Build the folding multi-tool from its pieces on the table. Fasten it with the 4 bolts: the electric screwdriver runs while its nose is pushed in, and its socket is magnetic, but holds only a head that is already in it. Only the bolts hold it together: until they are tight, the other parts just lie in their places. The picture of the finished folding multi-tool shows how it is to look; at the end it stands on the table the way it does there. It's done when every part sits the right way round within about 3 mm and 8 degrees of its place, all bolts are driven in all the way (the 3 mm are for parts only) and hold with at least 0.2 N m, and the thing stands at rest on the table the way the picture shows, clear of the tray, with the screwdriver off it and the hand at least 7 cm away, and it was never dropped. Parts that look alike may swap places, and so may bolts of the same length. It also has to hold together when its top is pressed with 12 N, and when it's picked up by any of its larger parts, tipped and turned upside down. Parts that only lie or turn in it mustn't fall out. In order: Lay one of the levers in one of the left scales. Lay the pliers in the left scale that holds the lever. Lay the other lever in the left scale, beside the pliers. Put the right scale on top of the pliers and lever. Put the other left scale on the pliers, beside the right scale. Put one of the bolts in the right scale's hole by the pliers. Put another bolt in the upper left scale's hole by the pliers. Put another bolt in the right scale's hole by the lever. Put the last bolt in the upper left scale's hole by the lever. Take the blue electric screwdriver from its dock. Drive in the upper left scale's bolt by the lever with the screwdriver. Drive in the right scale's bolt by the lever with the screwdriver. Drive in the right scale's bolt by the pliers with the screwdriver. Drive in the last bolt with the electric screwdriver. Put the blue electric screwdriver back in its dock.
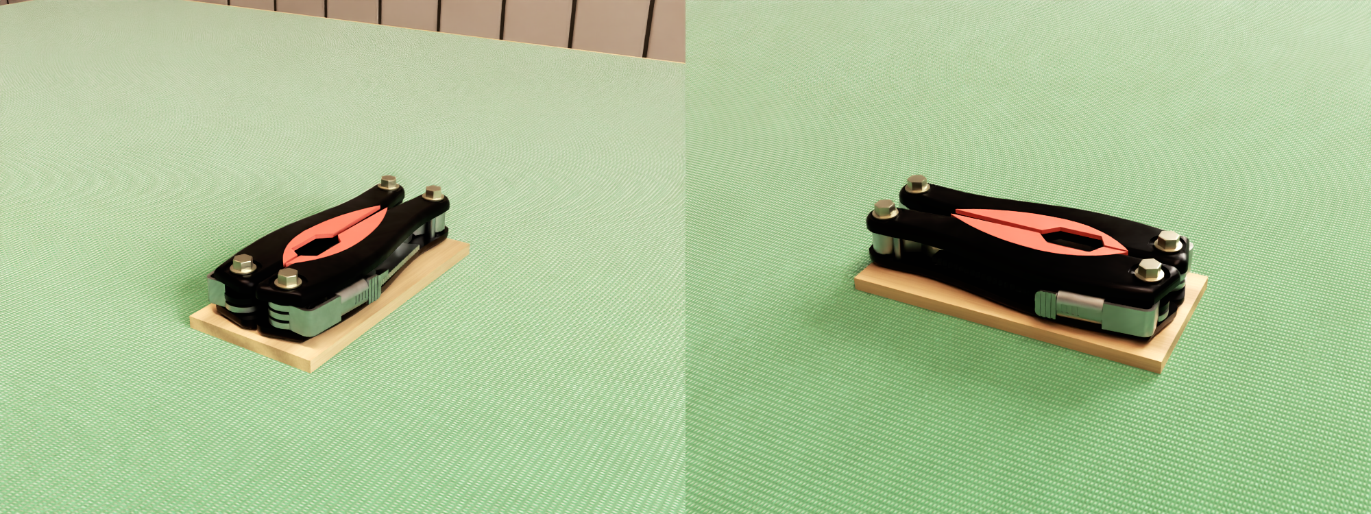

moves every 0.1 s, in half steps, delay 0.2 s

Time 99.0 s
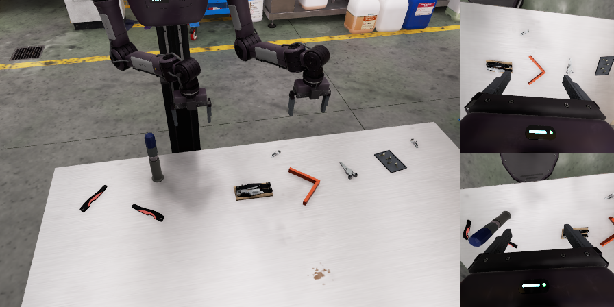C543 R461707514500600499599500517110e394671572 L566698517500600500599500517110e514668586

R498498501 L496498502
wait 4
R497500503
hold
hold
L499498503
hold
hold
hold
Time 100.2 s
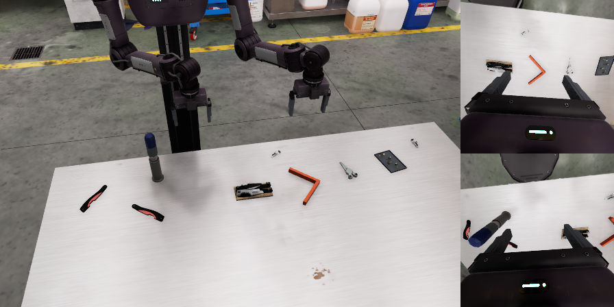C543 R461707514500600499599500517110e394671573 L566698517500600500599500517110e514668586

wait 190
B500502500
B500508500
B500517500
B500526500
B500533500
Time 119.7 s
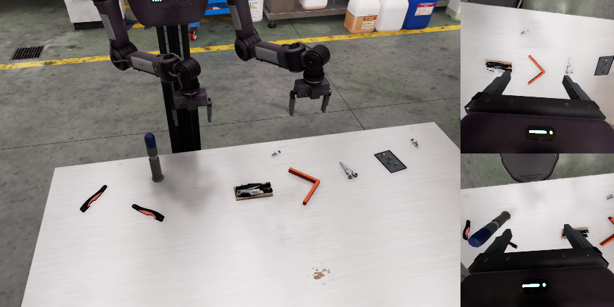C543 R462707514500600499599500517110e395671573 L566698517501600501599499517110e515668586

B500540500
B500546500
B500550500
B500552500
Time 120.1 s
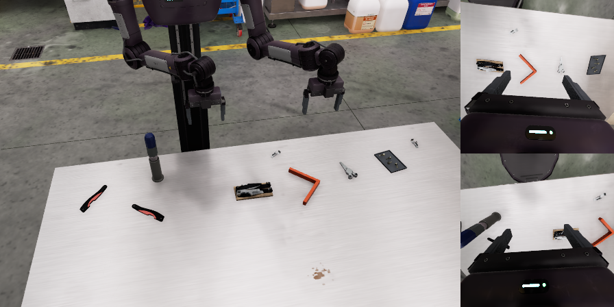C543 R476707517500600499599500517110e409671575 L581698519501600500599499517110e529668588

R498498501 B500553500
B500554500
B500553500
B500550500
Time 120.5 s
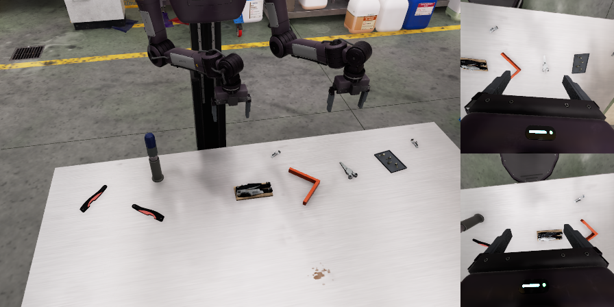C543 R500707521500600499599500517110e432671579 L604698523500600500599500517110e552668592

B500546500
B500541500
B500535500
B500527500
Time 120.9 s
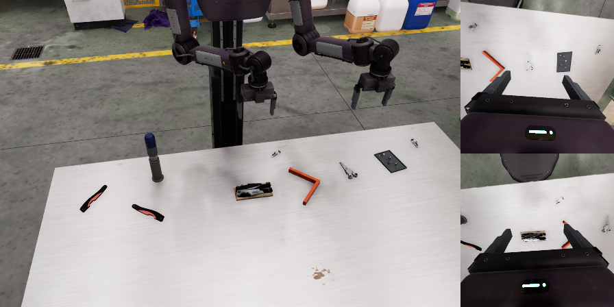C543 R522707525500600499599500517110e454671583 L627698527500600500599500517110e574668596

B500519500
B500510500
hold
hold
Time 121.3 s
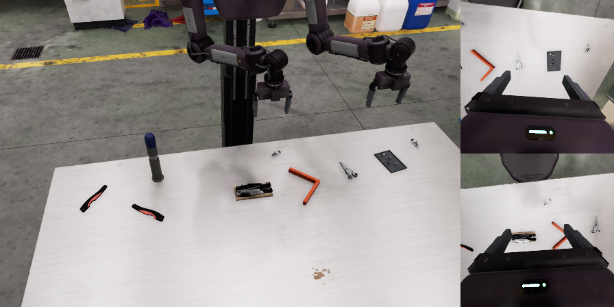C543 R535707527500600499599501517110e467671585 L639698529500600500599500517110e587668598

hold
hold
hold
hold
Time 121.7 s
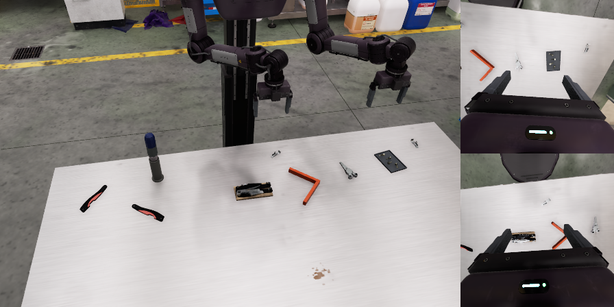C543 R534707527500600499599500517110e467671585 L639698529501600500599499517110e587668598

hold
hold
hold
hold
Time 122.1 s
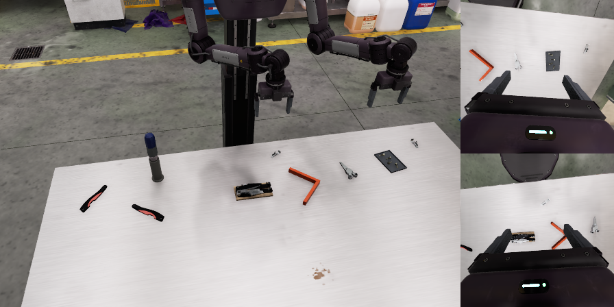C543 R535707527500600499599500517110e468671585 L640698529500600500599500517110e588668598

hold
hold
hold
hold
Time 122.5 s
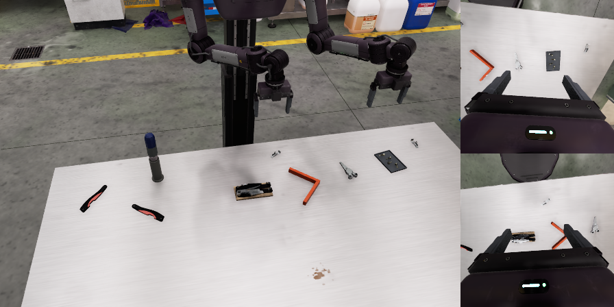C543 R535707527500600499599500517110e468671585 L639698529500600500599500517110e588668598

hold
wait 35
R478506501500498500500
R453516499500494500500
R433528497500492500500
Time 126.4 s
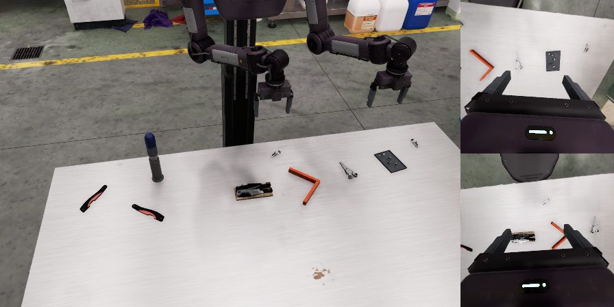C543 R535707527500600499599500517110e468671585 L640698529500600500599500517110e588668598

R419534494500490500500
R411536491500486500500
R408538490500484500500
R408538490500484500500
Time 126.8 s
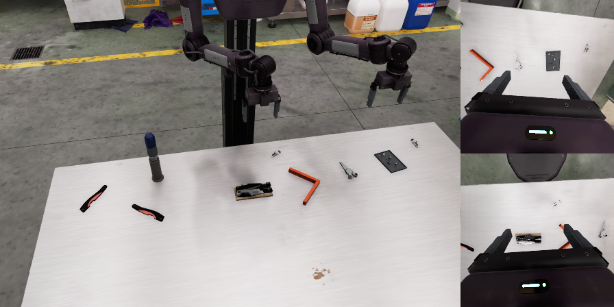C543 R522713526500600499597500523110e461671592 L640698529500600500599500517110e588668598

R409536492500484500500
R409536492498484501500
R409536492498484501500
R410536494500484500500
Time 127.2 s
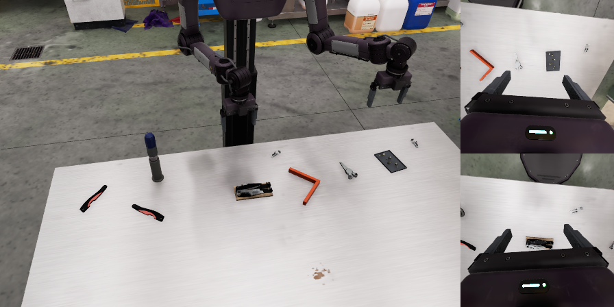C543 R501721523500600499594500535110e456671601 L640698529500600500599500517110e588668598

R411538496500484500500
R412538493500486500500
R413538490500486500500
R417536491498488501500
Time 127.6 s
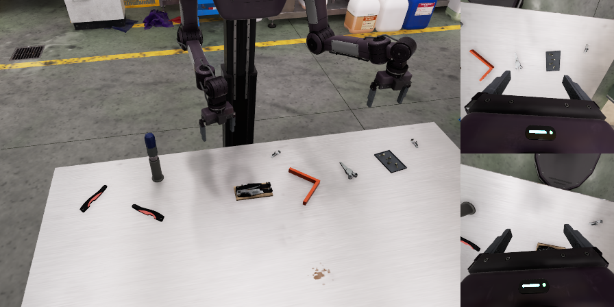C543 R482730521500600499588500547110e455670607 L639698529500600500599500517110e588668598

R424532492498490501500
R439522496500492500500
R459514496500496500500
R478508499498498501500
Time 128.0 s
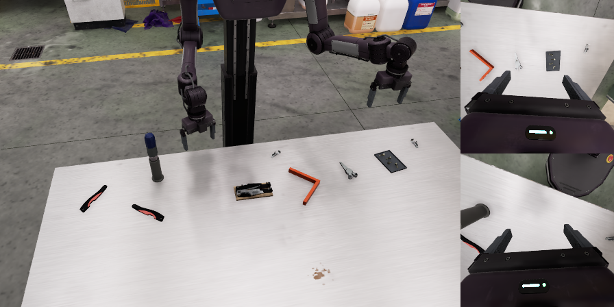C543 R463738519501600499583500555110e456670607 L639698529500600500599500517110e588668598

hold
hold
hold
hold
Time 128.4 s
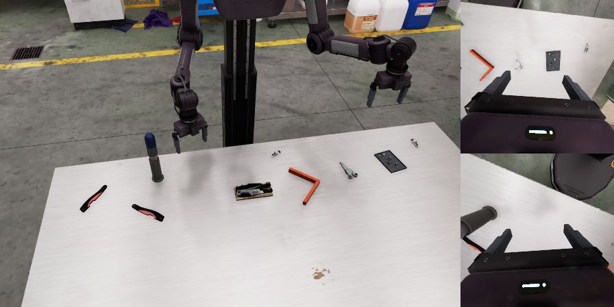C543 R458740518501600498582501557110e455670607 L639698529500600500599500517110e588668598

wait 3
L498498501
L494498496499506498500
L487498486500516496500
L476498476502526495500
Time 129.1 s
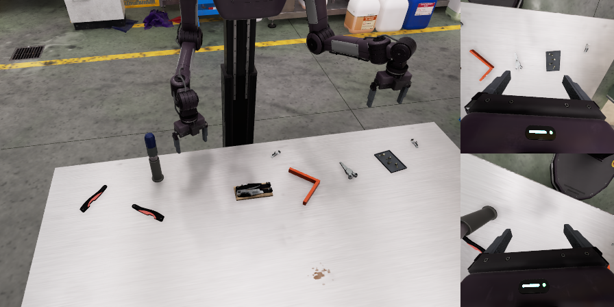C543 R458740518500600498582501557110e455670607 L639698529500600500599500517110e588668598

L467498464503536492500
L456498454501546488500
L445498445503558488500
L431500439502568486500
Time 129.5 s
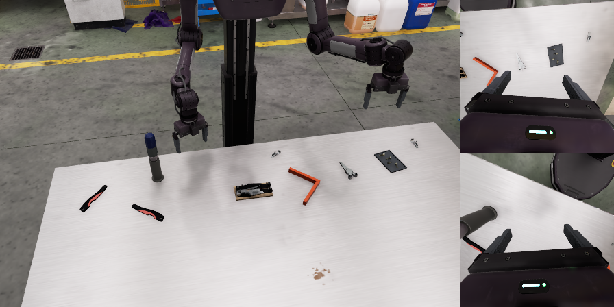C543 R458740518500600498582501557110e455670607 L635698523505600501600495498110e588668597

L416500434503576483500
L400500433503582483500
L388504436503590483500
L374506442505596481500
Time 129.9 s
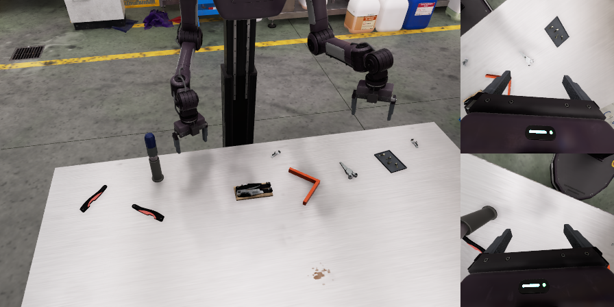C543 R458740518500600498582501557110e455670607 L620698509517599499584485449110e587667594

L360508450506600480500
L349516464506606480500
L342520480508608479500
L339526497508610479500
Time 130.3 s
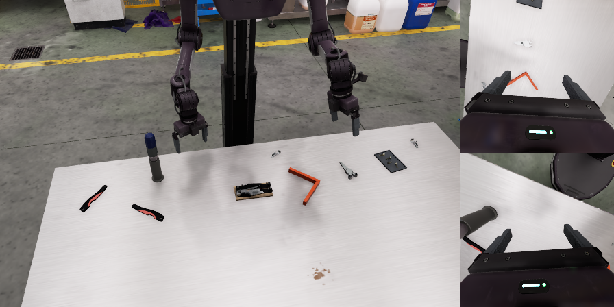C543 R458740518500600498582501557110e455670607 L592699495527595487525480405110e587667590

L349530504506614478500
L371532505501616478500
L395540509500618480500
L419554529506616484500e544474472
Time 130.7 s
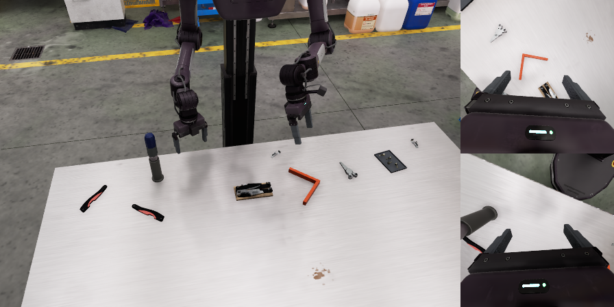C543 R457740518500600498582501557110e455670607 L557705492525592469442489420110e587665586

L442568556515608485500
L466574576521600484500e544470476
L489574590525590487500e545468478
L513570599529578487500e539472485
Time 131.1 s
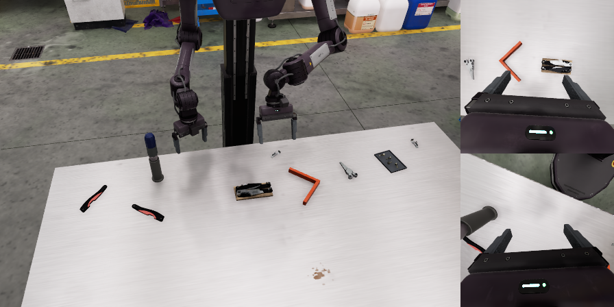C543 R458740518500600498582501557110e455670607 L537717499506591460400504494110e596660581

L529562601530566489500e534476487
L539550592529554492500e527476488
L543540582527542492500
L541528567524532494500e516484491
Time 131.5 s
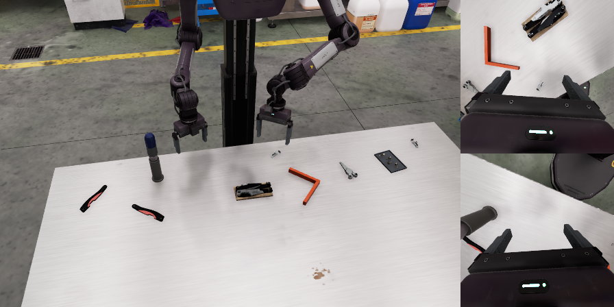C543 R458740518500600498582501557110e455670607 L538733520496598479417509555110e605654577

L533518551517524495500
L523510532512514497500
L512504517506506499500
hold
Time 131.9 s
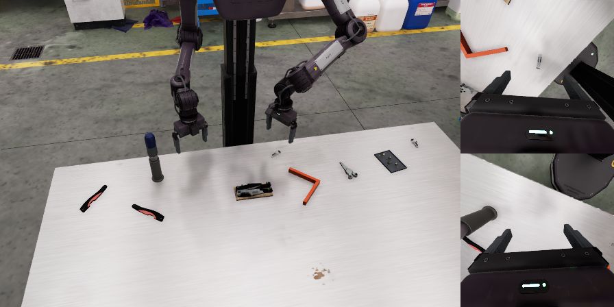C543 R458740518500600498582501557110e455670607 L546740535498600497435501576110e609650576

hold
hold
hold
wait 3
L499508503500500500460
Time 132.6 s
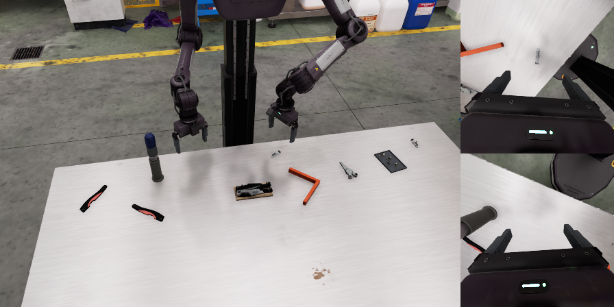C543 R458740518500600498582501557110e455670607 L548741537499600500437499578110e610650576

L499528503500500500460
L501550502499500498460
L503572503
L502574504
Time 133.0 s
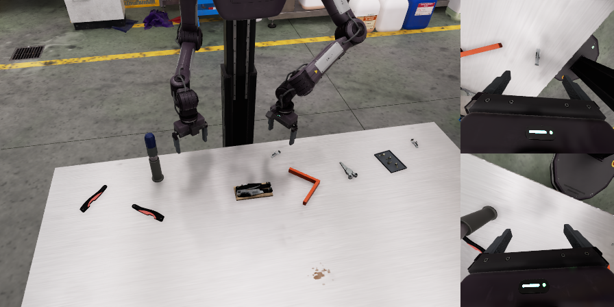C543 R458740518500600498582501557110e455670607 L548746537499600500437499578110e609651576

L502556504500498500460
L499532503500500500460
L498512501498500501460
L499502503498500501474
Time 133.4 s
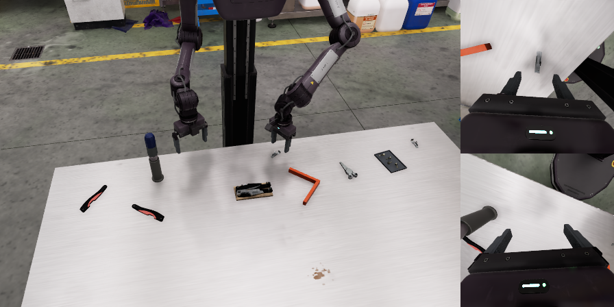C543 R458740518500600498582501557110e455670607 L548760537500600501437500577059e604654576

L501498502
hold
hold
hold
hold
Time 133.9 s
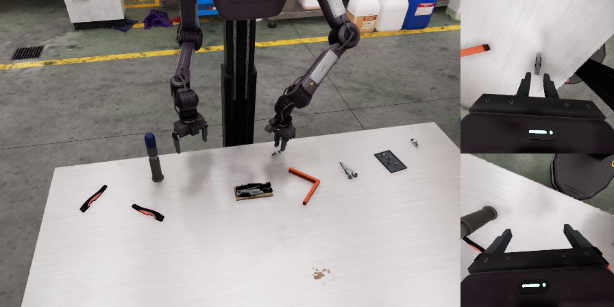C543 R458740518500600498582501557110e455670607 L548761537500600500437500578025e603654576

hold
hold
hold
L501500502
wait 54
L501504502
L503514503500502500500
L503522503
L503526501500504500500
L501522502
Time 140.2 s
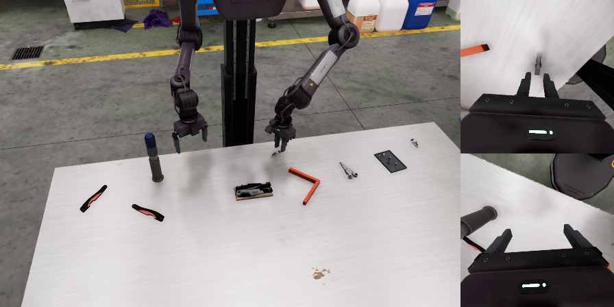C543 R458740518500600498582501557110e455670607 L548762538500600500437500578025e603654576

L499514503
L499506503
hold
L501502502500500500475
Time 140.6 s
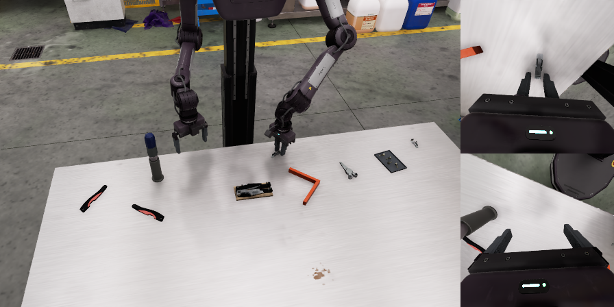C543 R458740518500600498582501557110e455670607 L548767538500600500439500579025e600655576

hold
hold
hold
hold
hold
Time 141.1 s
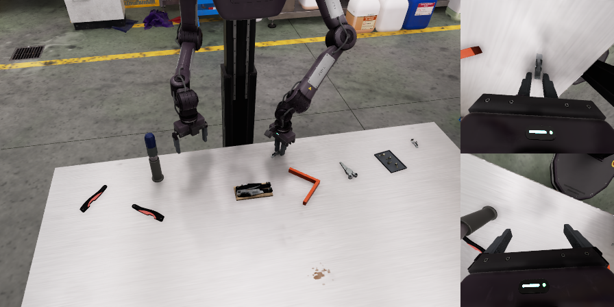C543 R458740518500600498582501557110e455670607 L548767538500600500439499579014e600655576

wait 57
L501498502
L499476503
L496452502499494503500
L496444500493468510500
L493448499491440519500
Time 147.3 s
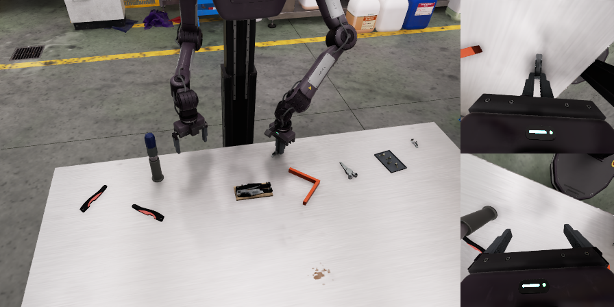C543 R458740518500600498582501557110e455670607 L548765538500600500439499579011e602655576

L492454497492424526500
L490460493493420529500
L488464492497420532500
L486466493500422535500
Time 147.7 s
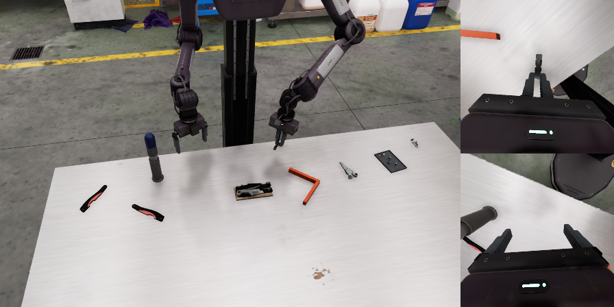C543 R458740518501600498582501557110e455670607 L547754537488599493413493550011e611653585

L487468490505424535500
L486468489508424538500
L484468489510426542500
L483468492512428543500
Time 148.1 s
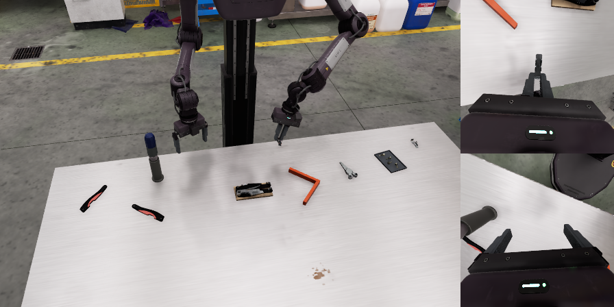C543 R458740518500600498582501557110e455670607 L544746534471594480405469491011e617653597

L483470492518432545500
L483470490521434548500
L482470488524434549500
L479470487525436552500
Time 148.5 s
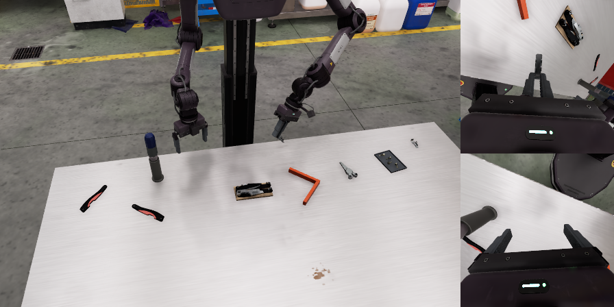C543 R458740518500600498582501557110e455670607 L541739532455584469440446441011e618654608

L479470487528440553500
L479470487531444554500e471516534
L480470485534448557500
L477470484537450558500
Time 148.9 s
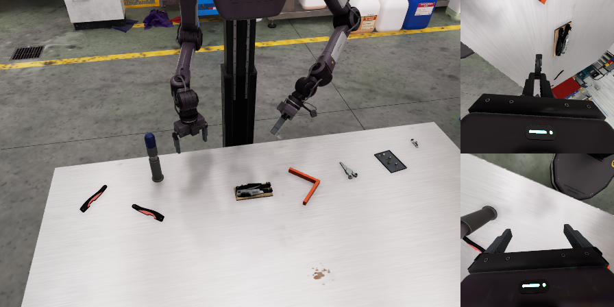C543 R458740518500600498582501557110e455670607 L538732528442570459499449414011e615656617

L477470484537454560500
L476470485537458560500
L476472486538464556500
L478472486533472549500
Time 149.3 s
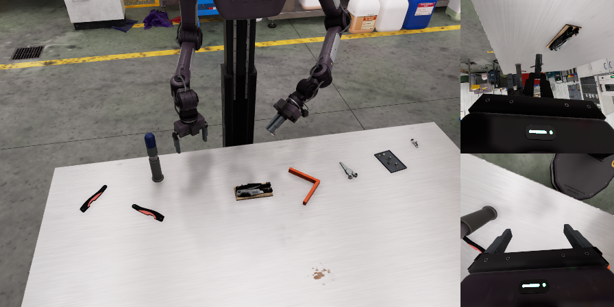C543 R458740518500600498582501557110e455670607 L533726525431554451549485414011e607660623

L482478488524482535500
L488484492517488523500
L494492496507494512500
L498498501
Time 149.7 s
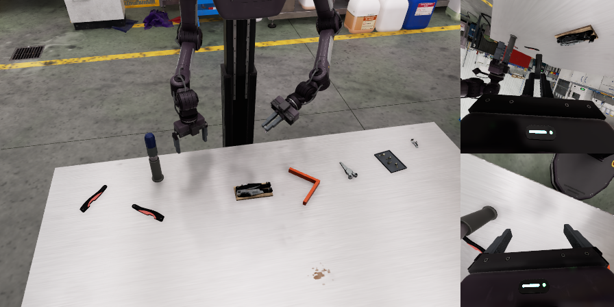C543 R458740518500600498582501557110e455670607 L529721522425540447565526428011e600663625

hold
hold
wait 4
R502498499
R506496493497500499500
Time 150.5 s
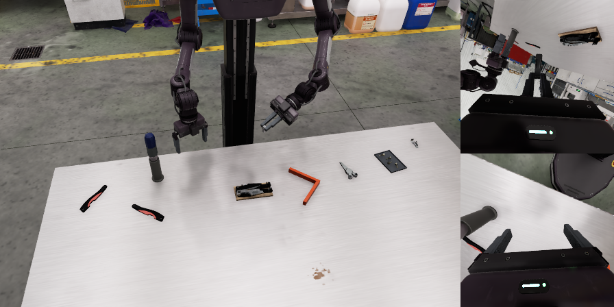C543 R458740518500600498582501557110e455670607 L528720521424537446565532431011e599664625

R515494485493502499500
R524492476487504499500
R534490468482504499500
R543486464481504497500
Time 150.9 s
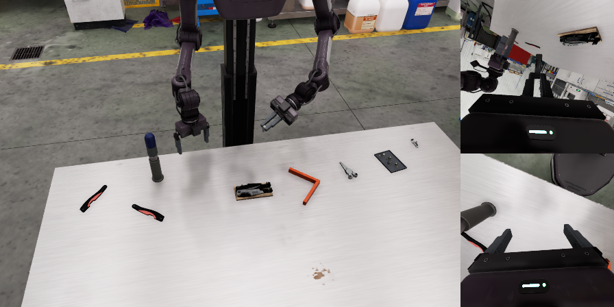C543 R460739515501600494583502556110e455670606 L528720521424537446565532431011e599664625

R554484463478504494500
R565482465474504492500e462496493
R575482471472504491500
R583480481472504486500
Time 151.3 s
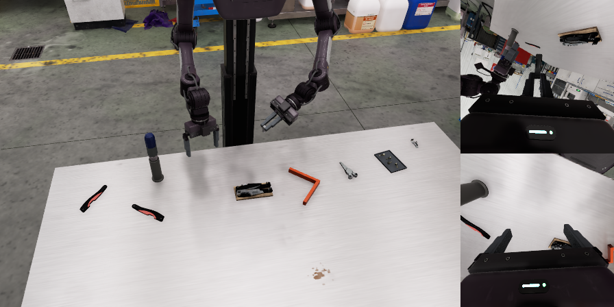C543 R471737507503598479585509552110e449669605 L528720521424537446565532431011e599664625

R592480495472502482500e460492494
R597482512473502479500e452488491
R595484528476502476500e452486491
R592486545479500472500e453484492
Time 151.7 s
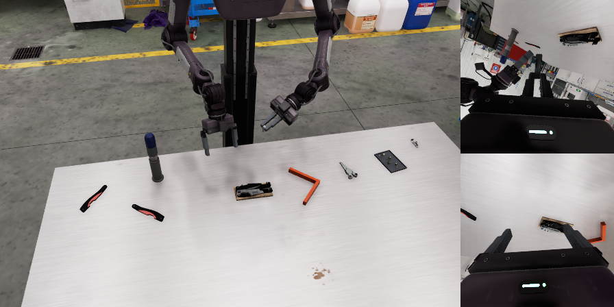C543 R490732504513590459587510548110e440668603 L528720521424537446565532431011e599664625

R582486558482500469500e450482491
R570482563481500467500e449480488
R553478562481500467500e448476481
R537472558480502465500e448474477
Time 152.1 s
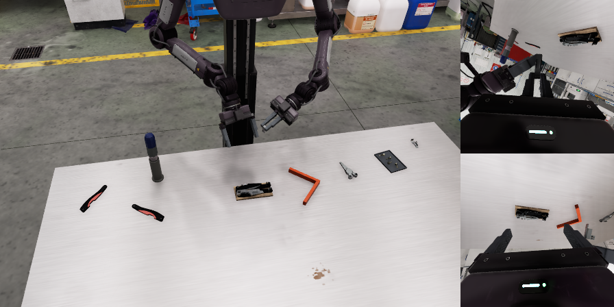C543 R510729514531578445589497546110e429664602 L528720521424537446565532431011e599664625

R524466559480500465500e448472477
R504468557483500466500e450468476
R493468558486498469500e455468478
R484470557488498473500e461470480
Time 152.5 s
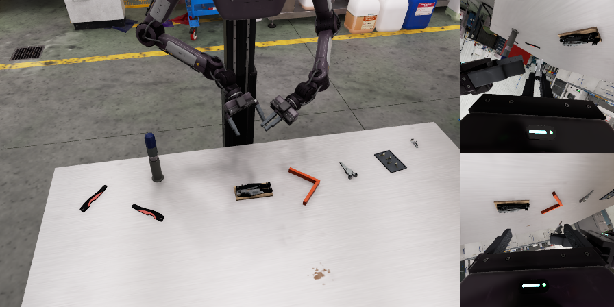C543 R517723528548558435586481547110e417659597 L528720521424538446565532431011e599664625

R478470554489498476500e466472482
R475472548491498480500e471474484
R477476541492500482500e477478488
R478478534494500485500
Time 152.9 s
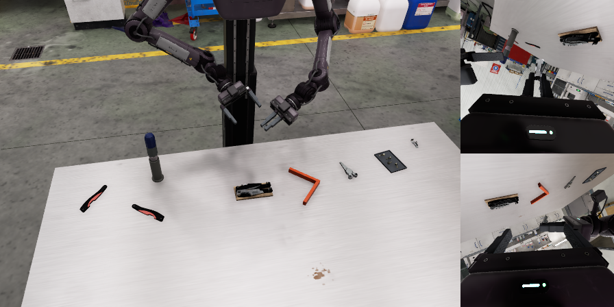C543 R512716540559542431580468550110e408651593 L528720521424537446565532431011e599664625

R483484525496498491500e486486493
R488490518498498495500
R494494507498500496500
hold
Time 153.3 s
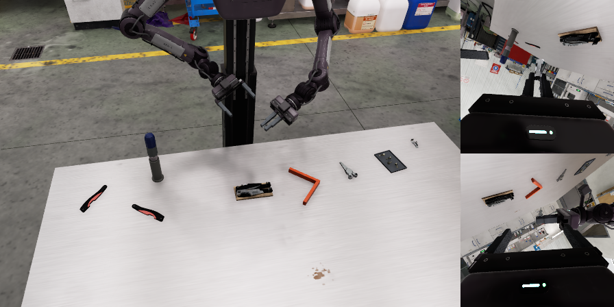C543 R508712547564534431577463552110e403647591 L528720521424537446565532431011e599664625

hold
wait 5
R505502498500500500460
R517508484500500500460
R531514467500500500460
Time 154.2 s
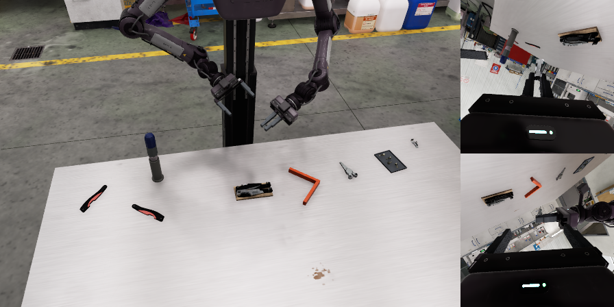C543 R507712547564533430576462552110e403647591 L528720521424537446565532431011e599664625

R543520455500500500460
R550526450500500500460
R554526448501500502460e548536475
R549522457501500502460
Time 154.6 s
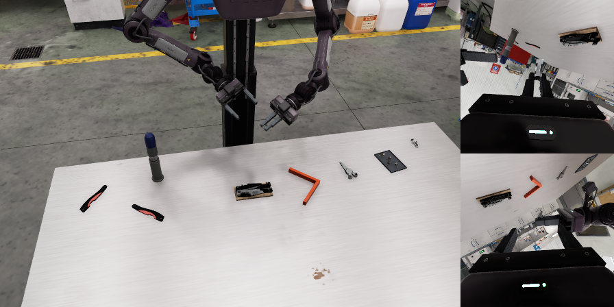C543 R514715540564532430576462552077e408652589 L528720521424538446565532431011e599664625

R533516470500498500469
R515508485
R504502494500500500500
R500500500
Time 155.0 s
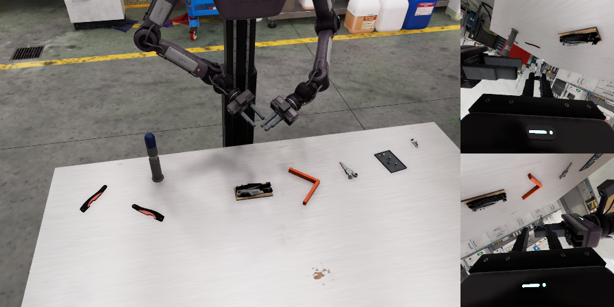C543 R524721530564533430576462552029e417658585 L528720521424537446565532431011e599664625

R499498503
hold
hold
hold
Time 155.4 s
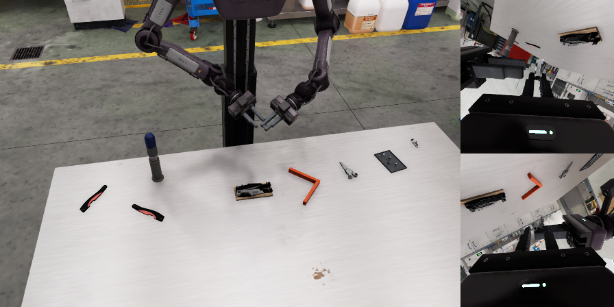C543 R525721529564533430576462552026e418659585 L528720521424537446565532431011e599664625

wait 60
R502500499
R505504491
R509508485
R514510483499500503500
R515510485
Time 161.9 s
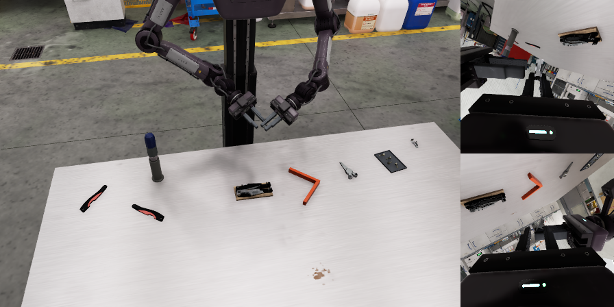C543 R525721528564533430576462552026e418659584 L528720521424537446565532431011e599664625

R511506491
R505504496
hold
hold
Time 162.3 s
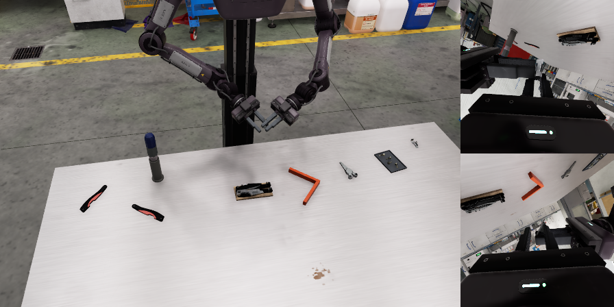C543 R528723525564533430577463553027e421661583 L529720520425538446565532431011e599664625

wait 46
R501502497
R505504496
R507506495
hold
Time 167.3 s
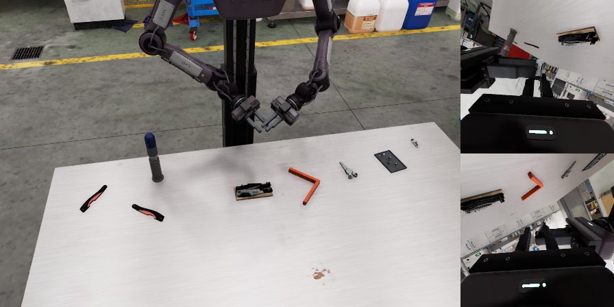C543 R528723525564533431576463553027e421661583 L529720520425538446566531431011e599664625

R503504497
hold
hold
hold
hold
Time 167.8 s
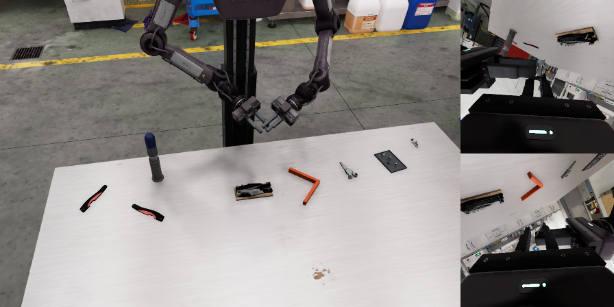C543 R529724524564532430576463553027e422661583 L529721520425538446566531431011e599664625

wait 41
R502504495
R503506492
R505506491
hold
hold
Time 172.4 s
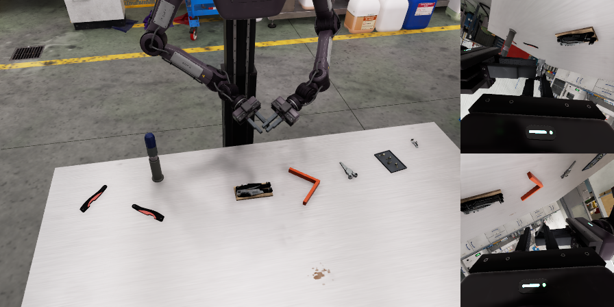C543 R529724524564532431576462553027e422661583 L529721520425538445566531432012e599664625

hold
hold
hold
hold
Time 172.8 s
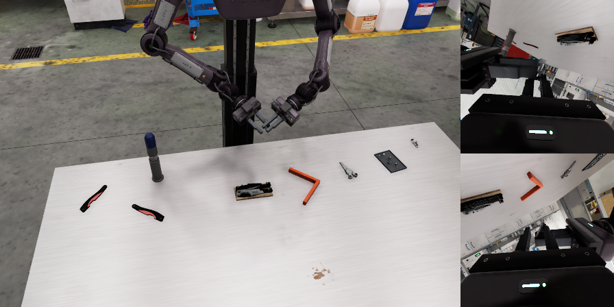C543 R529724524564532431576462553027e423662583 L529721520425538445566531431012e599664624

hold
hold
hold
hold
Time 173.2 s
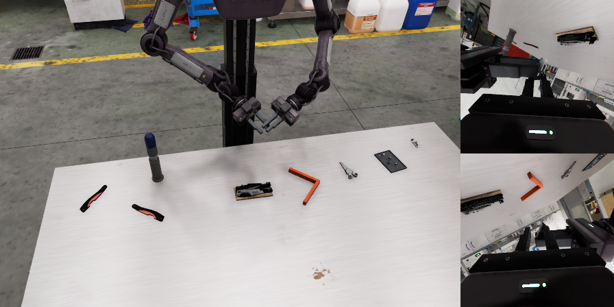C543 R529724524564533431576463553027e423662583 L529721520425538445566531431012e599664625

hold
hold
hold
hold
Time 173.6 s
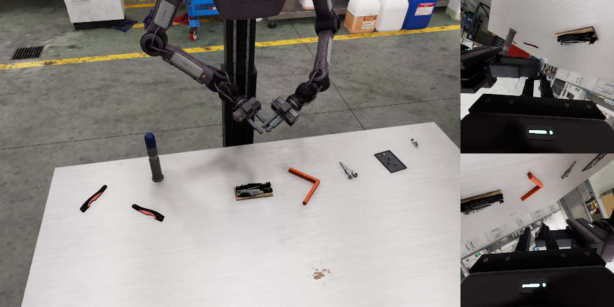C543 R529724524564533431576463553027e423662583 L529721520425538445566531431012e599664625

hold
hold
hold
hold
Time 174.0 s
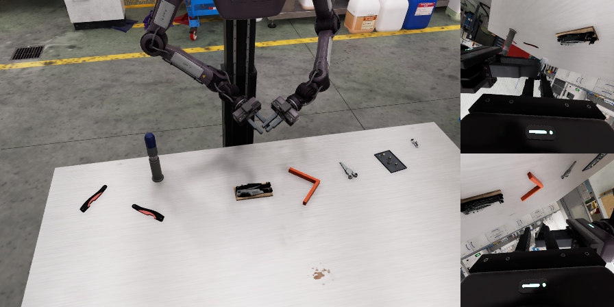C543 R529724524564533431576463553027e423662583 L529720520425538445566531431012e599664625

hold
hold
hold
hold
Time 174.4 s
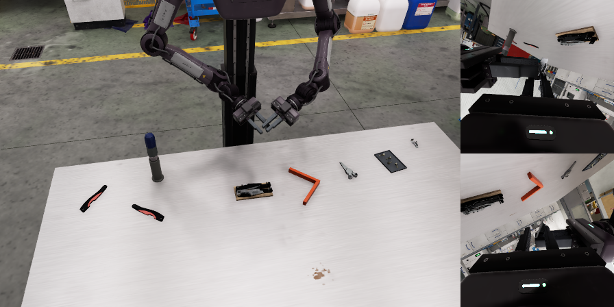C543 R529724524564533431576463553027e423662583 L529720520425538445566531431012e599664625

hold
hold
hold
hold
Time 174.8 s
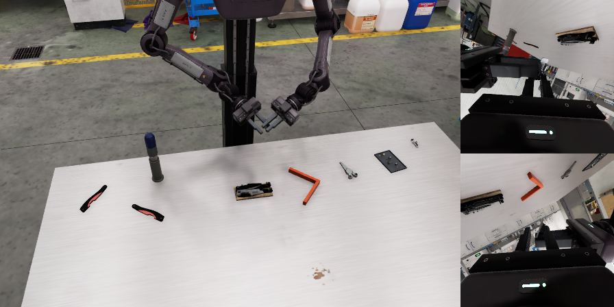C543 R529724524564533431576463553027e423662583 L529720520425538445566531431012e599664625

hold
hold
hold
hold
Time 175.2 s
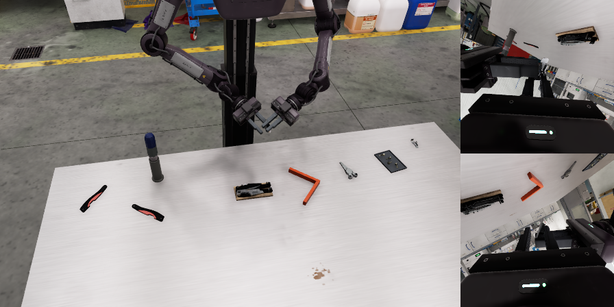C543 R530724524564533431576463553027e423662583 L529720520425538446566531431012e599664625

hold
hold
hold
hold
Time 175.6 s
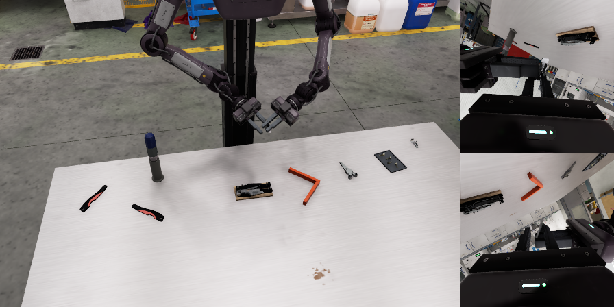C543 R530724524564533431576463553027e423662583 L529720520425538446566531431012e599664625

hold
hold
hold
hold
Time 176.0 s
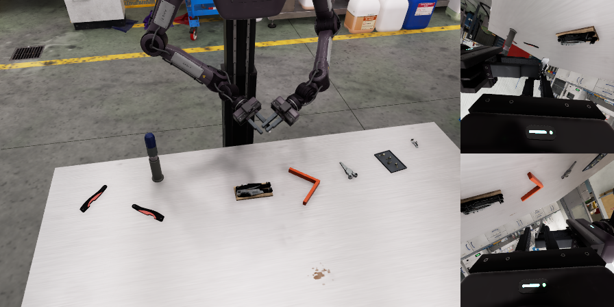C543 R530724524564533431576463553027e423662583 L529720520425538446566531431012e599664625

hold
hold
hold
hold
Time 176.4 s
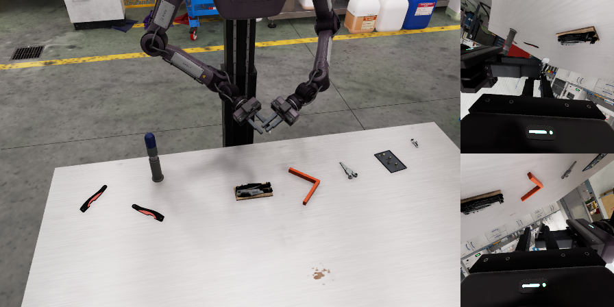C543 R530724524564533431576463553027e423662583 L529720520425538446566531431012e599664625

hold
hold
hold
hold
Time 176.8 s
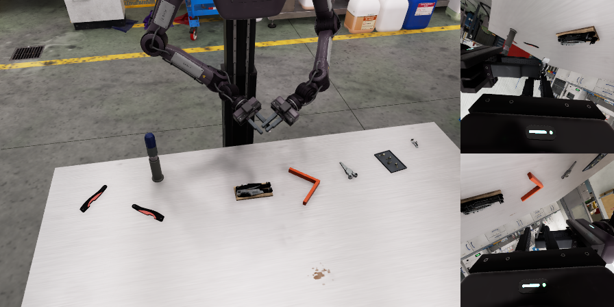C543 R530724524564533431576463553027e423662583 L529720520425538446566531431012e599664625

hold
hold
hold
hold
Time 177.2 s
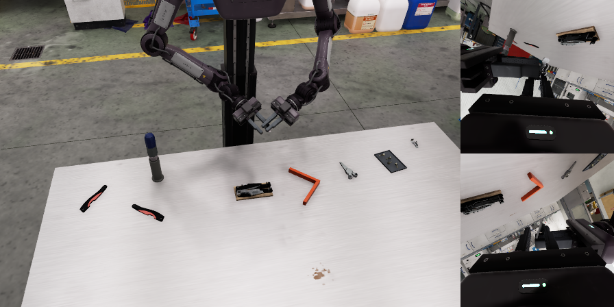C543 R530724524564533431576463553027e423662583 L529720520425538446566531431012e599664625

hold
hold
hold
hold
hold
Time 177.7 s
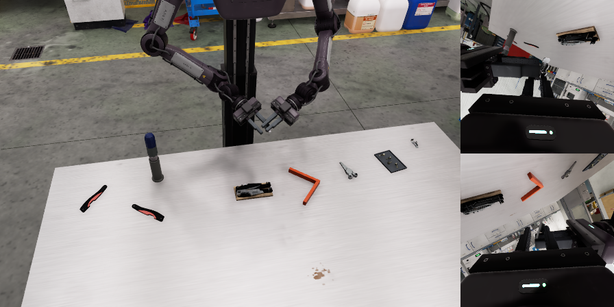C543 R530724524564533431576463553027e423662583 L529720520425538446566531431012e599664625

hold
hold
hold
hold
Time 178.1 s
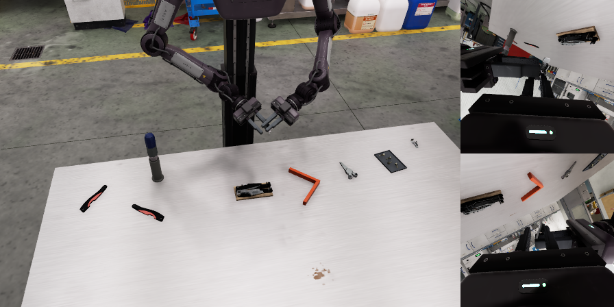C543 R530724524564533431576463553027e423662583 L529720520425538446566531431012e599664625

hold
hold
hold
hold
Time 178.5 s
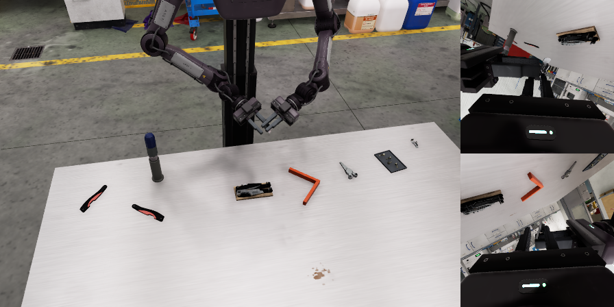C543 R530724524564533431576463553027e423662583 L529720520425538446565531431012e599664625

hold
hold
hold
hold
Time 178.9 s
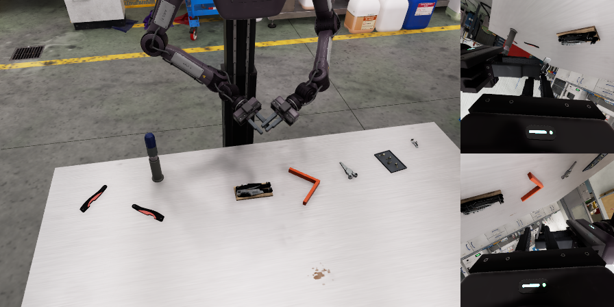C543 R530725524564533431576463553027e423662583 L529720520425538446565531431012e599664625

hold
hold
hold
hold
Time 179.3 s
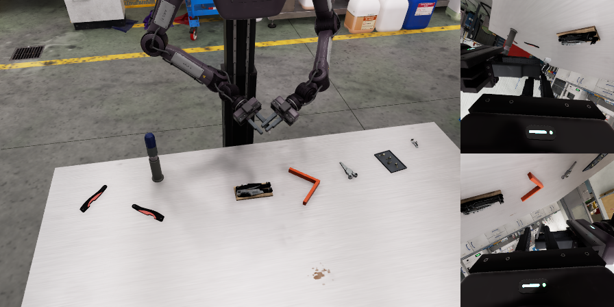C543 R530725524564533431576463553027e423662583 L529720520425538446565532431012e599664625

hold
hold
R497500499
R493498505
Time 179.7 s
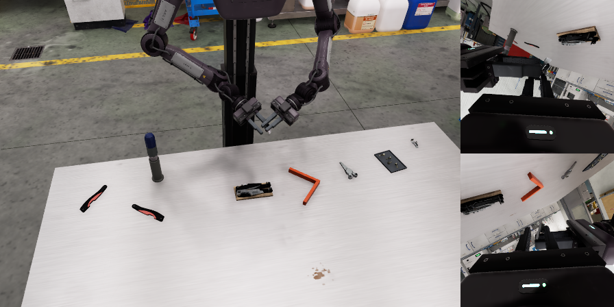C543 R530725524564533431576463553027e423662583 L529720520425538446565532431012e599664625

R487494510
R484490518
R484488523
R486490517
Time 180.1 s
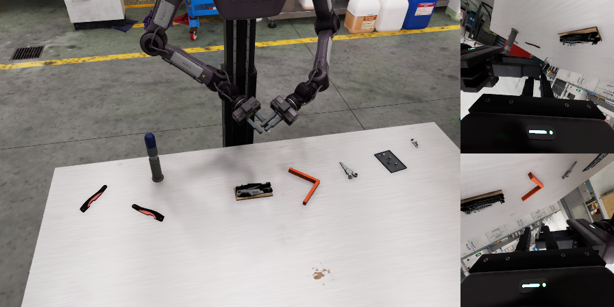C543 R528724524564533430577463553026e422661583 L528720521424537446565532431012e599664625

R491496510
R498498505
hold
hold
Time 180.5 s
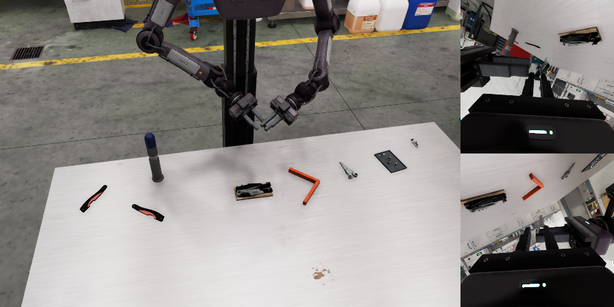C543 R525722528564533430577463552026e419660585 L528720521424537446565532431012e599664625

R499500503
hold
hold
hold
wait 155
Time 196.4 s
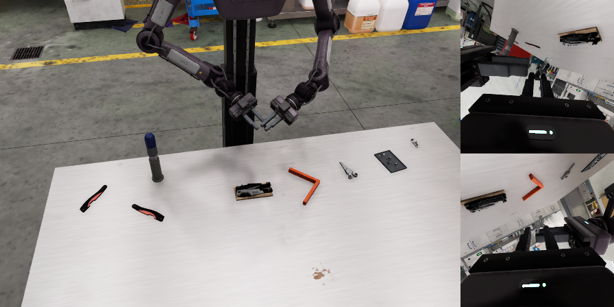C543 R525722528564533430577463552026e419660585 L528720521424537446565532431012e599664625

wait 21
R494496507 L508496508
R480490520 L529490520
R468482536 L550498528501504493500
R458476549e460474509 L565524528501512473500
R458478549 L570550524500520456500
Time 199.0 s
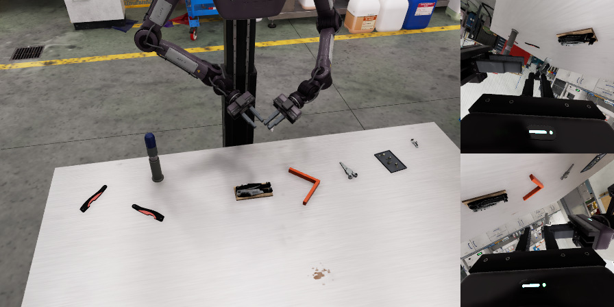C543 R522721531564533430577463552026e417658586 L533719523425538447565532431012e601663627

R469484533 L564562516503528446500
R482492519 L555568511505532443500
R492496508 L550572509506534445500
L548574509509538446500
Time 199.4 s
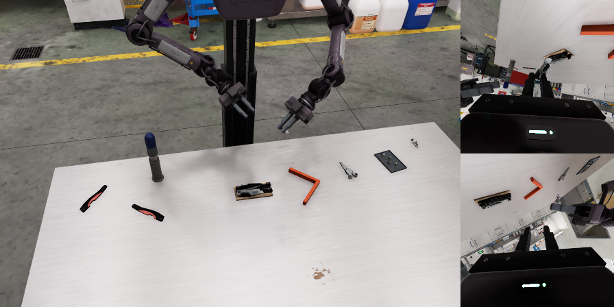C543 R515717540564534430577463552026e409653588 L547730528434564460559511420012e611658624

L542574510511540447500
L533576510512540453500
L526578508513536461500
L516570506511528471500
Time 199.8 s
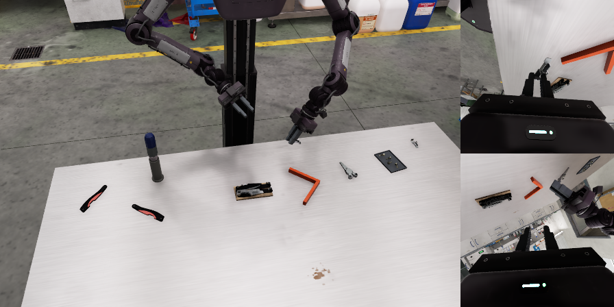C543 R514717540564533430577463552026e408652589 L557747529457588482535498406012e613658609

L506552504506516484500
L502532504
L500512504499500498500
hold
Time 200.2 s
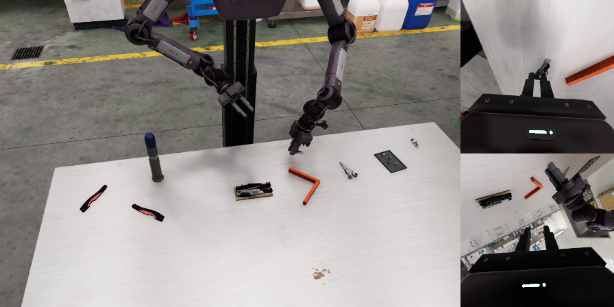C543 R514717540564533430577463552026e409652589 L560761530471596495517500401012e607660596

hold
hold
hold
hold
hold
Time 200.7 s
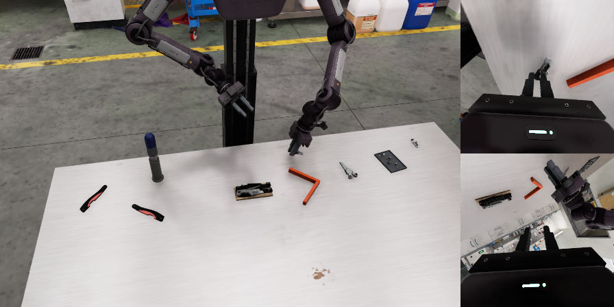C543 R514717540564533430577463552026e409652589 L560762530471596494518499402012e606660596

hold
L499502503
L501508502
L498510501
L498510501
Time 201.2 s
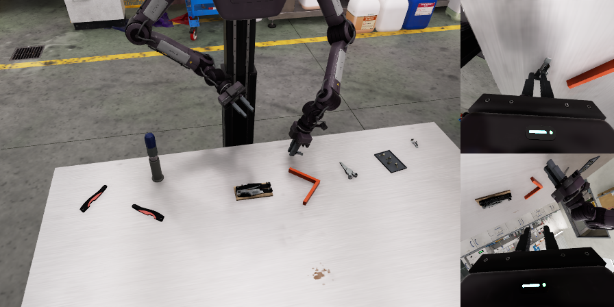C543 R514717540564533430577463552026e409652589 L560763530471596494518499402012e606660595

L499510503
L499510503
L499510503
L501510502
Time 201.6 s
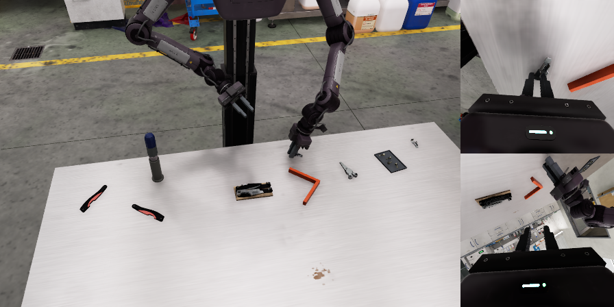C543 R514717540564533430577463552026e409652589 L560765530471596494518499402012e605661595

L500510500
L501498502
hold
L500500500
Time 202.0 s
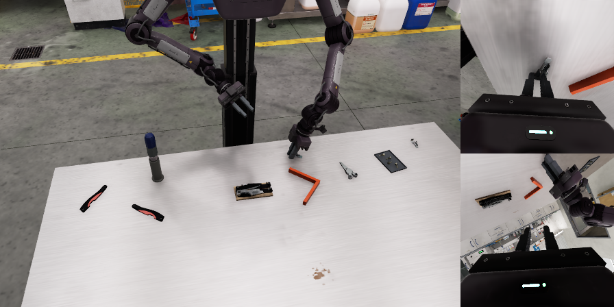C543 R514717540564533430577463552026e409652589 L560767530471596494518499402012e604661594

hold
hold
hold
hold
hold
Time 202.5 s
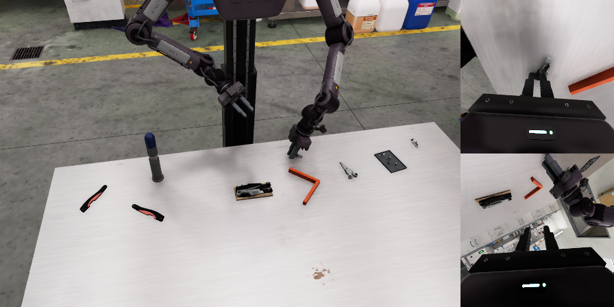C543 R514717540564533430577463552026e409652589 L560767530471596494518499402012e604661594

hold
L499498503500500500514
L499498503500500500513
L501500502
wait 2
L500496500498506496500
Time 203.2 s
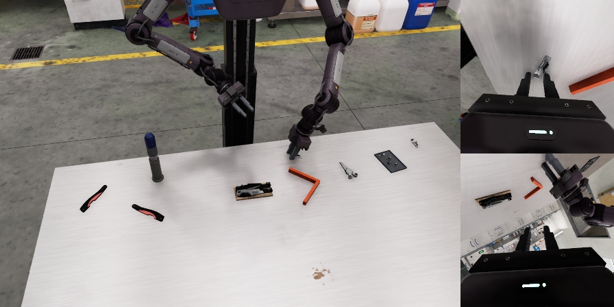C543 R514717540564533430577463552026e409652589 L560767530471596494518499402026e604661594

L503492501497514488500
L503486503497524479500
L503484503498534475500
L503482501499538474500
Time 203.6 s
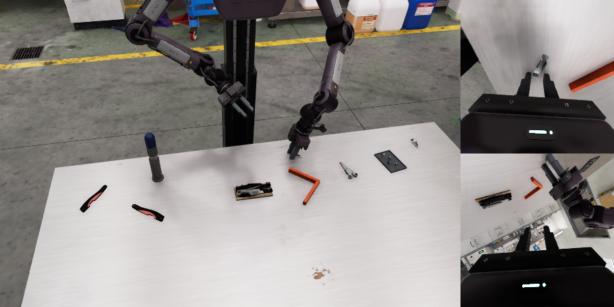C543 R514717540564533430577463552026e409652589 L560766530477597495510497401025e605661594

L501482502501536473500
L500486500502528479500
L498490501501516488500
L499494503499508494500
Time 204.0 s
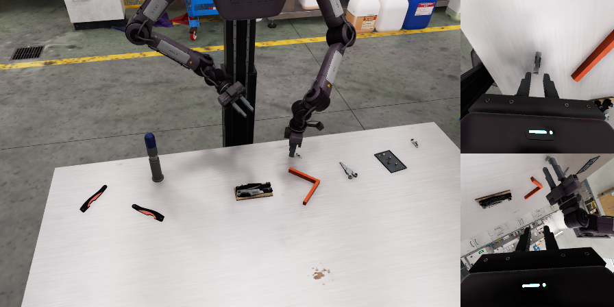C543 R514717540564533430577463552026e409652589 L561762530496600499482498402025e604659589

hold
hold
hold
hold
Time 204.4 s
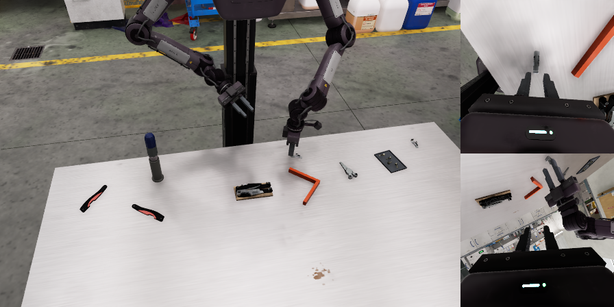C543 R514717540564533430577463552026e409652589 L560761530500600499477499403025e604659587

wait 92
L499502503
L501506506
L500508509
L501508506500498500500
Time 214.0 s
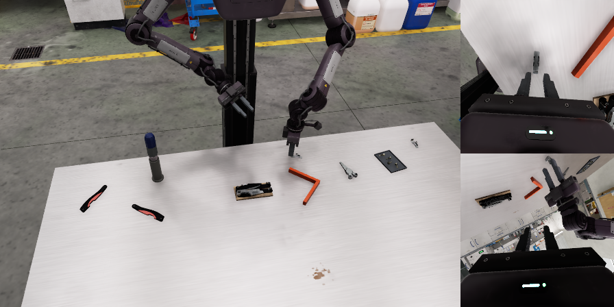C543 R514717540564533430577463552026e409652589 L560761530500600499477499403025e604659587

L500508504
L502510504
L502512504500498500500
L499510503
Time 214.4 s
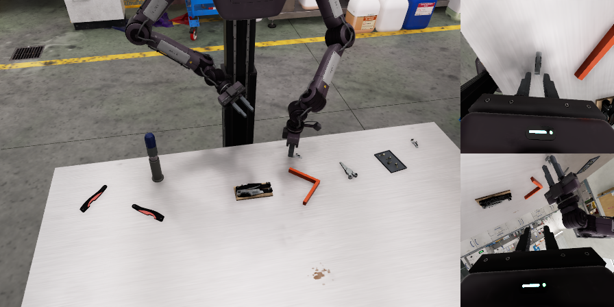C543 R514717540564533430577463552026e409652589 L560764531500600499478499403025e603659587

L499510503
L501510502
L500508500500498500500
L499508498
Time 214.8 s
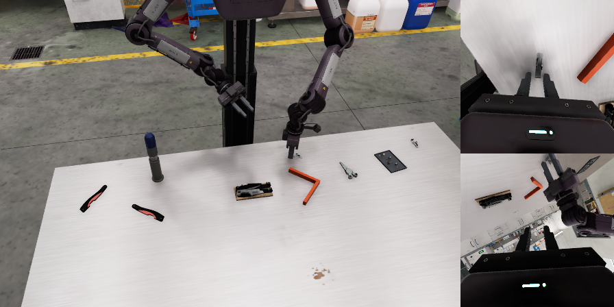C543 R514717540564533430577463552026e409652589 L561766532500600499478499402025e602660587

L500506500
L501498502
hold
hold
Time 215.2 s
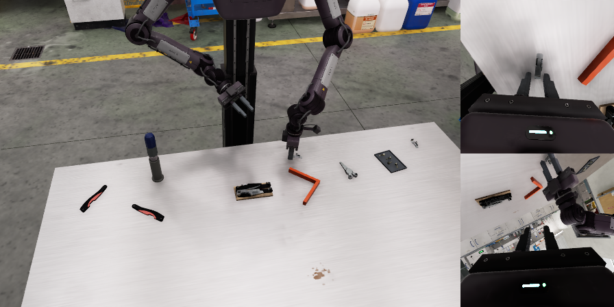C543 R514717540564533430577463552026e409652589 L560767531500600499479499402025e601660586

hold
hold
hold
L501500502500500500475
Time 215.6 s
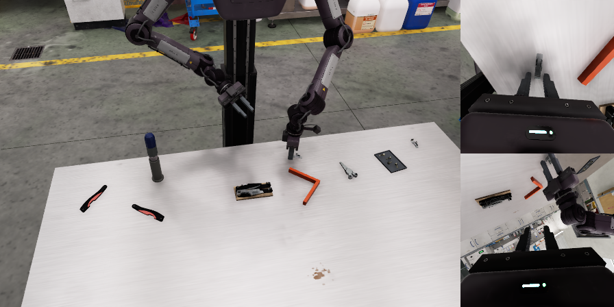C543 R514717540564533430577463552026e409652589 L560767531500600499479499402025e601660586

hold
hold
hold
hold
hold
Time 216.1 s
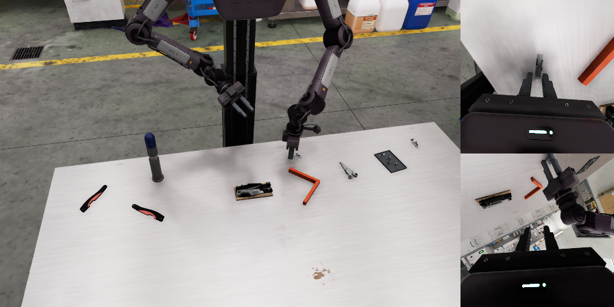C543 R514717540564533430577463552026e409652589 L561767531500600499479499402014e601660586

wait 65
L500498500
R500498504 L500478500
R500498509 L498452501
R505500507 L494434501493486514500
R512502497 L486424498482466530500
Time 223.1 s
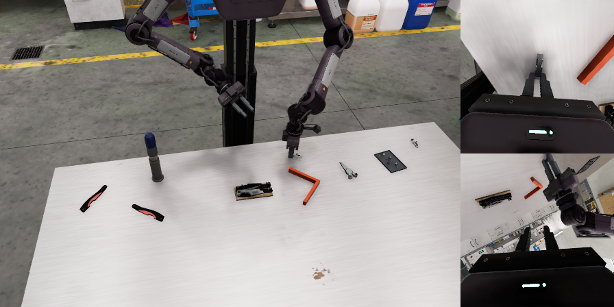C543 R514717540564533430577463552026e408652589 L560765531500600499479499402011e602660587

R516504491497500499500 L477426493481456541500
R515506489 L467432490482452547500
R510506489 L459436487484452553500
R510504487499502498500 L454438485487454556500
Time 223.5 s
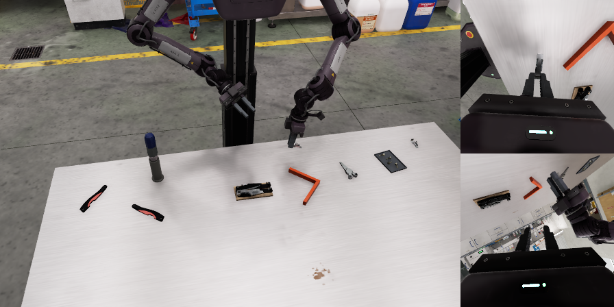C543 R516717540564532430577463553026e410654589 L558750530482598487502487401011e612657598

R510504487 L450442485493456558500
R510504489499500498500 L447446484495458559500
R510504489 L445450485497462563500
R510504489 L442450486500466564500
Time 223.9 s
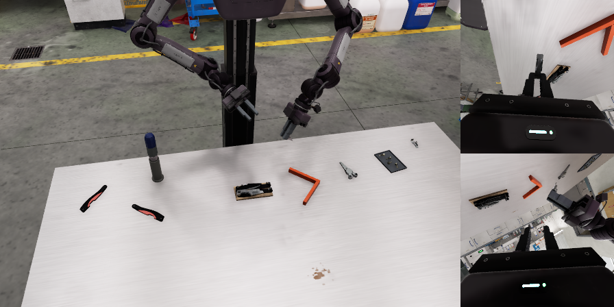C543 R519719537563531429577463552026e413656588 L548736527453582467542489410011e616656613

R510504489497500499500 L442450486503470560500
R510504489 L443452486505476555500
R510504489 L455462487503484542500
R510506489 L470472491502490530500
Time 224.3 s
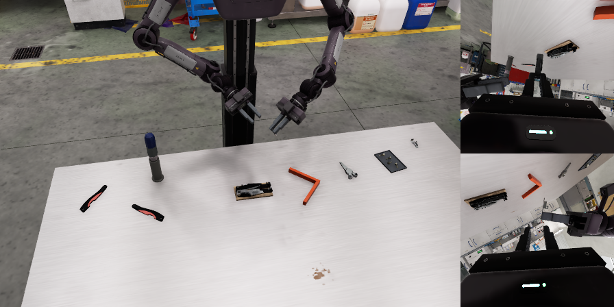C543 R522720534564530429576463553026e415658587 L536725523431554452564515425011e610659621

R510506489 L483484497502496514500
R511506491
R508504494 L499498503500500500500
R505500498 L499500503
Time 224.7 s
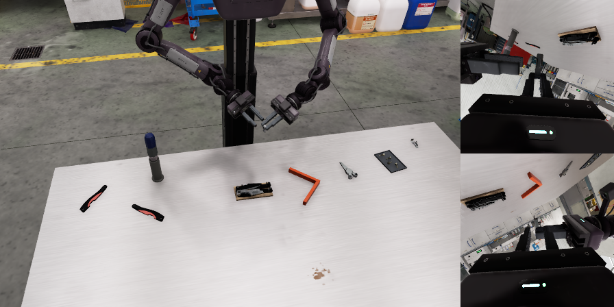C543 R524721531564530429576463553026e418659587 L528719521424538446565532431011e604662623

hold
hold
R498500501
hold
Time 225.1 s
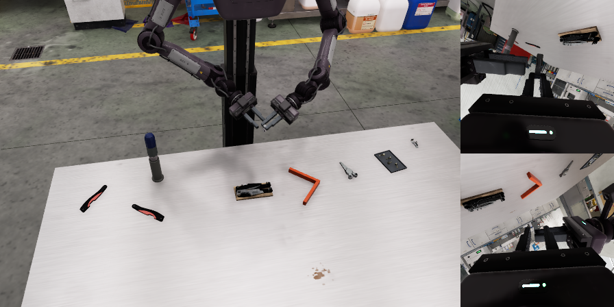C543 R526722530564530429576463553026e419660586 L528719521424538446565532431011e604662623

hold
R501498502
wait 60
R500500500
R505502496
R509502490
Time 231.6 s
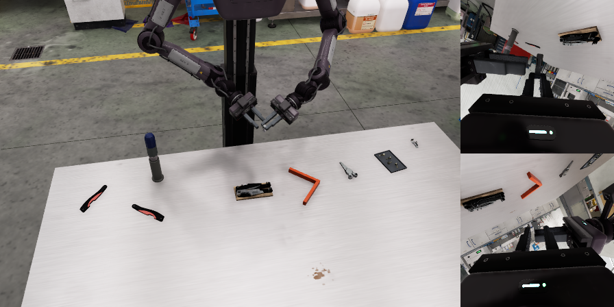C543 R526722529564530429576463553026e419660586 L528719521424538447565532431011e604662623

R512506488
R514508487501500502500
R511504491
R505502496
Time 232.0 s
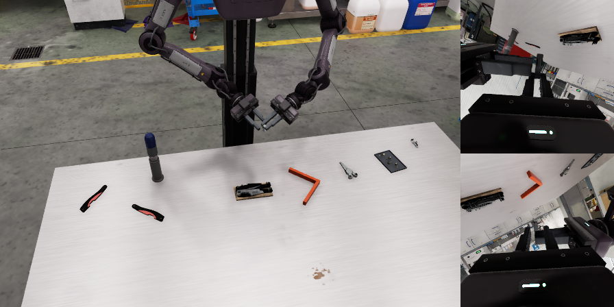C543 R527723527564530429576463553026e421661585 L528719521424538446565532431011e604662623

hold
hold
hold
hold
hold
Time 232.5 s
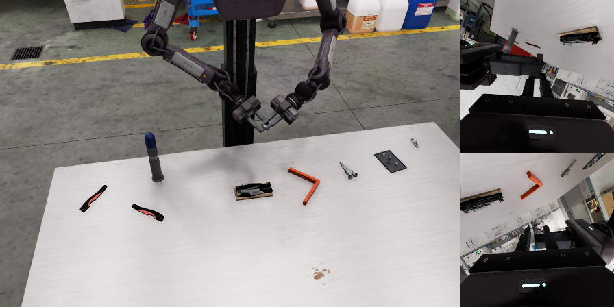C543 R529724526564531429576463553026e423662585 L528719521424538446565532431011e604662623

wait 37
R500498500
R497496499
hold
R498498501
hold
hold
hold
hold
hold
hold
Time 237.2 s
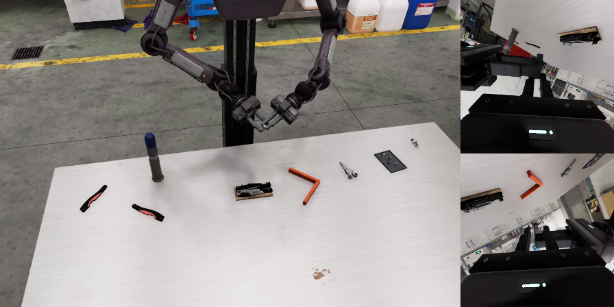C543 R529723525564531429576463553026e423662584 L528719521424538447565532431011e604662623

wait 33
R501498502500502500474
hold
R499500503
hold
hold
hold
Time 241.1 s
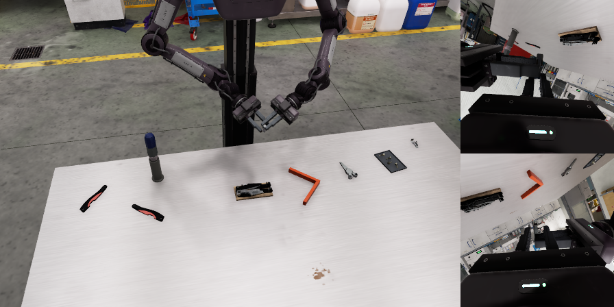C543 R529723525563531429577463552026e423662585 L528719521424538446565532431011e604662623

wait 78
L499498503500500500515
L499498503500500500512
hold
hold
hold
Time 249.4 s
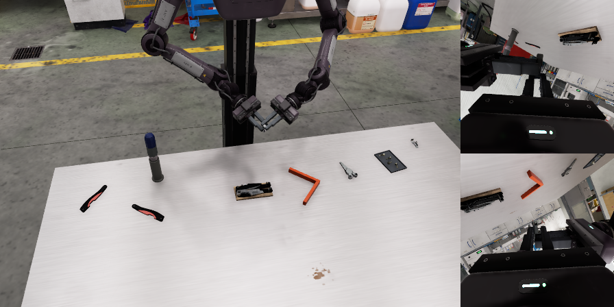C543 R529723525563531429577463552015e423662585 L528719521425538446565532431011e604662623

L510494509
L524486520
L540478531
L551472541
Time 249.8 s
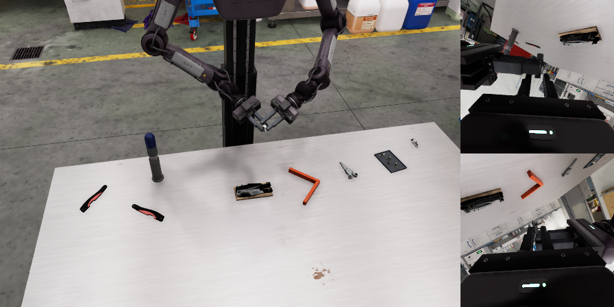C543 R529723525563531429577463552015e423662585 L529719522424538446565532431023e605661624

L547474538
L533482525
L518490512
hold
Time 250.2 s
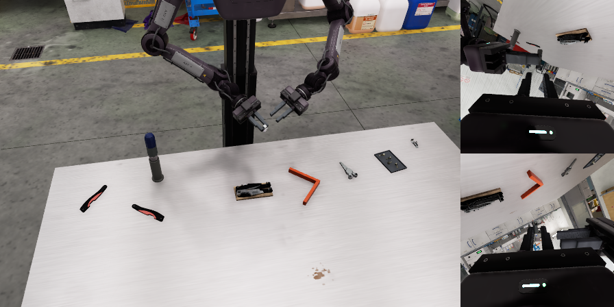C543 R529723525563531429577463552015e423662585 L539714529425538446565532431023e612654631

hold
R498498501
hold
hold
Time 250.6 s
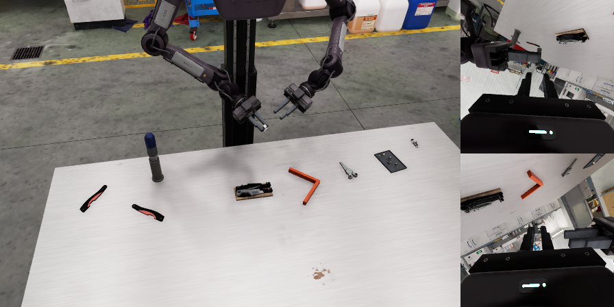C543 R529723525563531429577463552015e423662585 L542712531424538447565532431023e614653633

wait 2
B500503500
B500511500
B501523500
B501536500
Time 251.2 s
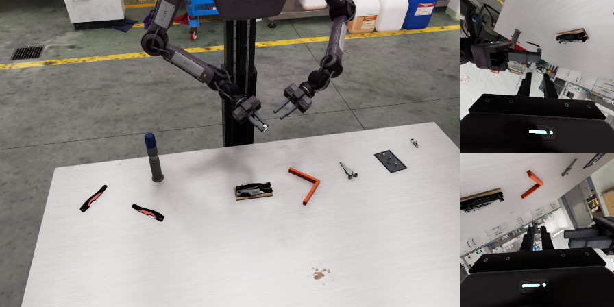C543 R529723525563531429577463552015e423662585 L542712531424538447565532431023e614653633

B501545500
B501550499
B501551499
B501548500
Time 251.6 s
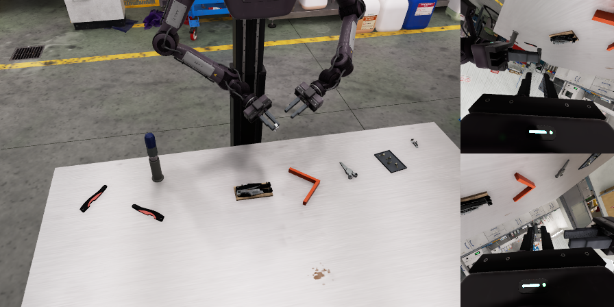C543 R543723527563531429577463552015e438662587 L556712533425538446565532431023e629653635

B501542500
B501532500
B500520500
B500508500
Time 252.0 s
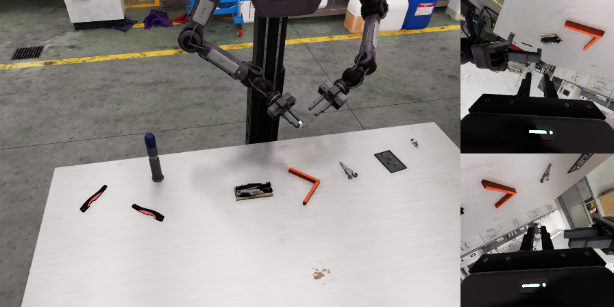C543 R566723531563531429577463552015e459662590 L578713536424538447565532431023e650653638

hold
hold
hold
hold
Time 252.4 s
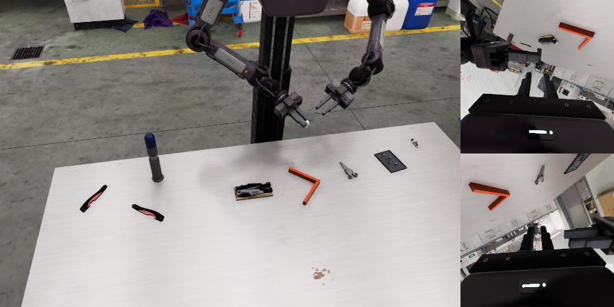C543 R570723531563531429577463552015e464662591 L583712537424538447565532431023e655653639

hold
hold
hold
hold
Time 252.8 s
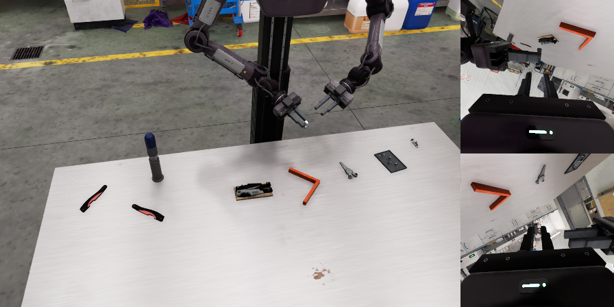C543 R570723531563531429577463552015e464662591 L583712537424538447565532431023e655653639

hold
hold
hold
hold
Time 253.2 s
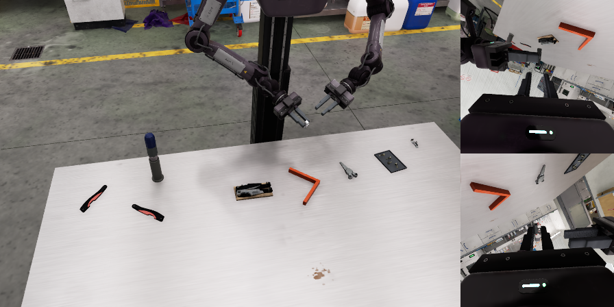C543 R570723531563531429577463552015e464662591 L583712537424538447565532431023e655653639

hold
hold
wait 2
R498500501
R484504489510504498500
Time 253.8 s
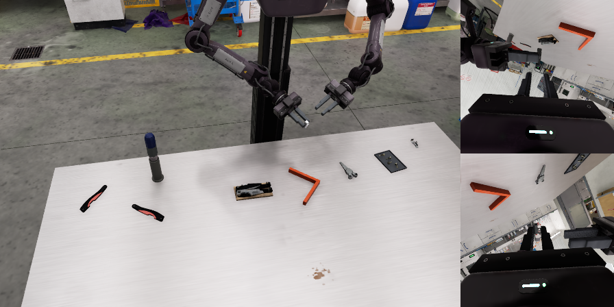C543 R570723531563531429577463552015e464662591 L583712537424538447565532431023e655653639

R466512473524508496500
R445520461539512494500
R431524452549518492500
R428526451556524493500
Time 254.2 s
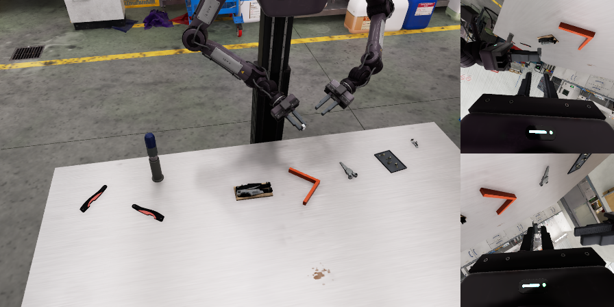C543 R565726527561539430578455543015e462661590 L583712537424538447565532431023e655653639

R432526451558528494500
R433526453558532494500e477476468
R433524453557536496500
R433524457557540501500
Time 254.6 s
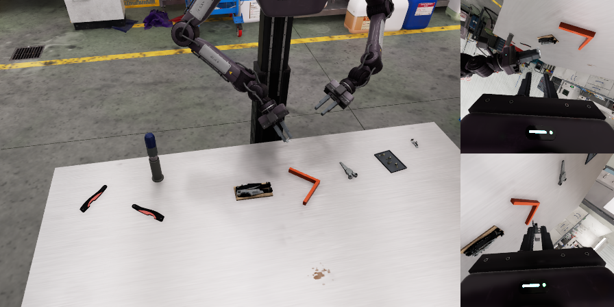C543 R550732516551563442580440504015e454654586 L583712537424538447565532431023e655653639

R435522461555544502500
R434522459553546505500
R433522457550548509500
R433522457546550510500
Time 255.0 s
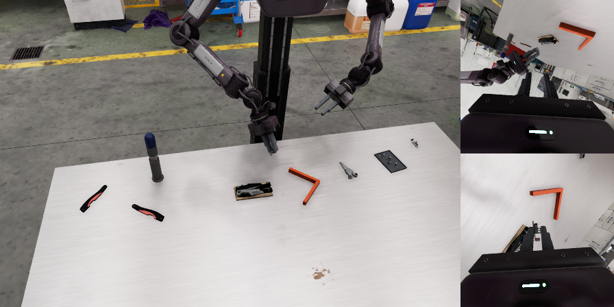C543 R535737506535585460573448454015e453653580 L583712537424538447565532431023e655653639

R431524458543552514500e559514441
R432526456540550515500
R433530453536550517500
R443542464530546518500
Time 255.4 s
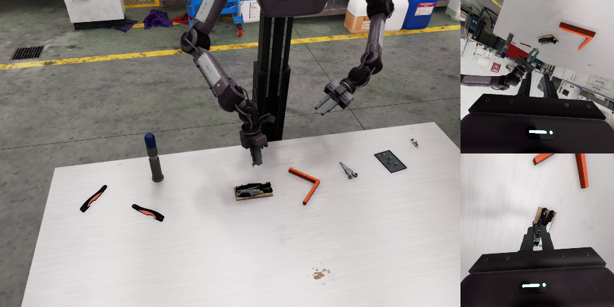C543 R519743495515597482550477416015e463656570 L583712537424538447565532431023e655653639

R454552475523538518500
R470548487515524513500
R488536497
R496520502
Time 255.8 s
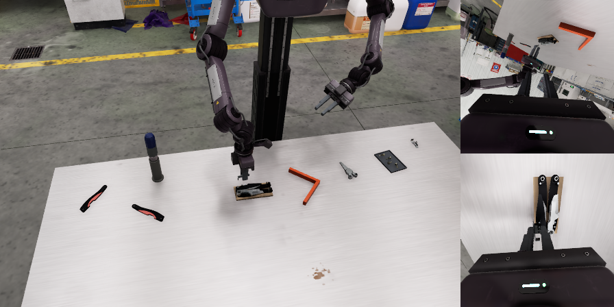C543 R508753487500600501521501402015e480655555 L583713537424538447565532431023e655653639

hold
R499500503
hold
hold
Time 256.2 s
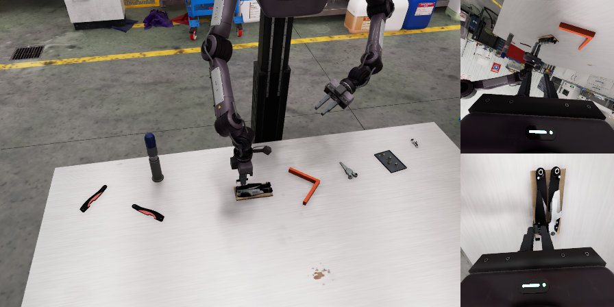C543 R507757487499600502520502402015e484654552 L583712537424538447565532431023e655653639

hold
hold
hold
hold
hold
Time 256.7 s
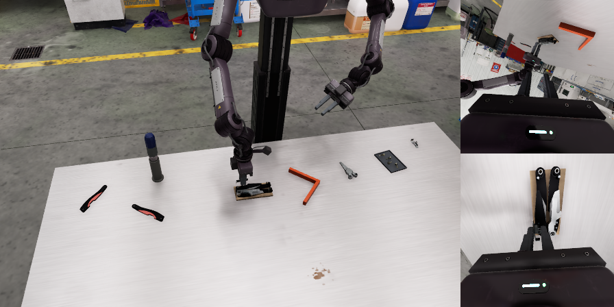C543 R507757487499600502520502402015e484654552 L583712537424538447565532431023e655653639

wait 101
R498500501504500500500
R499502498509498500500
R500500496511498500500
R498500496512498501500
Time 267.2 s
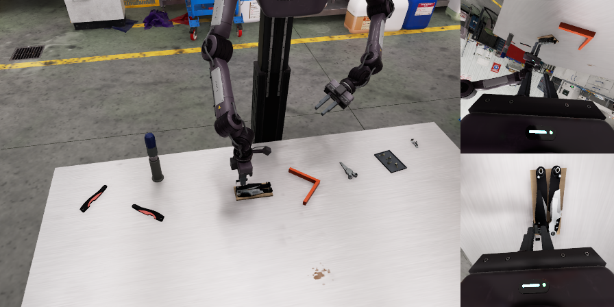C543 R507757487499600503520503402015e485653551 L583712537424538447565532431023e655653639

R496500495512498501500
R500500504509498500500
R504502514506498499500
R500504509
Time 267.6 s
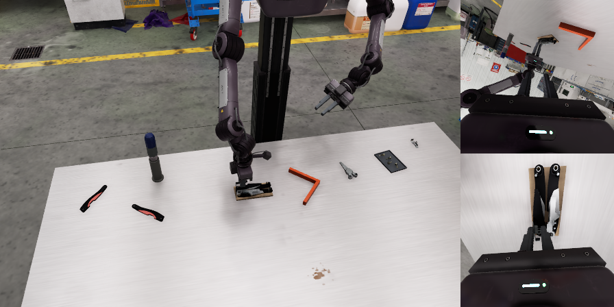C543 R506758485499599512521512403015e496646541 L583712537424538447565532431023e655653639

Re499506507
hold
R496502506e493512510
hold
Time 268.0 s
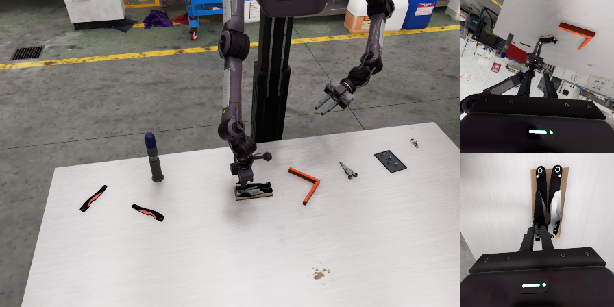C543 R507759486498599515522515404015e499644540 L583712537424538447565532431023e655652639

R498496505e503496497
hold
hold
hold
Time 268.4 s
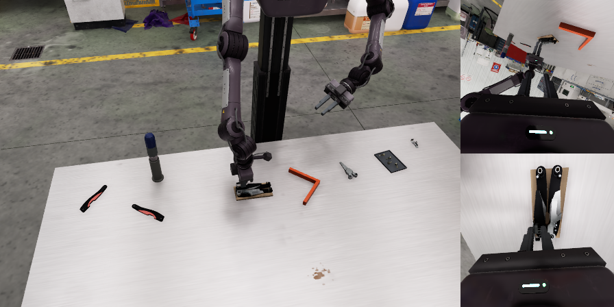C543 R507759486499599515522515404015e498645540 L583712537424538447565532431023e655653639

hold
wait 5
R498498505
R497498508e491512510
R496500511498502501500
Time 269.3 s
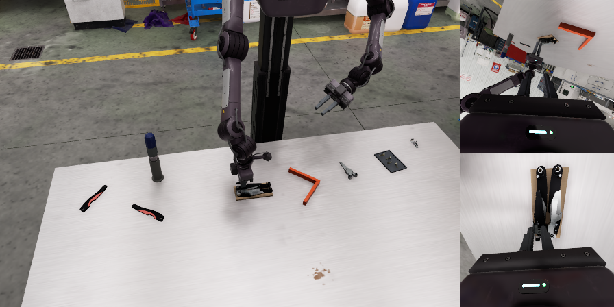C543 R507759486499599515522515404015e498645540 L583712537424538447565532431023e655652639

R495500509
R495500509500500500500e496506506
R498500510
R498500510e498508510
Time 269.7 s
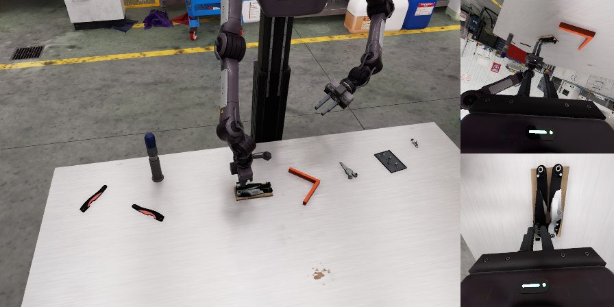C543 R507759486499599514522514403015e496647542 L583712537424538447565532431023e655652639

R495500509
hold
R497500508
R500500509
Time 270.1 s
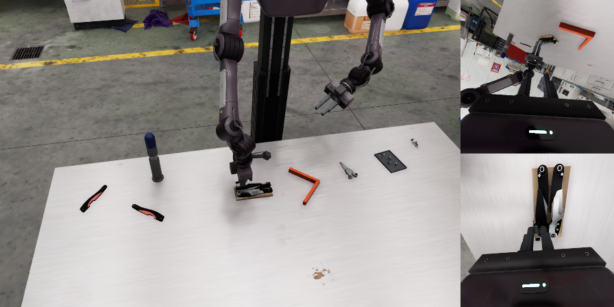C543 R506759487499599514522513403015e495649545 L583712537424538447565532431023e655652639

R499500507
R496500506
R495500504
hold
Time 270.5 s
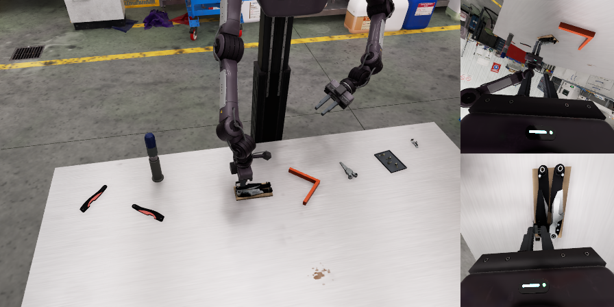C543 R507759487499599514522514403015e495649545 L583712537424538447565532431023e655652639

R497498503
hold
hold
hold
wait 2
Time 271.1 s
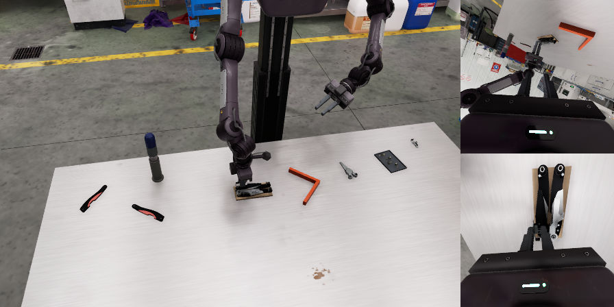C543 R506759487499599514522514403015e495649544 L583712537424538447565532431023e655652639

hold
R497498503498500501500
R497500503496500500500
R497502503493500499500
R497502503491500500500
R497502503490500498500
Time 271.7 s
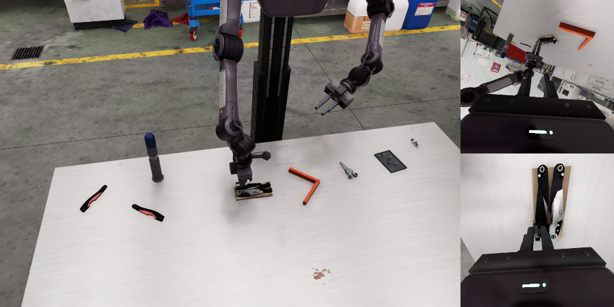C543 R506760487499599512522512403015e494650545 L583712537424538447565532431023e655652639

R498502505490500498500
R498502505491500500500
R498504505494500501500
R498504505496500500500
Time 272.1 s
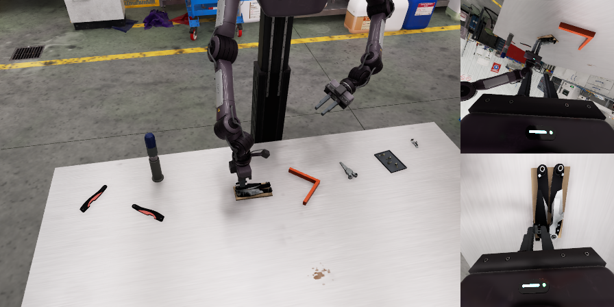C543 R506760487500600505522504403015e489654551 L583712537424538447565532431023e655652639

hold
R500500504
R500502504
hold
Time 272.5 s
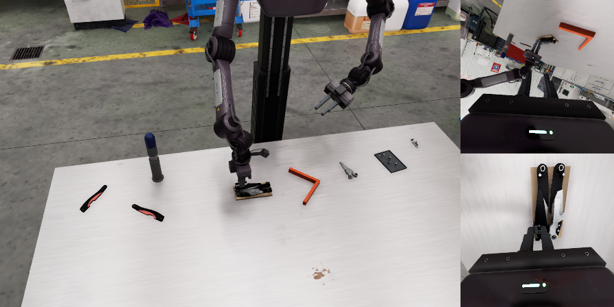C543 R506761487501600502522501402015e487656554 L583712537424538447565532431023e655652639

R499502503
R499504503
hold
R499502503
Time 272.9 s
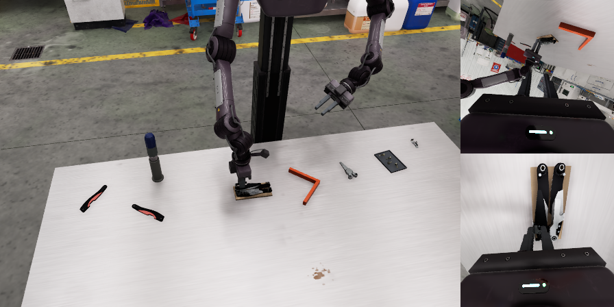C543 R506762487501600502522502402015e488656554 L583712537424538447565532431023e655652639

R499504503
R499498503
hold
hold
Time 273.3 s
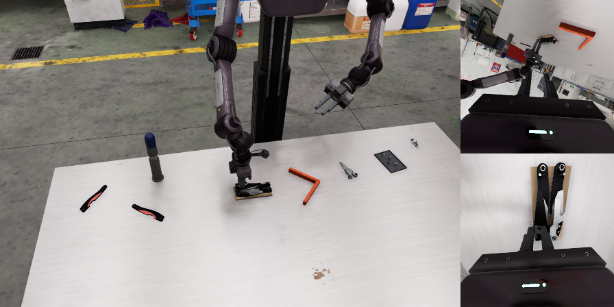C543 R506762487500600502522502402015e488656553 L583712537424538447565532431023e655652639

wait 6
R499498503500500500514
R499498503500500500507
hold
hold
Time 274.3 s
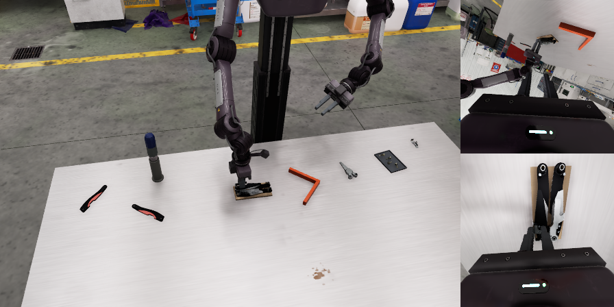C543 R506762487501600502522502402015e488656554 L583712537424538447565532431023e655652639

R501498502
hold
hold
R499496503
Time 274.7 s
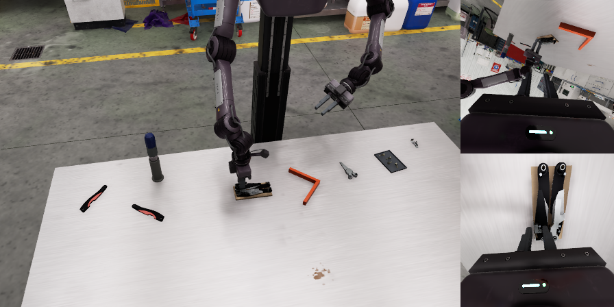C543 R506762488500600502522502402021e488656554 L583712537424538447565532431023e655652639

R499490503
R499486503
R499480503
R499474503
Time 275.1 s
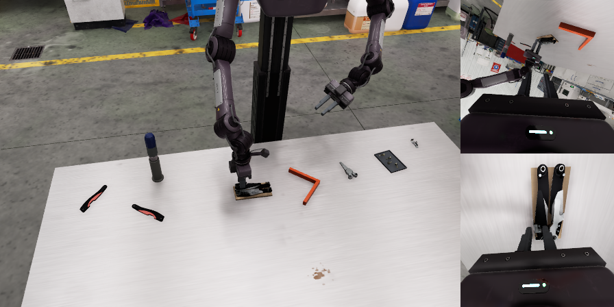C543 R506761488500600502522502402022e487656554 L583712537424538447565532431023e655652639

R498470501
R499474503
R498480501
R499488503
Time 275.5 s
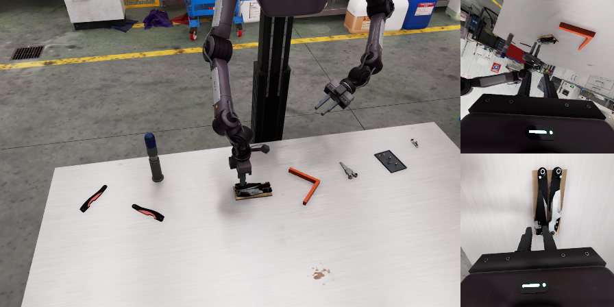C543 R506755488500600502522502402022e485657556 L583712537424538447565532431023e655652639

R499494503
hold
hold
hold
hold
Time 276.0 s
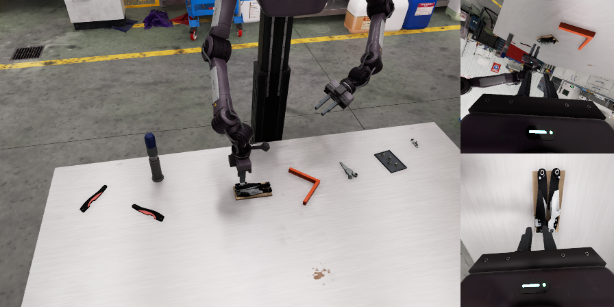C543 R506753488501600502522502402022e484657557 L583712537424538447565532431023e655652639

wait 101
L501500502500500500519
R500484509 L509510491507498497500
R497464519 L524526476521494493500
R491460535500478500500 L537540464536488488500
R490468552499448498500 L547552457547482483500
R489478559499428498500 L551554453552478479500
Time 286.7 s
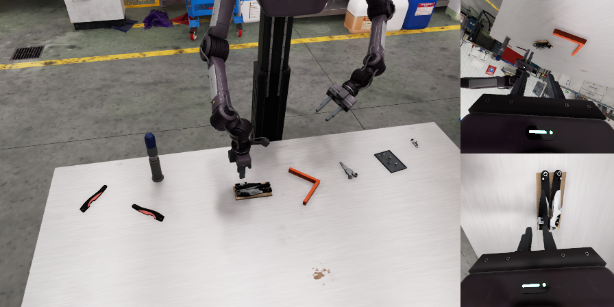C543 R505748490501600502524502403022e482659560 L586717533428546449568537437042e655653636

R488486558499420498500e449490523 L551552453553474477500
R488490551499416498500 L550550454551470473500
R490490551500414500500 L549550457549468472500
R491492550500416500500 L548550459546466471500
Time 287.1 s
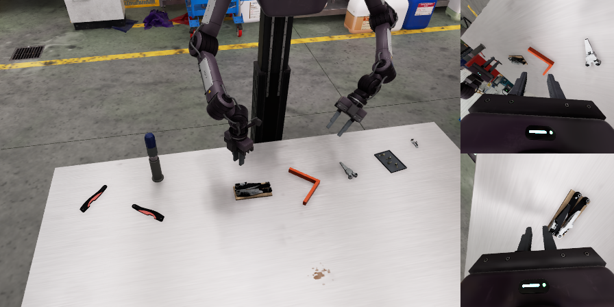C543 R503744502500600500572500430022e471659568 L598729522446575461584545469042e654657622

R491492548499418498500 L548550461545462469500
R489492549499416498500 L549554463542460466500
R491492548498416501500 L547562468537462466500
R491492548498422501500 L540568476530466469500
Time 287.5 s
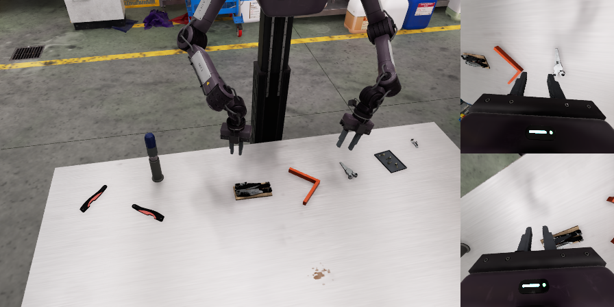C543 R501742512501600499599499489022e461655572 L609741513473594481595529508042e647660601

R490492546500428500500 L528570485524470470500
R490494542500444500500 L515560495514480478500
R494494531500462500500 L505544502505492491500
R498494521500480500500 L502526505501498497500
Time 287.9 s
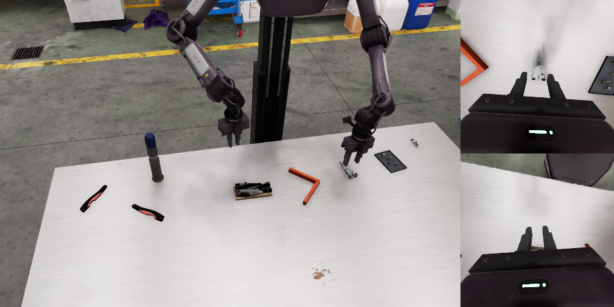C543 R499741522501600499589500546022e451649575 L616756508498600499594502535042e635658582

hold
hold
R502498499500500500500
L501500502
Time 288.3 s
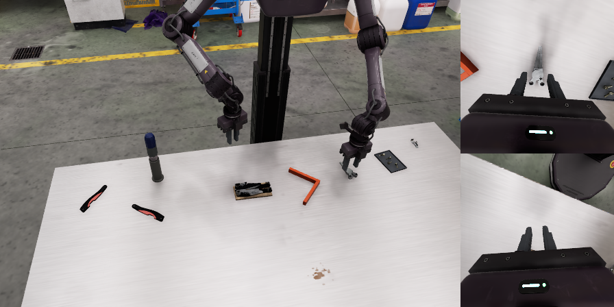C543 R498740525501600499582500557022e448646577 L616760508500600501593499537042e630657577

hold
R500500504
hold
hold
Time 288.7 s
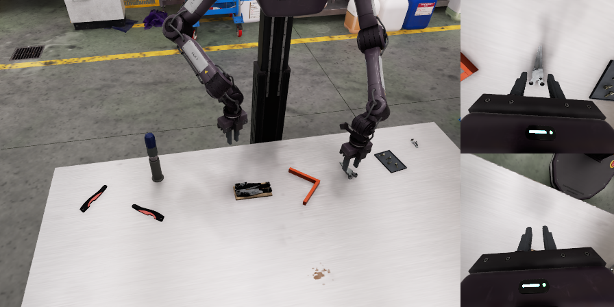C543 R498740525501600499582500557022e448646577 L616761508500600501593499537042e630657577

hold
hold
hold
hold
hold
hold
hold
hold
hold
hold
R501498502
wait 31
L502506504
L503514503
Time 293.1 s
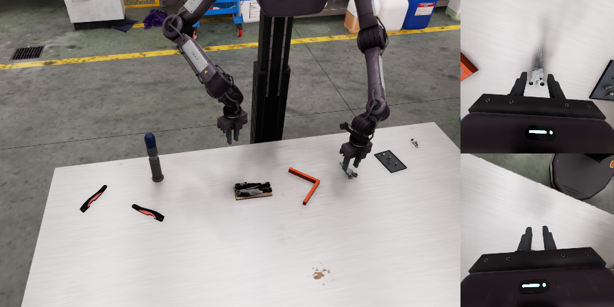C543 R498740525501600499582500557022e448646577 L616761508500600501593499537042e630657578

L502520504
L499522503
L501518502
L503512501
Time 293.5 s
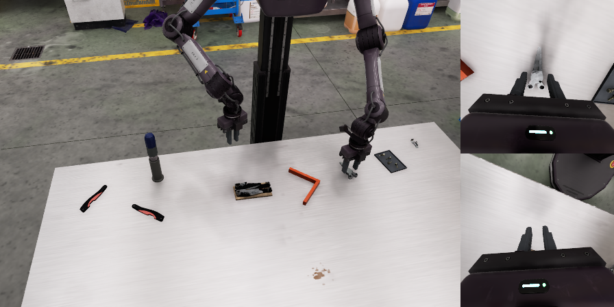C543 R498740525501600499582500557022e448646577 L617765508500600501593499537042e629657576

hold
hold
L502498504500498500471
hold
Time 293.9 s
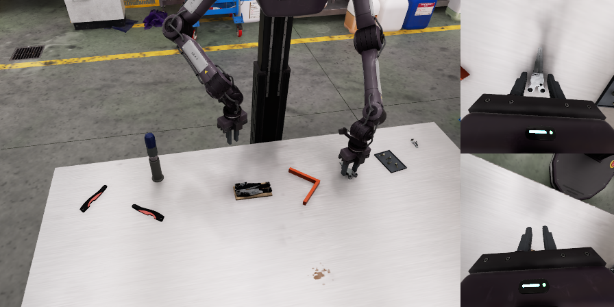C543 R498740525501600499582500557022e448646577 L617767508500600501593499537042e626656574

hold
hold
hold
hold
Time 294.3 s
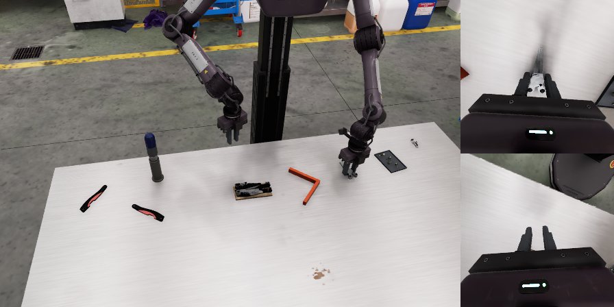C543 R498740525501600499582500557022e448646577 L617767508500600501593499538027e626656573

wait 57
R503498501500500500532 L502496504
R514490498500494491500 L500476504
R533478494502488479500 L499452503498502501500
R548468494503482468500 L493430503496516511500
R559462496502476460500 L485416505494534522500
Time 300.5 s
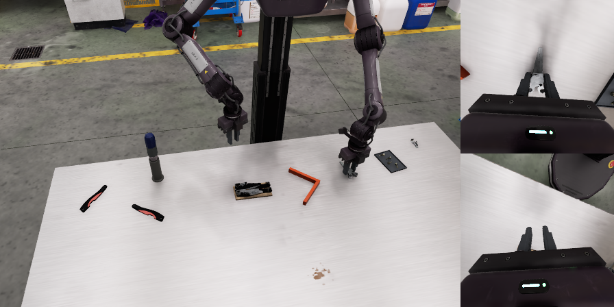C543 R500740524504600499581497559022e448646577 L617765508500600501593499538027e628657575

R561460495501474453500 L477412508490548531500
R558462492500474450500 L467416510487554534500
R554462489495476450500 L459424511483556536500e536490512
R552462490493476450500 L454430514477556537500
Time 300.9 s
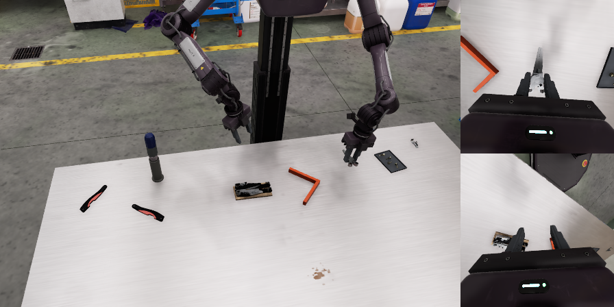C543 R511732523533594504566474571054e447645576 L613748508486599496598514515027e638658583

R554460494493476449500 L448436516472556536500
R553458496490478448500 L446440517468554536500
R550460495488482448500 L445442518463552536500
R550458493485484447500 L442442517459550536500e519496518
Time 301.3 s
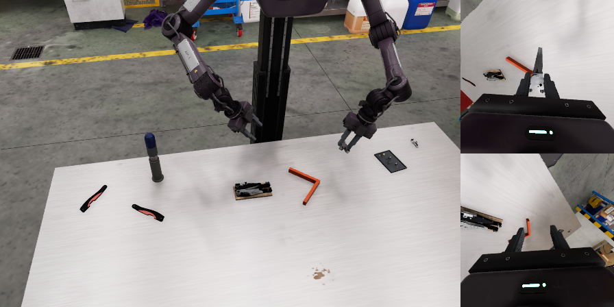C543 R523724520565575510537457583054e448646575 L603733511458591492588538469027e645657588

R548458494484486448500 L442442517455546533500
R548456494483488446500 L441440515452542534500
R549456496483490446500e536508462 L442438517451538533500
R549456496481492447500 L444436521449534529500
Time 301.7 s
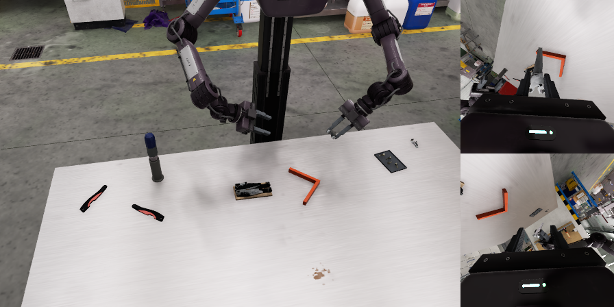C543 R534715518588545513508458590054e453649573 L591720514433573487557540428027e649657594

R546456495479494448500e541504454 L444438521451528528500
R547456497481498447500 L446442522454524525500
R549458498482500449500e549500452 L457452517464516518500
R553458501480502450500 L472466510477510512500
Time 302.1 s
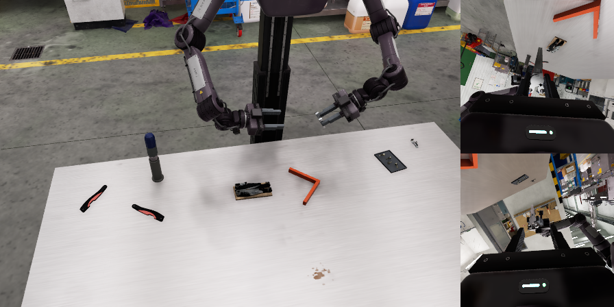C543 R545705517598508516487473595054e461651564 L577707517415550484527517405027e649659600

R554460504482504453500 L485482506490504507500
R554466509487506460500 L495494504
R546474510493504475500
R535482509
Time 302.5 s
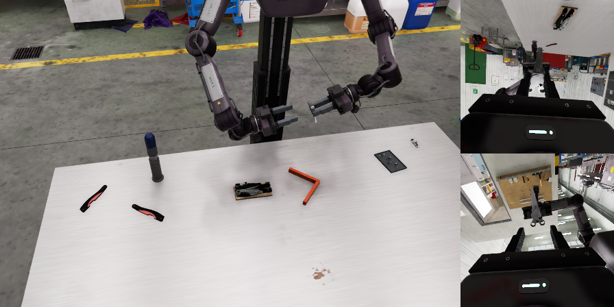C543 R556697516595473516482494598054e472652555 L570699519409538483518500402027e648660603

R518488507 L499498503
hold
hold
hold
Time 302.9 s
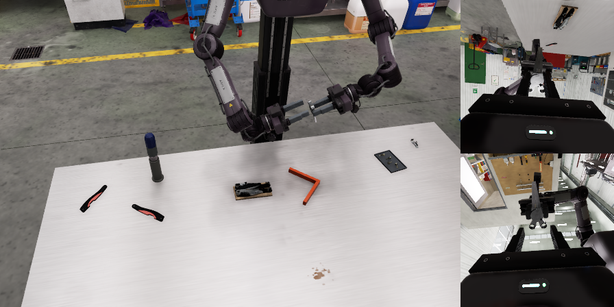C543 R564693518592463515483499599054e477654556 L570699519409538483518500402027e648660603

hold
hold
hold
hold
hold
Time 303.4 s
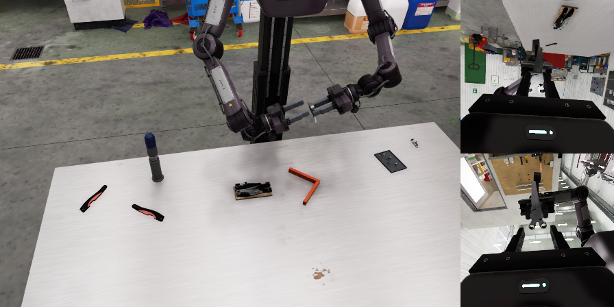C543 R564693518592463515483499599054e477654556 L570699519409538483518500402027e648660603

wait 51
R506498504
R513496505499500498500
R518492507
R518490507
R514490507502500499500
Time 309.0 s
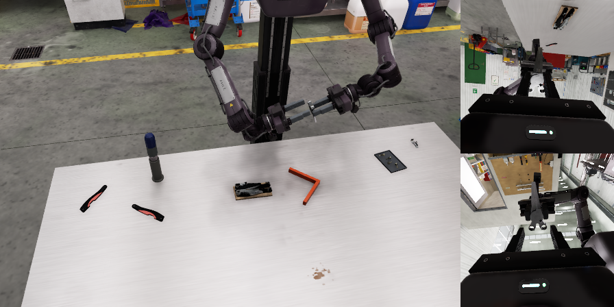C543 R565692518591463515483499599054e477655556 L570699519409538483518500402027e648660603

R509494505
R504496505
hold
hold
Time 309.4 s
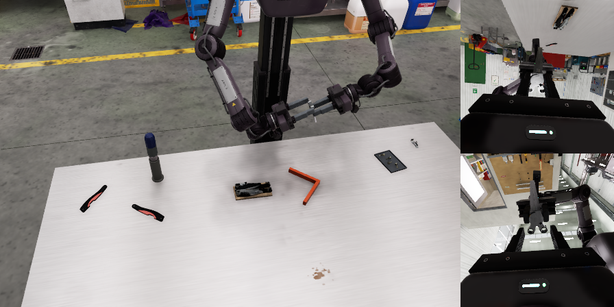C543 R568691519591462515483498599054e478656557 L570699519409538483518500402027e648660603

R499498503500500500474
hold
L499498503498502501500
hold
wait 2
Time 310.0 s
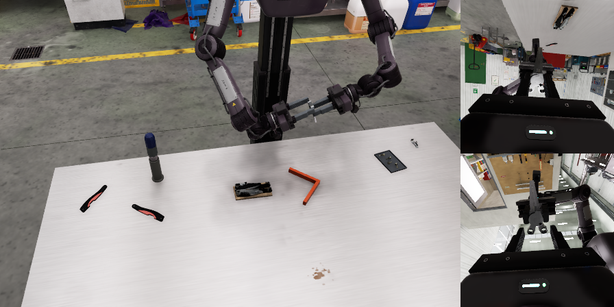C543 R568691519591462515483498599053e478656557 L570699519409538483518500402027e648660603

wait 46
L499498503500500500514
L499498503500500500512
hold
hold
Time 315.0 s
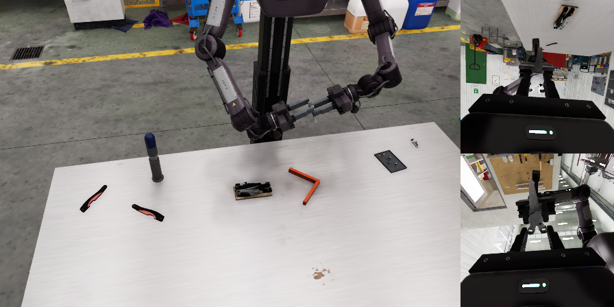C543 R568691519591462515483498598041e478656557 L570699519409538483518500402027e648660602

hold
hold
L509496505
L527488506
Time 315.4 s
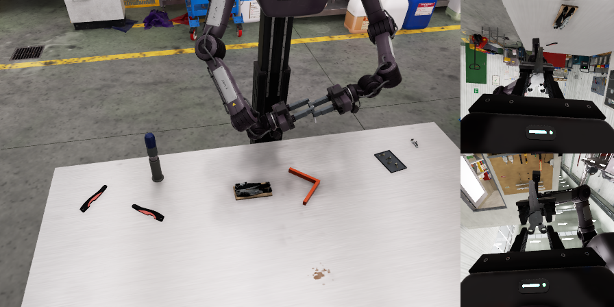C543 R568691519591462515483498599041e478656557 L570699519409538484518500402039e648660602

L545480508
L564472511e539474509
L563472514e549464507
L546480510
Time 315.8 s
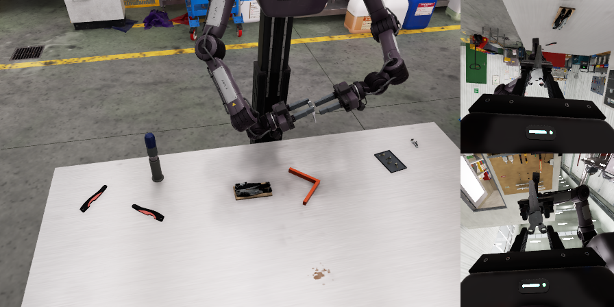C543 R568691519591462515483498599041e478656557 L578696520409538483518500402039e651658604

L525490507
hold
hold
hold
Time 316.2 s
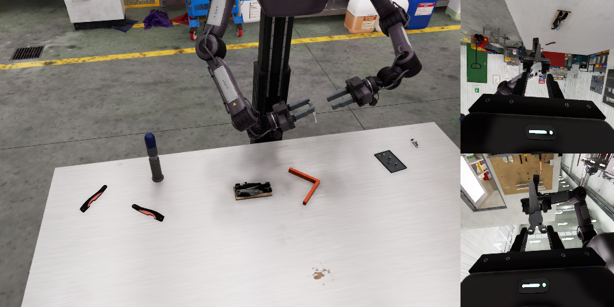C543 R569691519591462515483498599041e478656557 L587692522409538483518500402039e659653606

hold
hold
hold
hold
R499500503 L499500503
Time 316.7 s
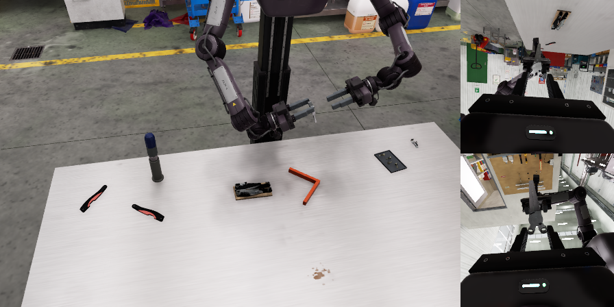C543 R569691519591462515483498599041e478656557 L586692522409538484518500402039e659653606

R499510503e506510493 L499512503e504508494
R499526503e504528494 L499528503e504526494
R498540501e503542497 L500538500e500542496
R498540501e503544497 L498540501e500546496
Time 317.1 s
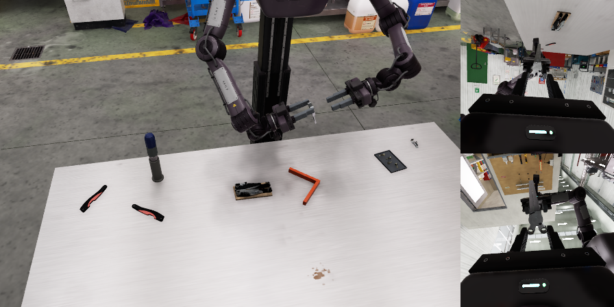C543 R569693519591462515483498599041e479657557 L587695522409538484518500402039e659654606

R499534503e503538497 L498536501e500540496
R499520503e503524497 L499520503
hold
hold
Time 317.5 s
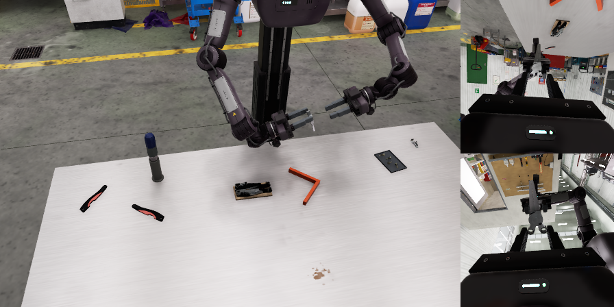C543 R569702519591462515483498599041e479666557 L587703522409538484518500402039e659663606

hold
hold
hold
hold
hold
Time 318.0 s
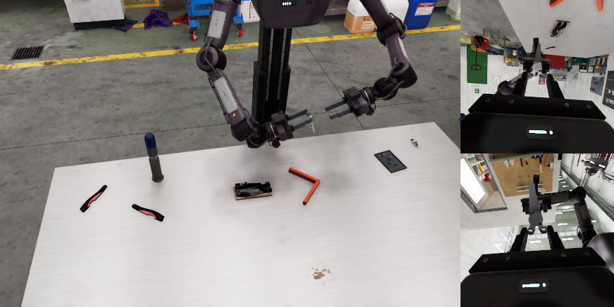C543 R568702519591462515483498599041e479667557 L587704522409538484518500402039e659664606

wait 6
R490510493498500510500
R480526480495500524500
R474540470494500540500
R469550465490500552500
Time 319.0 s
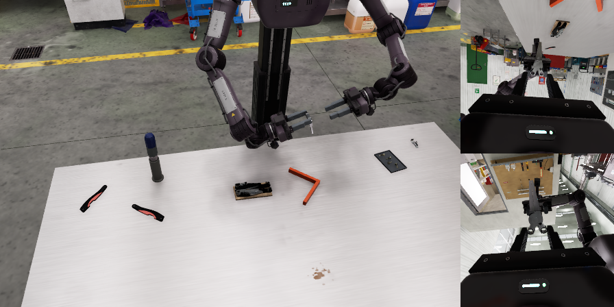C543 R567704517593468515483498599041e478667557 L587704522409538484518500402039e659664606

R465552465490500557500
R465550465491500559500
R466548467489500559500
R464548468489500559500
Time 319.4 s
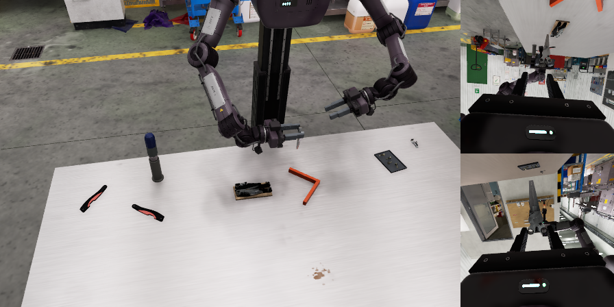C543 R561716509598508516484498599041e471663556 L587704522409538484518500402039e659664606

R463548466492500560500
R463546466492500560500
R463544466489500559500
R461544467489500559500
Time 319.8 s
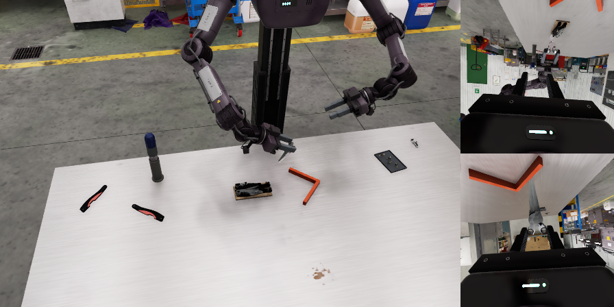C543 R553727501584552515485497599041e466658554 L587704522409538484518500402039e659664606

R459546468490500561500
R459548466490500561500
R459550466489500559500
R459552466489500559500
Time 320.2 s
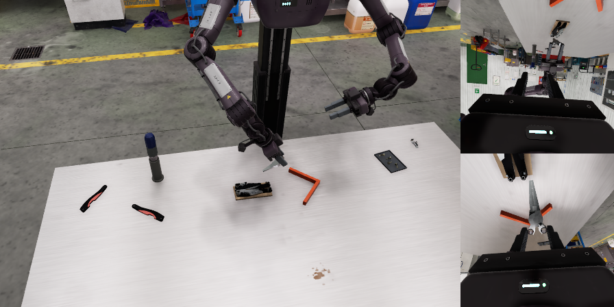C543 R545737493552585509486498599041e470653546 L586704522409538484518500402039e659664606

R463554470491500554500
R469556479491500548500
R478550490494500531500
R491538500497500512500
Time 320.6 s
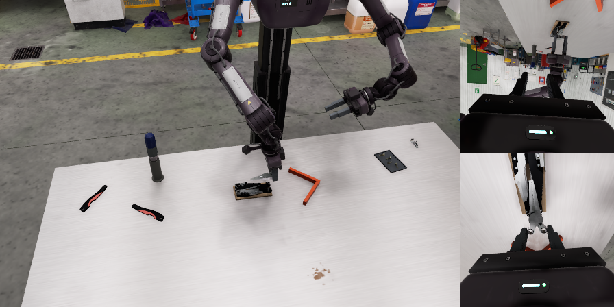C543 R537750486512599503486499599041e484651538 L587704522409538484518500402039e659664606

R496520506 L497498503
R496506506
hold
hold
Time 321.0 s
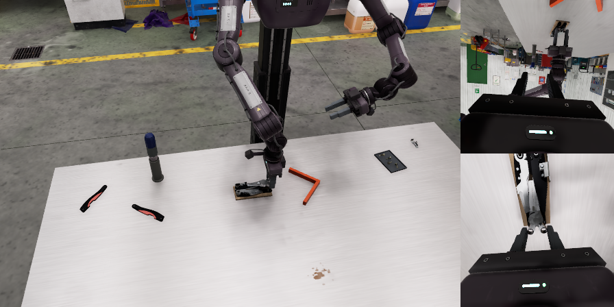C543 R535757485502600500487500599041e494652537 L587704522409538484518500402039e659664606

R502498504
hold
hold
hold
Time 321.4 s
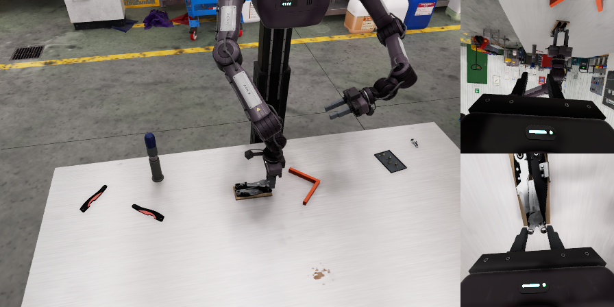C543 R535757485502600500486500599041e494652537 L587704522409538484518500402039e659664606

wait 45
R499498503
R501500502498500505500
R503504501499500512500
R501506502497500512500
R500504504497500512500
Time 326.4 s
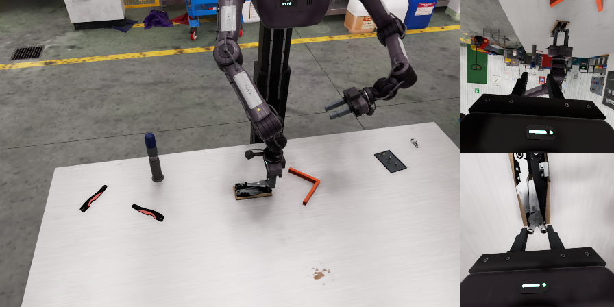C543 R535758485501600500486500599041e495652537 L587704522409538484518500402039e659664606

R498504505
R499502503
R497502503
hold
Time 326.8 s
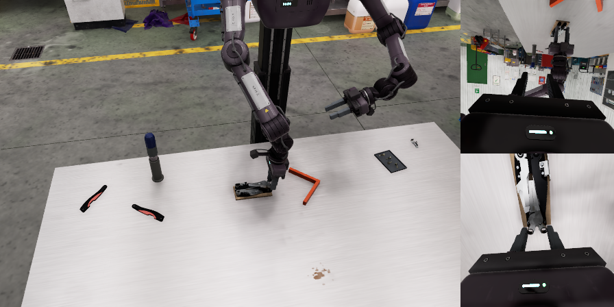C543 R536759485493600499487500599041e501652537 L587704522409538484518500402039e659664606

R497500503
R499502503
R499498503
hold
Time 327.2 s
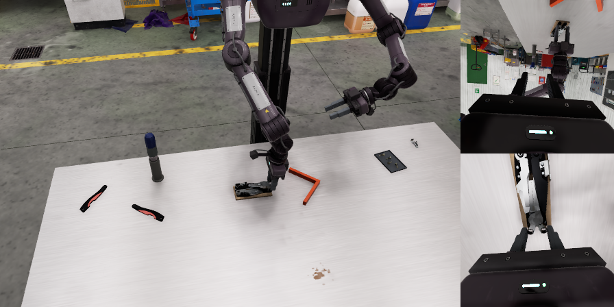C543 R536760485493600498487501599041e502652537 L587704522409538484518500402039e659664606

hold
hold
hold
hold
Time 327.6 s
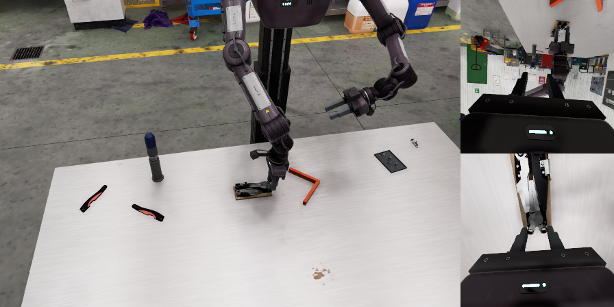C543 R536760485493600499487500599041e502652537 L587704522409538484518500402039e659664606

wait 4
R495498504498500501500
R493500503
R491500504
R491500504
R495500502498500501500
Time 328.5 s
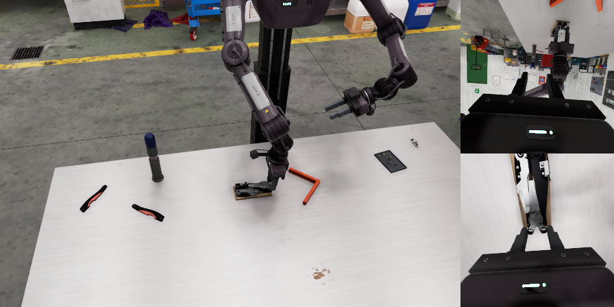C543 R535760485493600498487501599041e501652537 L587704522409538484518500402039e659664606

hold
R495500502
R493502503
hold
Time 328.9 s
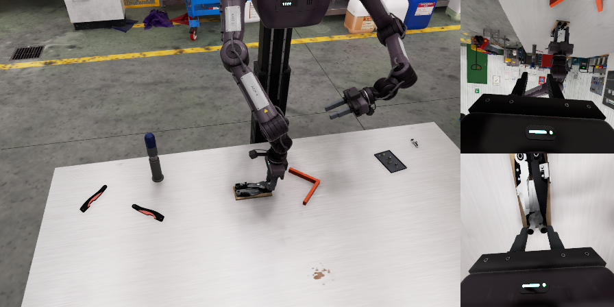C543 R535760485492600497487502599041e500653537 L587704522409538484518500402039e659664606

R495500502
hold
R495496502
R495496504
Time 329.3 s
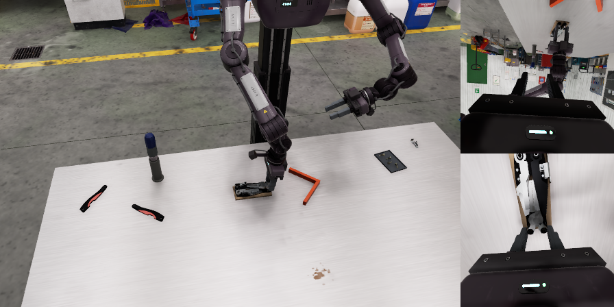C543 R534761485492600497487501599041e500653538 L587704522409538484518500402039e659664606

hold
R496498502
hold
R496498502
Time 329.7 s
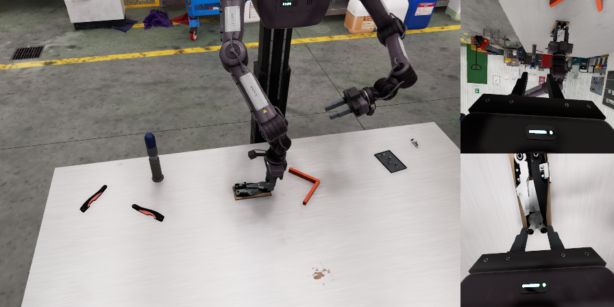C543 R534761485492600497487502599041e499653538 L587704522409538484518500402039e659664606

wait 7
R497498503
R497500503499500498500
R495502502501500497500
R495502502
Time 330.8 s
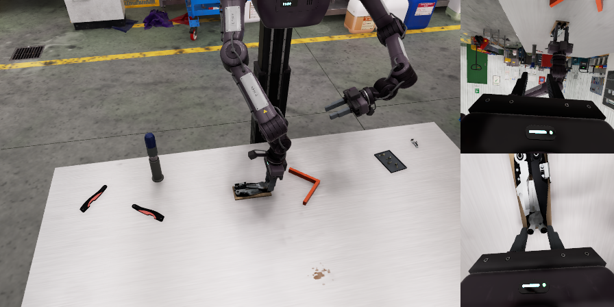C543 R534761485492600497487502599041e500653538 L587704522409538484518500402039e659664606

R497500503
R497500503499500498500
R497502503
R497502503501500497500
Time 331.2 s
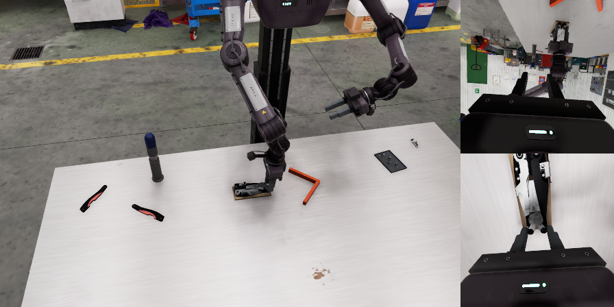C543 R533762485494600498487501599041e500653538 L587704522409538484518500402039e659664606

R497502503501500497500
R497502503500500496500
R497500503500500496500
R497500503500500496500
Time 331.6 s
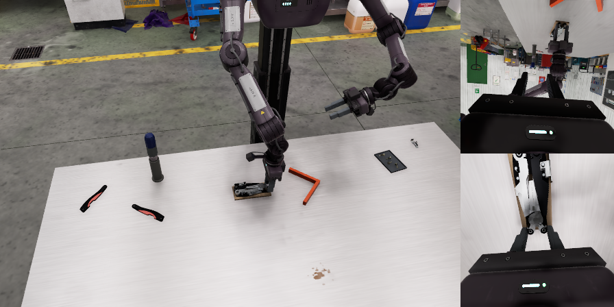C543 R533762485496600498486501599041e499653538 L587704522409538484518500402039e659664606

hold
R497500503499500498500
R497502503
R497504503
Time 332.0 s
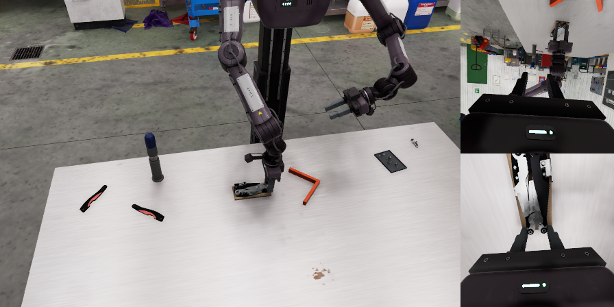C543 R533763485499600499486501599041e498653538 L587704522409538484518500402039e659664606

hold
R497506503
hold
R497498503
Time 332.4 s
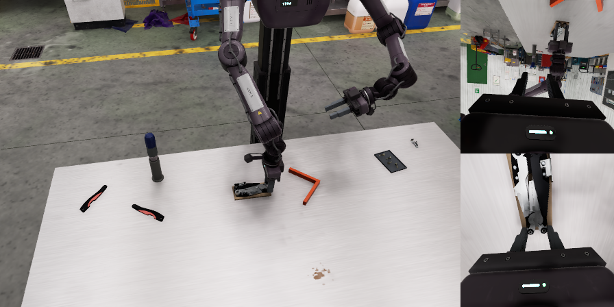C543 R533763485500600498486501599041e498653538 L587704522409538484518500402039e659664606

hold
hold
hold
hold
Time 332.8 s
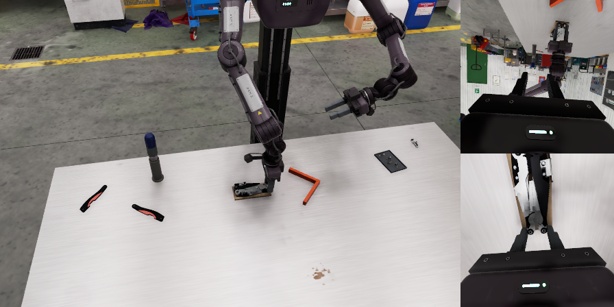C543 R533763485500600498486501599041e498654538 L587704522409538484518500402039e659664606

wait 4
R497498503500500500514
R497498503500500500508
hold
hold
hold
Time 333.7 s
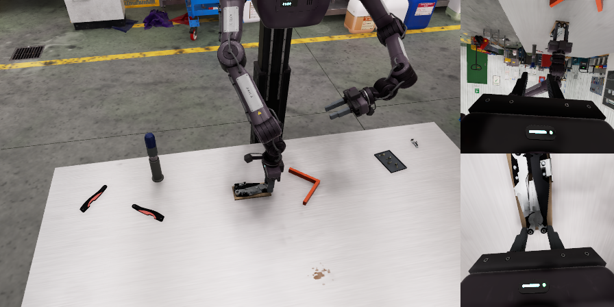C543 R533763485500600498486502599041e497654538 L587704522409538484518500402039e659664606

hold
hold
R499494503
R499488503
R499482503
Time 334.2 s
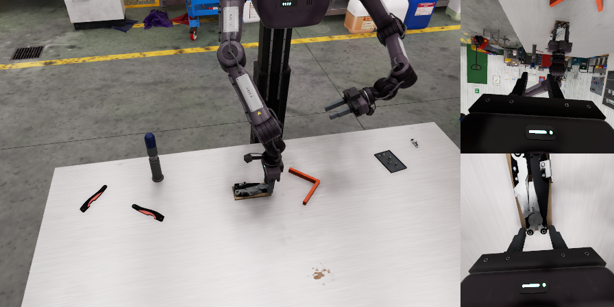C543 R533763485500600498486501599049e497654538 L587704522409538484518500402039e659664606

R499478503
R499474503
R498470501
R499474503
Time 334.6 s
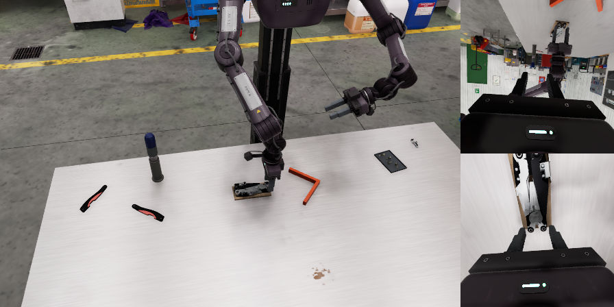C543 R533760485500600498486502599049e495653538 L587704522409538484518500402039e659664606

R499482503
R499490503
hold
R499498503
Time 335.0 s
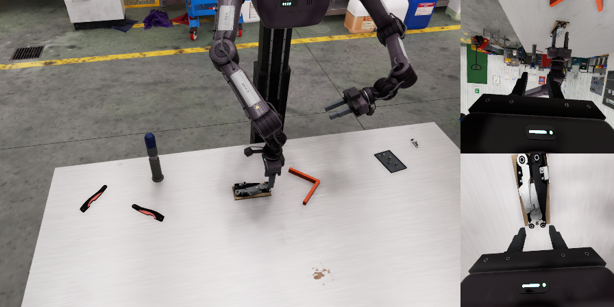C543 R533755485500600498486502599049e491652537 L587704522409538484518500402039e659664606

hold
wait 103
R499492503 L511504506497502497486
R497480503 L536514512491504491500
R494470507 L561522519486506484500
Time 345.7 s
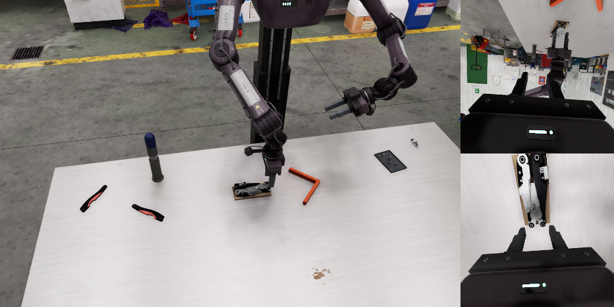C543 R533754485500600498486501599049e491652537 L587704522409538484518500402039e659664606

R488466518 L579528526481510478500
R481470526 L587532529477514473500
R474478529 L587532529476518471500
R471484533 L587534529477520468500
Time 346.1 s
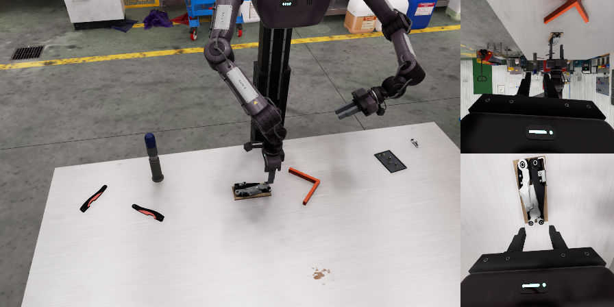C543 R532749486500600498486502599049e485650538 L599708525413547484512488401025e665658609

R469488533502500499500 L585538530477522467500
R469490533 L587538529477524467500
R470492535 L590536530477526467500
R472494536 L592536529478528466500
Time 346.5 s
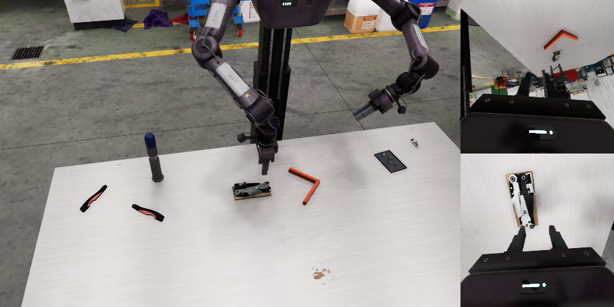C543 R526745493500600499486501599049e475650541 L619716531424563486492469405025e673649612

R471494534 L588536531480530465500
R469494533 L588534531481532467500
R469492533 L587534529483532466500
R471494534501500497500 L589534528485534465500
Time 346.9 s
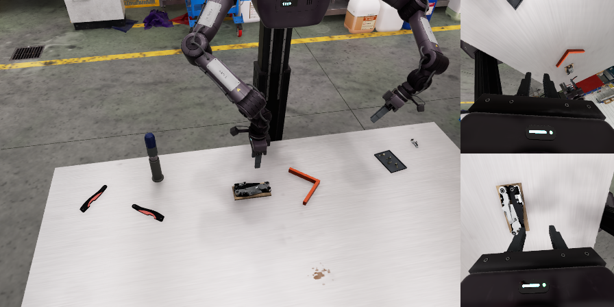C543 R520744500500600499486501599049e466650545 L640725538440579489463460416025e678641614

R471496534 L591532528487536466500
R471496534 L593532527490536467500
R471496534 L593532527491536469500
R470496535 L592532529493534470500
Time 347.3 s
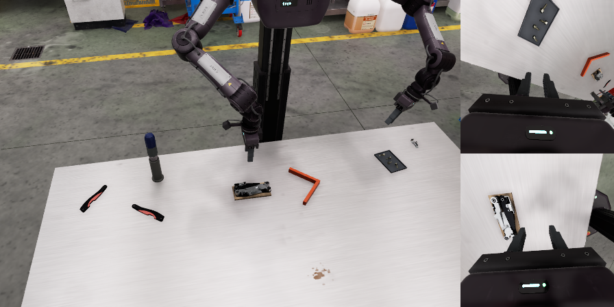C543 R514742508501600499486501599049e457648551 L660733544459591492433464435025e680636615

R468496536 L591532532495534469500
R469496538 L588538531496534471500
R470496535 L583548529499532474500
R471496533 L570560524501528478500
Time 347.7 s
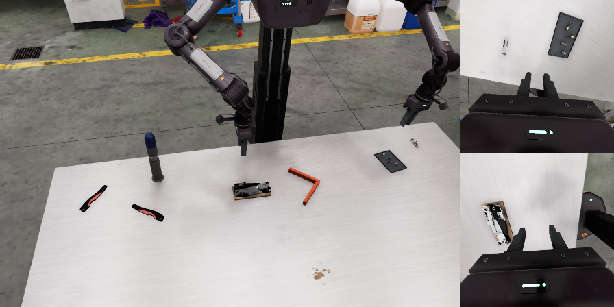C543 R507742515501600499486501599049e450645556 L681740550480598496411480458025e681634615

R474496529 L548566514500524480500
R478496525 L524562505501518487500
R484498518 L505548502501508493500
R490500511 L498528501
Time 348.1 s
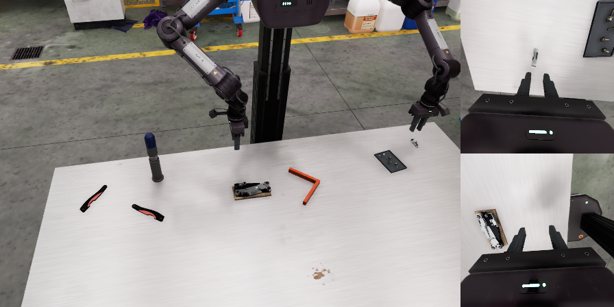C543 R501741522501600499486501599049e444642561 L697754555496600498402496479025e679639612

R494500507 L496510502499500498500
hold
hold
hold
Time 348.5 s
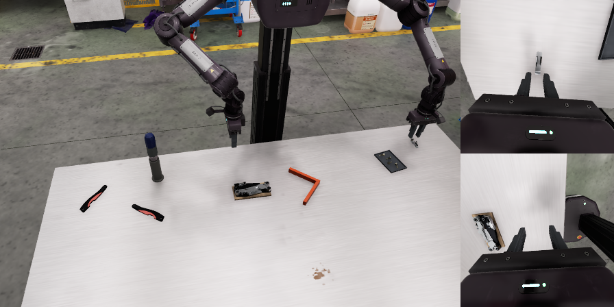C543 R499741525501600499486501599049e442640563 L698761555499600499401499483025e676643609

hold
hold
hold
hold
hold
L499498503
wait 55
L498502501
L498506501
L499508503
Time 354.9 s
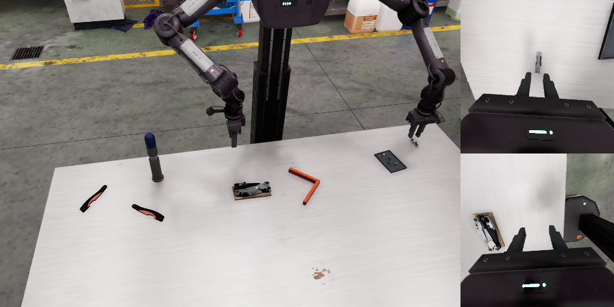C543 R499741525501600499486501599049e442640563 L698761555499600499401499483025e676643609

L499508503
L499510503
L496510502
L497508503
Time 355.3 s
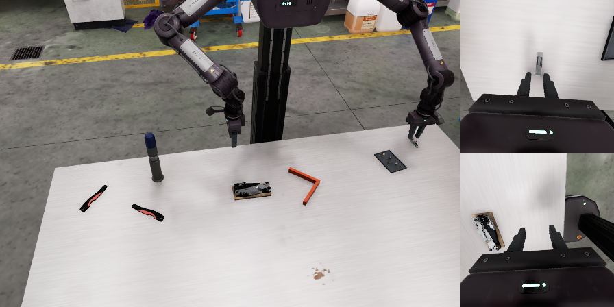C543 R499741525501600499486501599049e442640563 L698763555500600499401499483025e675645608

L499508503
L499510503
L497510503
L496508502
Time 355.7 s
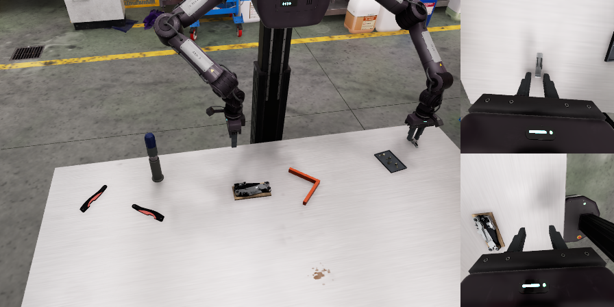C543 R499741525501600499486501599049e442640563 L698766555499600499401499483025e674646607

L498508501
L498498501
hold
hold
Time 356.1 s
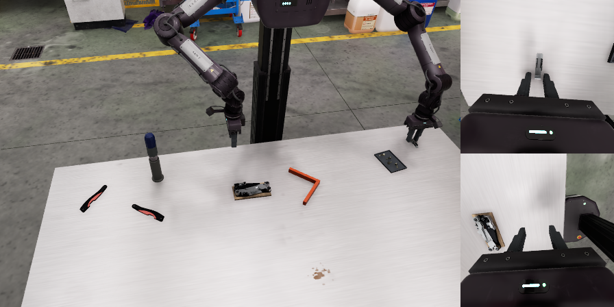C543 R499740525501600499486501599049e442640563 L698767556499600499401499483025e673648606

hold
L499498503
hold
L499498503500500500475
hold
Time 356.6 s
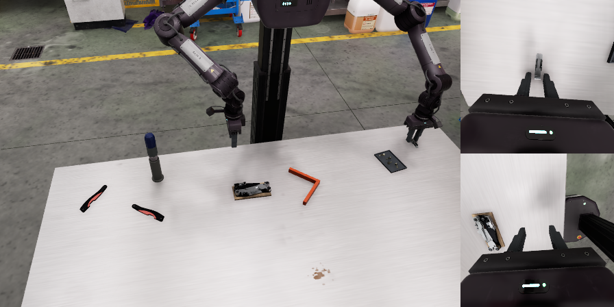C543 R499741525501600499486501599049e442640563 L697767555500600499401499483025e674647606

hold
hold
hold
hold
hold
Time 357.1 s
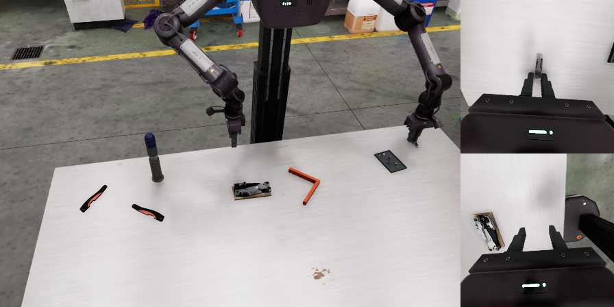C543 R499741525501600499486501599049e442640563 L698767556499600499401499483012e674647606

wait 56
R499498503500500500478
R505494502499496498500 L500482500
R515488500500490496500 L500456500
R525480498501482493500 L494430501499500503500
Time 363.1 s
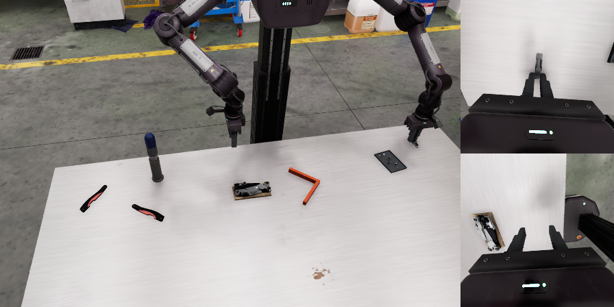C543 R499740525501600499486501599049e442640563 L697767555499600499401499483011e674647606

R536474497501476488500 L480412500496498506500
R540472496501472487500 L460410494493498510500
R538472496499470487500 L436424489492498512500
R538474496498468486500 L417442484491498515500
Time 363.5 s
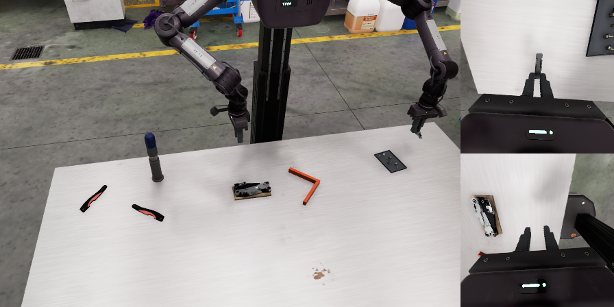C543 R506736524508600501471502596027e442640562 L695751555497600497402496482011e679638613

R536476497499468483500 L404458481491498515500
R536476497497468484500 L397470480491498515500
R536474497495468485500 L397478480491498515500
R537472499495466485500 L396482478489496516500
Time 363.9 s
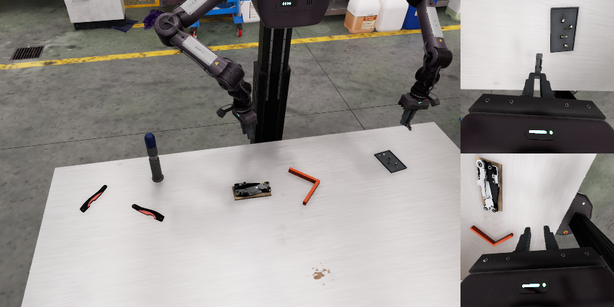C543 R515730523519598503449507586027e443639560 L676739551487599490403485481011e683629619

R534472498495466483500 L394482477489496516500
R534474498495468483500 L395482476489498516500
R534474498493468484500 L395480476488498516500
R534474498490468483500 L394480479488498518500
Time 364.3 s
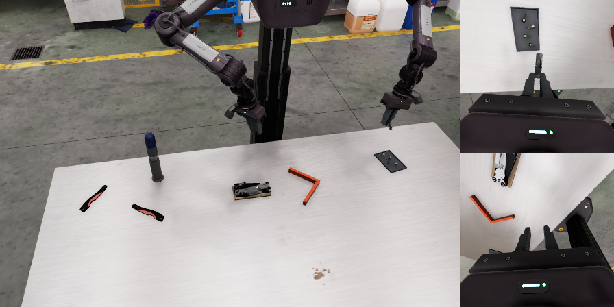C543 R523724523530595505430518569027e443638559 L653735545476595482406472481011e683629620

R534474498490468483500 L397480480490498517500
R536474497490468483500 L399480479490498517500
R538474496489468481500 L395480476489498516500
R536474497487470481500 L394480477489498516500
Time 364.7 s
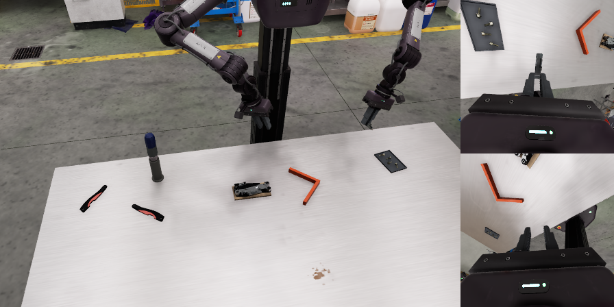C543 R531718522540591507418532548027e444638558 L630731540464590474411459482011e681633620

R534474498486470482500 L394480479489498516500
R535474500486470482500 L395480481492498517500
R537474499486470482500 L396478483492498517500
R538476501485472480500 L398478482491498515500
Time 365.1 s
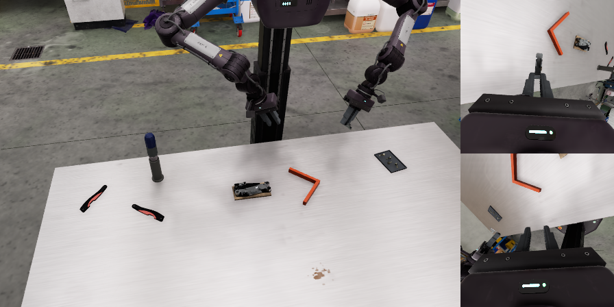C543 R539713521551586509415548524027e445638557 L606726535454582467417447484011e678642617

R539478500485474480500 L400480481490498513500
R542482501483474481500 L403480479492498512500
R544484500481474482500 L409482481493498510500
R547490501482474484500 L426486485495498509500
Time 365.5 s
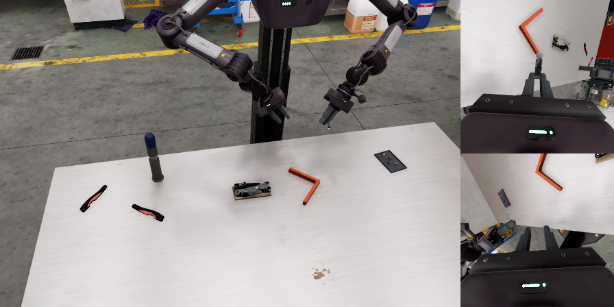C543 R548707521561579512421561499027e446639555 L583722530445574462424437486011e671653614

R548494501484476483500 L451492493
R547502503484478483500 L475494498497500503500
R546510506482480484500 L492496501
R541518508485484485500
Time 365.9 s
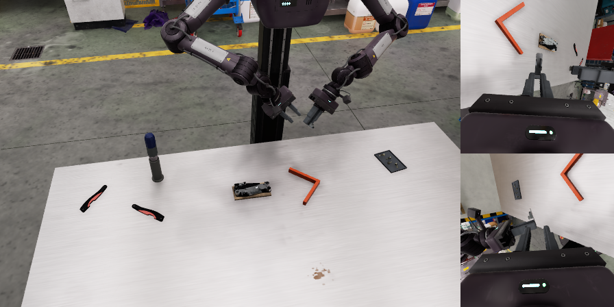C543 R558706521568572514432569475027e450641553 L569720527442571459427433487011e663661610

R535524509489488490500
R525522507493494494500 L499500503
R516516506497498497500
R507508506
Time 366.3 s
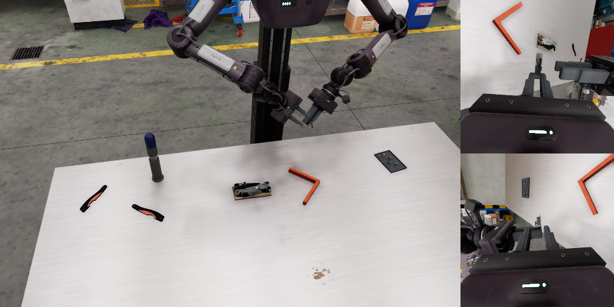C543 R567711522573567515442572461027e455646552 L569719527442570459428432488011e663661610

R502502504
hold
hold
hold
hold
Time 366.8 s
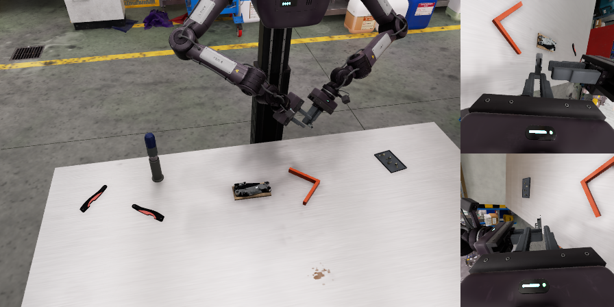C543 R568712522573566515443572460027e456648551 L569719527442570459427432488011e662661610

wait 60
R503500501
R504504500
R509510500498500501500
R514514502
R517514503498500501500
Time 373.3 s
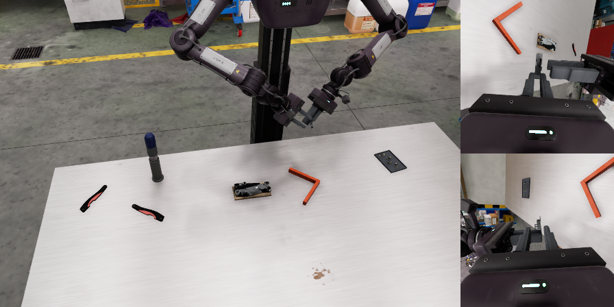C543 R569713522573566515443572460027e457648551 L569719527442570459427432488011e662661610

R512510503
R506506504
hold
hold
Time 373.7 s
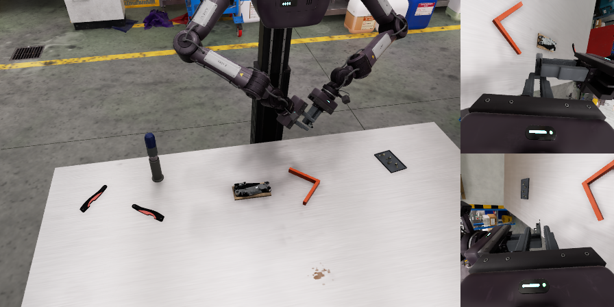C543 R572716522573567514443571459027e459650550 L569719527442570459428432488011e662661610

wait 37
R499500503498500501473
hold
hold
R501498502
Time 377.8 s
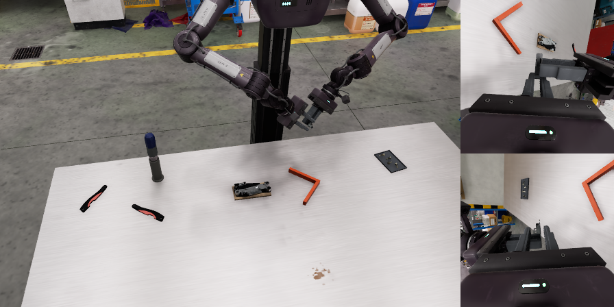C543 R572716522573567514442571459027e460650550 L569719527442570459428432488011e662661610

hold
hold
hold
hold
hold
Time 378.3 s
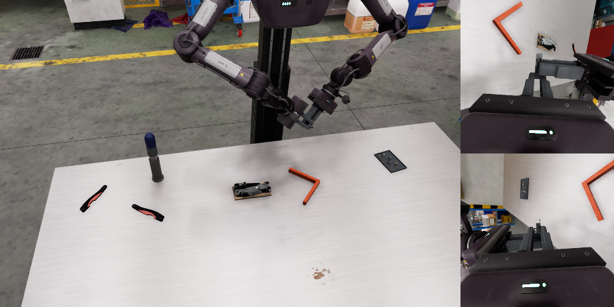C543 R572716522573567514442571459014e460650550 L569719527442570459427432488011e662662610

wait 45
L499498503500500500514
L499498503500500500512
hold
hold
hold
hold
L507492506
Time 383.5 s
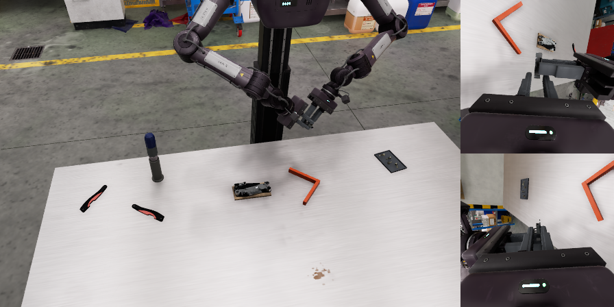C543 R572716522573567513442571459014e460650550 L568719527442570459427432488023e662662609

L519480513
L534470522501500497500
L550468528506500493500
R491492500 L562478532508500488500
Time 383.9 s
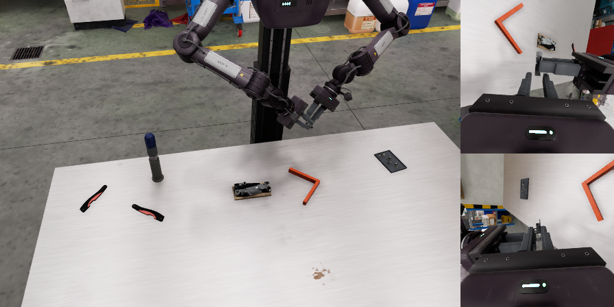C543 R572717522573567513442571459014e460650550 L571717529442570459427433488023e664660611

R470482491 L572496529511500484500
R447484480496496502500 L574512529513502481500
R431504463486488508500 L570522524514502478500
R423522449478480514500 L566532521515502476500
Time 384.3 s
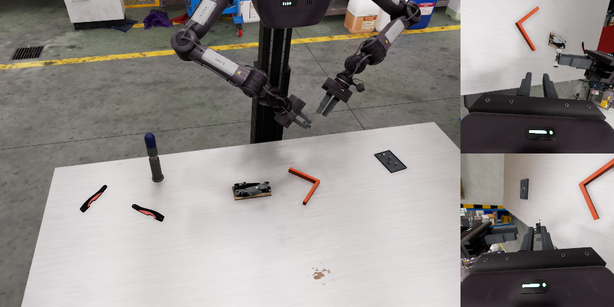C543 R568714521572568513442570458014e458648551 L586714535449578464421441483023e673650614

R421534445474474520500 L569538522515502476500
R424538446471470524500 L569540522515500476500
R430538450469466525500 L571538521517500475500
R432538449470464526500 L571536521517502475500
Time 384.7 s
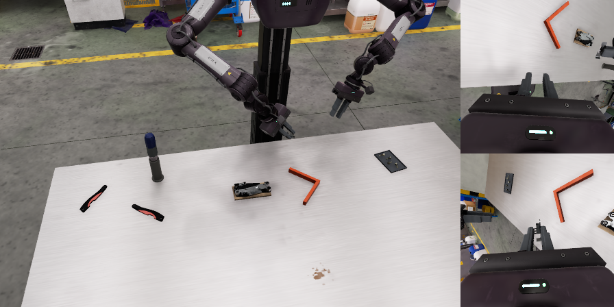C543 R551720509562578512444554438014e455642549 L601721540464590475412459478023e676645613

R432540449473464527500 L568536520515502476500
R431540447475462528500 L570538519515500476500
R432536449475460528500 L570540519514502478500
R432534451478458529500 L568538520513502481500
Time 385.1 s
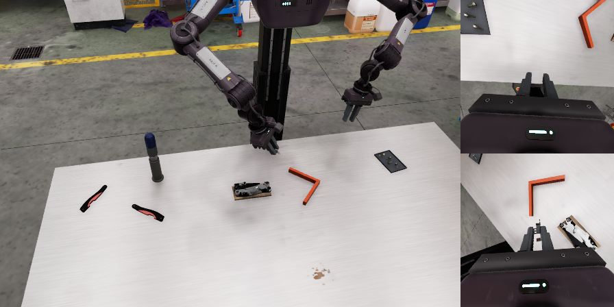C543 R535729498542590508457528414014e458638543 L617730544482597487405479475023e676645610

R429538453482458530500 L565534517512500482500
R429542453486460528500 L554528513509500485500
R431546452488462527500 L537518510507500490500
R439552457489464525500 L522510506504500494500
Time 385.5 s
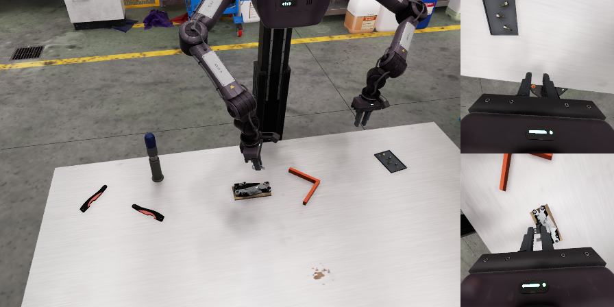C543 R520738486519598504483507402014e466635537 L632739547496600497403495474023e675645609

R451560467492468521500
R467558480494478516500
R485544491497490508500 L499498503
R496528500e542514497
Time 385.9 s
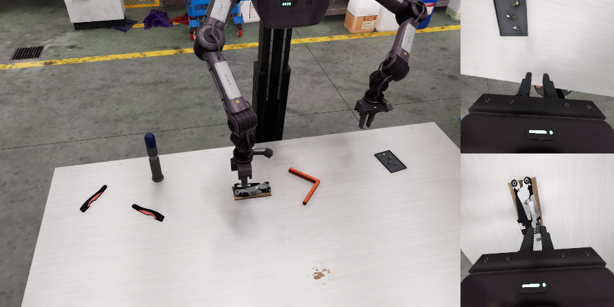C543 R507751477502600500509500400014e479638532 L636741548499600499403499475023e675646608

R500512504
hold
hold
hold
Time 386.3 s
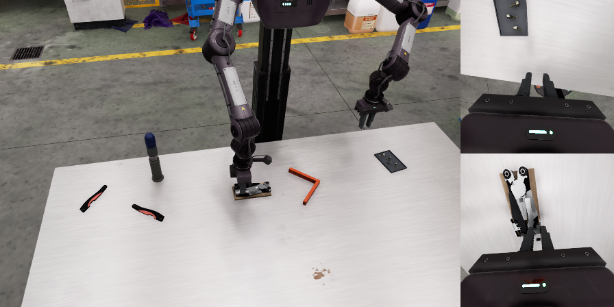C543 R507756476500600499511499401014e486641531 L636741548499600499403499474023e675646608

hold
hold
hold
hold
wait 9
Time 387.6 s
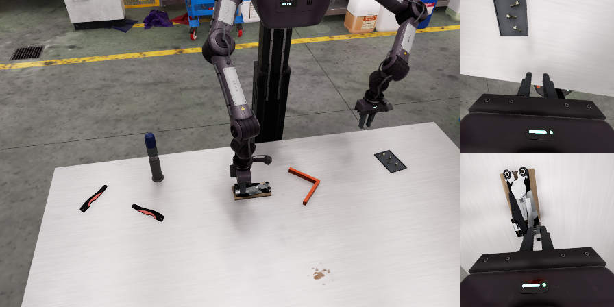C543 R507757476500600499511499401014e486641531 L636741548499600499403499474023e675646608

hold
hold
hold
hold
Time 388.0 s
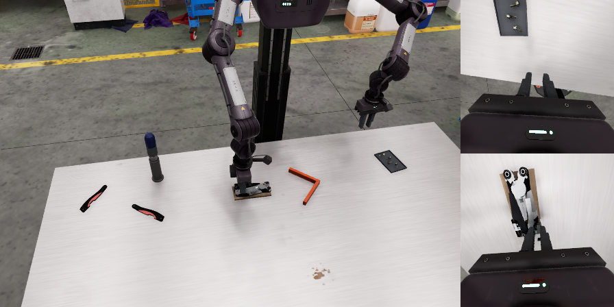C543 R507757476500600499511499401011e486641531 L636741548499600499403499474023e675646608

hold
hold
hold
hold
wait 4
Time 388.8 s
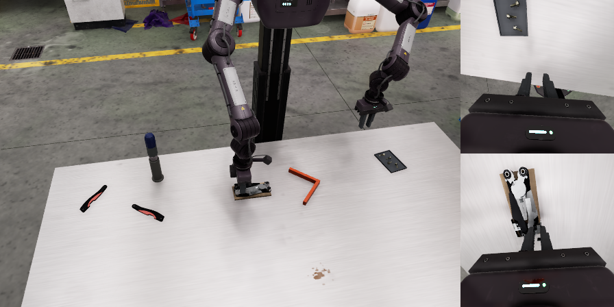C543 R507757476500600499511499401012e486641531 L636741548499600499403499474023e675646608

hold
hold
hold
hold
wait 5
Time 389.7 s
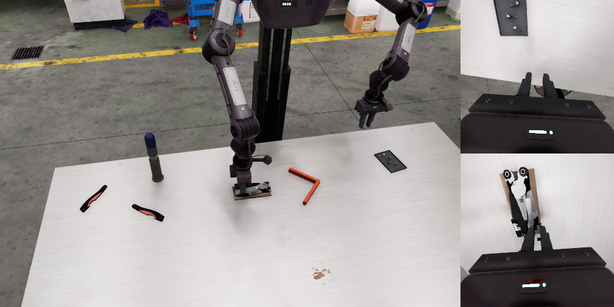C543 R507757476500600499511499401012e486641531 L636741548499600499403499474023e675646608

hold
hold
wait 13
R500500504497500499500
R499500507492500497500
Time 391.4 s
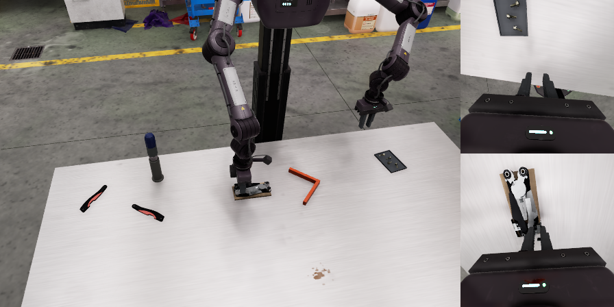C543 R507757476500600499511499401012e486641531 L636741548499600499403499474023e675646608

R499500507489500496500
R498500505489502494500
R500502504489502494500
R502504504489500496500
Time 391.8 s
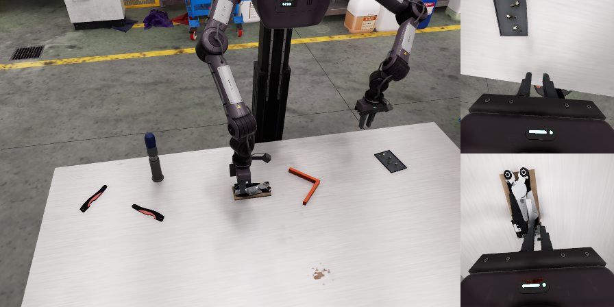C543 R507757476502600493511493401012e481640533 L636741548499600499403499474023e675646608

R501504502492500497500
R501502502
R499502503
R502502504
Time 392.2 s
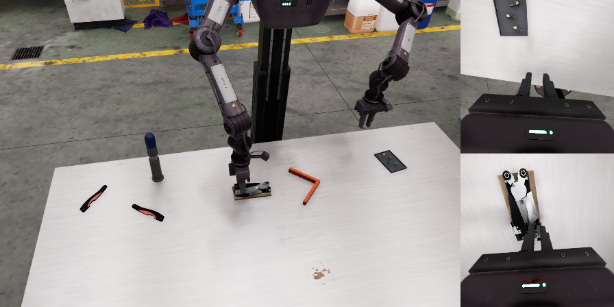C543 R507758477505599487510486401012e475640535 L636741548499600499403499474023e675646608

R499498503
R499498503
hold
hold
hold
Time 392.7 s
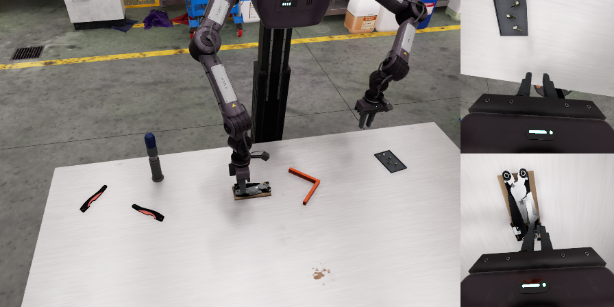C543 R507758477505599487510486401012e475640535 L636741548499600499403499474023e675646608

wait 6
R501498502
hold
R500500500
R497500499
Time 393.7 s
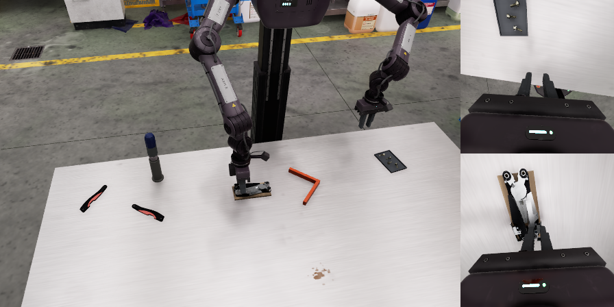C543 R507758477505599487510486401012e475640535 L636741548499600499403499474023e675646608

hold
R500500500
R500500500
R499500498
hold
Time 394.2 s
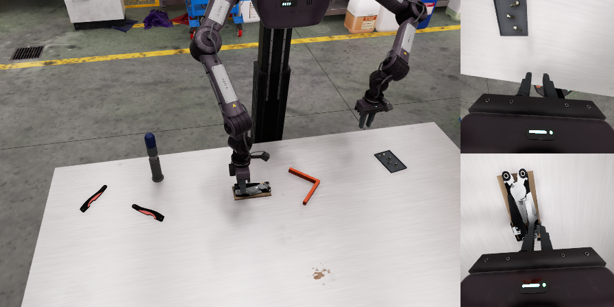C543 R507758476505599487510487401012e475641535 L636741548499600499403499474023e675646608

R502502499
hold
R501502502
hold
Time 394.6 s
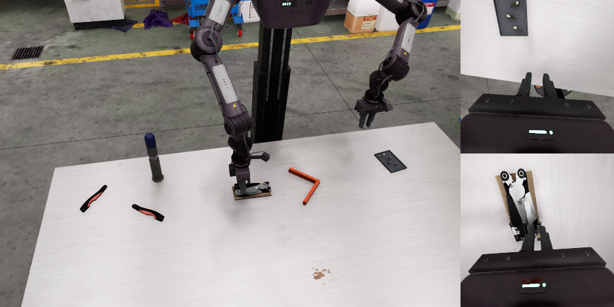C543 R507758476505599487509486401011e476641534 L636741548499600499403499474023e675646608

R500504504
hold
hold
hold
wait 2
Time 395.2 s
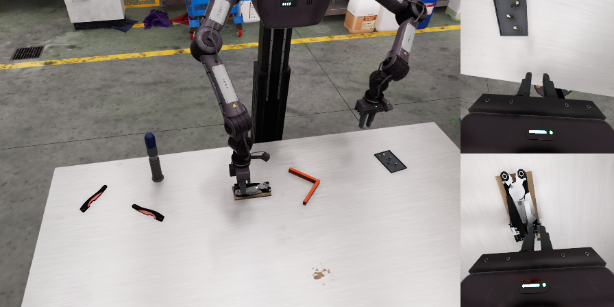C543 R507758476505599487509486401011e476641534 L636741548499600499403499474023e675646608

hold
hold
hold
hold
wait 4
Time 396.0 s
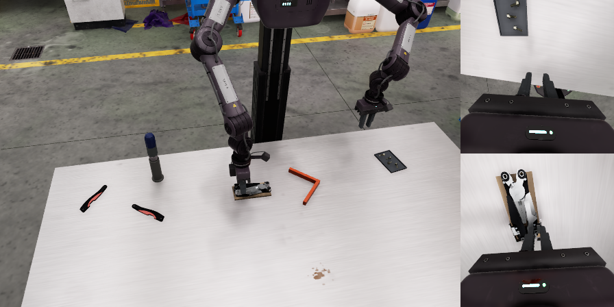C543 R507758476505599487509486401011e476641534 L636741548499600499403499474023e675646608

hold
hold
hold
hold
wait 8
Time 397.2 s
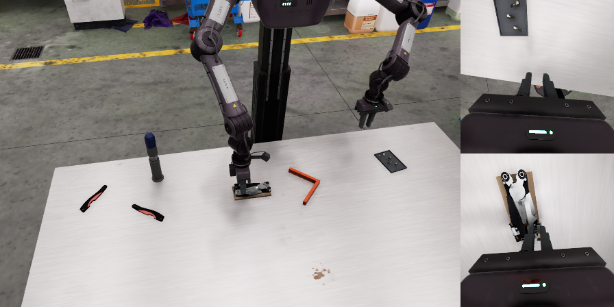C543 R507758476505599487510486401011e476641534 L636741548499600499403499474023e675646608

hold
hold
hold
hold
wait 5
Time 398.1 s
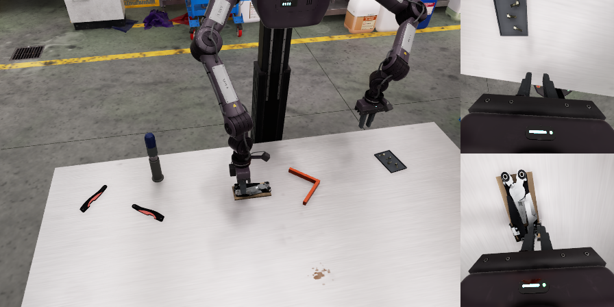C543 R507758476505599487510486401011e476641534 L636741548499600499403499474023e675646608

hold
hold
hold
hold
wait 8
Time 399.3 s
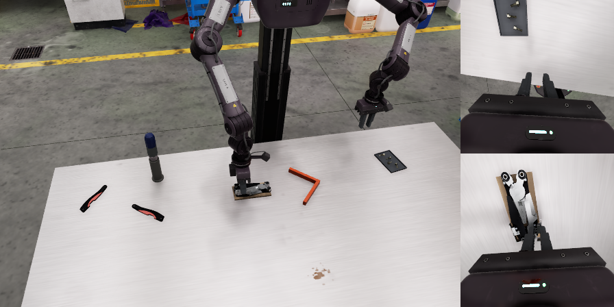C543 R507758476505599487510486401011e476641534 L636741548499600499403499474023e675646608

hold
hold
hold
hold
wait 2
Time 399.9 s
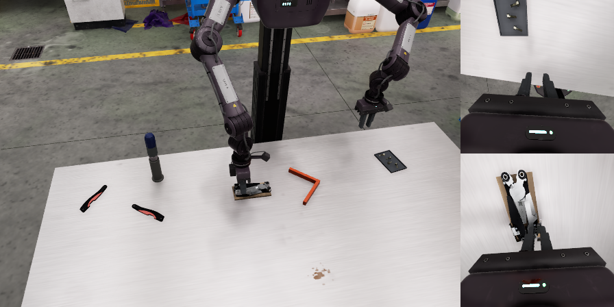C543 R507758476505599487509486401011e476641534 L636741548499600499403499474023e675646608

hold
hold
hold
hold
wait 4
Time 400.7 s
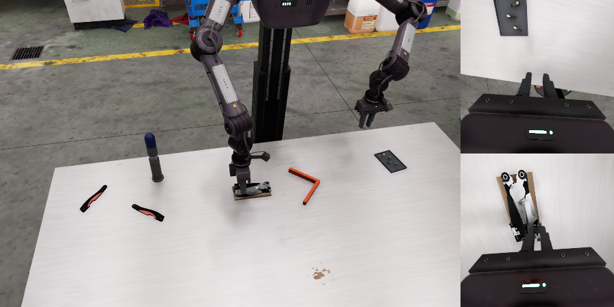C543 R507758476505599487510486401011e476641534 L636741548499600499403499474023e675646608

R497502503
R495500504498498501500
hold
R496500506
hold
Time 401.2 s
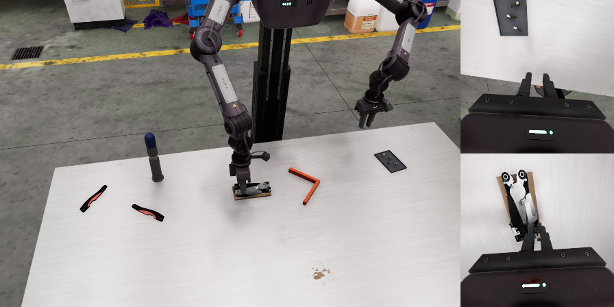C543 R507758476505599486510486402012e475640535 L636741548499600499403499474023e675646608

R496500502
R498500501
R502500499
R502500499
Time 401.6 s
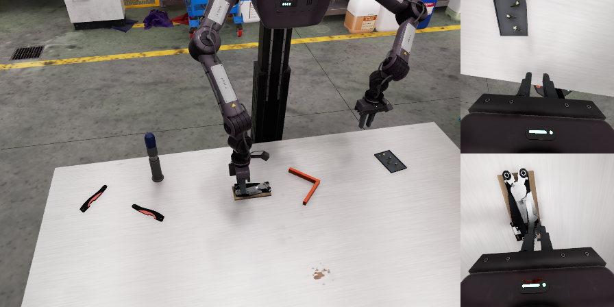C543 R507758476505599486510486402012e475640535 L636741548499600499403499474023e675646608

R497500499
R497500499
R502500499
hold
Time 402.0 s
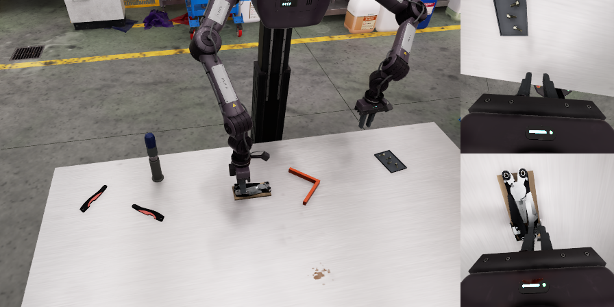C543 R507758476505599486511486402011e475640535 L636741548499600499403499474023e675646608

R498500501
hold
hold
R499502503
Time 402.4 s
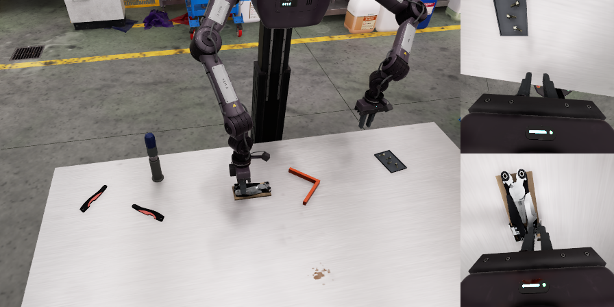C543 R507758476505599486510486402012e475640534 L636741548499600499403499474023e675646608

R500502504
hold
R500504504
hold
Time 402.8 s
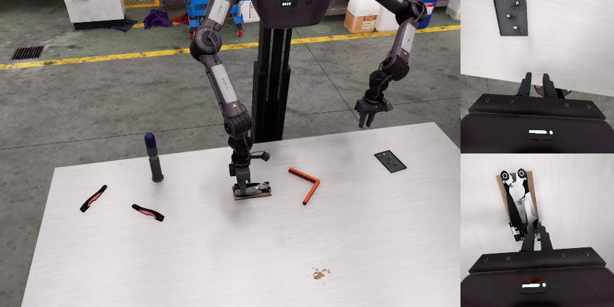C543 R507758476504599486510485402012e475640534 L636741548499600499403499474023e675646608

hold
hold
hold
hold
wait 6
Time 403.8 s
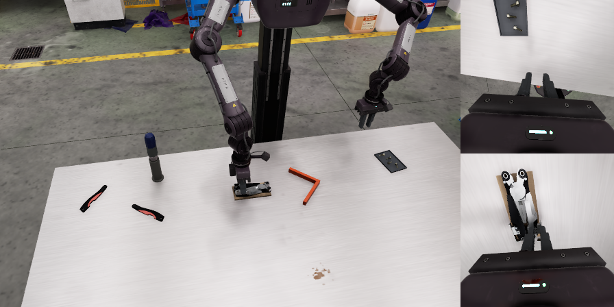C543 R507758476505599486510486402011e475640535 L636741548499600499403499474023e675646608

hold
hold
hold
hold
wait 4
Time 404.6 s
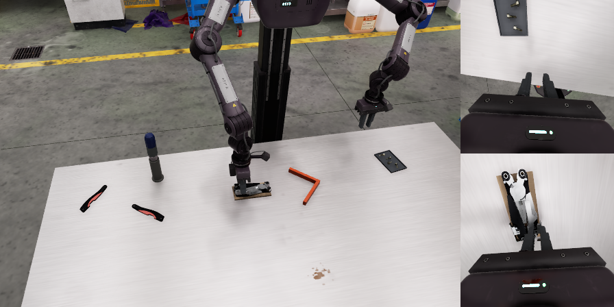C543 R507758476505599486510486402011e475640535 L636741548499600499403499474023e675646608

hold
hold
hold
hold
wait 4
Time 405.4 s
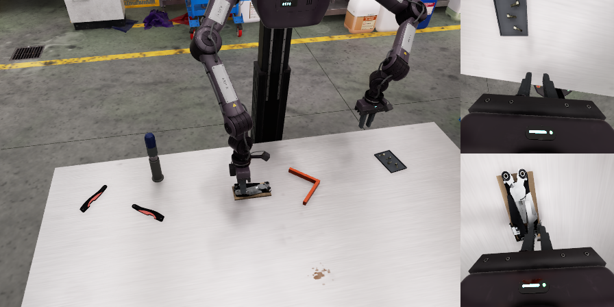C543 R507758476505599486510486402011e476640534 L636741548499600499403499474023e675646608

hold
hold
hold
hold
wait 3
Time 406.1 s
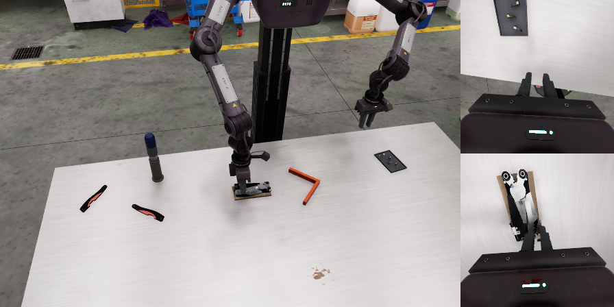C543 R507758476504599486510486402012e476640534 L636741548499600499403499474023e675646608

hold
hold
hold
hold
hold
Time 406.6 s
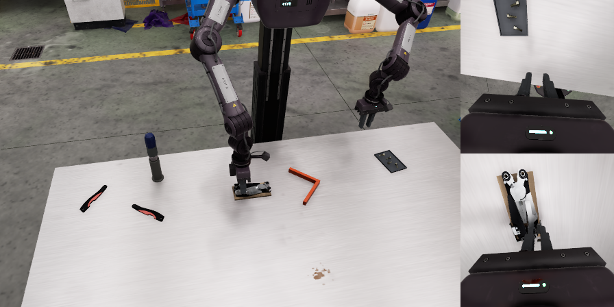C543 R507758476505599486510486402012e476640534 L636741548499600499403499474023e675646608

hold
hold
hold
hold
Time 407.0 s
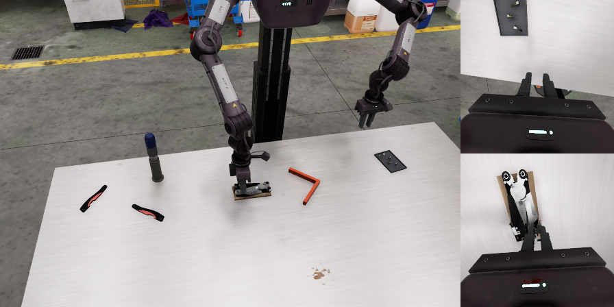C543 R507758476505599486510486402012e476640534 L636741548499600499403499474023e675646608

hold
hold
hold
hold
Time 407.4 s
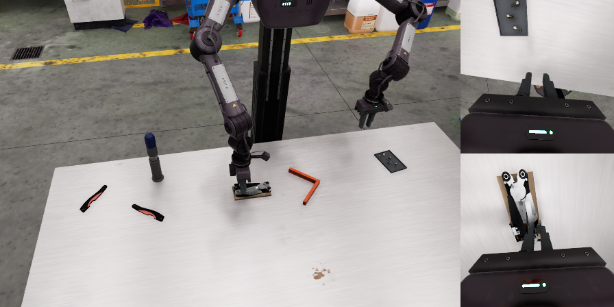C543 R507758476505599486510486402012e476640535 L636741548499600499403499474023e675646608

hold
hold
hold
hold
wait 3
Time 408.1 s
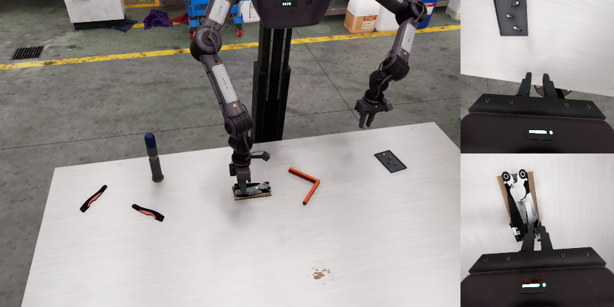C543 R507758476505599486510486402012e476641534 L636741548499600499403499474023e675646608

hold
hold
hold
hold
R497500503498500501500
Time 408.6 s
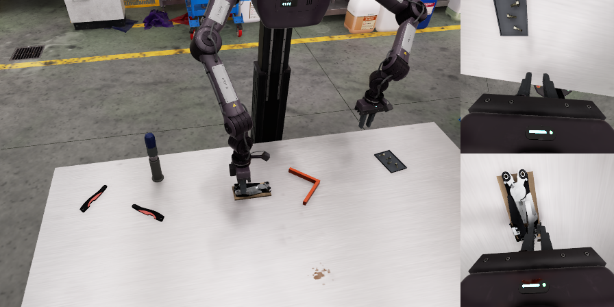C543 R507758476505599486510486402012e475641535 L636741548499600499403499474023e675646608

R497498503
R497498503
R498498505
hold
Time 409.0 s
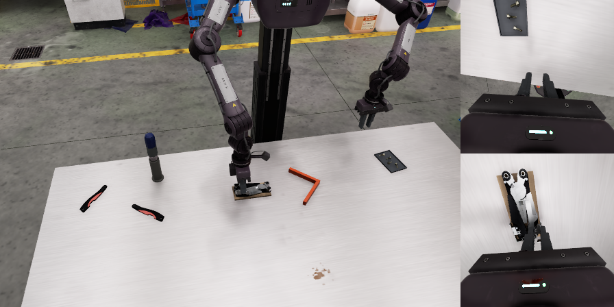C543 R507758476504599485510485402012e475640535 L636741548499600499403499474023e675646608

R501498502
R500498500
R496500500
R497500499
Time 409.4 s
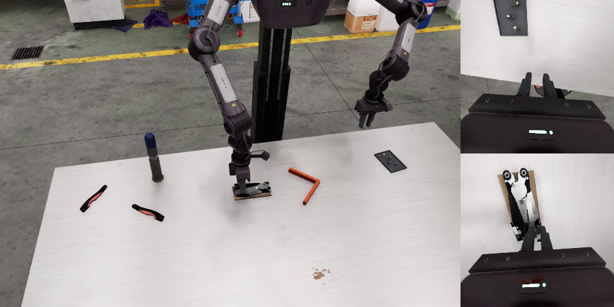C543 R507758477504599485510485402012e474640535 L636741548499600499403499474023e675646608

R502500499
hold
R498498501
R496498500
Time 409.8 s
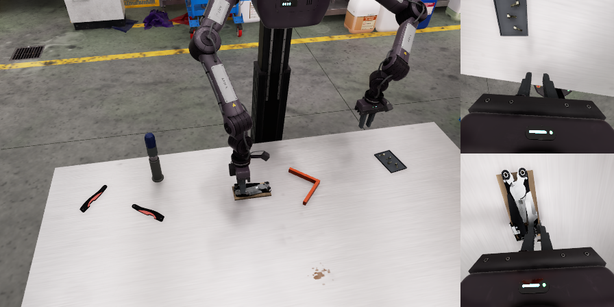C543 R507758476504599486510485402012e475640535 L636741548499600499403499474023e675646608

R500500500
hold
hold
R497500503
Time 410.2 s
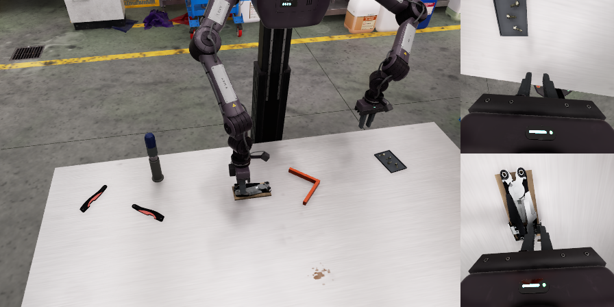C543 R507758476504599485510485402012e475640535 L636741548499600499403499474023e675646608

R496502506
hold
hold
hold
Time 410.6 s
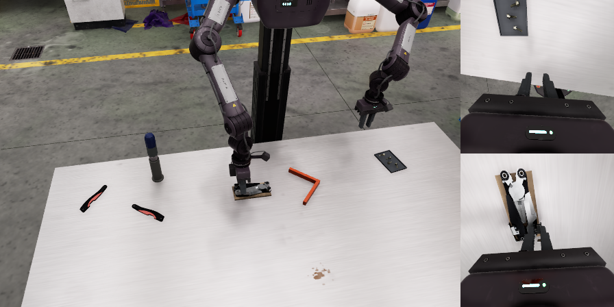C543 R507758476504599485510485402012e475640535 L636741548499600499403499474023e675646608

hold
hold
hold
hold
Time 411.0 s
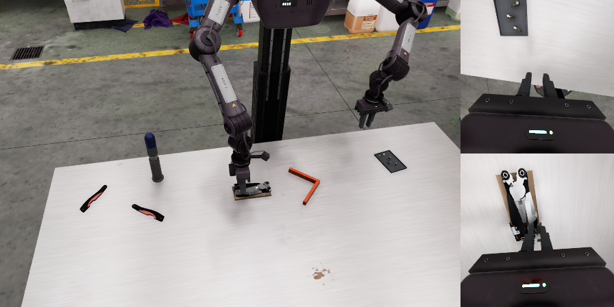C543 R507758476504599485510485402012e475640535 L636741548499600499403499474023e675646608

hold
hold
hold
hold
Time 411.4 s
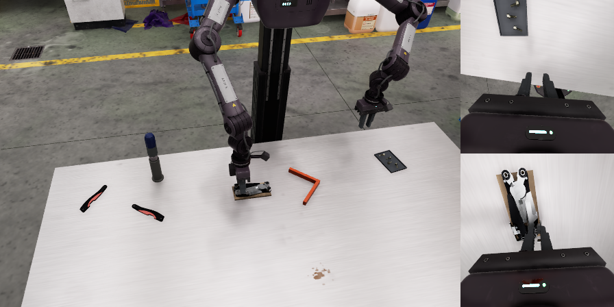C543 R507758476504599485510485402012e475640535 L636741548499600499403499474023e675646608

hold
hold
hold
hold
hold
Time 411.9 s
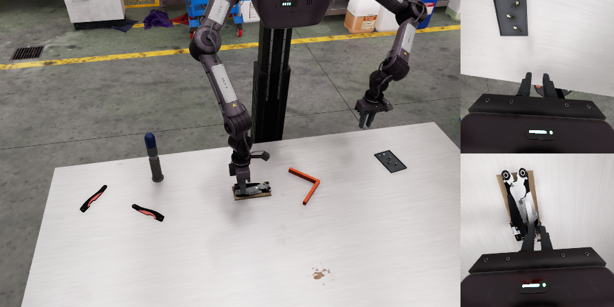C543 R507758476504599486511485402012e475640535 L636741548499600499403499474023e675646608

hold
hold
hold
hold
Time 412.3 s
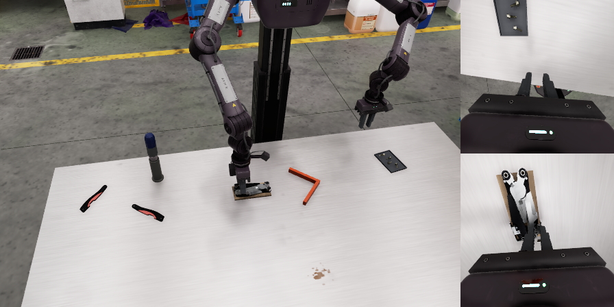C543 R507758476504599486510485402012e475640535 L636741548499600499403499474023e675646608

hold
hold
hold
hold
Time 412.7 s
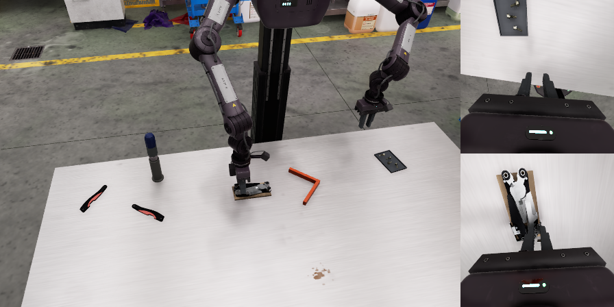C543 R507758476504599486510485402012e475640535 L636741548499600499403499474023e675646608

hold
hold
hold
hold
hold
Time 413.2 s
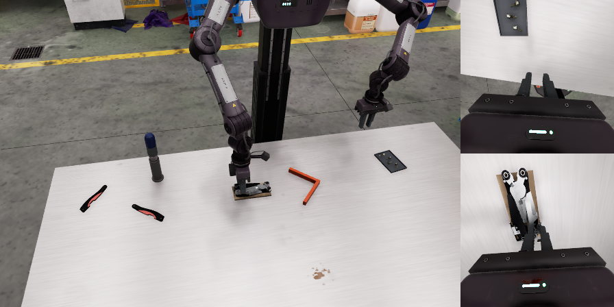C543 R507758476504599486510485402012e475640535 L636741548499600499403499474023e675646608

hold
hold
hold
hold
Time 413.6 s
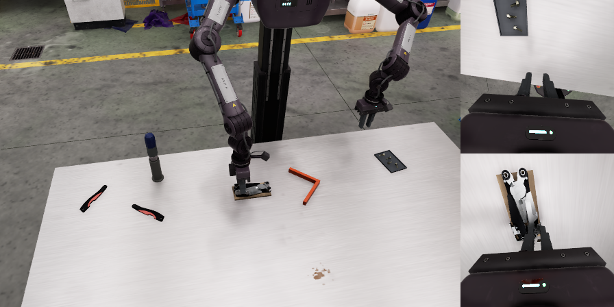C543 R507758476504599486510485402012e475640535 L636741548499600499403499474023e675646608

hold
hold
hold
hold
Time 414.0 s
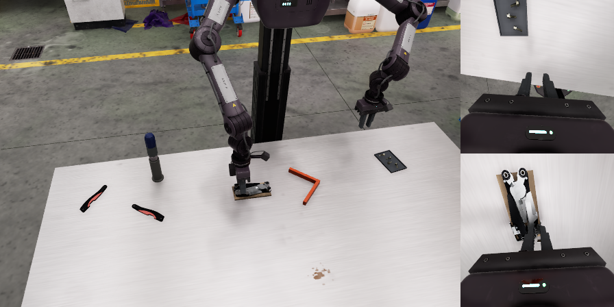C543 R507758476504599486511485402012e475640535 L636741548499600499403499474023e675646608

hold
hold
hold
hold
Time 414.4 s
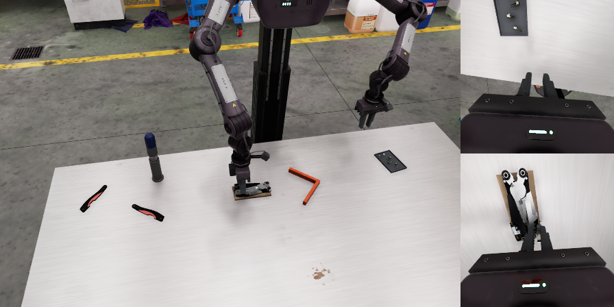C543 R507758476504599486511485402012e475640535 L636741548499600499403499474023e675646608

hold
hold
hold
hold
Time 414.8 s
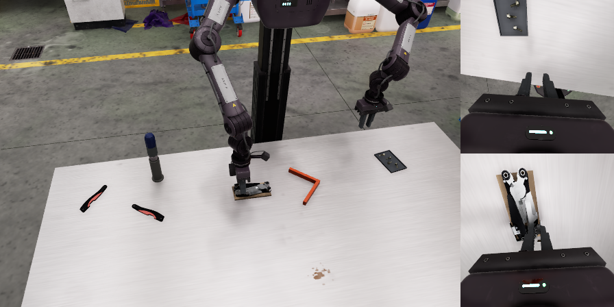C543 R507758476504599486510485402012e475640535 L636741548499600499403499474023e675646608

hold
hold
hold
hold
hold
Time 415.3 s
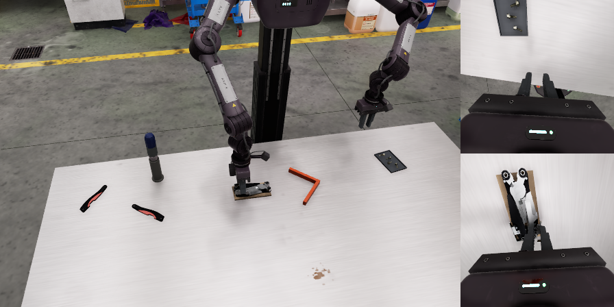C543 R507758476504599486510485402012e475640535 L636741548499600499403499474023e675646608

hold
hold
hold
hold
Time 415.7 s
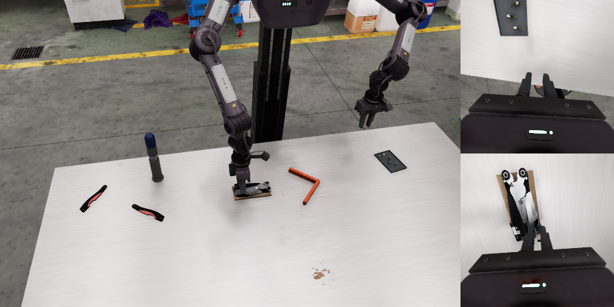C543 R507758476504599486510485402012e475640535 L636741548499600499403499474023e675646608

R499498503498498501500
R500496504
hold
R499498503
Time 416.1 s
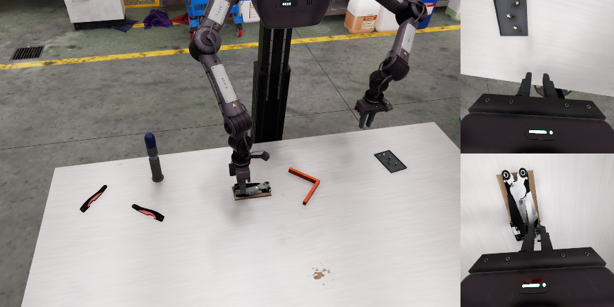C543 R507758476504599485511485402012e475640535 L636741548499600499403499474023e675646608

hold
R499500503
R500500500
R503500501
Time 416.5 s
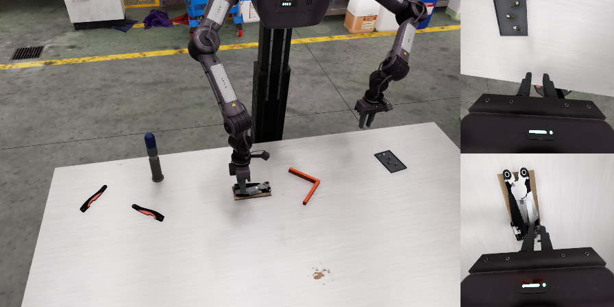C543 R507758477504599485511484402012e474640535 L636741548499600499403499474023e675646608

R500498500
R496498500
R497498499
R500498500
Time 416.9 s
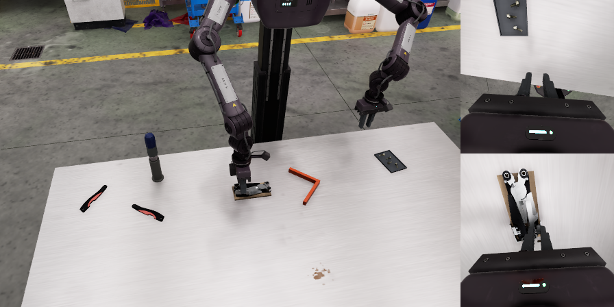C543 R507758476504599485511485402012e475640535 L636741548499600499403499474023e675646608

hold
R499500503
hold
hold
hold
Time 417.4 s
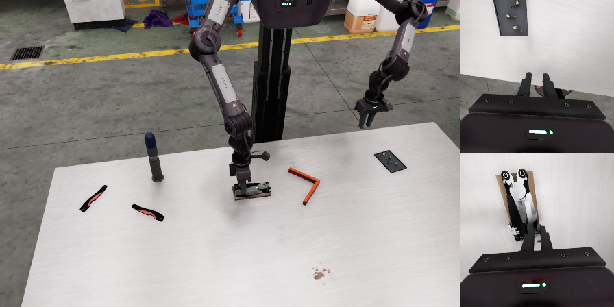C543 R507758476504599485511484402012e475640535 L636741548499600499403499474023e675646608

hold
R500502504
hold
hold
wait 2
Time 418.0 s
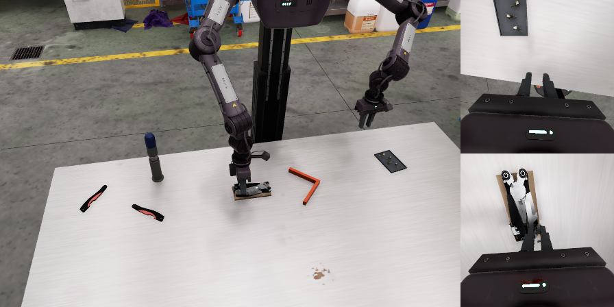C543 R507758476504599485511484402012e475640535 L636741548499600499403499474023e675646608

hold
hold
hold
hold
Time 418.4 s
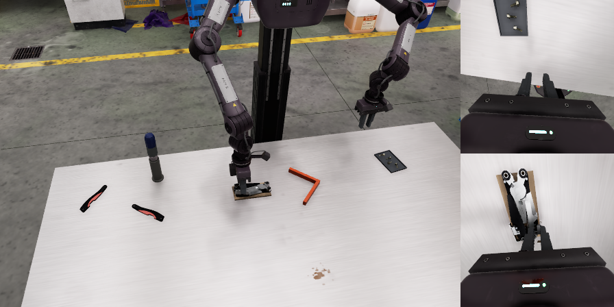C543 R507758476504599485511484402012e475640535 L636741548499600499403499474023e675646608

hold
hold
hold
hold
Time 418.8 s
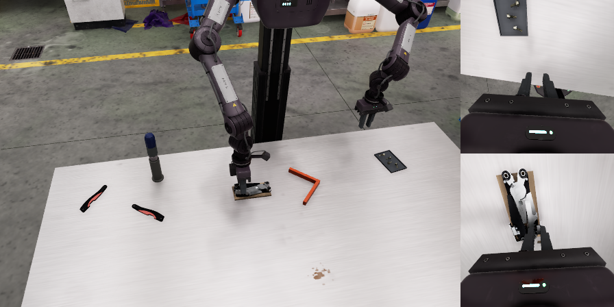C543 R507758476504599485511484402012e475640535 L636741548499600499403499474023e675646608

hold
hold
hold
hold
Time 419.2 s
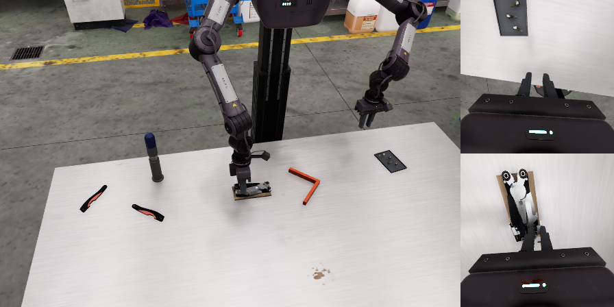C543 R507758476504599485511484402012e475640535 L636741548499600499403499474023e675646608

hold
hold
hold
hold
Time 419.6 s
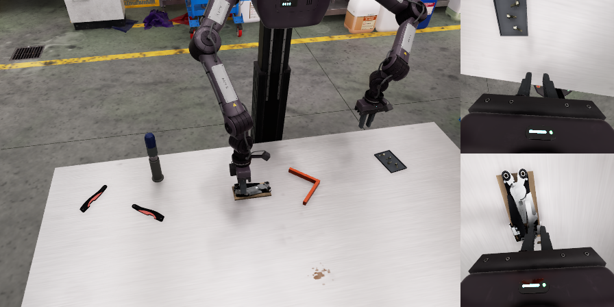C543 R507758476504599485511484402012e475640535 L636741548499600499403499474023e675646608

hold
hold
hold
hold
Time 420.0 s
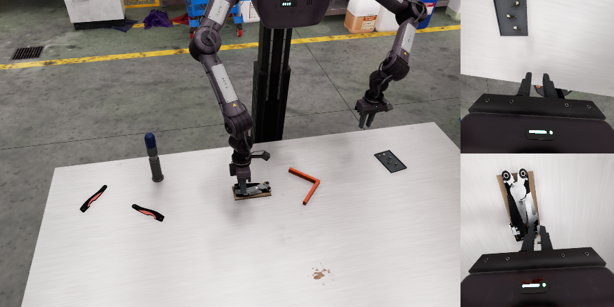C543 R507758476504599485511484402012e475640535 L636741548499600499403499474023e675646608

hold
hold
hold
hold
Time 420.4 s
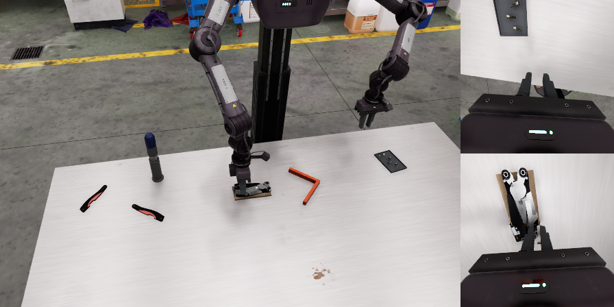C543 R507759476504599485511485402012e475641535 L636741548499600499403499474023e675646608

hold
hold
hold
R498498501
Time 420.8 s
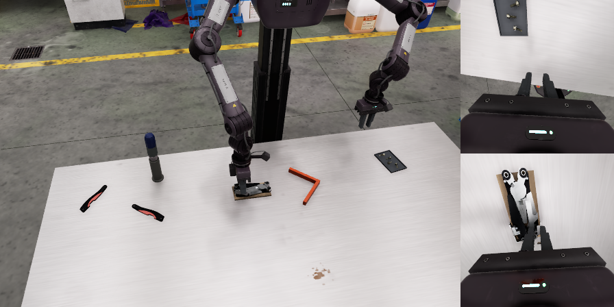C543 R507759476504599485511485402012e475640535 L636741548499600499403499474023e675646608

hold
hold
hold
hold
hold
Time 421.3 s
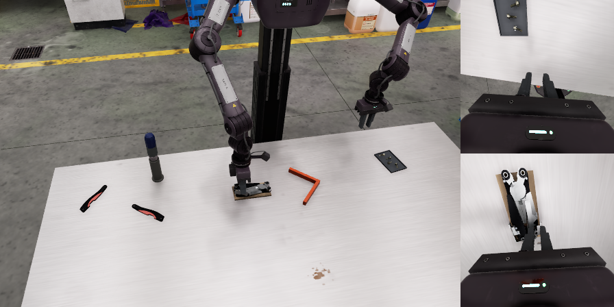C543 R507759476504599485511484402012e475640535 L636741548499600499403499474023e675646608

hold
R499498503
hold
hold
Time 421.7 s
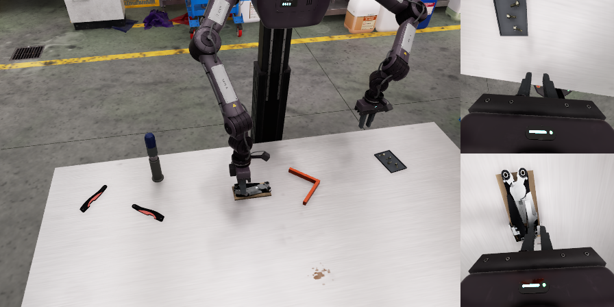C543 R507759476504599485511484402012e475640535 L636741548499600499403499474023e675646608

hold
hold
hold
hold
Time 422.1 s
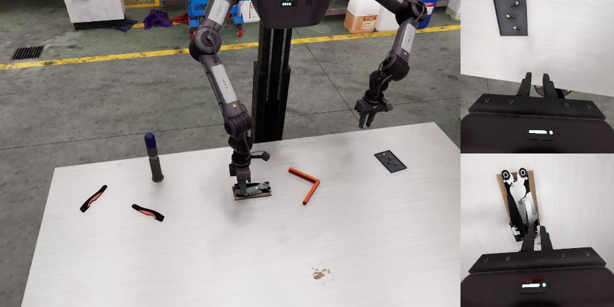C543 R507759476504599485511484402012e475640535 L636741548499600499403499474023e675646608

hold
hold
hold
hold
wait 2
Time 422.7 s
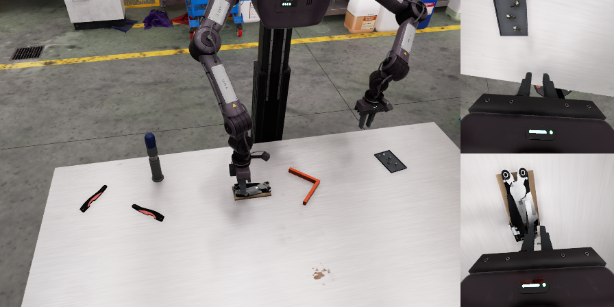C543 R507759476504599485511484402012e475640535 L636741548499600499403499474023e675646608

hold
R499498503497500499500
R499496503491498500500
R498494505488498499500
R501496506493498499500
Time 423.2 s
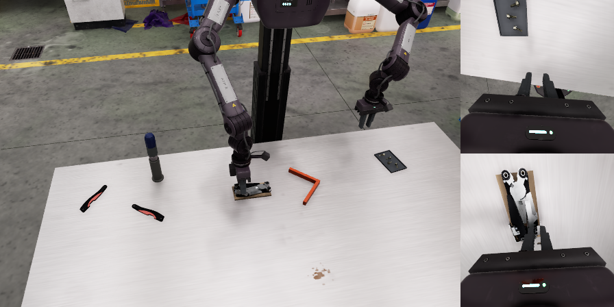C543 R507759476504598483512483402012e474640535 L636741548499600499403499474023e675646608

R500500504
R501500502
hold
R497498499
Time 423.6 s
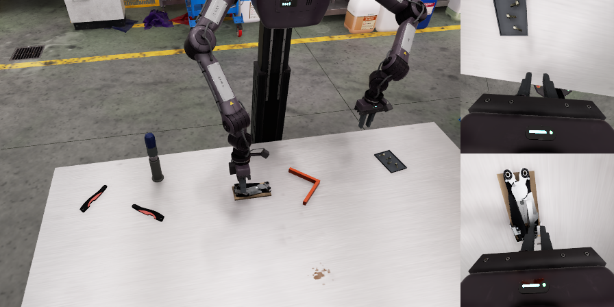C543 R507758477505598479513478403012e471640536 L636741548499600499403499474023e675646608

R495498498
R500498500
R505498502
R500498500
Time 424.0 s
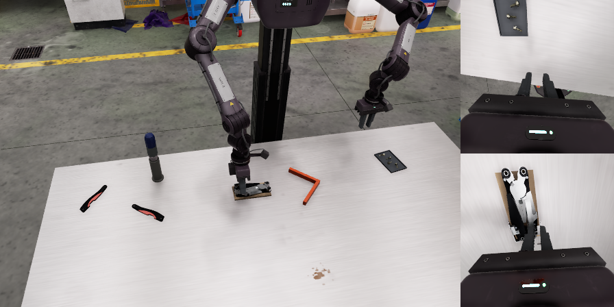C543 R507758476505598479513479403012e471640536 L636741548499600499403499474023e675646608

R493498499
R498498501
R503498503
R503500503
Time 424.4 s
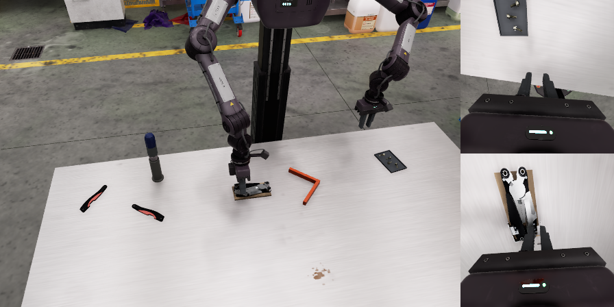C543 R507758476505598479513479403012e472640536 L636741548499600499403499474023e675646608

R499500503
R497500503
R497500503
hold
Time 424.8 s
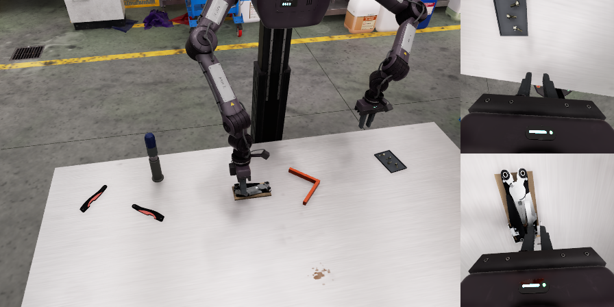C543 R507759476505598479513479403012e472640536 L636741548499600499403499474023e675646608

hold
R499498503
hold
hold
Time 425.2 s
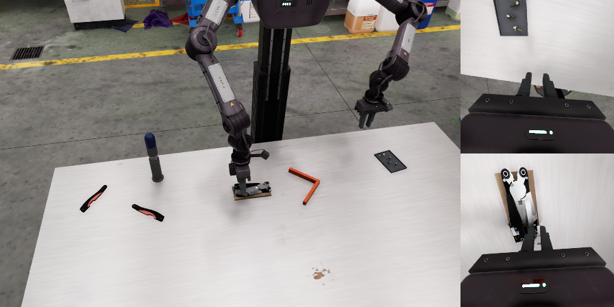C543 R507759476505598479513479403012e472640536 L636741548499600499403499474023e675646608

hold
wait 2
R499500503497500499500
R498500501496500500500
R498500501498500501500
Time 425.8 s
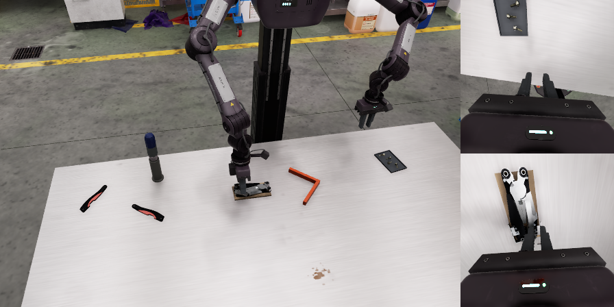C543 R507759476505598479513479403012e472640536 L636741548499600499403499474023e675646608

R501500502504500500500
R501502502507500501500
R500502500507500501500
R501502502507500501500
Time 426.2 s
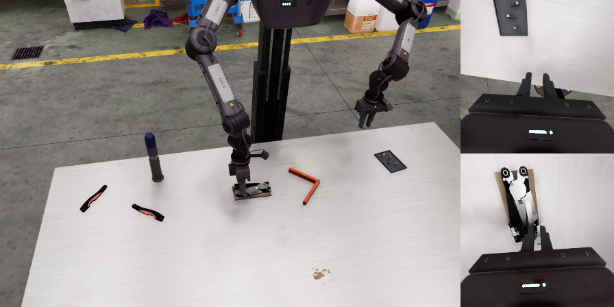C543 R507759476505598479513479403012e472641536 L636741548499600499403499474023e675646608

R501502502
R499502503
R499498503
R499498503500500500500
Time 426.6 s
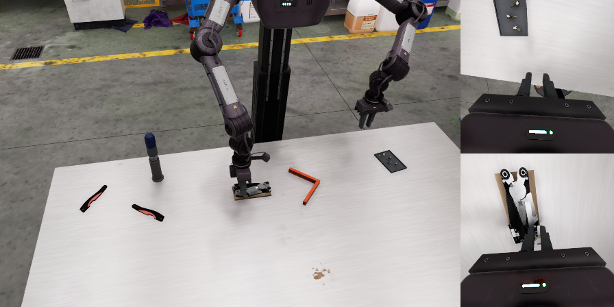C543 R507760476504599484513484402012e476641535 L636741548499600499403499474023e675646608

R498498501
hold
hold
hold
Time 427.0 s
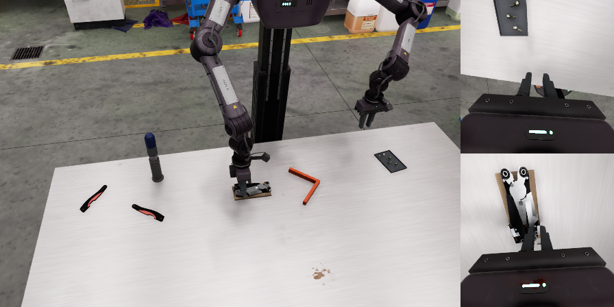C543 R507760476504599484513484402012e476641535 L636741548499600499403499474023e675646608

hold
hold
hold
R499498503500500500514
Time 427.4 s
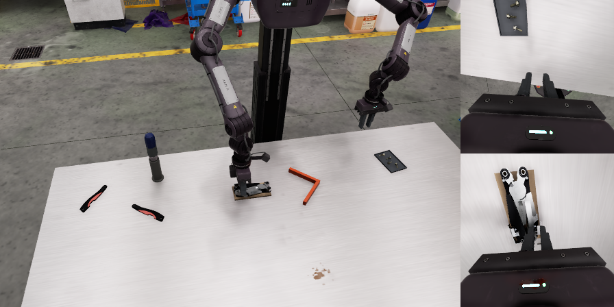C543 R507760476504599484513483402012e476641535 L636741548499600499403499474023e675646608

R499498503500500500507
hold
hold
hold
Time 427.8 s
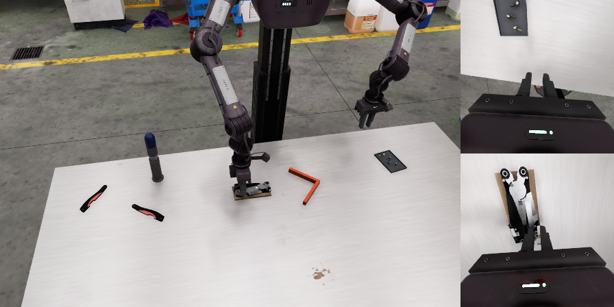C543 R507760476504599484513484402012e476641535 L636741548499600499403499474023e675646608

hold
hold
R499496503
R498492501
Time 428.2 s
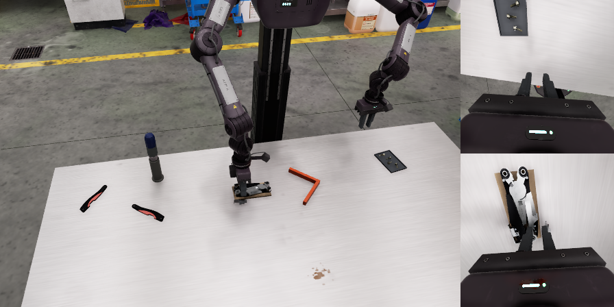C543 R507760476504599484513484402019e476641535 L636741548499600499403499474023e675646608

R498486501
R499482503
R497476503
R499470503
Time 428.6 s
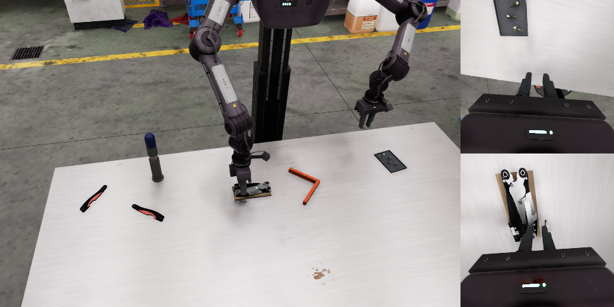C543 R507758476504599484513483402019e475640535 L636741548499600499403499474023e675646608

R501472502
R499480503
R498486501
hold
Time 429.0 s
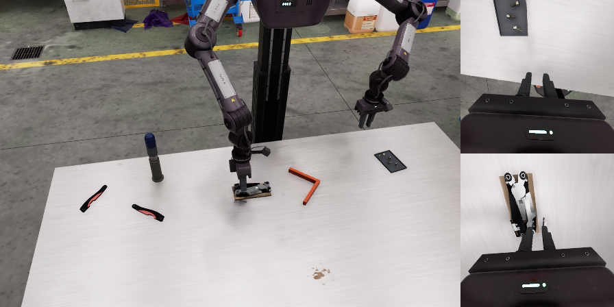C543 R507753476504599484513483402019e471637535 L636741548499600499403499474023e675646608

hold
hold
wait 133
R501486502 L499486503
R501464502 L499466503
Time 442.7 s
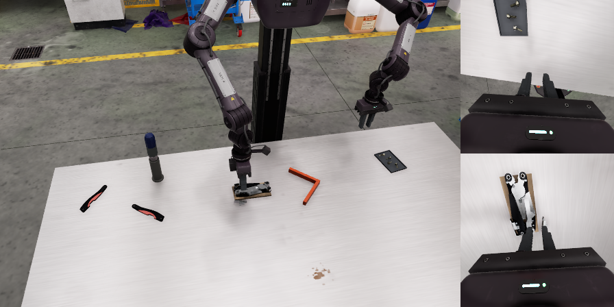C543 R507752476504599484513484402019e471636534 L636741548499600499403499474023e675646608

R501442502 L501446502
R500426500 L501430502e515468489
R500418500 L499436503
R499416503 L497458503e510478487
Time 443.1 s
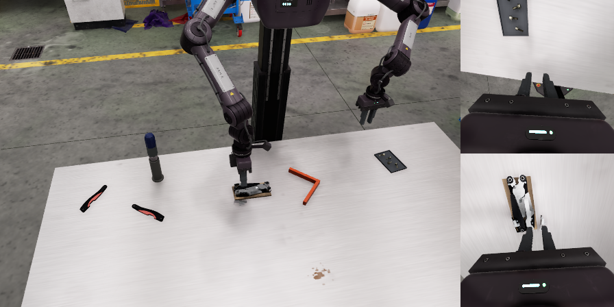C543 R508745476504599484513483402019e467632535 L636734548499600499403499474023e676643608

R500432504 L497480503
R499454503 L501492502
R498476501
hold
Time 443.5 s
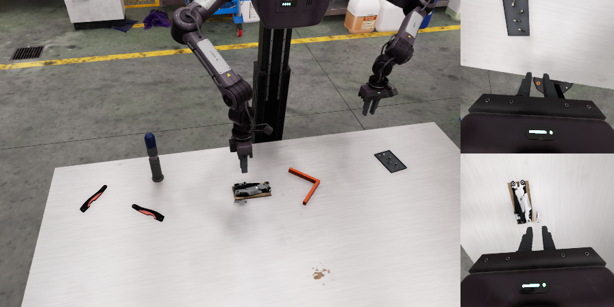C543 R508727476504599483513483402019e460624536 L636724548499600499403499474023e679637607

R499498503
hold
hold
hold
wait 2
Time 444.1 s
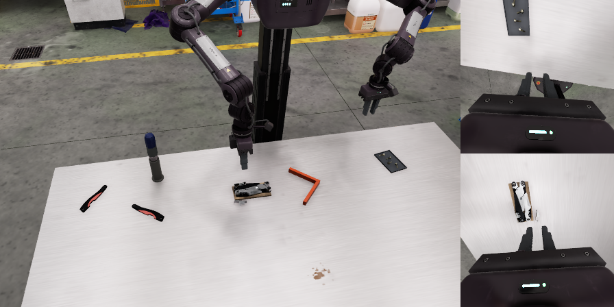C543 R507724476504599484513484402019e460622536 L636724548499600499403499475023e679637607

R501502502 L499502503
R501512502 L499512503
R499526503e505530498 L499526503e498530495
R499542503e502548499 L498540501e499550494
R499550503e501556497 L500550500e502560495
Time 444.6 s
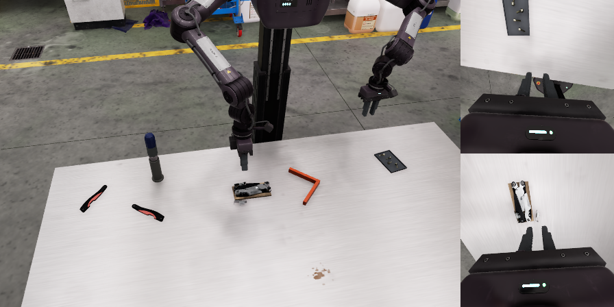C543 R508726476504599484513484402019e460623535 L636726548499600499403499475023e679638607

R500552500e503558497 L500554500e502562495
R499556503e502560495 L499556503e504564494
R499550503e502556495 L499552503e506562493
R499540503e499546494 L501540502e508552492
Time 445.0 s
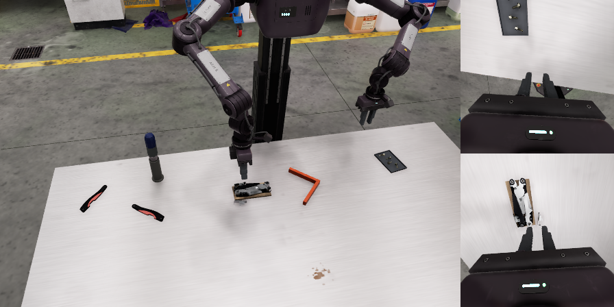C543 R507739475504599484513484402019e460635536 L636738548499600499403499474023e678649607

R499528503e500532491 L501526502e509540491
R501512502 L499512503e507524490
Re502506495
hold
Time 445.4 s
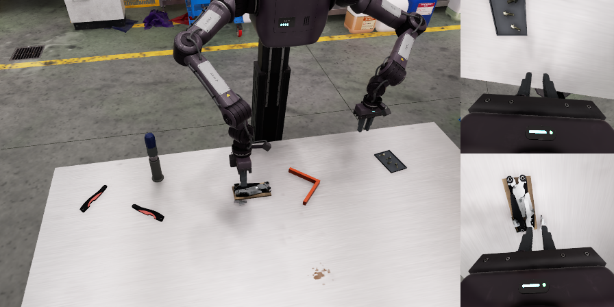C543 R507747476504599484513484402019e460644536 L636746548499600499403499475023e678659607

hold
hold
hold
hold
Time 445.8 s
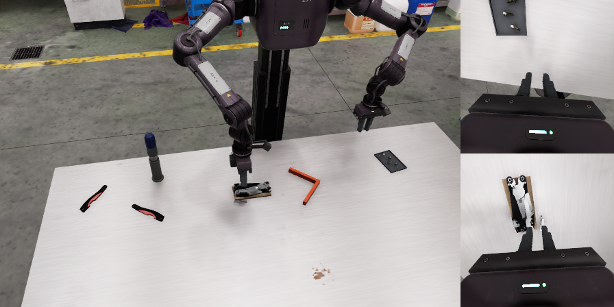C543 R508747476504599484513483402019e460645536 L636746548499600499403499475023e679660607

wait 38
R498500501502508499539
R497504497505528496500
R497506493506548493500
R496508491508566492500
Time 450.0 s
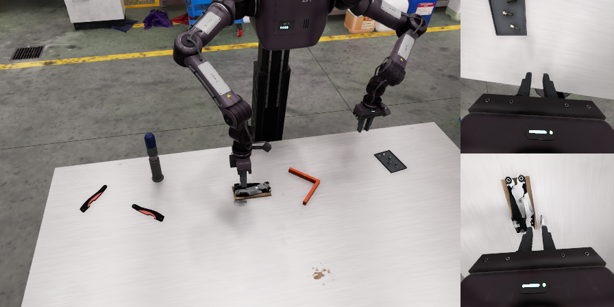C543 R507747475504599485507485401019e460645535 L636746548499600499403499475023e679660606

R496508491509578491500
R496506491509582491500
R496508491510582493500
R497508493508580494500
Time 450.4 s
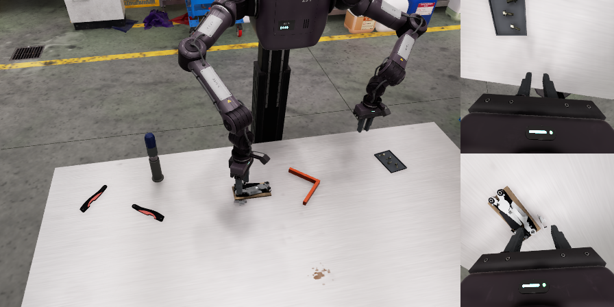C543 R507749473503599490455492411058e464649534 L636747548499600499403499475023e679660606

R497508493507582497500
R494510492508582499500
R497512493508580499500
R496512495506574499500
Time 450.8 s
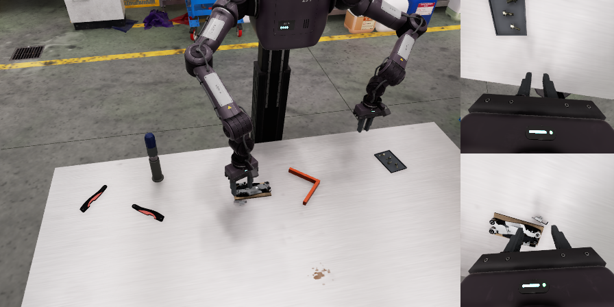C543 R507751470502600496411500455058e469653533 L636746548499600499403499475023e679660606

R496516495506558499500
R498522496503530501500
R499522498
R498512501500500500500
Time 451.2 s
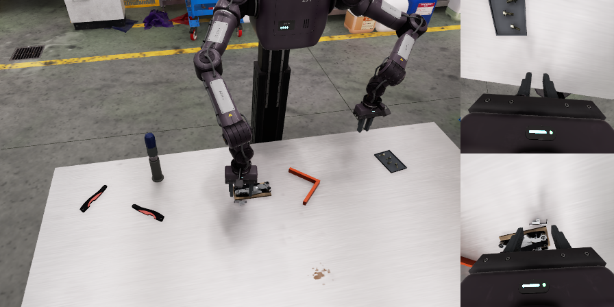C543 R506755468502600501400502503058e477657531 L636746548499600499403499475023e679660606

hold
hold
hold
hold
hold
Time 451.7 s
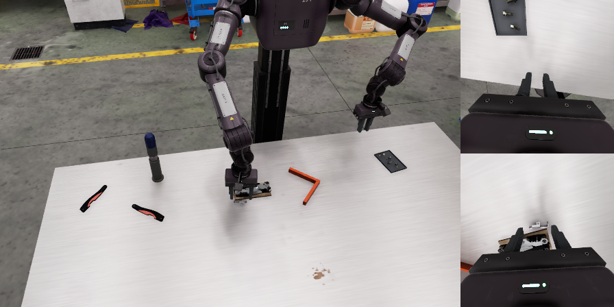C543 R506758468502600501400502504058e481659531 L636746548499600499403499475023e679660607

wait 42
R499500503
R497508503
R497514503
R497518503
R498522505
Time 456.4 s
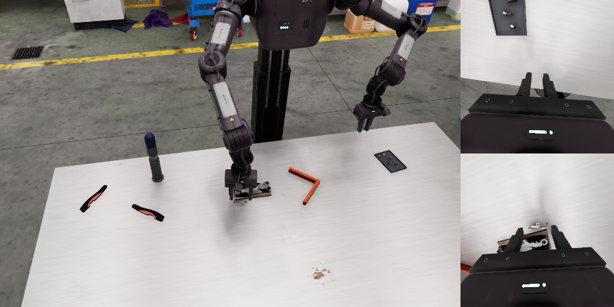C543 R506759468502600501400502504058e481659531 L636747548499600499403499475023e679660607

R496524506
R497522503
R500516504
R500508504
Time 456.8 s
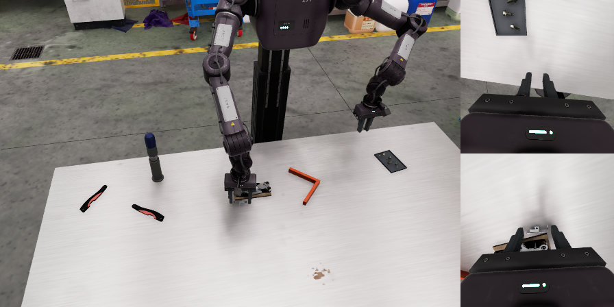C543 R506765468502600501400502504058e484661531 L636747548499600499403499475023e679660607

hold
hold
R499496503498500501476
hold
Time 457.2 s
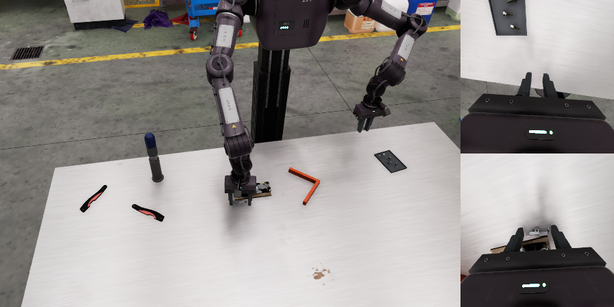C543 R506767468502600501400502504058e487662531 L636747548499600499403499475023e679660607

R500498504
hold
hold
hold
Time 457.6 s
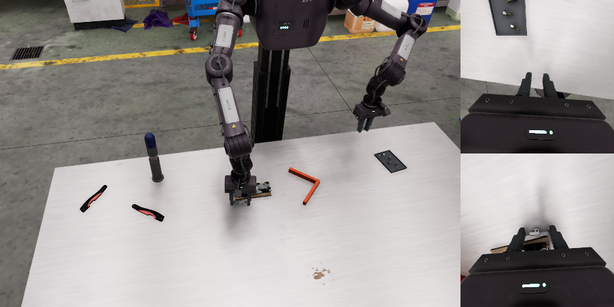C543 R506767468501600500400501504048e486662531 L636747548499600499403499475023e679660607

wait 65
R498496505 L498498501500500500504
R498474505 L489492496499500507500
R499446503501498497500 L475484489497500517500e507486495
R505424507502486490500 L461478482496502526500
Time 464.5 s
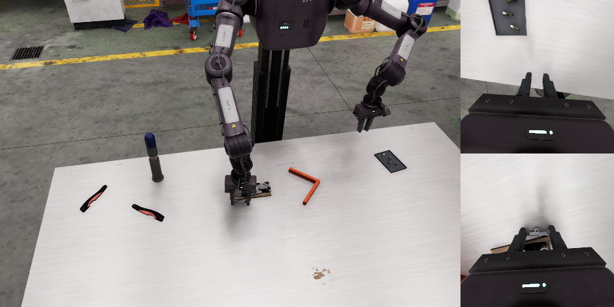C543 R506766468501600500400501504047e486662531 L636746548498600499403498475023e679660606

R516410517503472481500 L453472477493502534500
R532408527501460473500 L452470475493500538500
R546414541499454468500 L454470475492502541500
R559428550497452464500 L456472476492502541500
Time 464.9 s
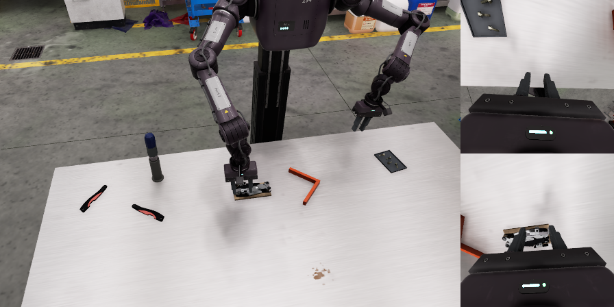C543 R508748470511599501401511489047e473656532 L627741543477597495406476476027e681657607

R566442556495450463500 L455474478492500541500
R569452557489450461500 L457472477493500543500
R573456557486450458500 L458472479493502543500
R571458556481450458500e471500524 L458470479490502542500
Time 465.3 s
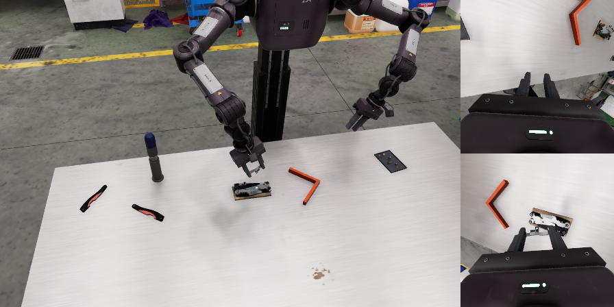C543 R521733481535593506418534453047e460653537 L617735538448585490418447479027e681655610

R567458558479452457500 L459472481491500543500
R567458558476454456500 L460470483493500543500
R573456557472458456500 L461470482492500541500
R575454556470460456500 L461470482492500541500
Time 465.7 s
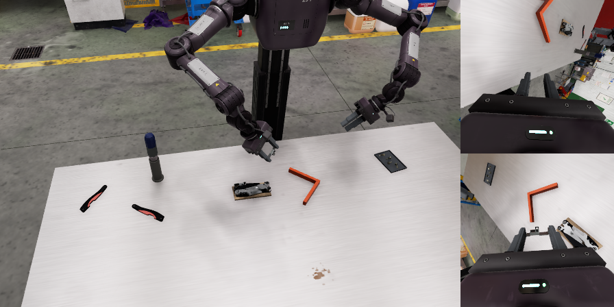C543 R536724493560580511455544423047e452653544 L608729533423562486439422484027e681657611

R571454556468464457500 L464472483490500542500
R569454557466468458500 L464472483490500542500
R571454561464472459500 L462468484492500541500
R568454560468478462500 L460468485492500541500
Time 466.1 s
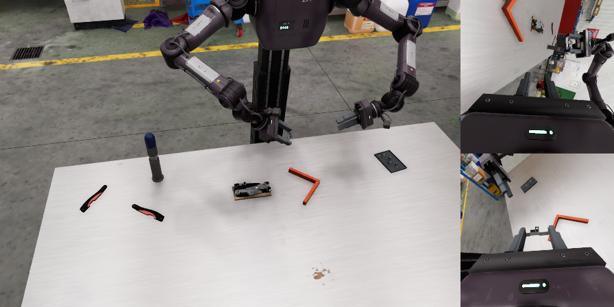C543 R552714506579560515494531405047e448655550 L600722529407534483467406490027e678664610

R560458557473482468500 L459468485490500542500
R545466543479488477500 L459468485492500541500
R531476530486492484500 L459468485492500541500
R516488517492496492500 L458466488492500541500
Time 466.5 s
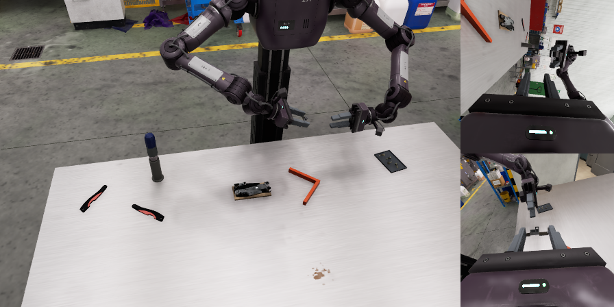C543 R566705518590541517515507401047e446658553 L592715525402502482499400497027e672672607

R505496507 L456466489493500538500
L454468490493500534500
L454470494495500528500
L463478496497498517500
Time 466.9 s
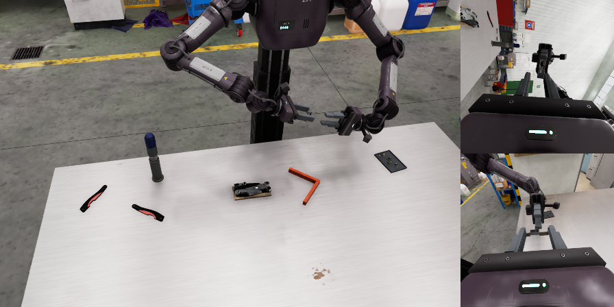C543 R570703521591537517518501402047e446660554 L582708521406471484529404503027e663682603

L475486498
L486492502
hold
hold
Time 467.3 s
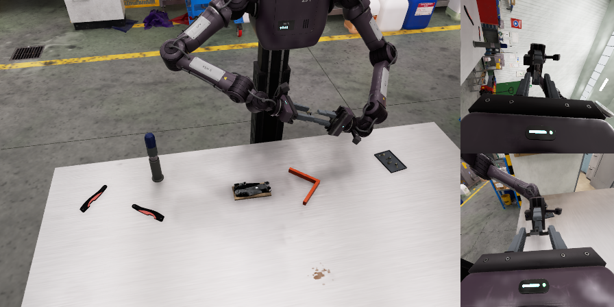C543 R569703521591537517518501402047e446660554 L575704520409461484539408505027e657687601

hold
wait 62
L496498502
L491494500499500503500
L485492500
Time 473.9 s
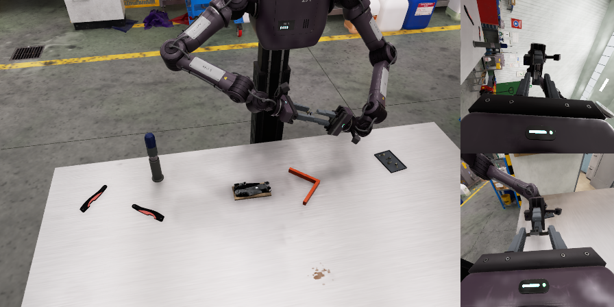C543 R569703521591538517517501402047e446660554 L575704520409461484538408505027e657687601

L480490500499500503500
L480490500499498503500
L487492499499498503500
L493496499
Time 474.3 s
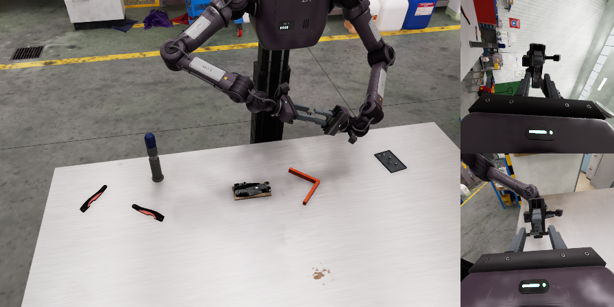C543 R569703521591538517517501402047e446660554 L571702520410459484540409506027e655689601

hold
hold
hold
hold
hold
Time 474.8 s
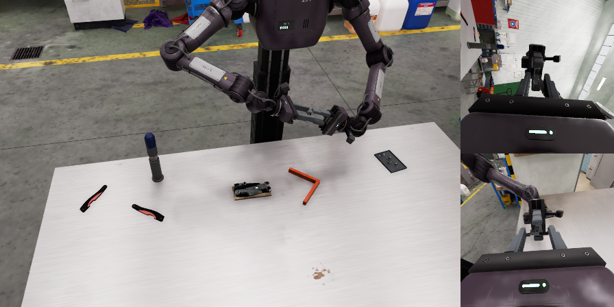C543 R569703521591538517517501402047e446660554 L570702519411459483541409506027e654690601

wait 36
L499498503500500500473
hold
hold
hold
hold
hold
hold
hold
hold
hold
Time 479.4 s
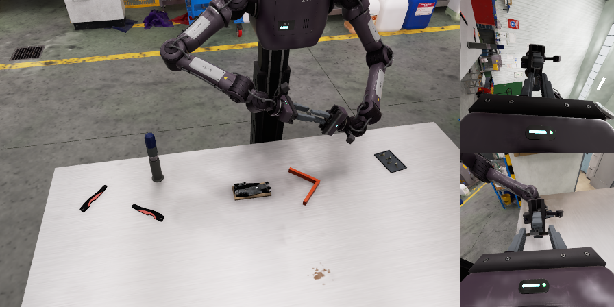C543 R569703521591538517517501402047e446660554 L570702519411458483541409506015e654690601

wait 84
R501498502499500498514
R501498502499500498512
R501498502500500500500
hold
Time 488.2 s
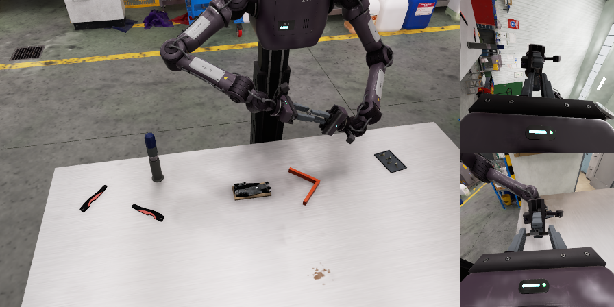C543 R569703521591537517517501402047e446660554 L570702519411459483541409506015e654690601

hold
hold
hold
R487494501
R469486499
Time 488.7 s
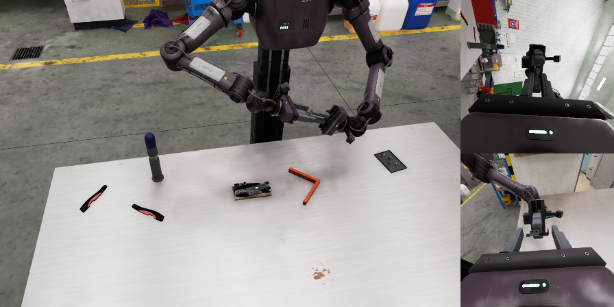C543 R570703520591537517517501402059e446660554 L570702519411459483541409506015e654690601

R450478496
R435472492
R440476492
R461482495
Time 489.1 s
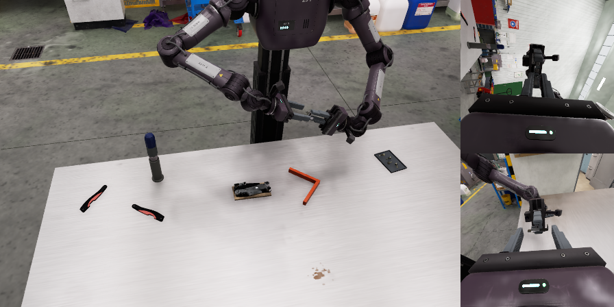C543 R563700520591537516517501402059e442656557 L570702519411459483541409506015e654690601

R482490499
R496496502
R501498502
hold
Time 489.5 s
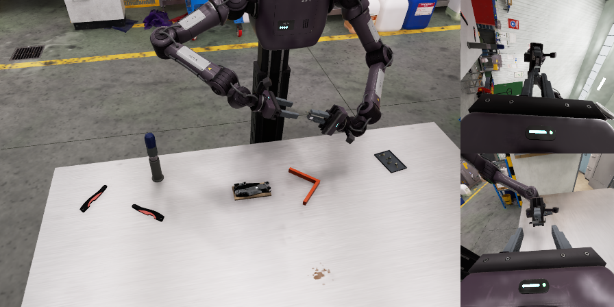C543 R553696518591537517517501402059e438651561 L570702519411459483541409506015e654690601

hold
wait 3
B500498500
B500492500
B500483500
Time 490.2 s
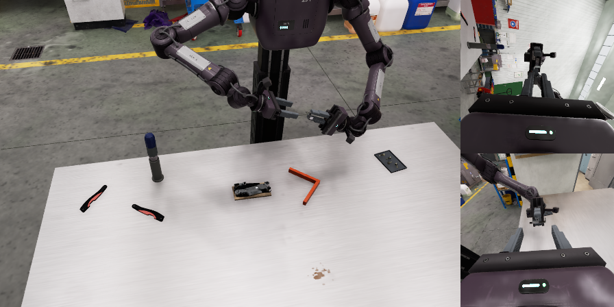C543 R553696518591537517518501402059e438651561 L570702519411459483541409506015e654690601

B500474500
B500466500
B500458500
B500452501
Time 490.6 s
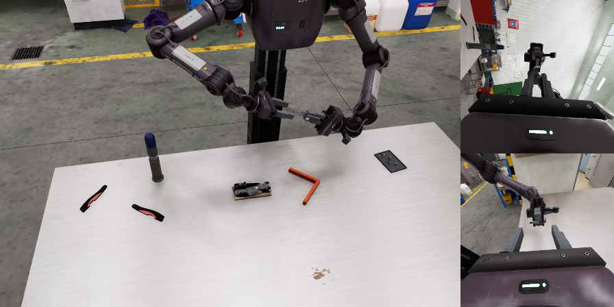C543 R548696517591538517518501402059e431651560 L564702518411458483541409506015e647690600

B500447501
B500443500
L499500503 B500441500
B500440501
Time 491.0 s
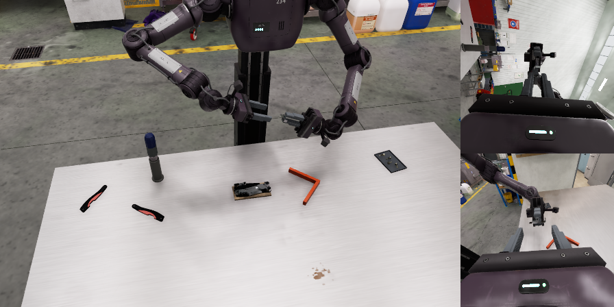C543 R526696513591538517518501402059e410651556 L543702515411458483541409506015e626690596

B500441501
B500443500
B500446500
B500451501
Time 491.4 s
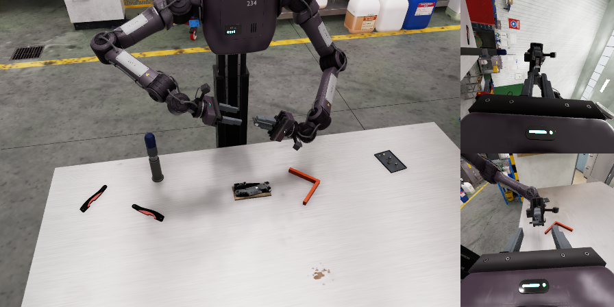C543 R500696509591537517518501402059e384651551 L516702510411459483541409506015e600690592

B500457501
B500465500
B501472500
B501481500
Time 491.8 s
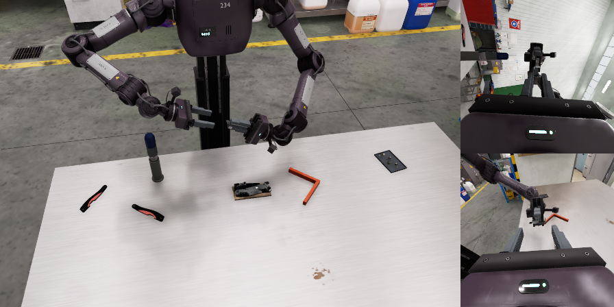C543 R478696505591537517518501402059e362651547 L494702506411459483541409506015e578689588

B500490500
hold
hold
hold
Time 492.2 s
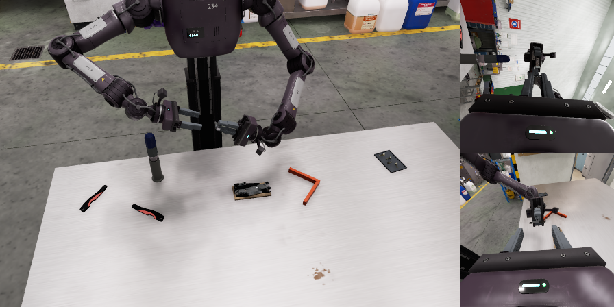C543 R469696503591537517518501402059e353651545 L485702504411459483541409506015e569689587

hold
hold
hold
hold
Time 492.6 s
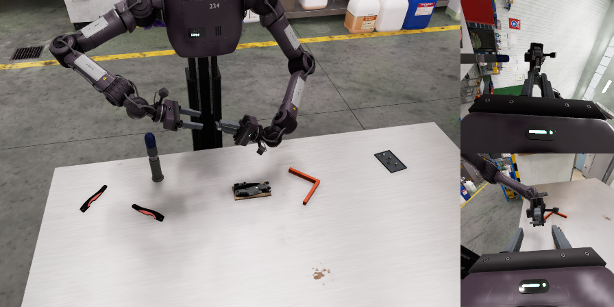C543 R470696503591537517518501402059e354651545 L486702505411458483541409506015e569690587

hold
hold
hold
hold
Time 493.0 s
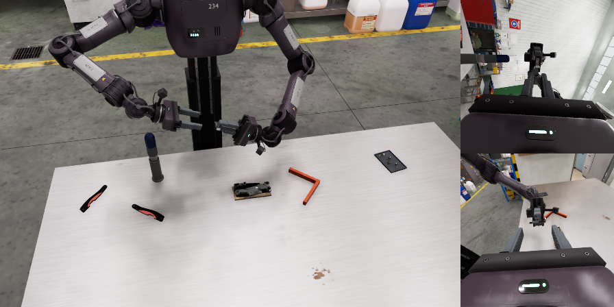C543 R469696503591537517518501402059e353651545 L485702505411459483541409506015e569690587

hold
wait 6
L503506497497498493500
L507520486488494479500
L512534477479490463500
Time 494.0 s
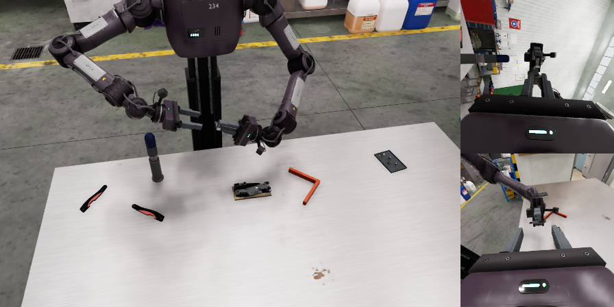C543 R469696503591537517518501402059e353651545 L486702505411459483541409506015e569690587

L513544470471490449500
L514548468468492442500
L516548467466496438500
L517546469465500437500
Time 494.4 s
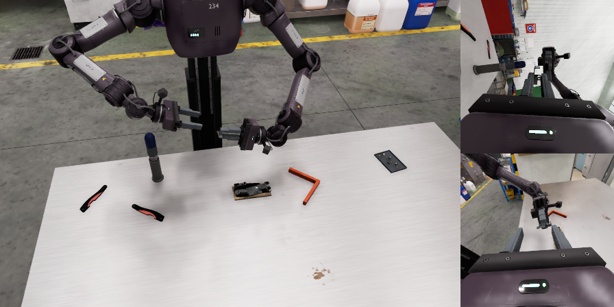C543 R469696503591537517518501402059e353651545 L487709500404481481515404522015e575684582

L517544473465506437500
L517544475466510438500
L519542474468514438500
L519540474471518439500
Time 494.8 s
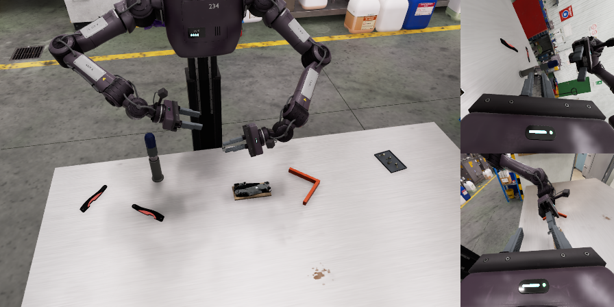C543 R469696503591537517518501402059e353651545 L491720492404522481471417547015e581674574

L519538474473524438500
L520540476475528439500
L523540477478530440500
L524540476480534441500
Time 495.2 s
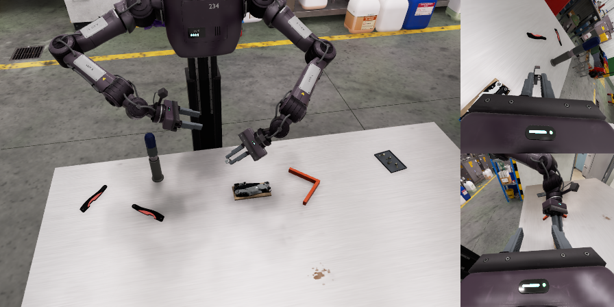C543 R469696503591537517518501402059e353651545 L494729486422560484448451570015e580665563

L525540478485538441500
L523544479489540441500
L523546479494540442500
L524548481497540444500
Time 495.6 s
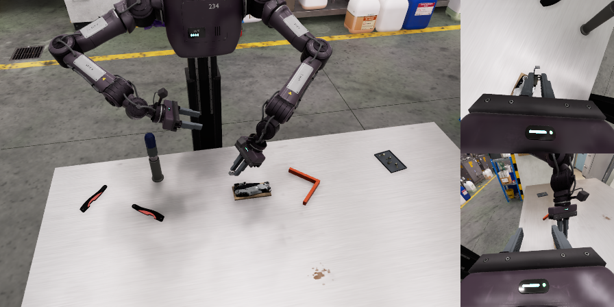C543 R469696503591537517518501402059e353651546 L500739481453587489455486588015e571657548

L520552487502538451500
L514548492503530462500
L505536498500514480500
L503524503500504496500
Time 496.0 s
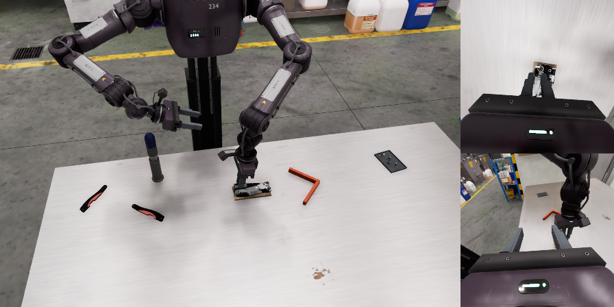C543 R469696503591537517518501402059e353651546 L505751476490599497482502598015e550652534

L502512505
hold
L500500504
hold
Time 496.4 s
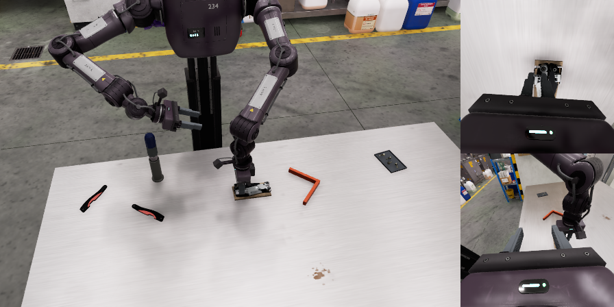C543 R469696503591537517518501402059e353651546 L506757475499600497489502599015e542654533

hold
hold
hold
hold
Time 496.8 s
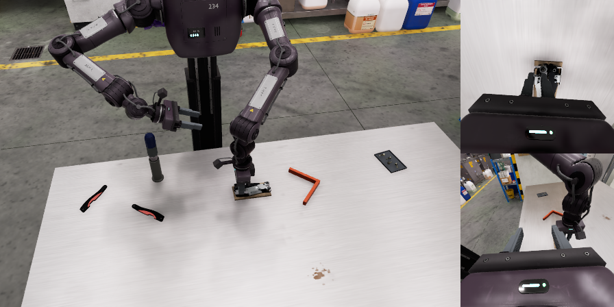C543 R469696503591537517518501402059e353651546 L505757475499600498489502599015e542654533

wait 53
L504500505497500499500
L506500508493500499500
L507502510488500499500
L506504508488500499500
L504504505491500500500
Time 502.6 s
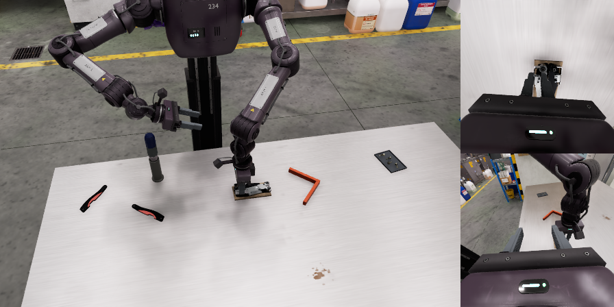C543 R469696503591537517518501402059e353651546 L506757476499600495489505599015e545654533

L501504502
hold
L502502504
L502500504
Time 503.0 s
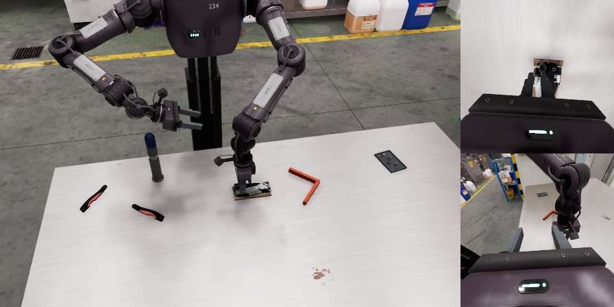C543 R469696503591537517518501402059e353651546 L507759476500599489489511599015e549655535

hold
L502500504
hold
L502502504
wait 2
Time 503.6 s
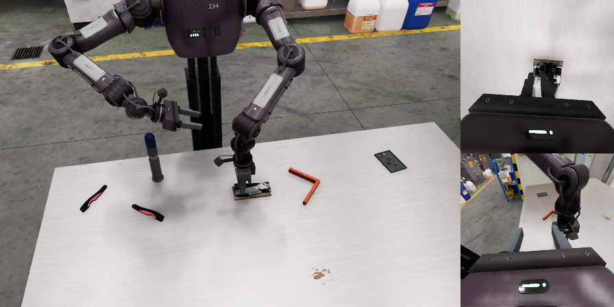C543 R469696503591537517518501402059e353651546 L506759476500599489489511599015e549655535

L502504504
hold
L501498502
hold
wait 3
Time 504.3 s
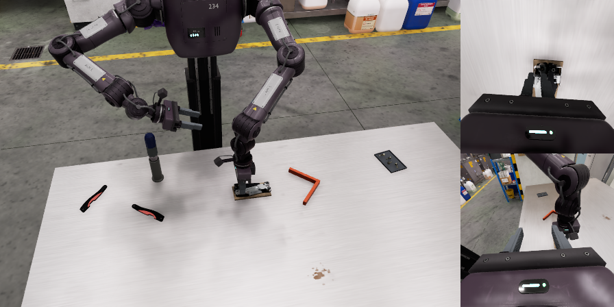C543 R469696503591537517518501402059e353651545 L506759476500599489489511599015e549655535

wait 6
L503500503
L503500501
hold
L502500499
hold
L502500499
hold
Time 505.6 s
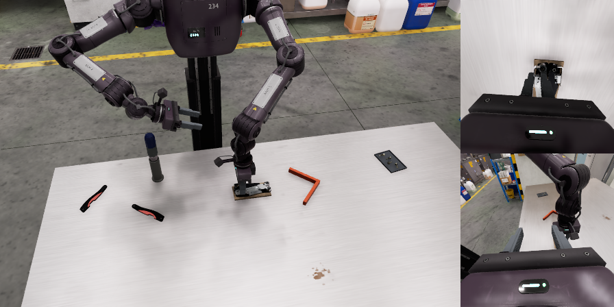C543 R469696503591537517518501402059e353651546 L507759476500599489489511599015e548655535

L500498500
L502498499
hold
L503500501
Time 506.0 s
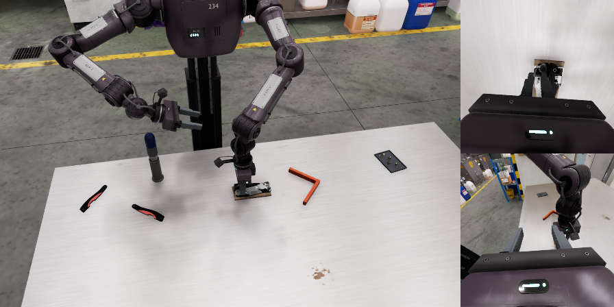C543 R469696503591537517518501402059e353651546 L507759476500599489489511599015e548655534

hold
L502500504
hold
hold
hold
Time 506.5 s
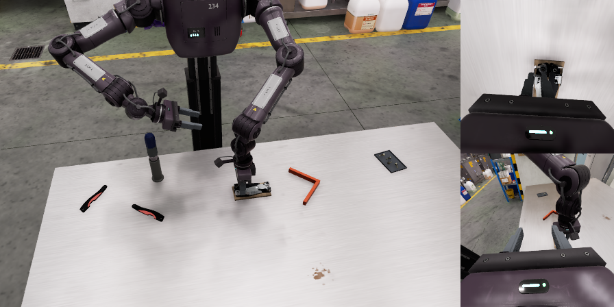C543 R469696503591537517518501402059e353651546 L507760476500599489489511599015e548655535

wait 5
L502500504
L502500504504500500500
L503502501507500501500
L503502501509500500500
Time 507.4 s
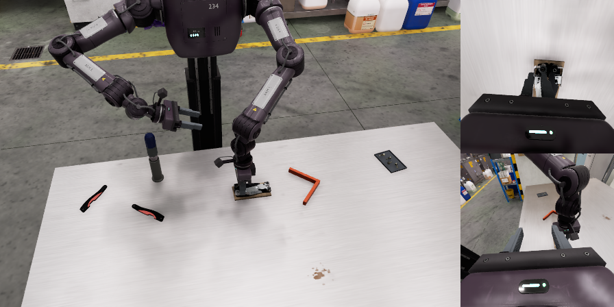C543 R469696503591537517518501402059e353651546 L507760476500599489489511599015e548655535

L503502503509500500500
L503502501507500501500
L503504501507500501500
L501502502504500500500
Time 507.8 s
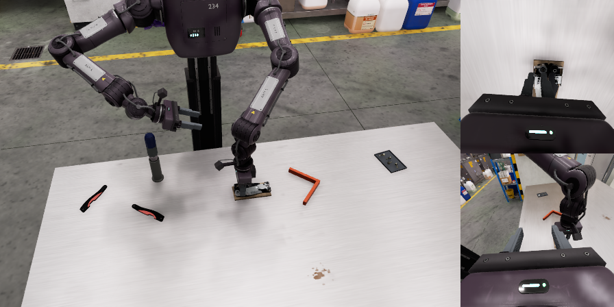C543 R469696503591537517518501402059e353651546 L507761476499600496489504599015e543655533

L501502502
L502502504
L502502504500500500500
hold
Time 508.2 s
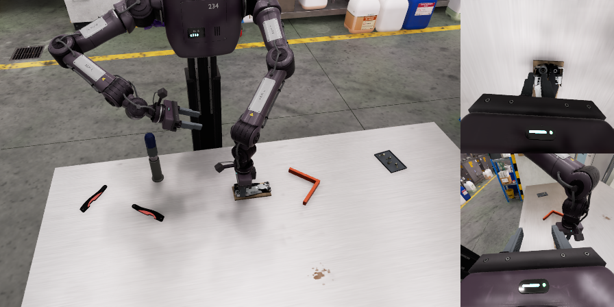C543 R469696503591537517518501402059e353651546 L507761476499600499489500599015e540656533

L502504504
L502506504
L502498504
hold
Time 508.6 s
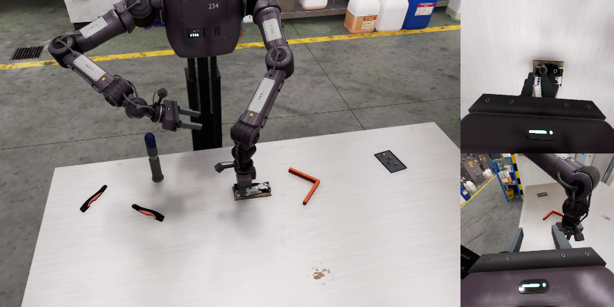C543 R469696503591537517518501402059e353651545 L507761476499600500489500599015e539656533

hold
hold
hold
hold
hold
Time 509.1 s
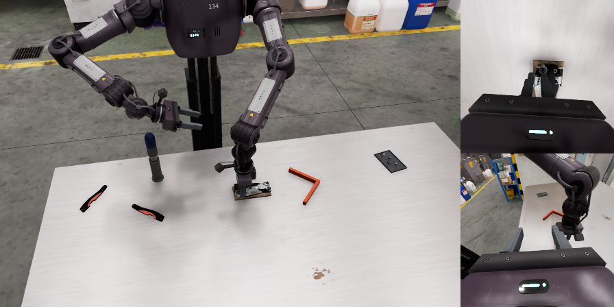C543 R469696503591537517518501402059e353651546 L507761476499600500489500599015e540656533

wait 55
L502498504500500500514
L502498504500500500507
hold
hold
hold
hold
hold
L503496503
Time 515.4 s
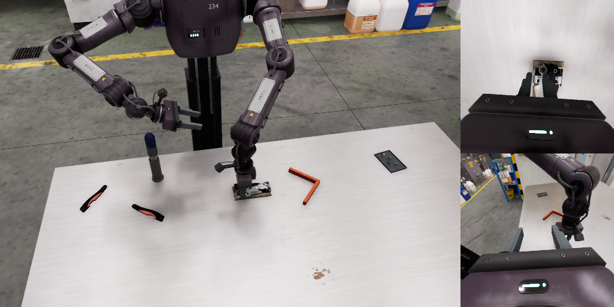C543 R469696503591537517518501402059e353651546 L507761476499600500489500599022e540656533

L503492503
L501486502
L501480502
L501476502
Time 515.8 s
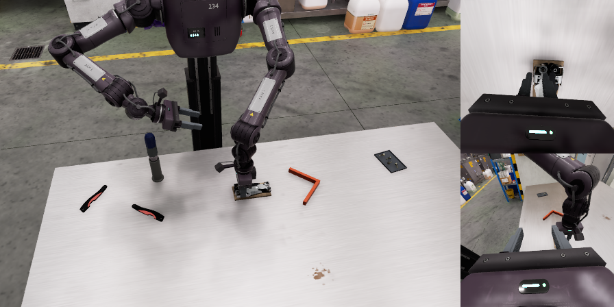C543 R469696503591537517518501402059e353651546 L507761476499600500489500599022e540656533

L500472504
L500472504
L503478503
L503486501
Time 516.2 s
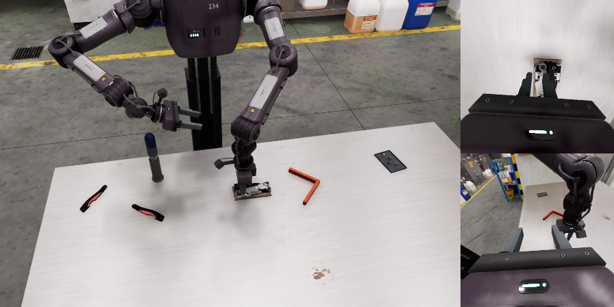C543 R469696503591537517518501402059e353651546 L506756475499600500489500599022e542653532

hold
hold
hold
hold
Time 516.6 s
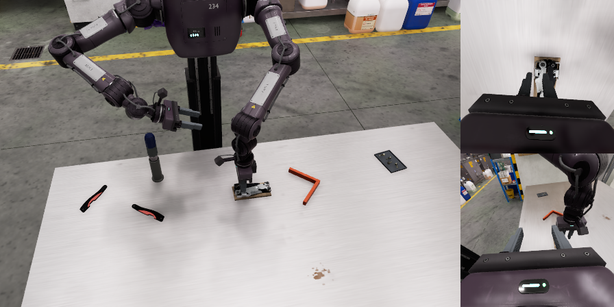C543 R469696503591537517518501402059e353651546 L507753475499600500489500599022e544652532

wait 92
L502498504
R502490504 L502490504
R502474504e503478497 L502474504e494478501
R501460502e505460496 L502460504e491462500
R502456504e507458495 L502456504e489458500
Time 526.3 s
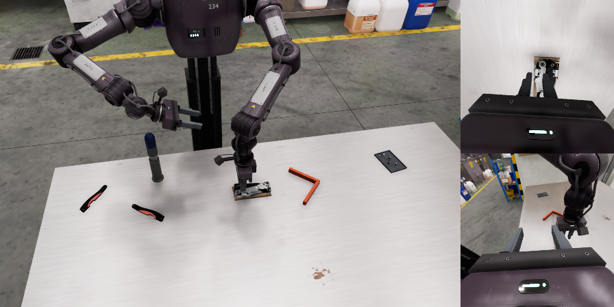C543 R469695503591537517518502402059e353651546 L507752475499600500489500599022e544651532

R502466504e507468495 L502464505e491466500
R503480501 L502478504
hold
hold
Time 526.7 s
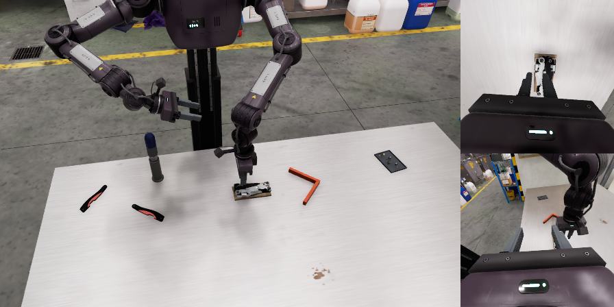C543 R469686503591537517518501402059e353642546 L507743476499600500489500599022e544642532

hold
hold
hold
hold
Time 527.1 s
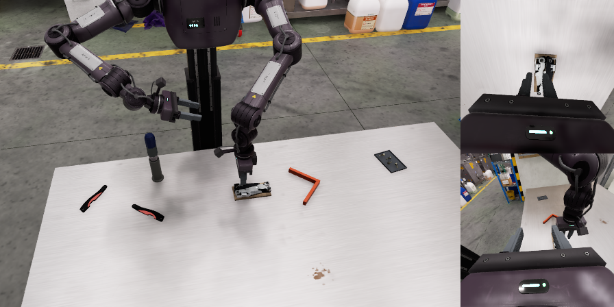C543 R469686503591537517518501402059e353642545 L507743475499600500489500599022e544642532

R502498504
hold
B500498499
B501490494
R499498503 B502479486
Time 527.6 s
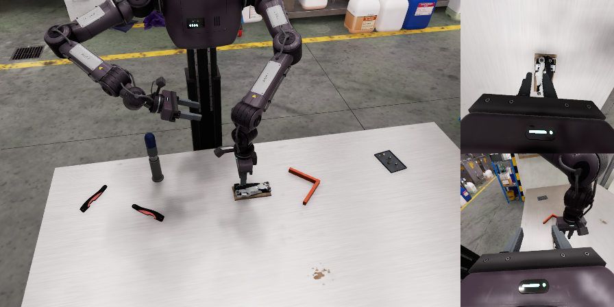C543 R469686503591537517518501402059e353641546 L507743475499600500489500599022e544642532

B502467478
B503458471
B503452467
B503450467
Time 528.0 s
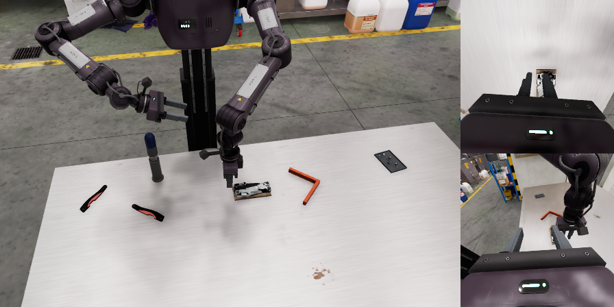C543 R454686501592538513513501401059e342641548 L490743471498600500494500600022e533642527

B503452469
B503457472
B502466476
B501477484
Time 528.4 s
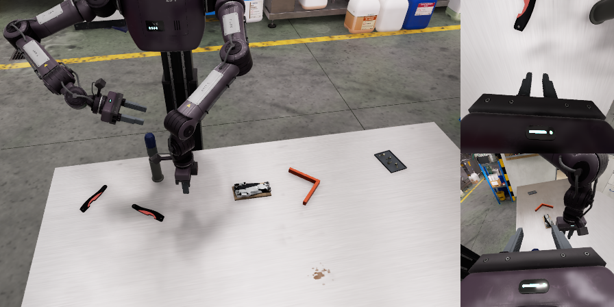C543 R420686498593537503503501400059e316641556 L453743465499600500504500600022e503642516

B501489492
B501493496
B504487491
B507475482
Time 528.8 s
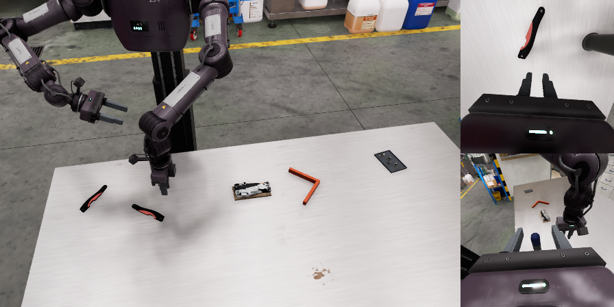C543 R407686498593537499499501400059e302642562 L438743463499600500509500600022e487642512

B510464474
B511455469
B512451466
B512451466
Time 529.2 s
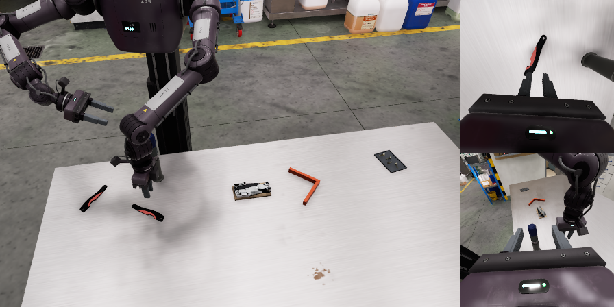C543 R390686496592538494492501400059e290641566 L419743460498600500515500599022e472642507

B512454468
B510461473
B507471479
B504482487
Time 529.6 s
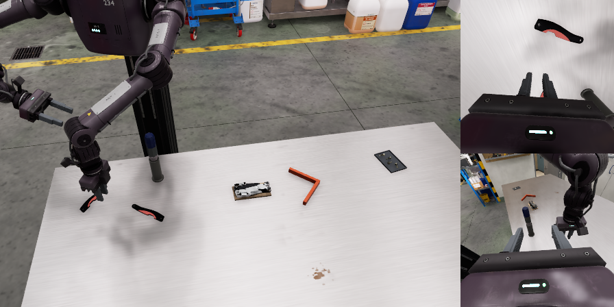C543 R355686496591537484482501402059e265641576 L381743457499600500525500597022e440642498

B502493495
hold
hold
hold
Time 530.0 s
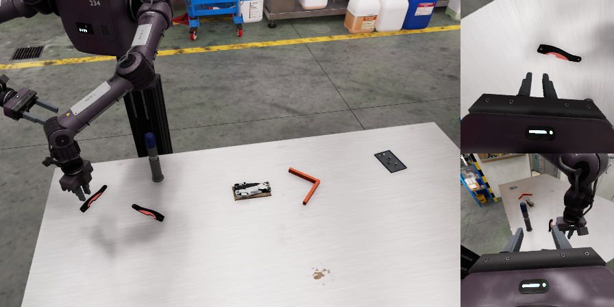C543 R346686497591537481479501402059e255642581 L370743457499600500528500596022e427642495

hold
hold
hold
hold
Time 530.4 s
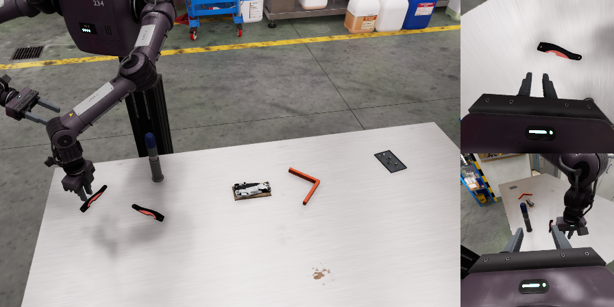C543 R347686497591537481479501402059e256641581 L371743457499600500528500596022e427642495

hold
hold
hold
hold
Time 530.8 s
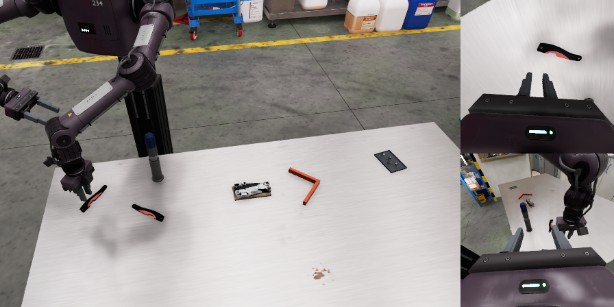C543 R346686497591537481479501402059e255641581 L370743457499600500528500596022e427642495

hold
hold
hold
hold
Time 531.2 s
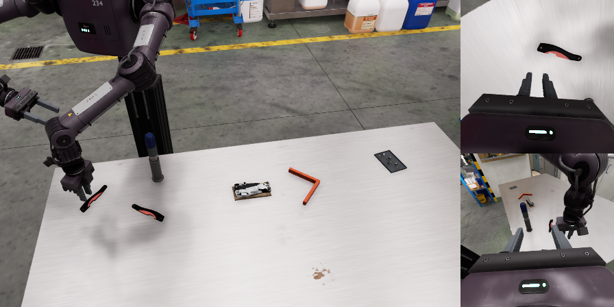C543 R346686497591537481479501402059e255641581 L370743457499600500528500596022e427642495

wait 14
L510498502501500502512
L534502503502502504500
L561504504504504509500
L582504503506506515500
L596502504508508518500
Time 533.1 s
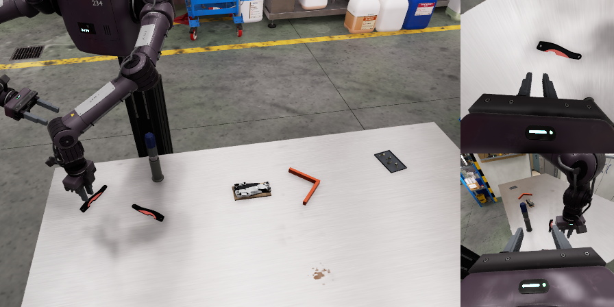C543 R346686497591537481479501402059e255641581 L373743457498600501528500596022e430642495

L602502503509510520500
L602502503510510522500
L598502505510510522500
L598508505510510522500
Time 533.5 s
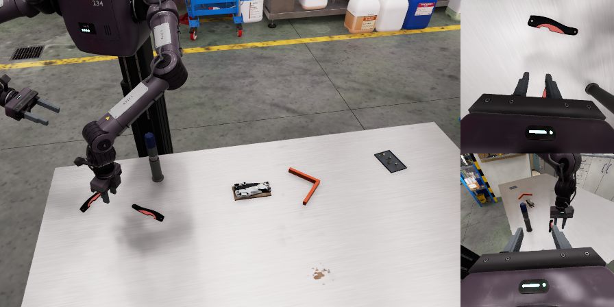C543 R347686497591537481479501402059e255641581 L393744457485599507534499594034e453641496

L596516504507508521500
L589528502506506519500e523500512
L568546501505506517500e489504496
L543556498504506514500e468516488
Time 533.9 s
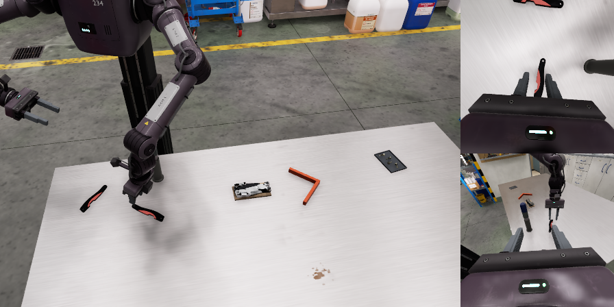C543 R346686497591537481479501402059e255641581 L415746458470594515541499591034e470641502

L518548501
L503530501e473516492
L500514504
hold
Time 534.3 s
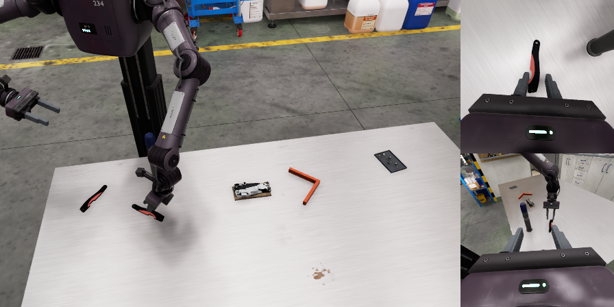C543 R347686497591537481479501402059e255642581 L426757457461590519545500589034e466643501

hold
hold
hold
hold
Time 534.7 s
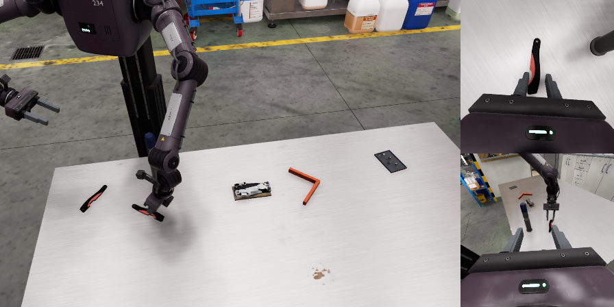C543 R347686497591537481479501402059e255641581 L426759458461590519545500589034e465643501

hold
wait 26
L499502503
L498506501
L496508502
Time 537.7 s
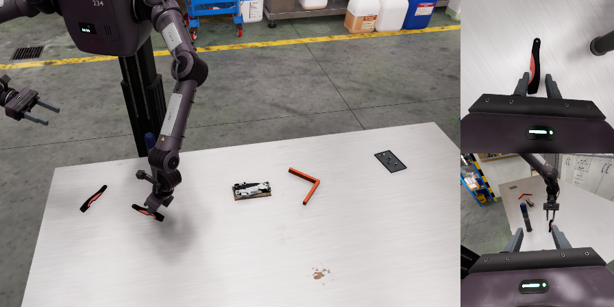C543 R347686497591537481479501402059e255641581 L426759458462590519545500589034e465643501

L498508501
L498508501
L499508503
L501508502
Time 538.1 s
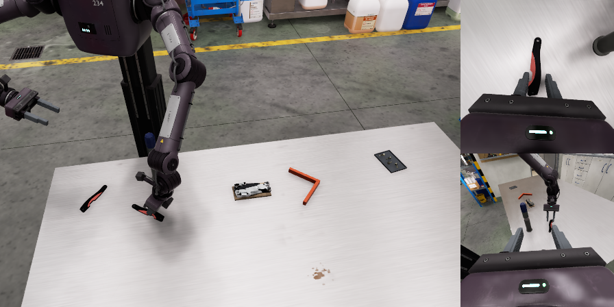C543 R346686497591537481479501402059e255641581 L425761457462590519545500589034e463645501

L501510502500502500500
L501510502
L499508503
L501508502
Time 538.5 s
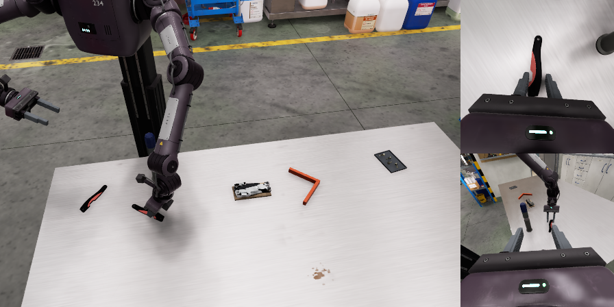C543 R347686497591537481479501402059e255641581 L425764457462590520546500589034e461647501

L501510502
L501510502
L501498502
hold
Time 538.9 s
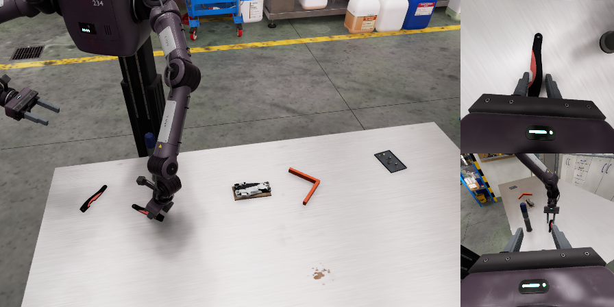C543 R347686497591537481479501402059e255641581 L425766457462590520546500589034e459649501

L501498502
hold
hold
hold
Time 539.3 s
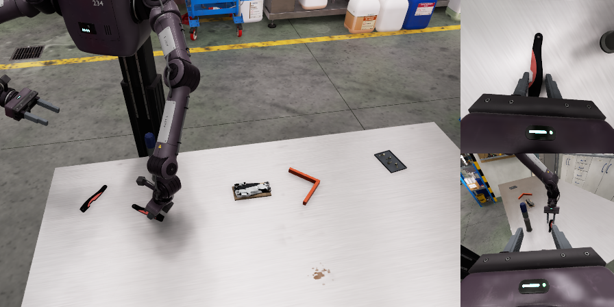C543 R346686497591537481479501402059e255641581 L425766457462590520546500589033e459649501

L499498503500500500476
hold
hold
hold
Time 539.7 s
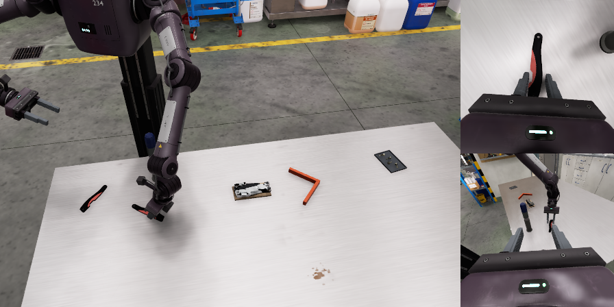C543 R347686497591537481479501402059e255641581 L425766457462590520546500589034e459649501

hold
hold
hold
hold
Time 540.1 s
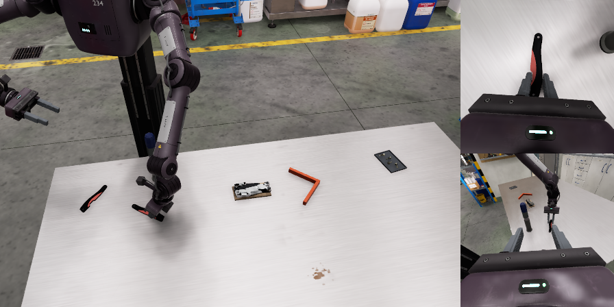C543 R346686497591537481479501402059e255641581 L425766457462590520546500589023e459649501

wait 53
L502496504
L502474504
L503448503502496499500
L516430506509474490500
L533428510518450477500
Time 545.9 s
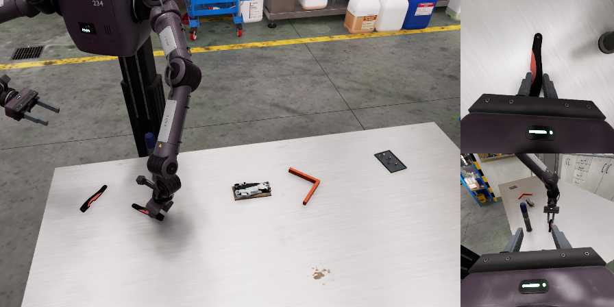C543 R346686497591537481479501402059e255641581 L425764457462590520546500589023e461647501

L552438514522434471500
L565456517522428471500
L570474519519424470500
L572486520519422468500
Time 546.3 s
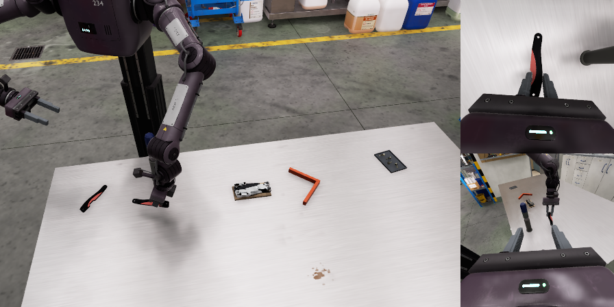C543 R347686497591537481479501402059e255641581 L432749458469594518512485598023e473637503

L570496519514422468500
L568500520511420467500
L568500520508418468500
L569500518504418470500
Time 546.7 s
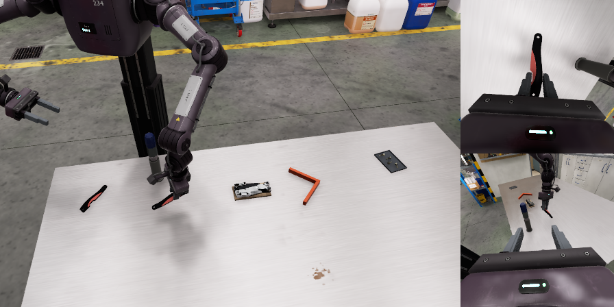C543 R347686497591537481479501402059e255641581 L447746462482597516450477584023e482635508

L566500517501418469500
L563500518499416468500
L563500518495416469500
L565498517493418470500
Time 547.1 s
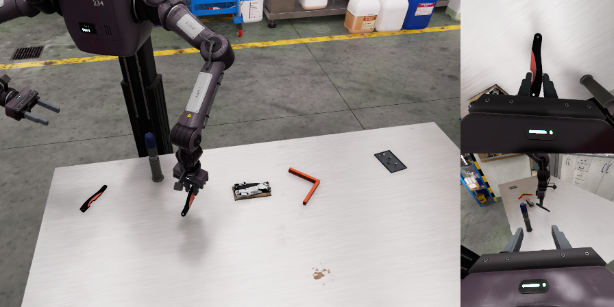C543 R347686497591537481479501402059e255641581 L463747465497599514407492535023e487636513

L565496517490418472500
L565494517485418472500
L565496519483418471500e513496514
L569496522481418471500
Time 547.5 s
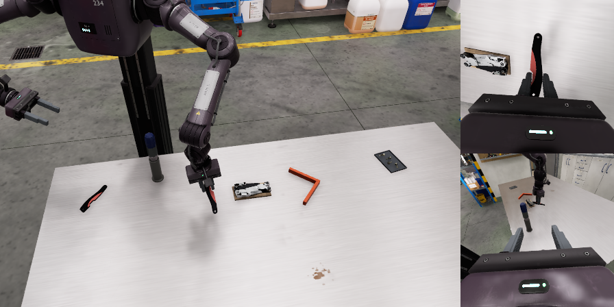C543 R347686497591537481479501402059e255641581 L477747468511599511405514471023e491636518

L571498521477420473500
L572502520475422474500
L574504520472424475500
L572508520470428476500
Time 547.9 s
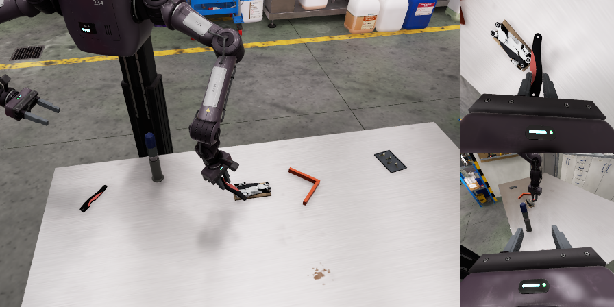C543 R347686497591537481479501402059e255641581 L493746472526596509445522419023e495635522

L563522518471436480500
L550536515475446483500
L527538508484466489500
L508534503493488494500
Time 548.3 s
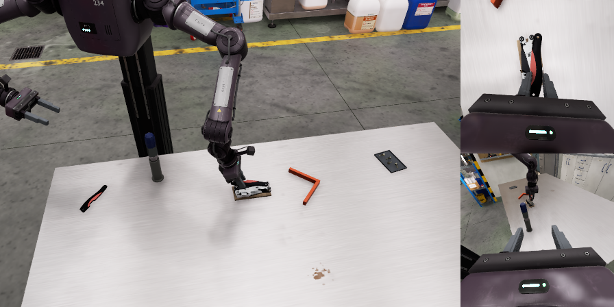C543 R347686497591537481479501402059e255641580 L510749476539592506500507400023e498637526

L499518503
L497504503
L499498503
hold
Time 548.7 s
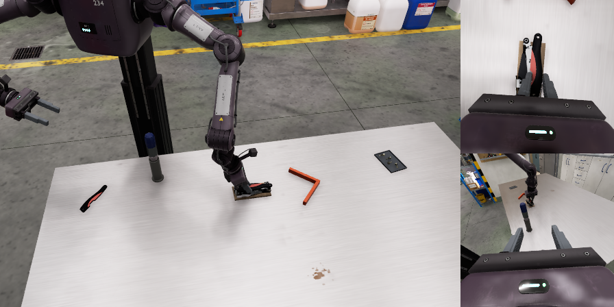C543 R347686497591538481479501402059e255641580 L514757477543590506515499401023e496641525

hold
hold
hold
hold
hold
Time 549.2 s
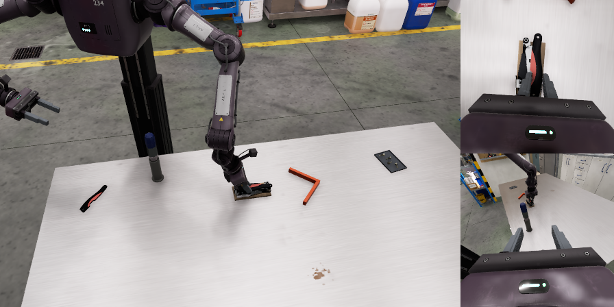C543 R347686497591537481479501402059e255641580 L514757477543590506515499401023e496641525

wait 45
L497502499
L497506497
L496506500502500499500
L496508502
L499508503501502497500
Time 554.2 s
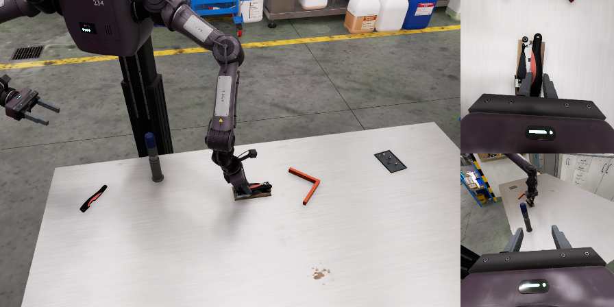C543 R347686497591537481479501402059e255641580 L513758476543590506515499401023e495642524

L501508502
L499498503500500500500
hold
hold
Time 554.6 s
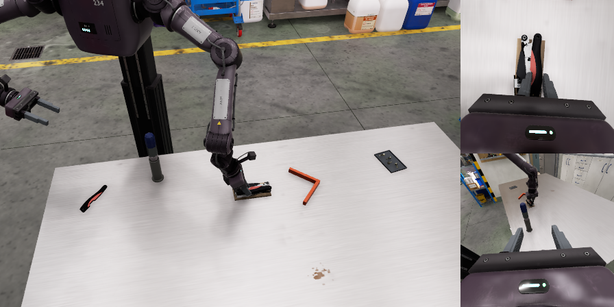C543 R347686497591537481479501402059e255641580 L513760476544590507514500401023e493644523

hold
hold
hold
hold
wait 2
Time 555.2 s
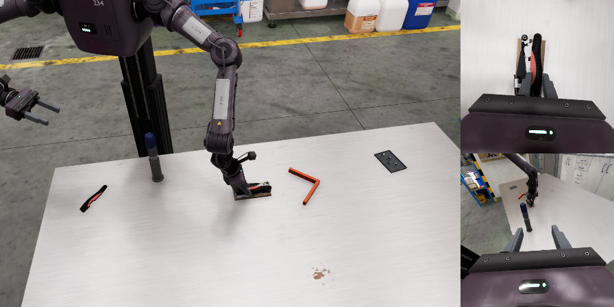C543 R347686497591537481479501402059e255641580 L513760477543590507515501401023e493644523

hold
L499498503
L499498507
L500500509
L502500504
L501502502
L496502502
L497500503
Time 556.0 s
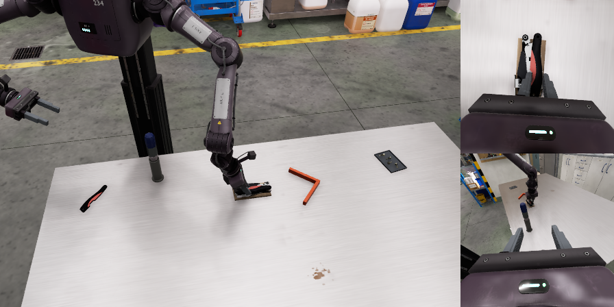C543 R347686497591537481479501402059e255641580 L513760477543590507514500401023e494643524

L500500504500498500500
L502500504
L501500502500496500500
L500502500
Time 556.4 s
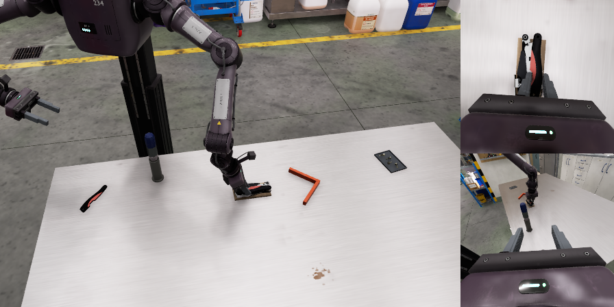C543 R347686497591537481479501402059e255641580 L513760477544590507514500401022e494644523

L501502502498500501500
L502500504498502501500
L500500504500504500500
L500502504
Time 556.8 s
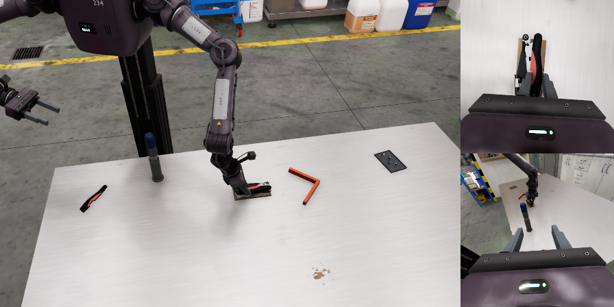C543 R347686497591537481479501402059e255641580 L513760477543590507515500401022e494644523

L496502502500500500500
L498500501500498500500
L501500502
hold
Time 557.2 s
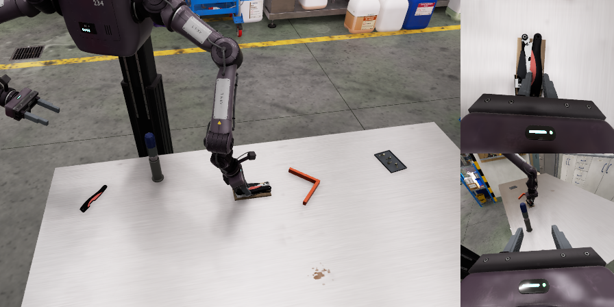C543 R347686497591537481479501402059e255641580 L513760477544590506514500401022e494644524

hold
L500502504
hold
hold
hold
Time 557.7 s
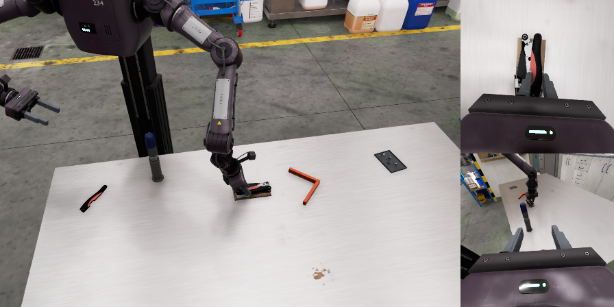C543 R347686497591537481479501402059e255641580 L513760477544590506514500401022e494644524

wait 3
Le503538527
hold
hold
L502502504500498500515
L501502502500498500508
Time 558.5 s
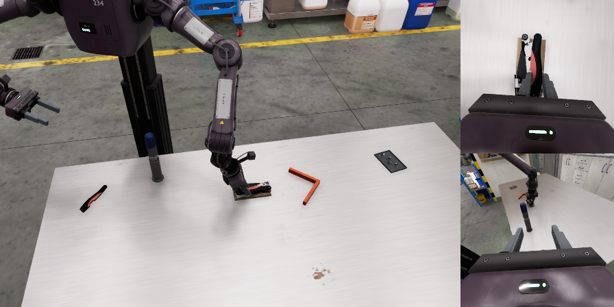C543 R347686497591537481479501402059e255642580 L513760477544590506514500401022e495647527

hold
hold
hold
L499498503
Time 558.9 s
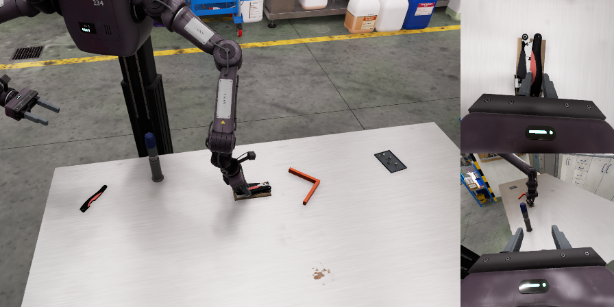C543 R346686497591537481479501402059e255642580 L513760477544590506514500401025e495648528

L497496503500500500500
L499492503
L501488502
L501482502
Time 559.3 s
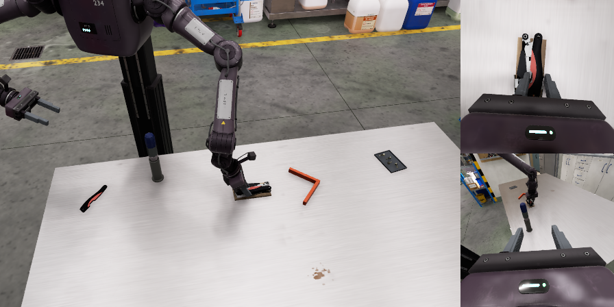C543 R347686497591537481479501402059e255641580 L513761477543590506515500401030e495648528

L499478503
L499472503
L500470504
L501474502
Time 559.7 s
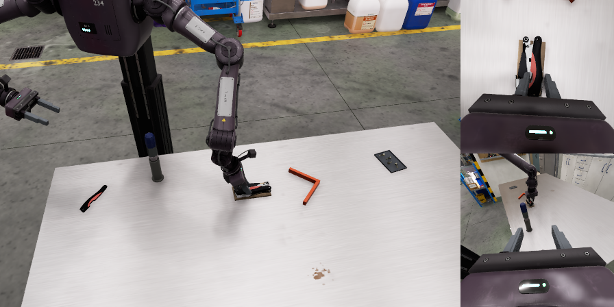C543 R347686497591537481479501402059e255641580 L513757477543590506515500401030e496646528

L498482501
L498490501
hold
hold
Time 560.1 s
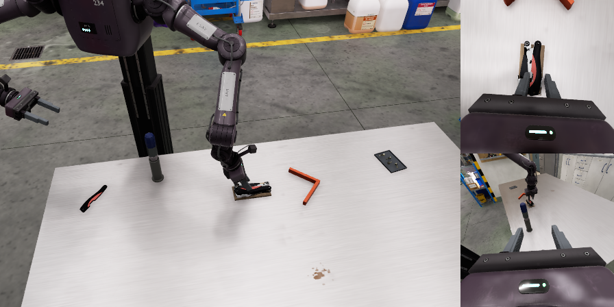C543 R347686497591537481479501402059e255641580 L513752477543590506515500401030e498643530

hold
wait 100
B501497500
B506488500
B512474500
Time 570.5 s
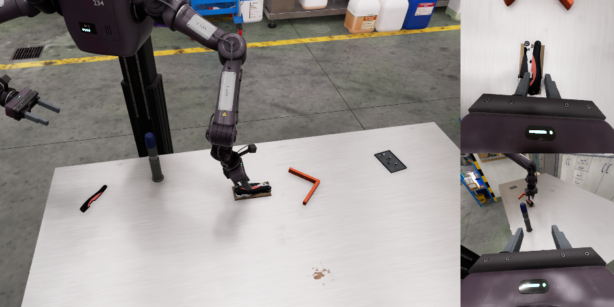C543 R347686497591537481479501402059e255641580 L513752477543590506515500401030e498643530

B517462500
B519458500
B518461500
B514471500
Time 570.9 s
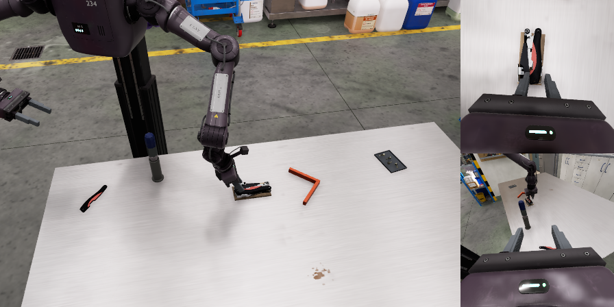C543 R337686495591538481479501402059e244641578 L503752475543590506515500401030e487643527

B507486500
hold
hold
hold
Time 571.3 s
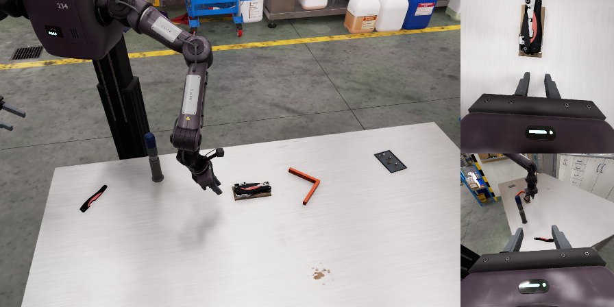C543 R319686491591537481479502402059e230641575 L486751471544589507515500401030e473643524

hold
hold
hold
hold
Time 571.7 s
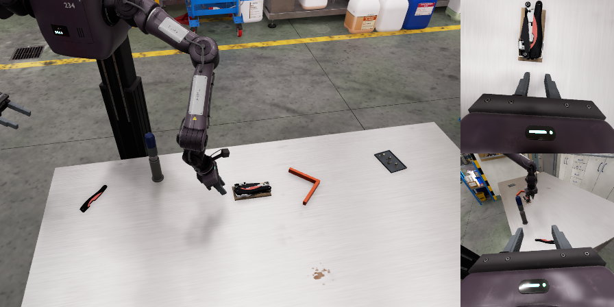C543 R324686492591538481479501402059e231641575 L490752472543590506515500401030e474643524

hold
hold
hold
hold
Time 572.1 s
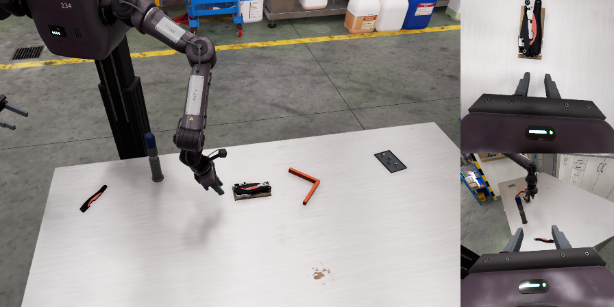C543 R322686492591537481479501402059e231641575 L488752472544590506515500401030e473643524

hold
hold
hold
hold
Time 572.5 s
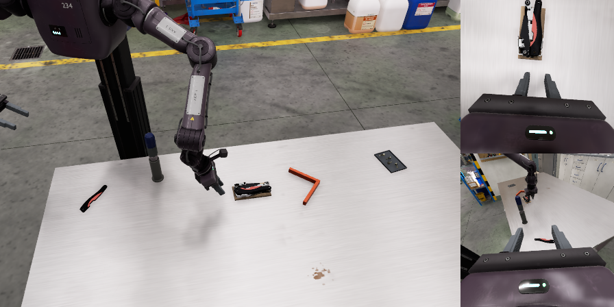C543 R322686491591537481479501402059e231641575 L488752472543590507515500401030e473643524

hold
hold
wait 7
L494488501500500500503
L481470497
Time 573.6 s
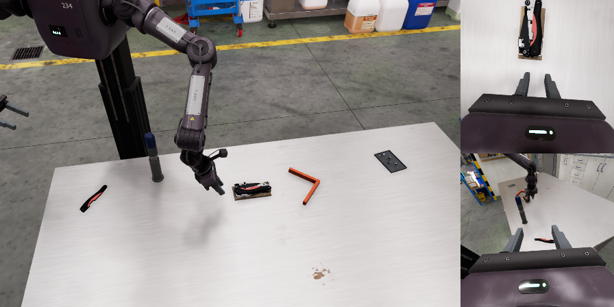C543 R322686492591537481479501402059e231641575 L489752472543590506515500401030e473643524

L458464490501508502500
L428476481503522507500
L407486473507532510500
L398492471507536512500
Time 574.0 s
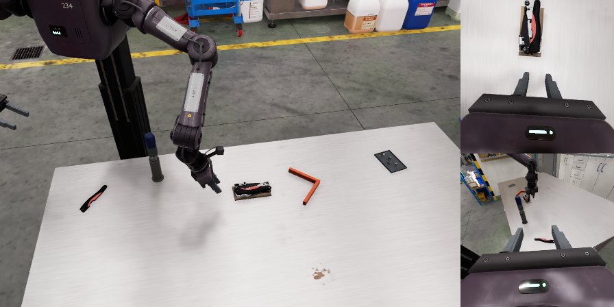C543 R322686492591538481479501402059e231641575 L484747470543590506512500401033e474642524

L398496471506540513500
L402500471506544513500
L405502474506548513500
L405500474504550514500
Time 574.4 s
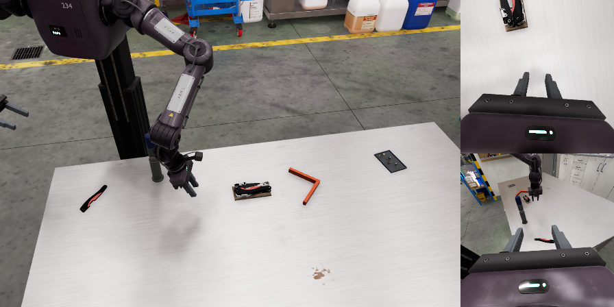C543 R322686491591537481479501402059e231642575 L462745464535594499484505401033e470644520

L404500477503550512500
L403500479500552511500
L403498484499554512500
L405498494498554510500
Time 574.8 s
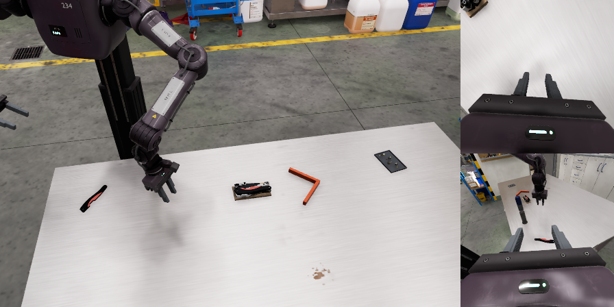C543 R322686492591537481479501402059e231641575 L440746457524597491448505415033e466646516

L405500503497554508500e482504484
L404498510494554507500
L402496515493554505500
L402500521491554504500
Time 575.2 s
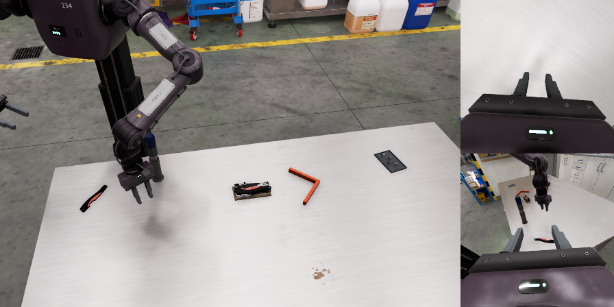C543 R322686492591537481479501402059e231641575 L419746455512598482417500444033e462648512

L405500522491552504500
L405500527490552502500
L405498527487550501500
L406500529487548501500
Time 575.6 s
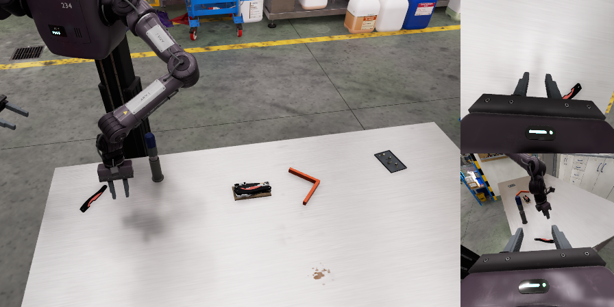C543 R322686492591537481479501402059e231641575 L396746459500597474402495483033e459650510

L407504526487544501500e464512479
L407512526487542499500
L418528523487538499500
L440548518487532499500
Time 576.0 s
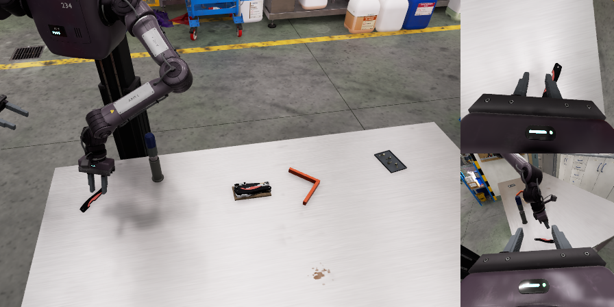C543 R322686492591537481479501402059e231641575 L375747465488594467402495520033e452653507

L465556511489524500500
L489546505
L501530502498502501500
hold
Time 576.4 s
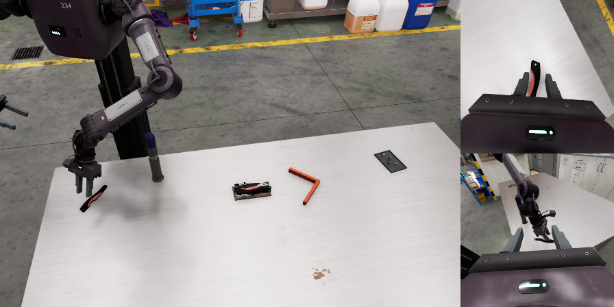C543 R322686492591537481479501402059e231641575 L360756469481591462410499544033e444658504

L503502501
hold
hold
hold
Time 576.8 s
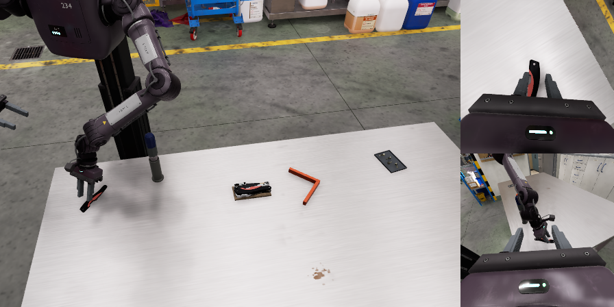C543 R322686492591537481479501402059e231641575 L360760469480590462411499545033e443659505

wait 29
L503500501
L503504503
L506508504
L504510505
L503510503
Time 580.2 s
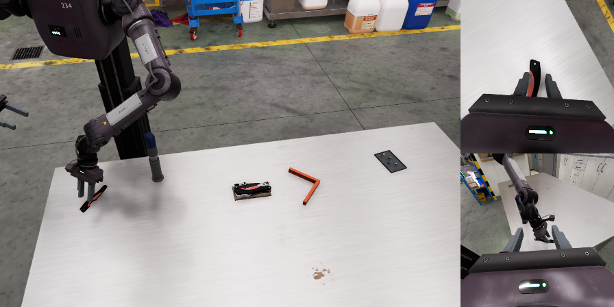C543 R322686492591537481479501402059e231641575 L361761469480590462411499545033e443660505

L503510501
L503510501
L503510503
L503508503
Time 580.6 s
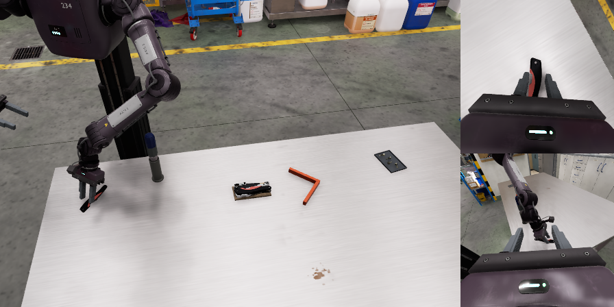C543 R322686492591537481479501402059e231641575 L361763469480590462411499545033e442660505

L503508501
L501510502
L501510502
L501506502
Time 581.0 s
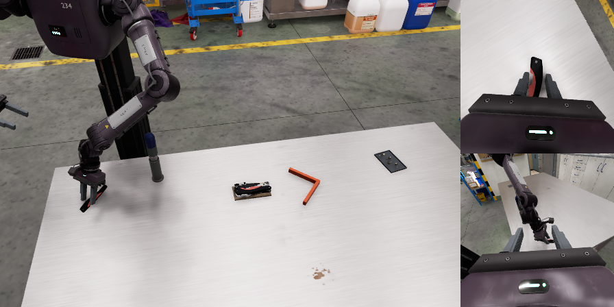C543 R322686492591537481479501402059e231641575 L361766469480590462411499545033e442661505

L501498502
hold
hold
hold
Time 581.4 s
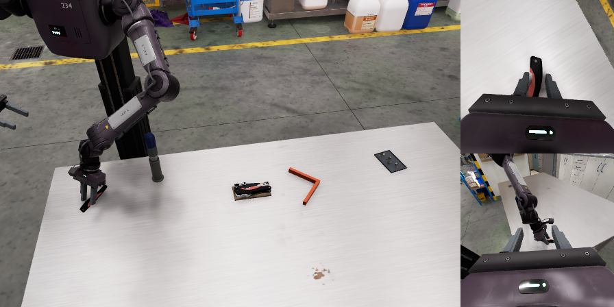C543 R322686492591537481479501402059e231642575 L361766470480590462411499545033e441662505

hold
hold
L503500501500500500476
hold
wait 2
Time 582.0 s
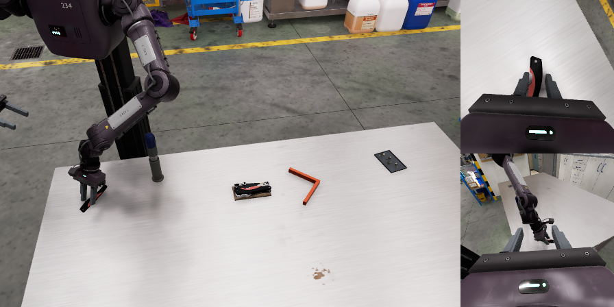C543 R322686492591537481479501402059e231641575 L361766469480590462411499545033e441661505

hold
hold
hold
hold
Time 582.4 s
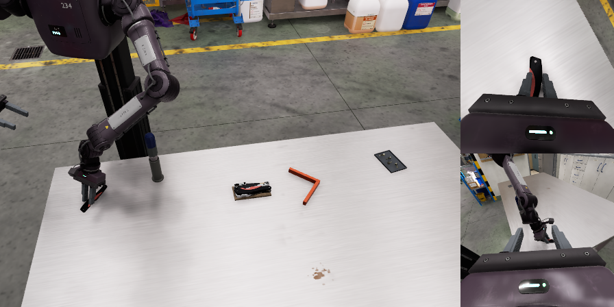C543 R322686492591537481479501402059e231641575 L361766469480590462411499545021e441661505

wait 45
L500494500
L500470500
L500440500
L503414501
L504400500
L504396500
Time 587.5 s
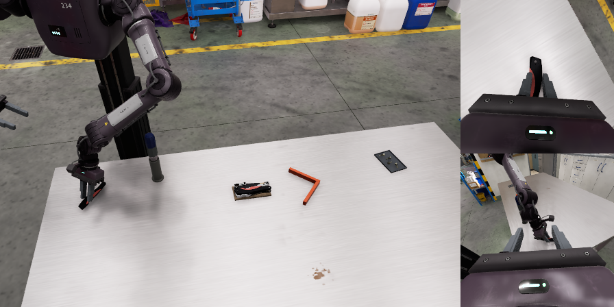C543 R322686491591537481479501402059e231641575 L361759469480590462411499545021e444659505

L503394501
L501394502
L500396500
L498396501e492462477
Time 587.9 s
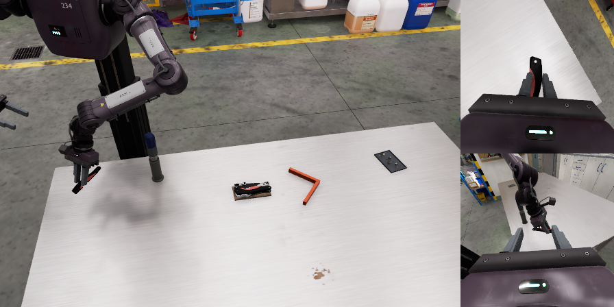C543 R322686492591537481479501402059e231641575 L362737469480590462411499545021e450652504

L498396501
L500400500e486448473
L500412500e488432473
L499436503e490436478
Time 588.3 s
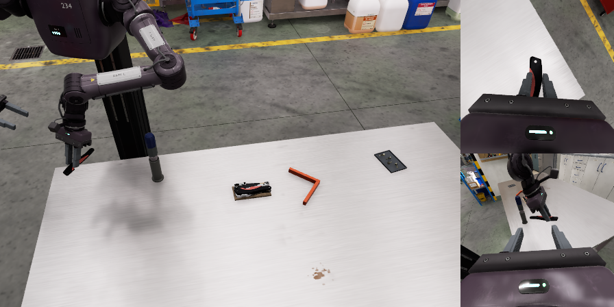C543 R322686492591537481479501402059e231642575 L361714469480590462411499545021e450644501

L500460504e492454486
L501480502
hold
L501498502
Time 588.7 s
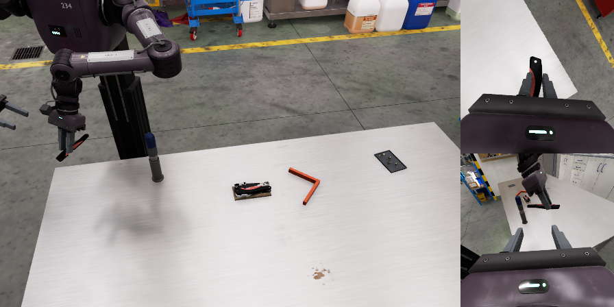C543 R322686492591537481479501402059e231642575 L361699469480590462411499545021e448631496

hold
hold
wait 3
B499503500
B497508500
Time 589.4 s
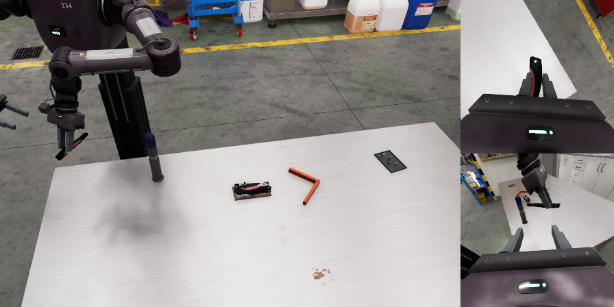C543 R322686492591537481479501402059e231642575 L361699469480590462411499545021e448630496

L505498502 B494514500
B491521500
B488528500
B486534500
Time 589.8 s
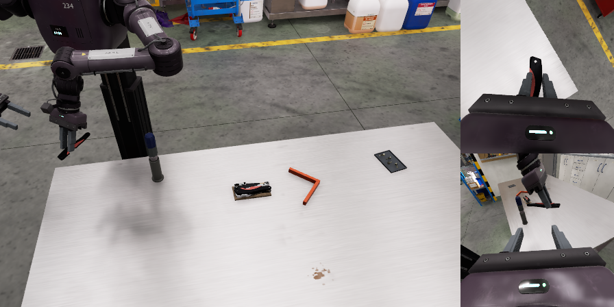C543 R324686492591537481479501402059e234642576 L364699470480590462411500545021e452630497

B484539500
B481544500
B479549499
B478553499
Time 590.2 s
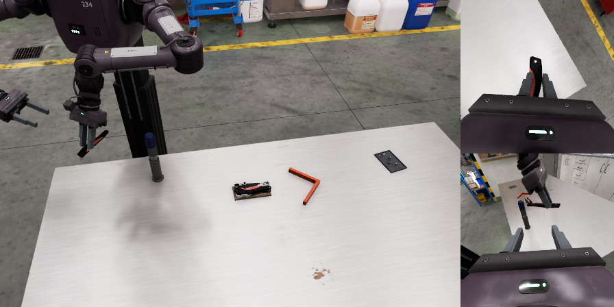C543 R341686495591537481479501402059e250642578 L380698473480590462411499545021e468630500

B477556500
B475559500
B474561500
B473563500
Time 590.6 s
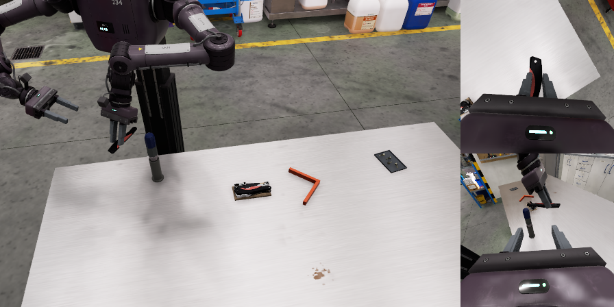C543 R366686500591537481479501402059e275642583 L405699477480590462411499545021e493630504

B473564500
B473564499
B473564500
B474563500
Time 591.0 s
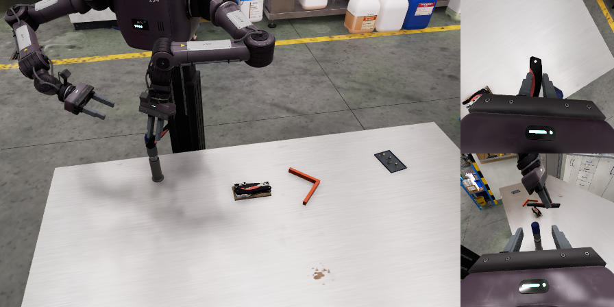C543 R396686505591537481479501402059e305641589 L435699483480590462411499546021e522630509

B475562500
B475559499
B476556500
B478553500
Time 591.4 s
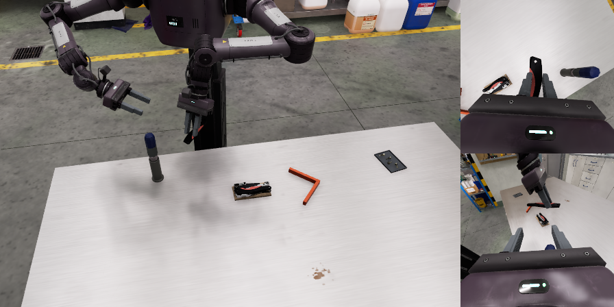C543 R426686511591537481479501402059e335642594 L465699488480590462411499546021e553630515

B480548500
B482543499
B484538499
B486533500
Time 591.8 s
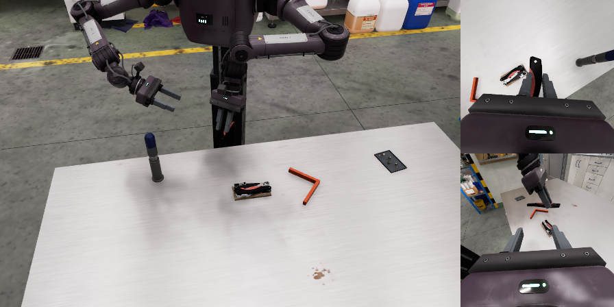C543 R452686515591538481479501402059e361642599 L491698493480590462411499546021e578630519

B489527500
B491521500
B494514500
B497507500
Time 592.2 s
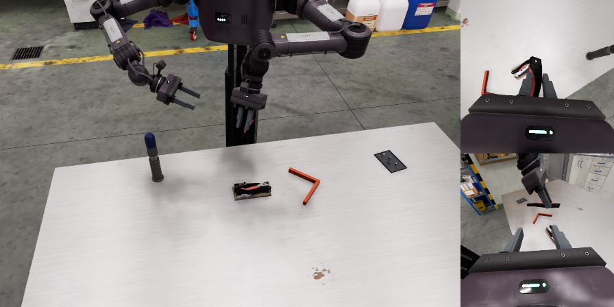C543 R468686518591538481479501402059e377642602 L507699495480590462411499546021e594630522

hold
hold
hold
hold
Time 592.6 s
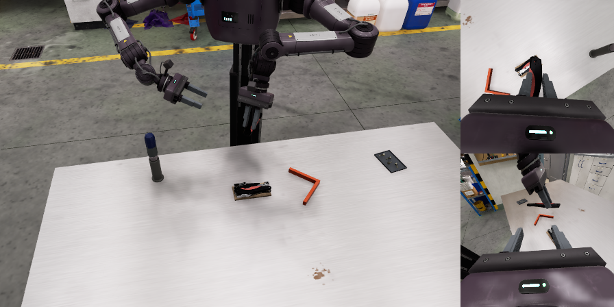C543 R472686519591538481479501402059e381642603 L511699496480590462411499546021e598630523

hold
hold
hold
hold
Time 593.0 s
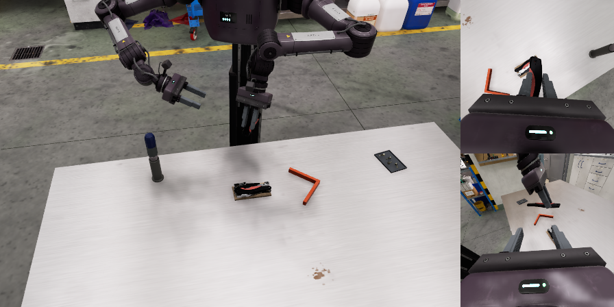C543 R471686519591537481479501402059e381641603 L511699496480590462411499546021e598630523

hold
hold
hold
hold
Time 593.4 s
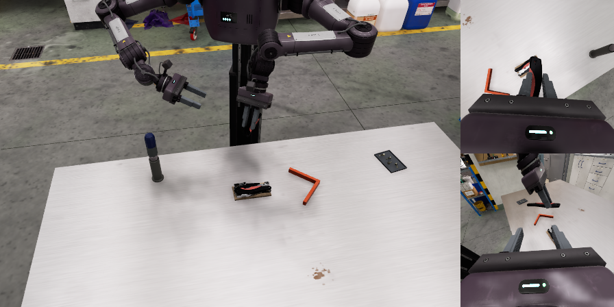C543 R472686519591537481479501402059e381642603 L511699496480590462411499546021e598630523

hold
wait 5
L502514499500506500500e503498501
L501536493502514499500
L501558487504526498500
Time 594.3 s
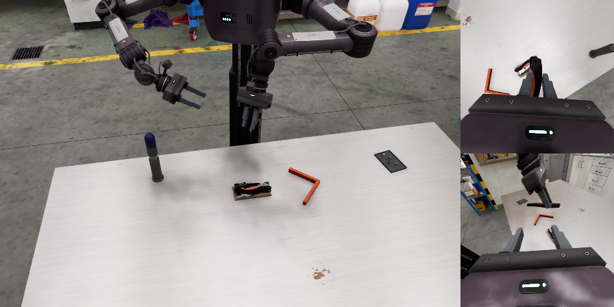C543 R472686519591537481479501402059e381642603 L511699496480590462411499546021e598630523

L500576485503538497500
L500586485501544497500
L498588486502548499500e501522508
L496588486503552501500
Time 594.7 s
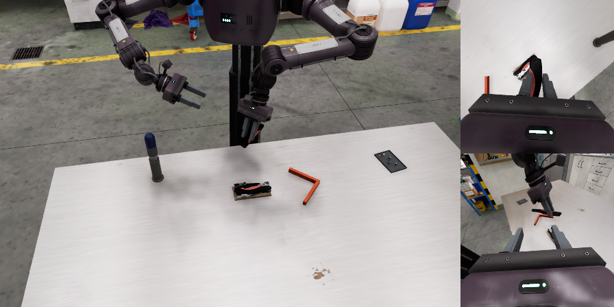C543 R472686519591537481479501402059e381642603 L510711493475592468422500562021e601634525

L494586485501552502500
L494586487499550503500
L497584488497548503500
L500582491498544505500
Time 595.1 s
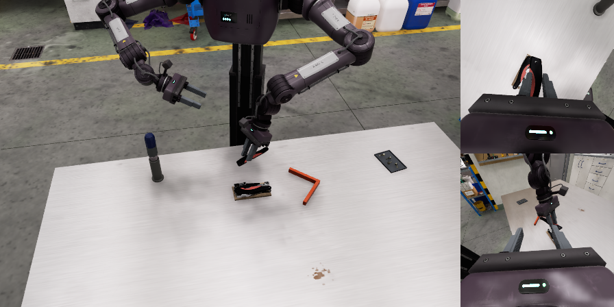C543 R472686519591537481479501402059e381641603 L509731490466592481450499587021e599639525

L499576494498536505500
L499560498497524503500
L499542503
L502522504
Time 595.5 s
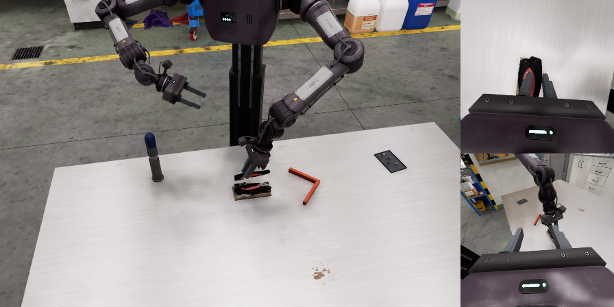C543 R472686519591537481479501402059e381641603 L509750487459591493482500598021e593646524

L502508504
hold
hold
hold
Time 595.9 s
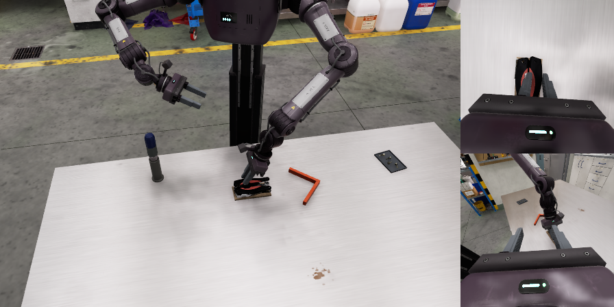C543 R472686519591537481479501402059e381641603 L509756487458591493486501599021e590649524

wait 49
L501502502
L503506501
L503508501
L501508502
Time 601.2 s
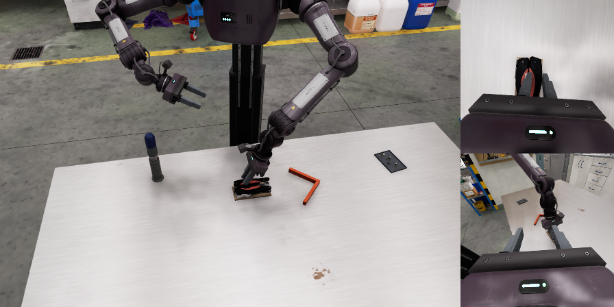C543 R472686519591537481479501402059e381641603 L509756487458591493485501599021e590649524

L502508504
L502508504
L502508504
L503508503
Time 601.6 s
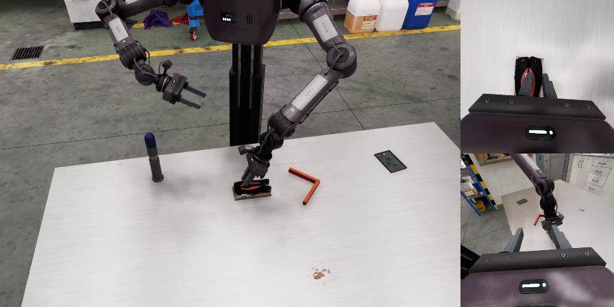C543 R472686519591537481479501402059e381641603 L509759487458591493486500599021e589650524

L501498502
hold
hold
L503498501
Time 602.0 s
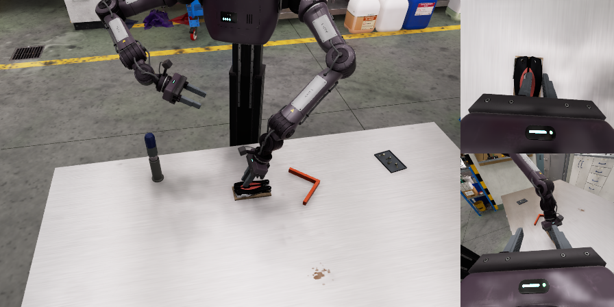C543 R472686519591537481479501402059e381641603 L509760488458591493486501599021e589651524

hold
hold
hold
hold
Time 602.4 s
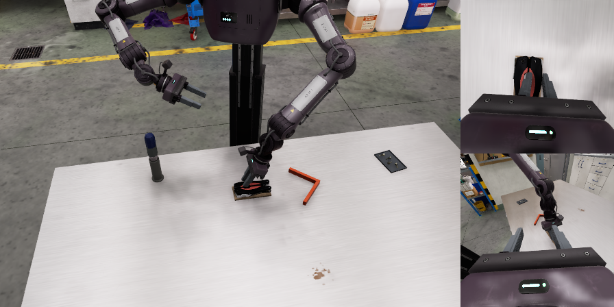C543 R472686519591537481479501402059e381642603 L509760487458591493486501599021e589651524

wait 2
L502500499
L502500495
L505502496
L505502502
L502500505
L500500504
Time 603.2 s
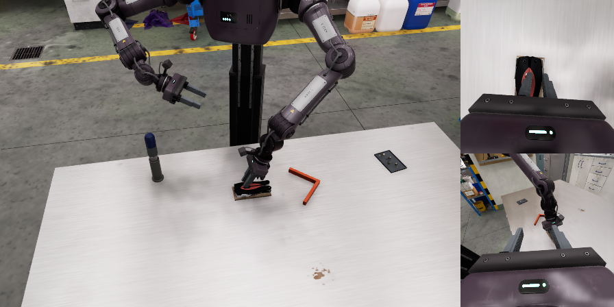C543 R472686519591537481479501402059e381641603 L509760486458591494486500599021e588651524

L499500503
L503500501
L503500503500498500500
L502500505500496500500
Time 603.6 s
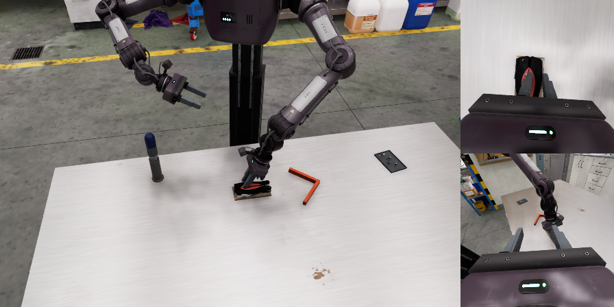C543 R472686519591537481479501402059e381641603 L509760487458591493486501599021e588651524

hold
L504502505502500499500
L503502503502504499500
L503502501500506500500
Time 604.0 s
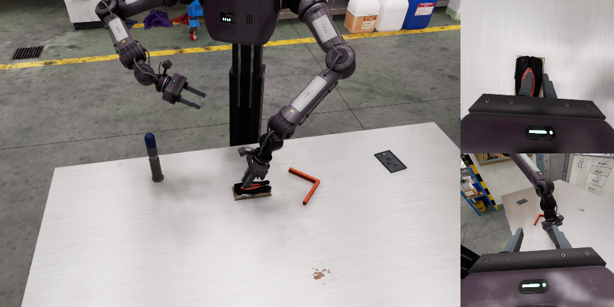C543 R472686519591537481479501402059e381641603 L509760487459591493485501599021e589651524

L501500502
L499502503500500500500
L500500504500498500500
L502500505
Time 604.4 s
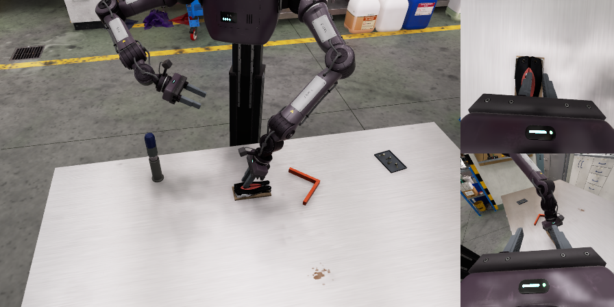C543 R472686519591537481479501402059e381641603 L509760487458591494487501599021e588651524

L504500505
L503500503
hold
L502502504
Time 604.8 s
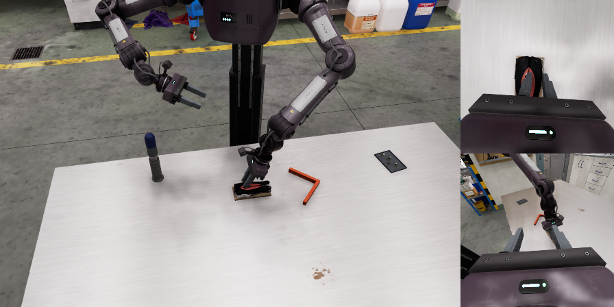C543 R472686519591537481479501402059e381642603 L509760487458591493486501599021e588651524

hold
hold
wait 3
Le498514505
hold
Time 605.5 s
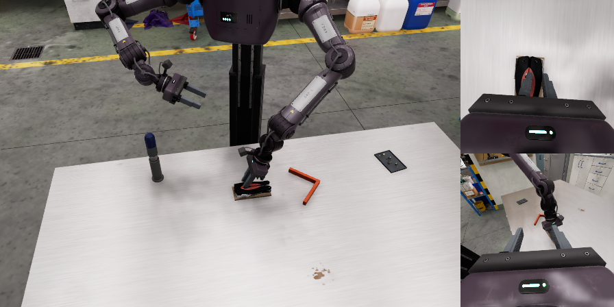C543 R472686519591537481479501402059e381642603 L509760487458591493486501599021e588651524

hold
L502502504500500500515
L502502504500500500505
hold
hold
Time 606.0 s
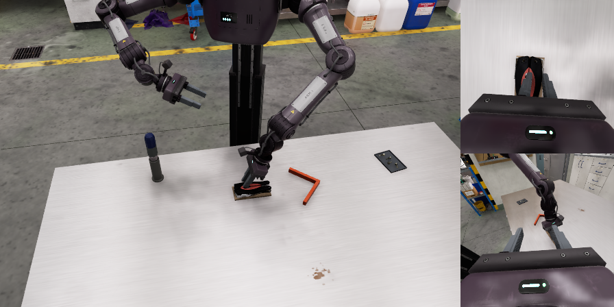C543 R472686519591537481479501402059e381642603 L509760487458591493486501599021e589652525

hold
hold
L500498500
L501494502
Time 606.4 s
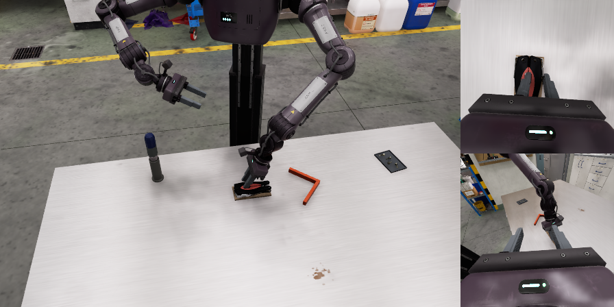C543 R472686519591537481479501402059e381642603 L509760487459591493486501599026e589652525

L501488502
L500482500
L501478502
L501472502
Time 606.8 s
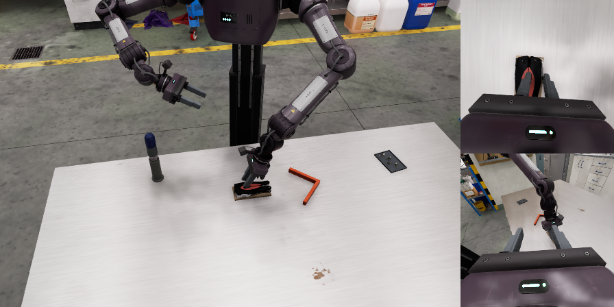C543 R472686519591537481479501402059e381642603 L509759487459591493486501599026e589652525

L503470501
L501476502
L501484502
hold
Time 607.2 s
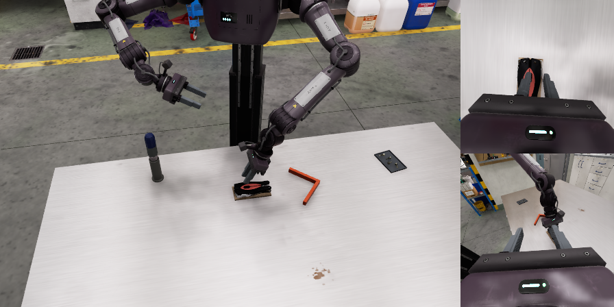C543 R472686519591537481479501402059e381642603 L509753487458591493486501599026e592649525

hold
L501498502
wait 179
L503496503500500500518
L515482504
L531466506
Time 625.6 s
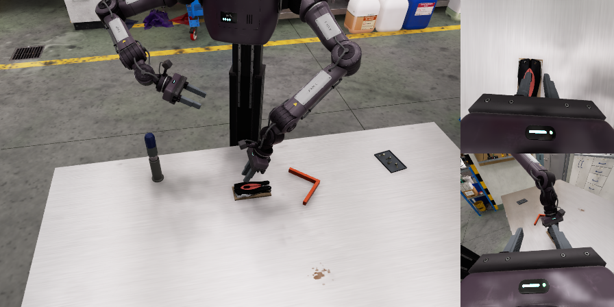C543 R472686519591537481479501402059e381642603 L509752487458591493486501599026e592648525

L560468513501498497500
L590480521504496494500
L605488526504496494500
L609494528504494494500
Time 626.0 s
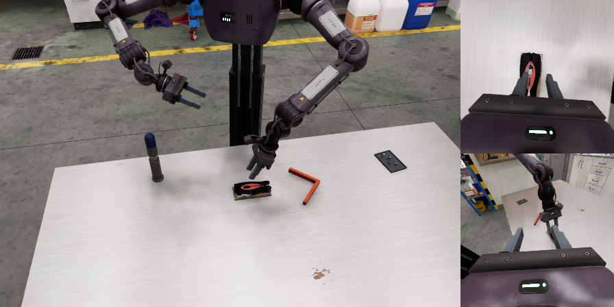C543 R471686519591537481479501402059e381642603 L516747488460591493485501599044e600644527

L606500527504494494500
L603504525504494494500
L603502525505494491500
L602500527505494491500
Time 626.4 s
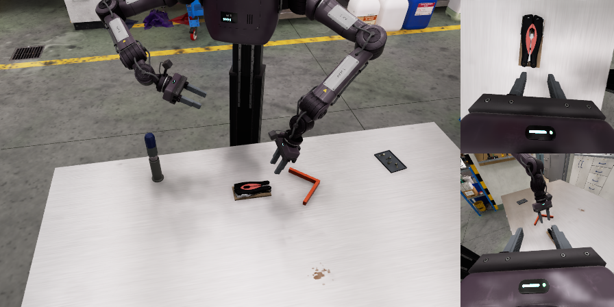C543 R472686519591537481479501402059e381642603 L540745494464593494481499598044e614639537

L604500526503494492500
L606500527504492489500
L605500526504492489500
L604500522503492492500
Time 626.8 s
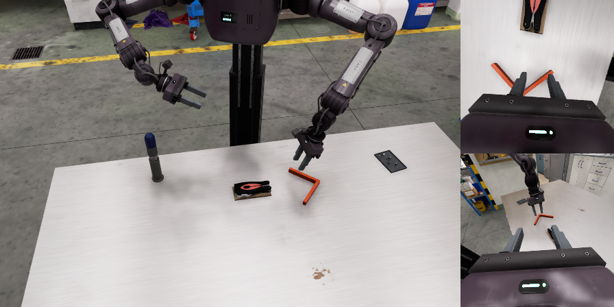C543 R472686519591537481479501402059e381642603 L563746499470595495476497597044e624634547

L602500523503492492500
L601498525504492489500
L604498526504492489500
L605496526502492490500
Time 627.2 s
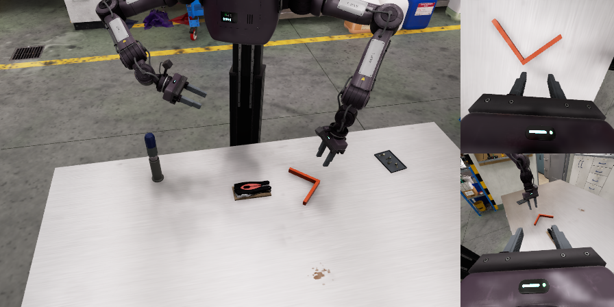C543 R472686519591537481479501402059e381642603 L587746504477597496470496595044e630629557

L605498526502492490500
L604500526502494490500
L603500525502494490500
L604498522502492490500
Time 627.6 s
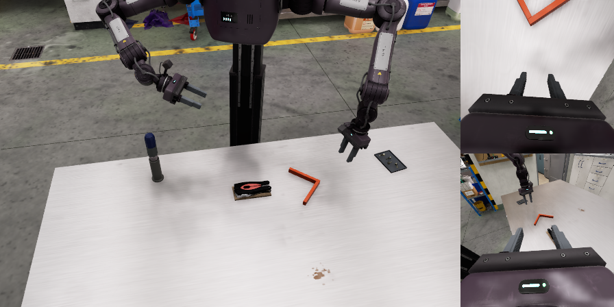C543 R472686519591537481479501402059e381642603 L611746509485599498464497593044e634626565

L603498525502492490500
L601500525500494491500
L600510524501494493500
L597520523501494493500
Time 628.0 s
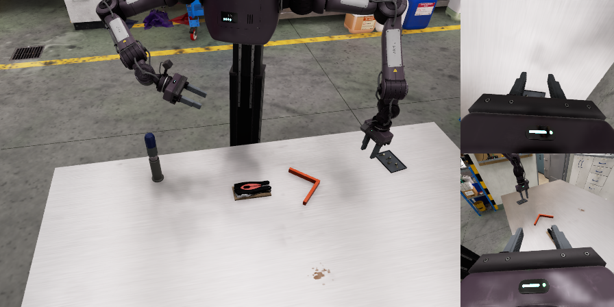C543 R472686519591538481479501402059e381642603 L634746514492600499458498591044e635624569

L579540520501494493500
L555558515501496493500
L526554510500498496500e482534460
L505540507
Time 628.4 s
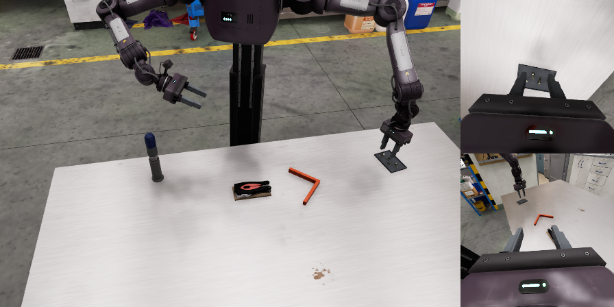C543 R472686519591538481479501402059e381642603 L655752519497600500454499589044e634627566

L498520501
hold
hold
hold
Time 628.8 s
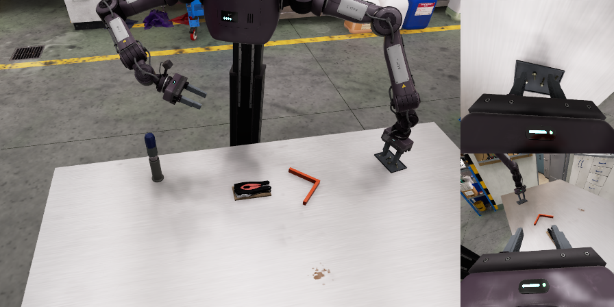C543 R472686519591538481479501402059e381641603 L659761520499600500453499588044e631632560

hold
hold
hold
hold
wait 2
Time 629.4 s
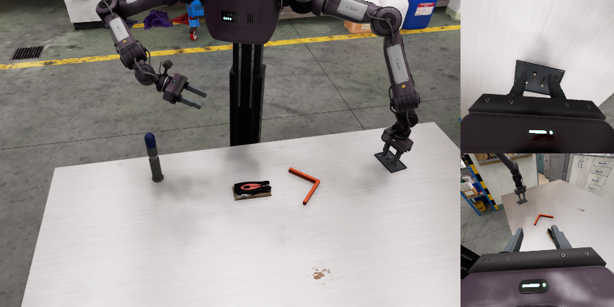C543 R472686519591537481479501402059e381641603 L659761520499600500453499588044e631632560

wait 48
L499498503500500500476
L497502499500496500500
L498508495500494500500
L497508493500494500500
L498506495500494500500
L499502498
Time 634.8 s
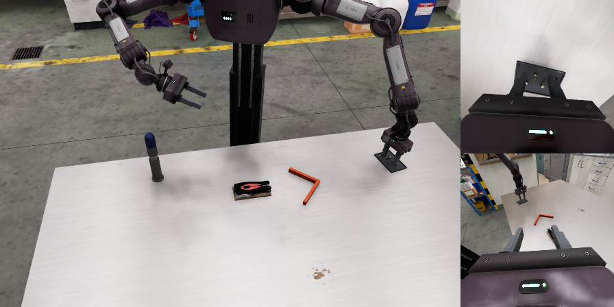C543 R472686519591537481479501402059e381641603 L659762519499600500451499587044e630634559

hold
hold
hold
hold
hold
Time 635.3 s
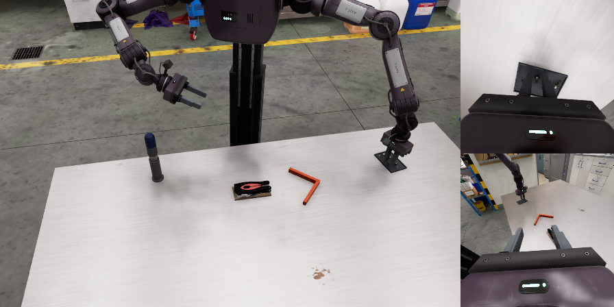C543 R472686519591537481479501402059e381641603 L659763518499600500449499586020e629635558

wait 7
L498500501
L498506501
L499510503
L499508503
L499508503
L499510503
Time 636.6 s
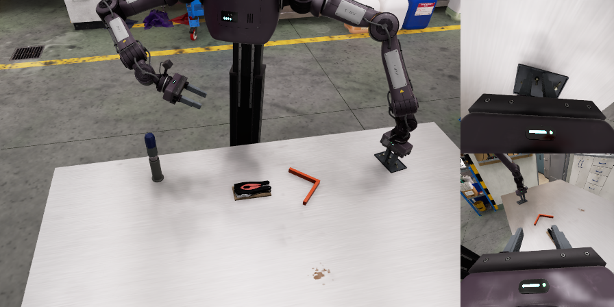C543 R472686519591537481479501402059e381641603 L658765518498600500449499586020e629636557

L499508503
L499498503
hold
hold
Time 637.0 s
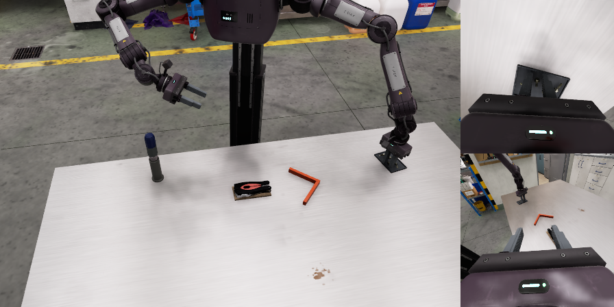C543 R472686519591537481479501402059e381641603 L658767518499600500449499586020e628638556

hold
hold
hold
L501498502500500500480
hold
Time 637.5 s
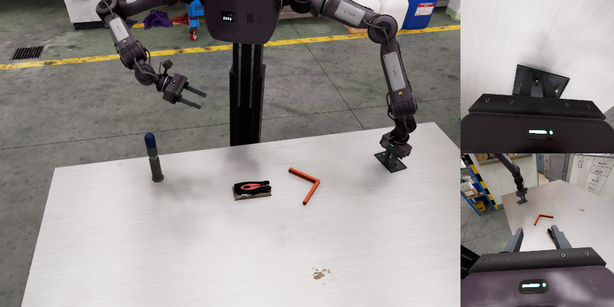C543 R472686519591537481479501402059e381641603 L658767518499600500449499586020e628638556

hold
L499500503
hold
hold
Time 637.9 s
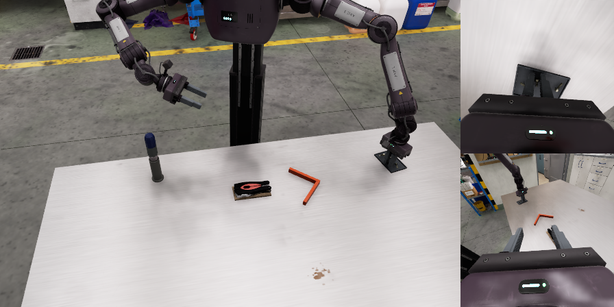C543 R472686519591537481479501402059e381641603 L659767518499600500449499586011e628638556

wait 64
L498494501
L497472503
L495446502498500501500
L477426497498502510500
L454418490497506519500
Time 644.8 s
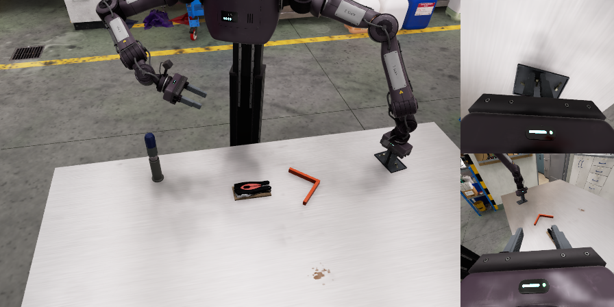C543 R472686519591538481479501402059e381641603 L659764518499600500449499586011e629635557

L430436481495508524500
L413458475493508529500
L400478472492508532500
L397492469492510532500
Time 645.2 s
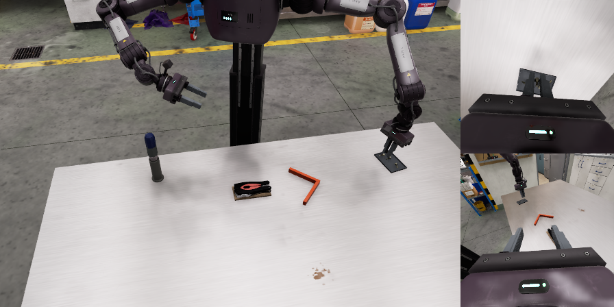C543 R472686519591537481479501402059e381641603 L649749516487599498452496588011e634626566

L395496470491510535500
L398496473489508535500
L399496475488510536500
L398494473488510536500
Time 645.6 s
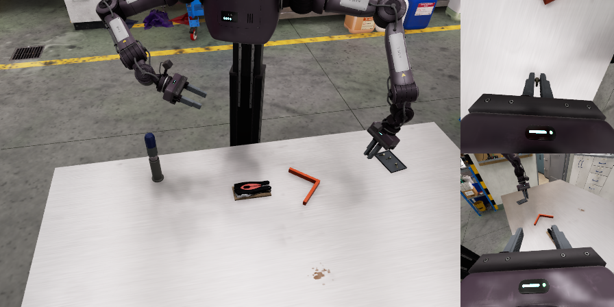C543 R472686519591537481479501402059e381641603 L627746509463593494461490591011e633626565

L398494473488508536500
L400494472486508537500
L399492470485508535500
L399492470485506535500
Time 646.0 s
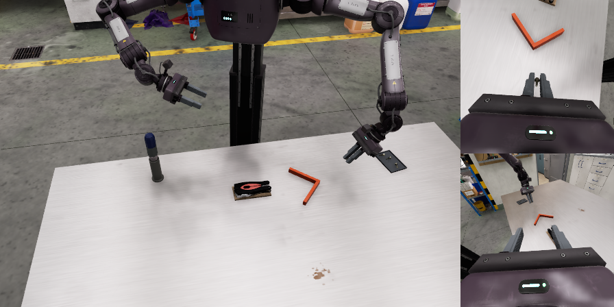C543 R472686519591538481479501402059e381641603 L605745502438578489470489595011e632630561

L401490474485506535500
L404490475484506533500
L401492474483504531500
L399494470485502531500
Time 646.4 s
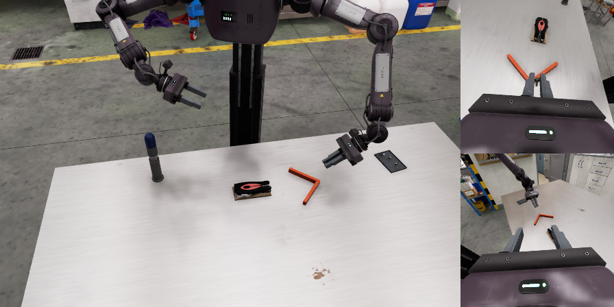C543 R472686519591538481479501402059e381641603 L582743495419557486479493597011e628639556

L401498469487502530500
L405506472488502527500
L415516476488502523500
L426524480488500518500
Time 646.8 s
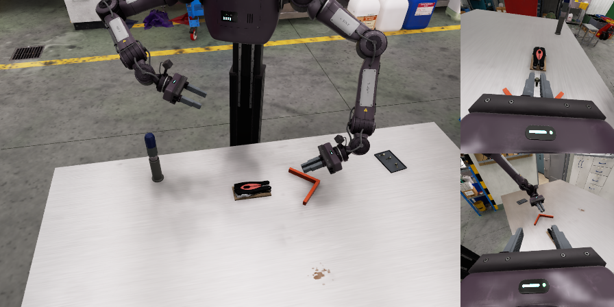C543 R472686519591538481479501402059e381641603 L560742489407534484483499598011e620652552

L448526490494500511500
L471524500
L489514500
hold
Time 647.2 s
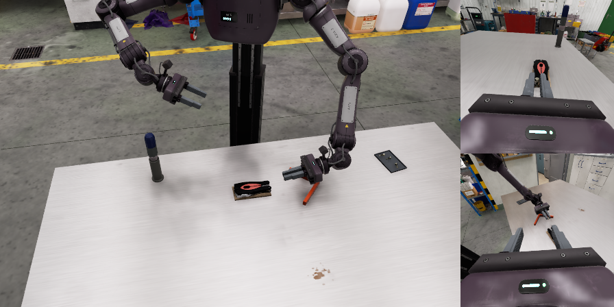C543 R472686519591537481479501402059e381641603 L544748484403519483484504599011e606667549

hold
hold
hold
hold
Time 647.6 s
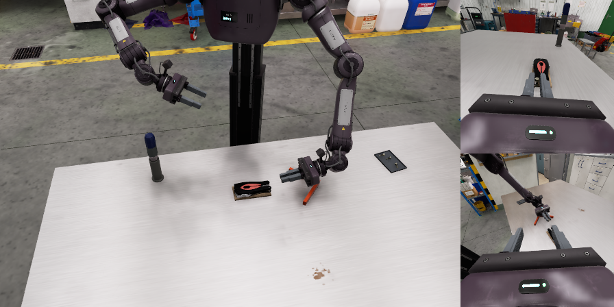C543 R472686519591537481479501402059e381641603 L543750484403519483483504599011e604669549

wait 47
L496498502
L482498499
L463500496
L450502491499498503500
L449506490
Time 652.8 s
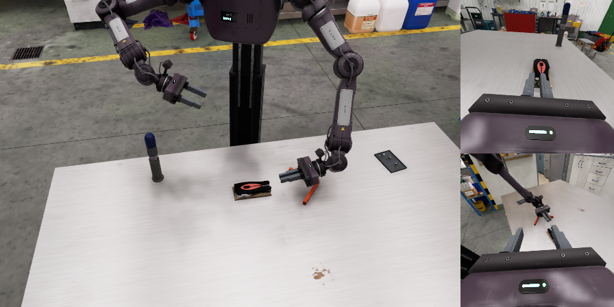C543 R472686519591537481479501402059e381641603 L541750484403519483484504599011e604669549

L465512496
L485514500
L497508503
hold
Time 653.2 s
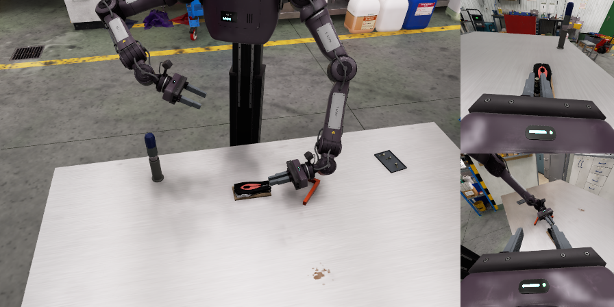C543 R472686519591537481479501402059e381641603 L532752482403518482483504598011e598672547

hold
hold
hold
hold
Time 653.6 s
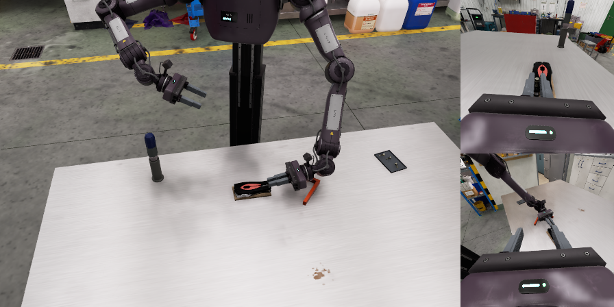C543 R472686519591537481479501402059e381641603 L531753482403518482483504598011e596673547

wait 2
L499500503
L500502504
L500504504
L501504502
L501502502
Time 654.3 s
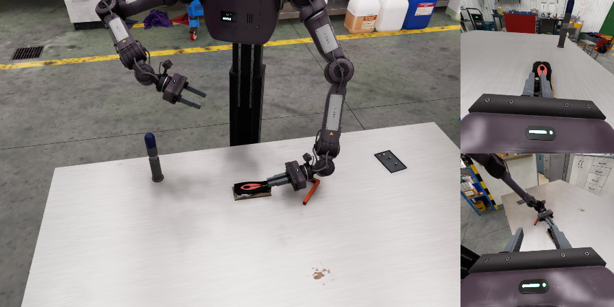C543 R472686519591537481479501402059e381641603 L531753482403518482483504598011e596673547

L501502502
hold
L499500503
L499502503
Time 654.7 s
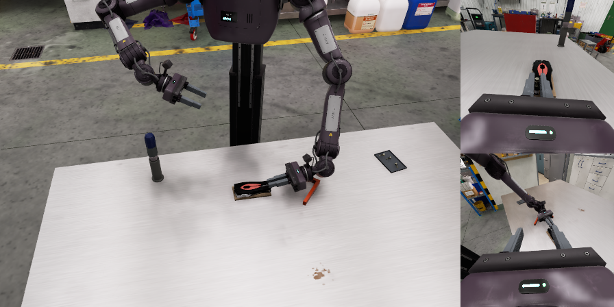C543 R472686519591537481479501402059e381641603 L531754482403518482483504598011e594674547

L501502502
L501502502
L501506502
L501506502
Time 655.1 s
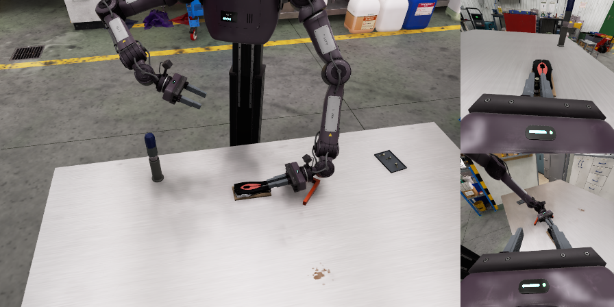C543 R472686519591537481479501402059e381641603 L531755482403518482483504598011e594675547

L499504503
L499504503
L501504502
L498502501
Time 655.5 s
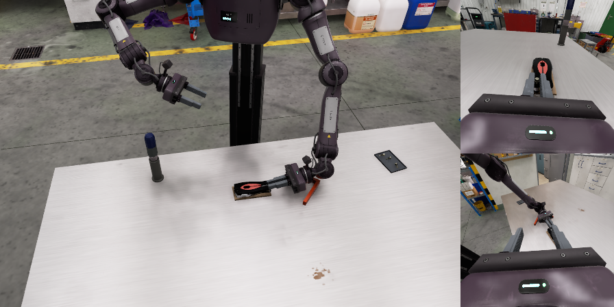C543 R472686519591537481479501402059e381641603 L531757482403518482483504598011e591676547

L499498503
hold
hold
L501498502
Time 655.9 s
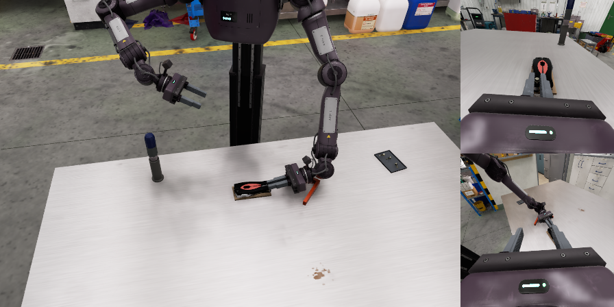C543 R472686519591537481479501402059e381641603 L531757482403518482483504598011e590676547

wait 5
L498498501500500500514
L498498501500500500506
hold
hold
hold
L498498501500500500500
hold
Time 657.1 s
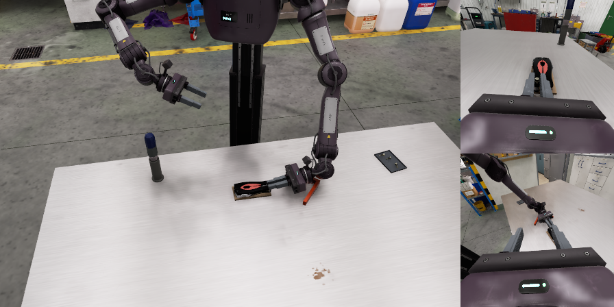C543 R472686519591537481479501402059e381641603 L531757482403518482483503598011e590676547

hold
L502496504
L507488506
L513480505
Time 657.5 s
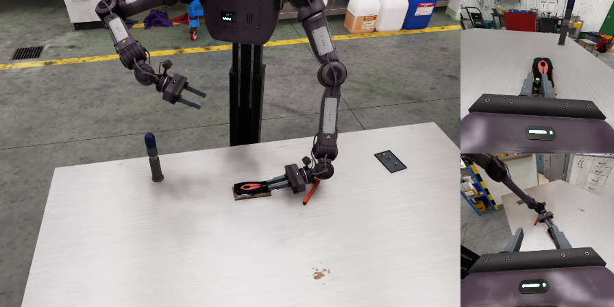C543 R472686519591537481479501402059e381641603 L531757482403518483483503598017e590676547

L522476506
L527474508
L532476508
L529478507
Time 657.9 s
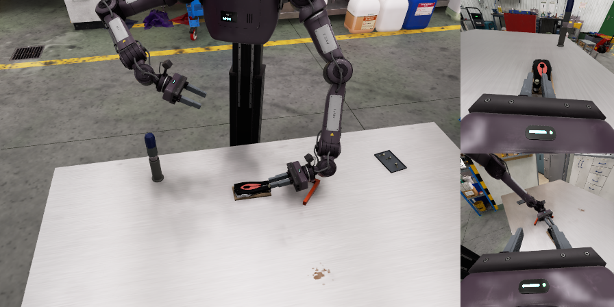C543 R472686519591537481479501402059e381641603 L534754482403518483483503598017e596673547

L522484506
L515490504
hold
hold
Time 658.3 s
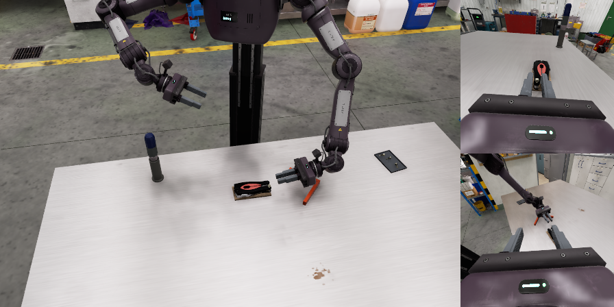C543 R472686519591537481479501402059e381641603 L540750483403518482483503598017e603669549

hold
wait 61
L501496502500500500527
L506480504
L514458507
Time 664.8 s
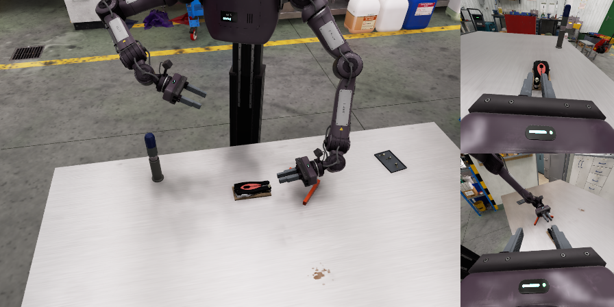C543 R472686519591537481479501402059e381641603 L541749484403518483483503598017e603669549

L541454515516496497500
L573468527538492492500
L589484533553488487500
L587496534560484487500
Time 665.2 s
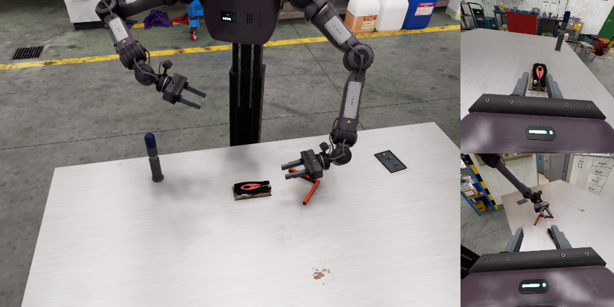C543 R472686519591537481479501402059e381641603 L547742486404522482480494598043e612662551

L585500535562480486500
L586504536563476483500
L585504535563470483500
L585504535563466483500
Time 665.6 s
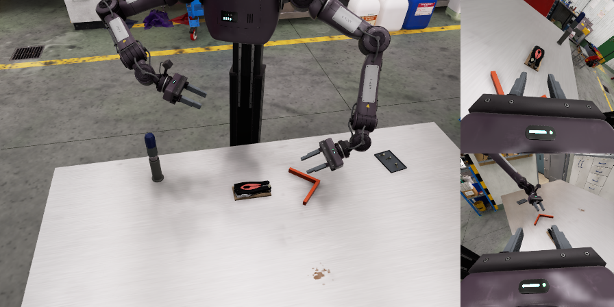C543 R472686519591537481479501402059e381641603 L567741493410540483465455582044e624648556

L585506535562464481500
L584506533562460481500
L583504529557456481500
L584504531555454480500
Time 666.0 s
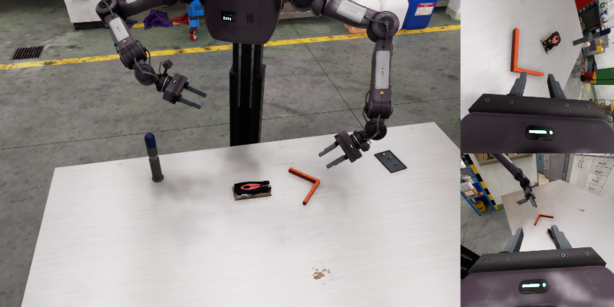C543 R472686519591537481479501402059e381641603 L587742499421560484440431539044e630638561

L584504531555450480500
L584502531552448479500
L582502532548446479500
L580502532545442478500
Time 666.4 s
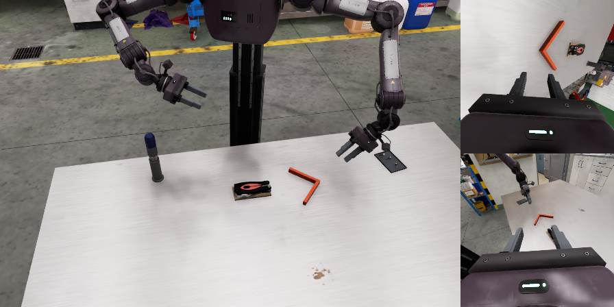C543 R472686519591537481479501402059e381641603 L606744506437576487426435483044e633630565

L581502534540440476500
L584500533537438475500
L584500533533436477500
L584500533529436476500
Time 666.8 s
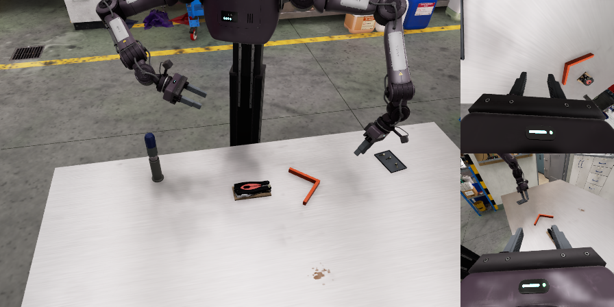C543 R472686519591537481479501402059e381641603 L625745512456590491437462433044e635625568

L585502535524436476500
L588504536522438475500
L590510535517440475500
L586518532514440476500
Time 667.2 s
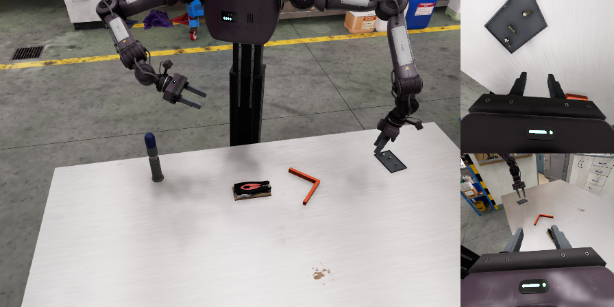C543 R472686519591537481479501402059e381641603 L645746519477597494474488404044e635621570

L573536527510446478500
L553556520506454480500
L530556513502470486500
L509544505499488494500
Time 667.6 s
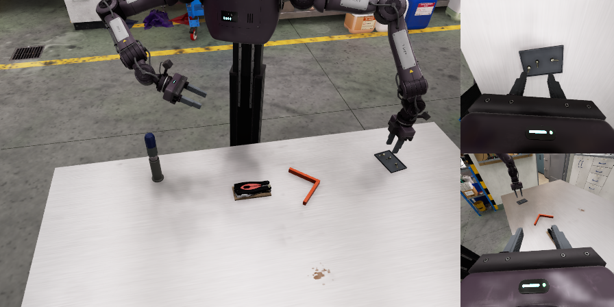C543 R472686519591538481479501402059e381641603 L663752526496600499517499401044e635625569

L501524502
L498506501500500500500
hold
L496498502
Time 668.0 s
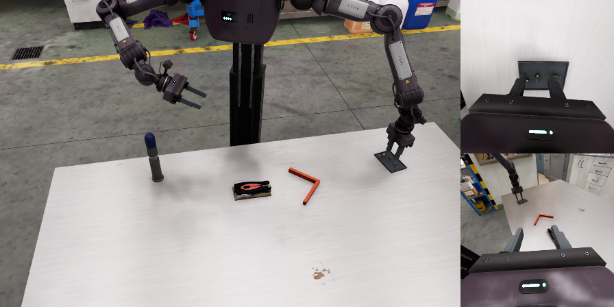C543 R472686519591538481479501402059e381641603 L666761526500600499526499404044e633633566

hold
L499498503
hold
hold
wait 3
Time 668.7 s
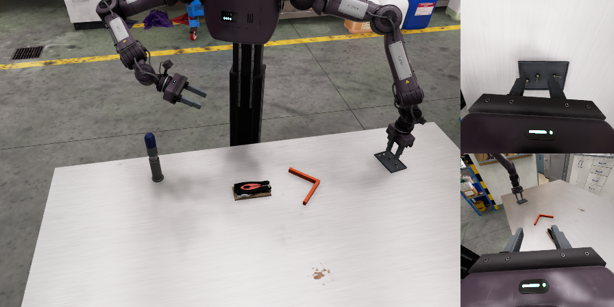C543 R472686519591537481479501402059e381641603 L665761526500600499526499404044e633633566

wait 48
L501500502500498500476
L506504504
L509508505499496498500
L509506505
L504508505500498500500
L500514504
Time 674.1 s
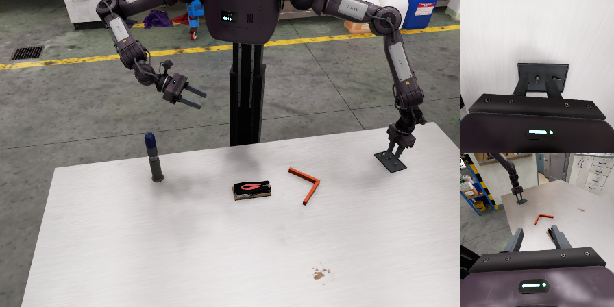C543 R472686519591538481479501402059e381641603 L667762527501600499528499404027e632635565

L499514503
L499510503
L499506503
hold
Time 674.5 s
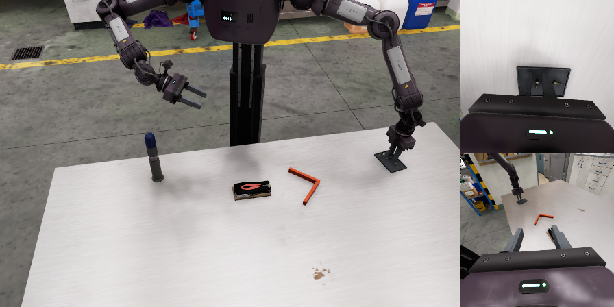C543 R472686519591538481479501402059e381641603 L668765527500600499529499404020e631638564

hold
L494498501
L490498498
L488498499
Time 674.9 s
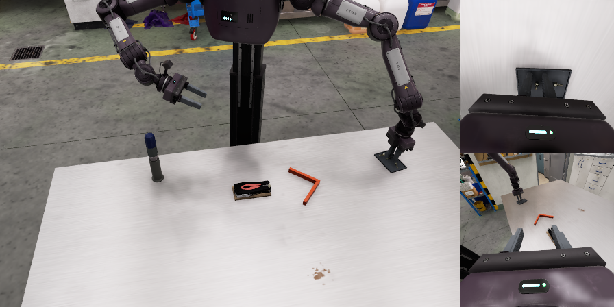C543 R472686519591537481479501402059e381641603 L668766527500600499529499404020e631639564

L491498500
hold
L496496502
hold
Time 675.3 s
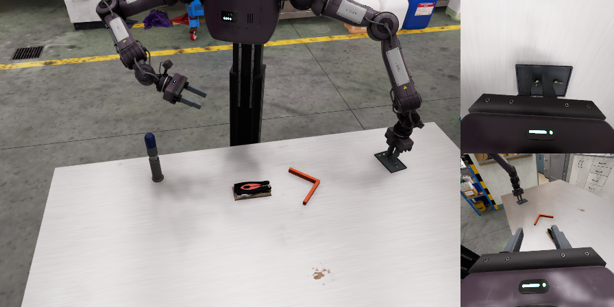C543 R472686519591537481479501402059e381641603 L666766526501600499529499404020e631639564

hold
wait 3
L499500503
L499502503
L498504501
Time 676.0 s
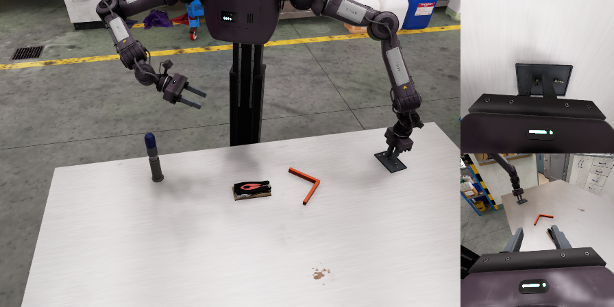C543 R472686519591537481479501402059e381641603 L665766526501600499529499404020e631638564

L496504502
L499498503
hold
L498498501
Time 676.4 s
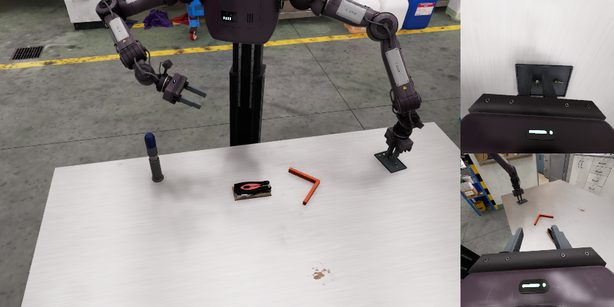C543 R472686519591537481479501402059e381641603 L666767526501600499529499404020e631639564

hold
hold
hold
L499498503500500500480
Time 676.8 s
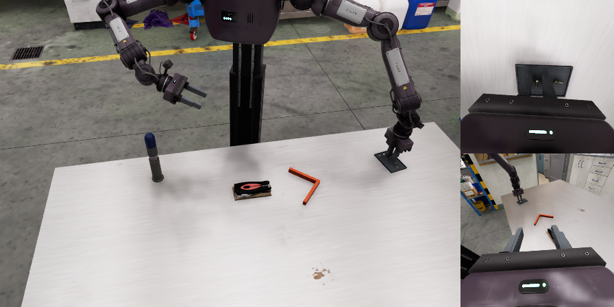C543 R472686519591538481479501402059e381641603 L666767526501600499529499404020e631639564

hold
hold
hold
hold
hold
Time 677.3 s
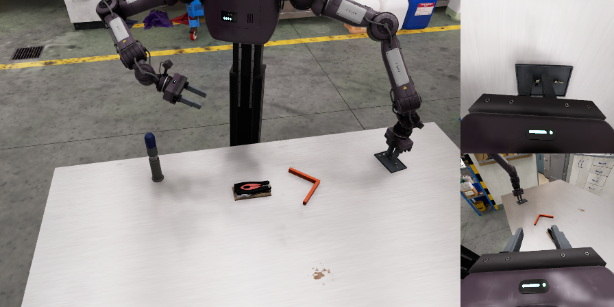C543 R472686519591537481479501402059e381641603 L666767526500600500529499404011e631639564

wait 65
L498492501
L498470501
L495444498499504503500
L477424493496524511500
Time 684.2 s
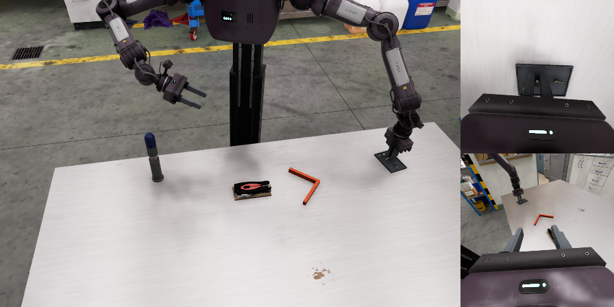C543 R472686519591538481479501402059e381641603 L665766526500600500529499404011e631638564

L453422488495544518500
L431440482492554521500
L414464479489558525500
L406480476483562525500
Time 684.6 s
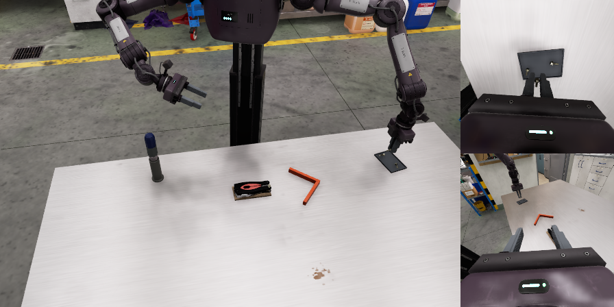C543 R472686519591537481479501402059e381641603 L660752524494600498512498401011e635625568

L408488475480564524500
L408492475476564526500
L410494474472562526500
L412496478468562523500
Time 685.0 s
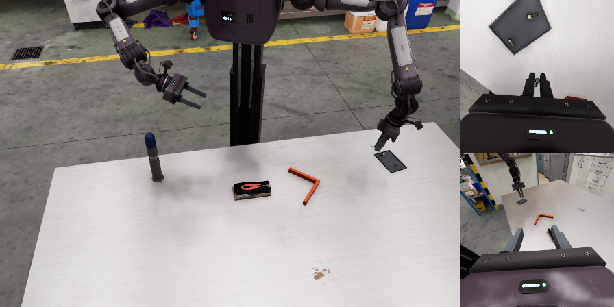C543 R472686519591537481479501402059e381641603 L640746518474596494466485407011e635622570

L413496477464562522500
L413496477460560524500
L414494479458560523500
L414492479452556521500
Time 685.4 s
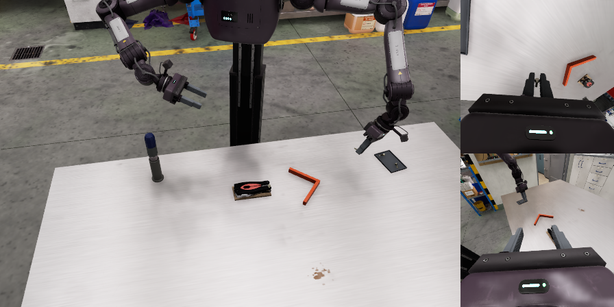C543 R472686519591537481479501402059e381641603 L620745513452587490433456440011e635625568

L414492479450554520500
L415494481448552521500
L418492477445548520500
L415492476443544519500
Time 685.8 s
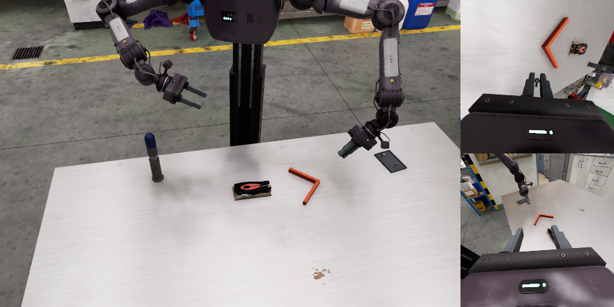C543 R472686519591538481479501402059e381641603 L601744508433574487427432493011e633630566

L413492475441542520500
L415492476438538519500
L418492477436534518500
L415494476437530517500
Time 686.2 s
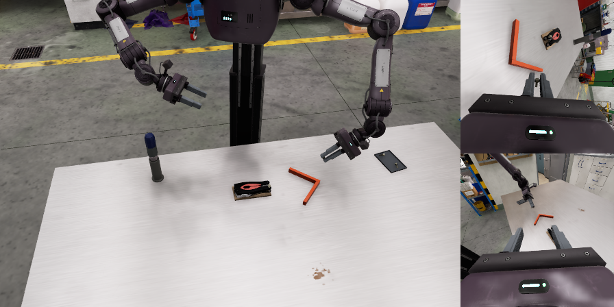C543 R472686519591538481479501402059e381641603 L582743502418556485445432548011e631638563

L412496473437526517500
L411500472438522514500
L413508475442518512500
L419518479448514512500
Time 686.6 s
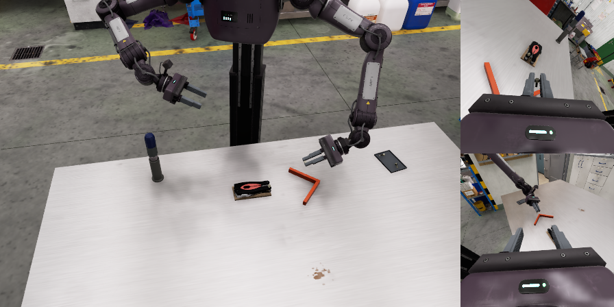C543 R472686519591538481479501402059e381641603 L563742496408536483469460586011e625649558

L432524484457510510500
L453526492476504506500
L473524499492500501500
L489512500
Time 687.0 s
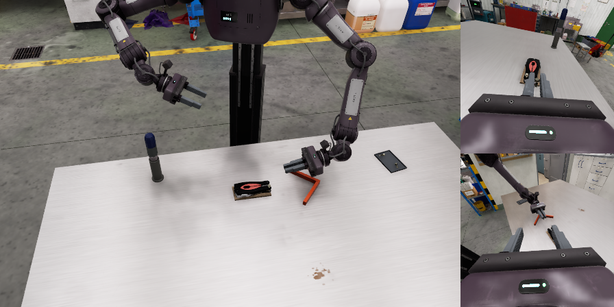C543 R472686519591537481479501402059e381641603 L545746491404520483482496598011e613663554

hold
hold
hold
hold
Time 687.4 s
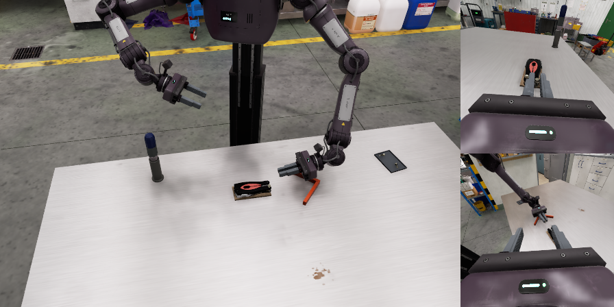C543 R472686519591537481479501402059e381641603 L542749491403519482482499598011e609667553

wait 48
L496500502
L487500499
L477498497
L465498496502500499500
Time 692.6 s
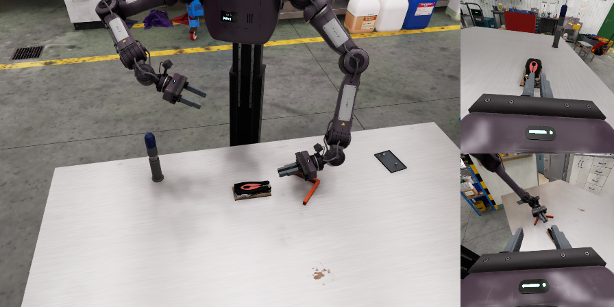C543 R472686519591537481479501402059e381641603 L541749491403519482482499598011e609667553

L458502494
L458510494502500499500
L467514495
L481514497
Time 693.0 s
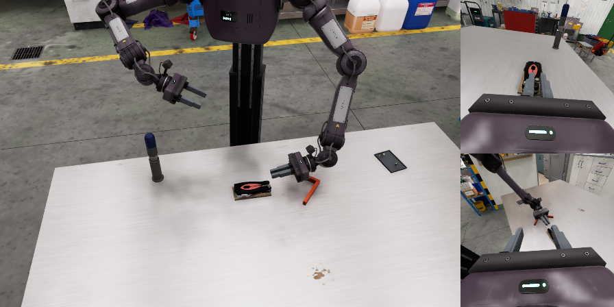C543 R472686519591537481479501402059e381641603 L533750489403519483482498598011e607668551

L494512501
hold
hold
hold
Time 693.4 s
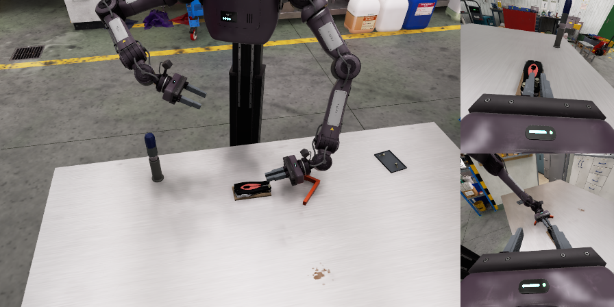C543 R472686519591537481479501402059e381641603 L530753488403520483482497598011e602671550

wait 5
L501500502
L502502504
hold
L502502504
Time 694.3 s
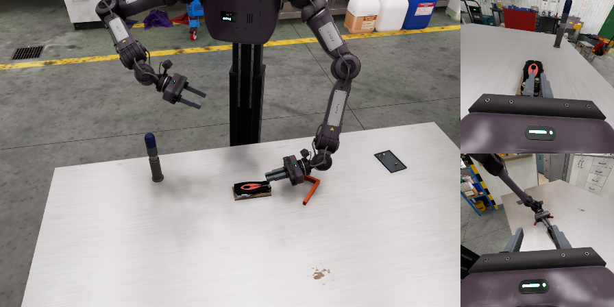C543 R472686519591537481479501402059e381641603 L530753488404520483482497598011e602671550

L501504502
hold
L499500503
L500502504
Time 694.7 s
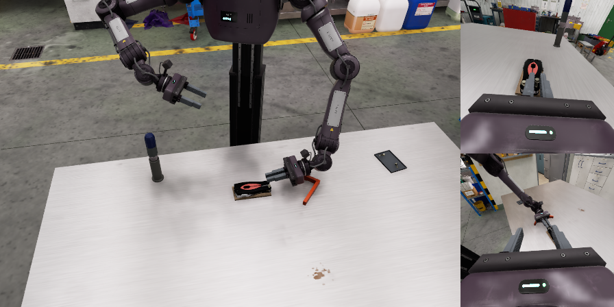C543 R472686519591537481479501402059e381641603 L530754489403520483482497598011e601672550

L502502504
L502502504
L502504504
L500506504
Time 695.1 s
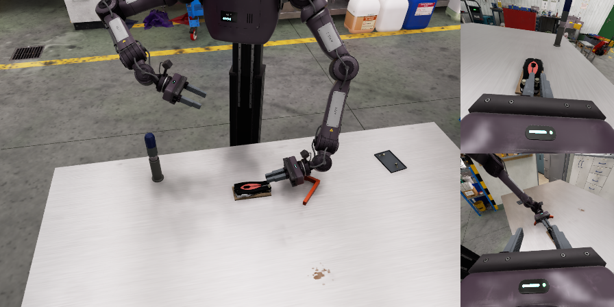C543 R472686519591537481479501402059e381641603 L530755489404520483482498598011e601672550

L499506503
L501506502
L501504502
L499504503
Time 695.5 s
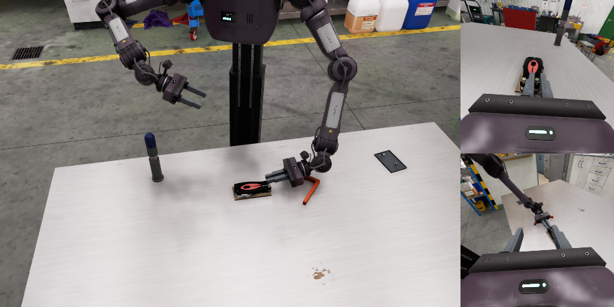C543 R472686519591537481479501402059e381641603 L530756489404520483482498598011e599673550

hold
L501498502
hold
hold
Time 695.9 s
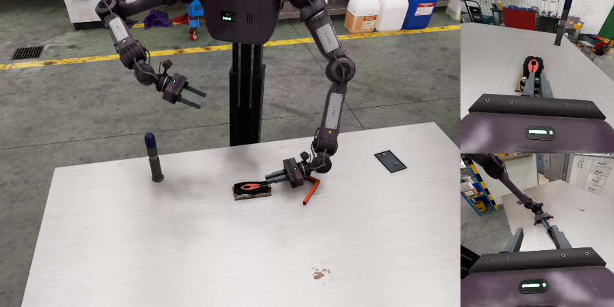C543 R472686519591537481479501402059e381641603 L530757489403519483482498598011e598674550

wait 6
L499498503500500500514
L499498503500500500506
hold
hold
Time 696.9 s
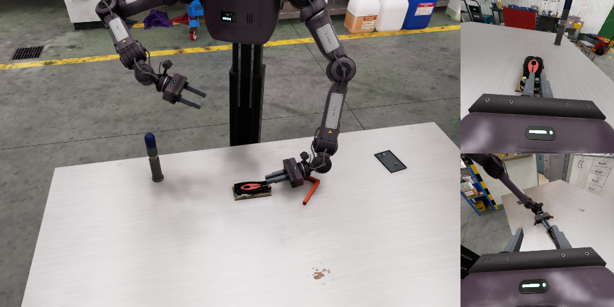C543 R472686519591537481479501402059e381641603 L530757489404520483482497598011e599674550

L501498502
hold
hold
L503490503
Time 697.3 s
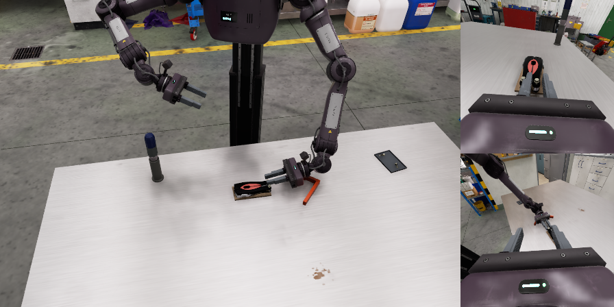C543 R472686519591537481479501402059e381641603 L530757489403520483482497598017e599674550

L509482505
L518476507
L527474508
L532476508
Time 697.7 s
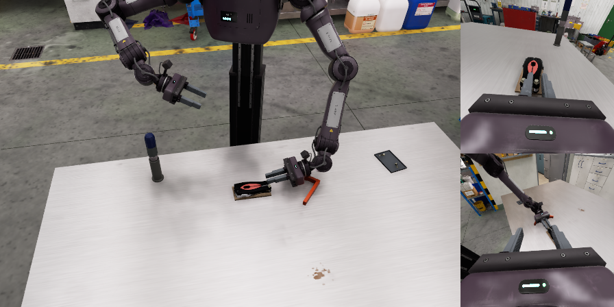C543 R472686519591537481479501402059e381641603 L531755489403520483482497598017e601672550

L532478508
L527484506
L518490505
L507494506
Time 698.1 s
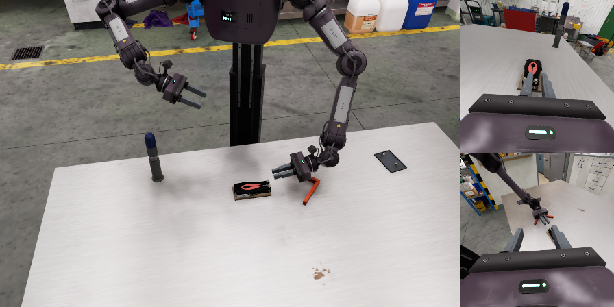C543 R472686519591537481479501402059e381641603 L537750490404520483482497598017e608667552

hold
hold
hold
hold
hold
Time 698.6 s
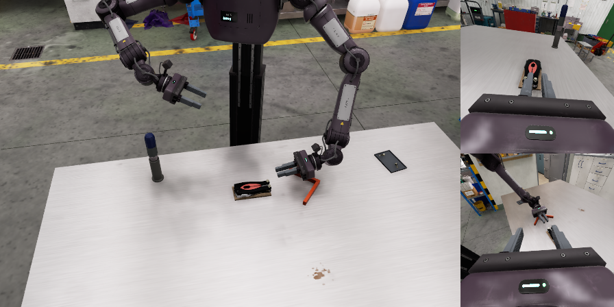C543 R472686519591537481479501402059e381641603 L540749491403520483482497598017e610666552

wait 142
L503490501500500500527
L510470502
L527458508510498498500
L555468515535492495500
L576480519557486495500
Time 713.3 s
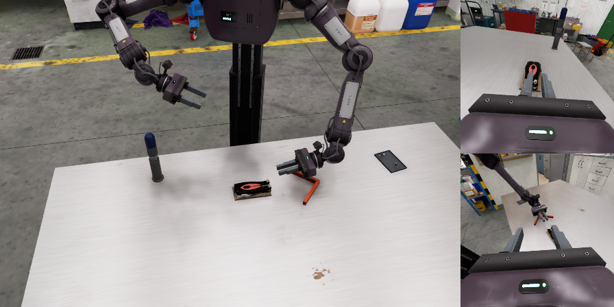C543 R472686519591537481479501402059e381641603 L541745491404520483482496598017e612664553

L582490523565480493500
L580498522568478492500
L577500521571474493500
L575500517570470491500
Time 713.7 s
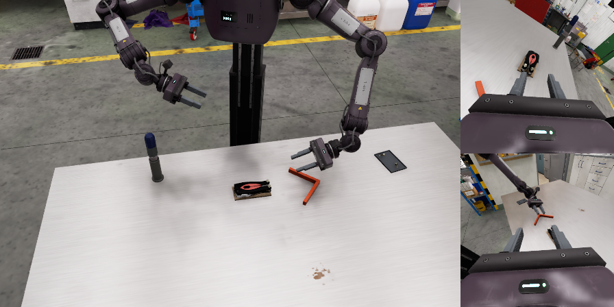C543 R472686519591537481479501402059e381641603 L558741495407533482469457585044e623652557

L573502518570468491500
L571504517570464491500
L569506518569460489500
L566504517567458488500
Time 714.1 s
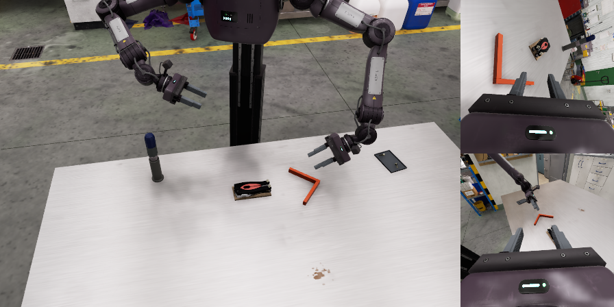C543 R472686519591537481479501402059e381641603 L575742498414548483449424540044e628644561

L566502517565454489500
L567504518562452488500
L567504518562450488500
L566504517560446487500
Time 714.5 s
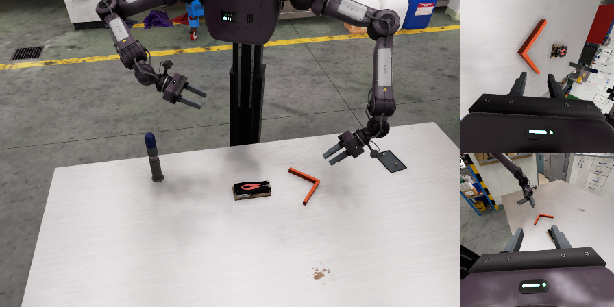C543 R472686519591537481479501402059e381641603 L590743501424564485440423479044e631637564

L566500515555442487500
L566500517553440487500
L569502518553438485500
L567502518548436485500
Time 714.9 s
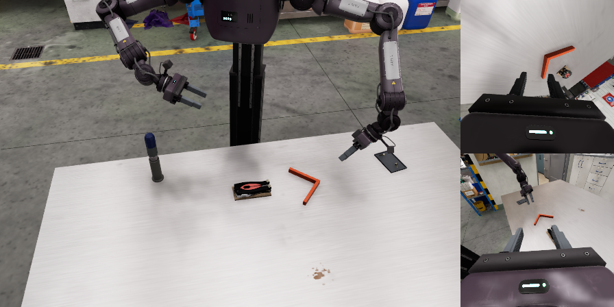C543 R472686519591537481479501402059e381641603 L606744504437577487455451425044e633633565

L569500518546434484500
L567502518543434483500
L566500517538432483500
L567498518535432485500
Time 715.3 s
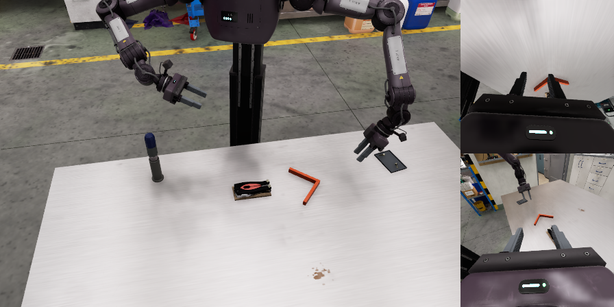C543 R472686519591537481479501402059e381641603 L622745508453588490497487401044e634629567

L567500518532432484500
L565502517528434483500
L562500516523436483500
L562500516521438484500
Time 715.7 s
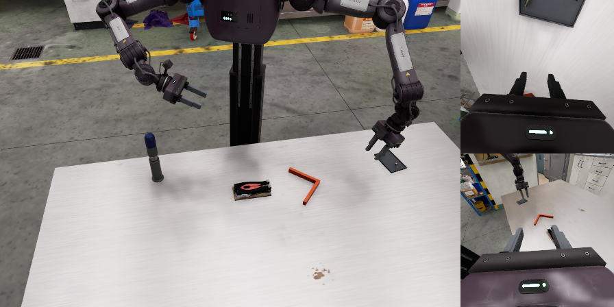C543 R472686519591537481479501402059e381641603 L638746511468595493548510413044e634627567

L564502516517440484500
L560506517512444484500
L557510516511446484500
L556514517510448487500
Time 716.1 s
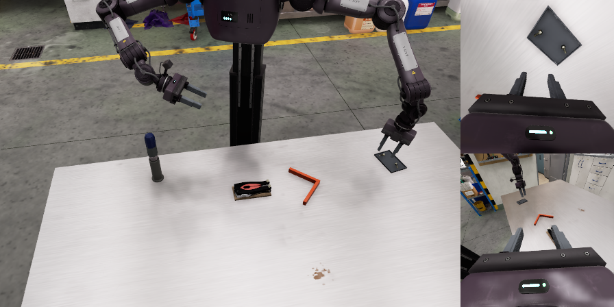C543 R472686519591537481479501402059e381641603 L652747515483598496584513447044e634628567

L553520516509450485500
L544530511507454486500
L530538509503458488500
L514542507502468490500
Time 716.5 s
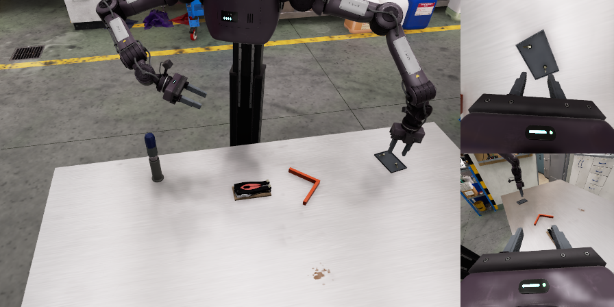C543 R472686519591538481479501402059e381641603 L665751518495600499599505485044e633633566

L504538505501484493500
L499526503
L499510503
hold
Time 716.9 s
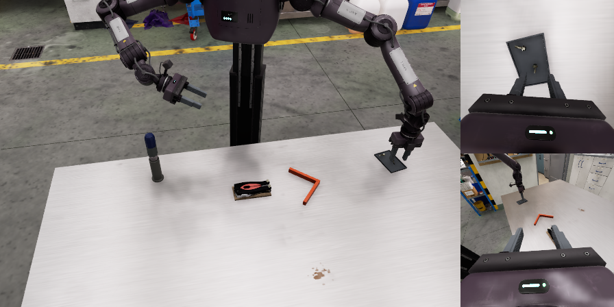C543 R472686519591538481479501402059e381641603 L668760519500600501600500505044e630642563

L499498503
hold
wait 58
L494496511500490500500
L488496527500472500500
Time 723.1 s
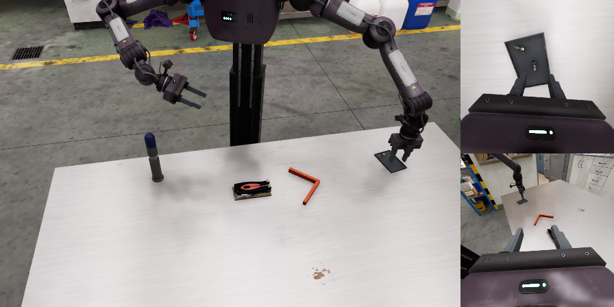C543 R472686519591537481479501402059e381641603 L668761519501600500600499504044e629644563

L485496535500464500500
L486498532498470501500
L489498525498480501500
hold
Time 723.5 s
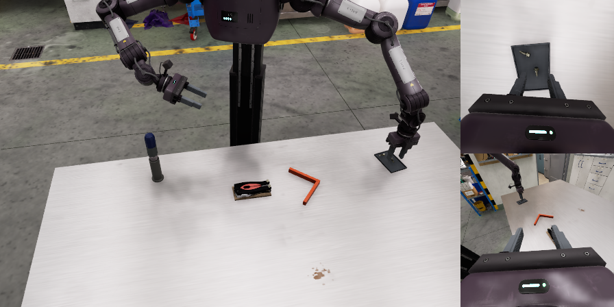C543 R472686519591537481479501402059e381641603 L666761523501600501598499521044e632640567

L497498503500498500500
L498498501
hold
hold
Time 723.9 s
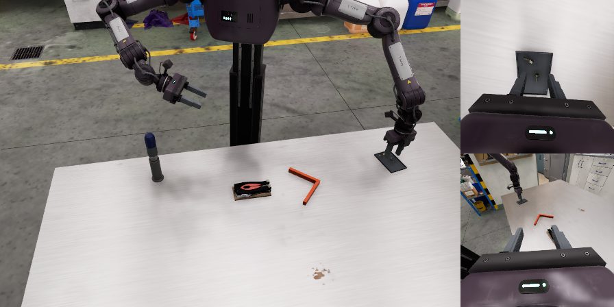C543 R472686519591537481479501402059e381641603 L665761526500600500595500530044e633637568

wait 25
L497498503500500500476
L497502503500502500500
L500506504500504500500
L500508504
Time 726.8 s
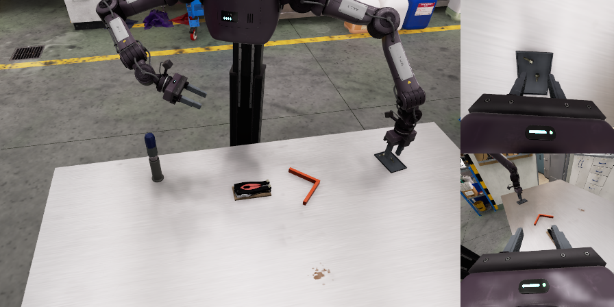C543 R472686519591537481479501402059e381641603 L665761526500600500595500530044e633637568

L499506503500502500500
hold
hold
hold
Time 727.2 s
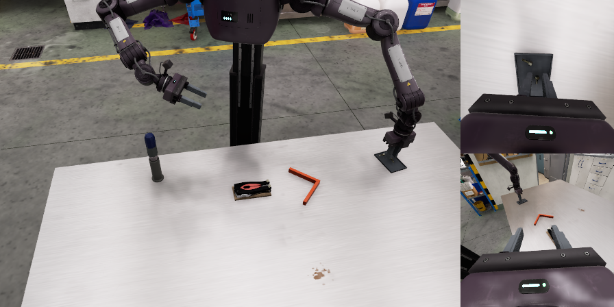C543 R472686519591538481479501402059e381641603 L665763526500600501596500528020e632640568

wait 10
L497500503
L497504503
L499506503
L498506501
L499506503
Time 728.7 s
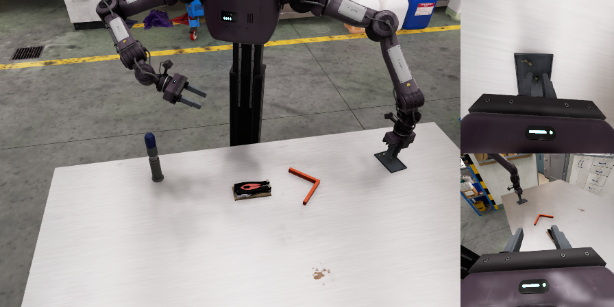C543 R472686519591537481479501402059e381641603 L665764526500600501596500528020e632640568

L499508503
L499508503
L499508503e497504493
L499506503499500498481
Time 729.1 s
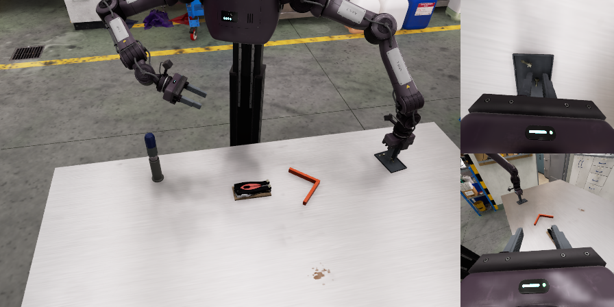C543 R472686519591538481479501402059e381641603 L665766526500600501596500528020e631643567

L499498503500500500500e499506503
hold
hold
hold
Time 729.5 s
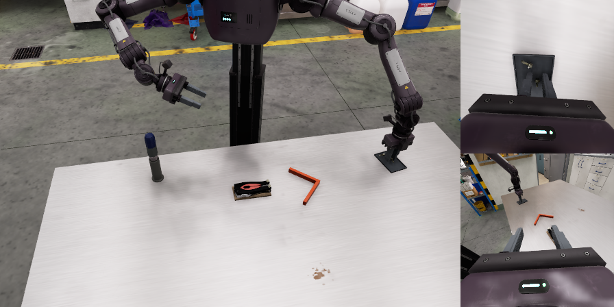C543 R472686519591537481479501402059e381642603 L665766526500600501596500528020e631643567

hold
hold
hold
hold
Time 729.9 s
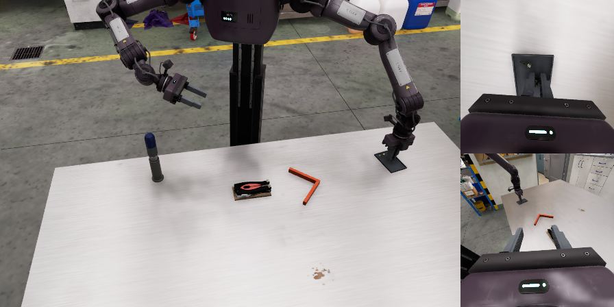C543 R472686519591537481479501402059e381641603 L665767526500600501596500528011e631643567

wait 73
L499494503
L499472503
L496446502497502499500
L481426497493516499500
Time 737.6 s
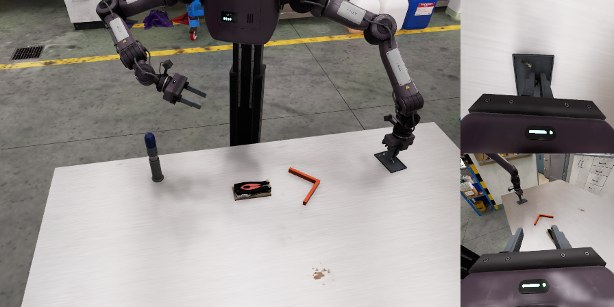C543 R472686519591538481479501402059e381641603 L665766526500600501596500528011e631643567

L460418494487532499500
L433434488483542501500
L411458482482546499500
L402478480481550495500
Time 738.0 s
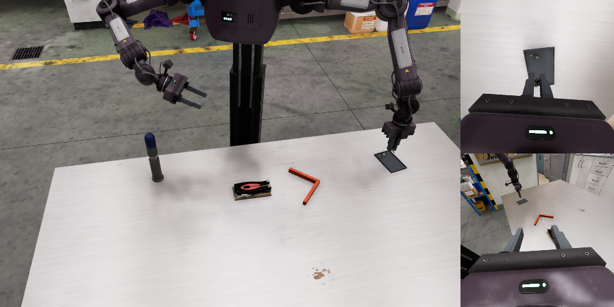C543 R472686519591537481479501402059e381641603 L659750525501600494599500511011e635622569

L400488481478552494500
L403496484476552491500
L404498486475554489500
L403496484476556486500
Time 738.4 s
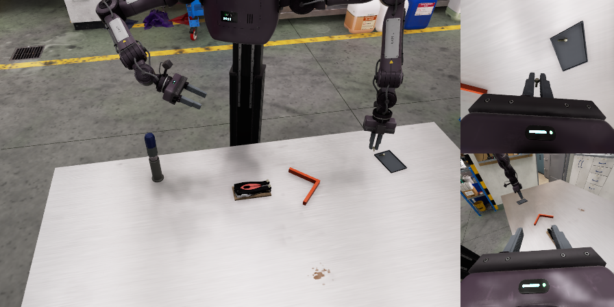C543 R472686519591537481479501402059e381641603 L637746520499598478596495473011e634609567

L403496479475554483500
L406496480473554479500
L407496482472556477500
L406496485473554475500
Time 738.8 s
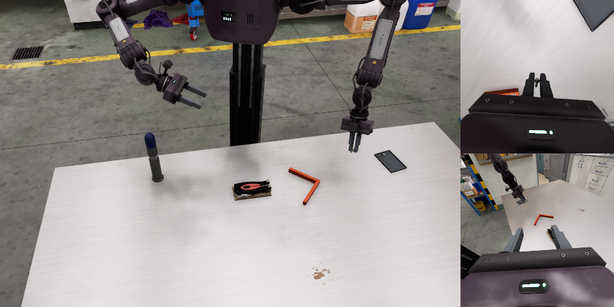C543 R472686519591537481479501402059e381641603 L616745515498592460575475439011e634610567

L406498485472552471500
L408496484470552467500
L408494484471552465500
L407494482472550462500
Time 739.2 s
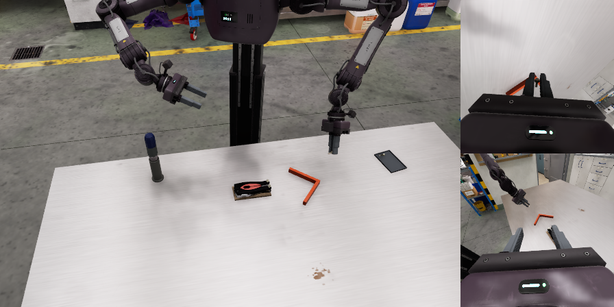C543 R472686519591537481479501402059e381641603 L595745511496582443537448423011e635621569

L408494479471546460500
L406494480471544458500
L405494483470544456500
L405494483471542454500
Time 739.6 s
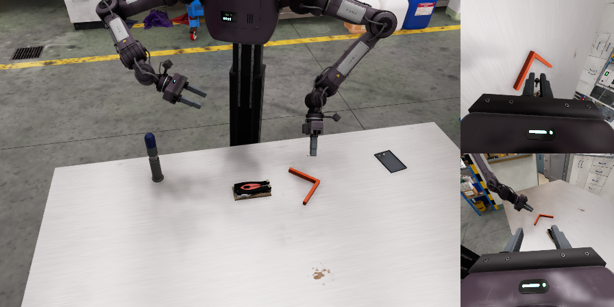C543 R472686519591537481479501402059e381641603 L574743506495570428491428431011e633640574

L405494483470538452500
L408494484470534452500e429592497
L408494486472532451500
L408492486471530449500
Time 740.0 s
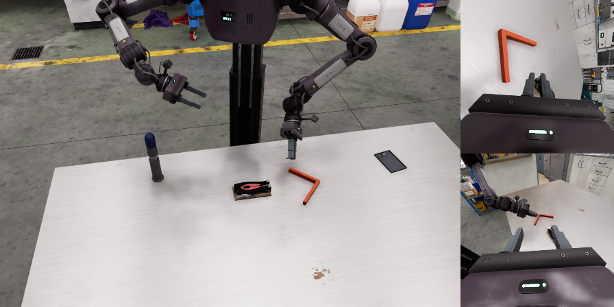C543 R472686519591537481479501402059e381641603 L553742502494554416447427457011e622664577

L408492486472526451500
L406494485475522452500
L405496483475520452500
L406498480475516454500
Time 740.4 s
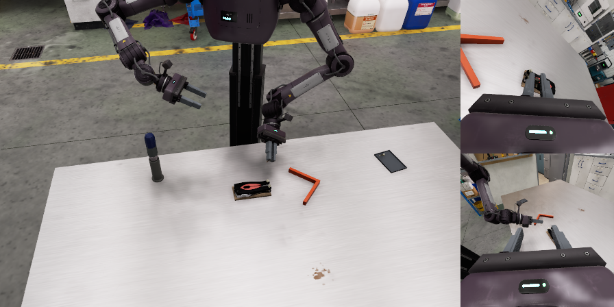C543 R472686519591537481479501402059e381641602 L532741498493538408417447485011e605681575

L409502477479514457500e397538495
L421516474481512462500
L439530470484508468500
L466532473491504480500
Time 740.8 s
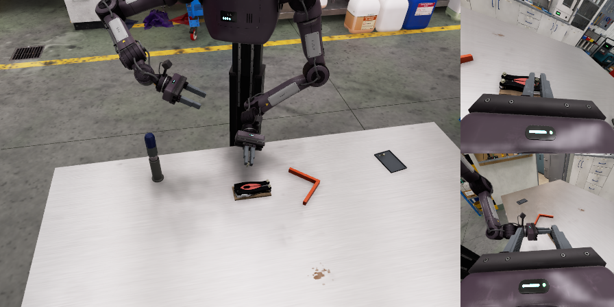C543 R471686519591537481479501402059e381641603 L510742493492524403402478502011e583691573

L489528481497502493500
L502518490499502498500
hold
hold
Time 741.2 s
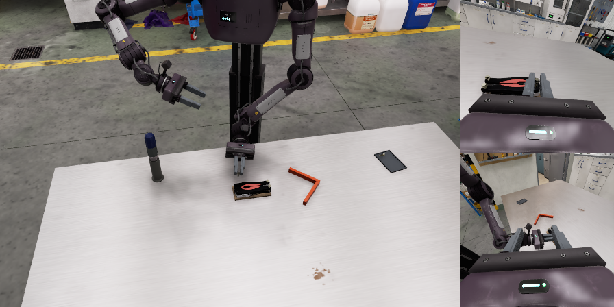C543 R471686519591537481479501402059e381641603 L503748488492518402401491506011e567693572

L501498502
hold
hold
hold
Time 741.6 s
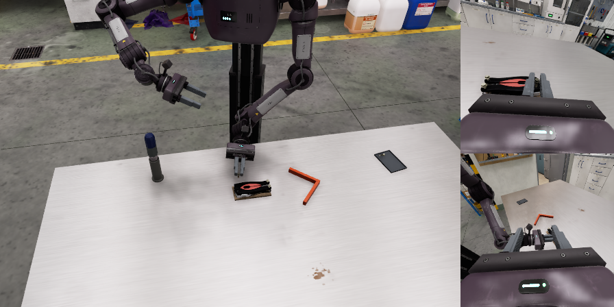C543 R472686519591537481479501402059e381641603 L503749488492518402401491507011e567693572

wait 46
L502498499
L501498488499500498500
L500498476500500496500
L496500467499502494500
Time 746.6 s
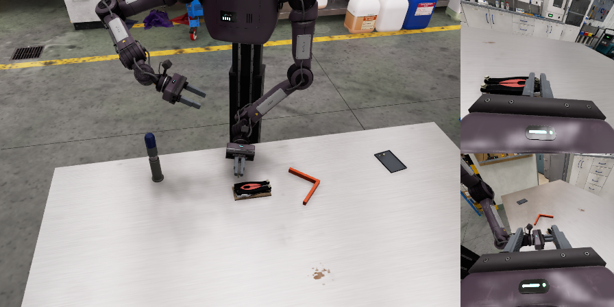C543 R472686519591537481479501402059e381641603 L503749487492518402401492507011e567693571

L496504460500502491500
L496508460500502491500
L499514468500502491500
L501516482499502494500
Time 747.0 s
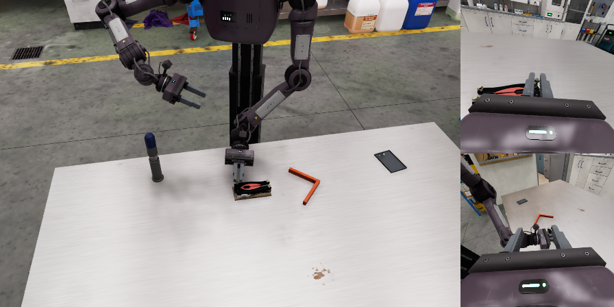C543 R471686519591537481479501402059e381641603 L502749479492519402400497508011e564692568

L502512495
hold
L501500502
hold
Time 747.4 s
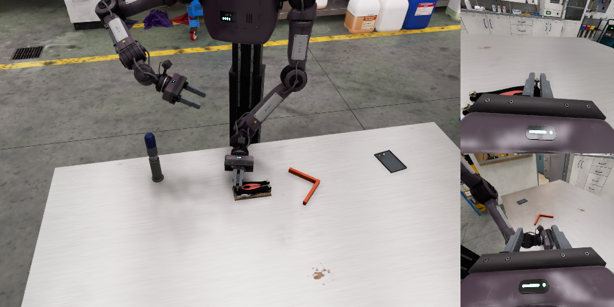C543 R471686519591537481479501402059e381641603 L502753475492519402400501509011e560692566

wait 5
L503500503
L503502503
L503504503
L503504501
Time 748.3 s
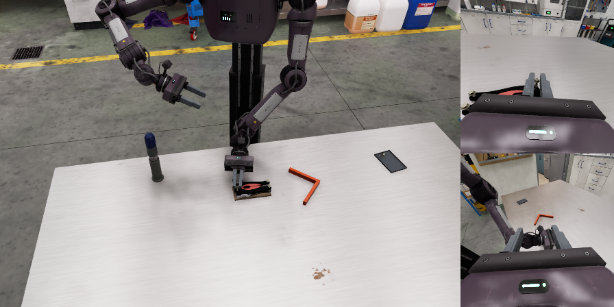C543 R471686519591537481479501402059e381641603 L502753475492519402400501509011e559692566

L503504501
L503502501
L501502502
L501504502
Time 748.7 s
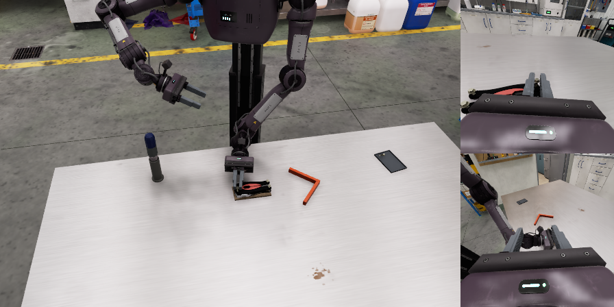C543 R471686519591537481479501402059e381641603 L502754475492519402400501509011e558692566

L501506502
L503498501
L501498502502500499500
hold
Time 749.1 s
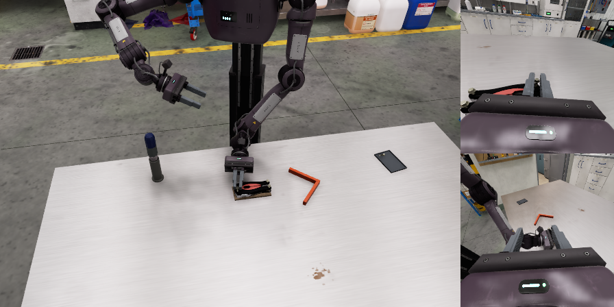C543 R472686519591537481479501402059e381641603 L502754475492518402400501509011e557692566

hold
hold
hold
hold
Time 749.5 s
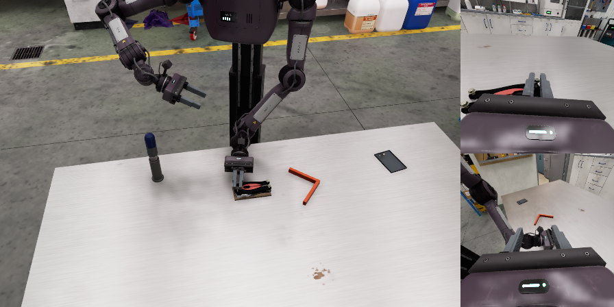C543 R472686519591537481479501402059e381641603 L502754475492518402400502509011e558692566

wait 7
L503500501
hold
L503498501
hold
hold
hold
hold
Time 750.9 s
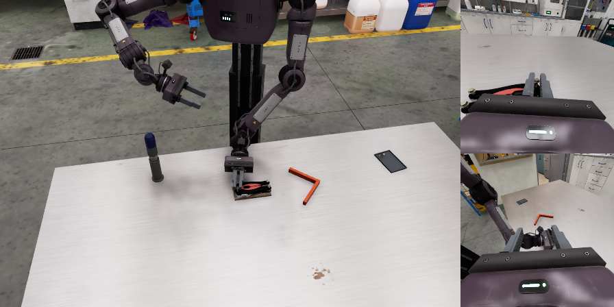C543 R471686519591537481479501402059e381641603 L502754475492518402400502509011e558692566

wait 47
L503500501
L504500498
L501500502
L499500503
L498500501
L498498496500500500500
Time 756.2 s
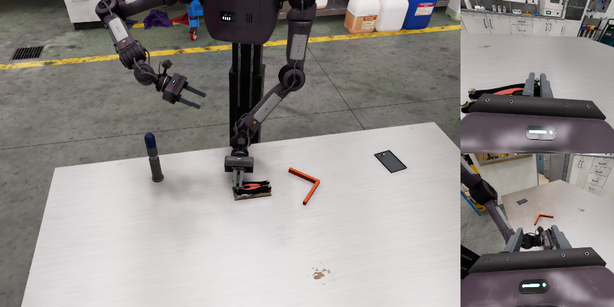C543 R471686519591537481479501402059e381641603 L502754476492518402400502509011e557692566

L502496499
L504496505
L502498504
L498498501
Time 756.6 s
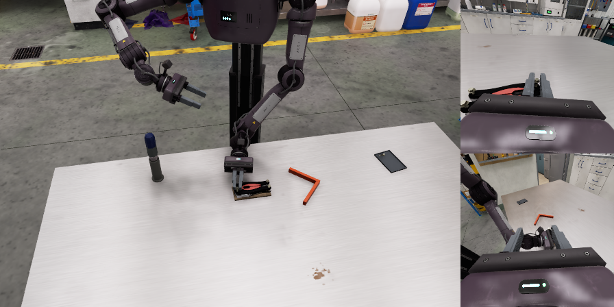C543 R472686519591537481479501402059e381641603 L502754475492519402400502508011e557692566

L502498499
L506498499
L504500500
L503502501
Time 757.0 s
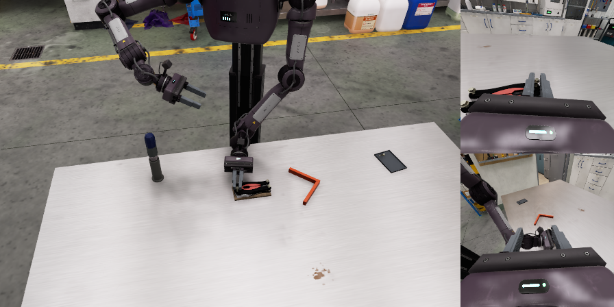C543 R472686519591537481479501402059e381641603 L502754475492519402400502508011e557692566

hold
hold
hold
hold
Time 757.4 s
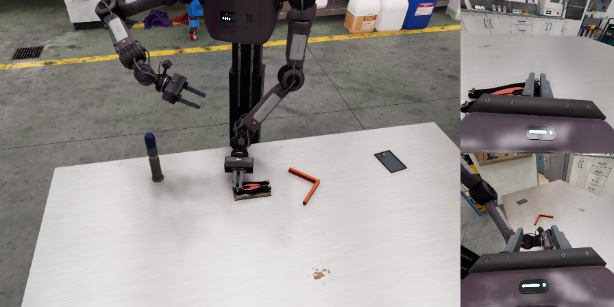C543 R471686519591537481479501402059e381641603 L502755475492519402400502509011e557692566

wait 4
L501500502
L501502502
L501502502
L503504501
hold
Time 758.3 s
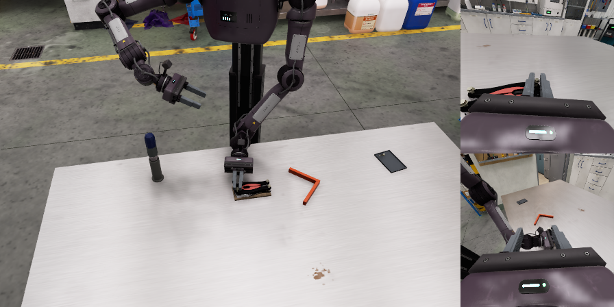C543 R472686519591537481479501402059e381641603 L502755475492518402400502509011e556692567

L501502502
hold
L502500504
L501502502
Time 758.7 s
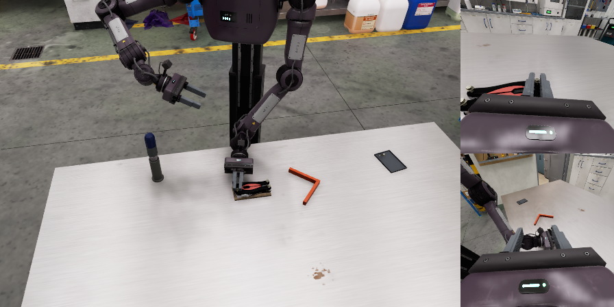C543 R472686519591537481479501402059e381641603 L502756475492519402400502508011e555692567

L501504502
L501504502
hold
L501498502
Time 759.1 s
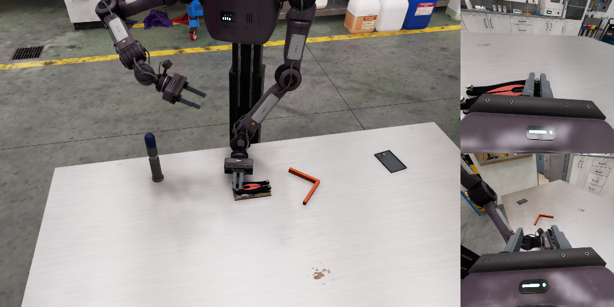C543 R472686519591537481479501402059e381641603 L502757476492518402400502508011e554692567

hold
hold
hold
hold
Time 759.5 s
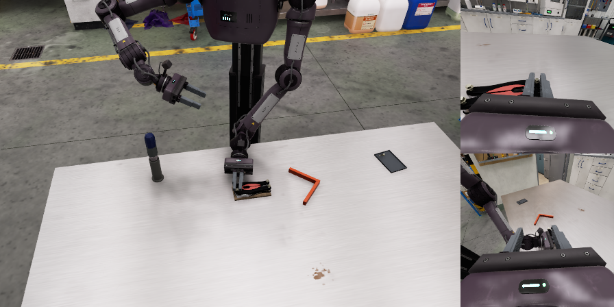C543 R471686519591537481479501402059e381641603 L502757475492519402400502508011e554692567

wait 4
L501500502500500500514
L501500502500500500506
hold
hold
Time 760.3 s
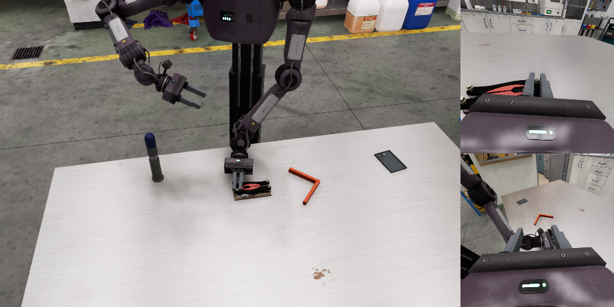C543 R472686519591537481479501402059e381641603 L502757476492518402400502508011e554692567

hold
hold
L503496503
L504488505
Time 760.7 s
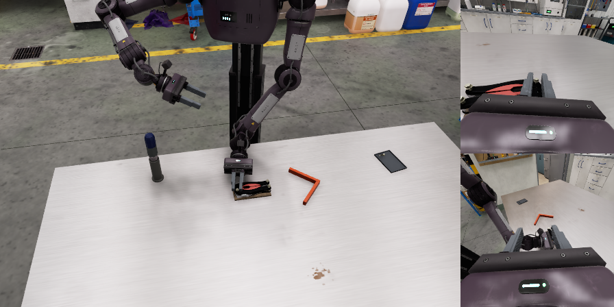C543 R471686519591537481479501402059e381641603 L501757476492519402400502508017e554692567

L505480511
L505476522
L505474531
L504476533
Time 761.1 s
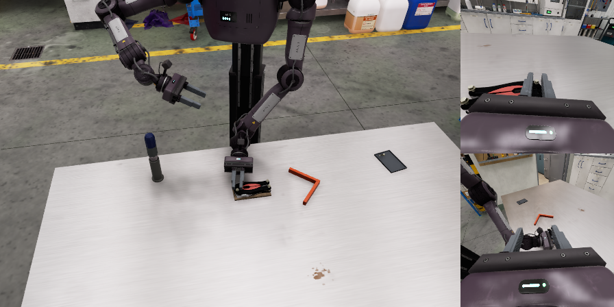C543 R471686519591537481479501402059e381641603 L502755477492519402400502508017e557692567

L503480531
L502486523
L502492514
L502496505
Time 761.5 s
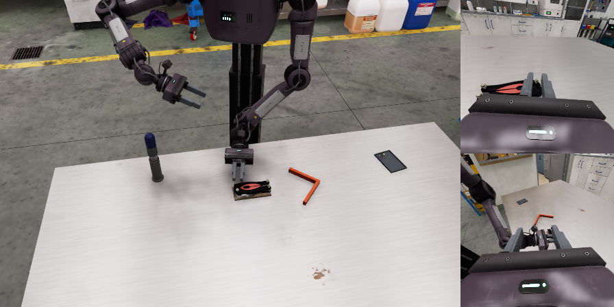C543 R472686519591537481479501402059e381641603 L502750483492519402400502508017e564693569

hold
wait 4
L503498501
hold
hold
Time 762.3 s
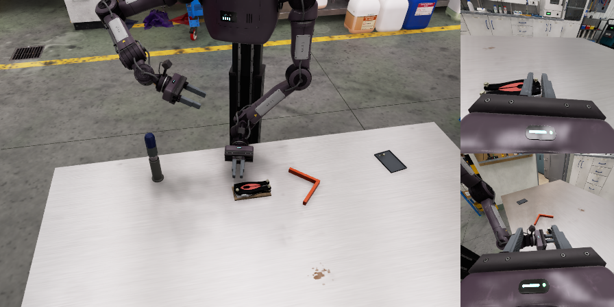C543 R472686519591537481479501402059e381641603 L502749485492519402400502508017e565693570

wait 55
L505486502500500500527
L512464503
L535454509503500503500
L568462516509498511500
L591478523516496517500
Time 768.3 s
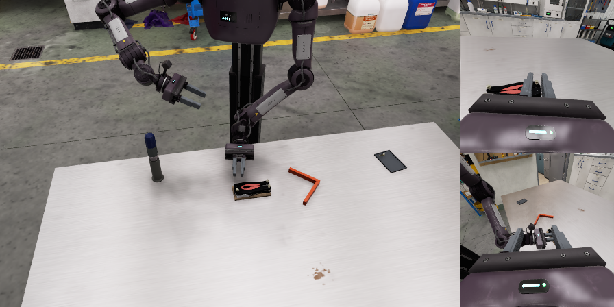C543 R471686519591537481479501402059e381641603 L503745485492519402400502508017e569693570

L599492526520494520500
L599500526520492522500
L599504526523490523500e593450507
L597506527523490523500
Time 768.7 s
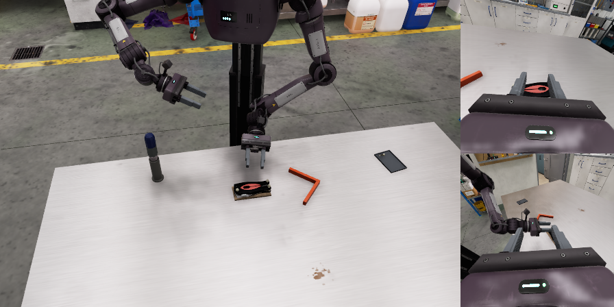C543 R472686519591537481479501402059e381641603 L521740490492529405401490505044e591687572

L598508529523488523500
L599508531526486524500
L596506530528486525500
L595506528528484523500
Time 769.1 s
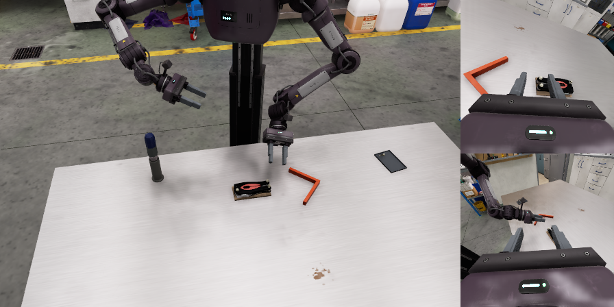C543 R472686519591537481479501402059e381641603 L543741496493545411404473494044e612675574

L597506527528482523500
L596506530529480522500
L596504530529478522500
L596502530529476522500
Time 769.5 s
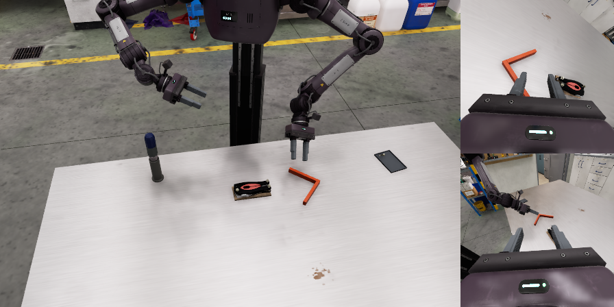C543 R472686519591537481479501402059e381641603 L565743502493561421412459475044e628654574

L596502530530474519500
L596502530530474518500
L596500530530474518500
L598500529529472516500
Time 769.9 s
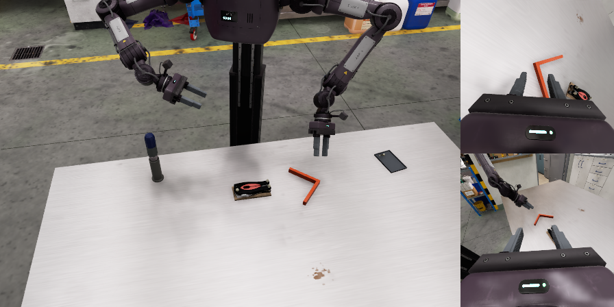C543 R472686519591537481479501402059e381641602 L586744508495577436426454451044e635630571

L594500530528472514500
L593502531529472511500
L593502533528472509500
L595502532526472508500
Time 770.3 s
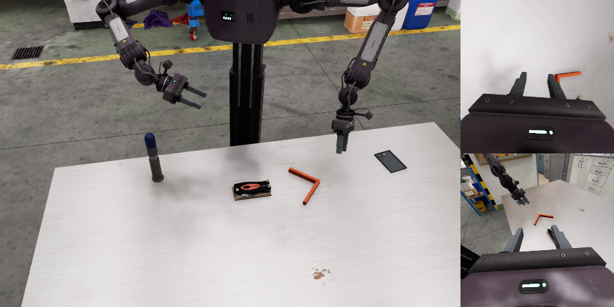C543 R472686519591537481479501402059e381641603 L608744514496589454444460428044e634613568

L596502530525472507500
L596502530526472504500
L594502530524474505500
L593508531523474503500
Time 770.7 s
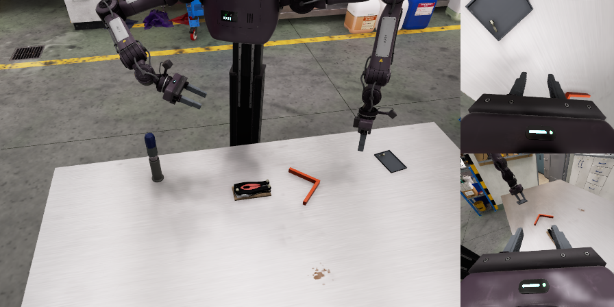C543 R472686519591537481479501402059e381641603 L630745520498596472464473410044e634608568

L591516532522476501500
L578530529520478500500
L558550522514482498500
L534558518512486497500
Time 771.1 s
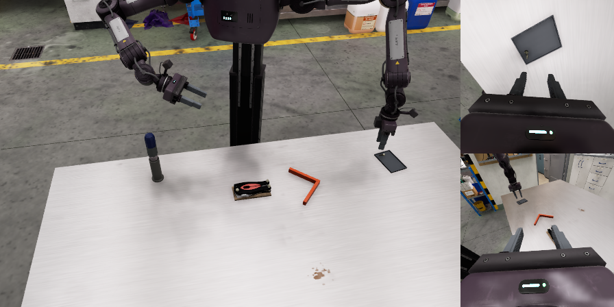C543 R472686519591537481479501402059e381641603 L651748527499599490484490402044e634612568

L513546510
L501528502
L498510501
L498500501500500500500
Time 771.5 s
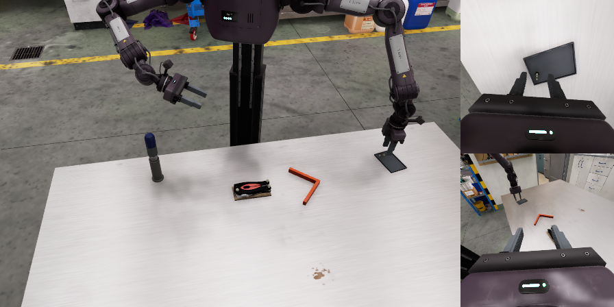C543 R472686519591538481479501402059e381641603 L660759530500600499494499400044e635629570

hold
hold
hold
hold
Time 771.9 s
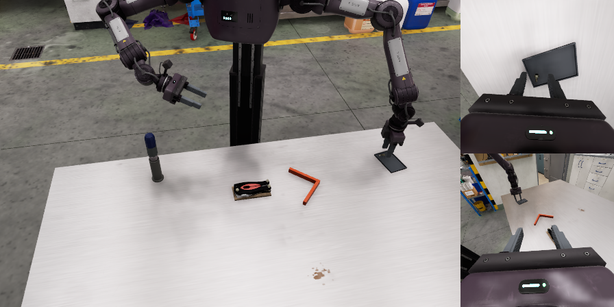C543 R472686519591537481479501402059e381641603 L660761530500600499494499400044e634631570

hold
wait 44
L499500503500500500476
L500504504
L499508503499498498500
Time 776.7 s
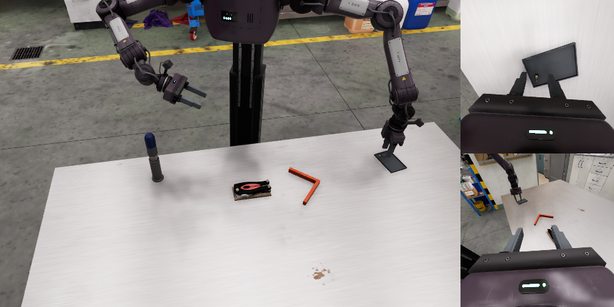C543 R472686519591537481479501402059e381641603 L660761530500600499494499400044e634631570

L499508503
L499504503
hold
hold
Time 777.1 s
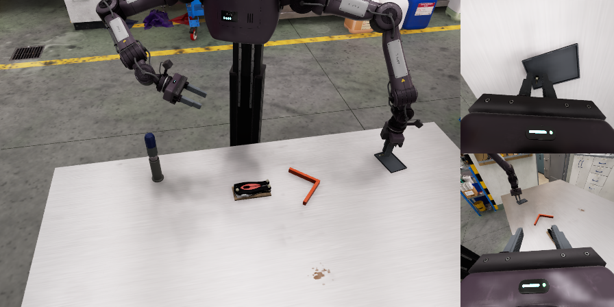C543 R472686519591538481479501402059e381641603 L661763530501600499495499400020e634633570

L496498502
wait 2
L499498503
hold
L499500503
L497502503
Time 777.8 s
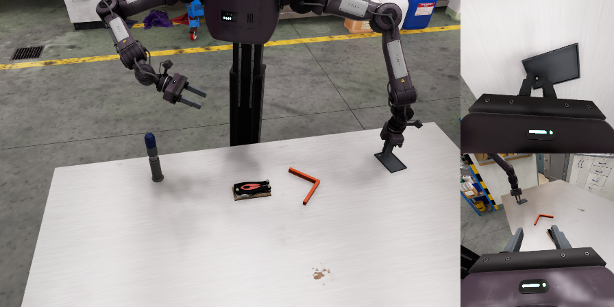C543 R472686519591538481479501402059e381641603 L660763530501600499495499400020e634634570

L497506503
L499506503
L499506503
L499506503
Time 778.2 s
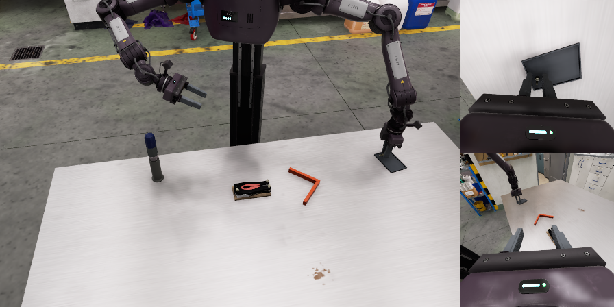C543 R472686519591537481479501402059e381641603 L660765530501600499495499400020e634635570

L499508503
L499498503
hold
hold
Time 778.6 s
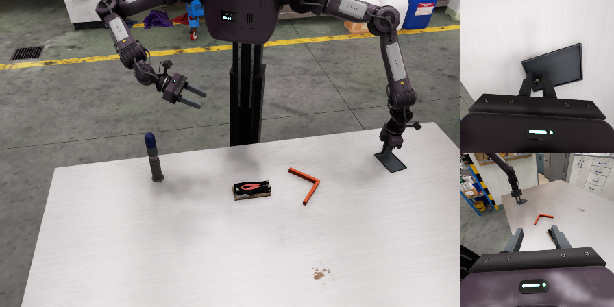C543 R472686519591537481479501402059e381641603 L660766530501600499495499400020e633637570

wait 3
L499498503500500500480
hold
L498500501
hold
hold
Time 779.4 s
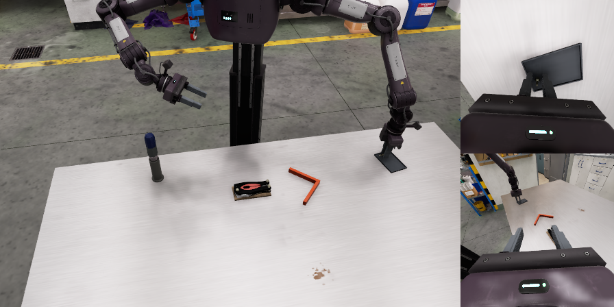C543 R472686519591537481479501402059e381641602 L660766531501600499495499400020e633636570

hold
hold
hold
hold
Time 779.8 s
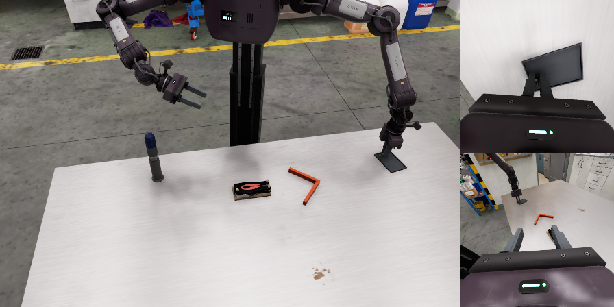C543 R472686519591537481479501402059e381641602 L660766531501600500495500400010e633636570

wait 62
L498484501498500501500
L499460498
L488436497495506502500
L462420493489518505500
L432428491486528508500
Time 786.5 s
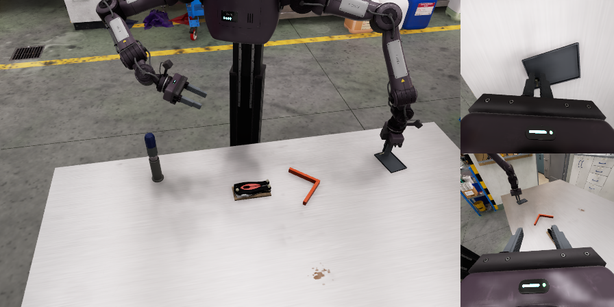C543 R472686519591538481479501402059e381641602 L660762530500600499495499400010e634632570

L410450485483534510500
L402474480478536510500
L399490479476538511500
L397498480475540509500
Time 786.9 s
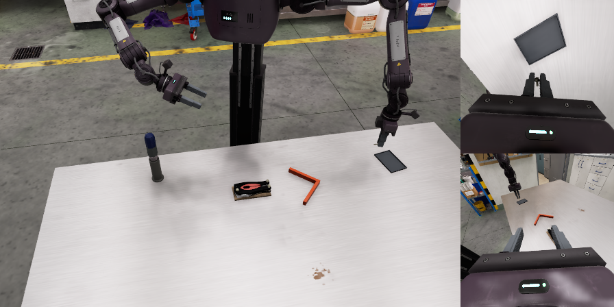C543 R472686519591537481479501402059e381641603 L647747527494599489476488404010e634611567

L394498479472540506500
L394496479469540505500
L393494481467540504500
L396496483465540500500
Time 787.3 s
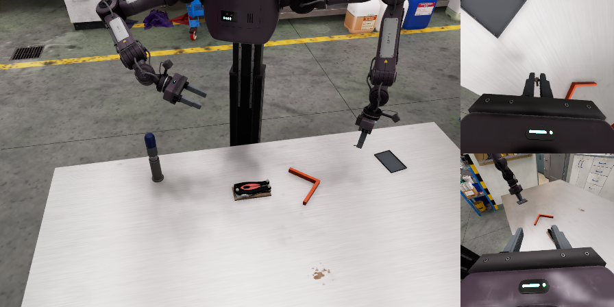C543 R472686519591538481479501402059e381641602 L623746522483595474450469419010e633608567

L398496482464540498500
L401494478462540497500
L402492476461540495500
L400492476460538494500
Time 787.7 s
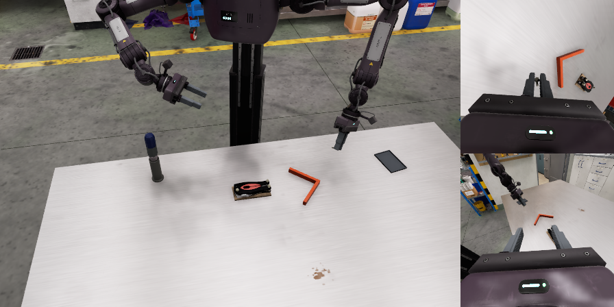C543 R472686519591537481479501402059e381641602 L600745517471586457429451449010e634614568

L400494476458536490500
L399494479456534489500
L398492477456532489500
L400492476455530487500
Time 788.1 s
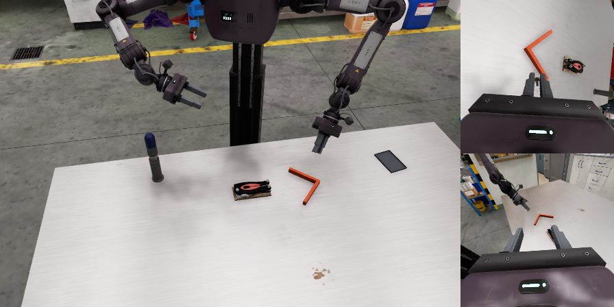C543 R472686519591537481479501402059e381641603 L578744512461572443417446488010e635627571

L396490478455528487500
L396492483456524484500
L397492484456522484500
L399494484458520484500
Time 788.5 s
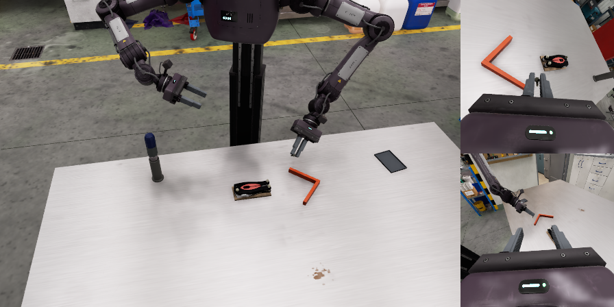C543 R472686519591538481479501402059e381641603 L555742507452554431414456526010e631646575

L402496480458516484500
L403500477460514483500
L404504477462512484500
L411512476465510485500
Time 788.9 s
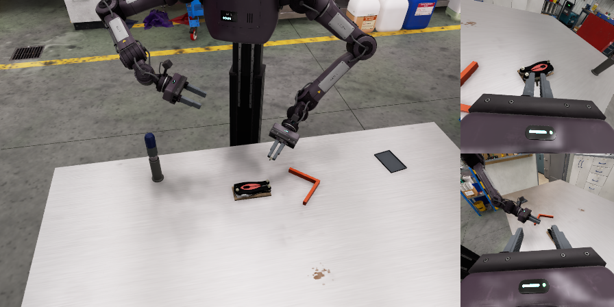C543 R472686519591537481479501402059e381641602 L532741502447536423415480549010e620666577

L421524476468508488500
L442530478479506492500
L468530481491502495500
L488522488
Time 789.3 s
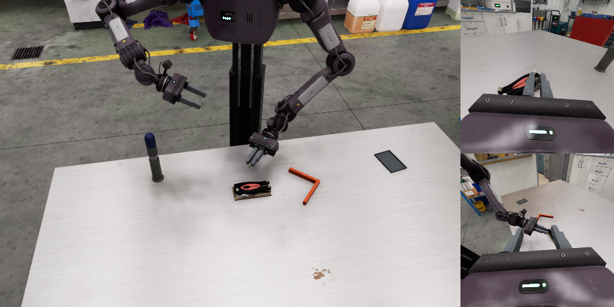C543 R472686519591537481479501402059e381641602 L512745496444521419418505557010e603682575

L498508495
hold
hold
hold
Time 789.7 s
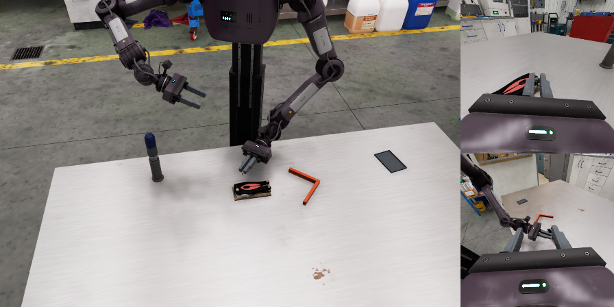C543 R472686519591537481479501402059e381641603 L507749493444519419419509558010e595686574

hold
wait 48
L493498490
L484498474499502498500
L474502461498502496500
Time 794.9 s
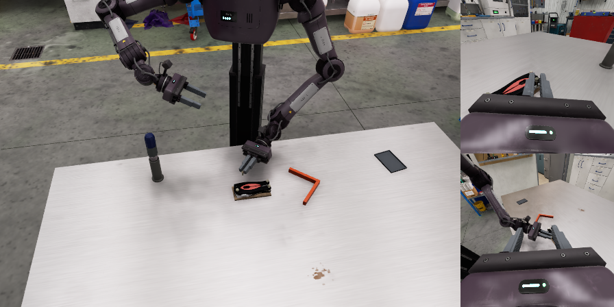C543 R472686519591537481479501402059e381641603 L507749493444519419419509558010e596686574

L470504456498500495500
L477510468498500496500
L492514486
L500510500
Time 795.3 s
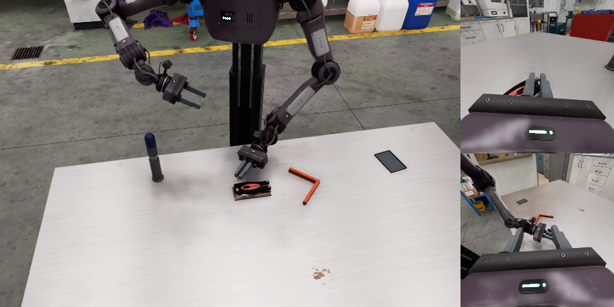C543 R472686519591537481479501402059e381641603 L501750485444519419420511558010e590687569

L503502503499500498500
hold
hold
hold
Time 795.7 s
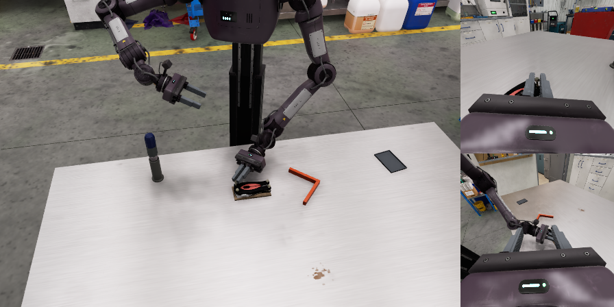C543 R472686519591537481479501402059e381641603 L500752483444519419420513559010e587688568

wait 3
L503500501
L502504499
L501506497
L502504499
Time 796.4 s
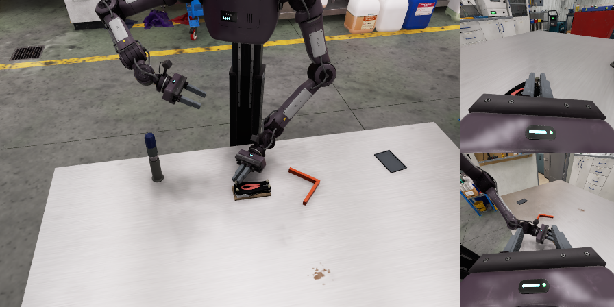C543 R472686519591537481479501402059e381641603 L500753483444519419420513559010e587688568

L501504502
hold
L501502502
L503504501
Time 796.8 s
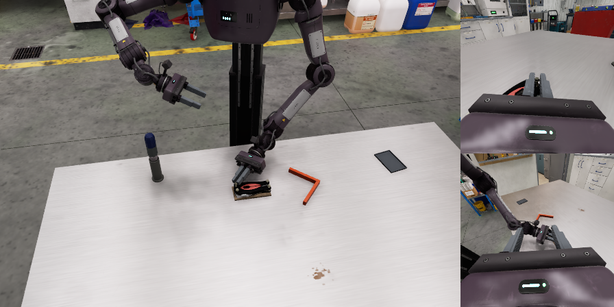C543 R472686519591537481479501402059e381641603 L500754483444519419420513558010e586688568

L503506501
L503498501
hold
hold
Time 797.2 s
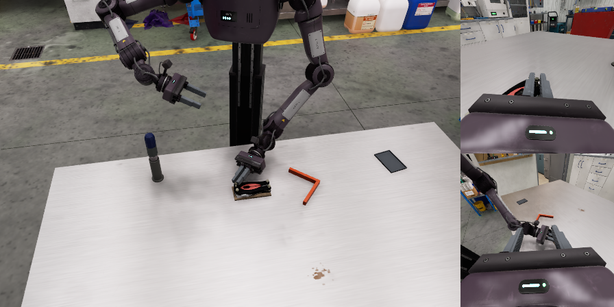C543 R472686519591537481479501402059e381641603 L500754483444519419420513558010e585689568

hold
hold
hold
hold
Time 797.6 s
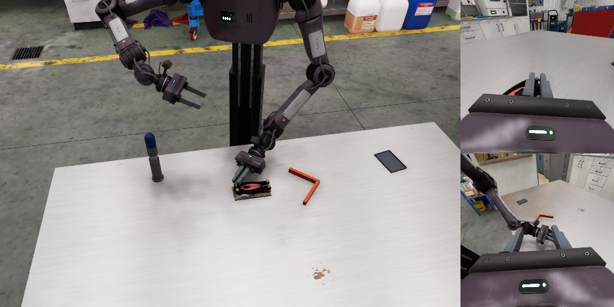C543 R472686519591537481479501402059e381641603 L500754483444519419420513559010e586688568

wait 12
L501500502
hold
hold
hold
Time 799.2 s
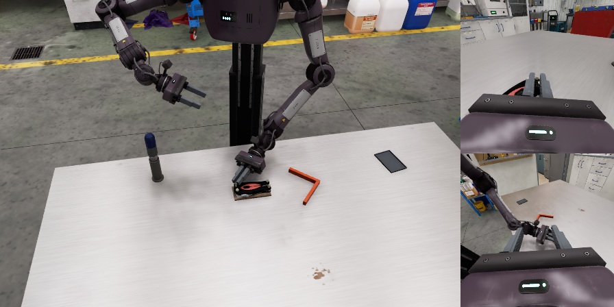C543 R472686519591537481479501402059e381641603 L500754483444519419420513558010e585688568

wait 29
L503500503497502499500
L504500505496502495500
L500500500
L496498495
L501496497
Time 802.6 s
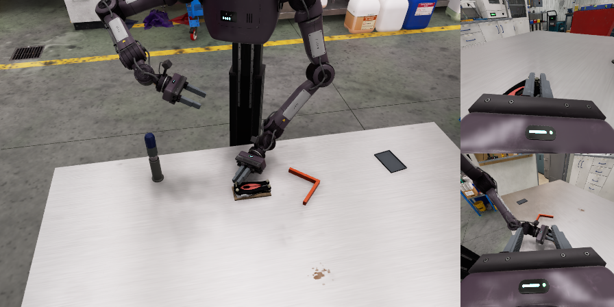C543 R472686519591537481479501402059e381641603 L500754483444519419421516559010e585688568

L504494498
L503496501
L499498503
L500498500
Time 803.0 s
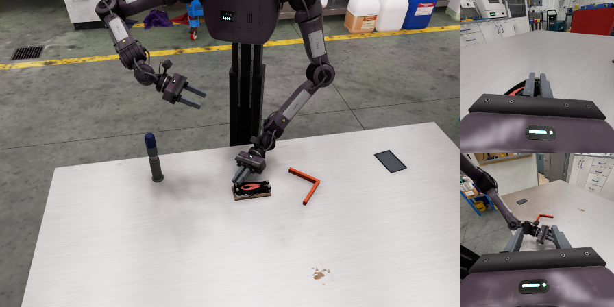C543 R472686519591537481479501402059e381641603 L500754483444519420421515559010e586688568

L503498497
L504498500
L503500507
L501502506
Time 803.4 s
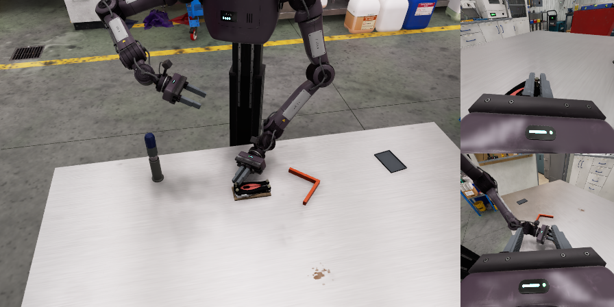C543 R472686519591537481479501402059e381641603 L500754482444519419421516559010e585688568

hold
L502500499
hold
hold
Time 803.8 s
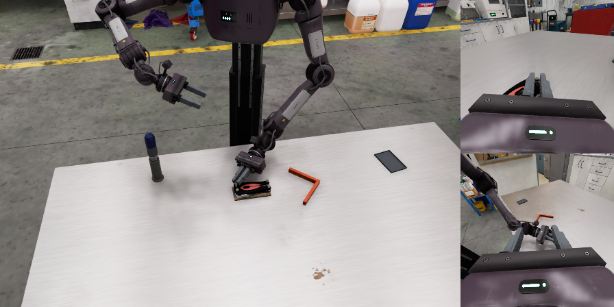C543 R472686519591537481479501402059e381641603 L500754483444519419421516559010e585689568

hold
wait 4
L500502500
L500504500
L500502500
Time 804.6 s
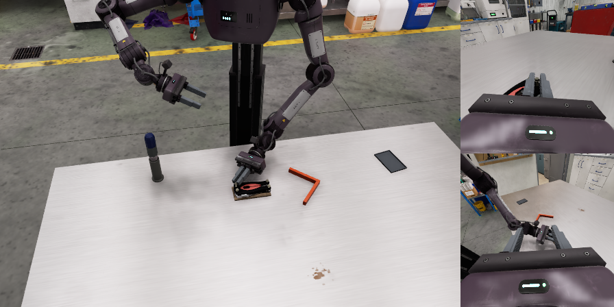C543 R472686519591537481479501402059e381641603 L500754483444519419421516559010e585688568

L502502499
L502502499
L502502499
L502502499
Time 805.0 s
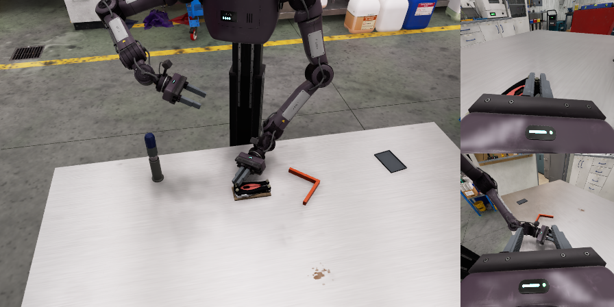C543 R472686519591537481479501402059e381641603 L500755483444519420421515559010e584689568

L502504499
L502504499
L502502499
L503498501
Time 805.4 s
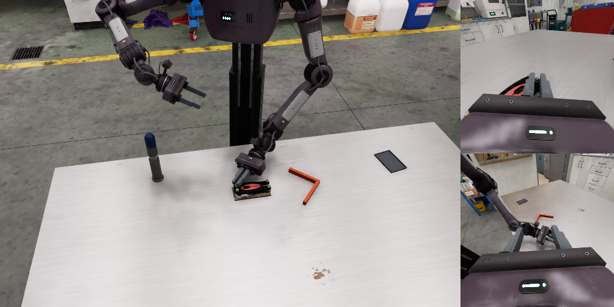C543 R472686519591537481479501402059e381641603 L500756483444519420421515559010e584689568

L502498499
hold
hold
hold
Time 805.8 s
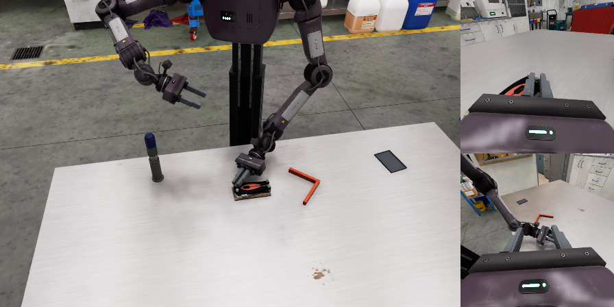C543 R472686519591537481479501402059e381641603 L500756483444519420421515559010e583689568

hold
hold
hold
hold
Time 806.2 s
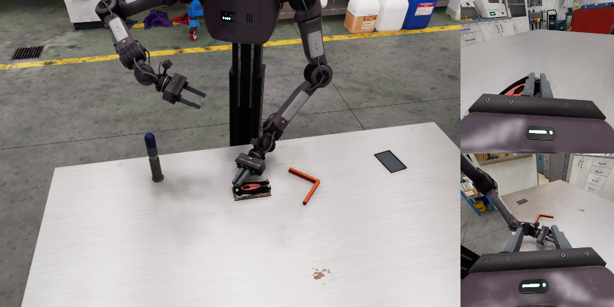C543 R472686519591537481479501402059e381641603 L500756483444519420421515559010e583689568

hold
L500498500500500500514
L500498500500500500507
hold
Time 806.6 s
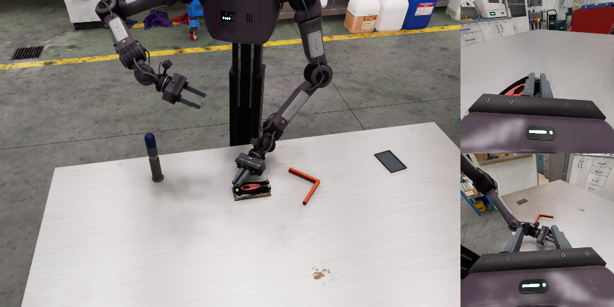C543 R472686519591537481479501402059e381641603 L500756483444519420421515559010e583689568

hold
hold
hold
L504496505
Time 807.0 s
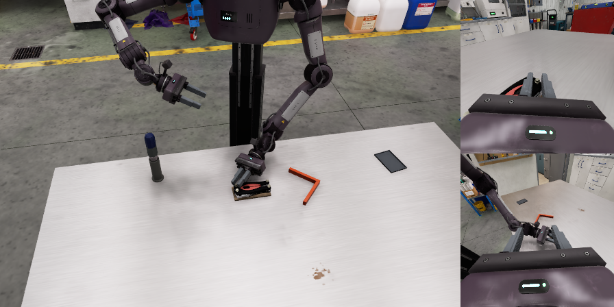C543 R472686519591537481479501402059e381641603 L500756482444519420421516559017e583689568

L506490508
L507482512
L513476519
L519474524
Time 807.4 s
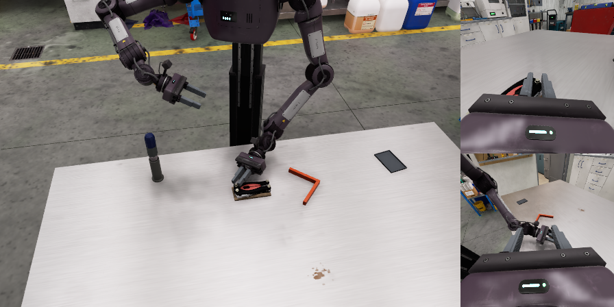C543 R472686519591537481479501402059e381641603 L501755483444519420421515559017e585689568

L521476528
L518480527
L513488519
L509494509
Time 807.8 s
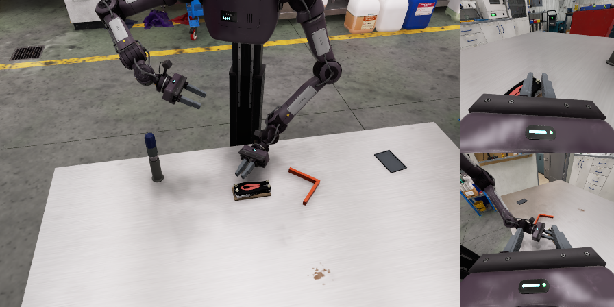C543 R472686519591537481479501402059e381641603 L504750488444519420421515559017e592686570

L504496505
hold
hold
hold
hold
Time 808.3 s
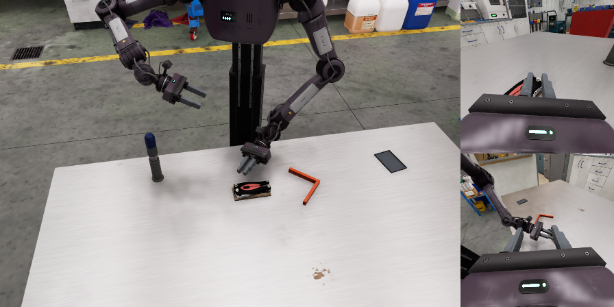C543 R472686519591537481479501402059e381641603 L506749490444519420421515559017e595685571

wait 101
R501498502500500500503
R491502504511506500500 L503486503
R476510504530518500500 L505470507
R461514506548530499500 L519464518504500498500
R452516506562540497500 L540466531512498497500
R450518505570546495500 L555476539521498497500
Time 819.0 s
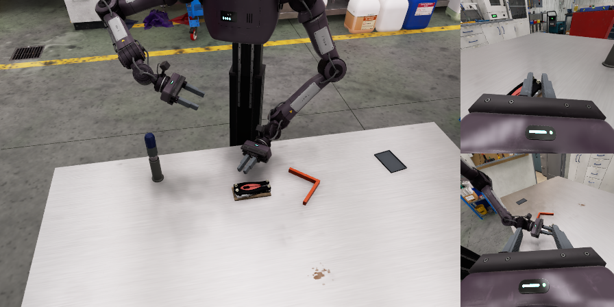C543 R469687519589539479472512405062e381640604 L506745491444519420421515559017e598684571

R451518504570548495500 L560488541527496497500
R453516503569552493500 L560494541530496493500
R453514503566556491500 L557496540532494493500
R455514507563556490500 L557500540534492494500
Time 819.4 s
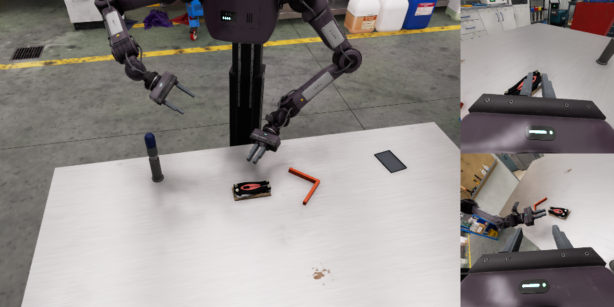C543 R458691520583549473446556437062e379637610 L517740499446533422420509559017e612674573

R455514507562558488500 L555504541536492493500
R457516506562562486500 L555504541535492491500
R458516503557564486500 L556502543535490491500
R459514505554564485500 L556502543535490489500
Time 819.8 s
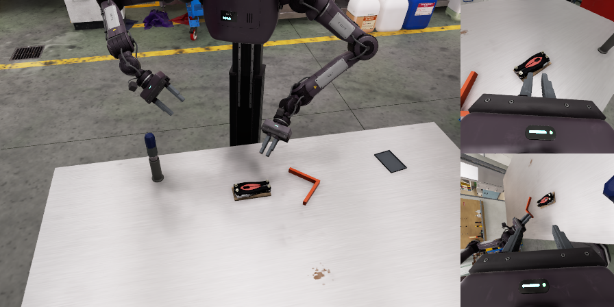C543 R448694520574558466437578499062e378632616 L529740507452555432417498556017e624661573

R459514505554566483500 L556506543536490488500
R458514503551568482500 L556504543536488488500
R459514505548570481500 L556502543536486488500
R456514504546572480500 L556500543536486486500
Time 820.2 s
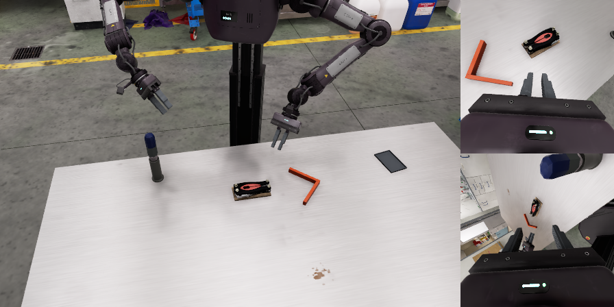C543 R438697521562567459462571559062e378628620 L542741517463576447412490547017e631646571

R455514502543572479500 L559500544533486485500
R453514499538574477500 L560500546533486485500
R455518496536576478500 L560500548533486485500
R458520488533574477500 L562500547530484484500
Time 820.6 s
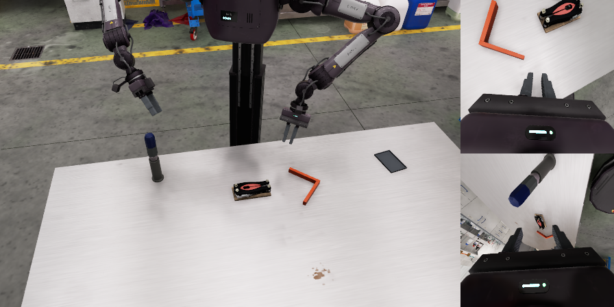C543 R428701521549574454514546588062e378625622 L554742526476591465407488535017e633635569

R463520475531574475500 L561498545528486483500
R480518465527570477500 L557496545526488484500
R501514458520564480500 L554496544523488488500
R513510459513546485500e505536461 L544498535517490490500
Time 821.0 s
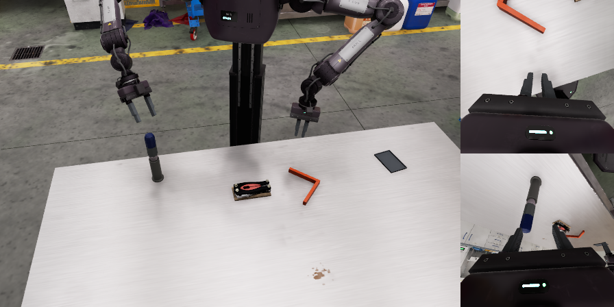C543 R418706517535579450568516572062e378627621 L568741536490598485403493522017e634629568

R516504467506520493500 L534498527512494493500
R511500480 L518498516507498497500
R505500496
hold
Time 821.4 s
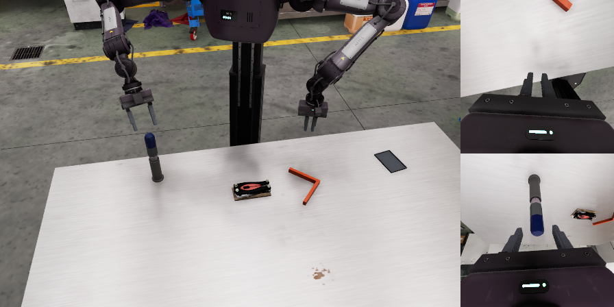C543 R419708508527581448589500546062e379635613 L578741544498600498401499514017e635625568

hold
L501500502
hold
hold
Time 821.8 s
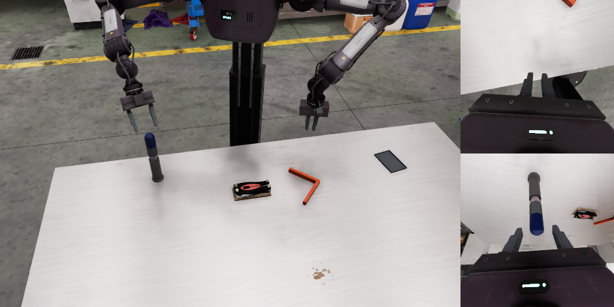C543 R420708507527581448589500546062e379636612 L578741544499600499401499514017e635625568

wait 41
R502504499
R503516492
R504530485
R510542478
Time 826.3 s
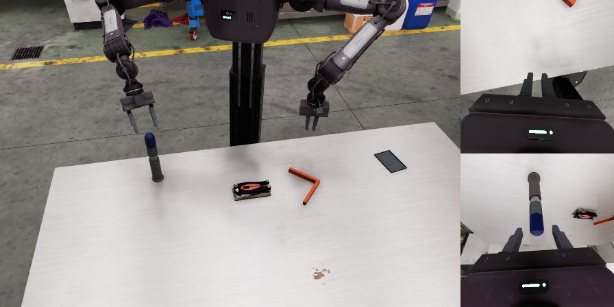C543 R420709506527581448589500546062e379636612 L579741544499600499401499514017e635625568

R514548476
R515548476
R512542477
R509530485
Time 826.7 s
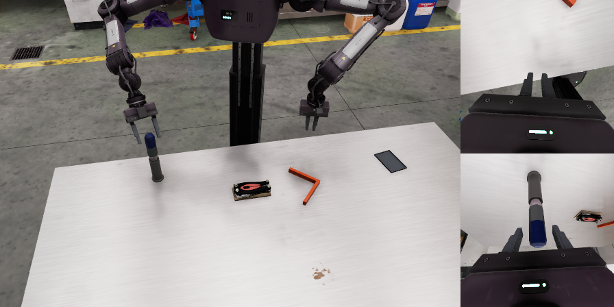C543 R422719501527581448589500546062e382643607 L579741544499600499401499514017e635625568

R506516493
hold
hold
R499498503500502500460
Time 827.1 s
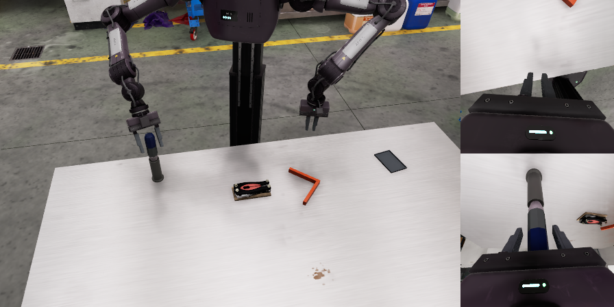C543 R424725498527581448589500546062e384649603 L579741544499600499401499514017e635625568

R499500503500502500460
R501498502500500500460
hold
R500498500500500500467
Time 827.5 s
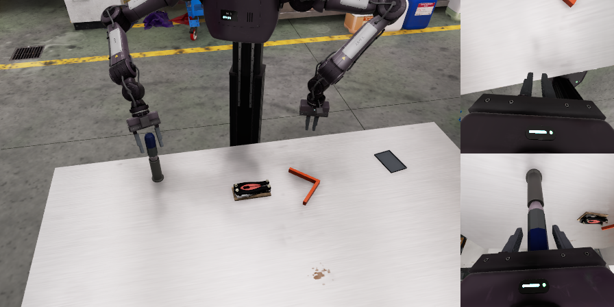C543 R424725498526581448589500545055e384649603 L579741544499600499401499514017e635625568

hold
hold
hold
hold
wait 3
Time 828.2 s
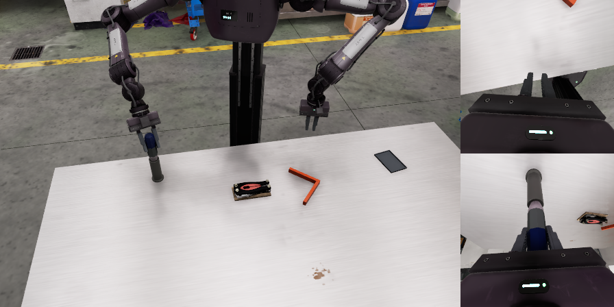C543 R424725498527581448589500545037e384649602 L579741544499600499401499514017e635625568

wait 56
R499498503 L498500501500500500483
R501476502 L487500490496500500500
R501448502 L471500478489500500500
R502414504 L456502465484500503500
R502396505 L445504454477500503500
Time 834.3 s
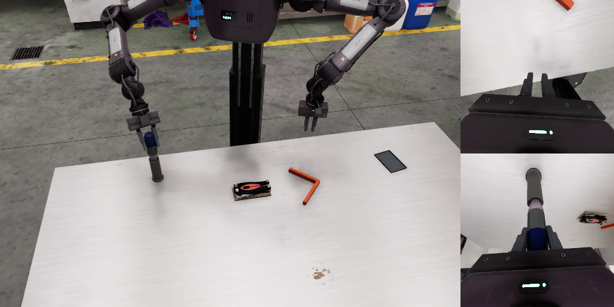C543 R424722497526581448589500545037e384648603 L576741542499600497401499514017e634626568

R503390503 L442504453473500503500
R506394499 L442504453473500503500
R528408494500494500500 L442504453471500504500
R555428487500490500500e507498451 L441502452469500505500
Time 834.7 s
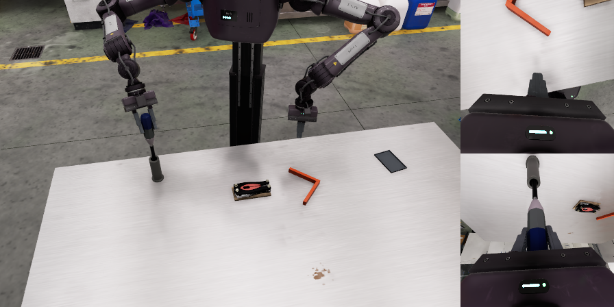C543 R424700498526581448589500545037e381641604 L564742532497598480401499514000e633636568

R582464479500486500500 L444502453467500506500
R597498477500486500500 L445502454467500506500
R602512479500484500500 L447498454467500506500
R603512481500484500500 L447496454467500506500
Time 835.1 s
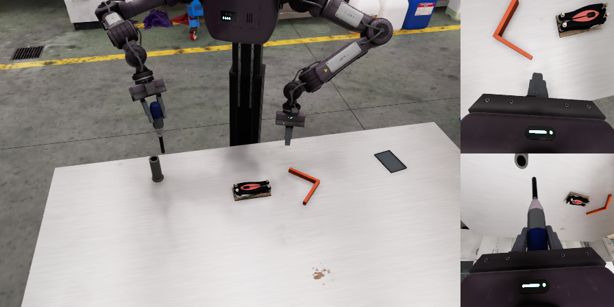C543 R438689494530582451585500552037e383641595 L551743521494591458401499514000e630647568

R604512483500482500500 L445498454467500504500
R604514483500482500500 L443498455465500505500
R603514481500482500500e551514432 L443498455465502505500
R603512481500482500500 L443500455467502504500
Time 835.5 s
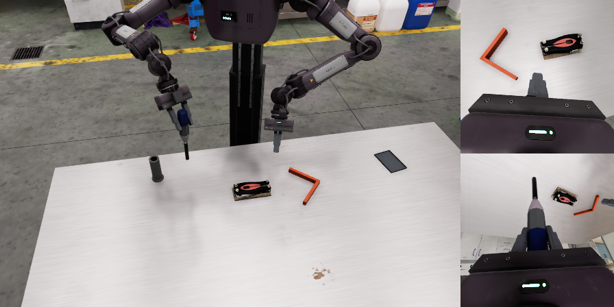C543 R461693489536582456578500563037e391648580 L539743511491578438401499514000e622659567

R603510481500484500500 L445502454469500503500
R606510482500484500500 L448506451469500503500
R601514482497484499500 L450512450471500504500
R596524484499484498500 L453518453474500505500
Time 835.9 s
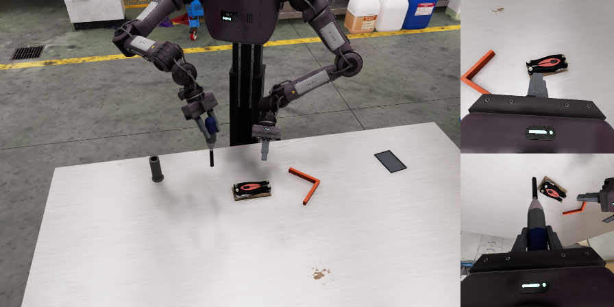C543 R485697484541582461569500573037e404651565 L526743500488561421401500514000e609674563

R574544489499488498500 L463526455477500503500
R546564495497490499500 L473534459481500502500
R519562503 L485532472489500500500
R502542505499498498500 L493522484
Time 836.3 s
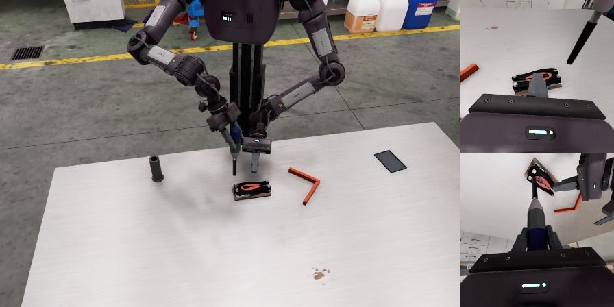C543 R504706480546582466560500580037e418654556 L517749489487544411401500514000e594682561

R495520504 L497512493
hold
hold
hold
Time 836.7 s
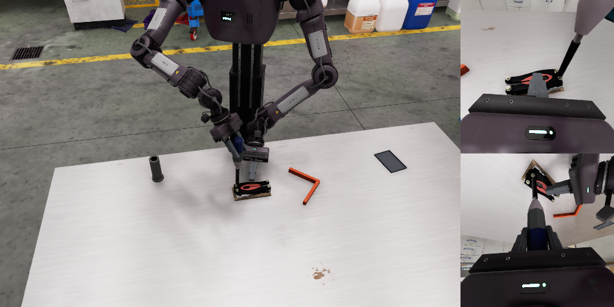C543 R505714480547581466559500581037e420658557 L516754485487542410401500514000e588685561

R499496503
hold
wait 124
L501502502
L502508504
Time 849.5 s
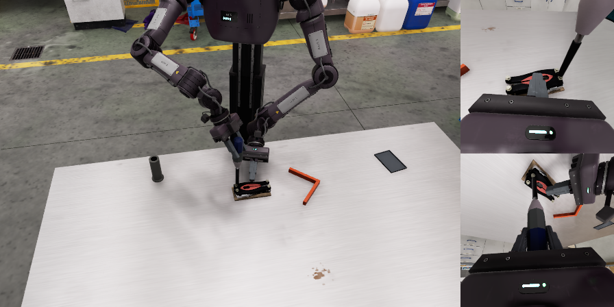C543 R505714480547582466559500581037e420658557 L516754485487542410401500514000e588685561

L502510504
L501510502
L499510503
L499510503
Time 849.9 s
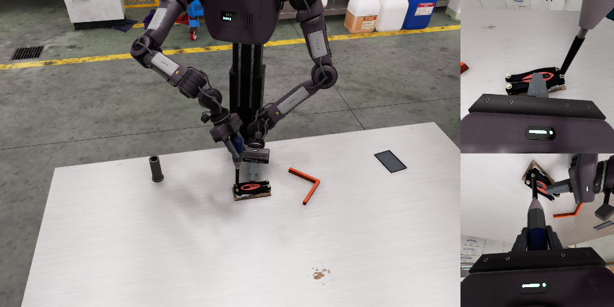C543 R505714480547582466559500581037e420658557 L516756485487542410401500514000e587685561

L499510503
L499510503
L502514504
hold
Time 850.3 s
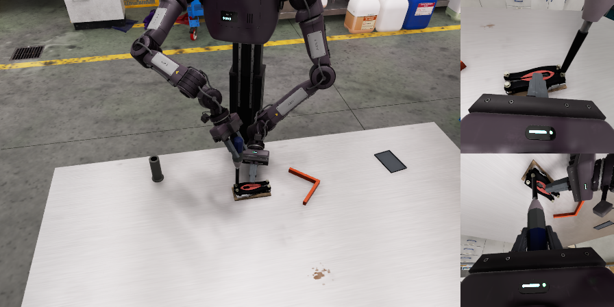C543 R505714480547581466559500581037e420658557 L516757485487541410401500514000e586686561

hold
hold
hold
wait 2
L502512505
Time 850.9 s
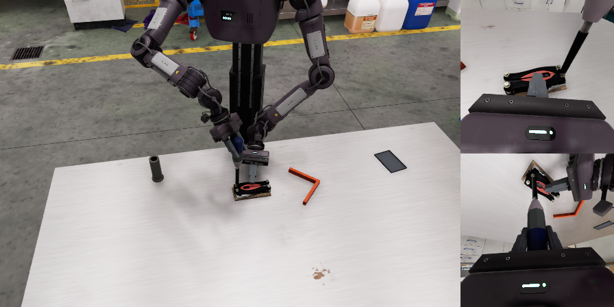C543 R505714480547581466559500581037e420658557 L516757484487540409401500514000e585686562

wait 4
Le500510524
hold
L501512508
hold
hold
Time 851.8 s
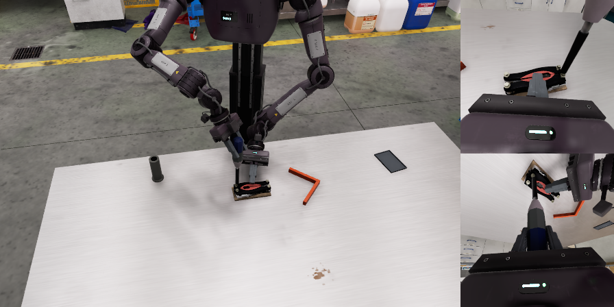C543 R505714480547581466559500581037e420658557 L516757484487540409401499514000e585688565

R496500500
R493502499
R494504501
R496502502
hold
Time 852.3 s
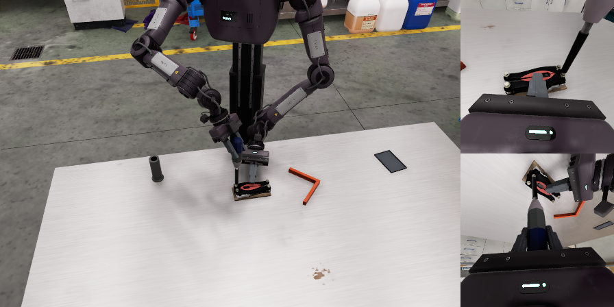C543 R504715480547581466559500581037e420658557 L516757485487540409401500514000e585688565

R498498501
hold
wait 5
R501500502
R501504502
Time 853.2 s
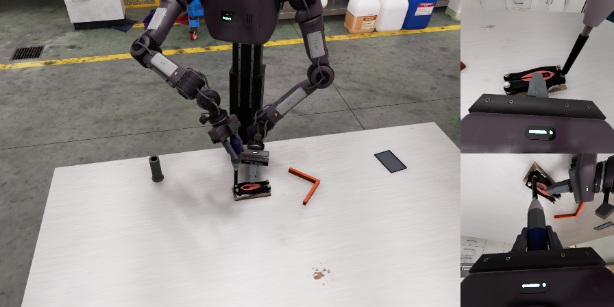C543 R504715480547581466559500581037e420658557 L516757485487540409401500514000e585688565

R501506502
R499504503
R499506503 L502514505
R499508503
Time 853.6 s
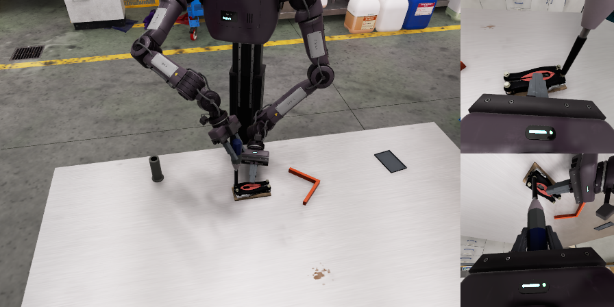C543 R504716480547581466559500581037e420659557 L516757485487540409401500514000e585688565

R499508503
R499508503
R501508502
R501508502
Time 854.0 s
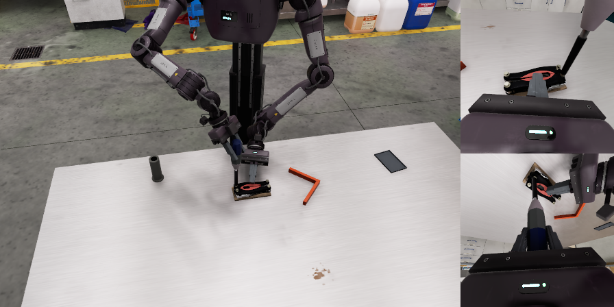C543 R504717480547581466559500581037e420659557 L516757485487540409401500514000e585688565

R500508500
hold
R498502501
R499506503
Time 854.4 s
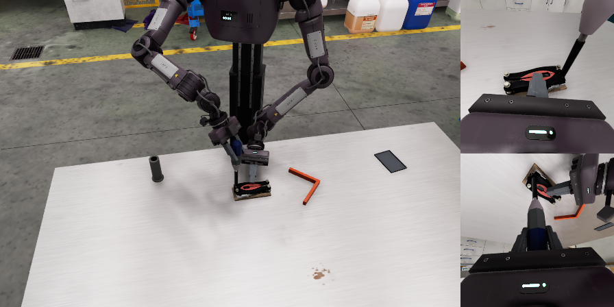C543 R504718480547581466559500581037e420659558 L516757485487540409401500514000e585688565

hold
R500506500
R500508500
hold
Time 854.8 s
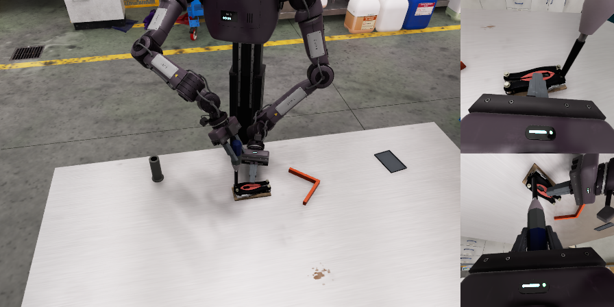C543 R504718480547581466559500581037e420659558 L516757485487540409401500514000e585688565

hold
R499508503
hold
hold
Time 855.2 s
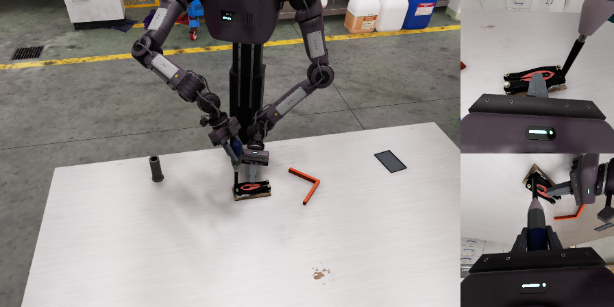C543 R504718480547581466559500581037e421659558 L516757485487540409401500514000e585688565

hold
hold
R500508500
hold
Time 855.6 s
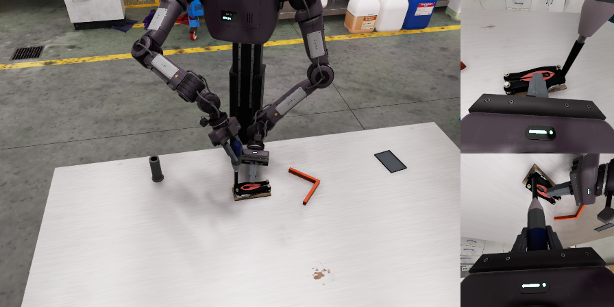C543 R504718480547581466559500581037e420660558 L516757485487540409401500514000e585688565

R498508501
hold
hold
hold
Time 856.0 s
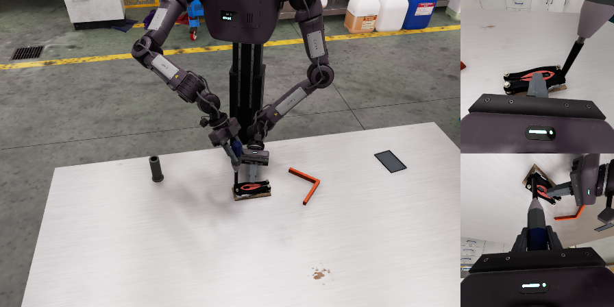C543 R504719480547581466558500581037e421660558 L516757485487540409401500514000e585688565

hold
hold
R500508500
hold
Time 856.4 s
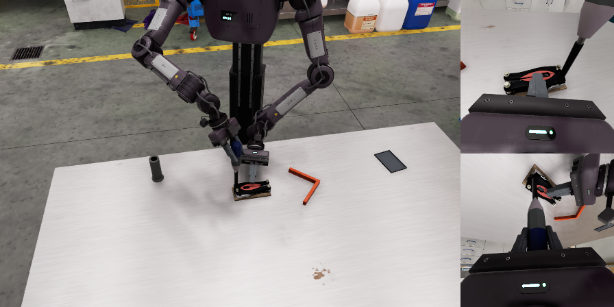C543 R504719480547581466558500581037e421660558 L516757485487540409401500514000e585688565

hold
hold
hold
hold
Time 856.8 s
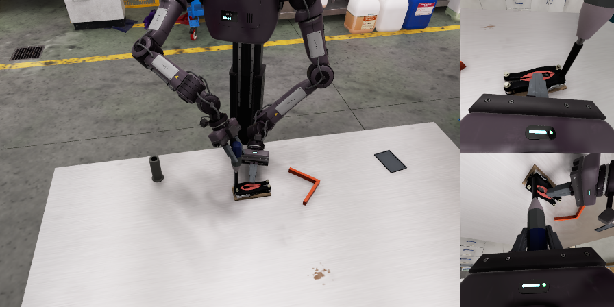C543 R504719480547581466559500581037e421660558 L516757485487540409401500514000e585688565

Re537562530
hold
hold
hold
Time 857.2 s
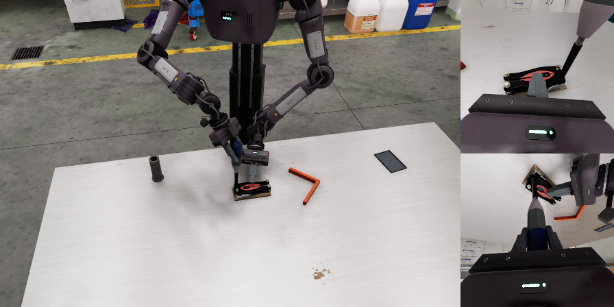C543 R504719480547582466559500581037e424665560 L516757485487540409401499514000e585688565

hold
R498508501
hold
R498508501
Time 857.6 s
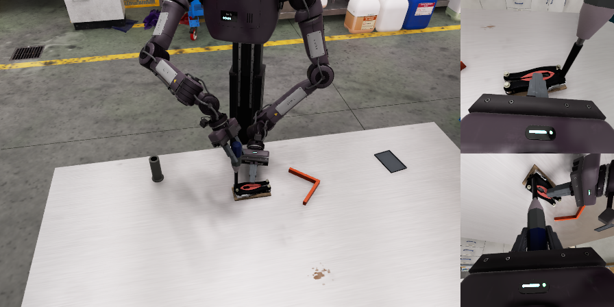C543 R504719480547581466559500581037e425668561 L516757485487540409401500514000e585688565

hold
hold
R500508500
hold
R498508501
hold
hold
hold
R498510501
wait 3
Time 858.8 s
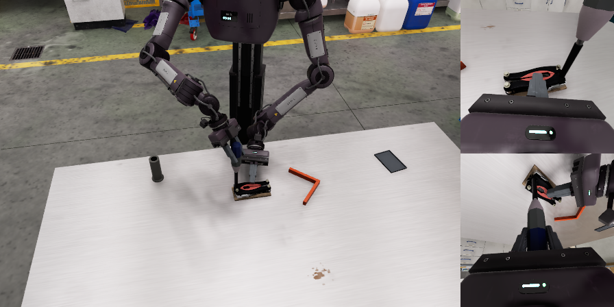C543 R504720480547581466559500581037e425668562 L516757485487540409401500514000e585688565

hold
Re514514507
Re514514507
Re510510507
R500506500
R501496502
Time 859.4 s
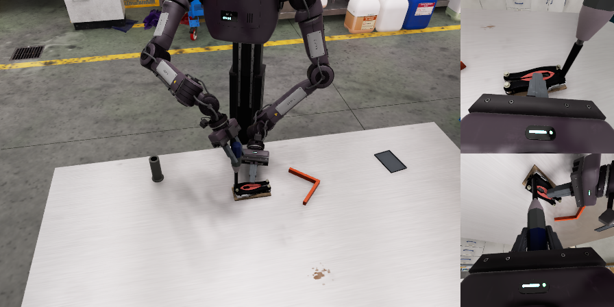C543 R504720480547581466559500581037e426669562 L516757485487540409401500514000e585688565

R501488502
R498482501
R498474501
R500474500
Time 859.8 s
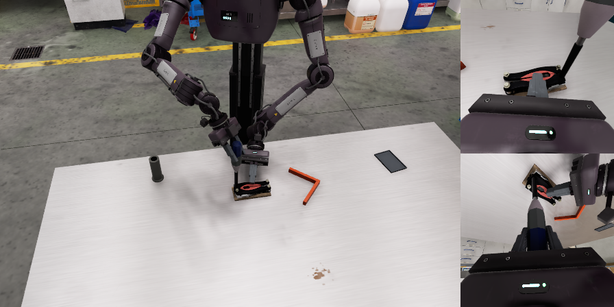C543 R504719480547581466559500581037e426669563 L516757484487540409401499514000e584688565

R504482498 L503512507
R504486489
R503490481 L502514505
R504496479
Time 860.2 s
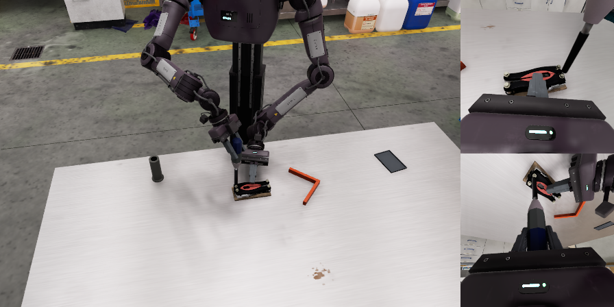C543 R504715479547581466559500581037e426668562 L516757485487540409401500514000e585688565

R504502479
R502502486
R499500494
hold
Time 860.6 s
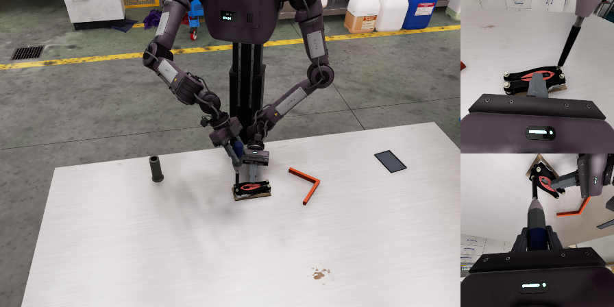C543 R505715474547581466559500581037e429666558 L516757484487540409401499514000e585688565

hold
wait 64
R501500502
R501506502
R499506503
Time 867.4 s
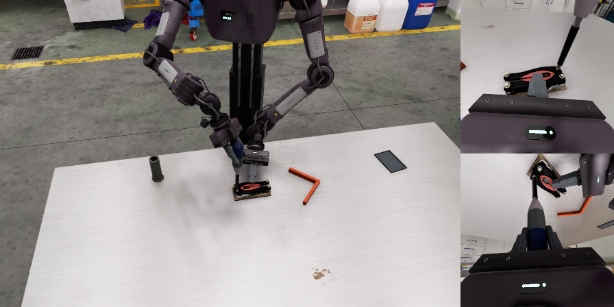C543 R505715474547581466559500581037e430666558 L516757484487540409401499514000e585688565

R499504503
R498504501
R499504503
R501506502
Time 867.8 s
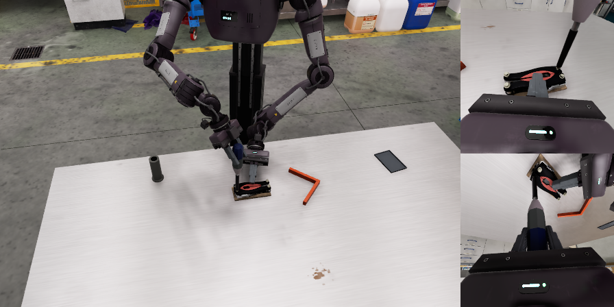C543 R505716474547581466559500581037e430666558 L516757484487540409401499514000e585688565

R500502500
R498504501
R499506503
R499508503
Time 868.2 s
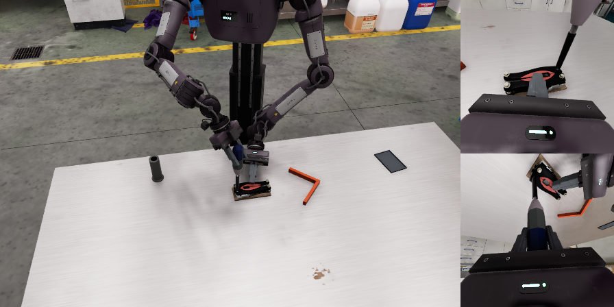C543 R505717474547581466559500581037e430666558 L516757485487540409401500514000e584688565

hold
R498508501
hold
hold
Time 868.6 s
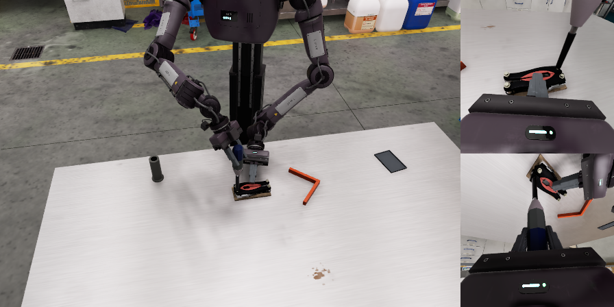C543 R505718474547581466559500581037e430667559 L516757485487540409401500514000e584688565

R498508501
hold
hold
R501508502
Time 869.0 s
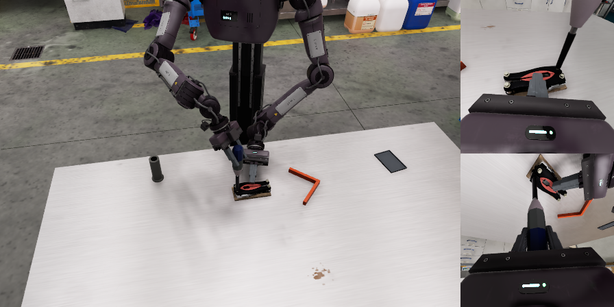C543 R505718474547581466559500581037e430667559 L516757485487540409401500514000e584688565

hold
R498508501
R498508501
hold
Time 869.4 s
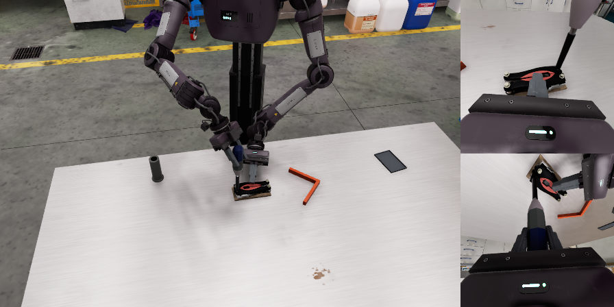C543 R505718474547581466559500581037e430667559 L516757485487540409401500514000e584688565

hold
hold
R498508501
hold
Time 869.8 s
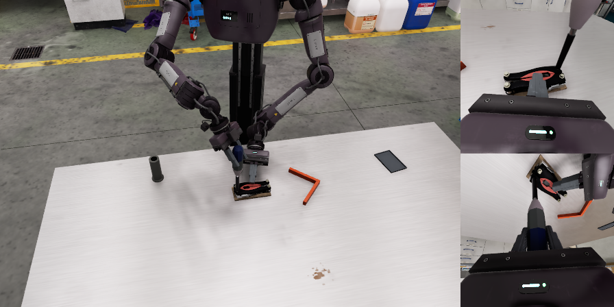C543 R505719474547581466559500581037e430667559 L516757485487540409401500514000e584688565

hold
hold
R498508501
hold
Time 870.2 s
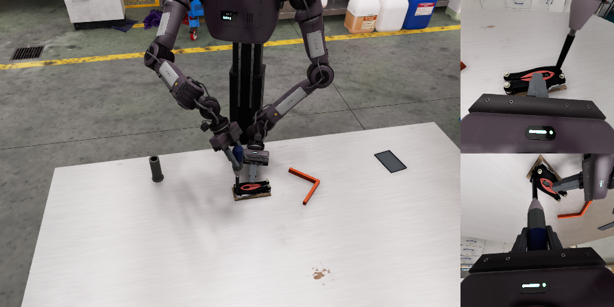C543 R505719474547581466558500581037e430667559 L516757485487540409401500514000e584688565

R499508503
hold
R498508501
R498508501
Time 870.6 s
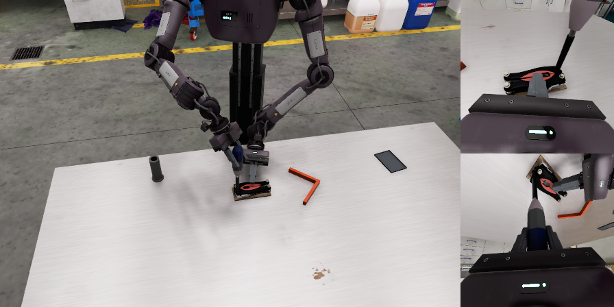C543 R505719474547581466559500581037e430667559 L516757485487540409401500514000e584688565

hold
hold
hold
hold
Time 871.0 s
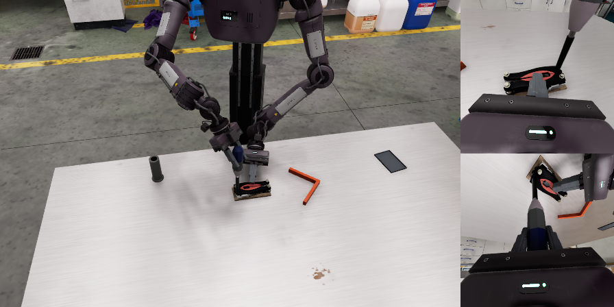C543 R505719474547581466559500581037e430667559 L516757485487540409401500514000e584688565

hold
Re525524511
Re525524511
Re525524511
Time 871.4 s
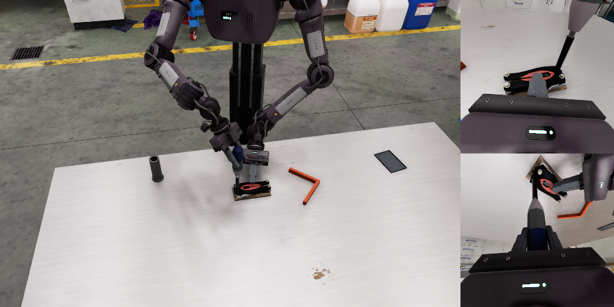C543 R505719474547581466558500581037e430667559 L516757485487540409401500514000e584688565

Re525524511
Re525524511
Re525524511
R498500501e522522510
R498492501
R497486503
R498476501
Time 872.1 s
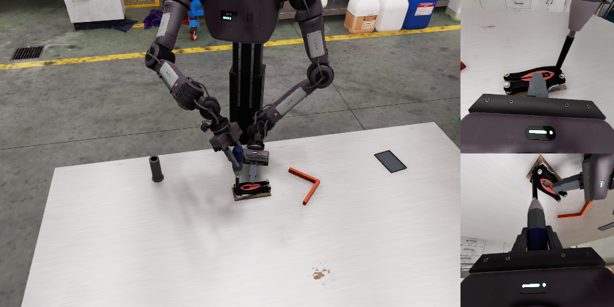C543 R505719474547581466558500581037e432669560 L516757485487540409401500514000e584688565

R504464498
R515458495
R534456494
R551460497
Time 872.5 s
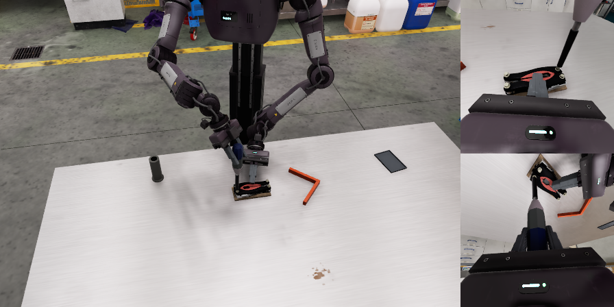C543 R505715474547581466559500581037e433669559 L516757484487540409401500514000e585688565

R565472504
R570490511
R572500514
R568504516
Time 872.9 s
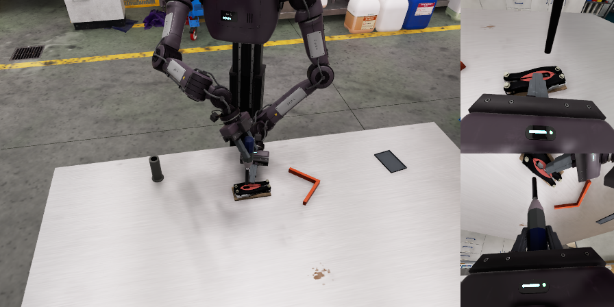C543 R516707473547582466559500581037e439666555 L516757484487540409401499514000e585688565

R557516521
R545528522
R528530518
R513520514
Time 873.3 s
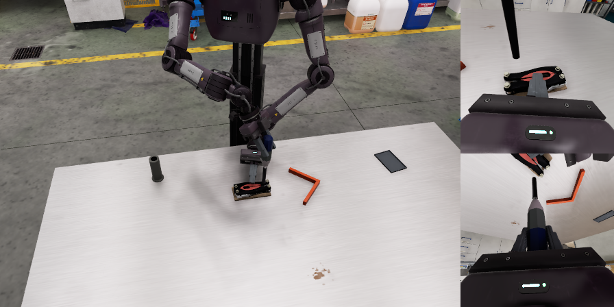C543 R531709476547582466559500581037e448667554 L516757484487540409401499514000e585688565

R503510507
hold
hold
hold
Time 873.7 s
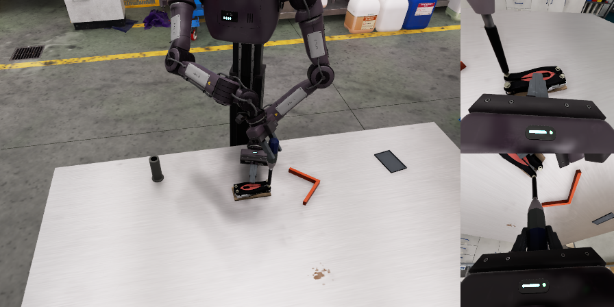C543 R535715479547581466559500581037e450669556 L516757484487540409401499514000e585688565

hold
hold
hold
hold
hold
hold
hold
hold
hold
hold
hold
hold
hold
hold
R499496503
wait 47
R498500501
R498504501
R498504501
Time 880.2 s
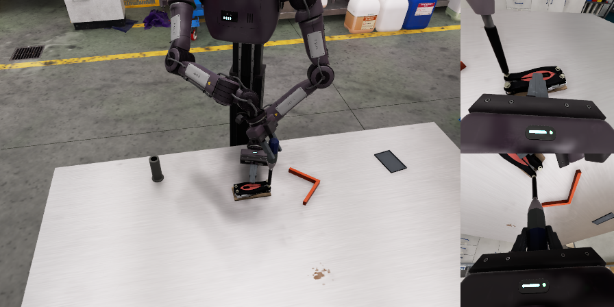C543 R535715479547581466559500581037e450669556 L516757484487540409401499514000e585688565

R498504501
R499504503
R499504503
R499506503
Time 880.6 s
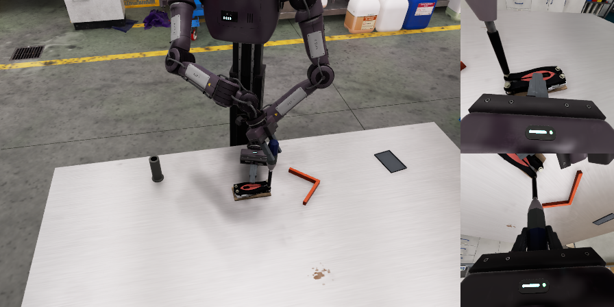C543 R535716479547581466559500581037e450669556 L516757484487540409401499514000e585688565

R499508503
hold
R498506501
R498504501
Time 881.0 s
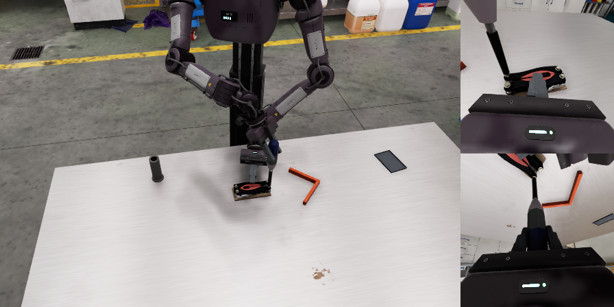C543 R535717479547581466559501581037e450669556 L516757485487540409401500514000e585688565

R498504501
hold
R498504501
R498506501
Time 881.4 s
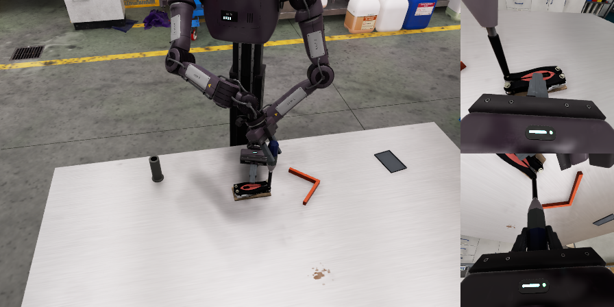C543 R535718479547581466559500581037e450669556 L516757485487540409401500514000e585688565

hold
R498506501
R498508501
hold
hold
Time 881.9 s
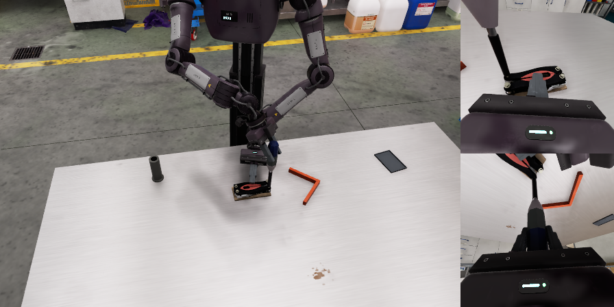C543 R535718479547581466559500581037e450669556 L516757485487540409401500514000e584688565

hold
R498508501
hold
hold
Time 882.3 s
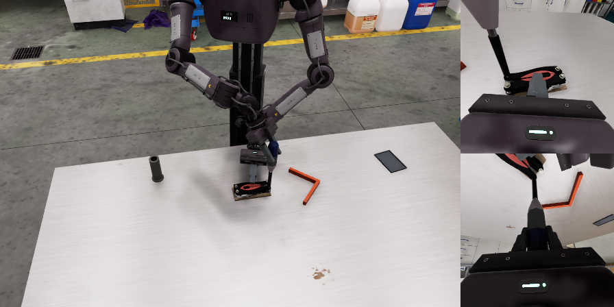C543 R535718479547581466559500581037e450669556 L516757485487540409401500514000e584688565

hold
hold
R498508501
hold
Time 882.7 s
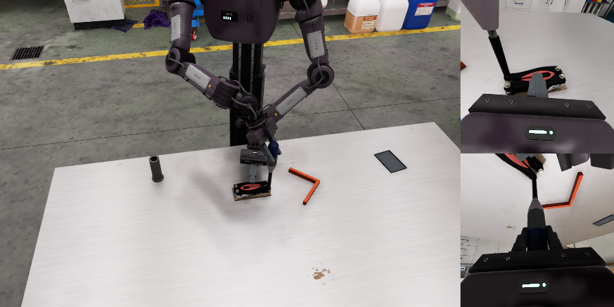C543 R535718479547581466559500581037e450669556 L516757485487540409401500514000e584688565

hold
hold
hold
R498506501
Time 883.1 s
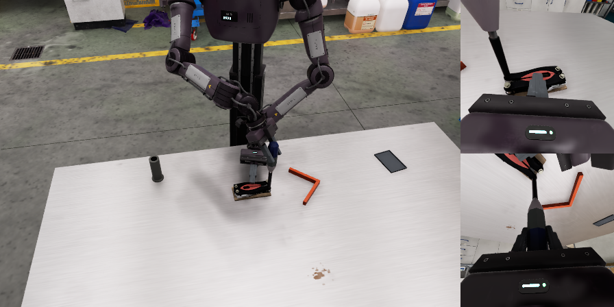C543 R535719479547581466559500581037e450669556 L516757485487540409401500514000e584688565

R498508501
hold
hold
hold
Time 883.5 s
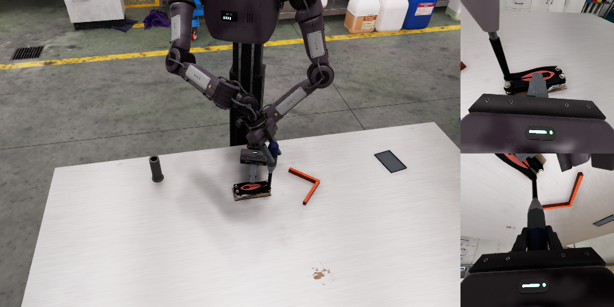C543 R535719479547581466559500581037e450669556 L516757485487540409401500514000e584688565

hold
R498506501
hold
hold
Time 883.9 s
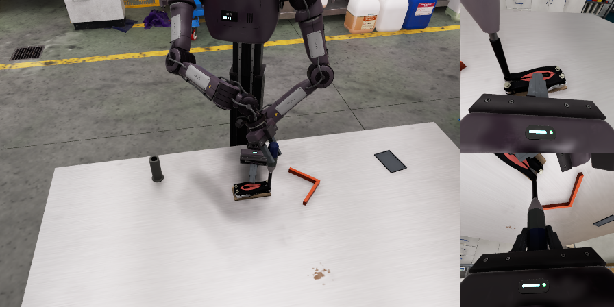C543 R535719479547581466559500581037e450669556 L516757485487540409401500514000e584688565

hold
Re528530529
hold
hold
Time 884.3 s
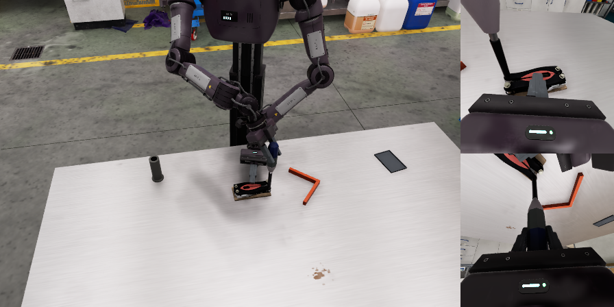C543 R535719479547581466558500581037e450669557 L516757485487540409401500514000e585688565

hold
R498506501
R498508501
hold
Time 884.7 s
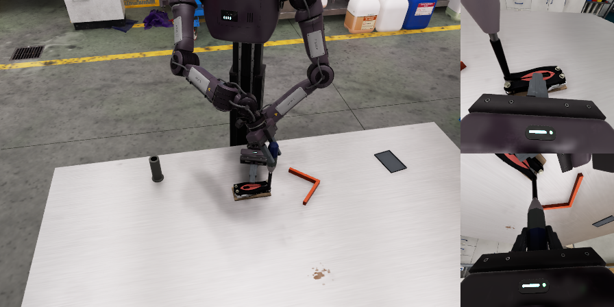C543 R535719479547581466558500581037e453673560 L516757485487540409401500514000e584687565

hold
R498508501
hold
R498508501
hold
R498508501
R498510501
hold
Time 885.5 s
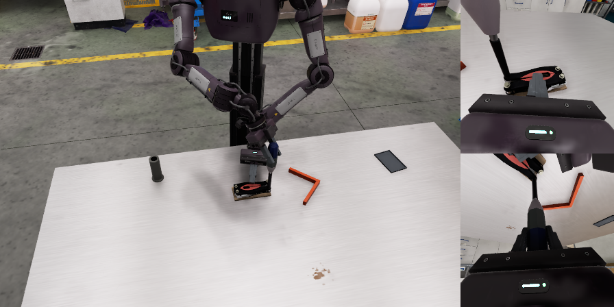C543 R535720479547581466559500581037e453673560 L516757485487540409401500514000e584687565

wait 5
Re508508508
hold
hold
R498508501
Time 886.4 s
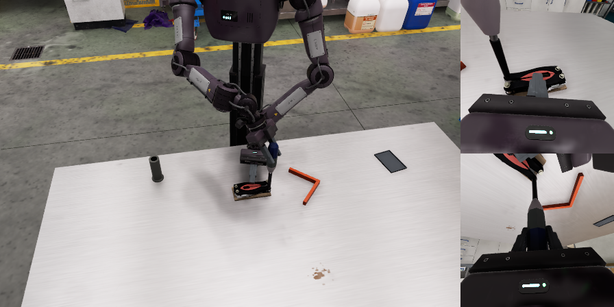C543 R535720479547581466559500581037e454674561 L516757485487540409401500514000e584688565

R498502501
R498492501
R498484501
R498478501
R499470503
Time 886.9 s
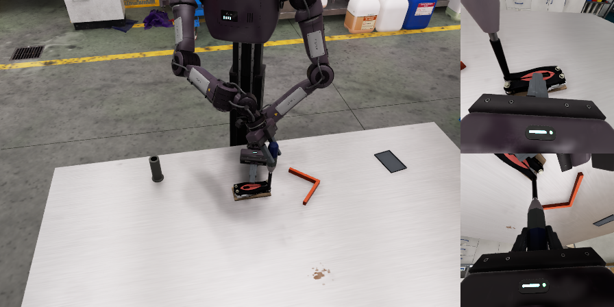C543 R535719479547581466559500581037e454674561 L516757485487540409401499514000e584688565

R498474505 L501512508
R497482512
R495488519
R496496526 L501514506
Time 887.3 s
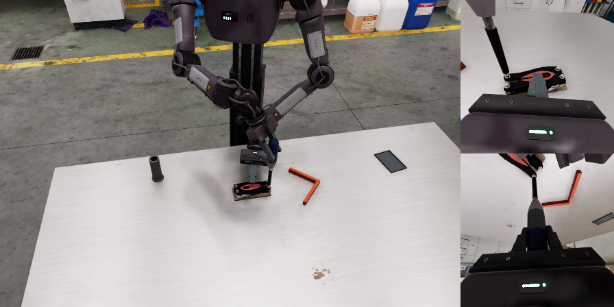C543 R535715479547582466559500581037e454674561 L516757484487540409401499514000e585688565

R495502528
R494504522
R497502512
R498498505
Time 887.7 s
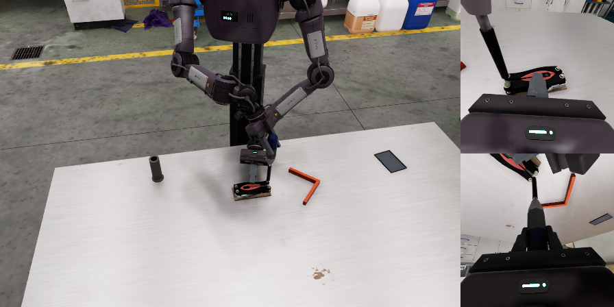C543 R534714484547581466559500581037e453677564 L516757485487540409401499514000e584688565

hold
hold
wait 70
R498502501
R498506501
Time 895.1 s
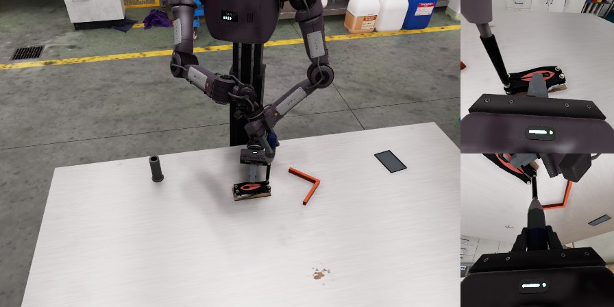C543 R534715486547581466559500581037e452677565 L516757485487540409401499514000e584688565

R499506503
R499504503
R498504501
R498504501
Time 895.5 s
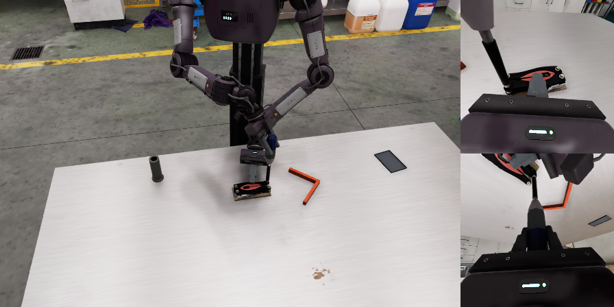C543 R534716486547581466559500581037e452678565 L516757485487540409401499514000e584688565

R498506501
R498508501
hold
R498506501
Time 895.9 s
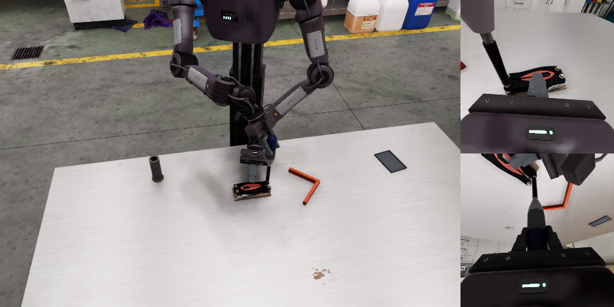C543 R534717485547581466559500581037e452678565 L516757485487540409401500514000e584688565

R499508503
hold
hold
R498508501
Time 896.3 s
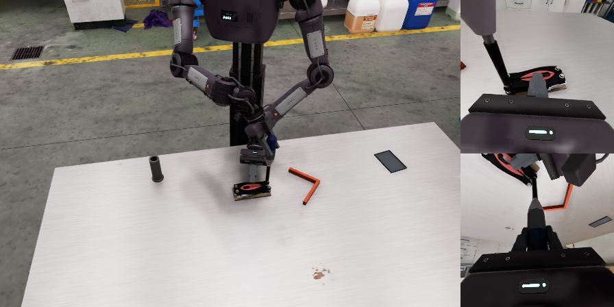C543 R534717486547582466559500581037e452678565 L516757485487540409401500514000e584688565

hold
R499504503
R499506503
hold
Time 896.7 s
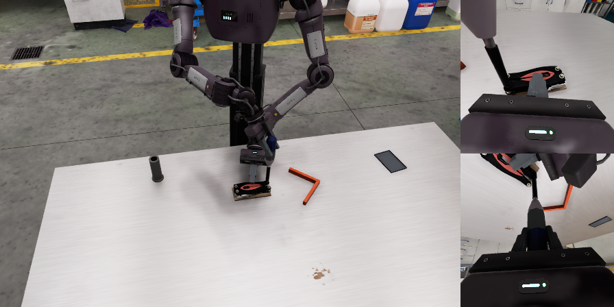C543 R534718485547582466559500581037e452678565 L516757485487540409401499514000e584688565

R498506501
hold
R498508501
hold
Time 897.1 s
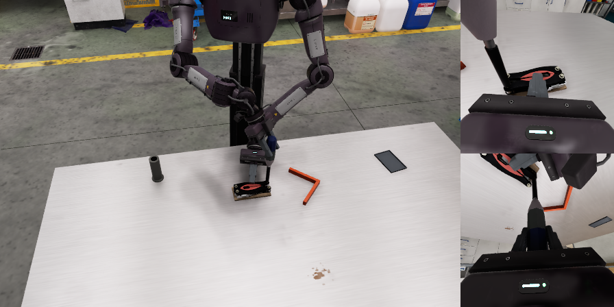C543 R534718486547581466559500581037e452678565 L516757485487540409401499514000e584688565

hold
hold
R498506501
R498508501
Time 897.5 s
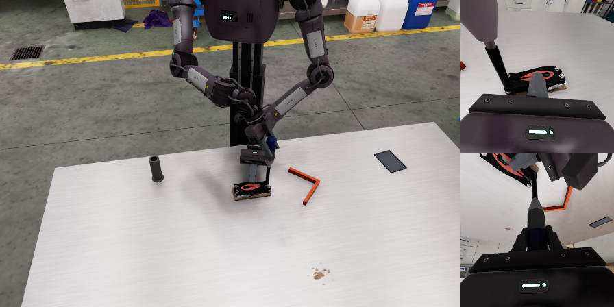C543 R534718486547581466559500581037e452678565 L516757485487540409401499514000e584688565

hold
hold
hold
hold
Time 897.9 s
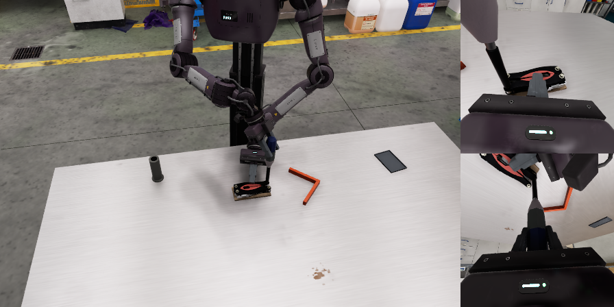C543 R534719486547581466559500581037e451678565 L516757485487540409401499514000e584688565

R498508501
hold
hold
hold
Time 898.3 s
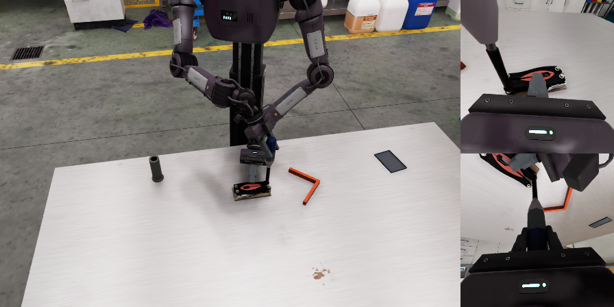C543 R534719486547581466559500581037e451678566 L516757485487540409401499514000e584688565

hold
R498508501
hold
hold
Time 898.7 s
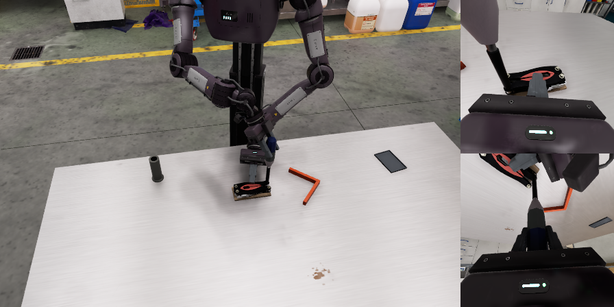C543 R534719486547581466559500581037e451678566 L516757485487540409401499514000e584688565

hold
hold
Re517512514
hold
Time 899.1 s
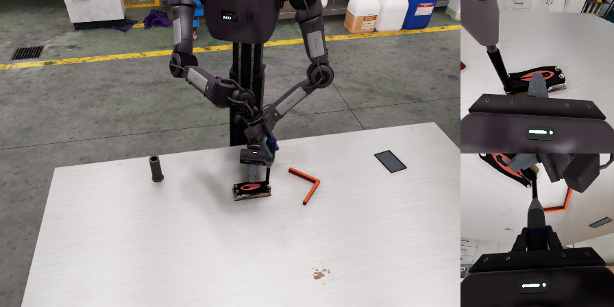C543 R534719486547581466559500581037e451678566 L516757485487540409401499514000e584688565

hold
hold
hold
hold
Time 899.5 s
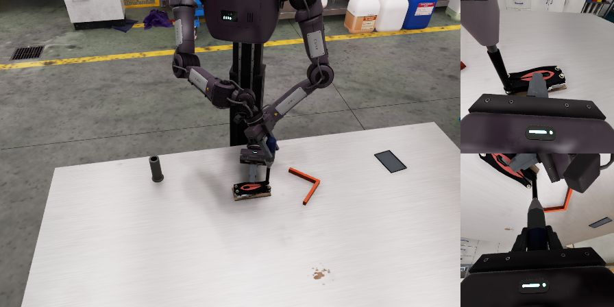C543 R534719486547581466559500581037e453680568 L516757485487540409401499514000e584688565

hold
R500506500
hold
R498506501
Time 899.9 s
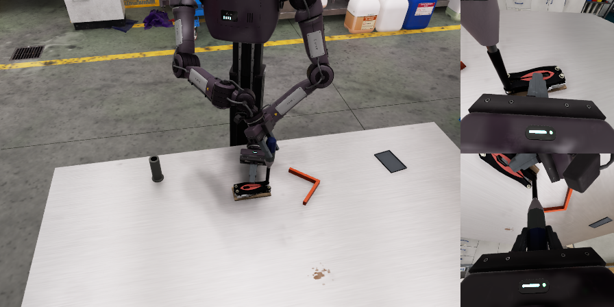C543 R534719486547581466559500581037e453680568 L516757485487540409401499514000e584688565

hold
R498508501
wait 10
Re506504504
hold
hold
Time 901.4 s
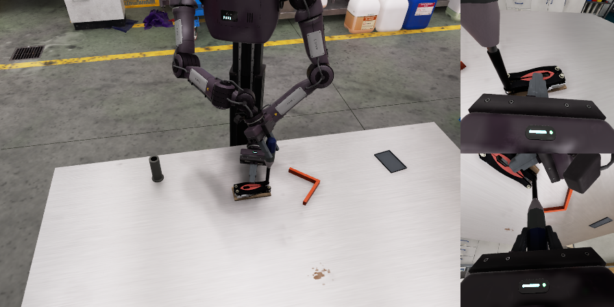C543 R534720486547581466559500581037e453680568 L516757485487540409401500514000e584688565

R498506501
R498498501
R498490501
R498484501
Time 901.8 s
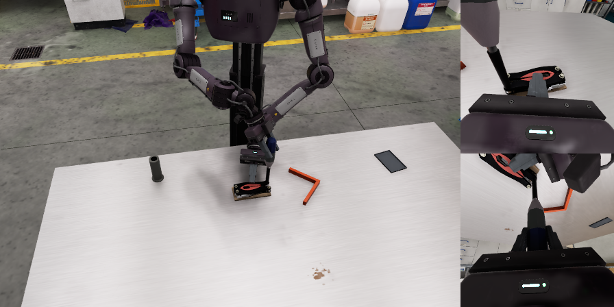C543 R534720486547581466559500581037e454680568 L516757485487540409401499514000e584688565

R498474501
R498466501
R499472503
hold
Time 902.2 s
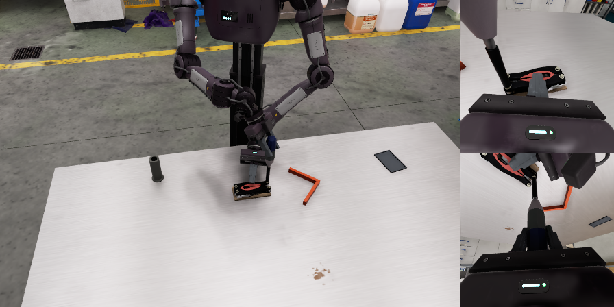C543 R534717485547581466559500581037e455680568 L516757484487540409401499514000e584688565

R501494502
hold
hold
hold
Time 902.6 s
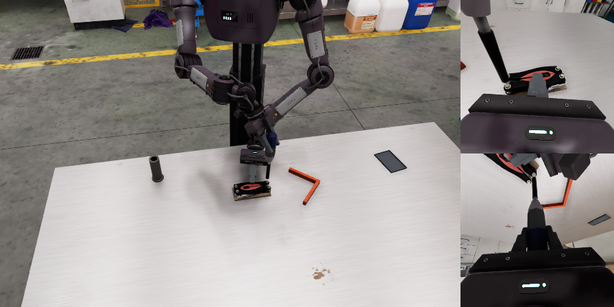C543 R534713486547582466559500581037e456680567 L516757485487540409401499514000e584688565

hold
hold
hold
hold
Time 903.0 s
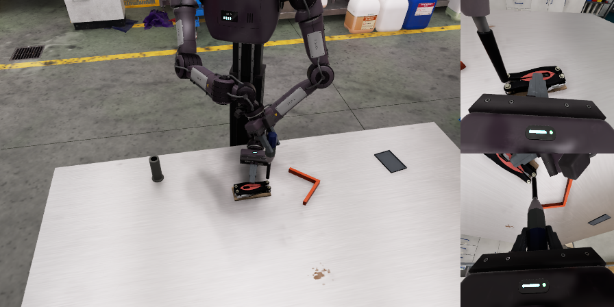C543 R534713486547581466559500581037e456680567 L516757485487540409401499514000e584688565

hold
hold
hold
hold
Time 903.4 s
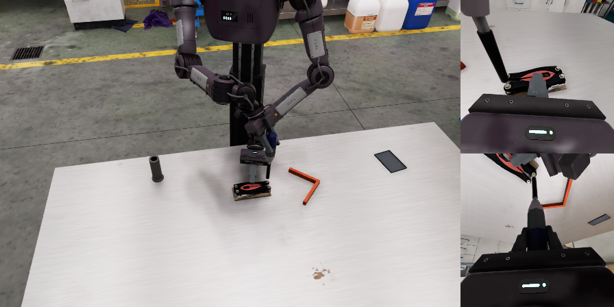C543 R534713486547581466559500581037e456680567 L516757485487540409401499514000e584688565

hold
hold
hold
hold
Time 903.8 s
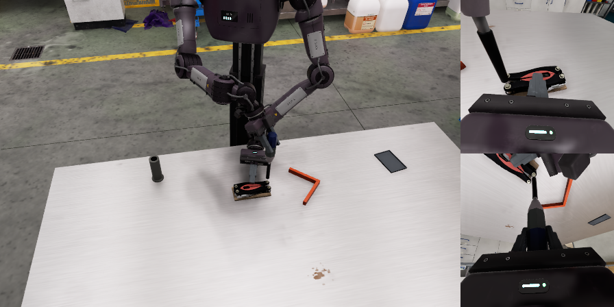C543 R534713486547581466559500581037e456680567 L516757485487540409401499514000e584688565

hold
hold
hold
hold
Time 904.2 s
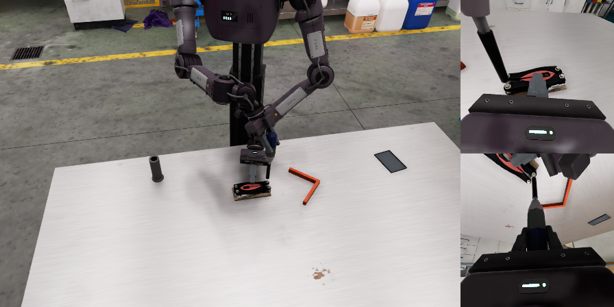C543 R534713486547581466559500581037e456680567 L516757485487540409401499514000e584688565

hold
hold
hold
hold
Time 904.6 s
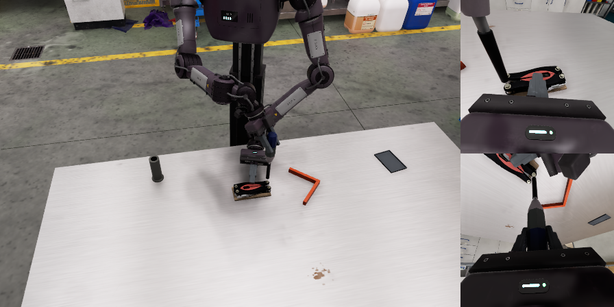C543 R534713486547581466559500581037e456680567 L516757485487540409401499514000e584688565

hold
hold
hold
hold
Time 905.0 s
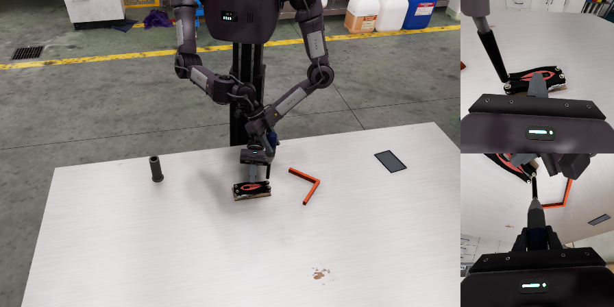C543 R534713486547581466559500581037e456680567 L516757485487540409401499514000e584688565

hold
hold
hold
hold
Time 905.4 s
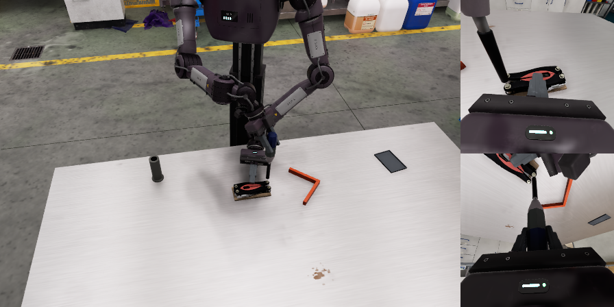C543 R534713486547581466559500581037e456680567 L516757485487540409401499514000e584688565

hold
hold
hold
hold
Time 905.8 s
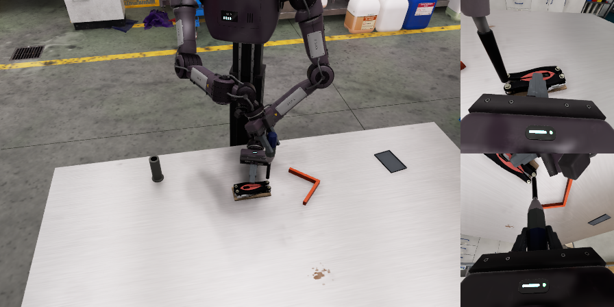C543 R534713486547581466559500581037e456680567 L516757485487540409401499514000e584688565

hold
hold
hold
hold
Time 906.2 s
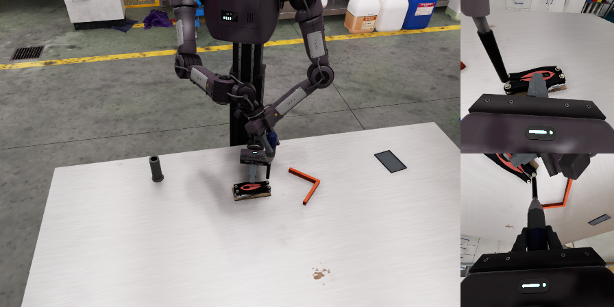C543 R534713486547581466559500581037e456680567 L516757485487540409401499514000e584688565

hold
hold
hold
hold
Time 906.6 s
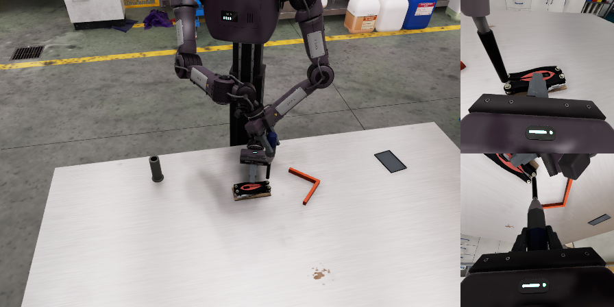C543 R534713486547581466559500581037e456680567 L516757485487540409401499514000e584688565

hold
hold
hold
hold
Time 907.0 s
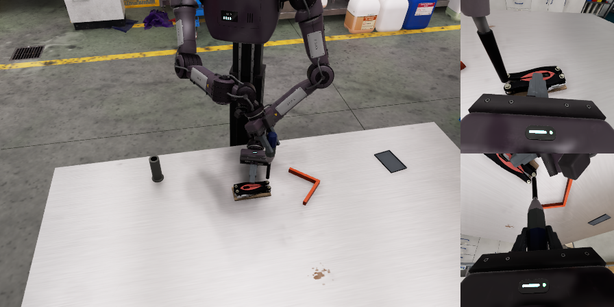C543 R534713486547581466559500581037e456680567 L516757485487540409401499514000e584688565

hold
hold
hold
hold
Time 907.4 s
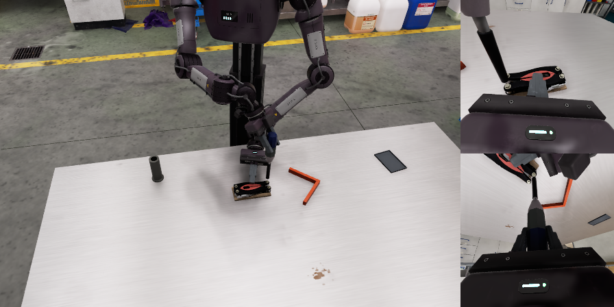C543 R534713486547581466559500581037e456680567 L516757485487540409401499514000e584688565

hold
hold
hold
hold
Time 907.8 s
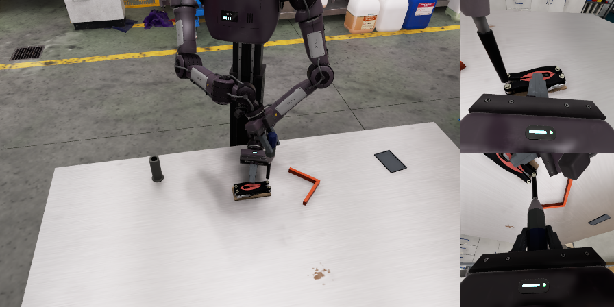C543 R534713486547581466559500581037e456680567 L516757485487540409401499514000e584688565

hold
hold
hold
hold
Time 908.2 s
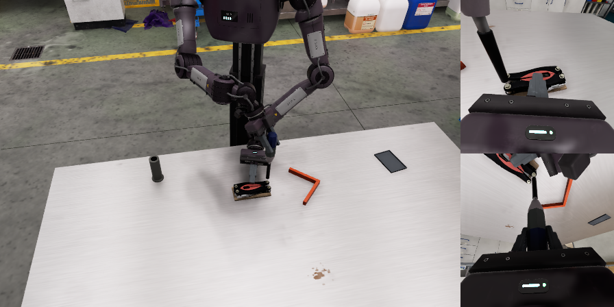C543 R534713486547581466559500581037e456680567 L516757485487540409401499514000e584688565

hold
hold
hold
hold
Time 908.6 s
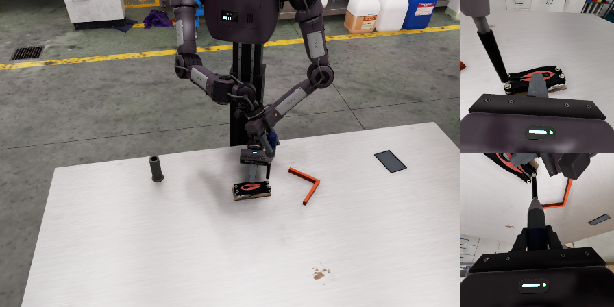C543 R534713486547581466559500581037e456680567 L516757485487540409401499514000e584688565

hold
hold
hold
hold
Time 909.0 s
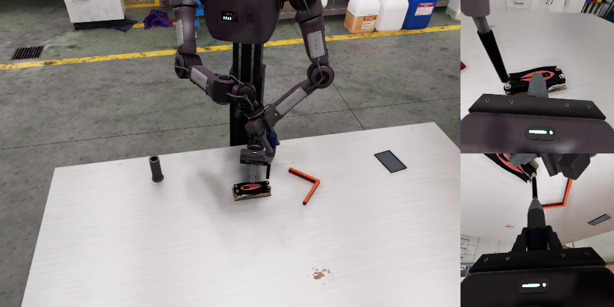C543 R534713486547581466559500581037e456680567 L516757485487540409401499514000e584688565

hold
hold
hold
hold
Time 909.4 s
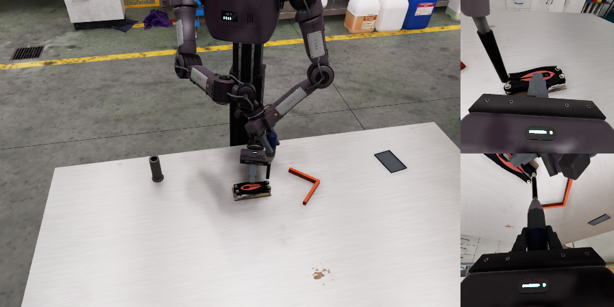C543 R534713486547581466559500581037e456680567 L516757485487540409401499514000e584688565

hold
hold
hold
hold
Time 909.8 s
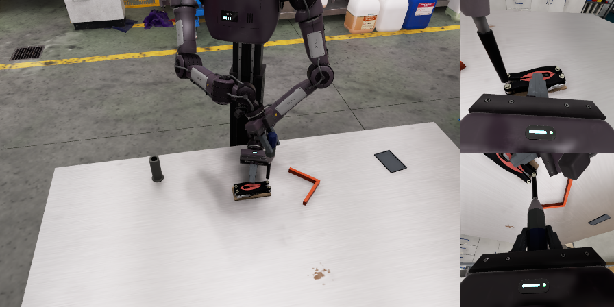C543 R534713486547581466559500581037e456680567 L516757485487540409401499514000e584688565

hold
hold
hold
hold
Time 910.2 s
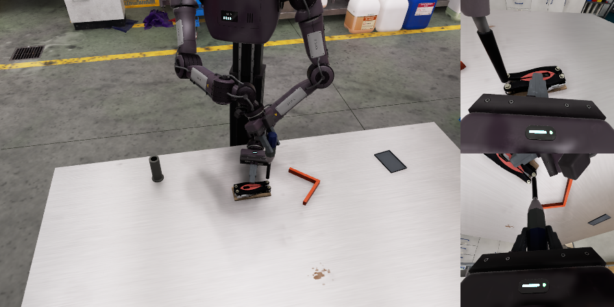C543 R534713486547581466559500581037e456680567 L516757485487540409401499514000e584688565

hold
hold
hold
hold
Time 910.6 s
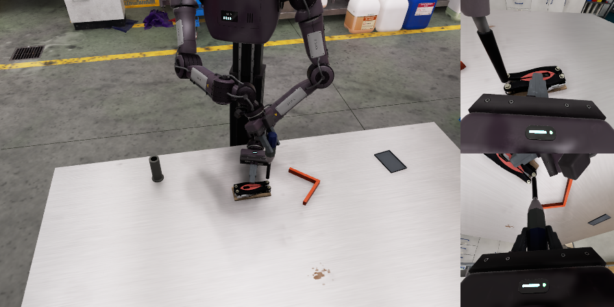C543 R534713486547581466559500581037e456680567 L516757485487540409401499514000e584688565

hold
hold
hold
hold
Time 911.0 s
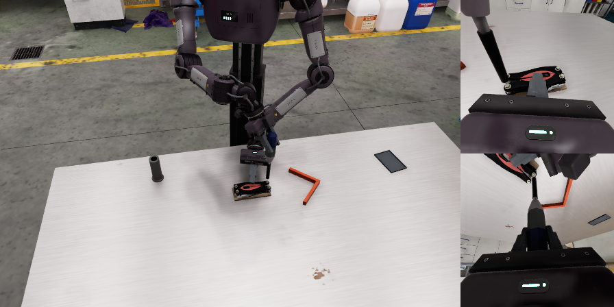C543 R534713486547581466559500581037e456680567 L516757485487540409401499514000e584688565

hold
hold
hold
hold
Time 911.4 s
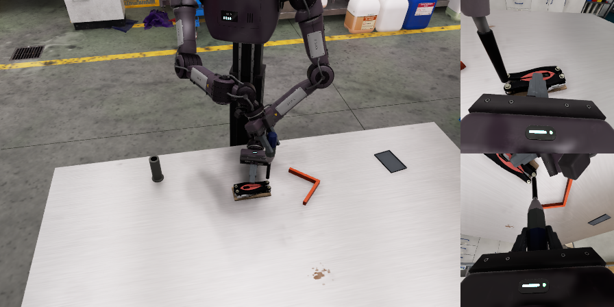C543 R534713486547581466559500581037e456680567 L516757485487540409401499514000e584688565

hold
hold
hold
hold
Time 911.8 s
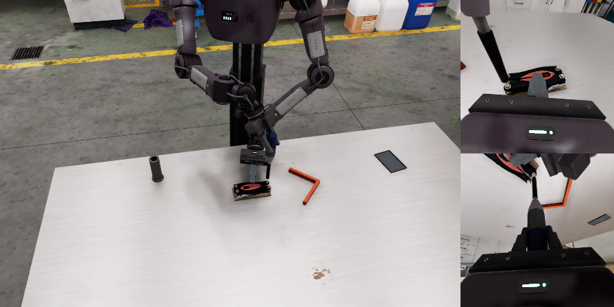C543 R534713486547581466559500581037e456680567 L516757485487540409401499514000e584688565

hold
hold
hold
hold
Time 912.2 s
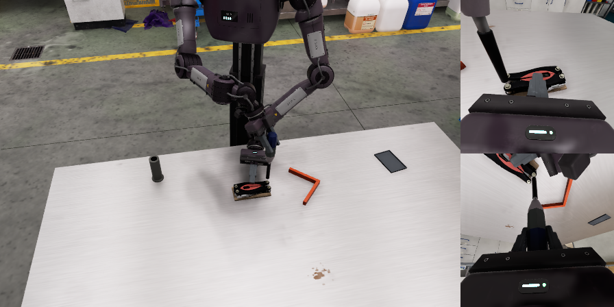C543 R534713486547581466559500581037e456680567 L516757485487540409401499514000e584688565

hold
hold
hold
hold
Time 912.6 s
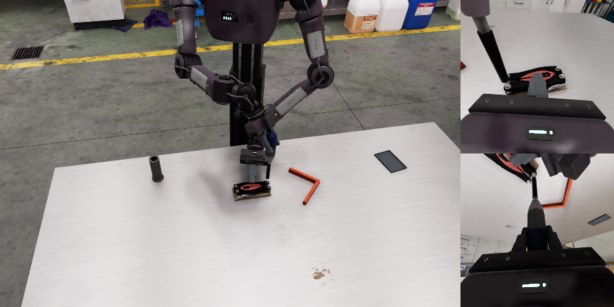C543 R534713486547581466559500581037e456680567 L516757485487540409401499514000e584688565

hold
hold
hold
hold
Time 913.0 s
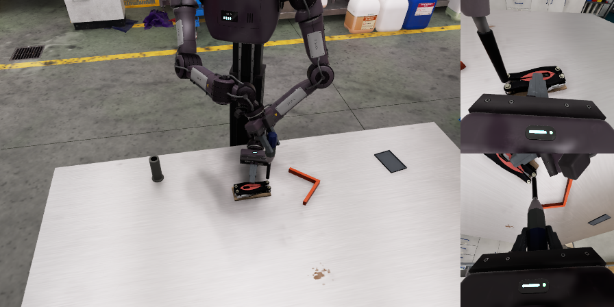C543 R534713486547581466559500581037e456680567 L516757485487540409401499514000e584688565

hold
hold
hold
hold
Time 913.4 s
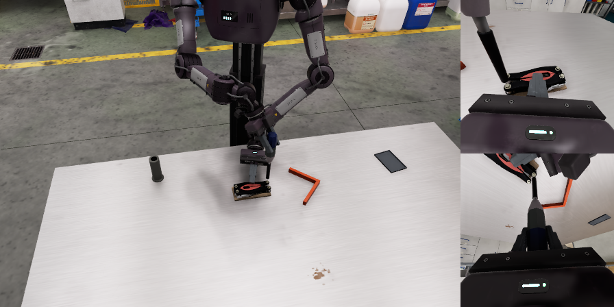C543 R534713486547581466559500581037e456680567 L516757485487540409401499514000e584688565

hold
hold
hold
hold
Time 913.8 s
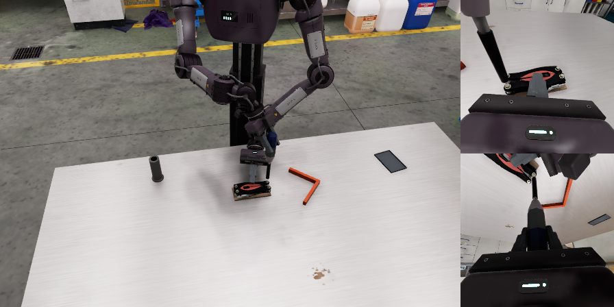C543 R534713486547581466559500581037e456680567 L516757485487540409401499514000e584688565

hold
hold
hold
hold
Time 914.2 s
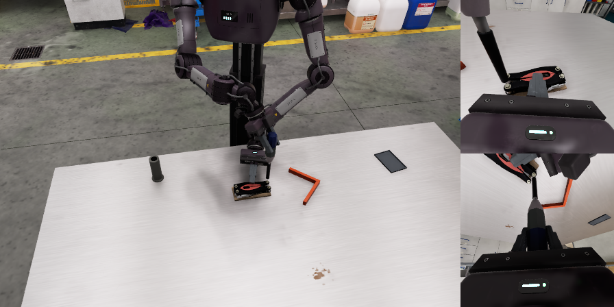C543 R534713486547581466559500581037e456680567 L516757485487540409401499514000e584688565

hold
hold
hold
hold
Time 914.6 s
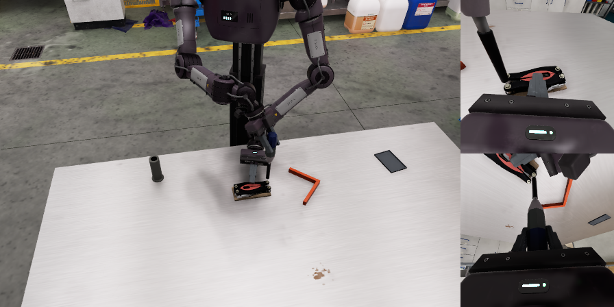C543 R534713486547581466559500581037e456680567 L516757485487540409401499514000e584688565

hold
hold
hold
hold
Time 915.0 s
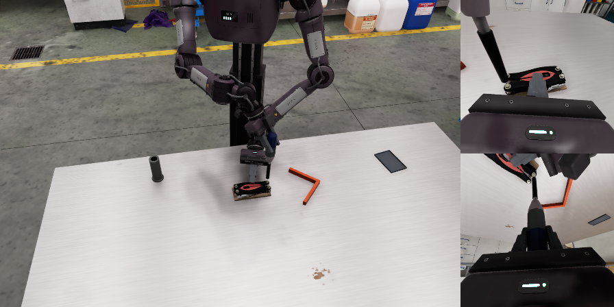C543 R534713486547581466559500581037e456680567 L516757485487540409401499514000e584688565

hold
hold
hold
hold
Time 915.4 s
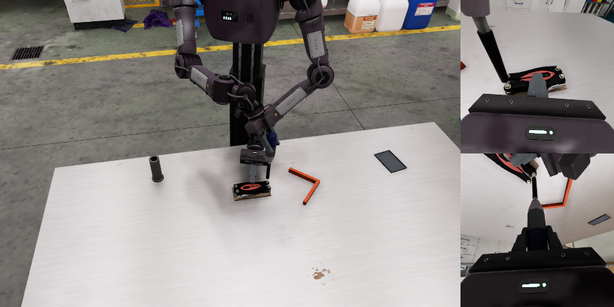C543 R534713486547581466559500581037e456680567 L516757485487540409401499514000e584688565

hold
hold
hold
hold
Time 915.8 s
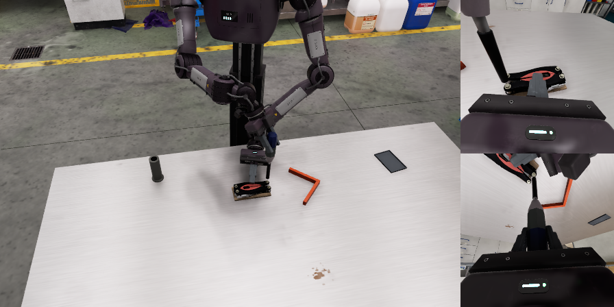C543 R534713486547581466559500581037e456680567 L516757485487540409401499514000e584688565

hold
hold
hold
hold
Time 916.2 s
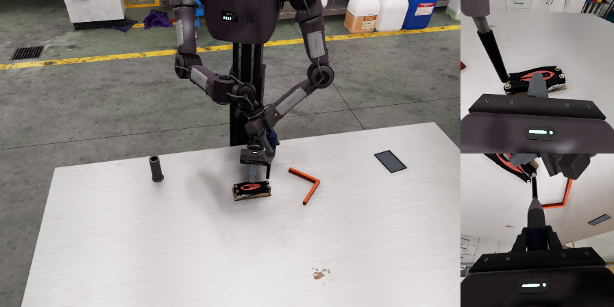C543 R534713486547581466559500581037e456680567 L516757485487540409401499514000e584688565

hold
hold
hold
hold
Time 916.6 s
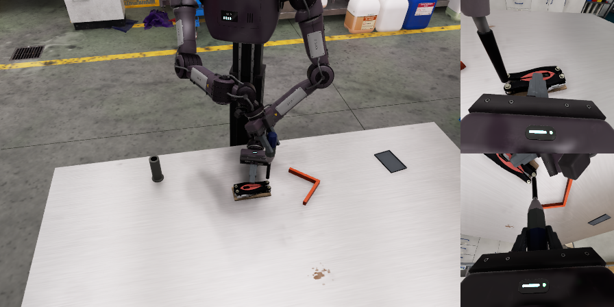C543 R534713486547581466559500581037e456680567 L516757485487540409401499514000e584688565

hold
hold
hold
hold
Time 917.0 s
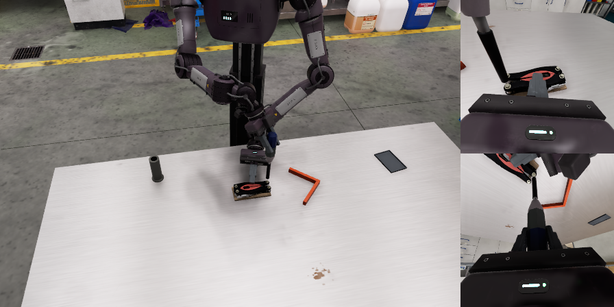C543 R534713486547581466559500581037e456680567 L516757485487540409401499514000e584688565

hold
hold
hold
hold
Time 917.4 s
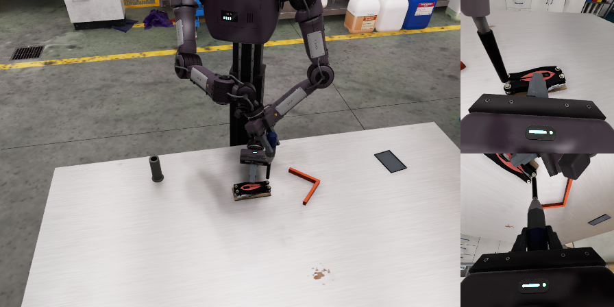C543 R534713486547581466559500581037e456680567 L516757485487540409401499514000e584688565

hold
hold
hold
hold
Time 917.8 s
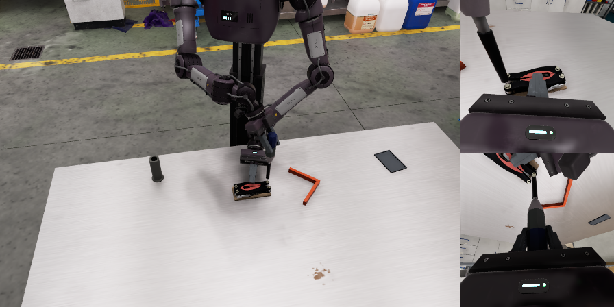C543 R534713486547581466559500581037e456680567 L516757485487540409401499514000e584688565

hold
hold
hold
hold
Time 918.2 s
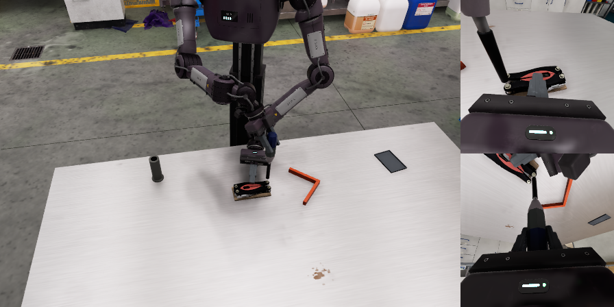C543 R534713486547581466559500581037e456680567 L516757485487540409401499514000e584688565

hold
hold
hold
hold
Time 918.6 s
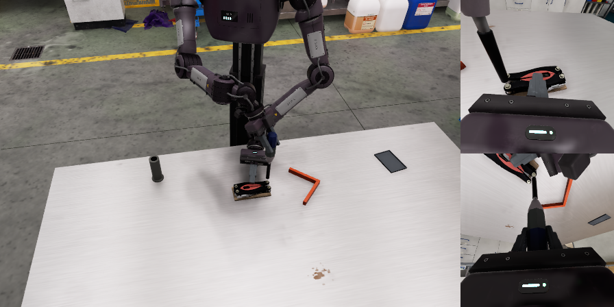C543 R534713486547581466559500581037e456680567 L516757485487540409401499514000e584688565

hold
hold
hold
hold
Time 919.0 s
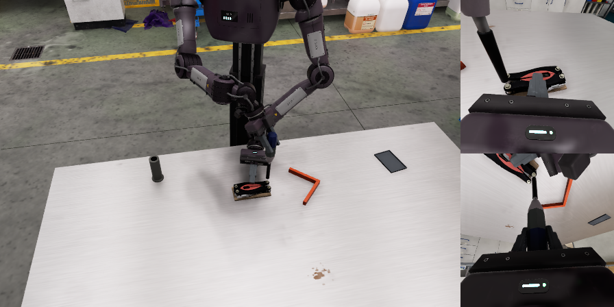C543 R534713486547581466559500581037e456680567 L516757485487540409401499514000e584688565

hold
hold
hold
R498496501e480484478
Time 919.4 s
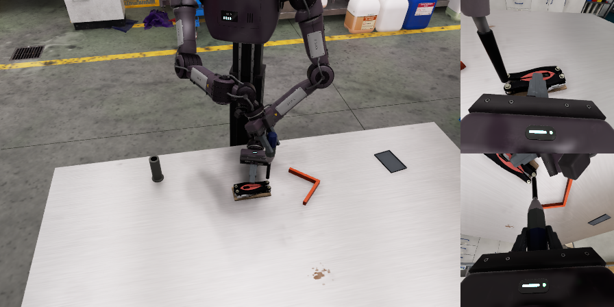C543 R534713486547581466559500581037e456680567 L516757485487540409401499514000e584688565

Re461468461
R496496502e457462458
Re463460460
Re465456461
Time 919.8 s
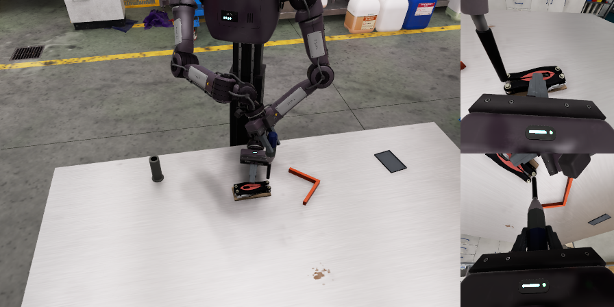C543 R534713485547581466559500581037e451676563 L516757485487540409401499514000e584688565

Re468452462
Re473448464
Re476446465
Re481444467
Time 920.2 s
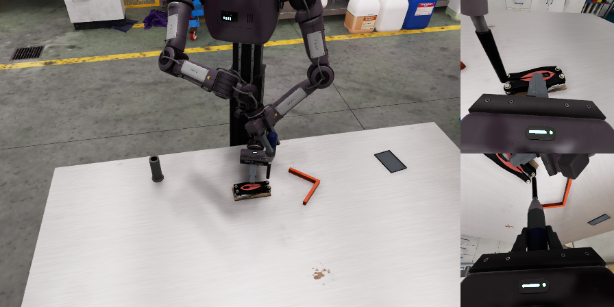C543 R534713486547582466559500581037e443667555 L516757485487540409401499514000e585688565

Re487454475
R498496501
hold
hold
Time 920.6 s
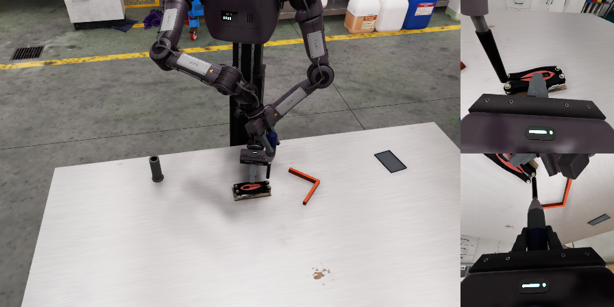C543 R534713486547582466559500581037e438656549 L516757485487540409401499514000e584688565

hold
hold
hold
hold
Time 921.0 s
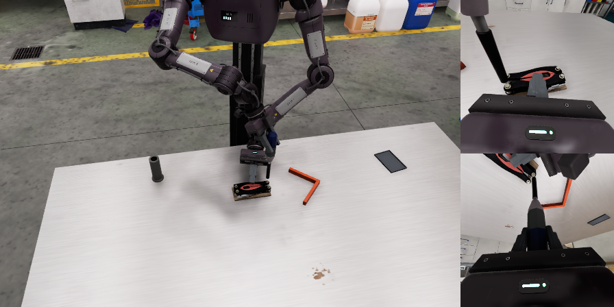C543 R534713486547582466559500581037e438655548 L516757485487540409401499514000e584688565

hold
hold
hold
hold
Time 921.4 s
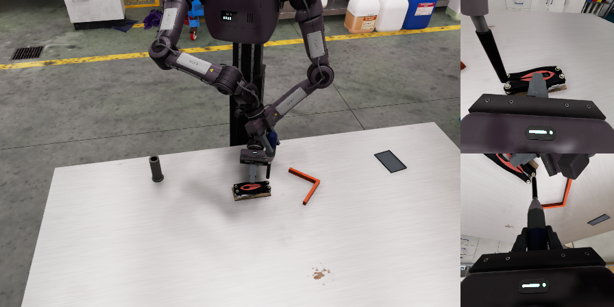C543 R534713486547582466559500581037e438655548 L516757485487540409401499514000e584688565

hold
hold
hold
hold
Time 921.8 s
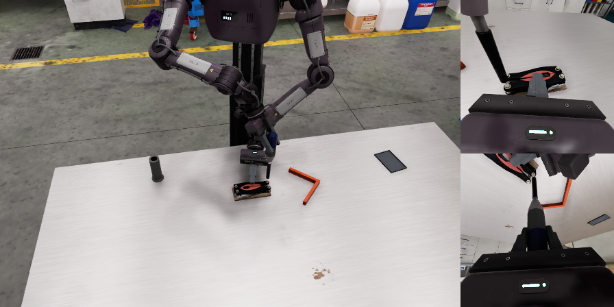C543 R534713486547582466559500581037e438655548 L516757485487540409401499514000e584688565

hold
hold
hold
hold
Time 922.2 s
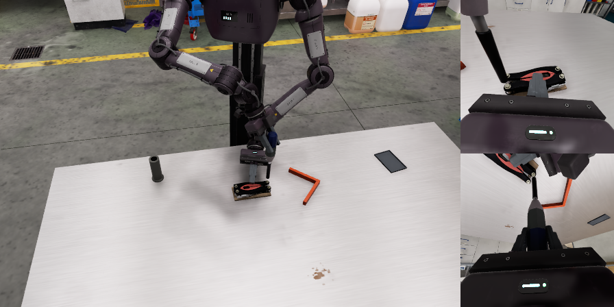C543 R534713486547582466559500581037e438655548 L516757485487540409401499514000e584688565

hold
hold
hold
hold
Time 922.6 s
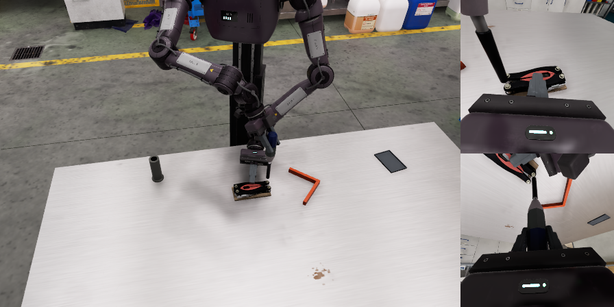C543 R534713486547582466559500581037e438655548 L516757485487540409401499514000e584688565

hold
hold
hold
R498488501 L503510512504502498540
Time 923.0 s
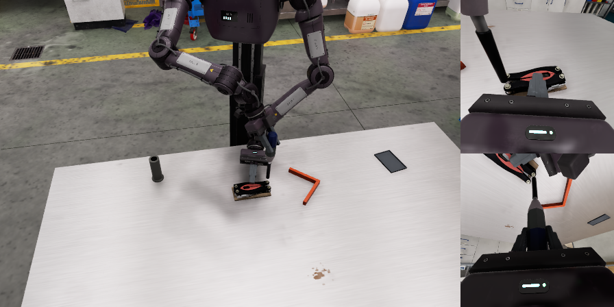C543 R534713486547582466559500581037e438655548 L516757485487540409401499514000e584688565

R498462501 L506502528
R492438501 L509492546507500497500
R475422507 L516482561512500497500
R451426513e459470496 L524476564516500497500
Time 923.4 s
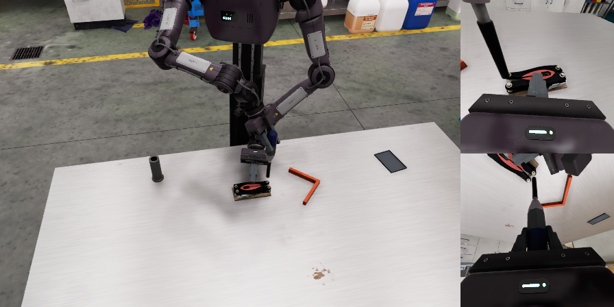C543 R534710485547582466559500581037e438654548 L516757487486540409401500515000e586687565

R423452514 L535478563521500497500
R404480514 L543482558525500498500
R395494514500498500500 L549486553529500496500
R395496514 L553488551529500496500
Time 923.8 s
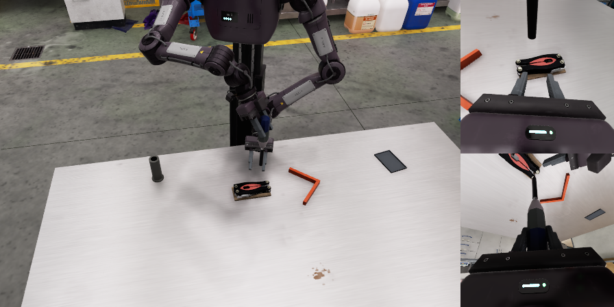C543 R524696487547582466559500581037e429649548 L522753500487551415401500515040e597684569

R396496517 L556488552531500495500
R398496517500498500500 L557488549531500495500
R397494515 L556490547531500495500
R396492513499498498500e438482553 L557492545533500496500
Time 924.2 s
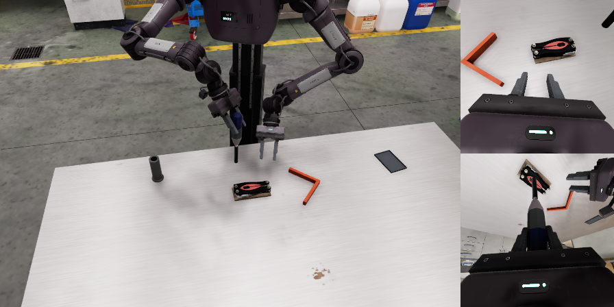C543 R501695490547582466558500582037e411650558 L534750511489570429401499514040e613672571

R396492513 L557492545533500496500
R395492516 L555492546533500496500
R397492515 L555490546535500495500
R398490512500498500500 L560490548534498494500
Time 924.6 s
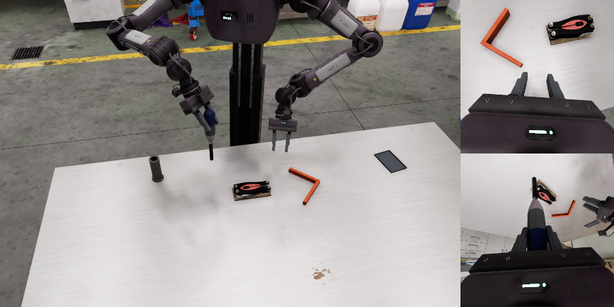C543 R478694492548581466557500582037e397647570 L547748521491585449401499514040e626656571

R399490514 L565490548533498494500
R400492516 L565490548533500496500
R402498515 L568488549533500494500
R403502512 L564486546529498496500
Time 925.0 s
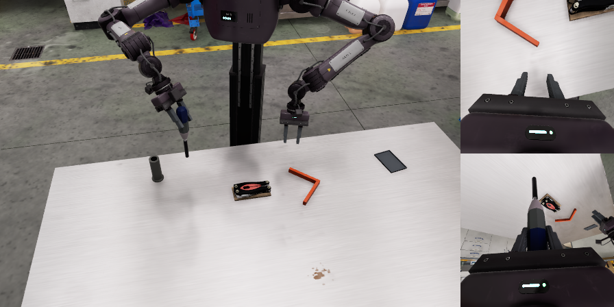C543 R455692495549581467556500583037e388642583 L560746531495596471401499514040e632642570

R408508514500498500500 L559488544525498498500
R421510515 L552490538521500497500
R444508512 L536492528514500498500
R466506508 L521496517508500499500
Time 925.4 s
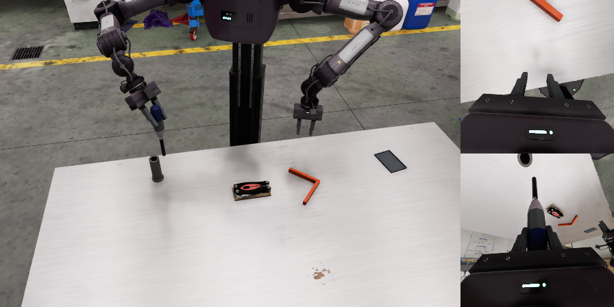C543 R434693497549581467555500583037e383639592 L573743541498600492401499514040e634630569

L510498509
hold
L501500502
hold
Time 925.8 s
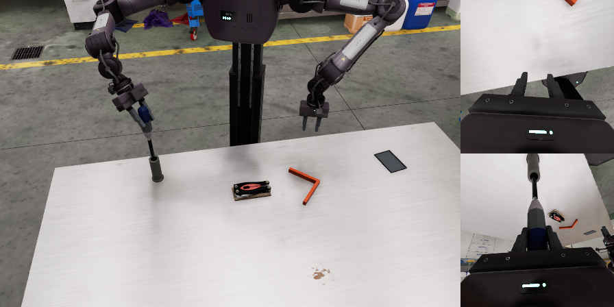C543 R425695499549581467555500583037e382638595 L579742545499600499401499514040e635625569

hold
R499496503
hold
hold
hold
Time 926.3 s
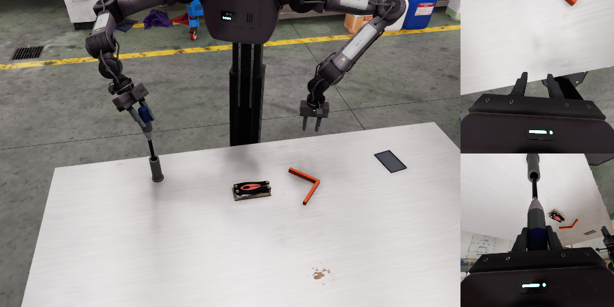C543 R425695499549581467555500583037e382638595 L579742545499600499401499514040e635625569

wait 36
R502500504
R502514504
R502530505
R502542505e502508499
R500552504
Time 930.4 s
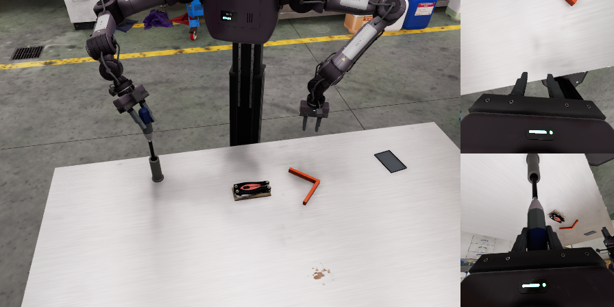C543 R425698499549581467555500583037e382638595 L579742545499600499401499514040e635625569

R499554503
R499556503
R499554503
R499550503
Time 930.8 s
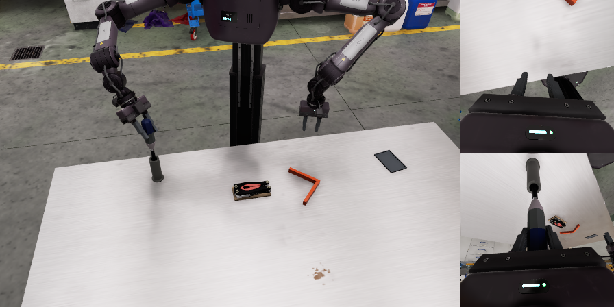C543 R425711499549581467555500583037e383641595 L579742545499600499401499514040e635626568

R499536503
R501520502
hold
hold
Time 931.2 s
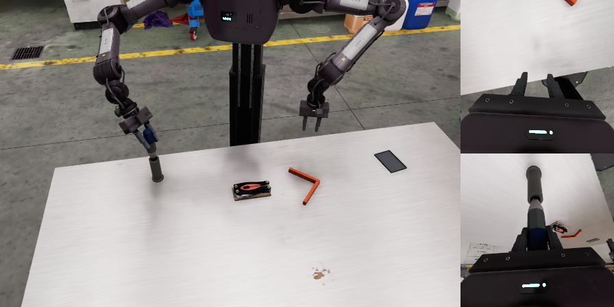C543 R425721499549581467555500583037e384645594 L579742545499600499401499514040e635626568

hold
hold
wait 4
R499500503
R499504503
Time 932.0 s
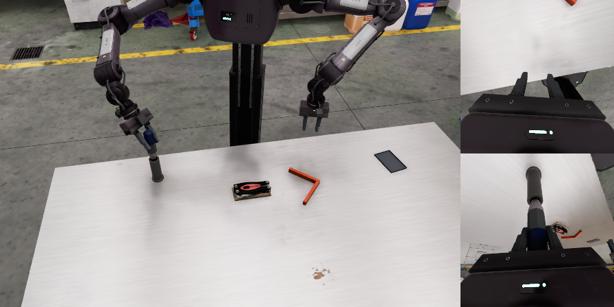C543 R425721499549581467555500583037e385646593 L579742545499600499401499514040e635626568

R501506502
R498506501
R499506503
R500506504
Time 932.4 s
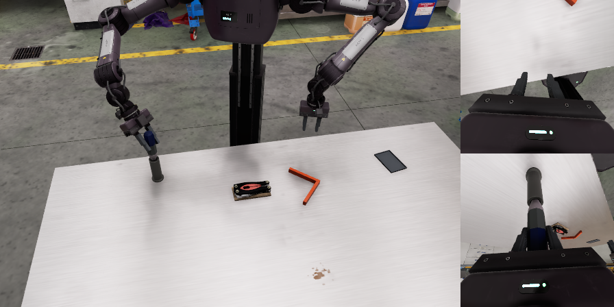C543 R425723499549581467555500583037e385646593 L579742545499600499401499514040e635626568

R497506503
R497506503
R497506503
hold
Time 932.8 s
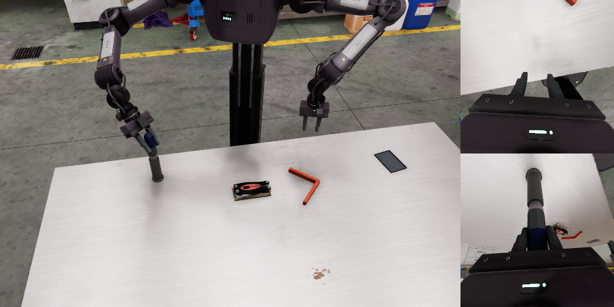C543 R425725499550580467555500583037e385647593 L579742545499600499401499514040e635626568

R499498503500500500500
R497498503
hold
hold
hold
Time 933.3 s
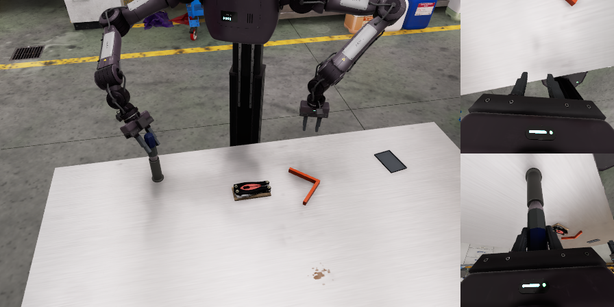C543 R425725499550580467555500583037e385647593 L579742545499600499401499514040e635626568

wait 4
R497498503501500502519
R497500503
R497500503499502503500
hold
R500498504501500502500
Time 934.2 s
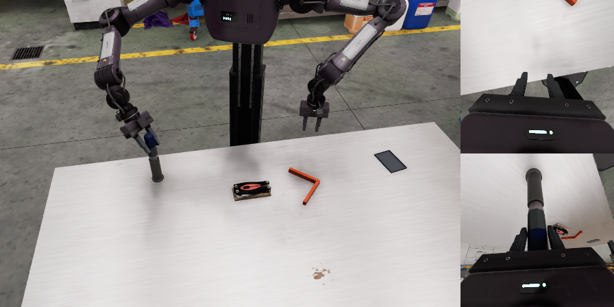C543 R425725499550580467555500583049e385647593 L579742545499600499401499514040e635626568

R496490506
R491478509
R481464513
R475452518
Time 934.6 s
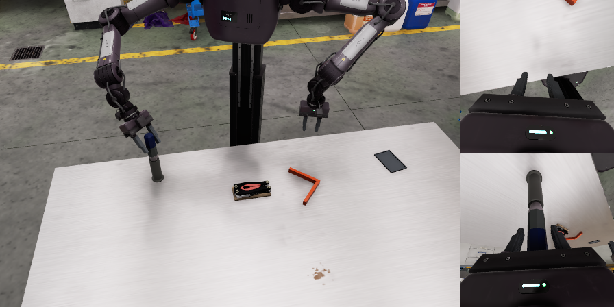C543 R424724500549581467556500583056e385647594 L579742545499600499401499514040e635626568

R472446521
R474446520
R479454518
R486468513
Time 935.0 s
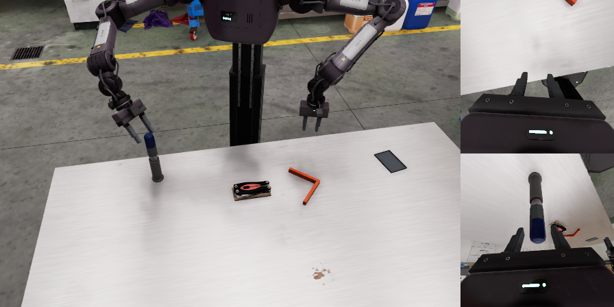C543 R418713503549581467556501583056e382642598 L579742545499600499401499514040e635626568

R492482508
hold
R501498502
hold
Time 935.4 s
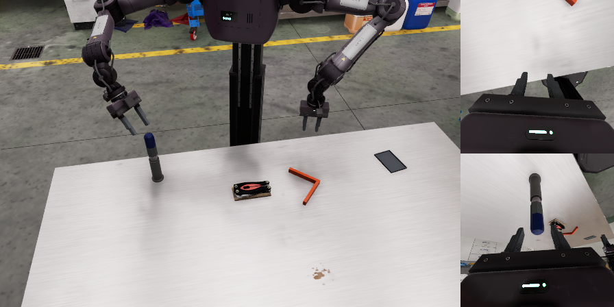C543 R416707505549581467556501583056e381638601 L579742545499600499401499514040e635626568

hold
hold
hold
hold
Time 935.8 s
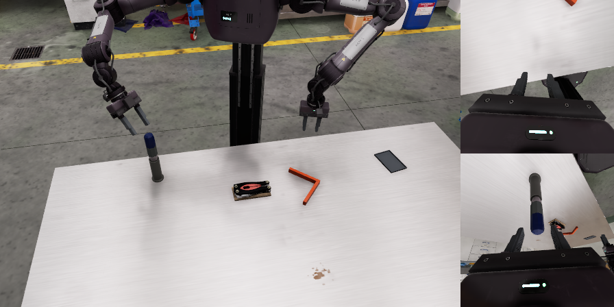C543 R416707505549581467556500583056e381638601 L579742545499600499401499514040e635626568

hold
hold
hold
hold
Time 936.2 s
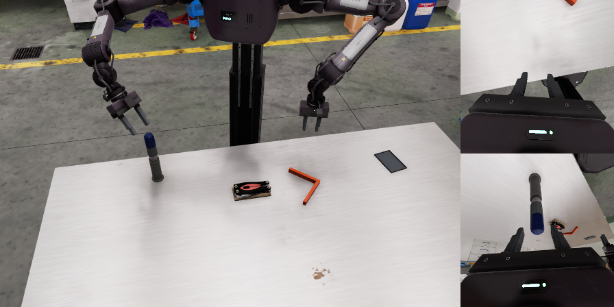C543 R416707505549581467556500583056e381638601 L579742545499600499401499514040e635626568

done
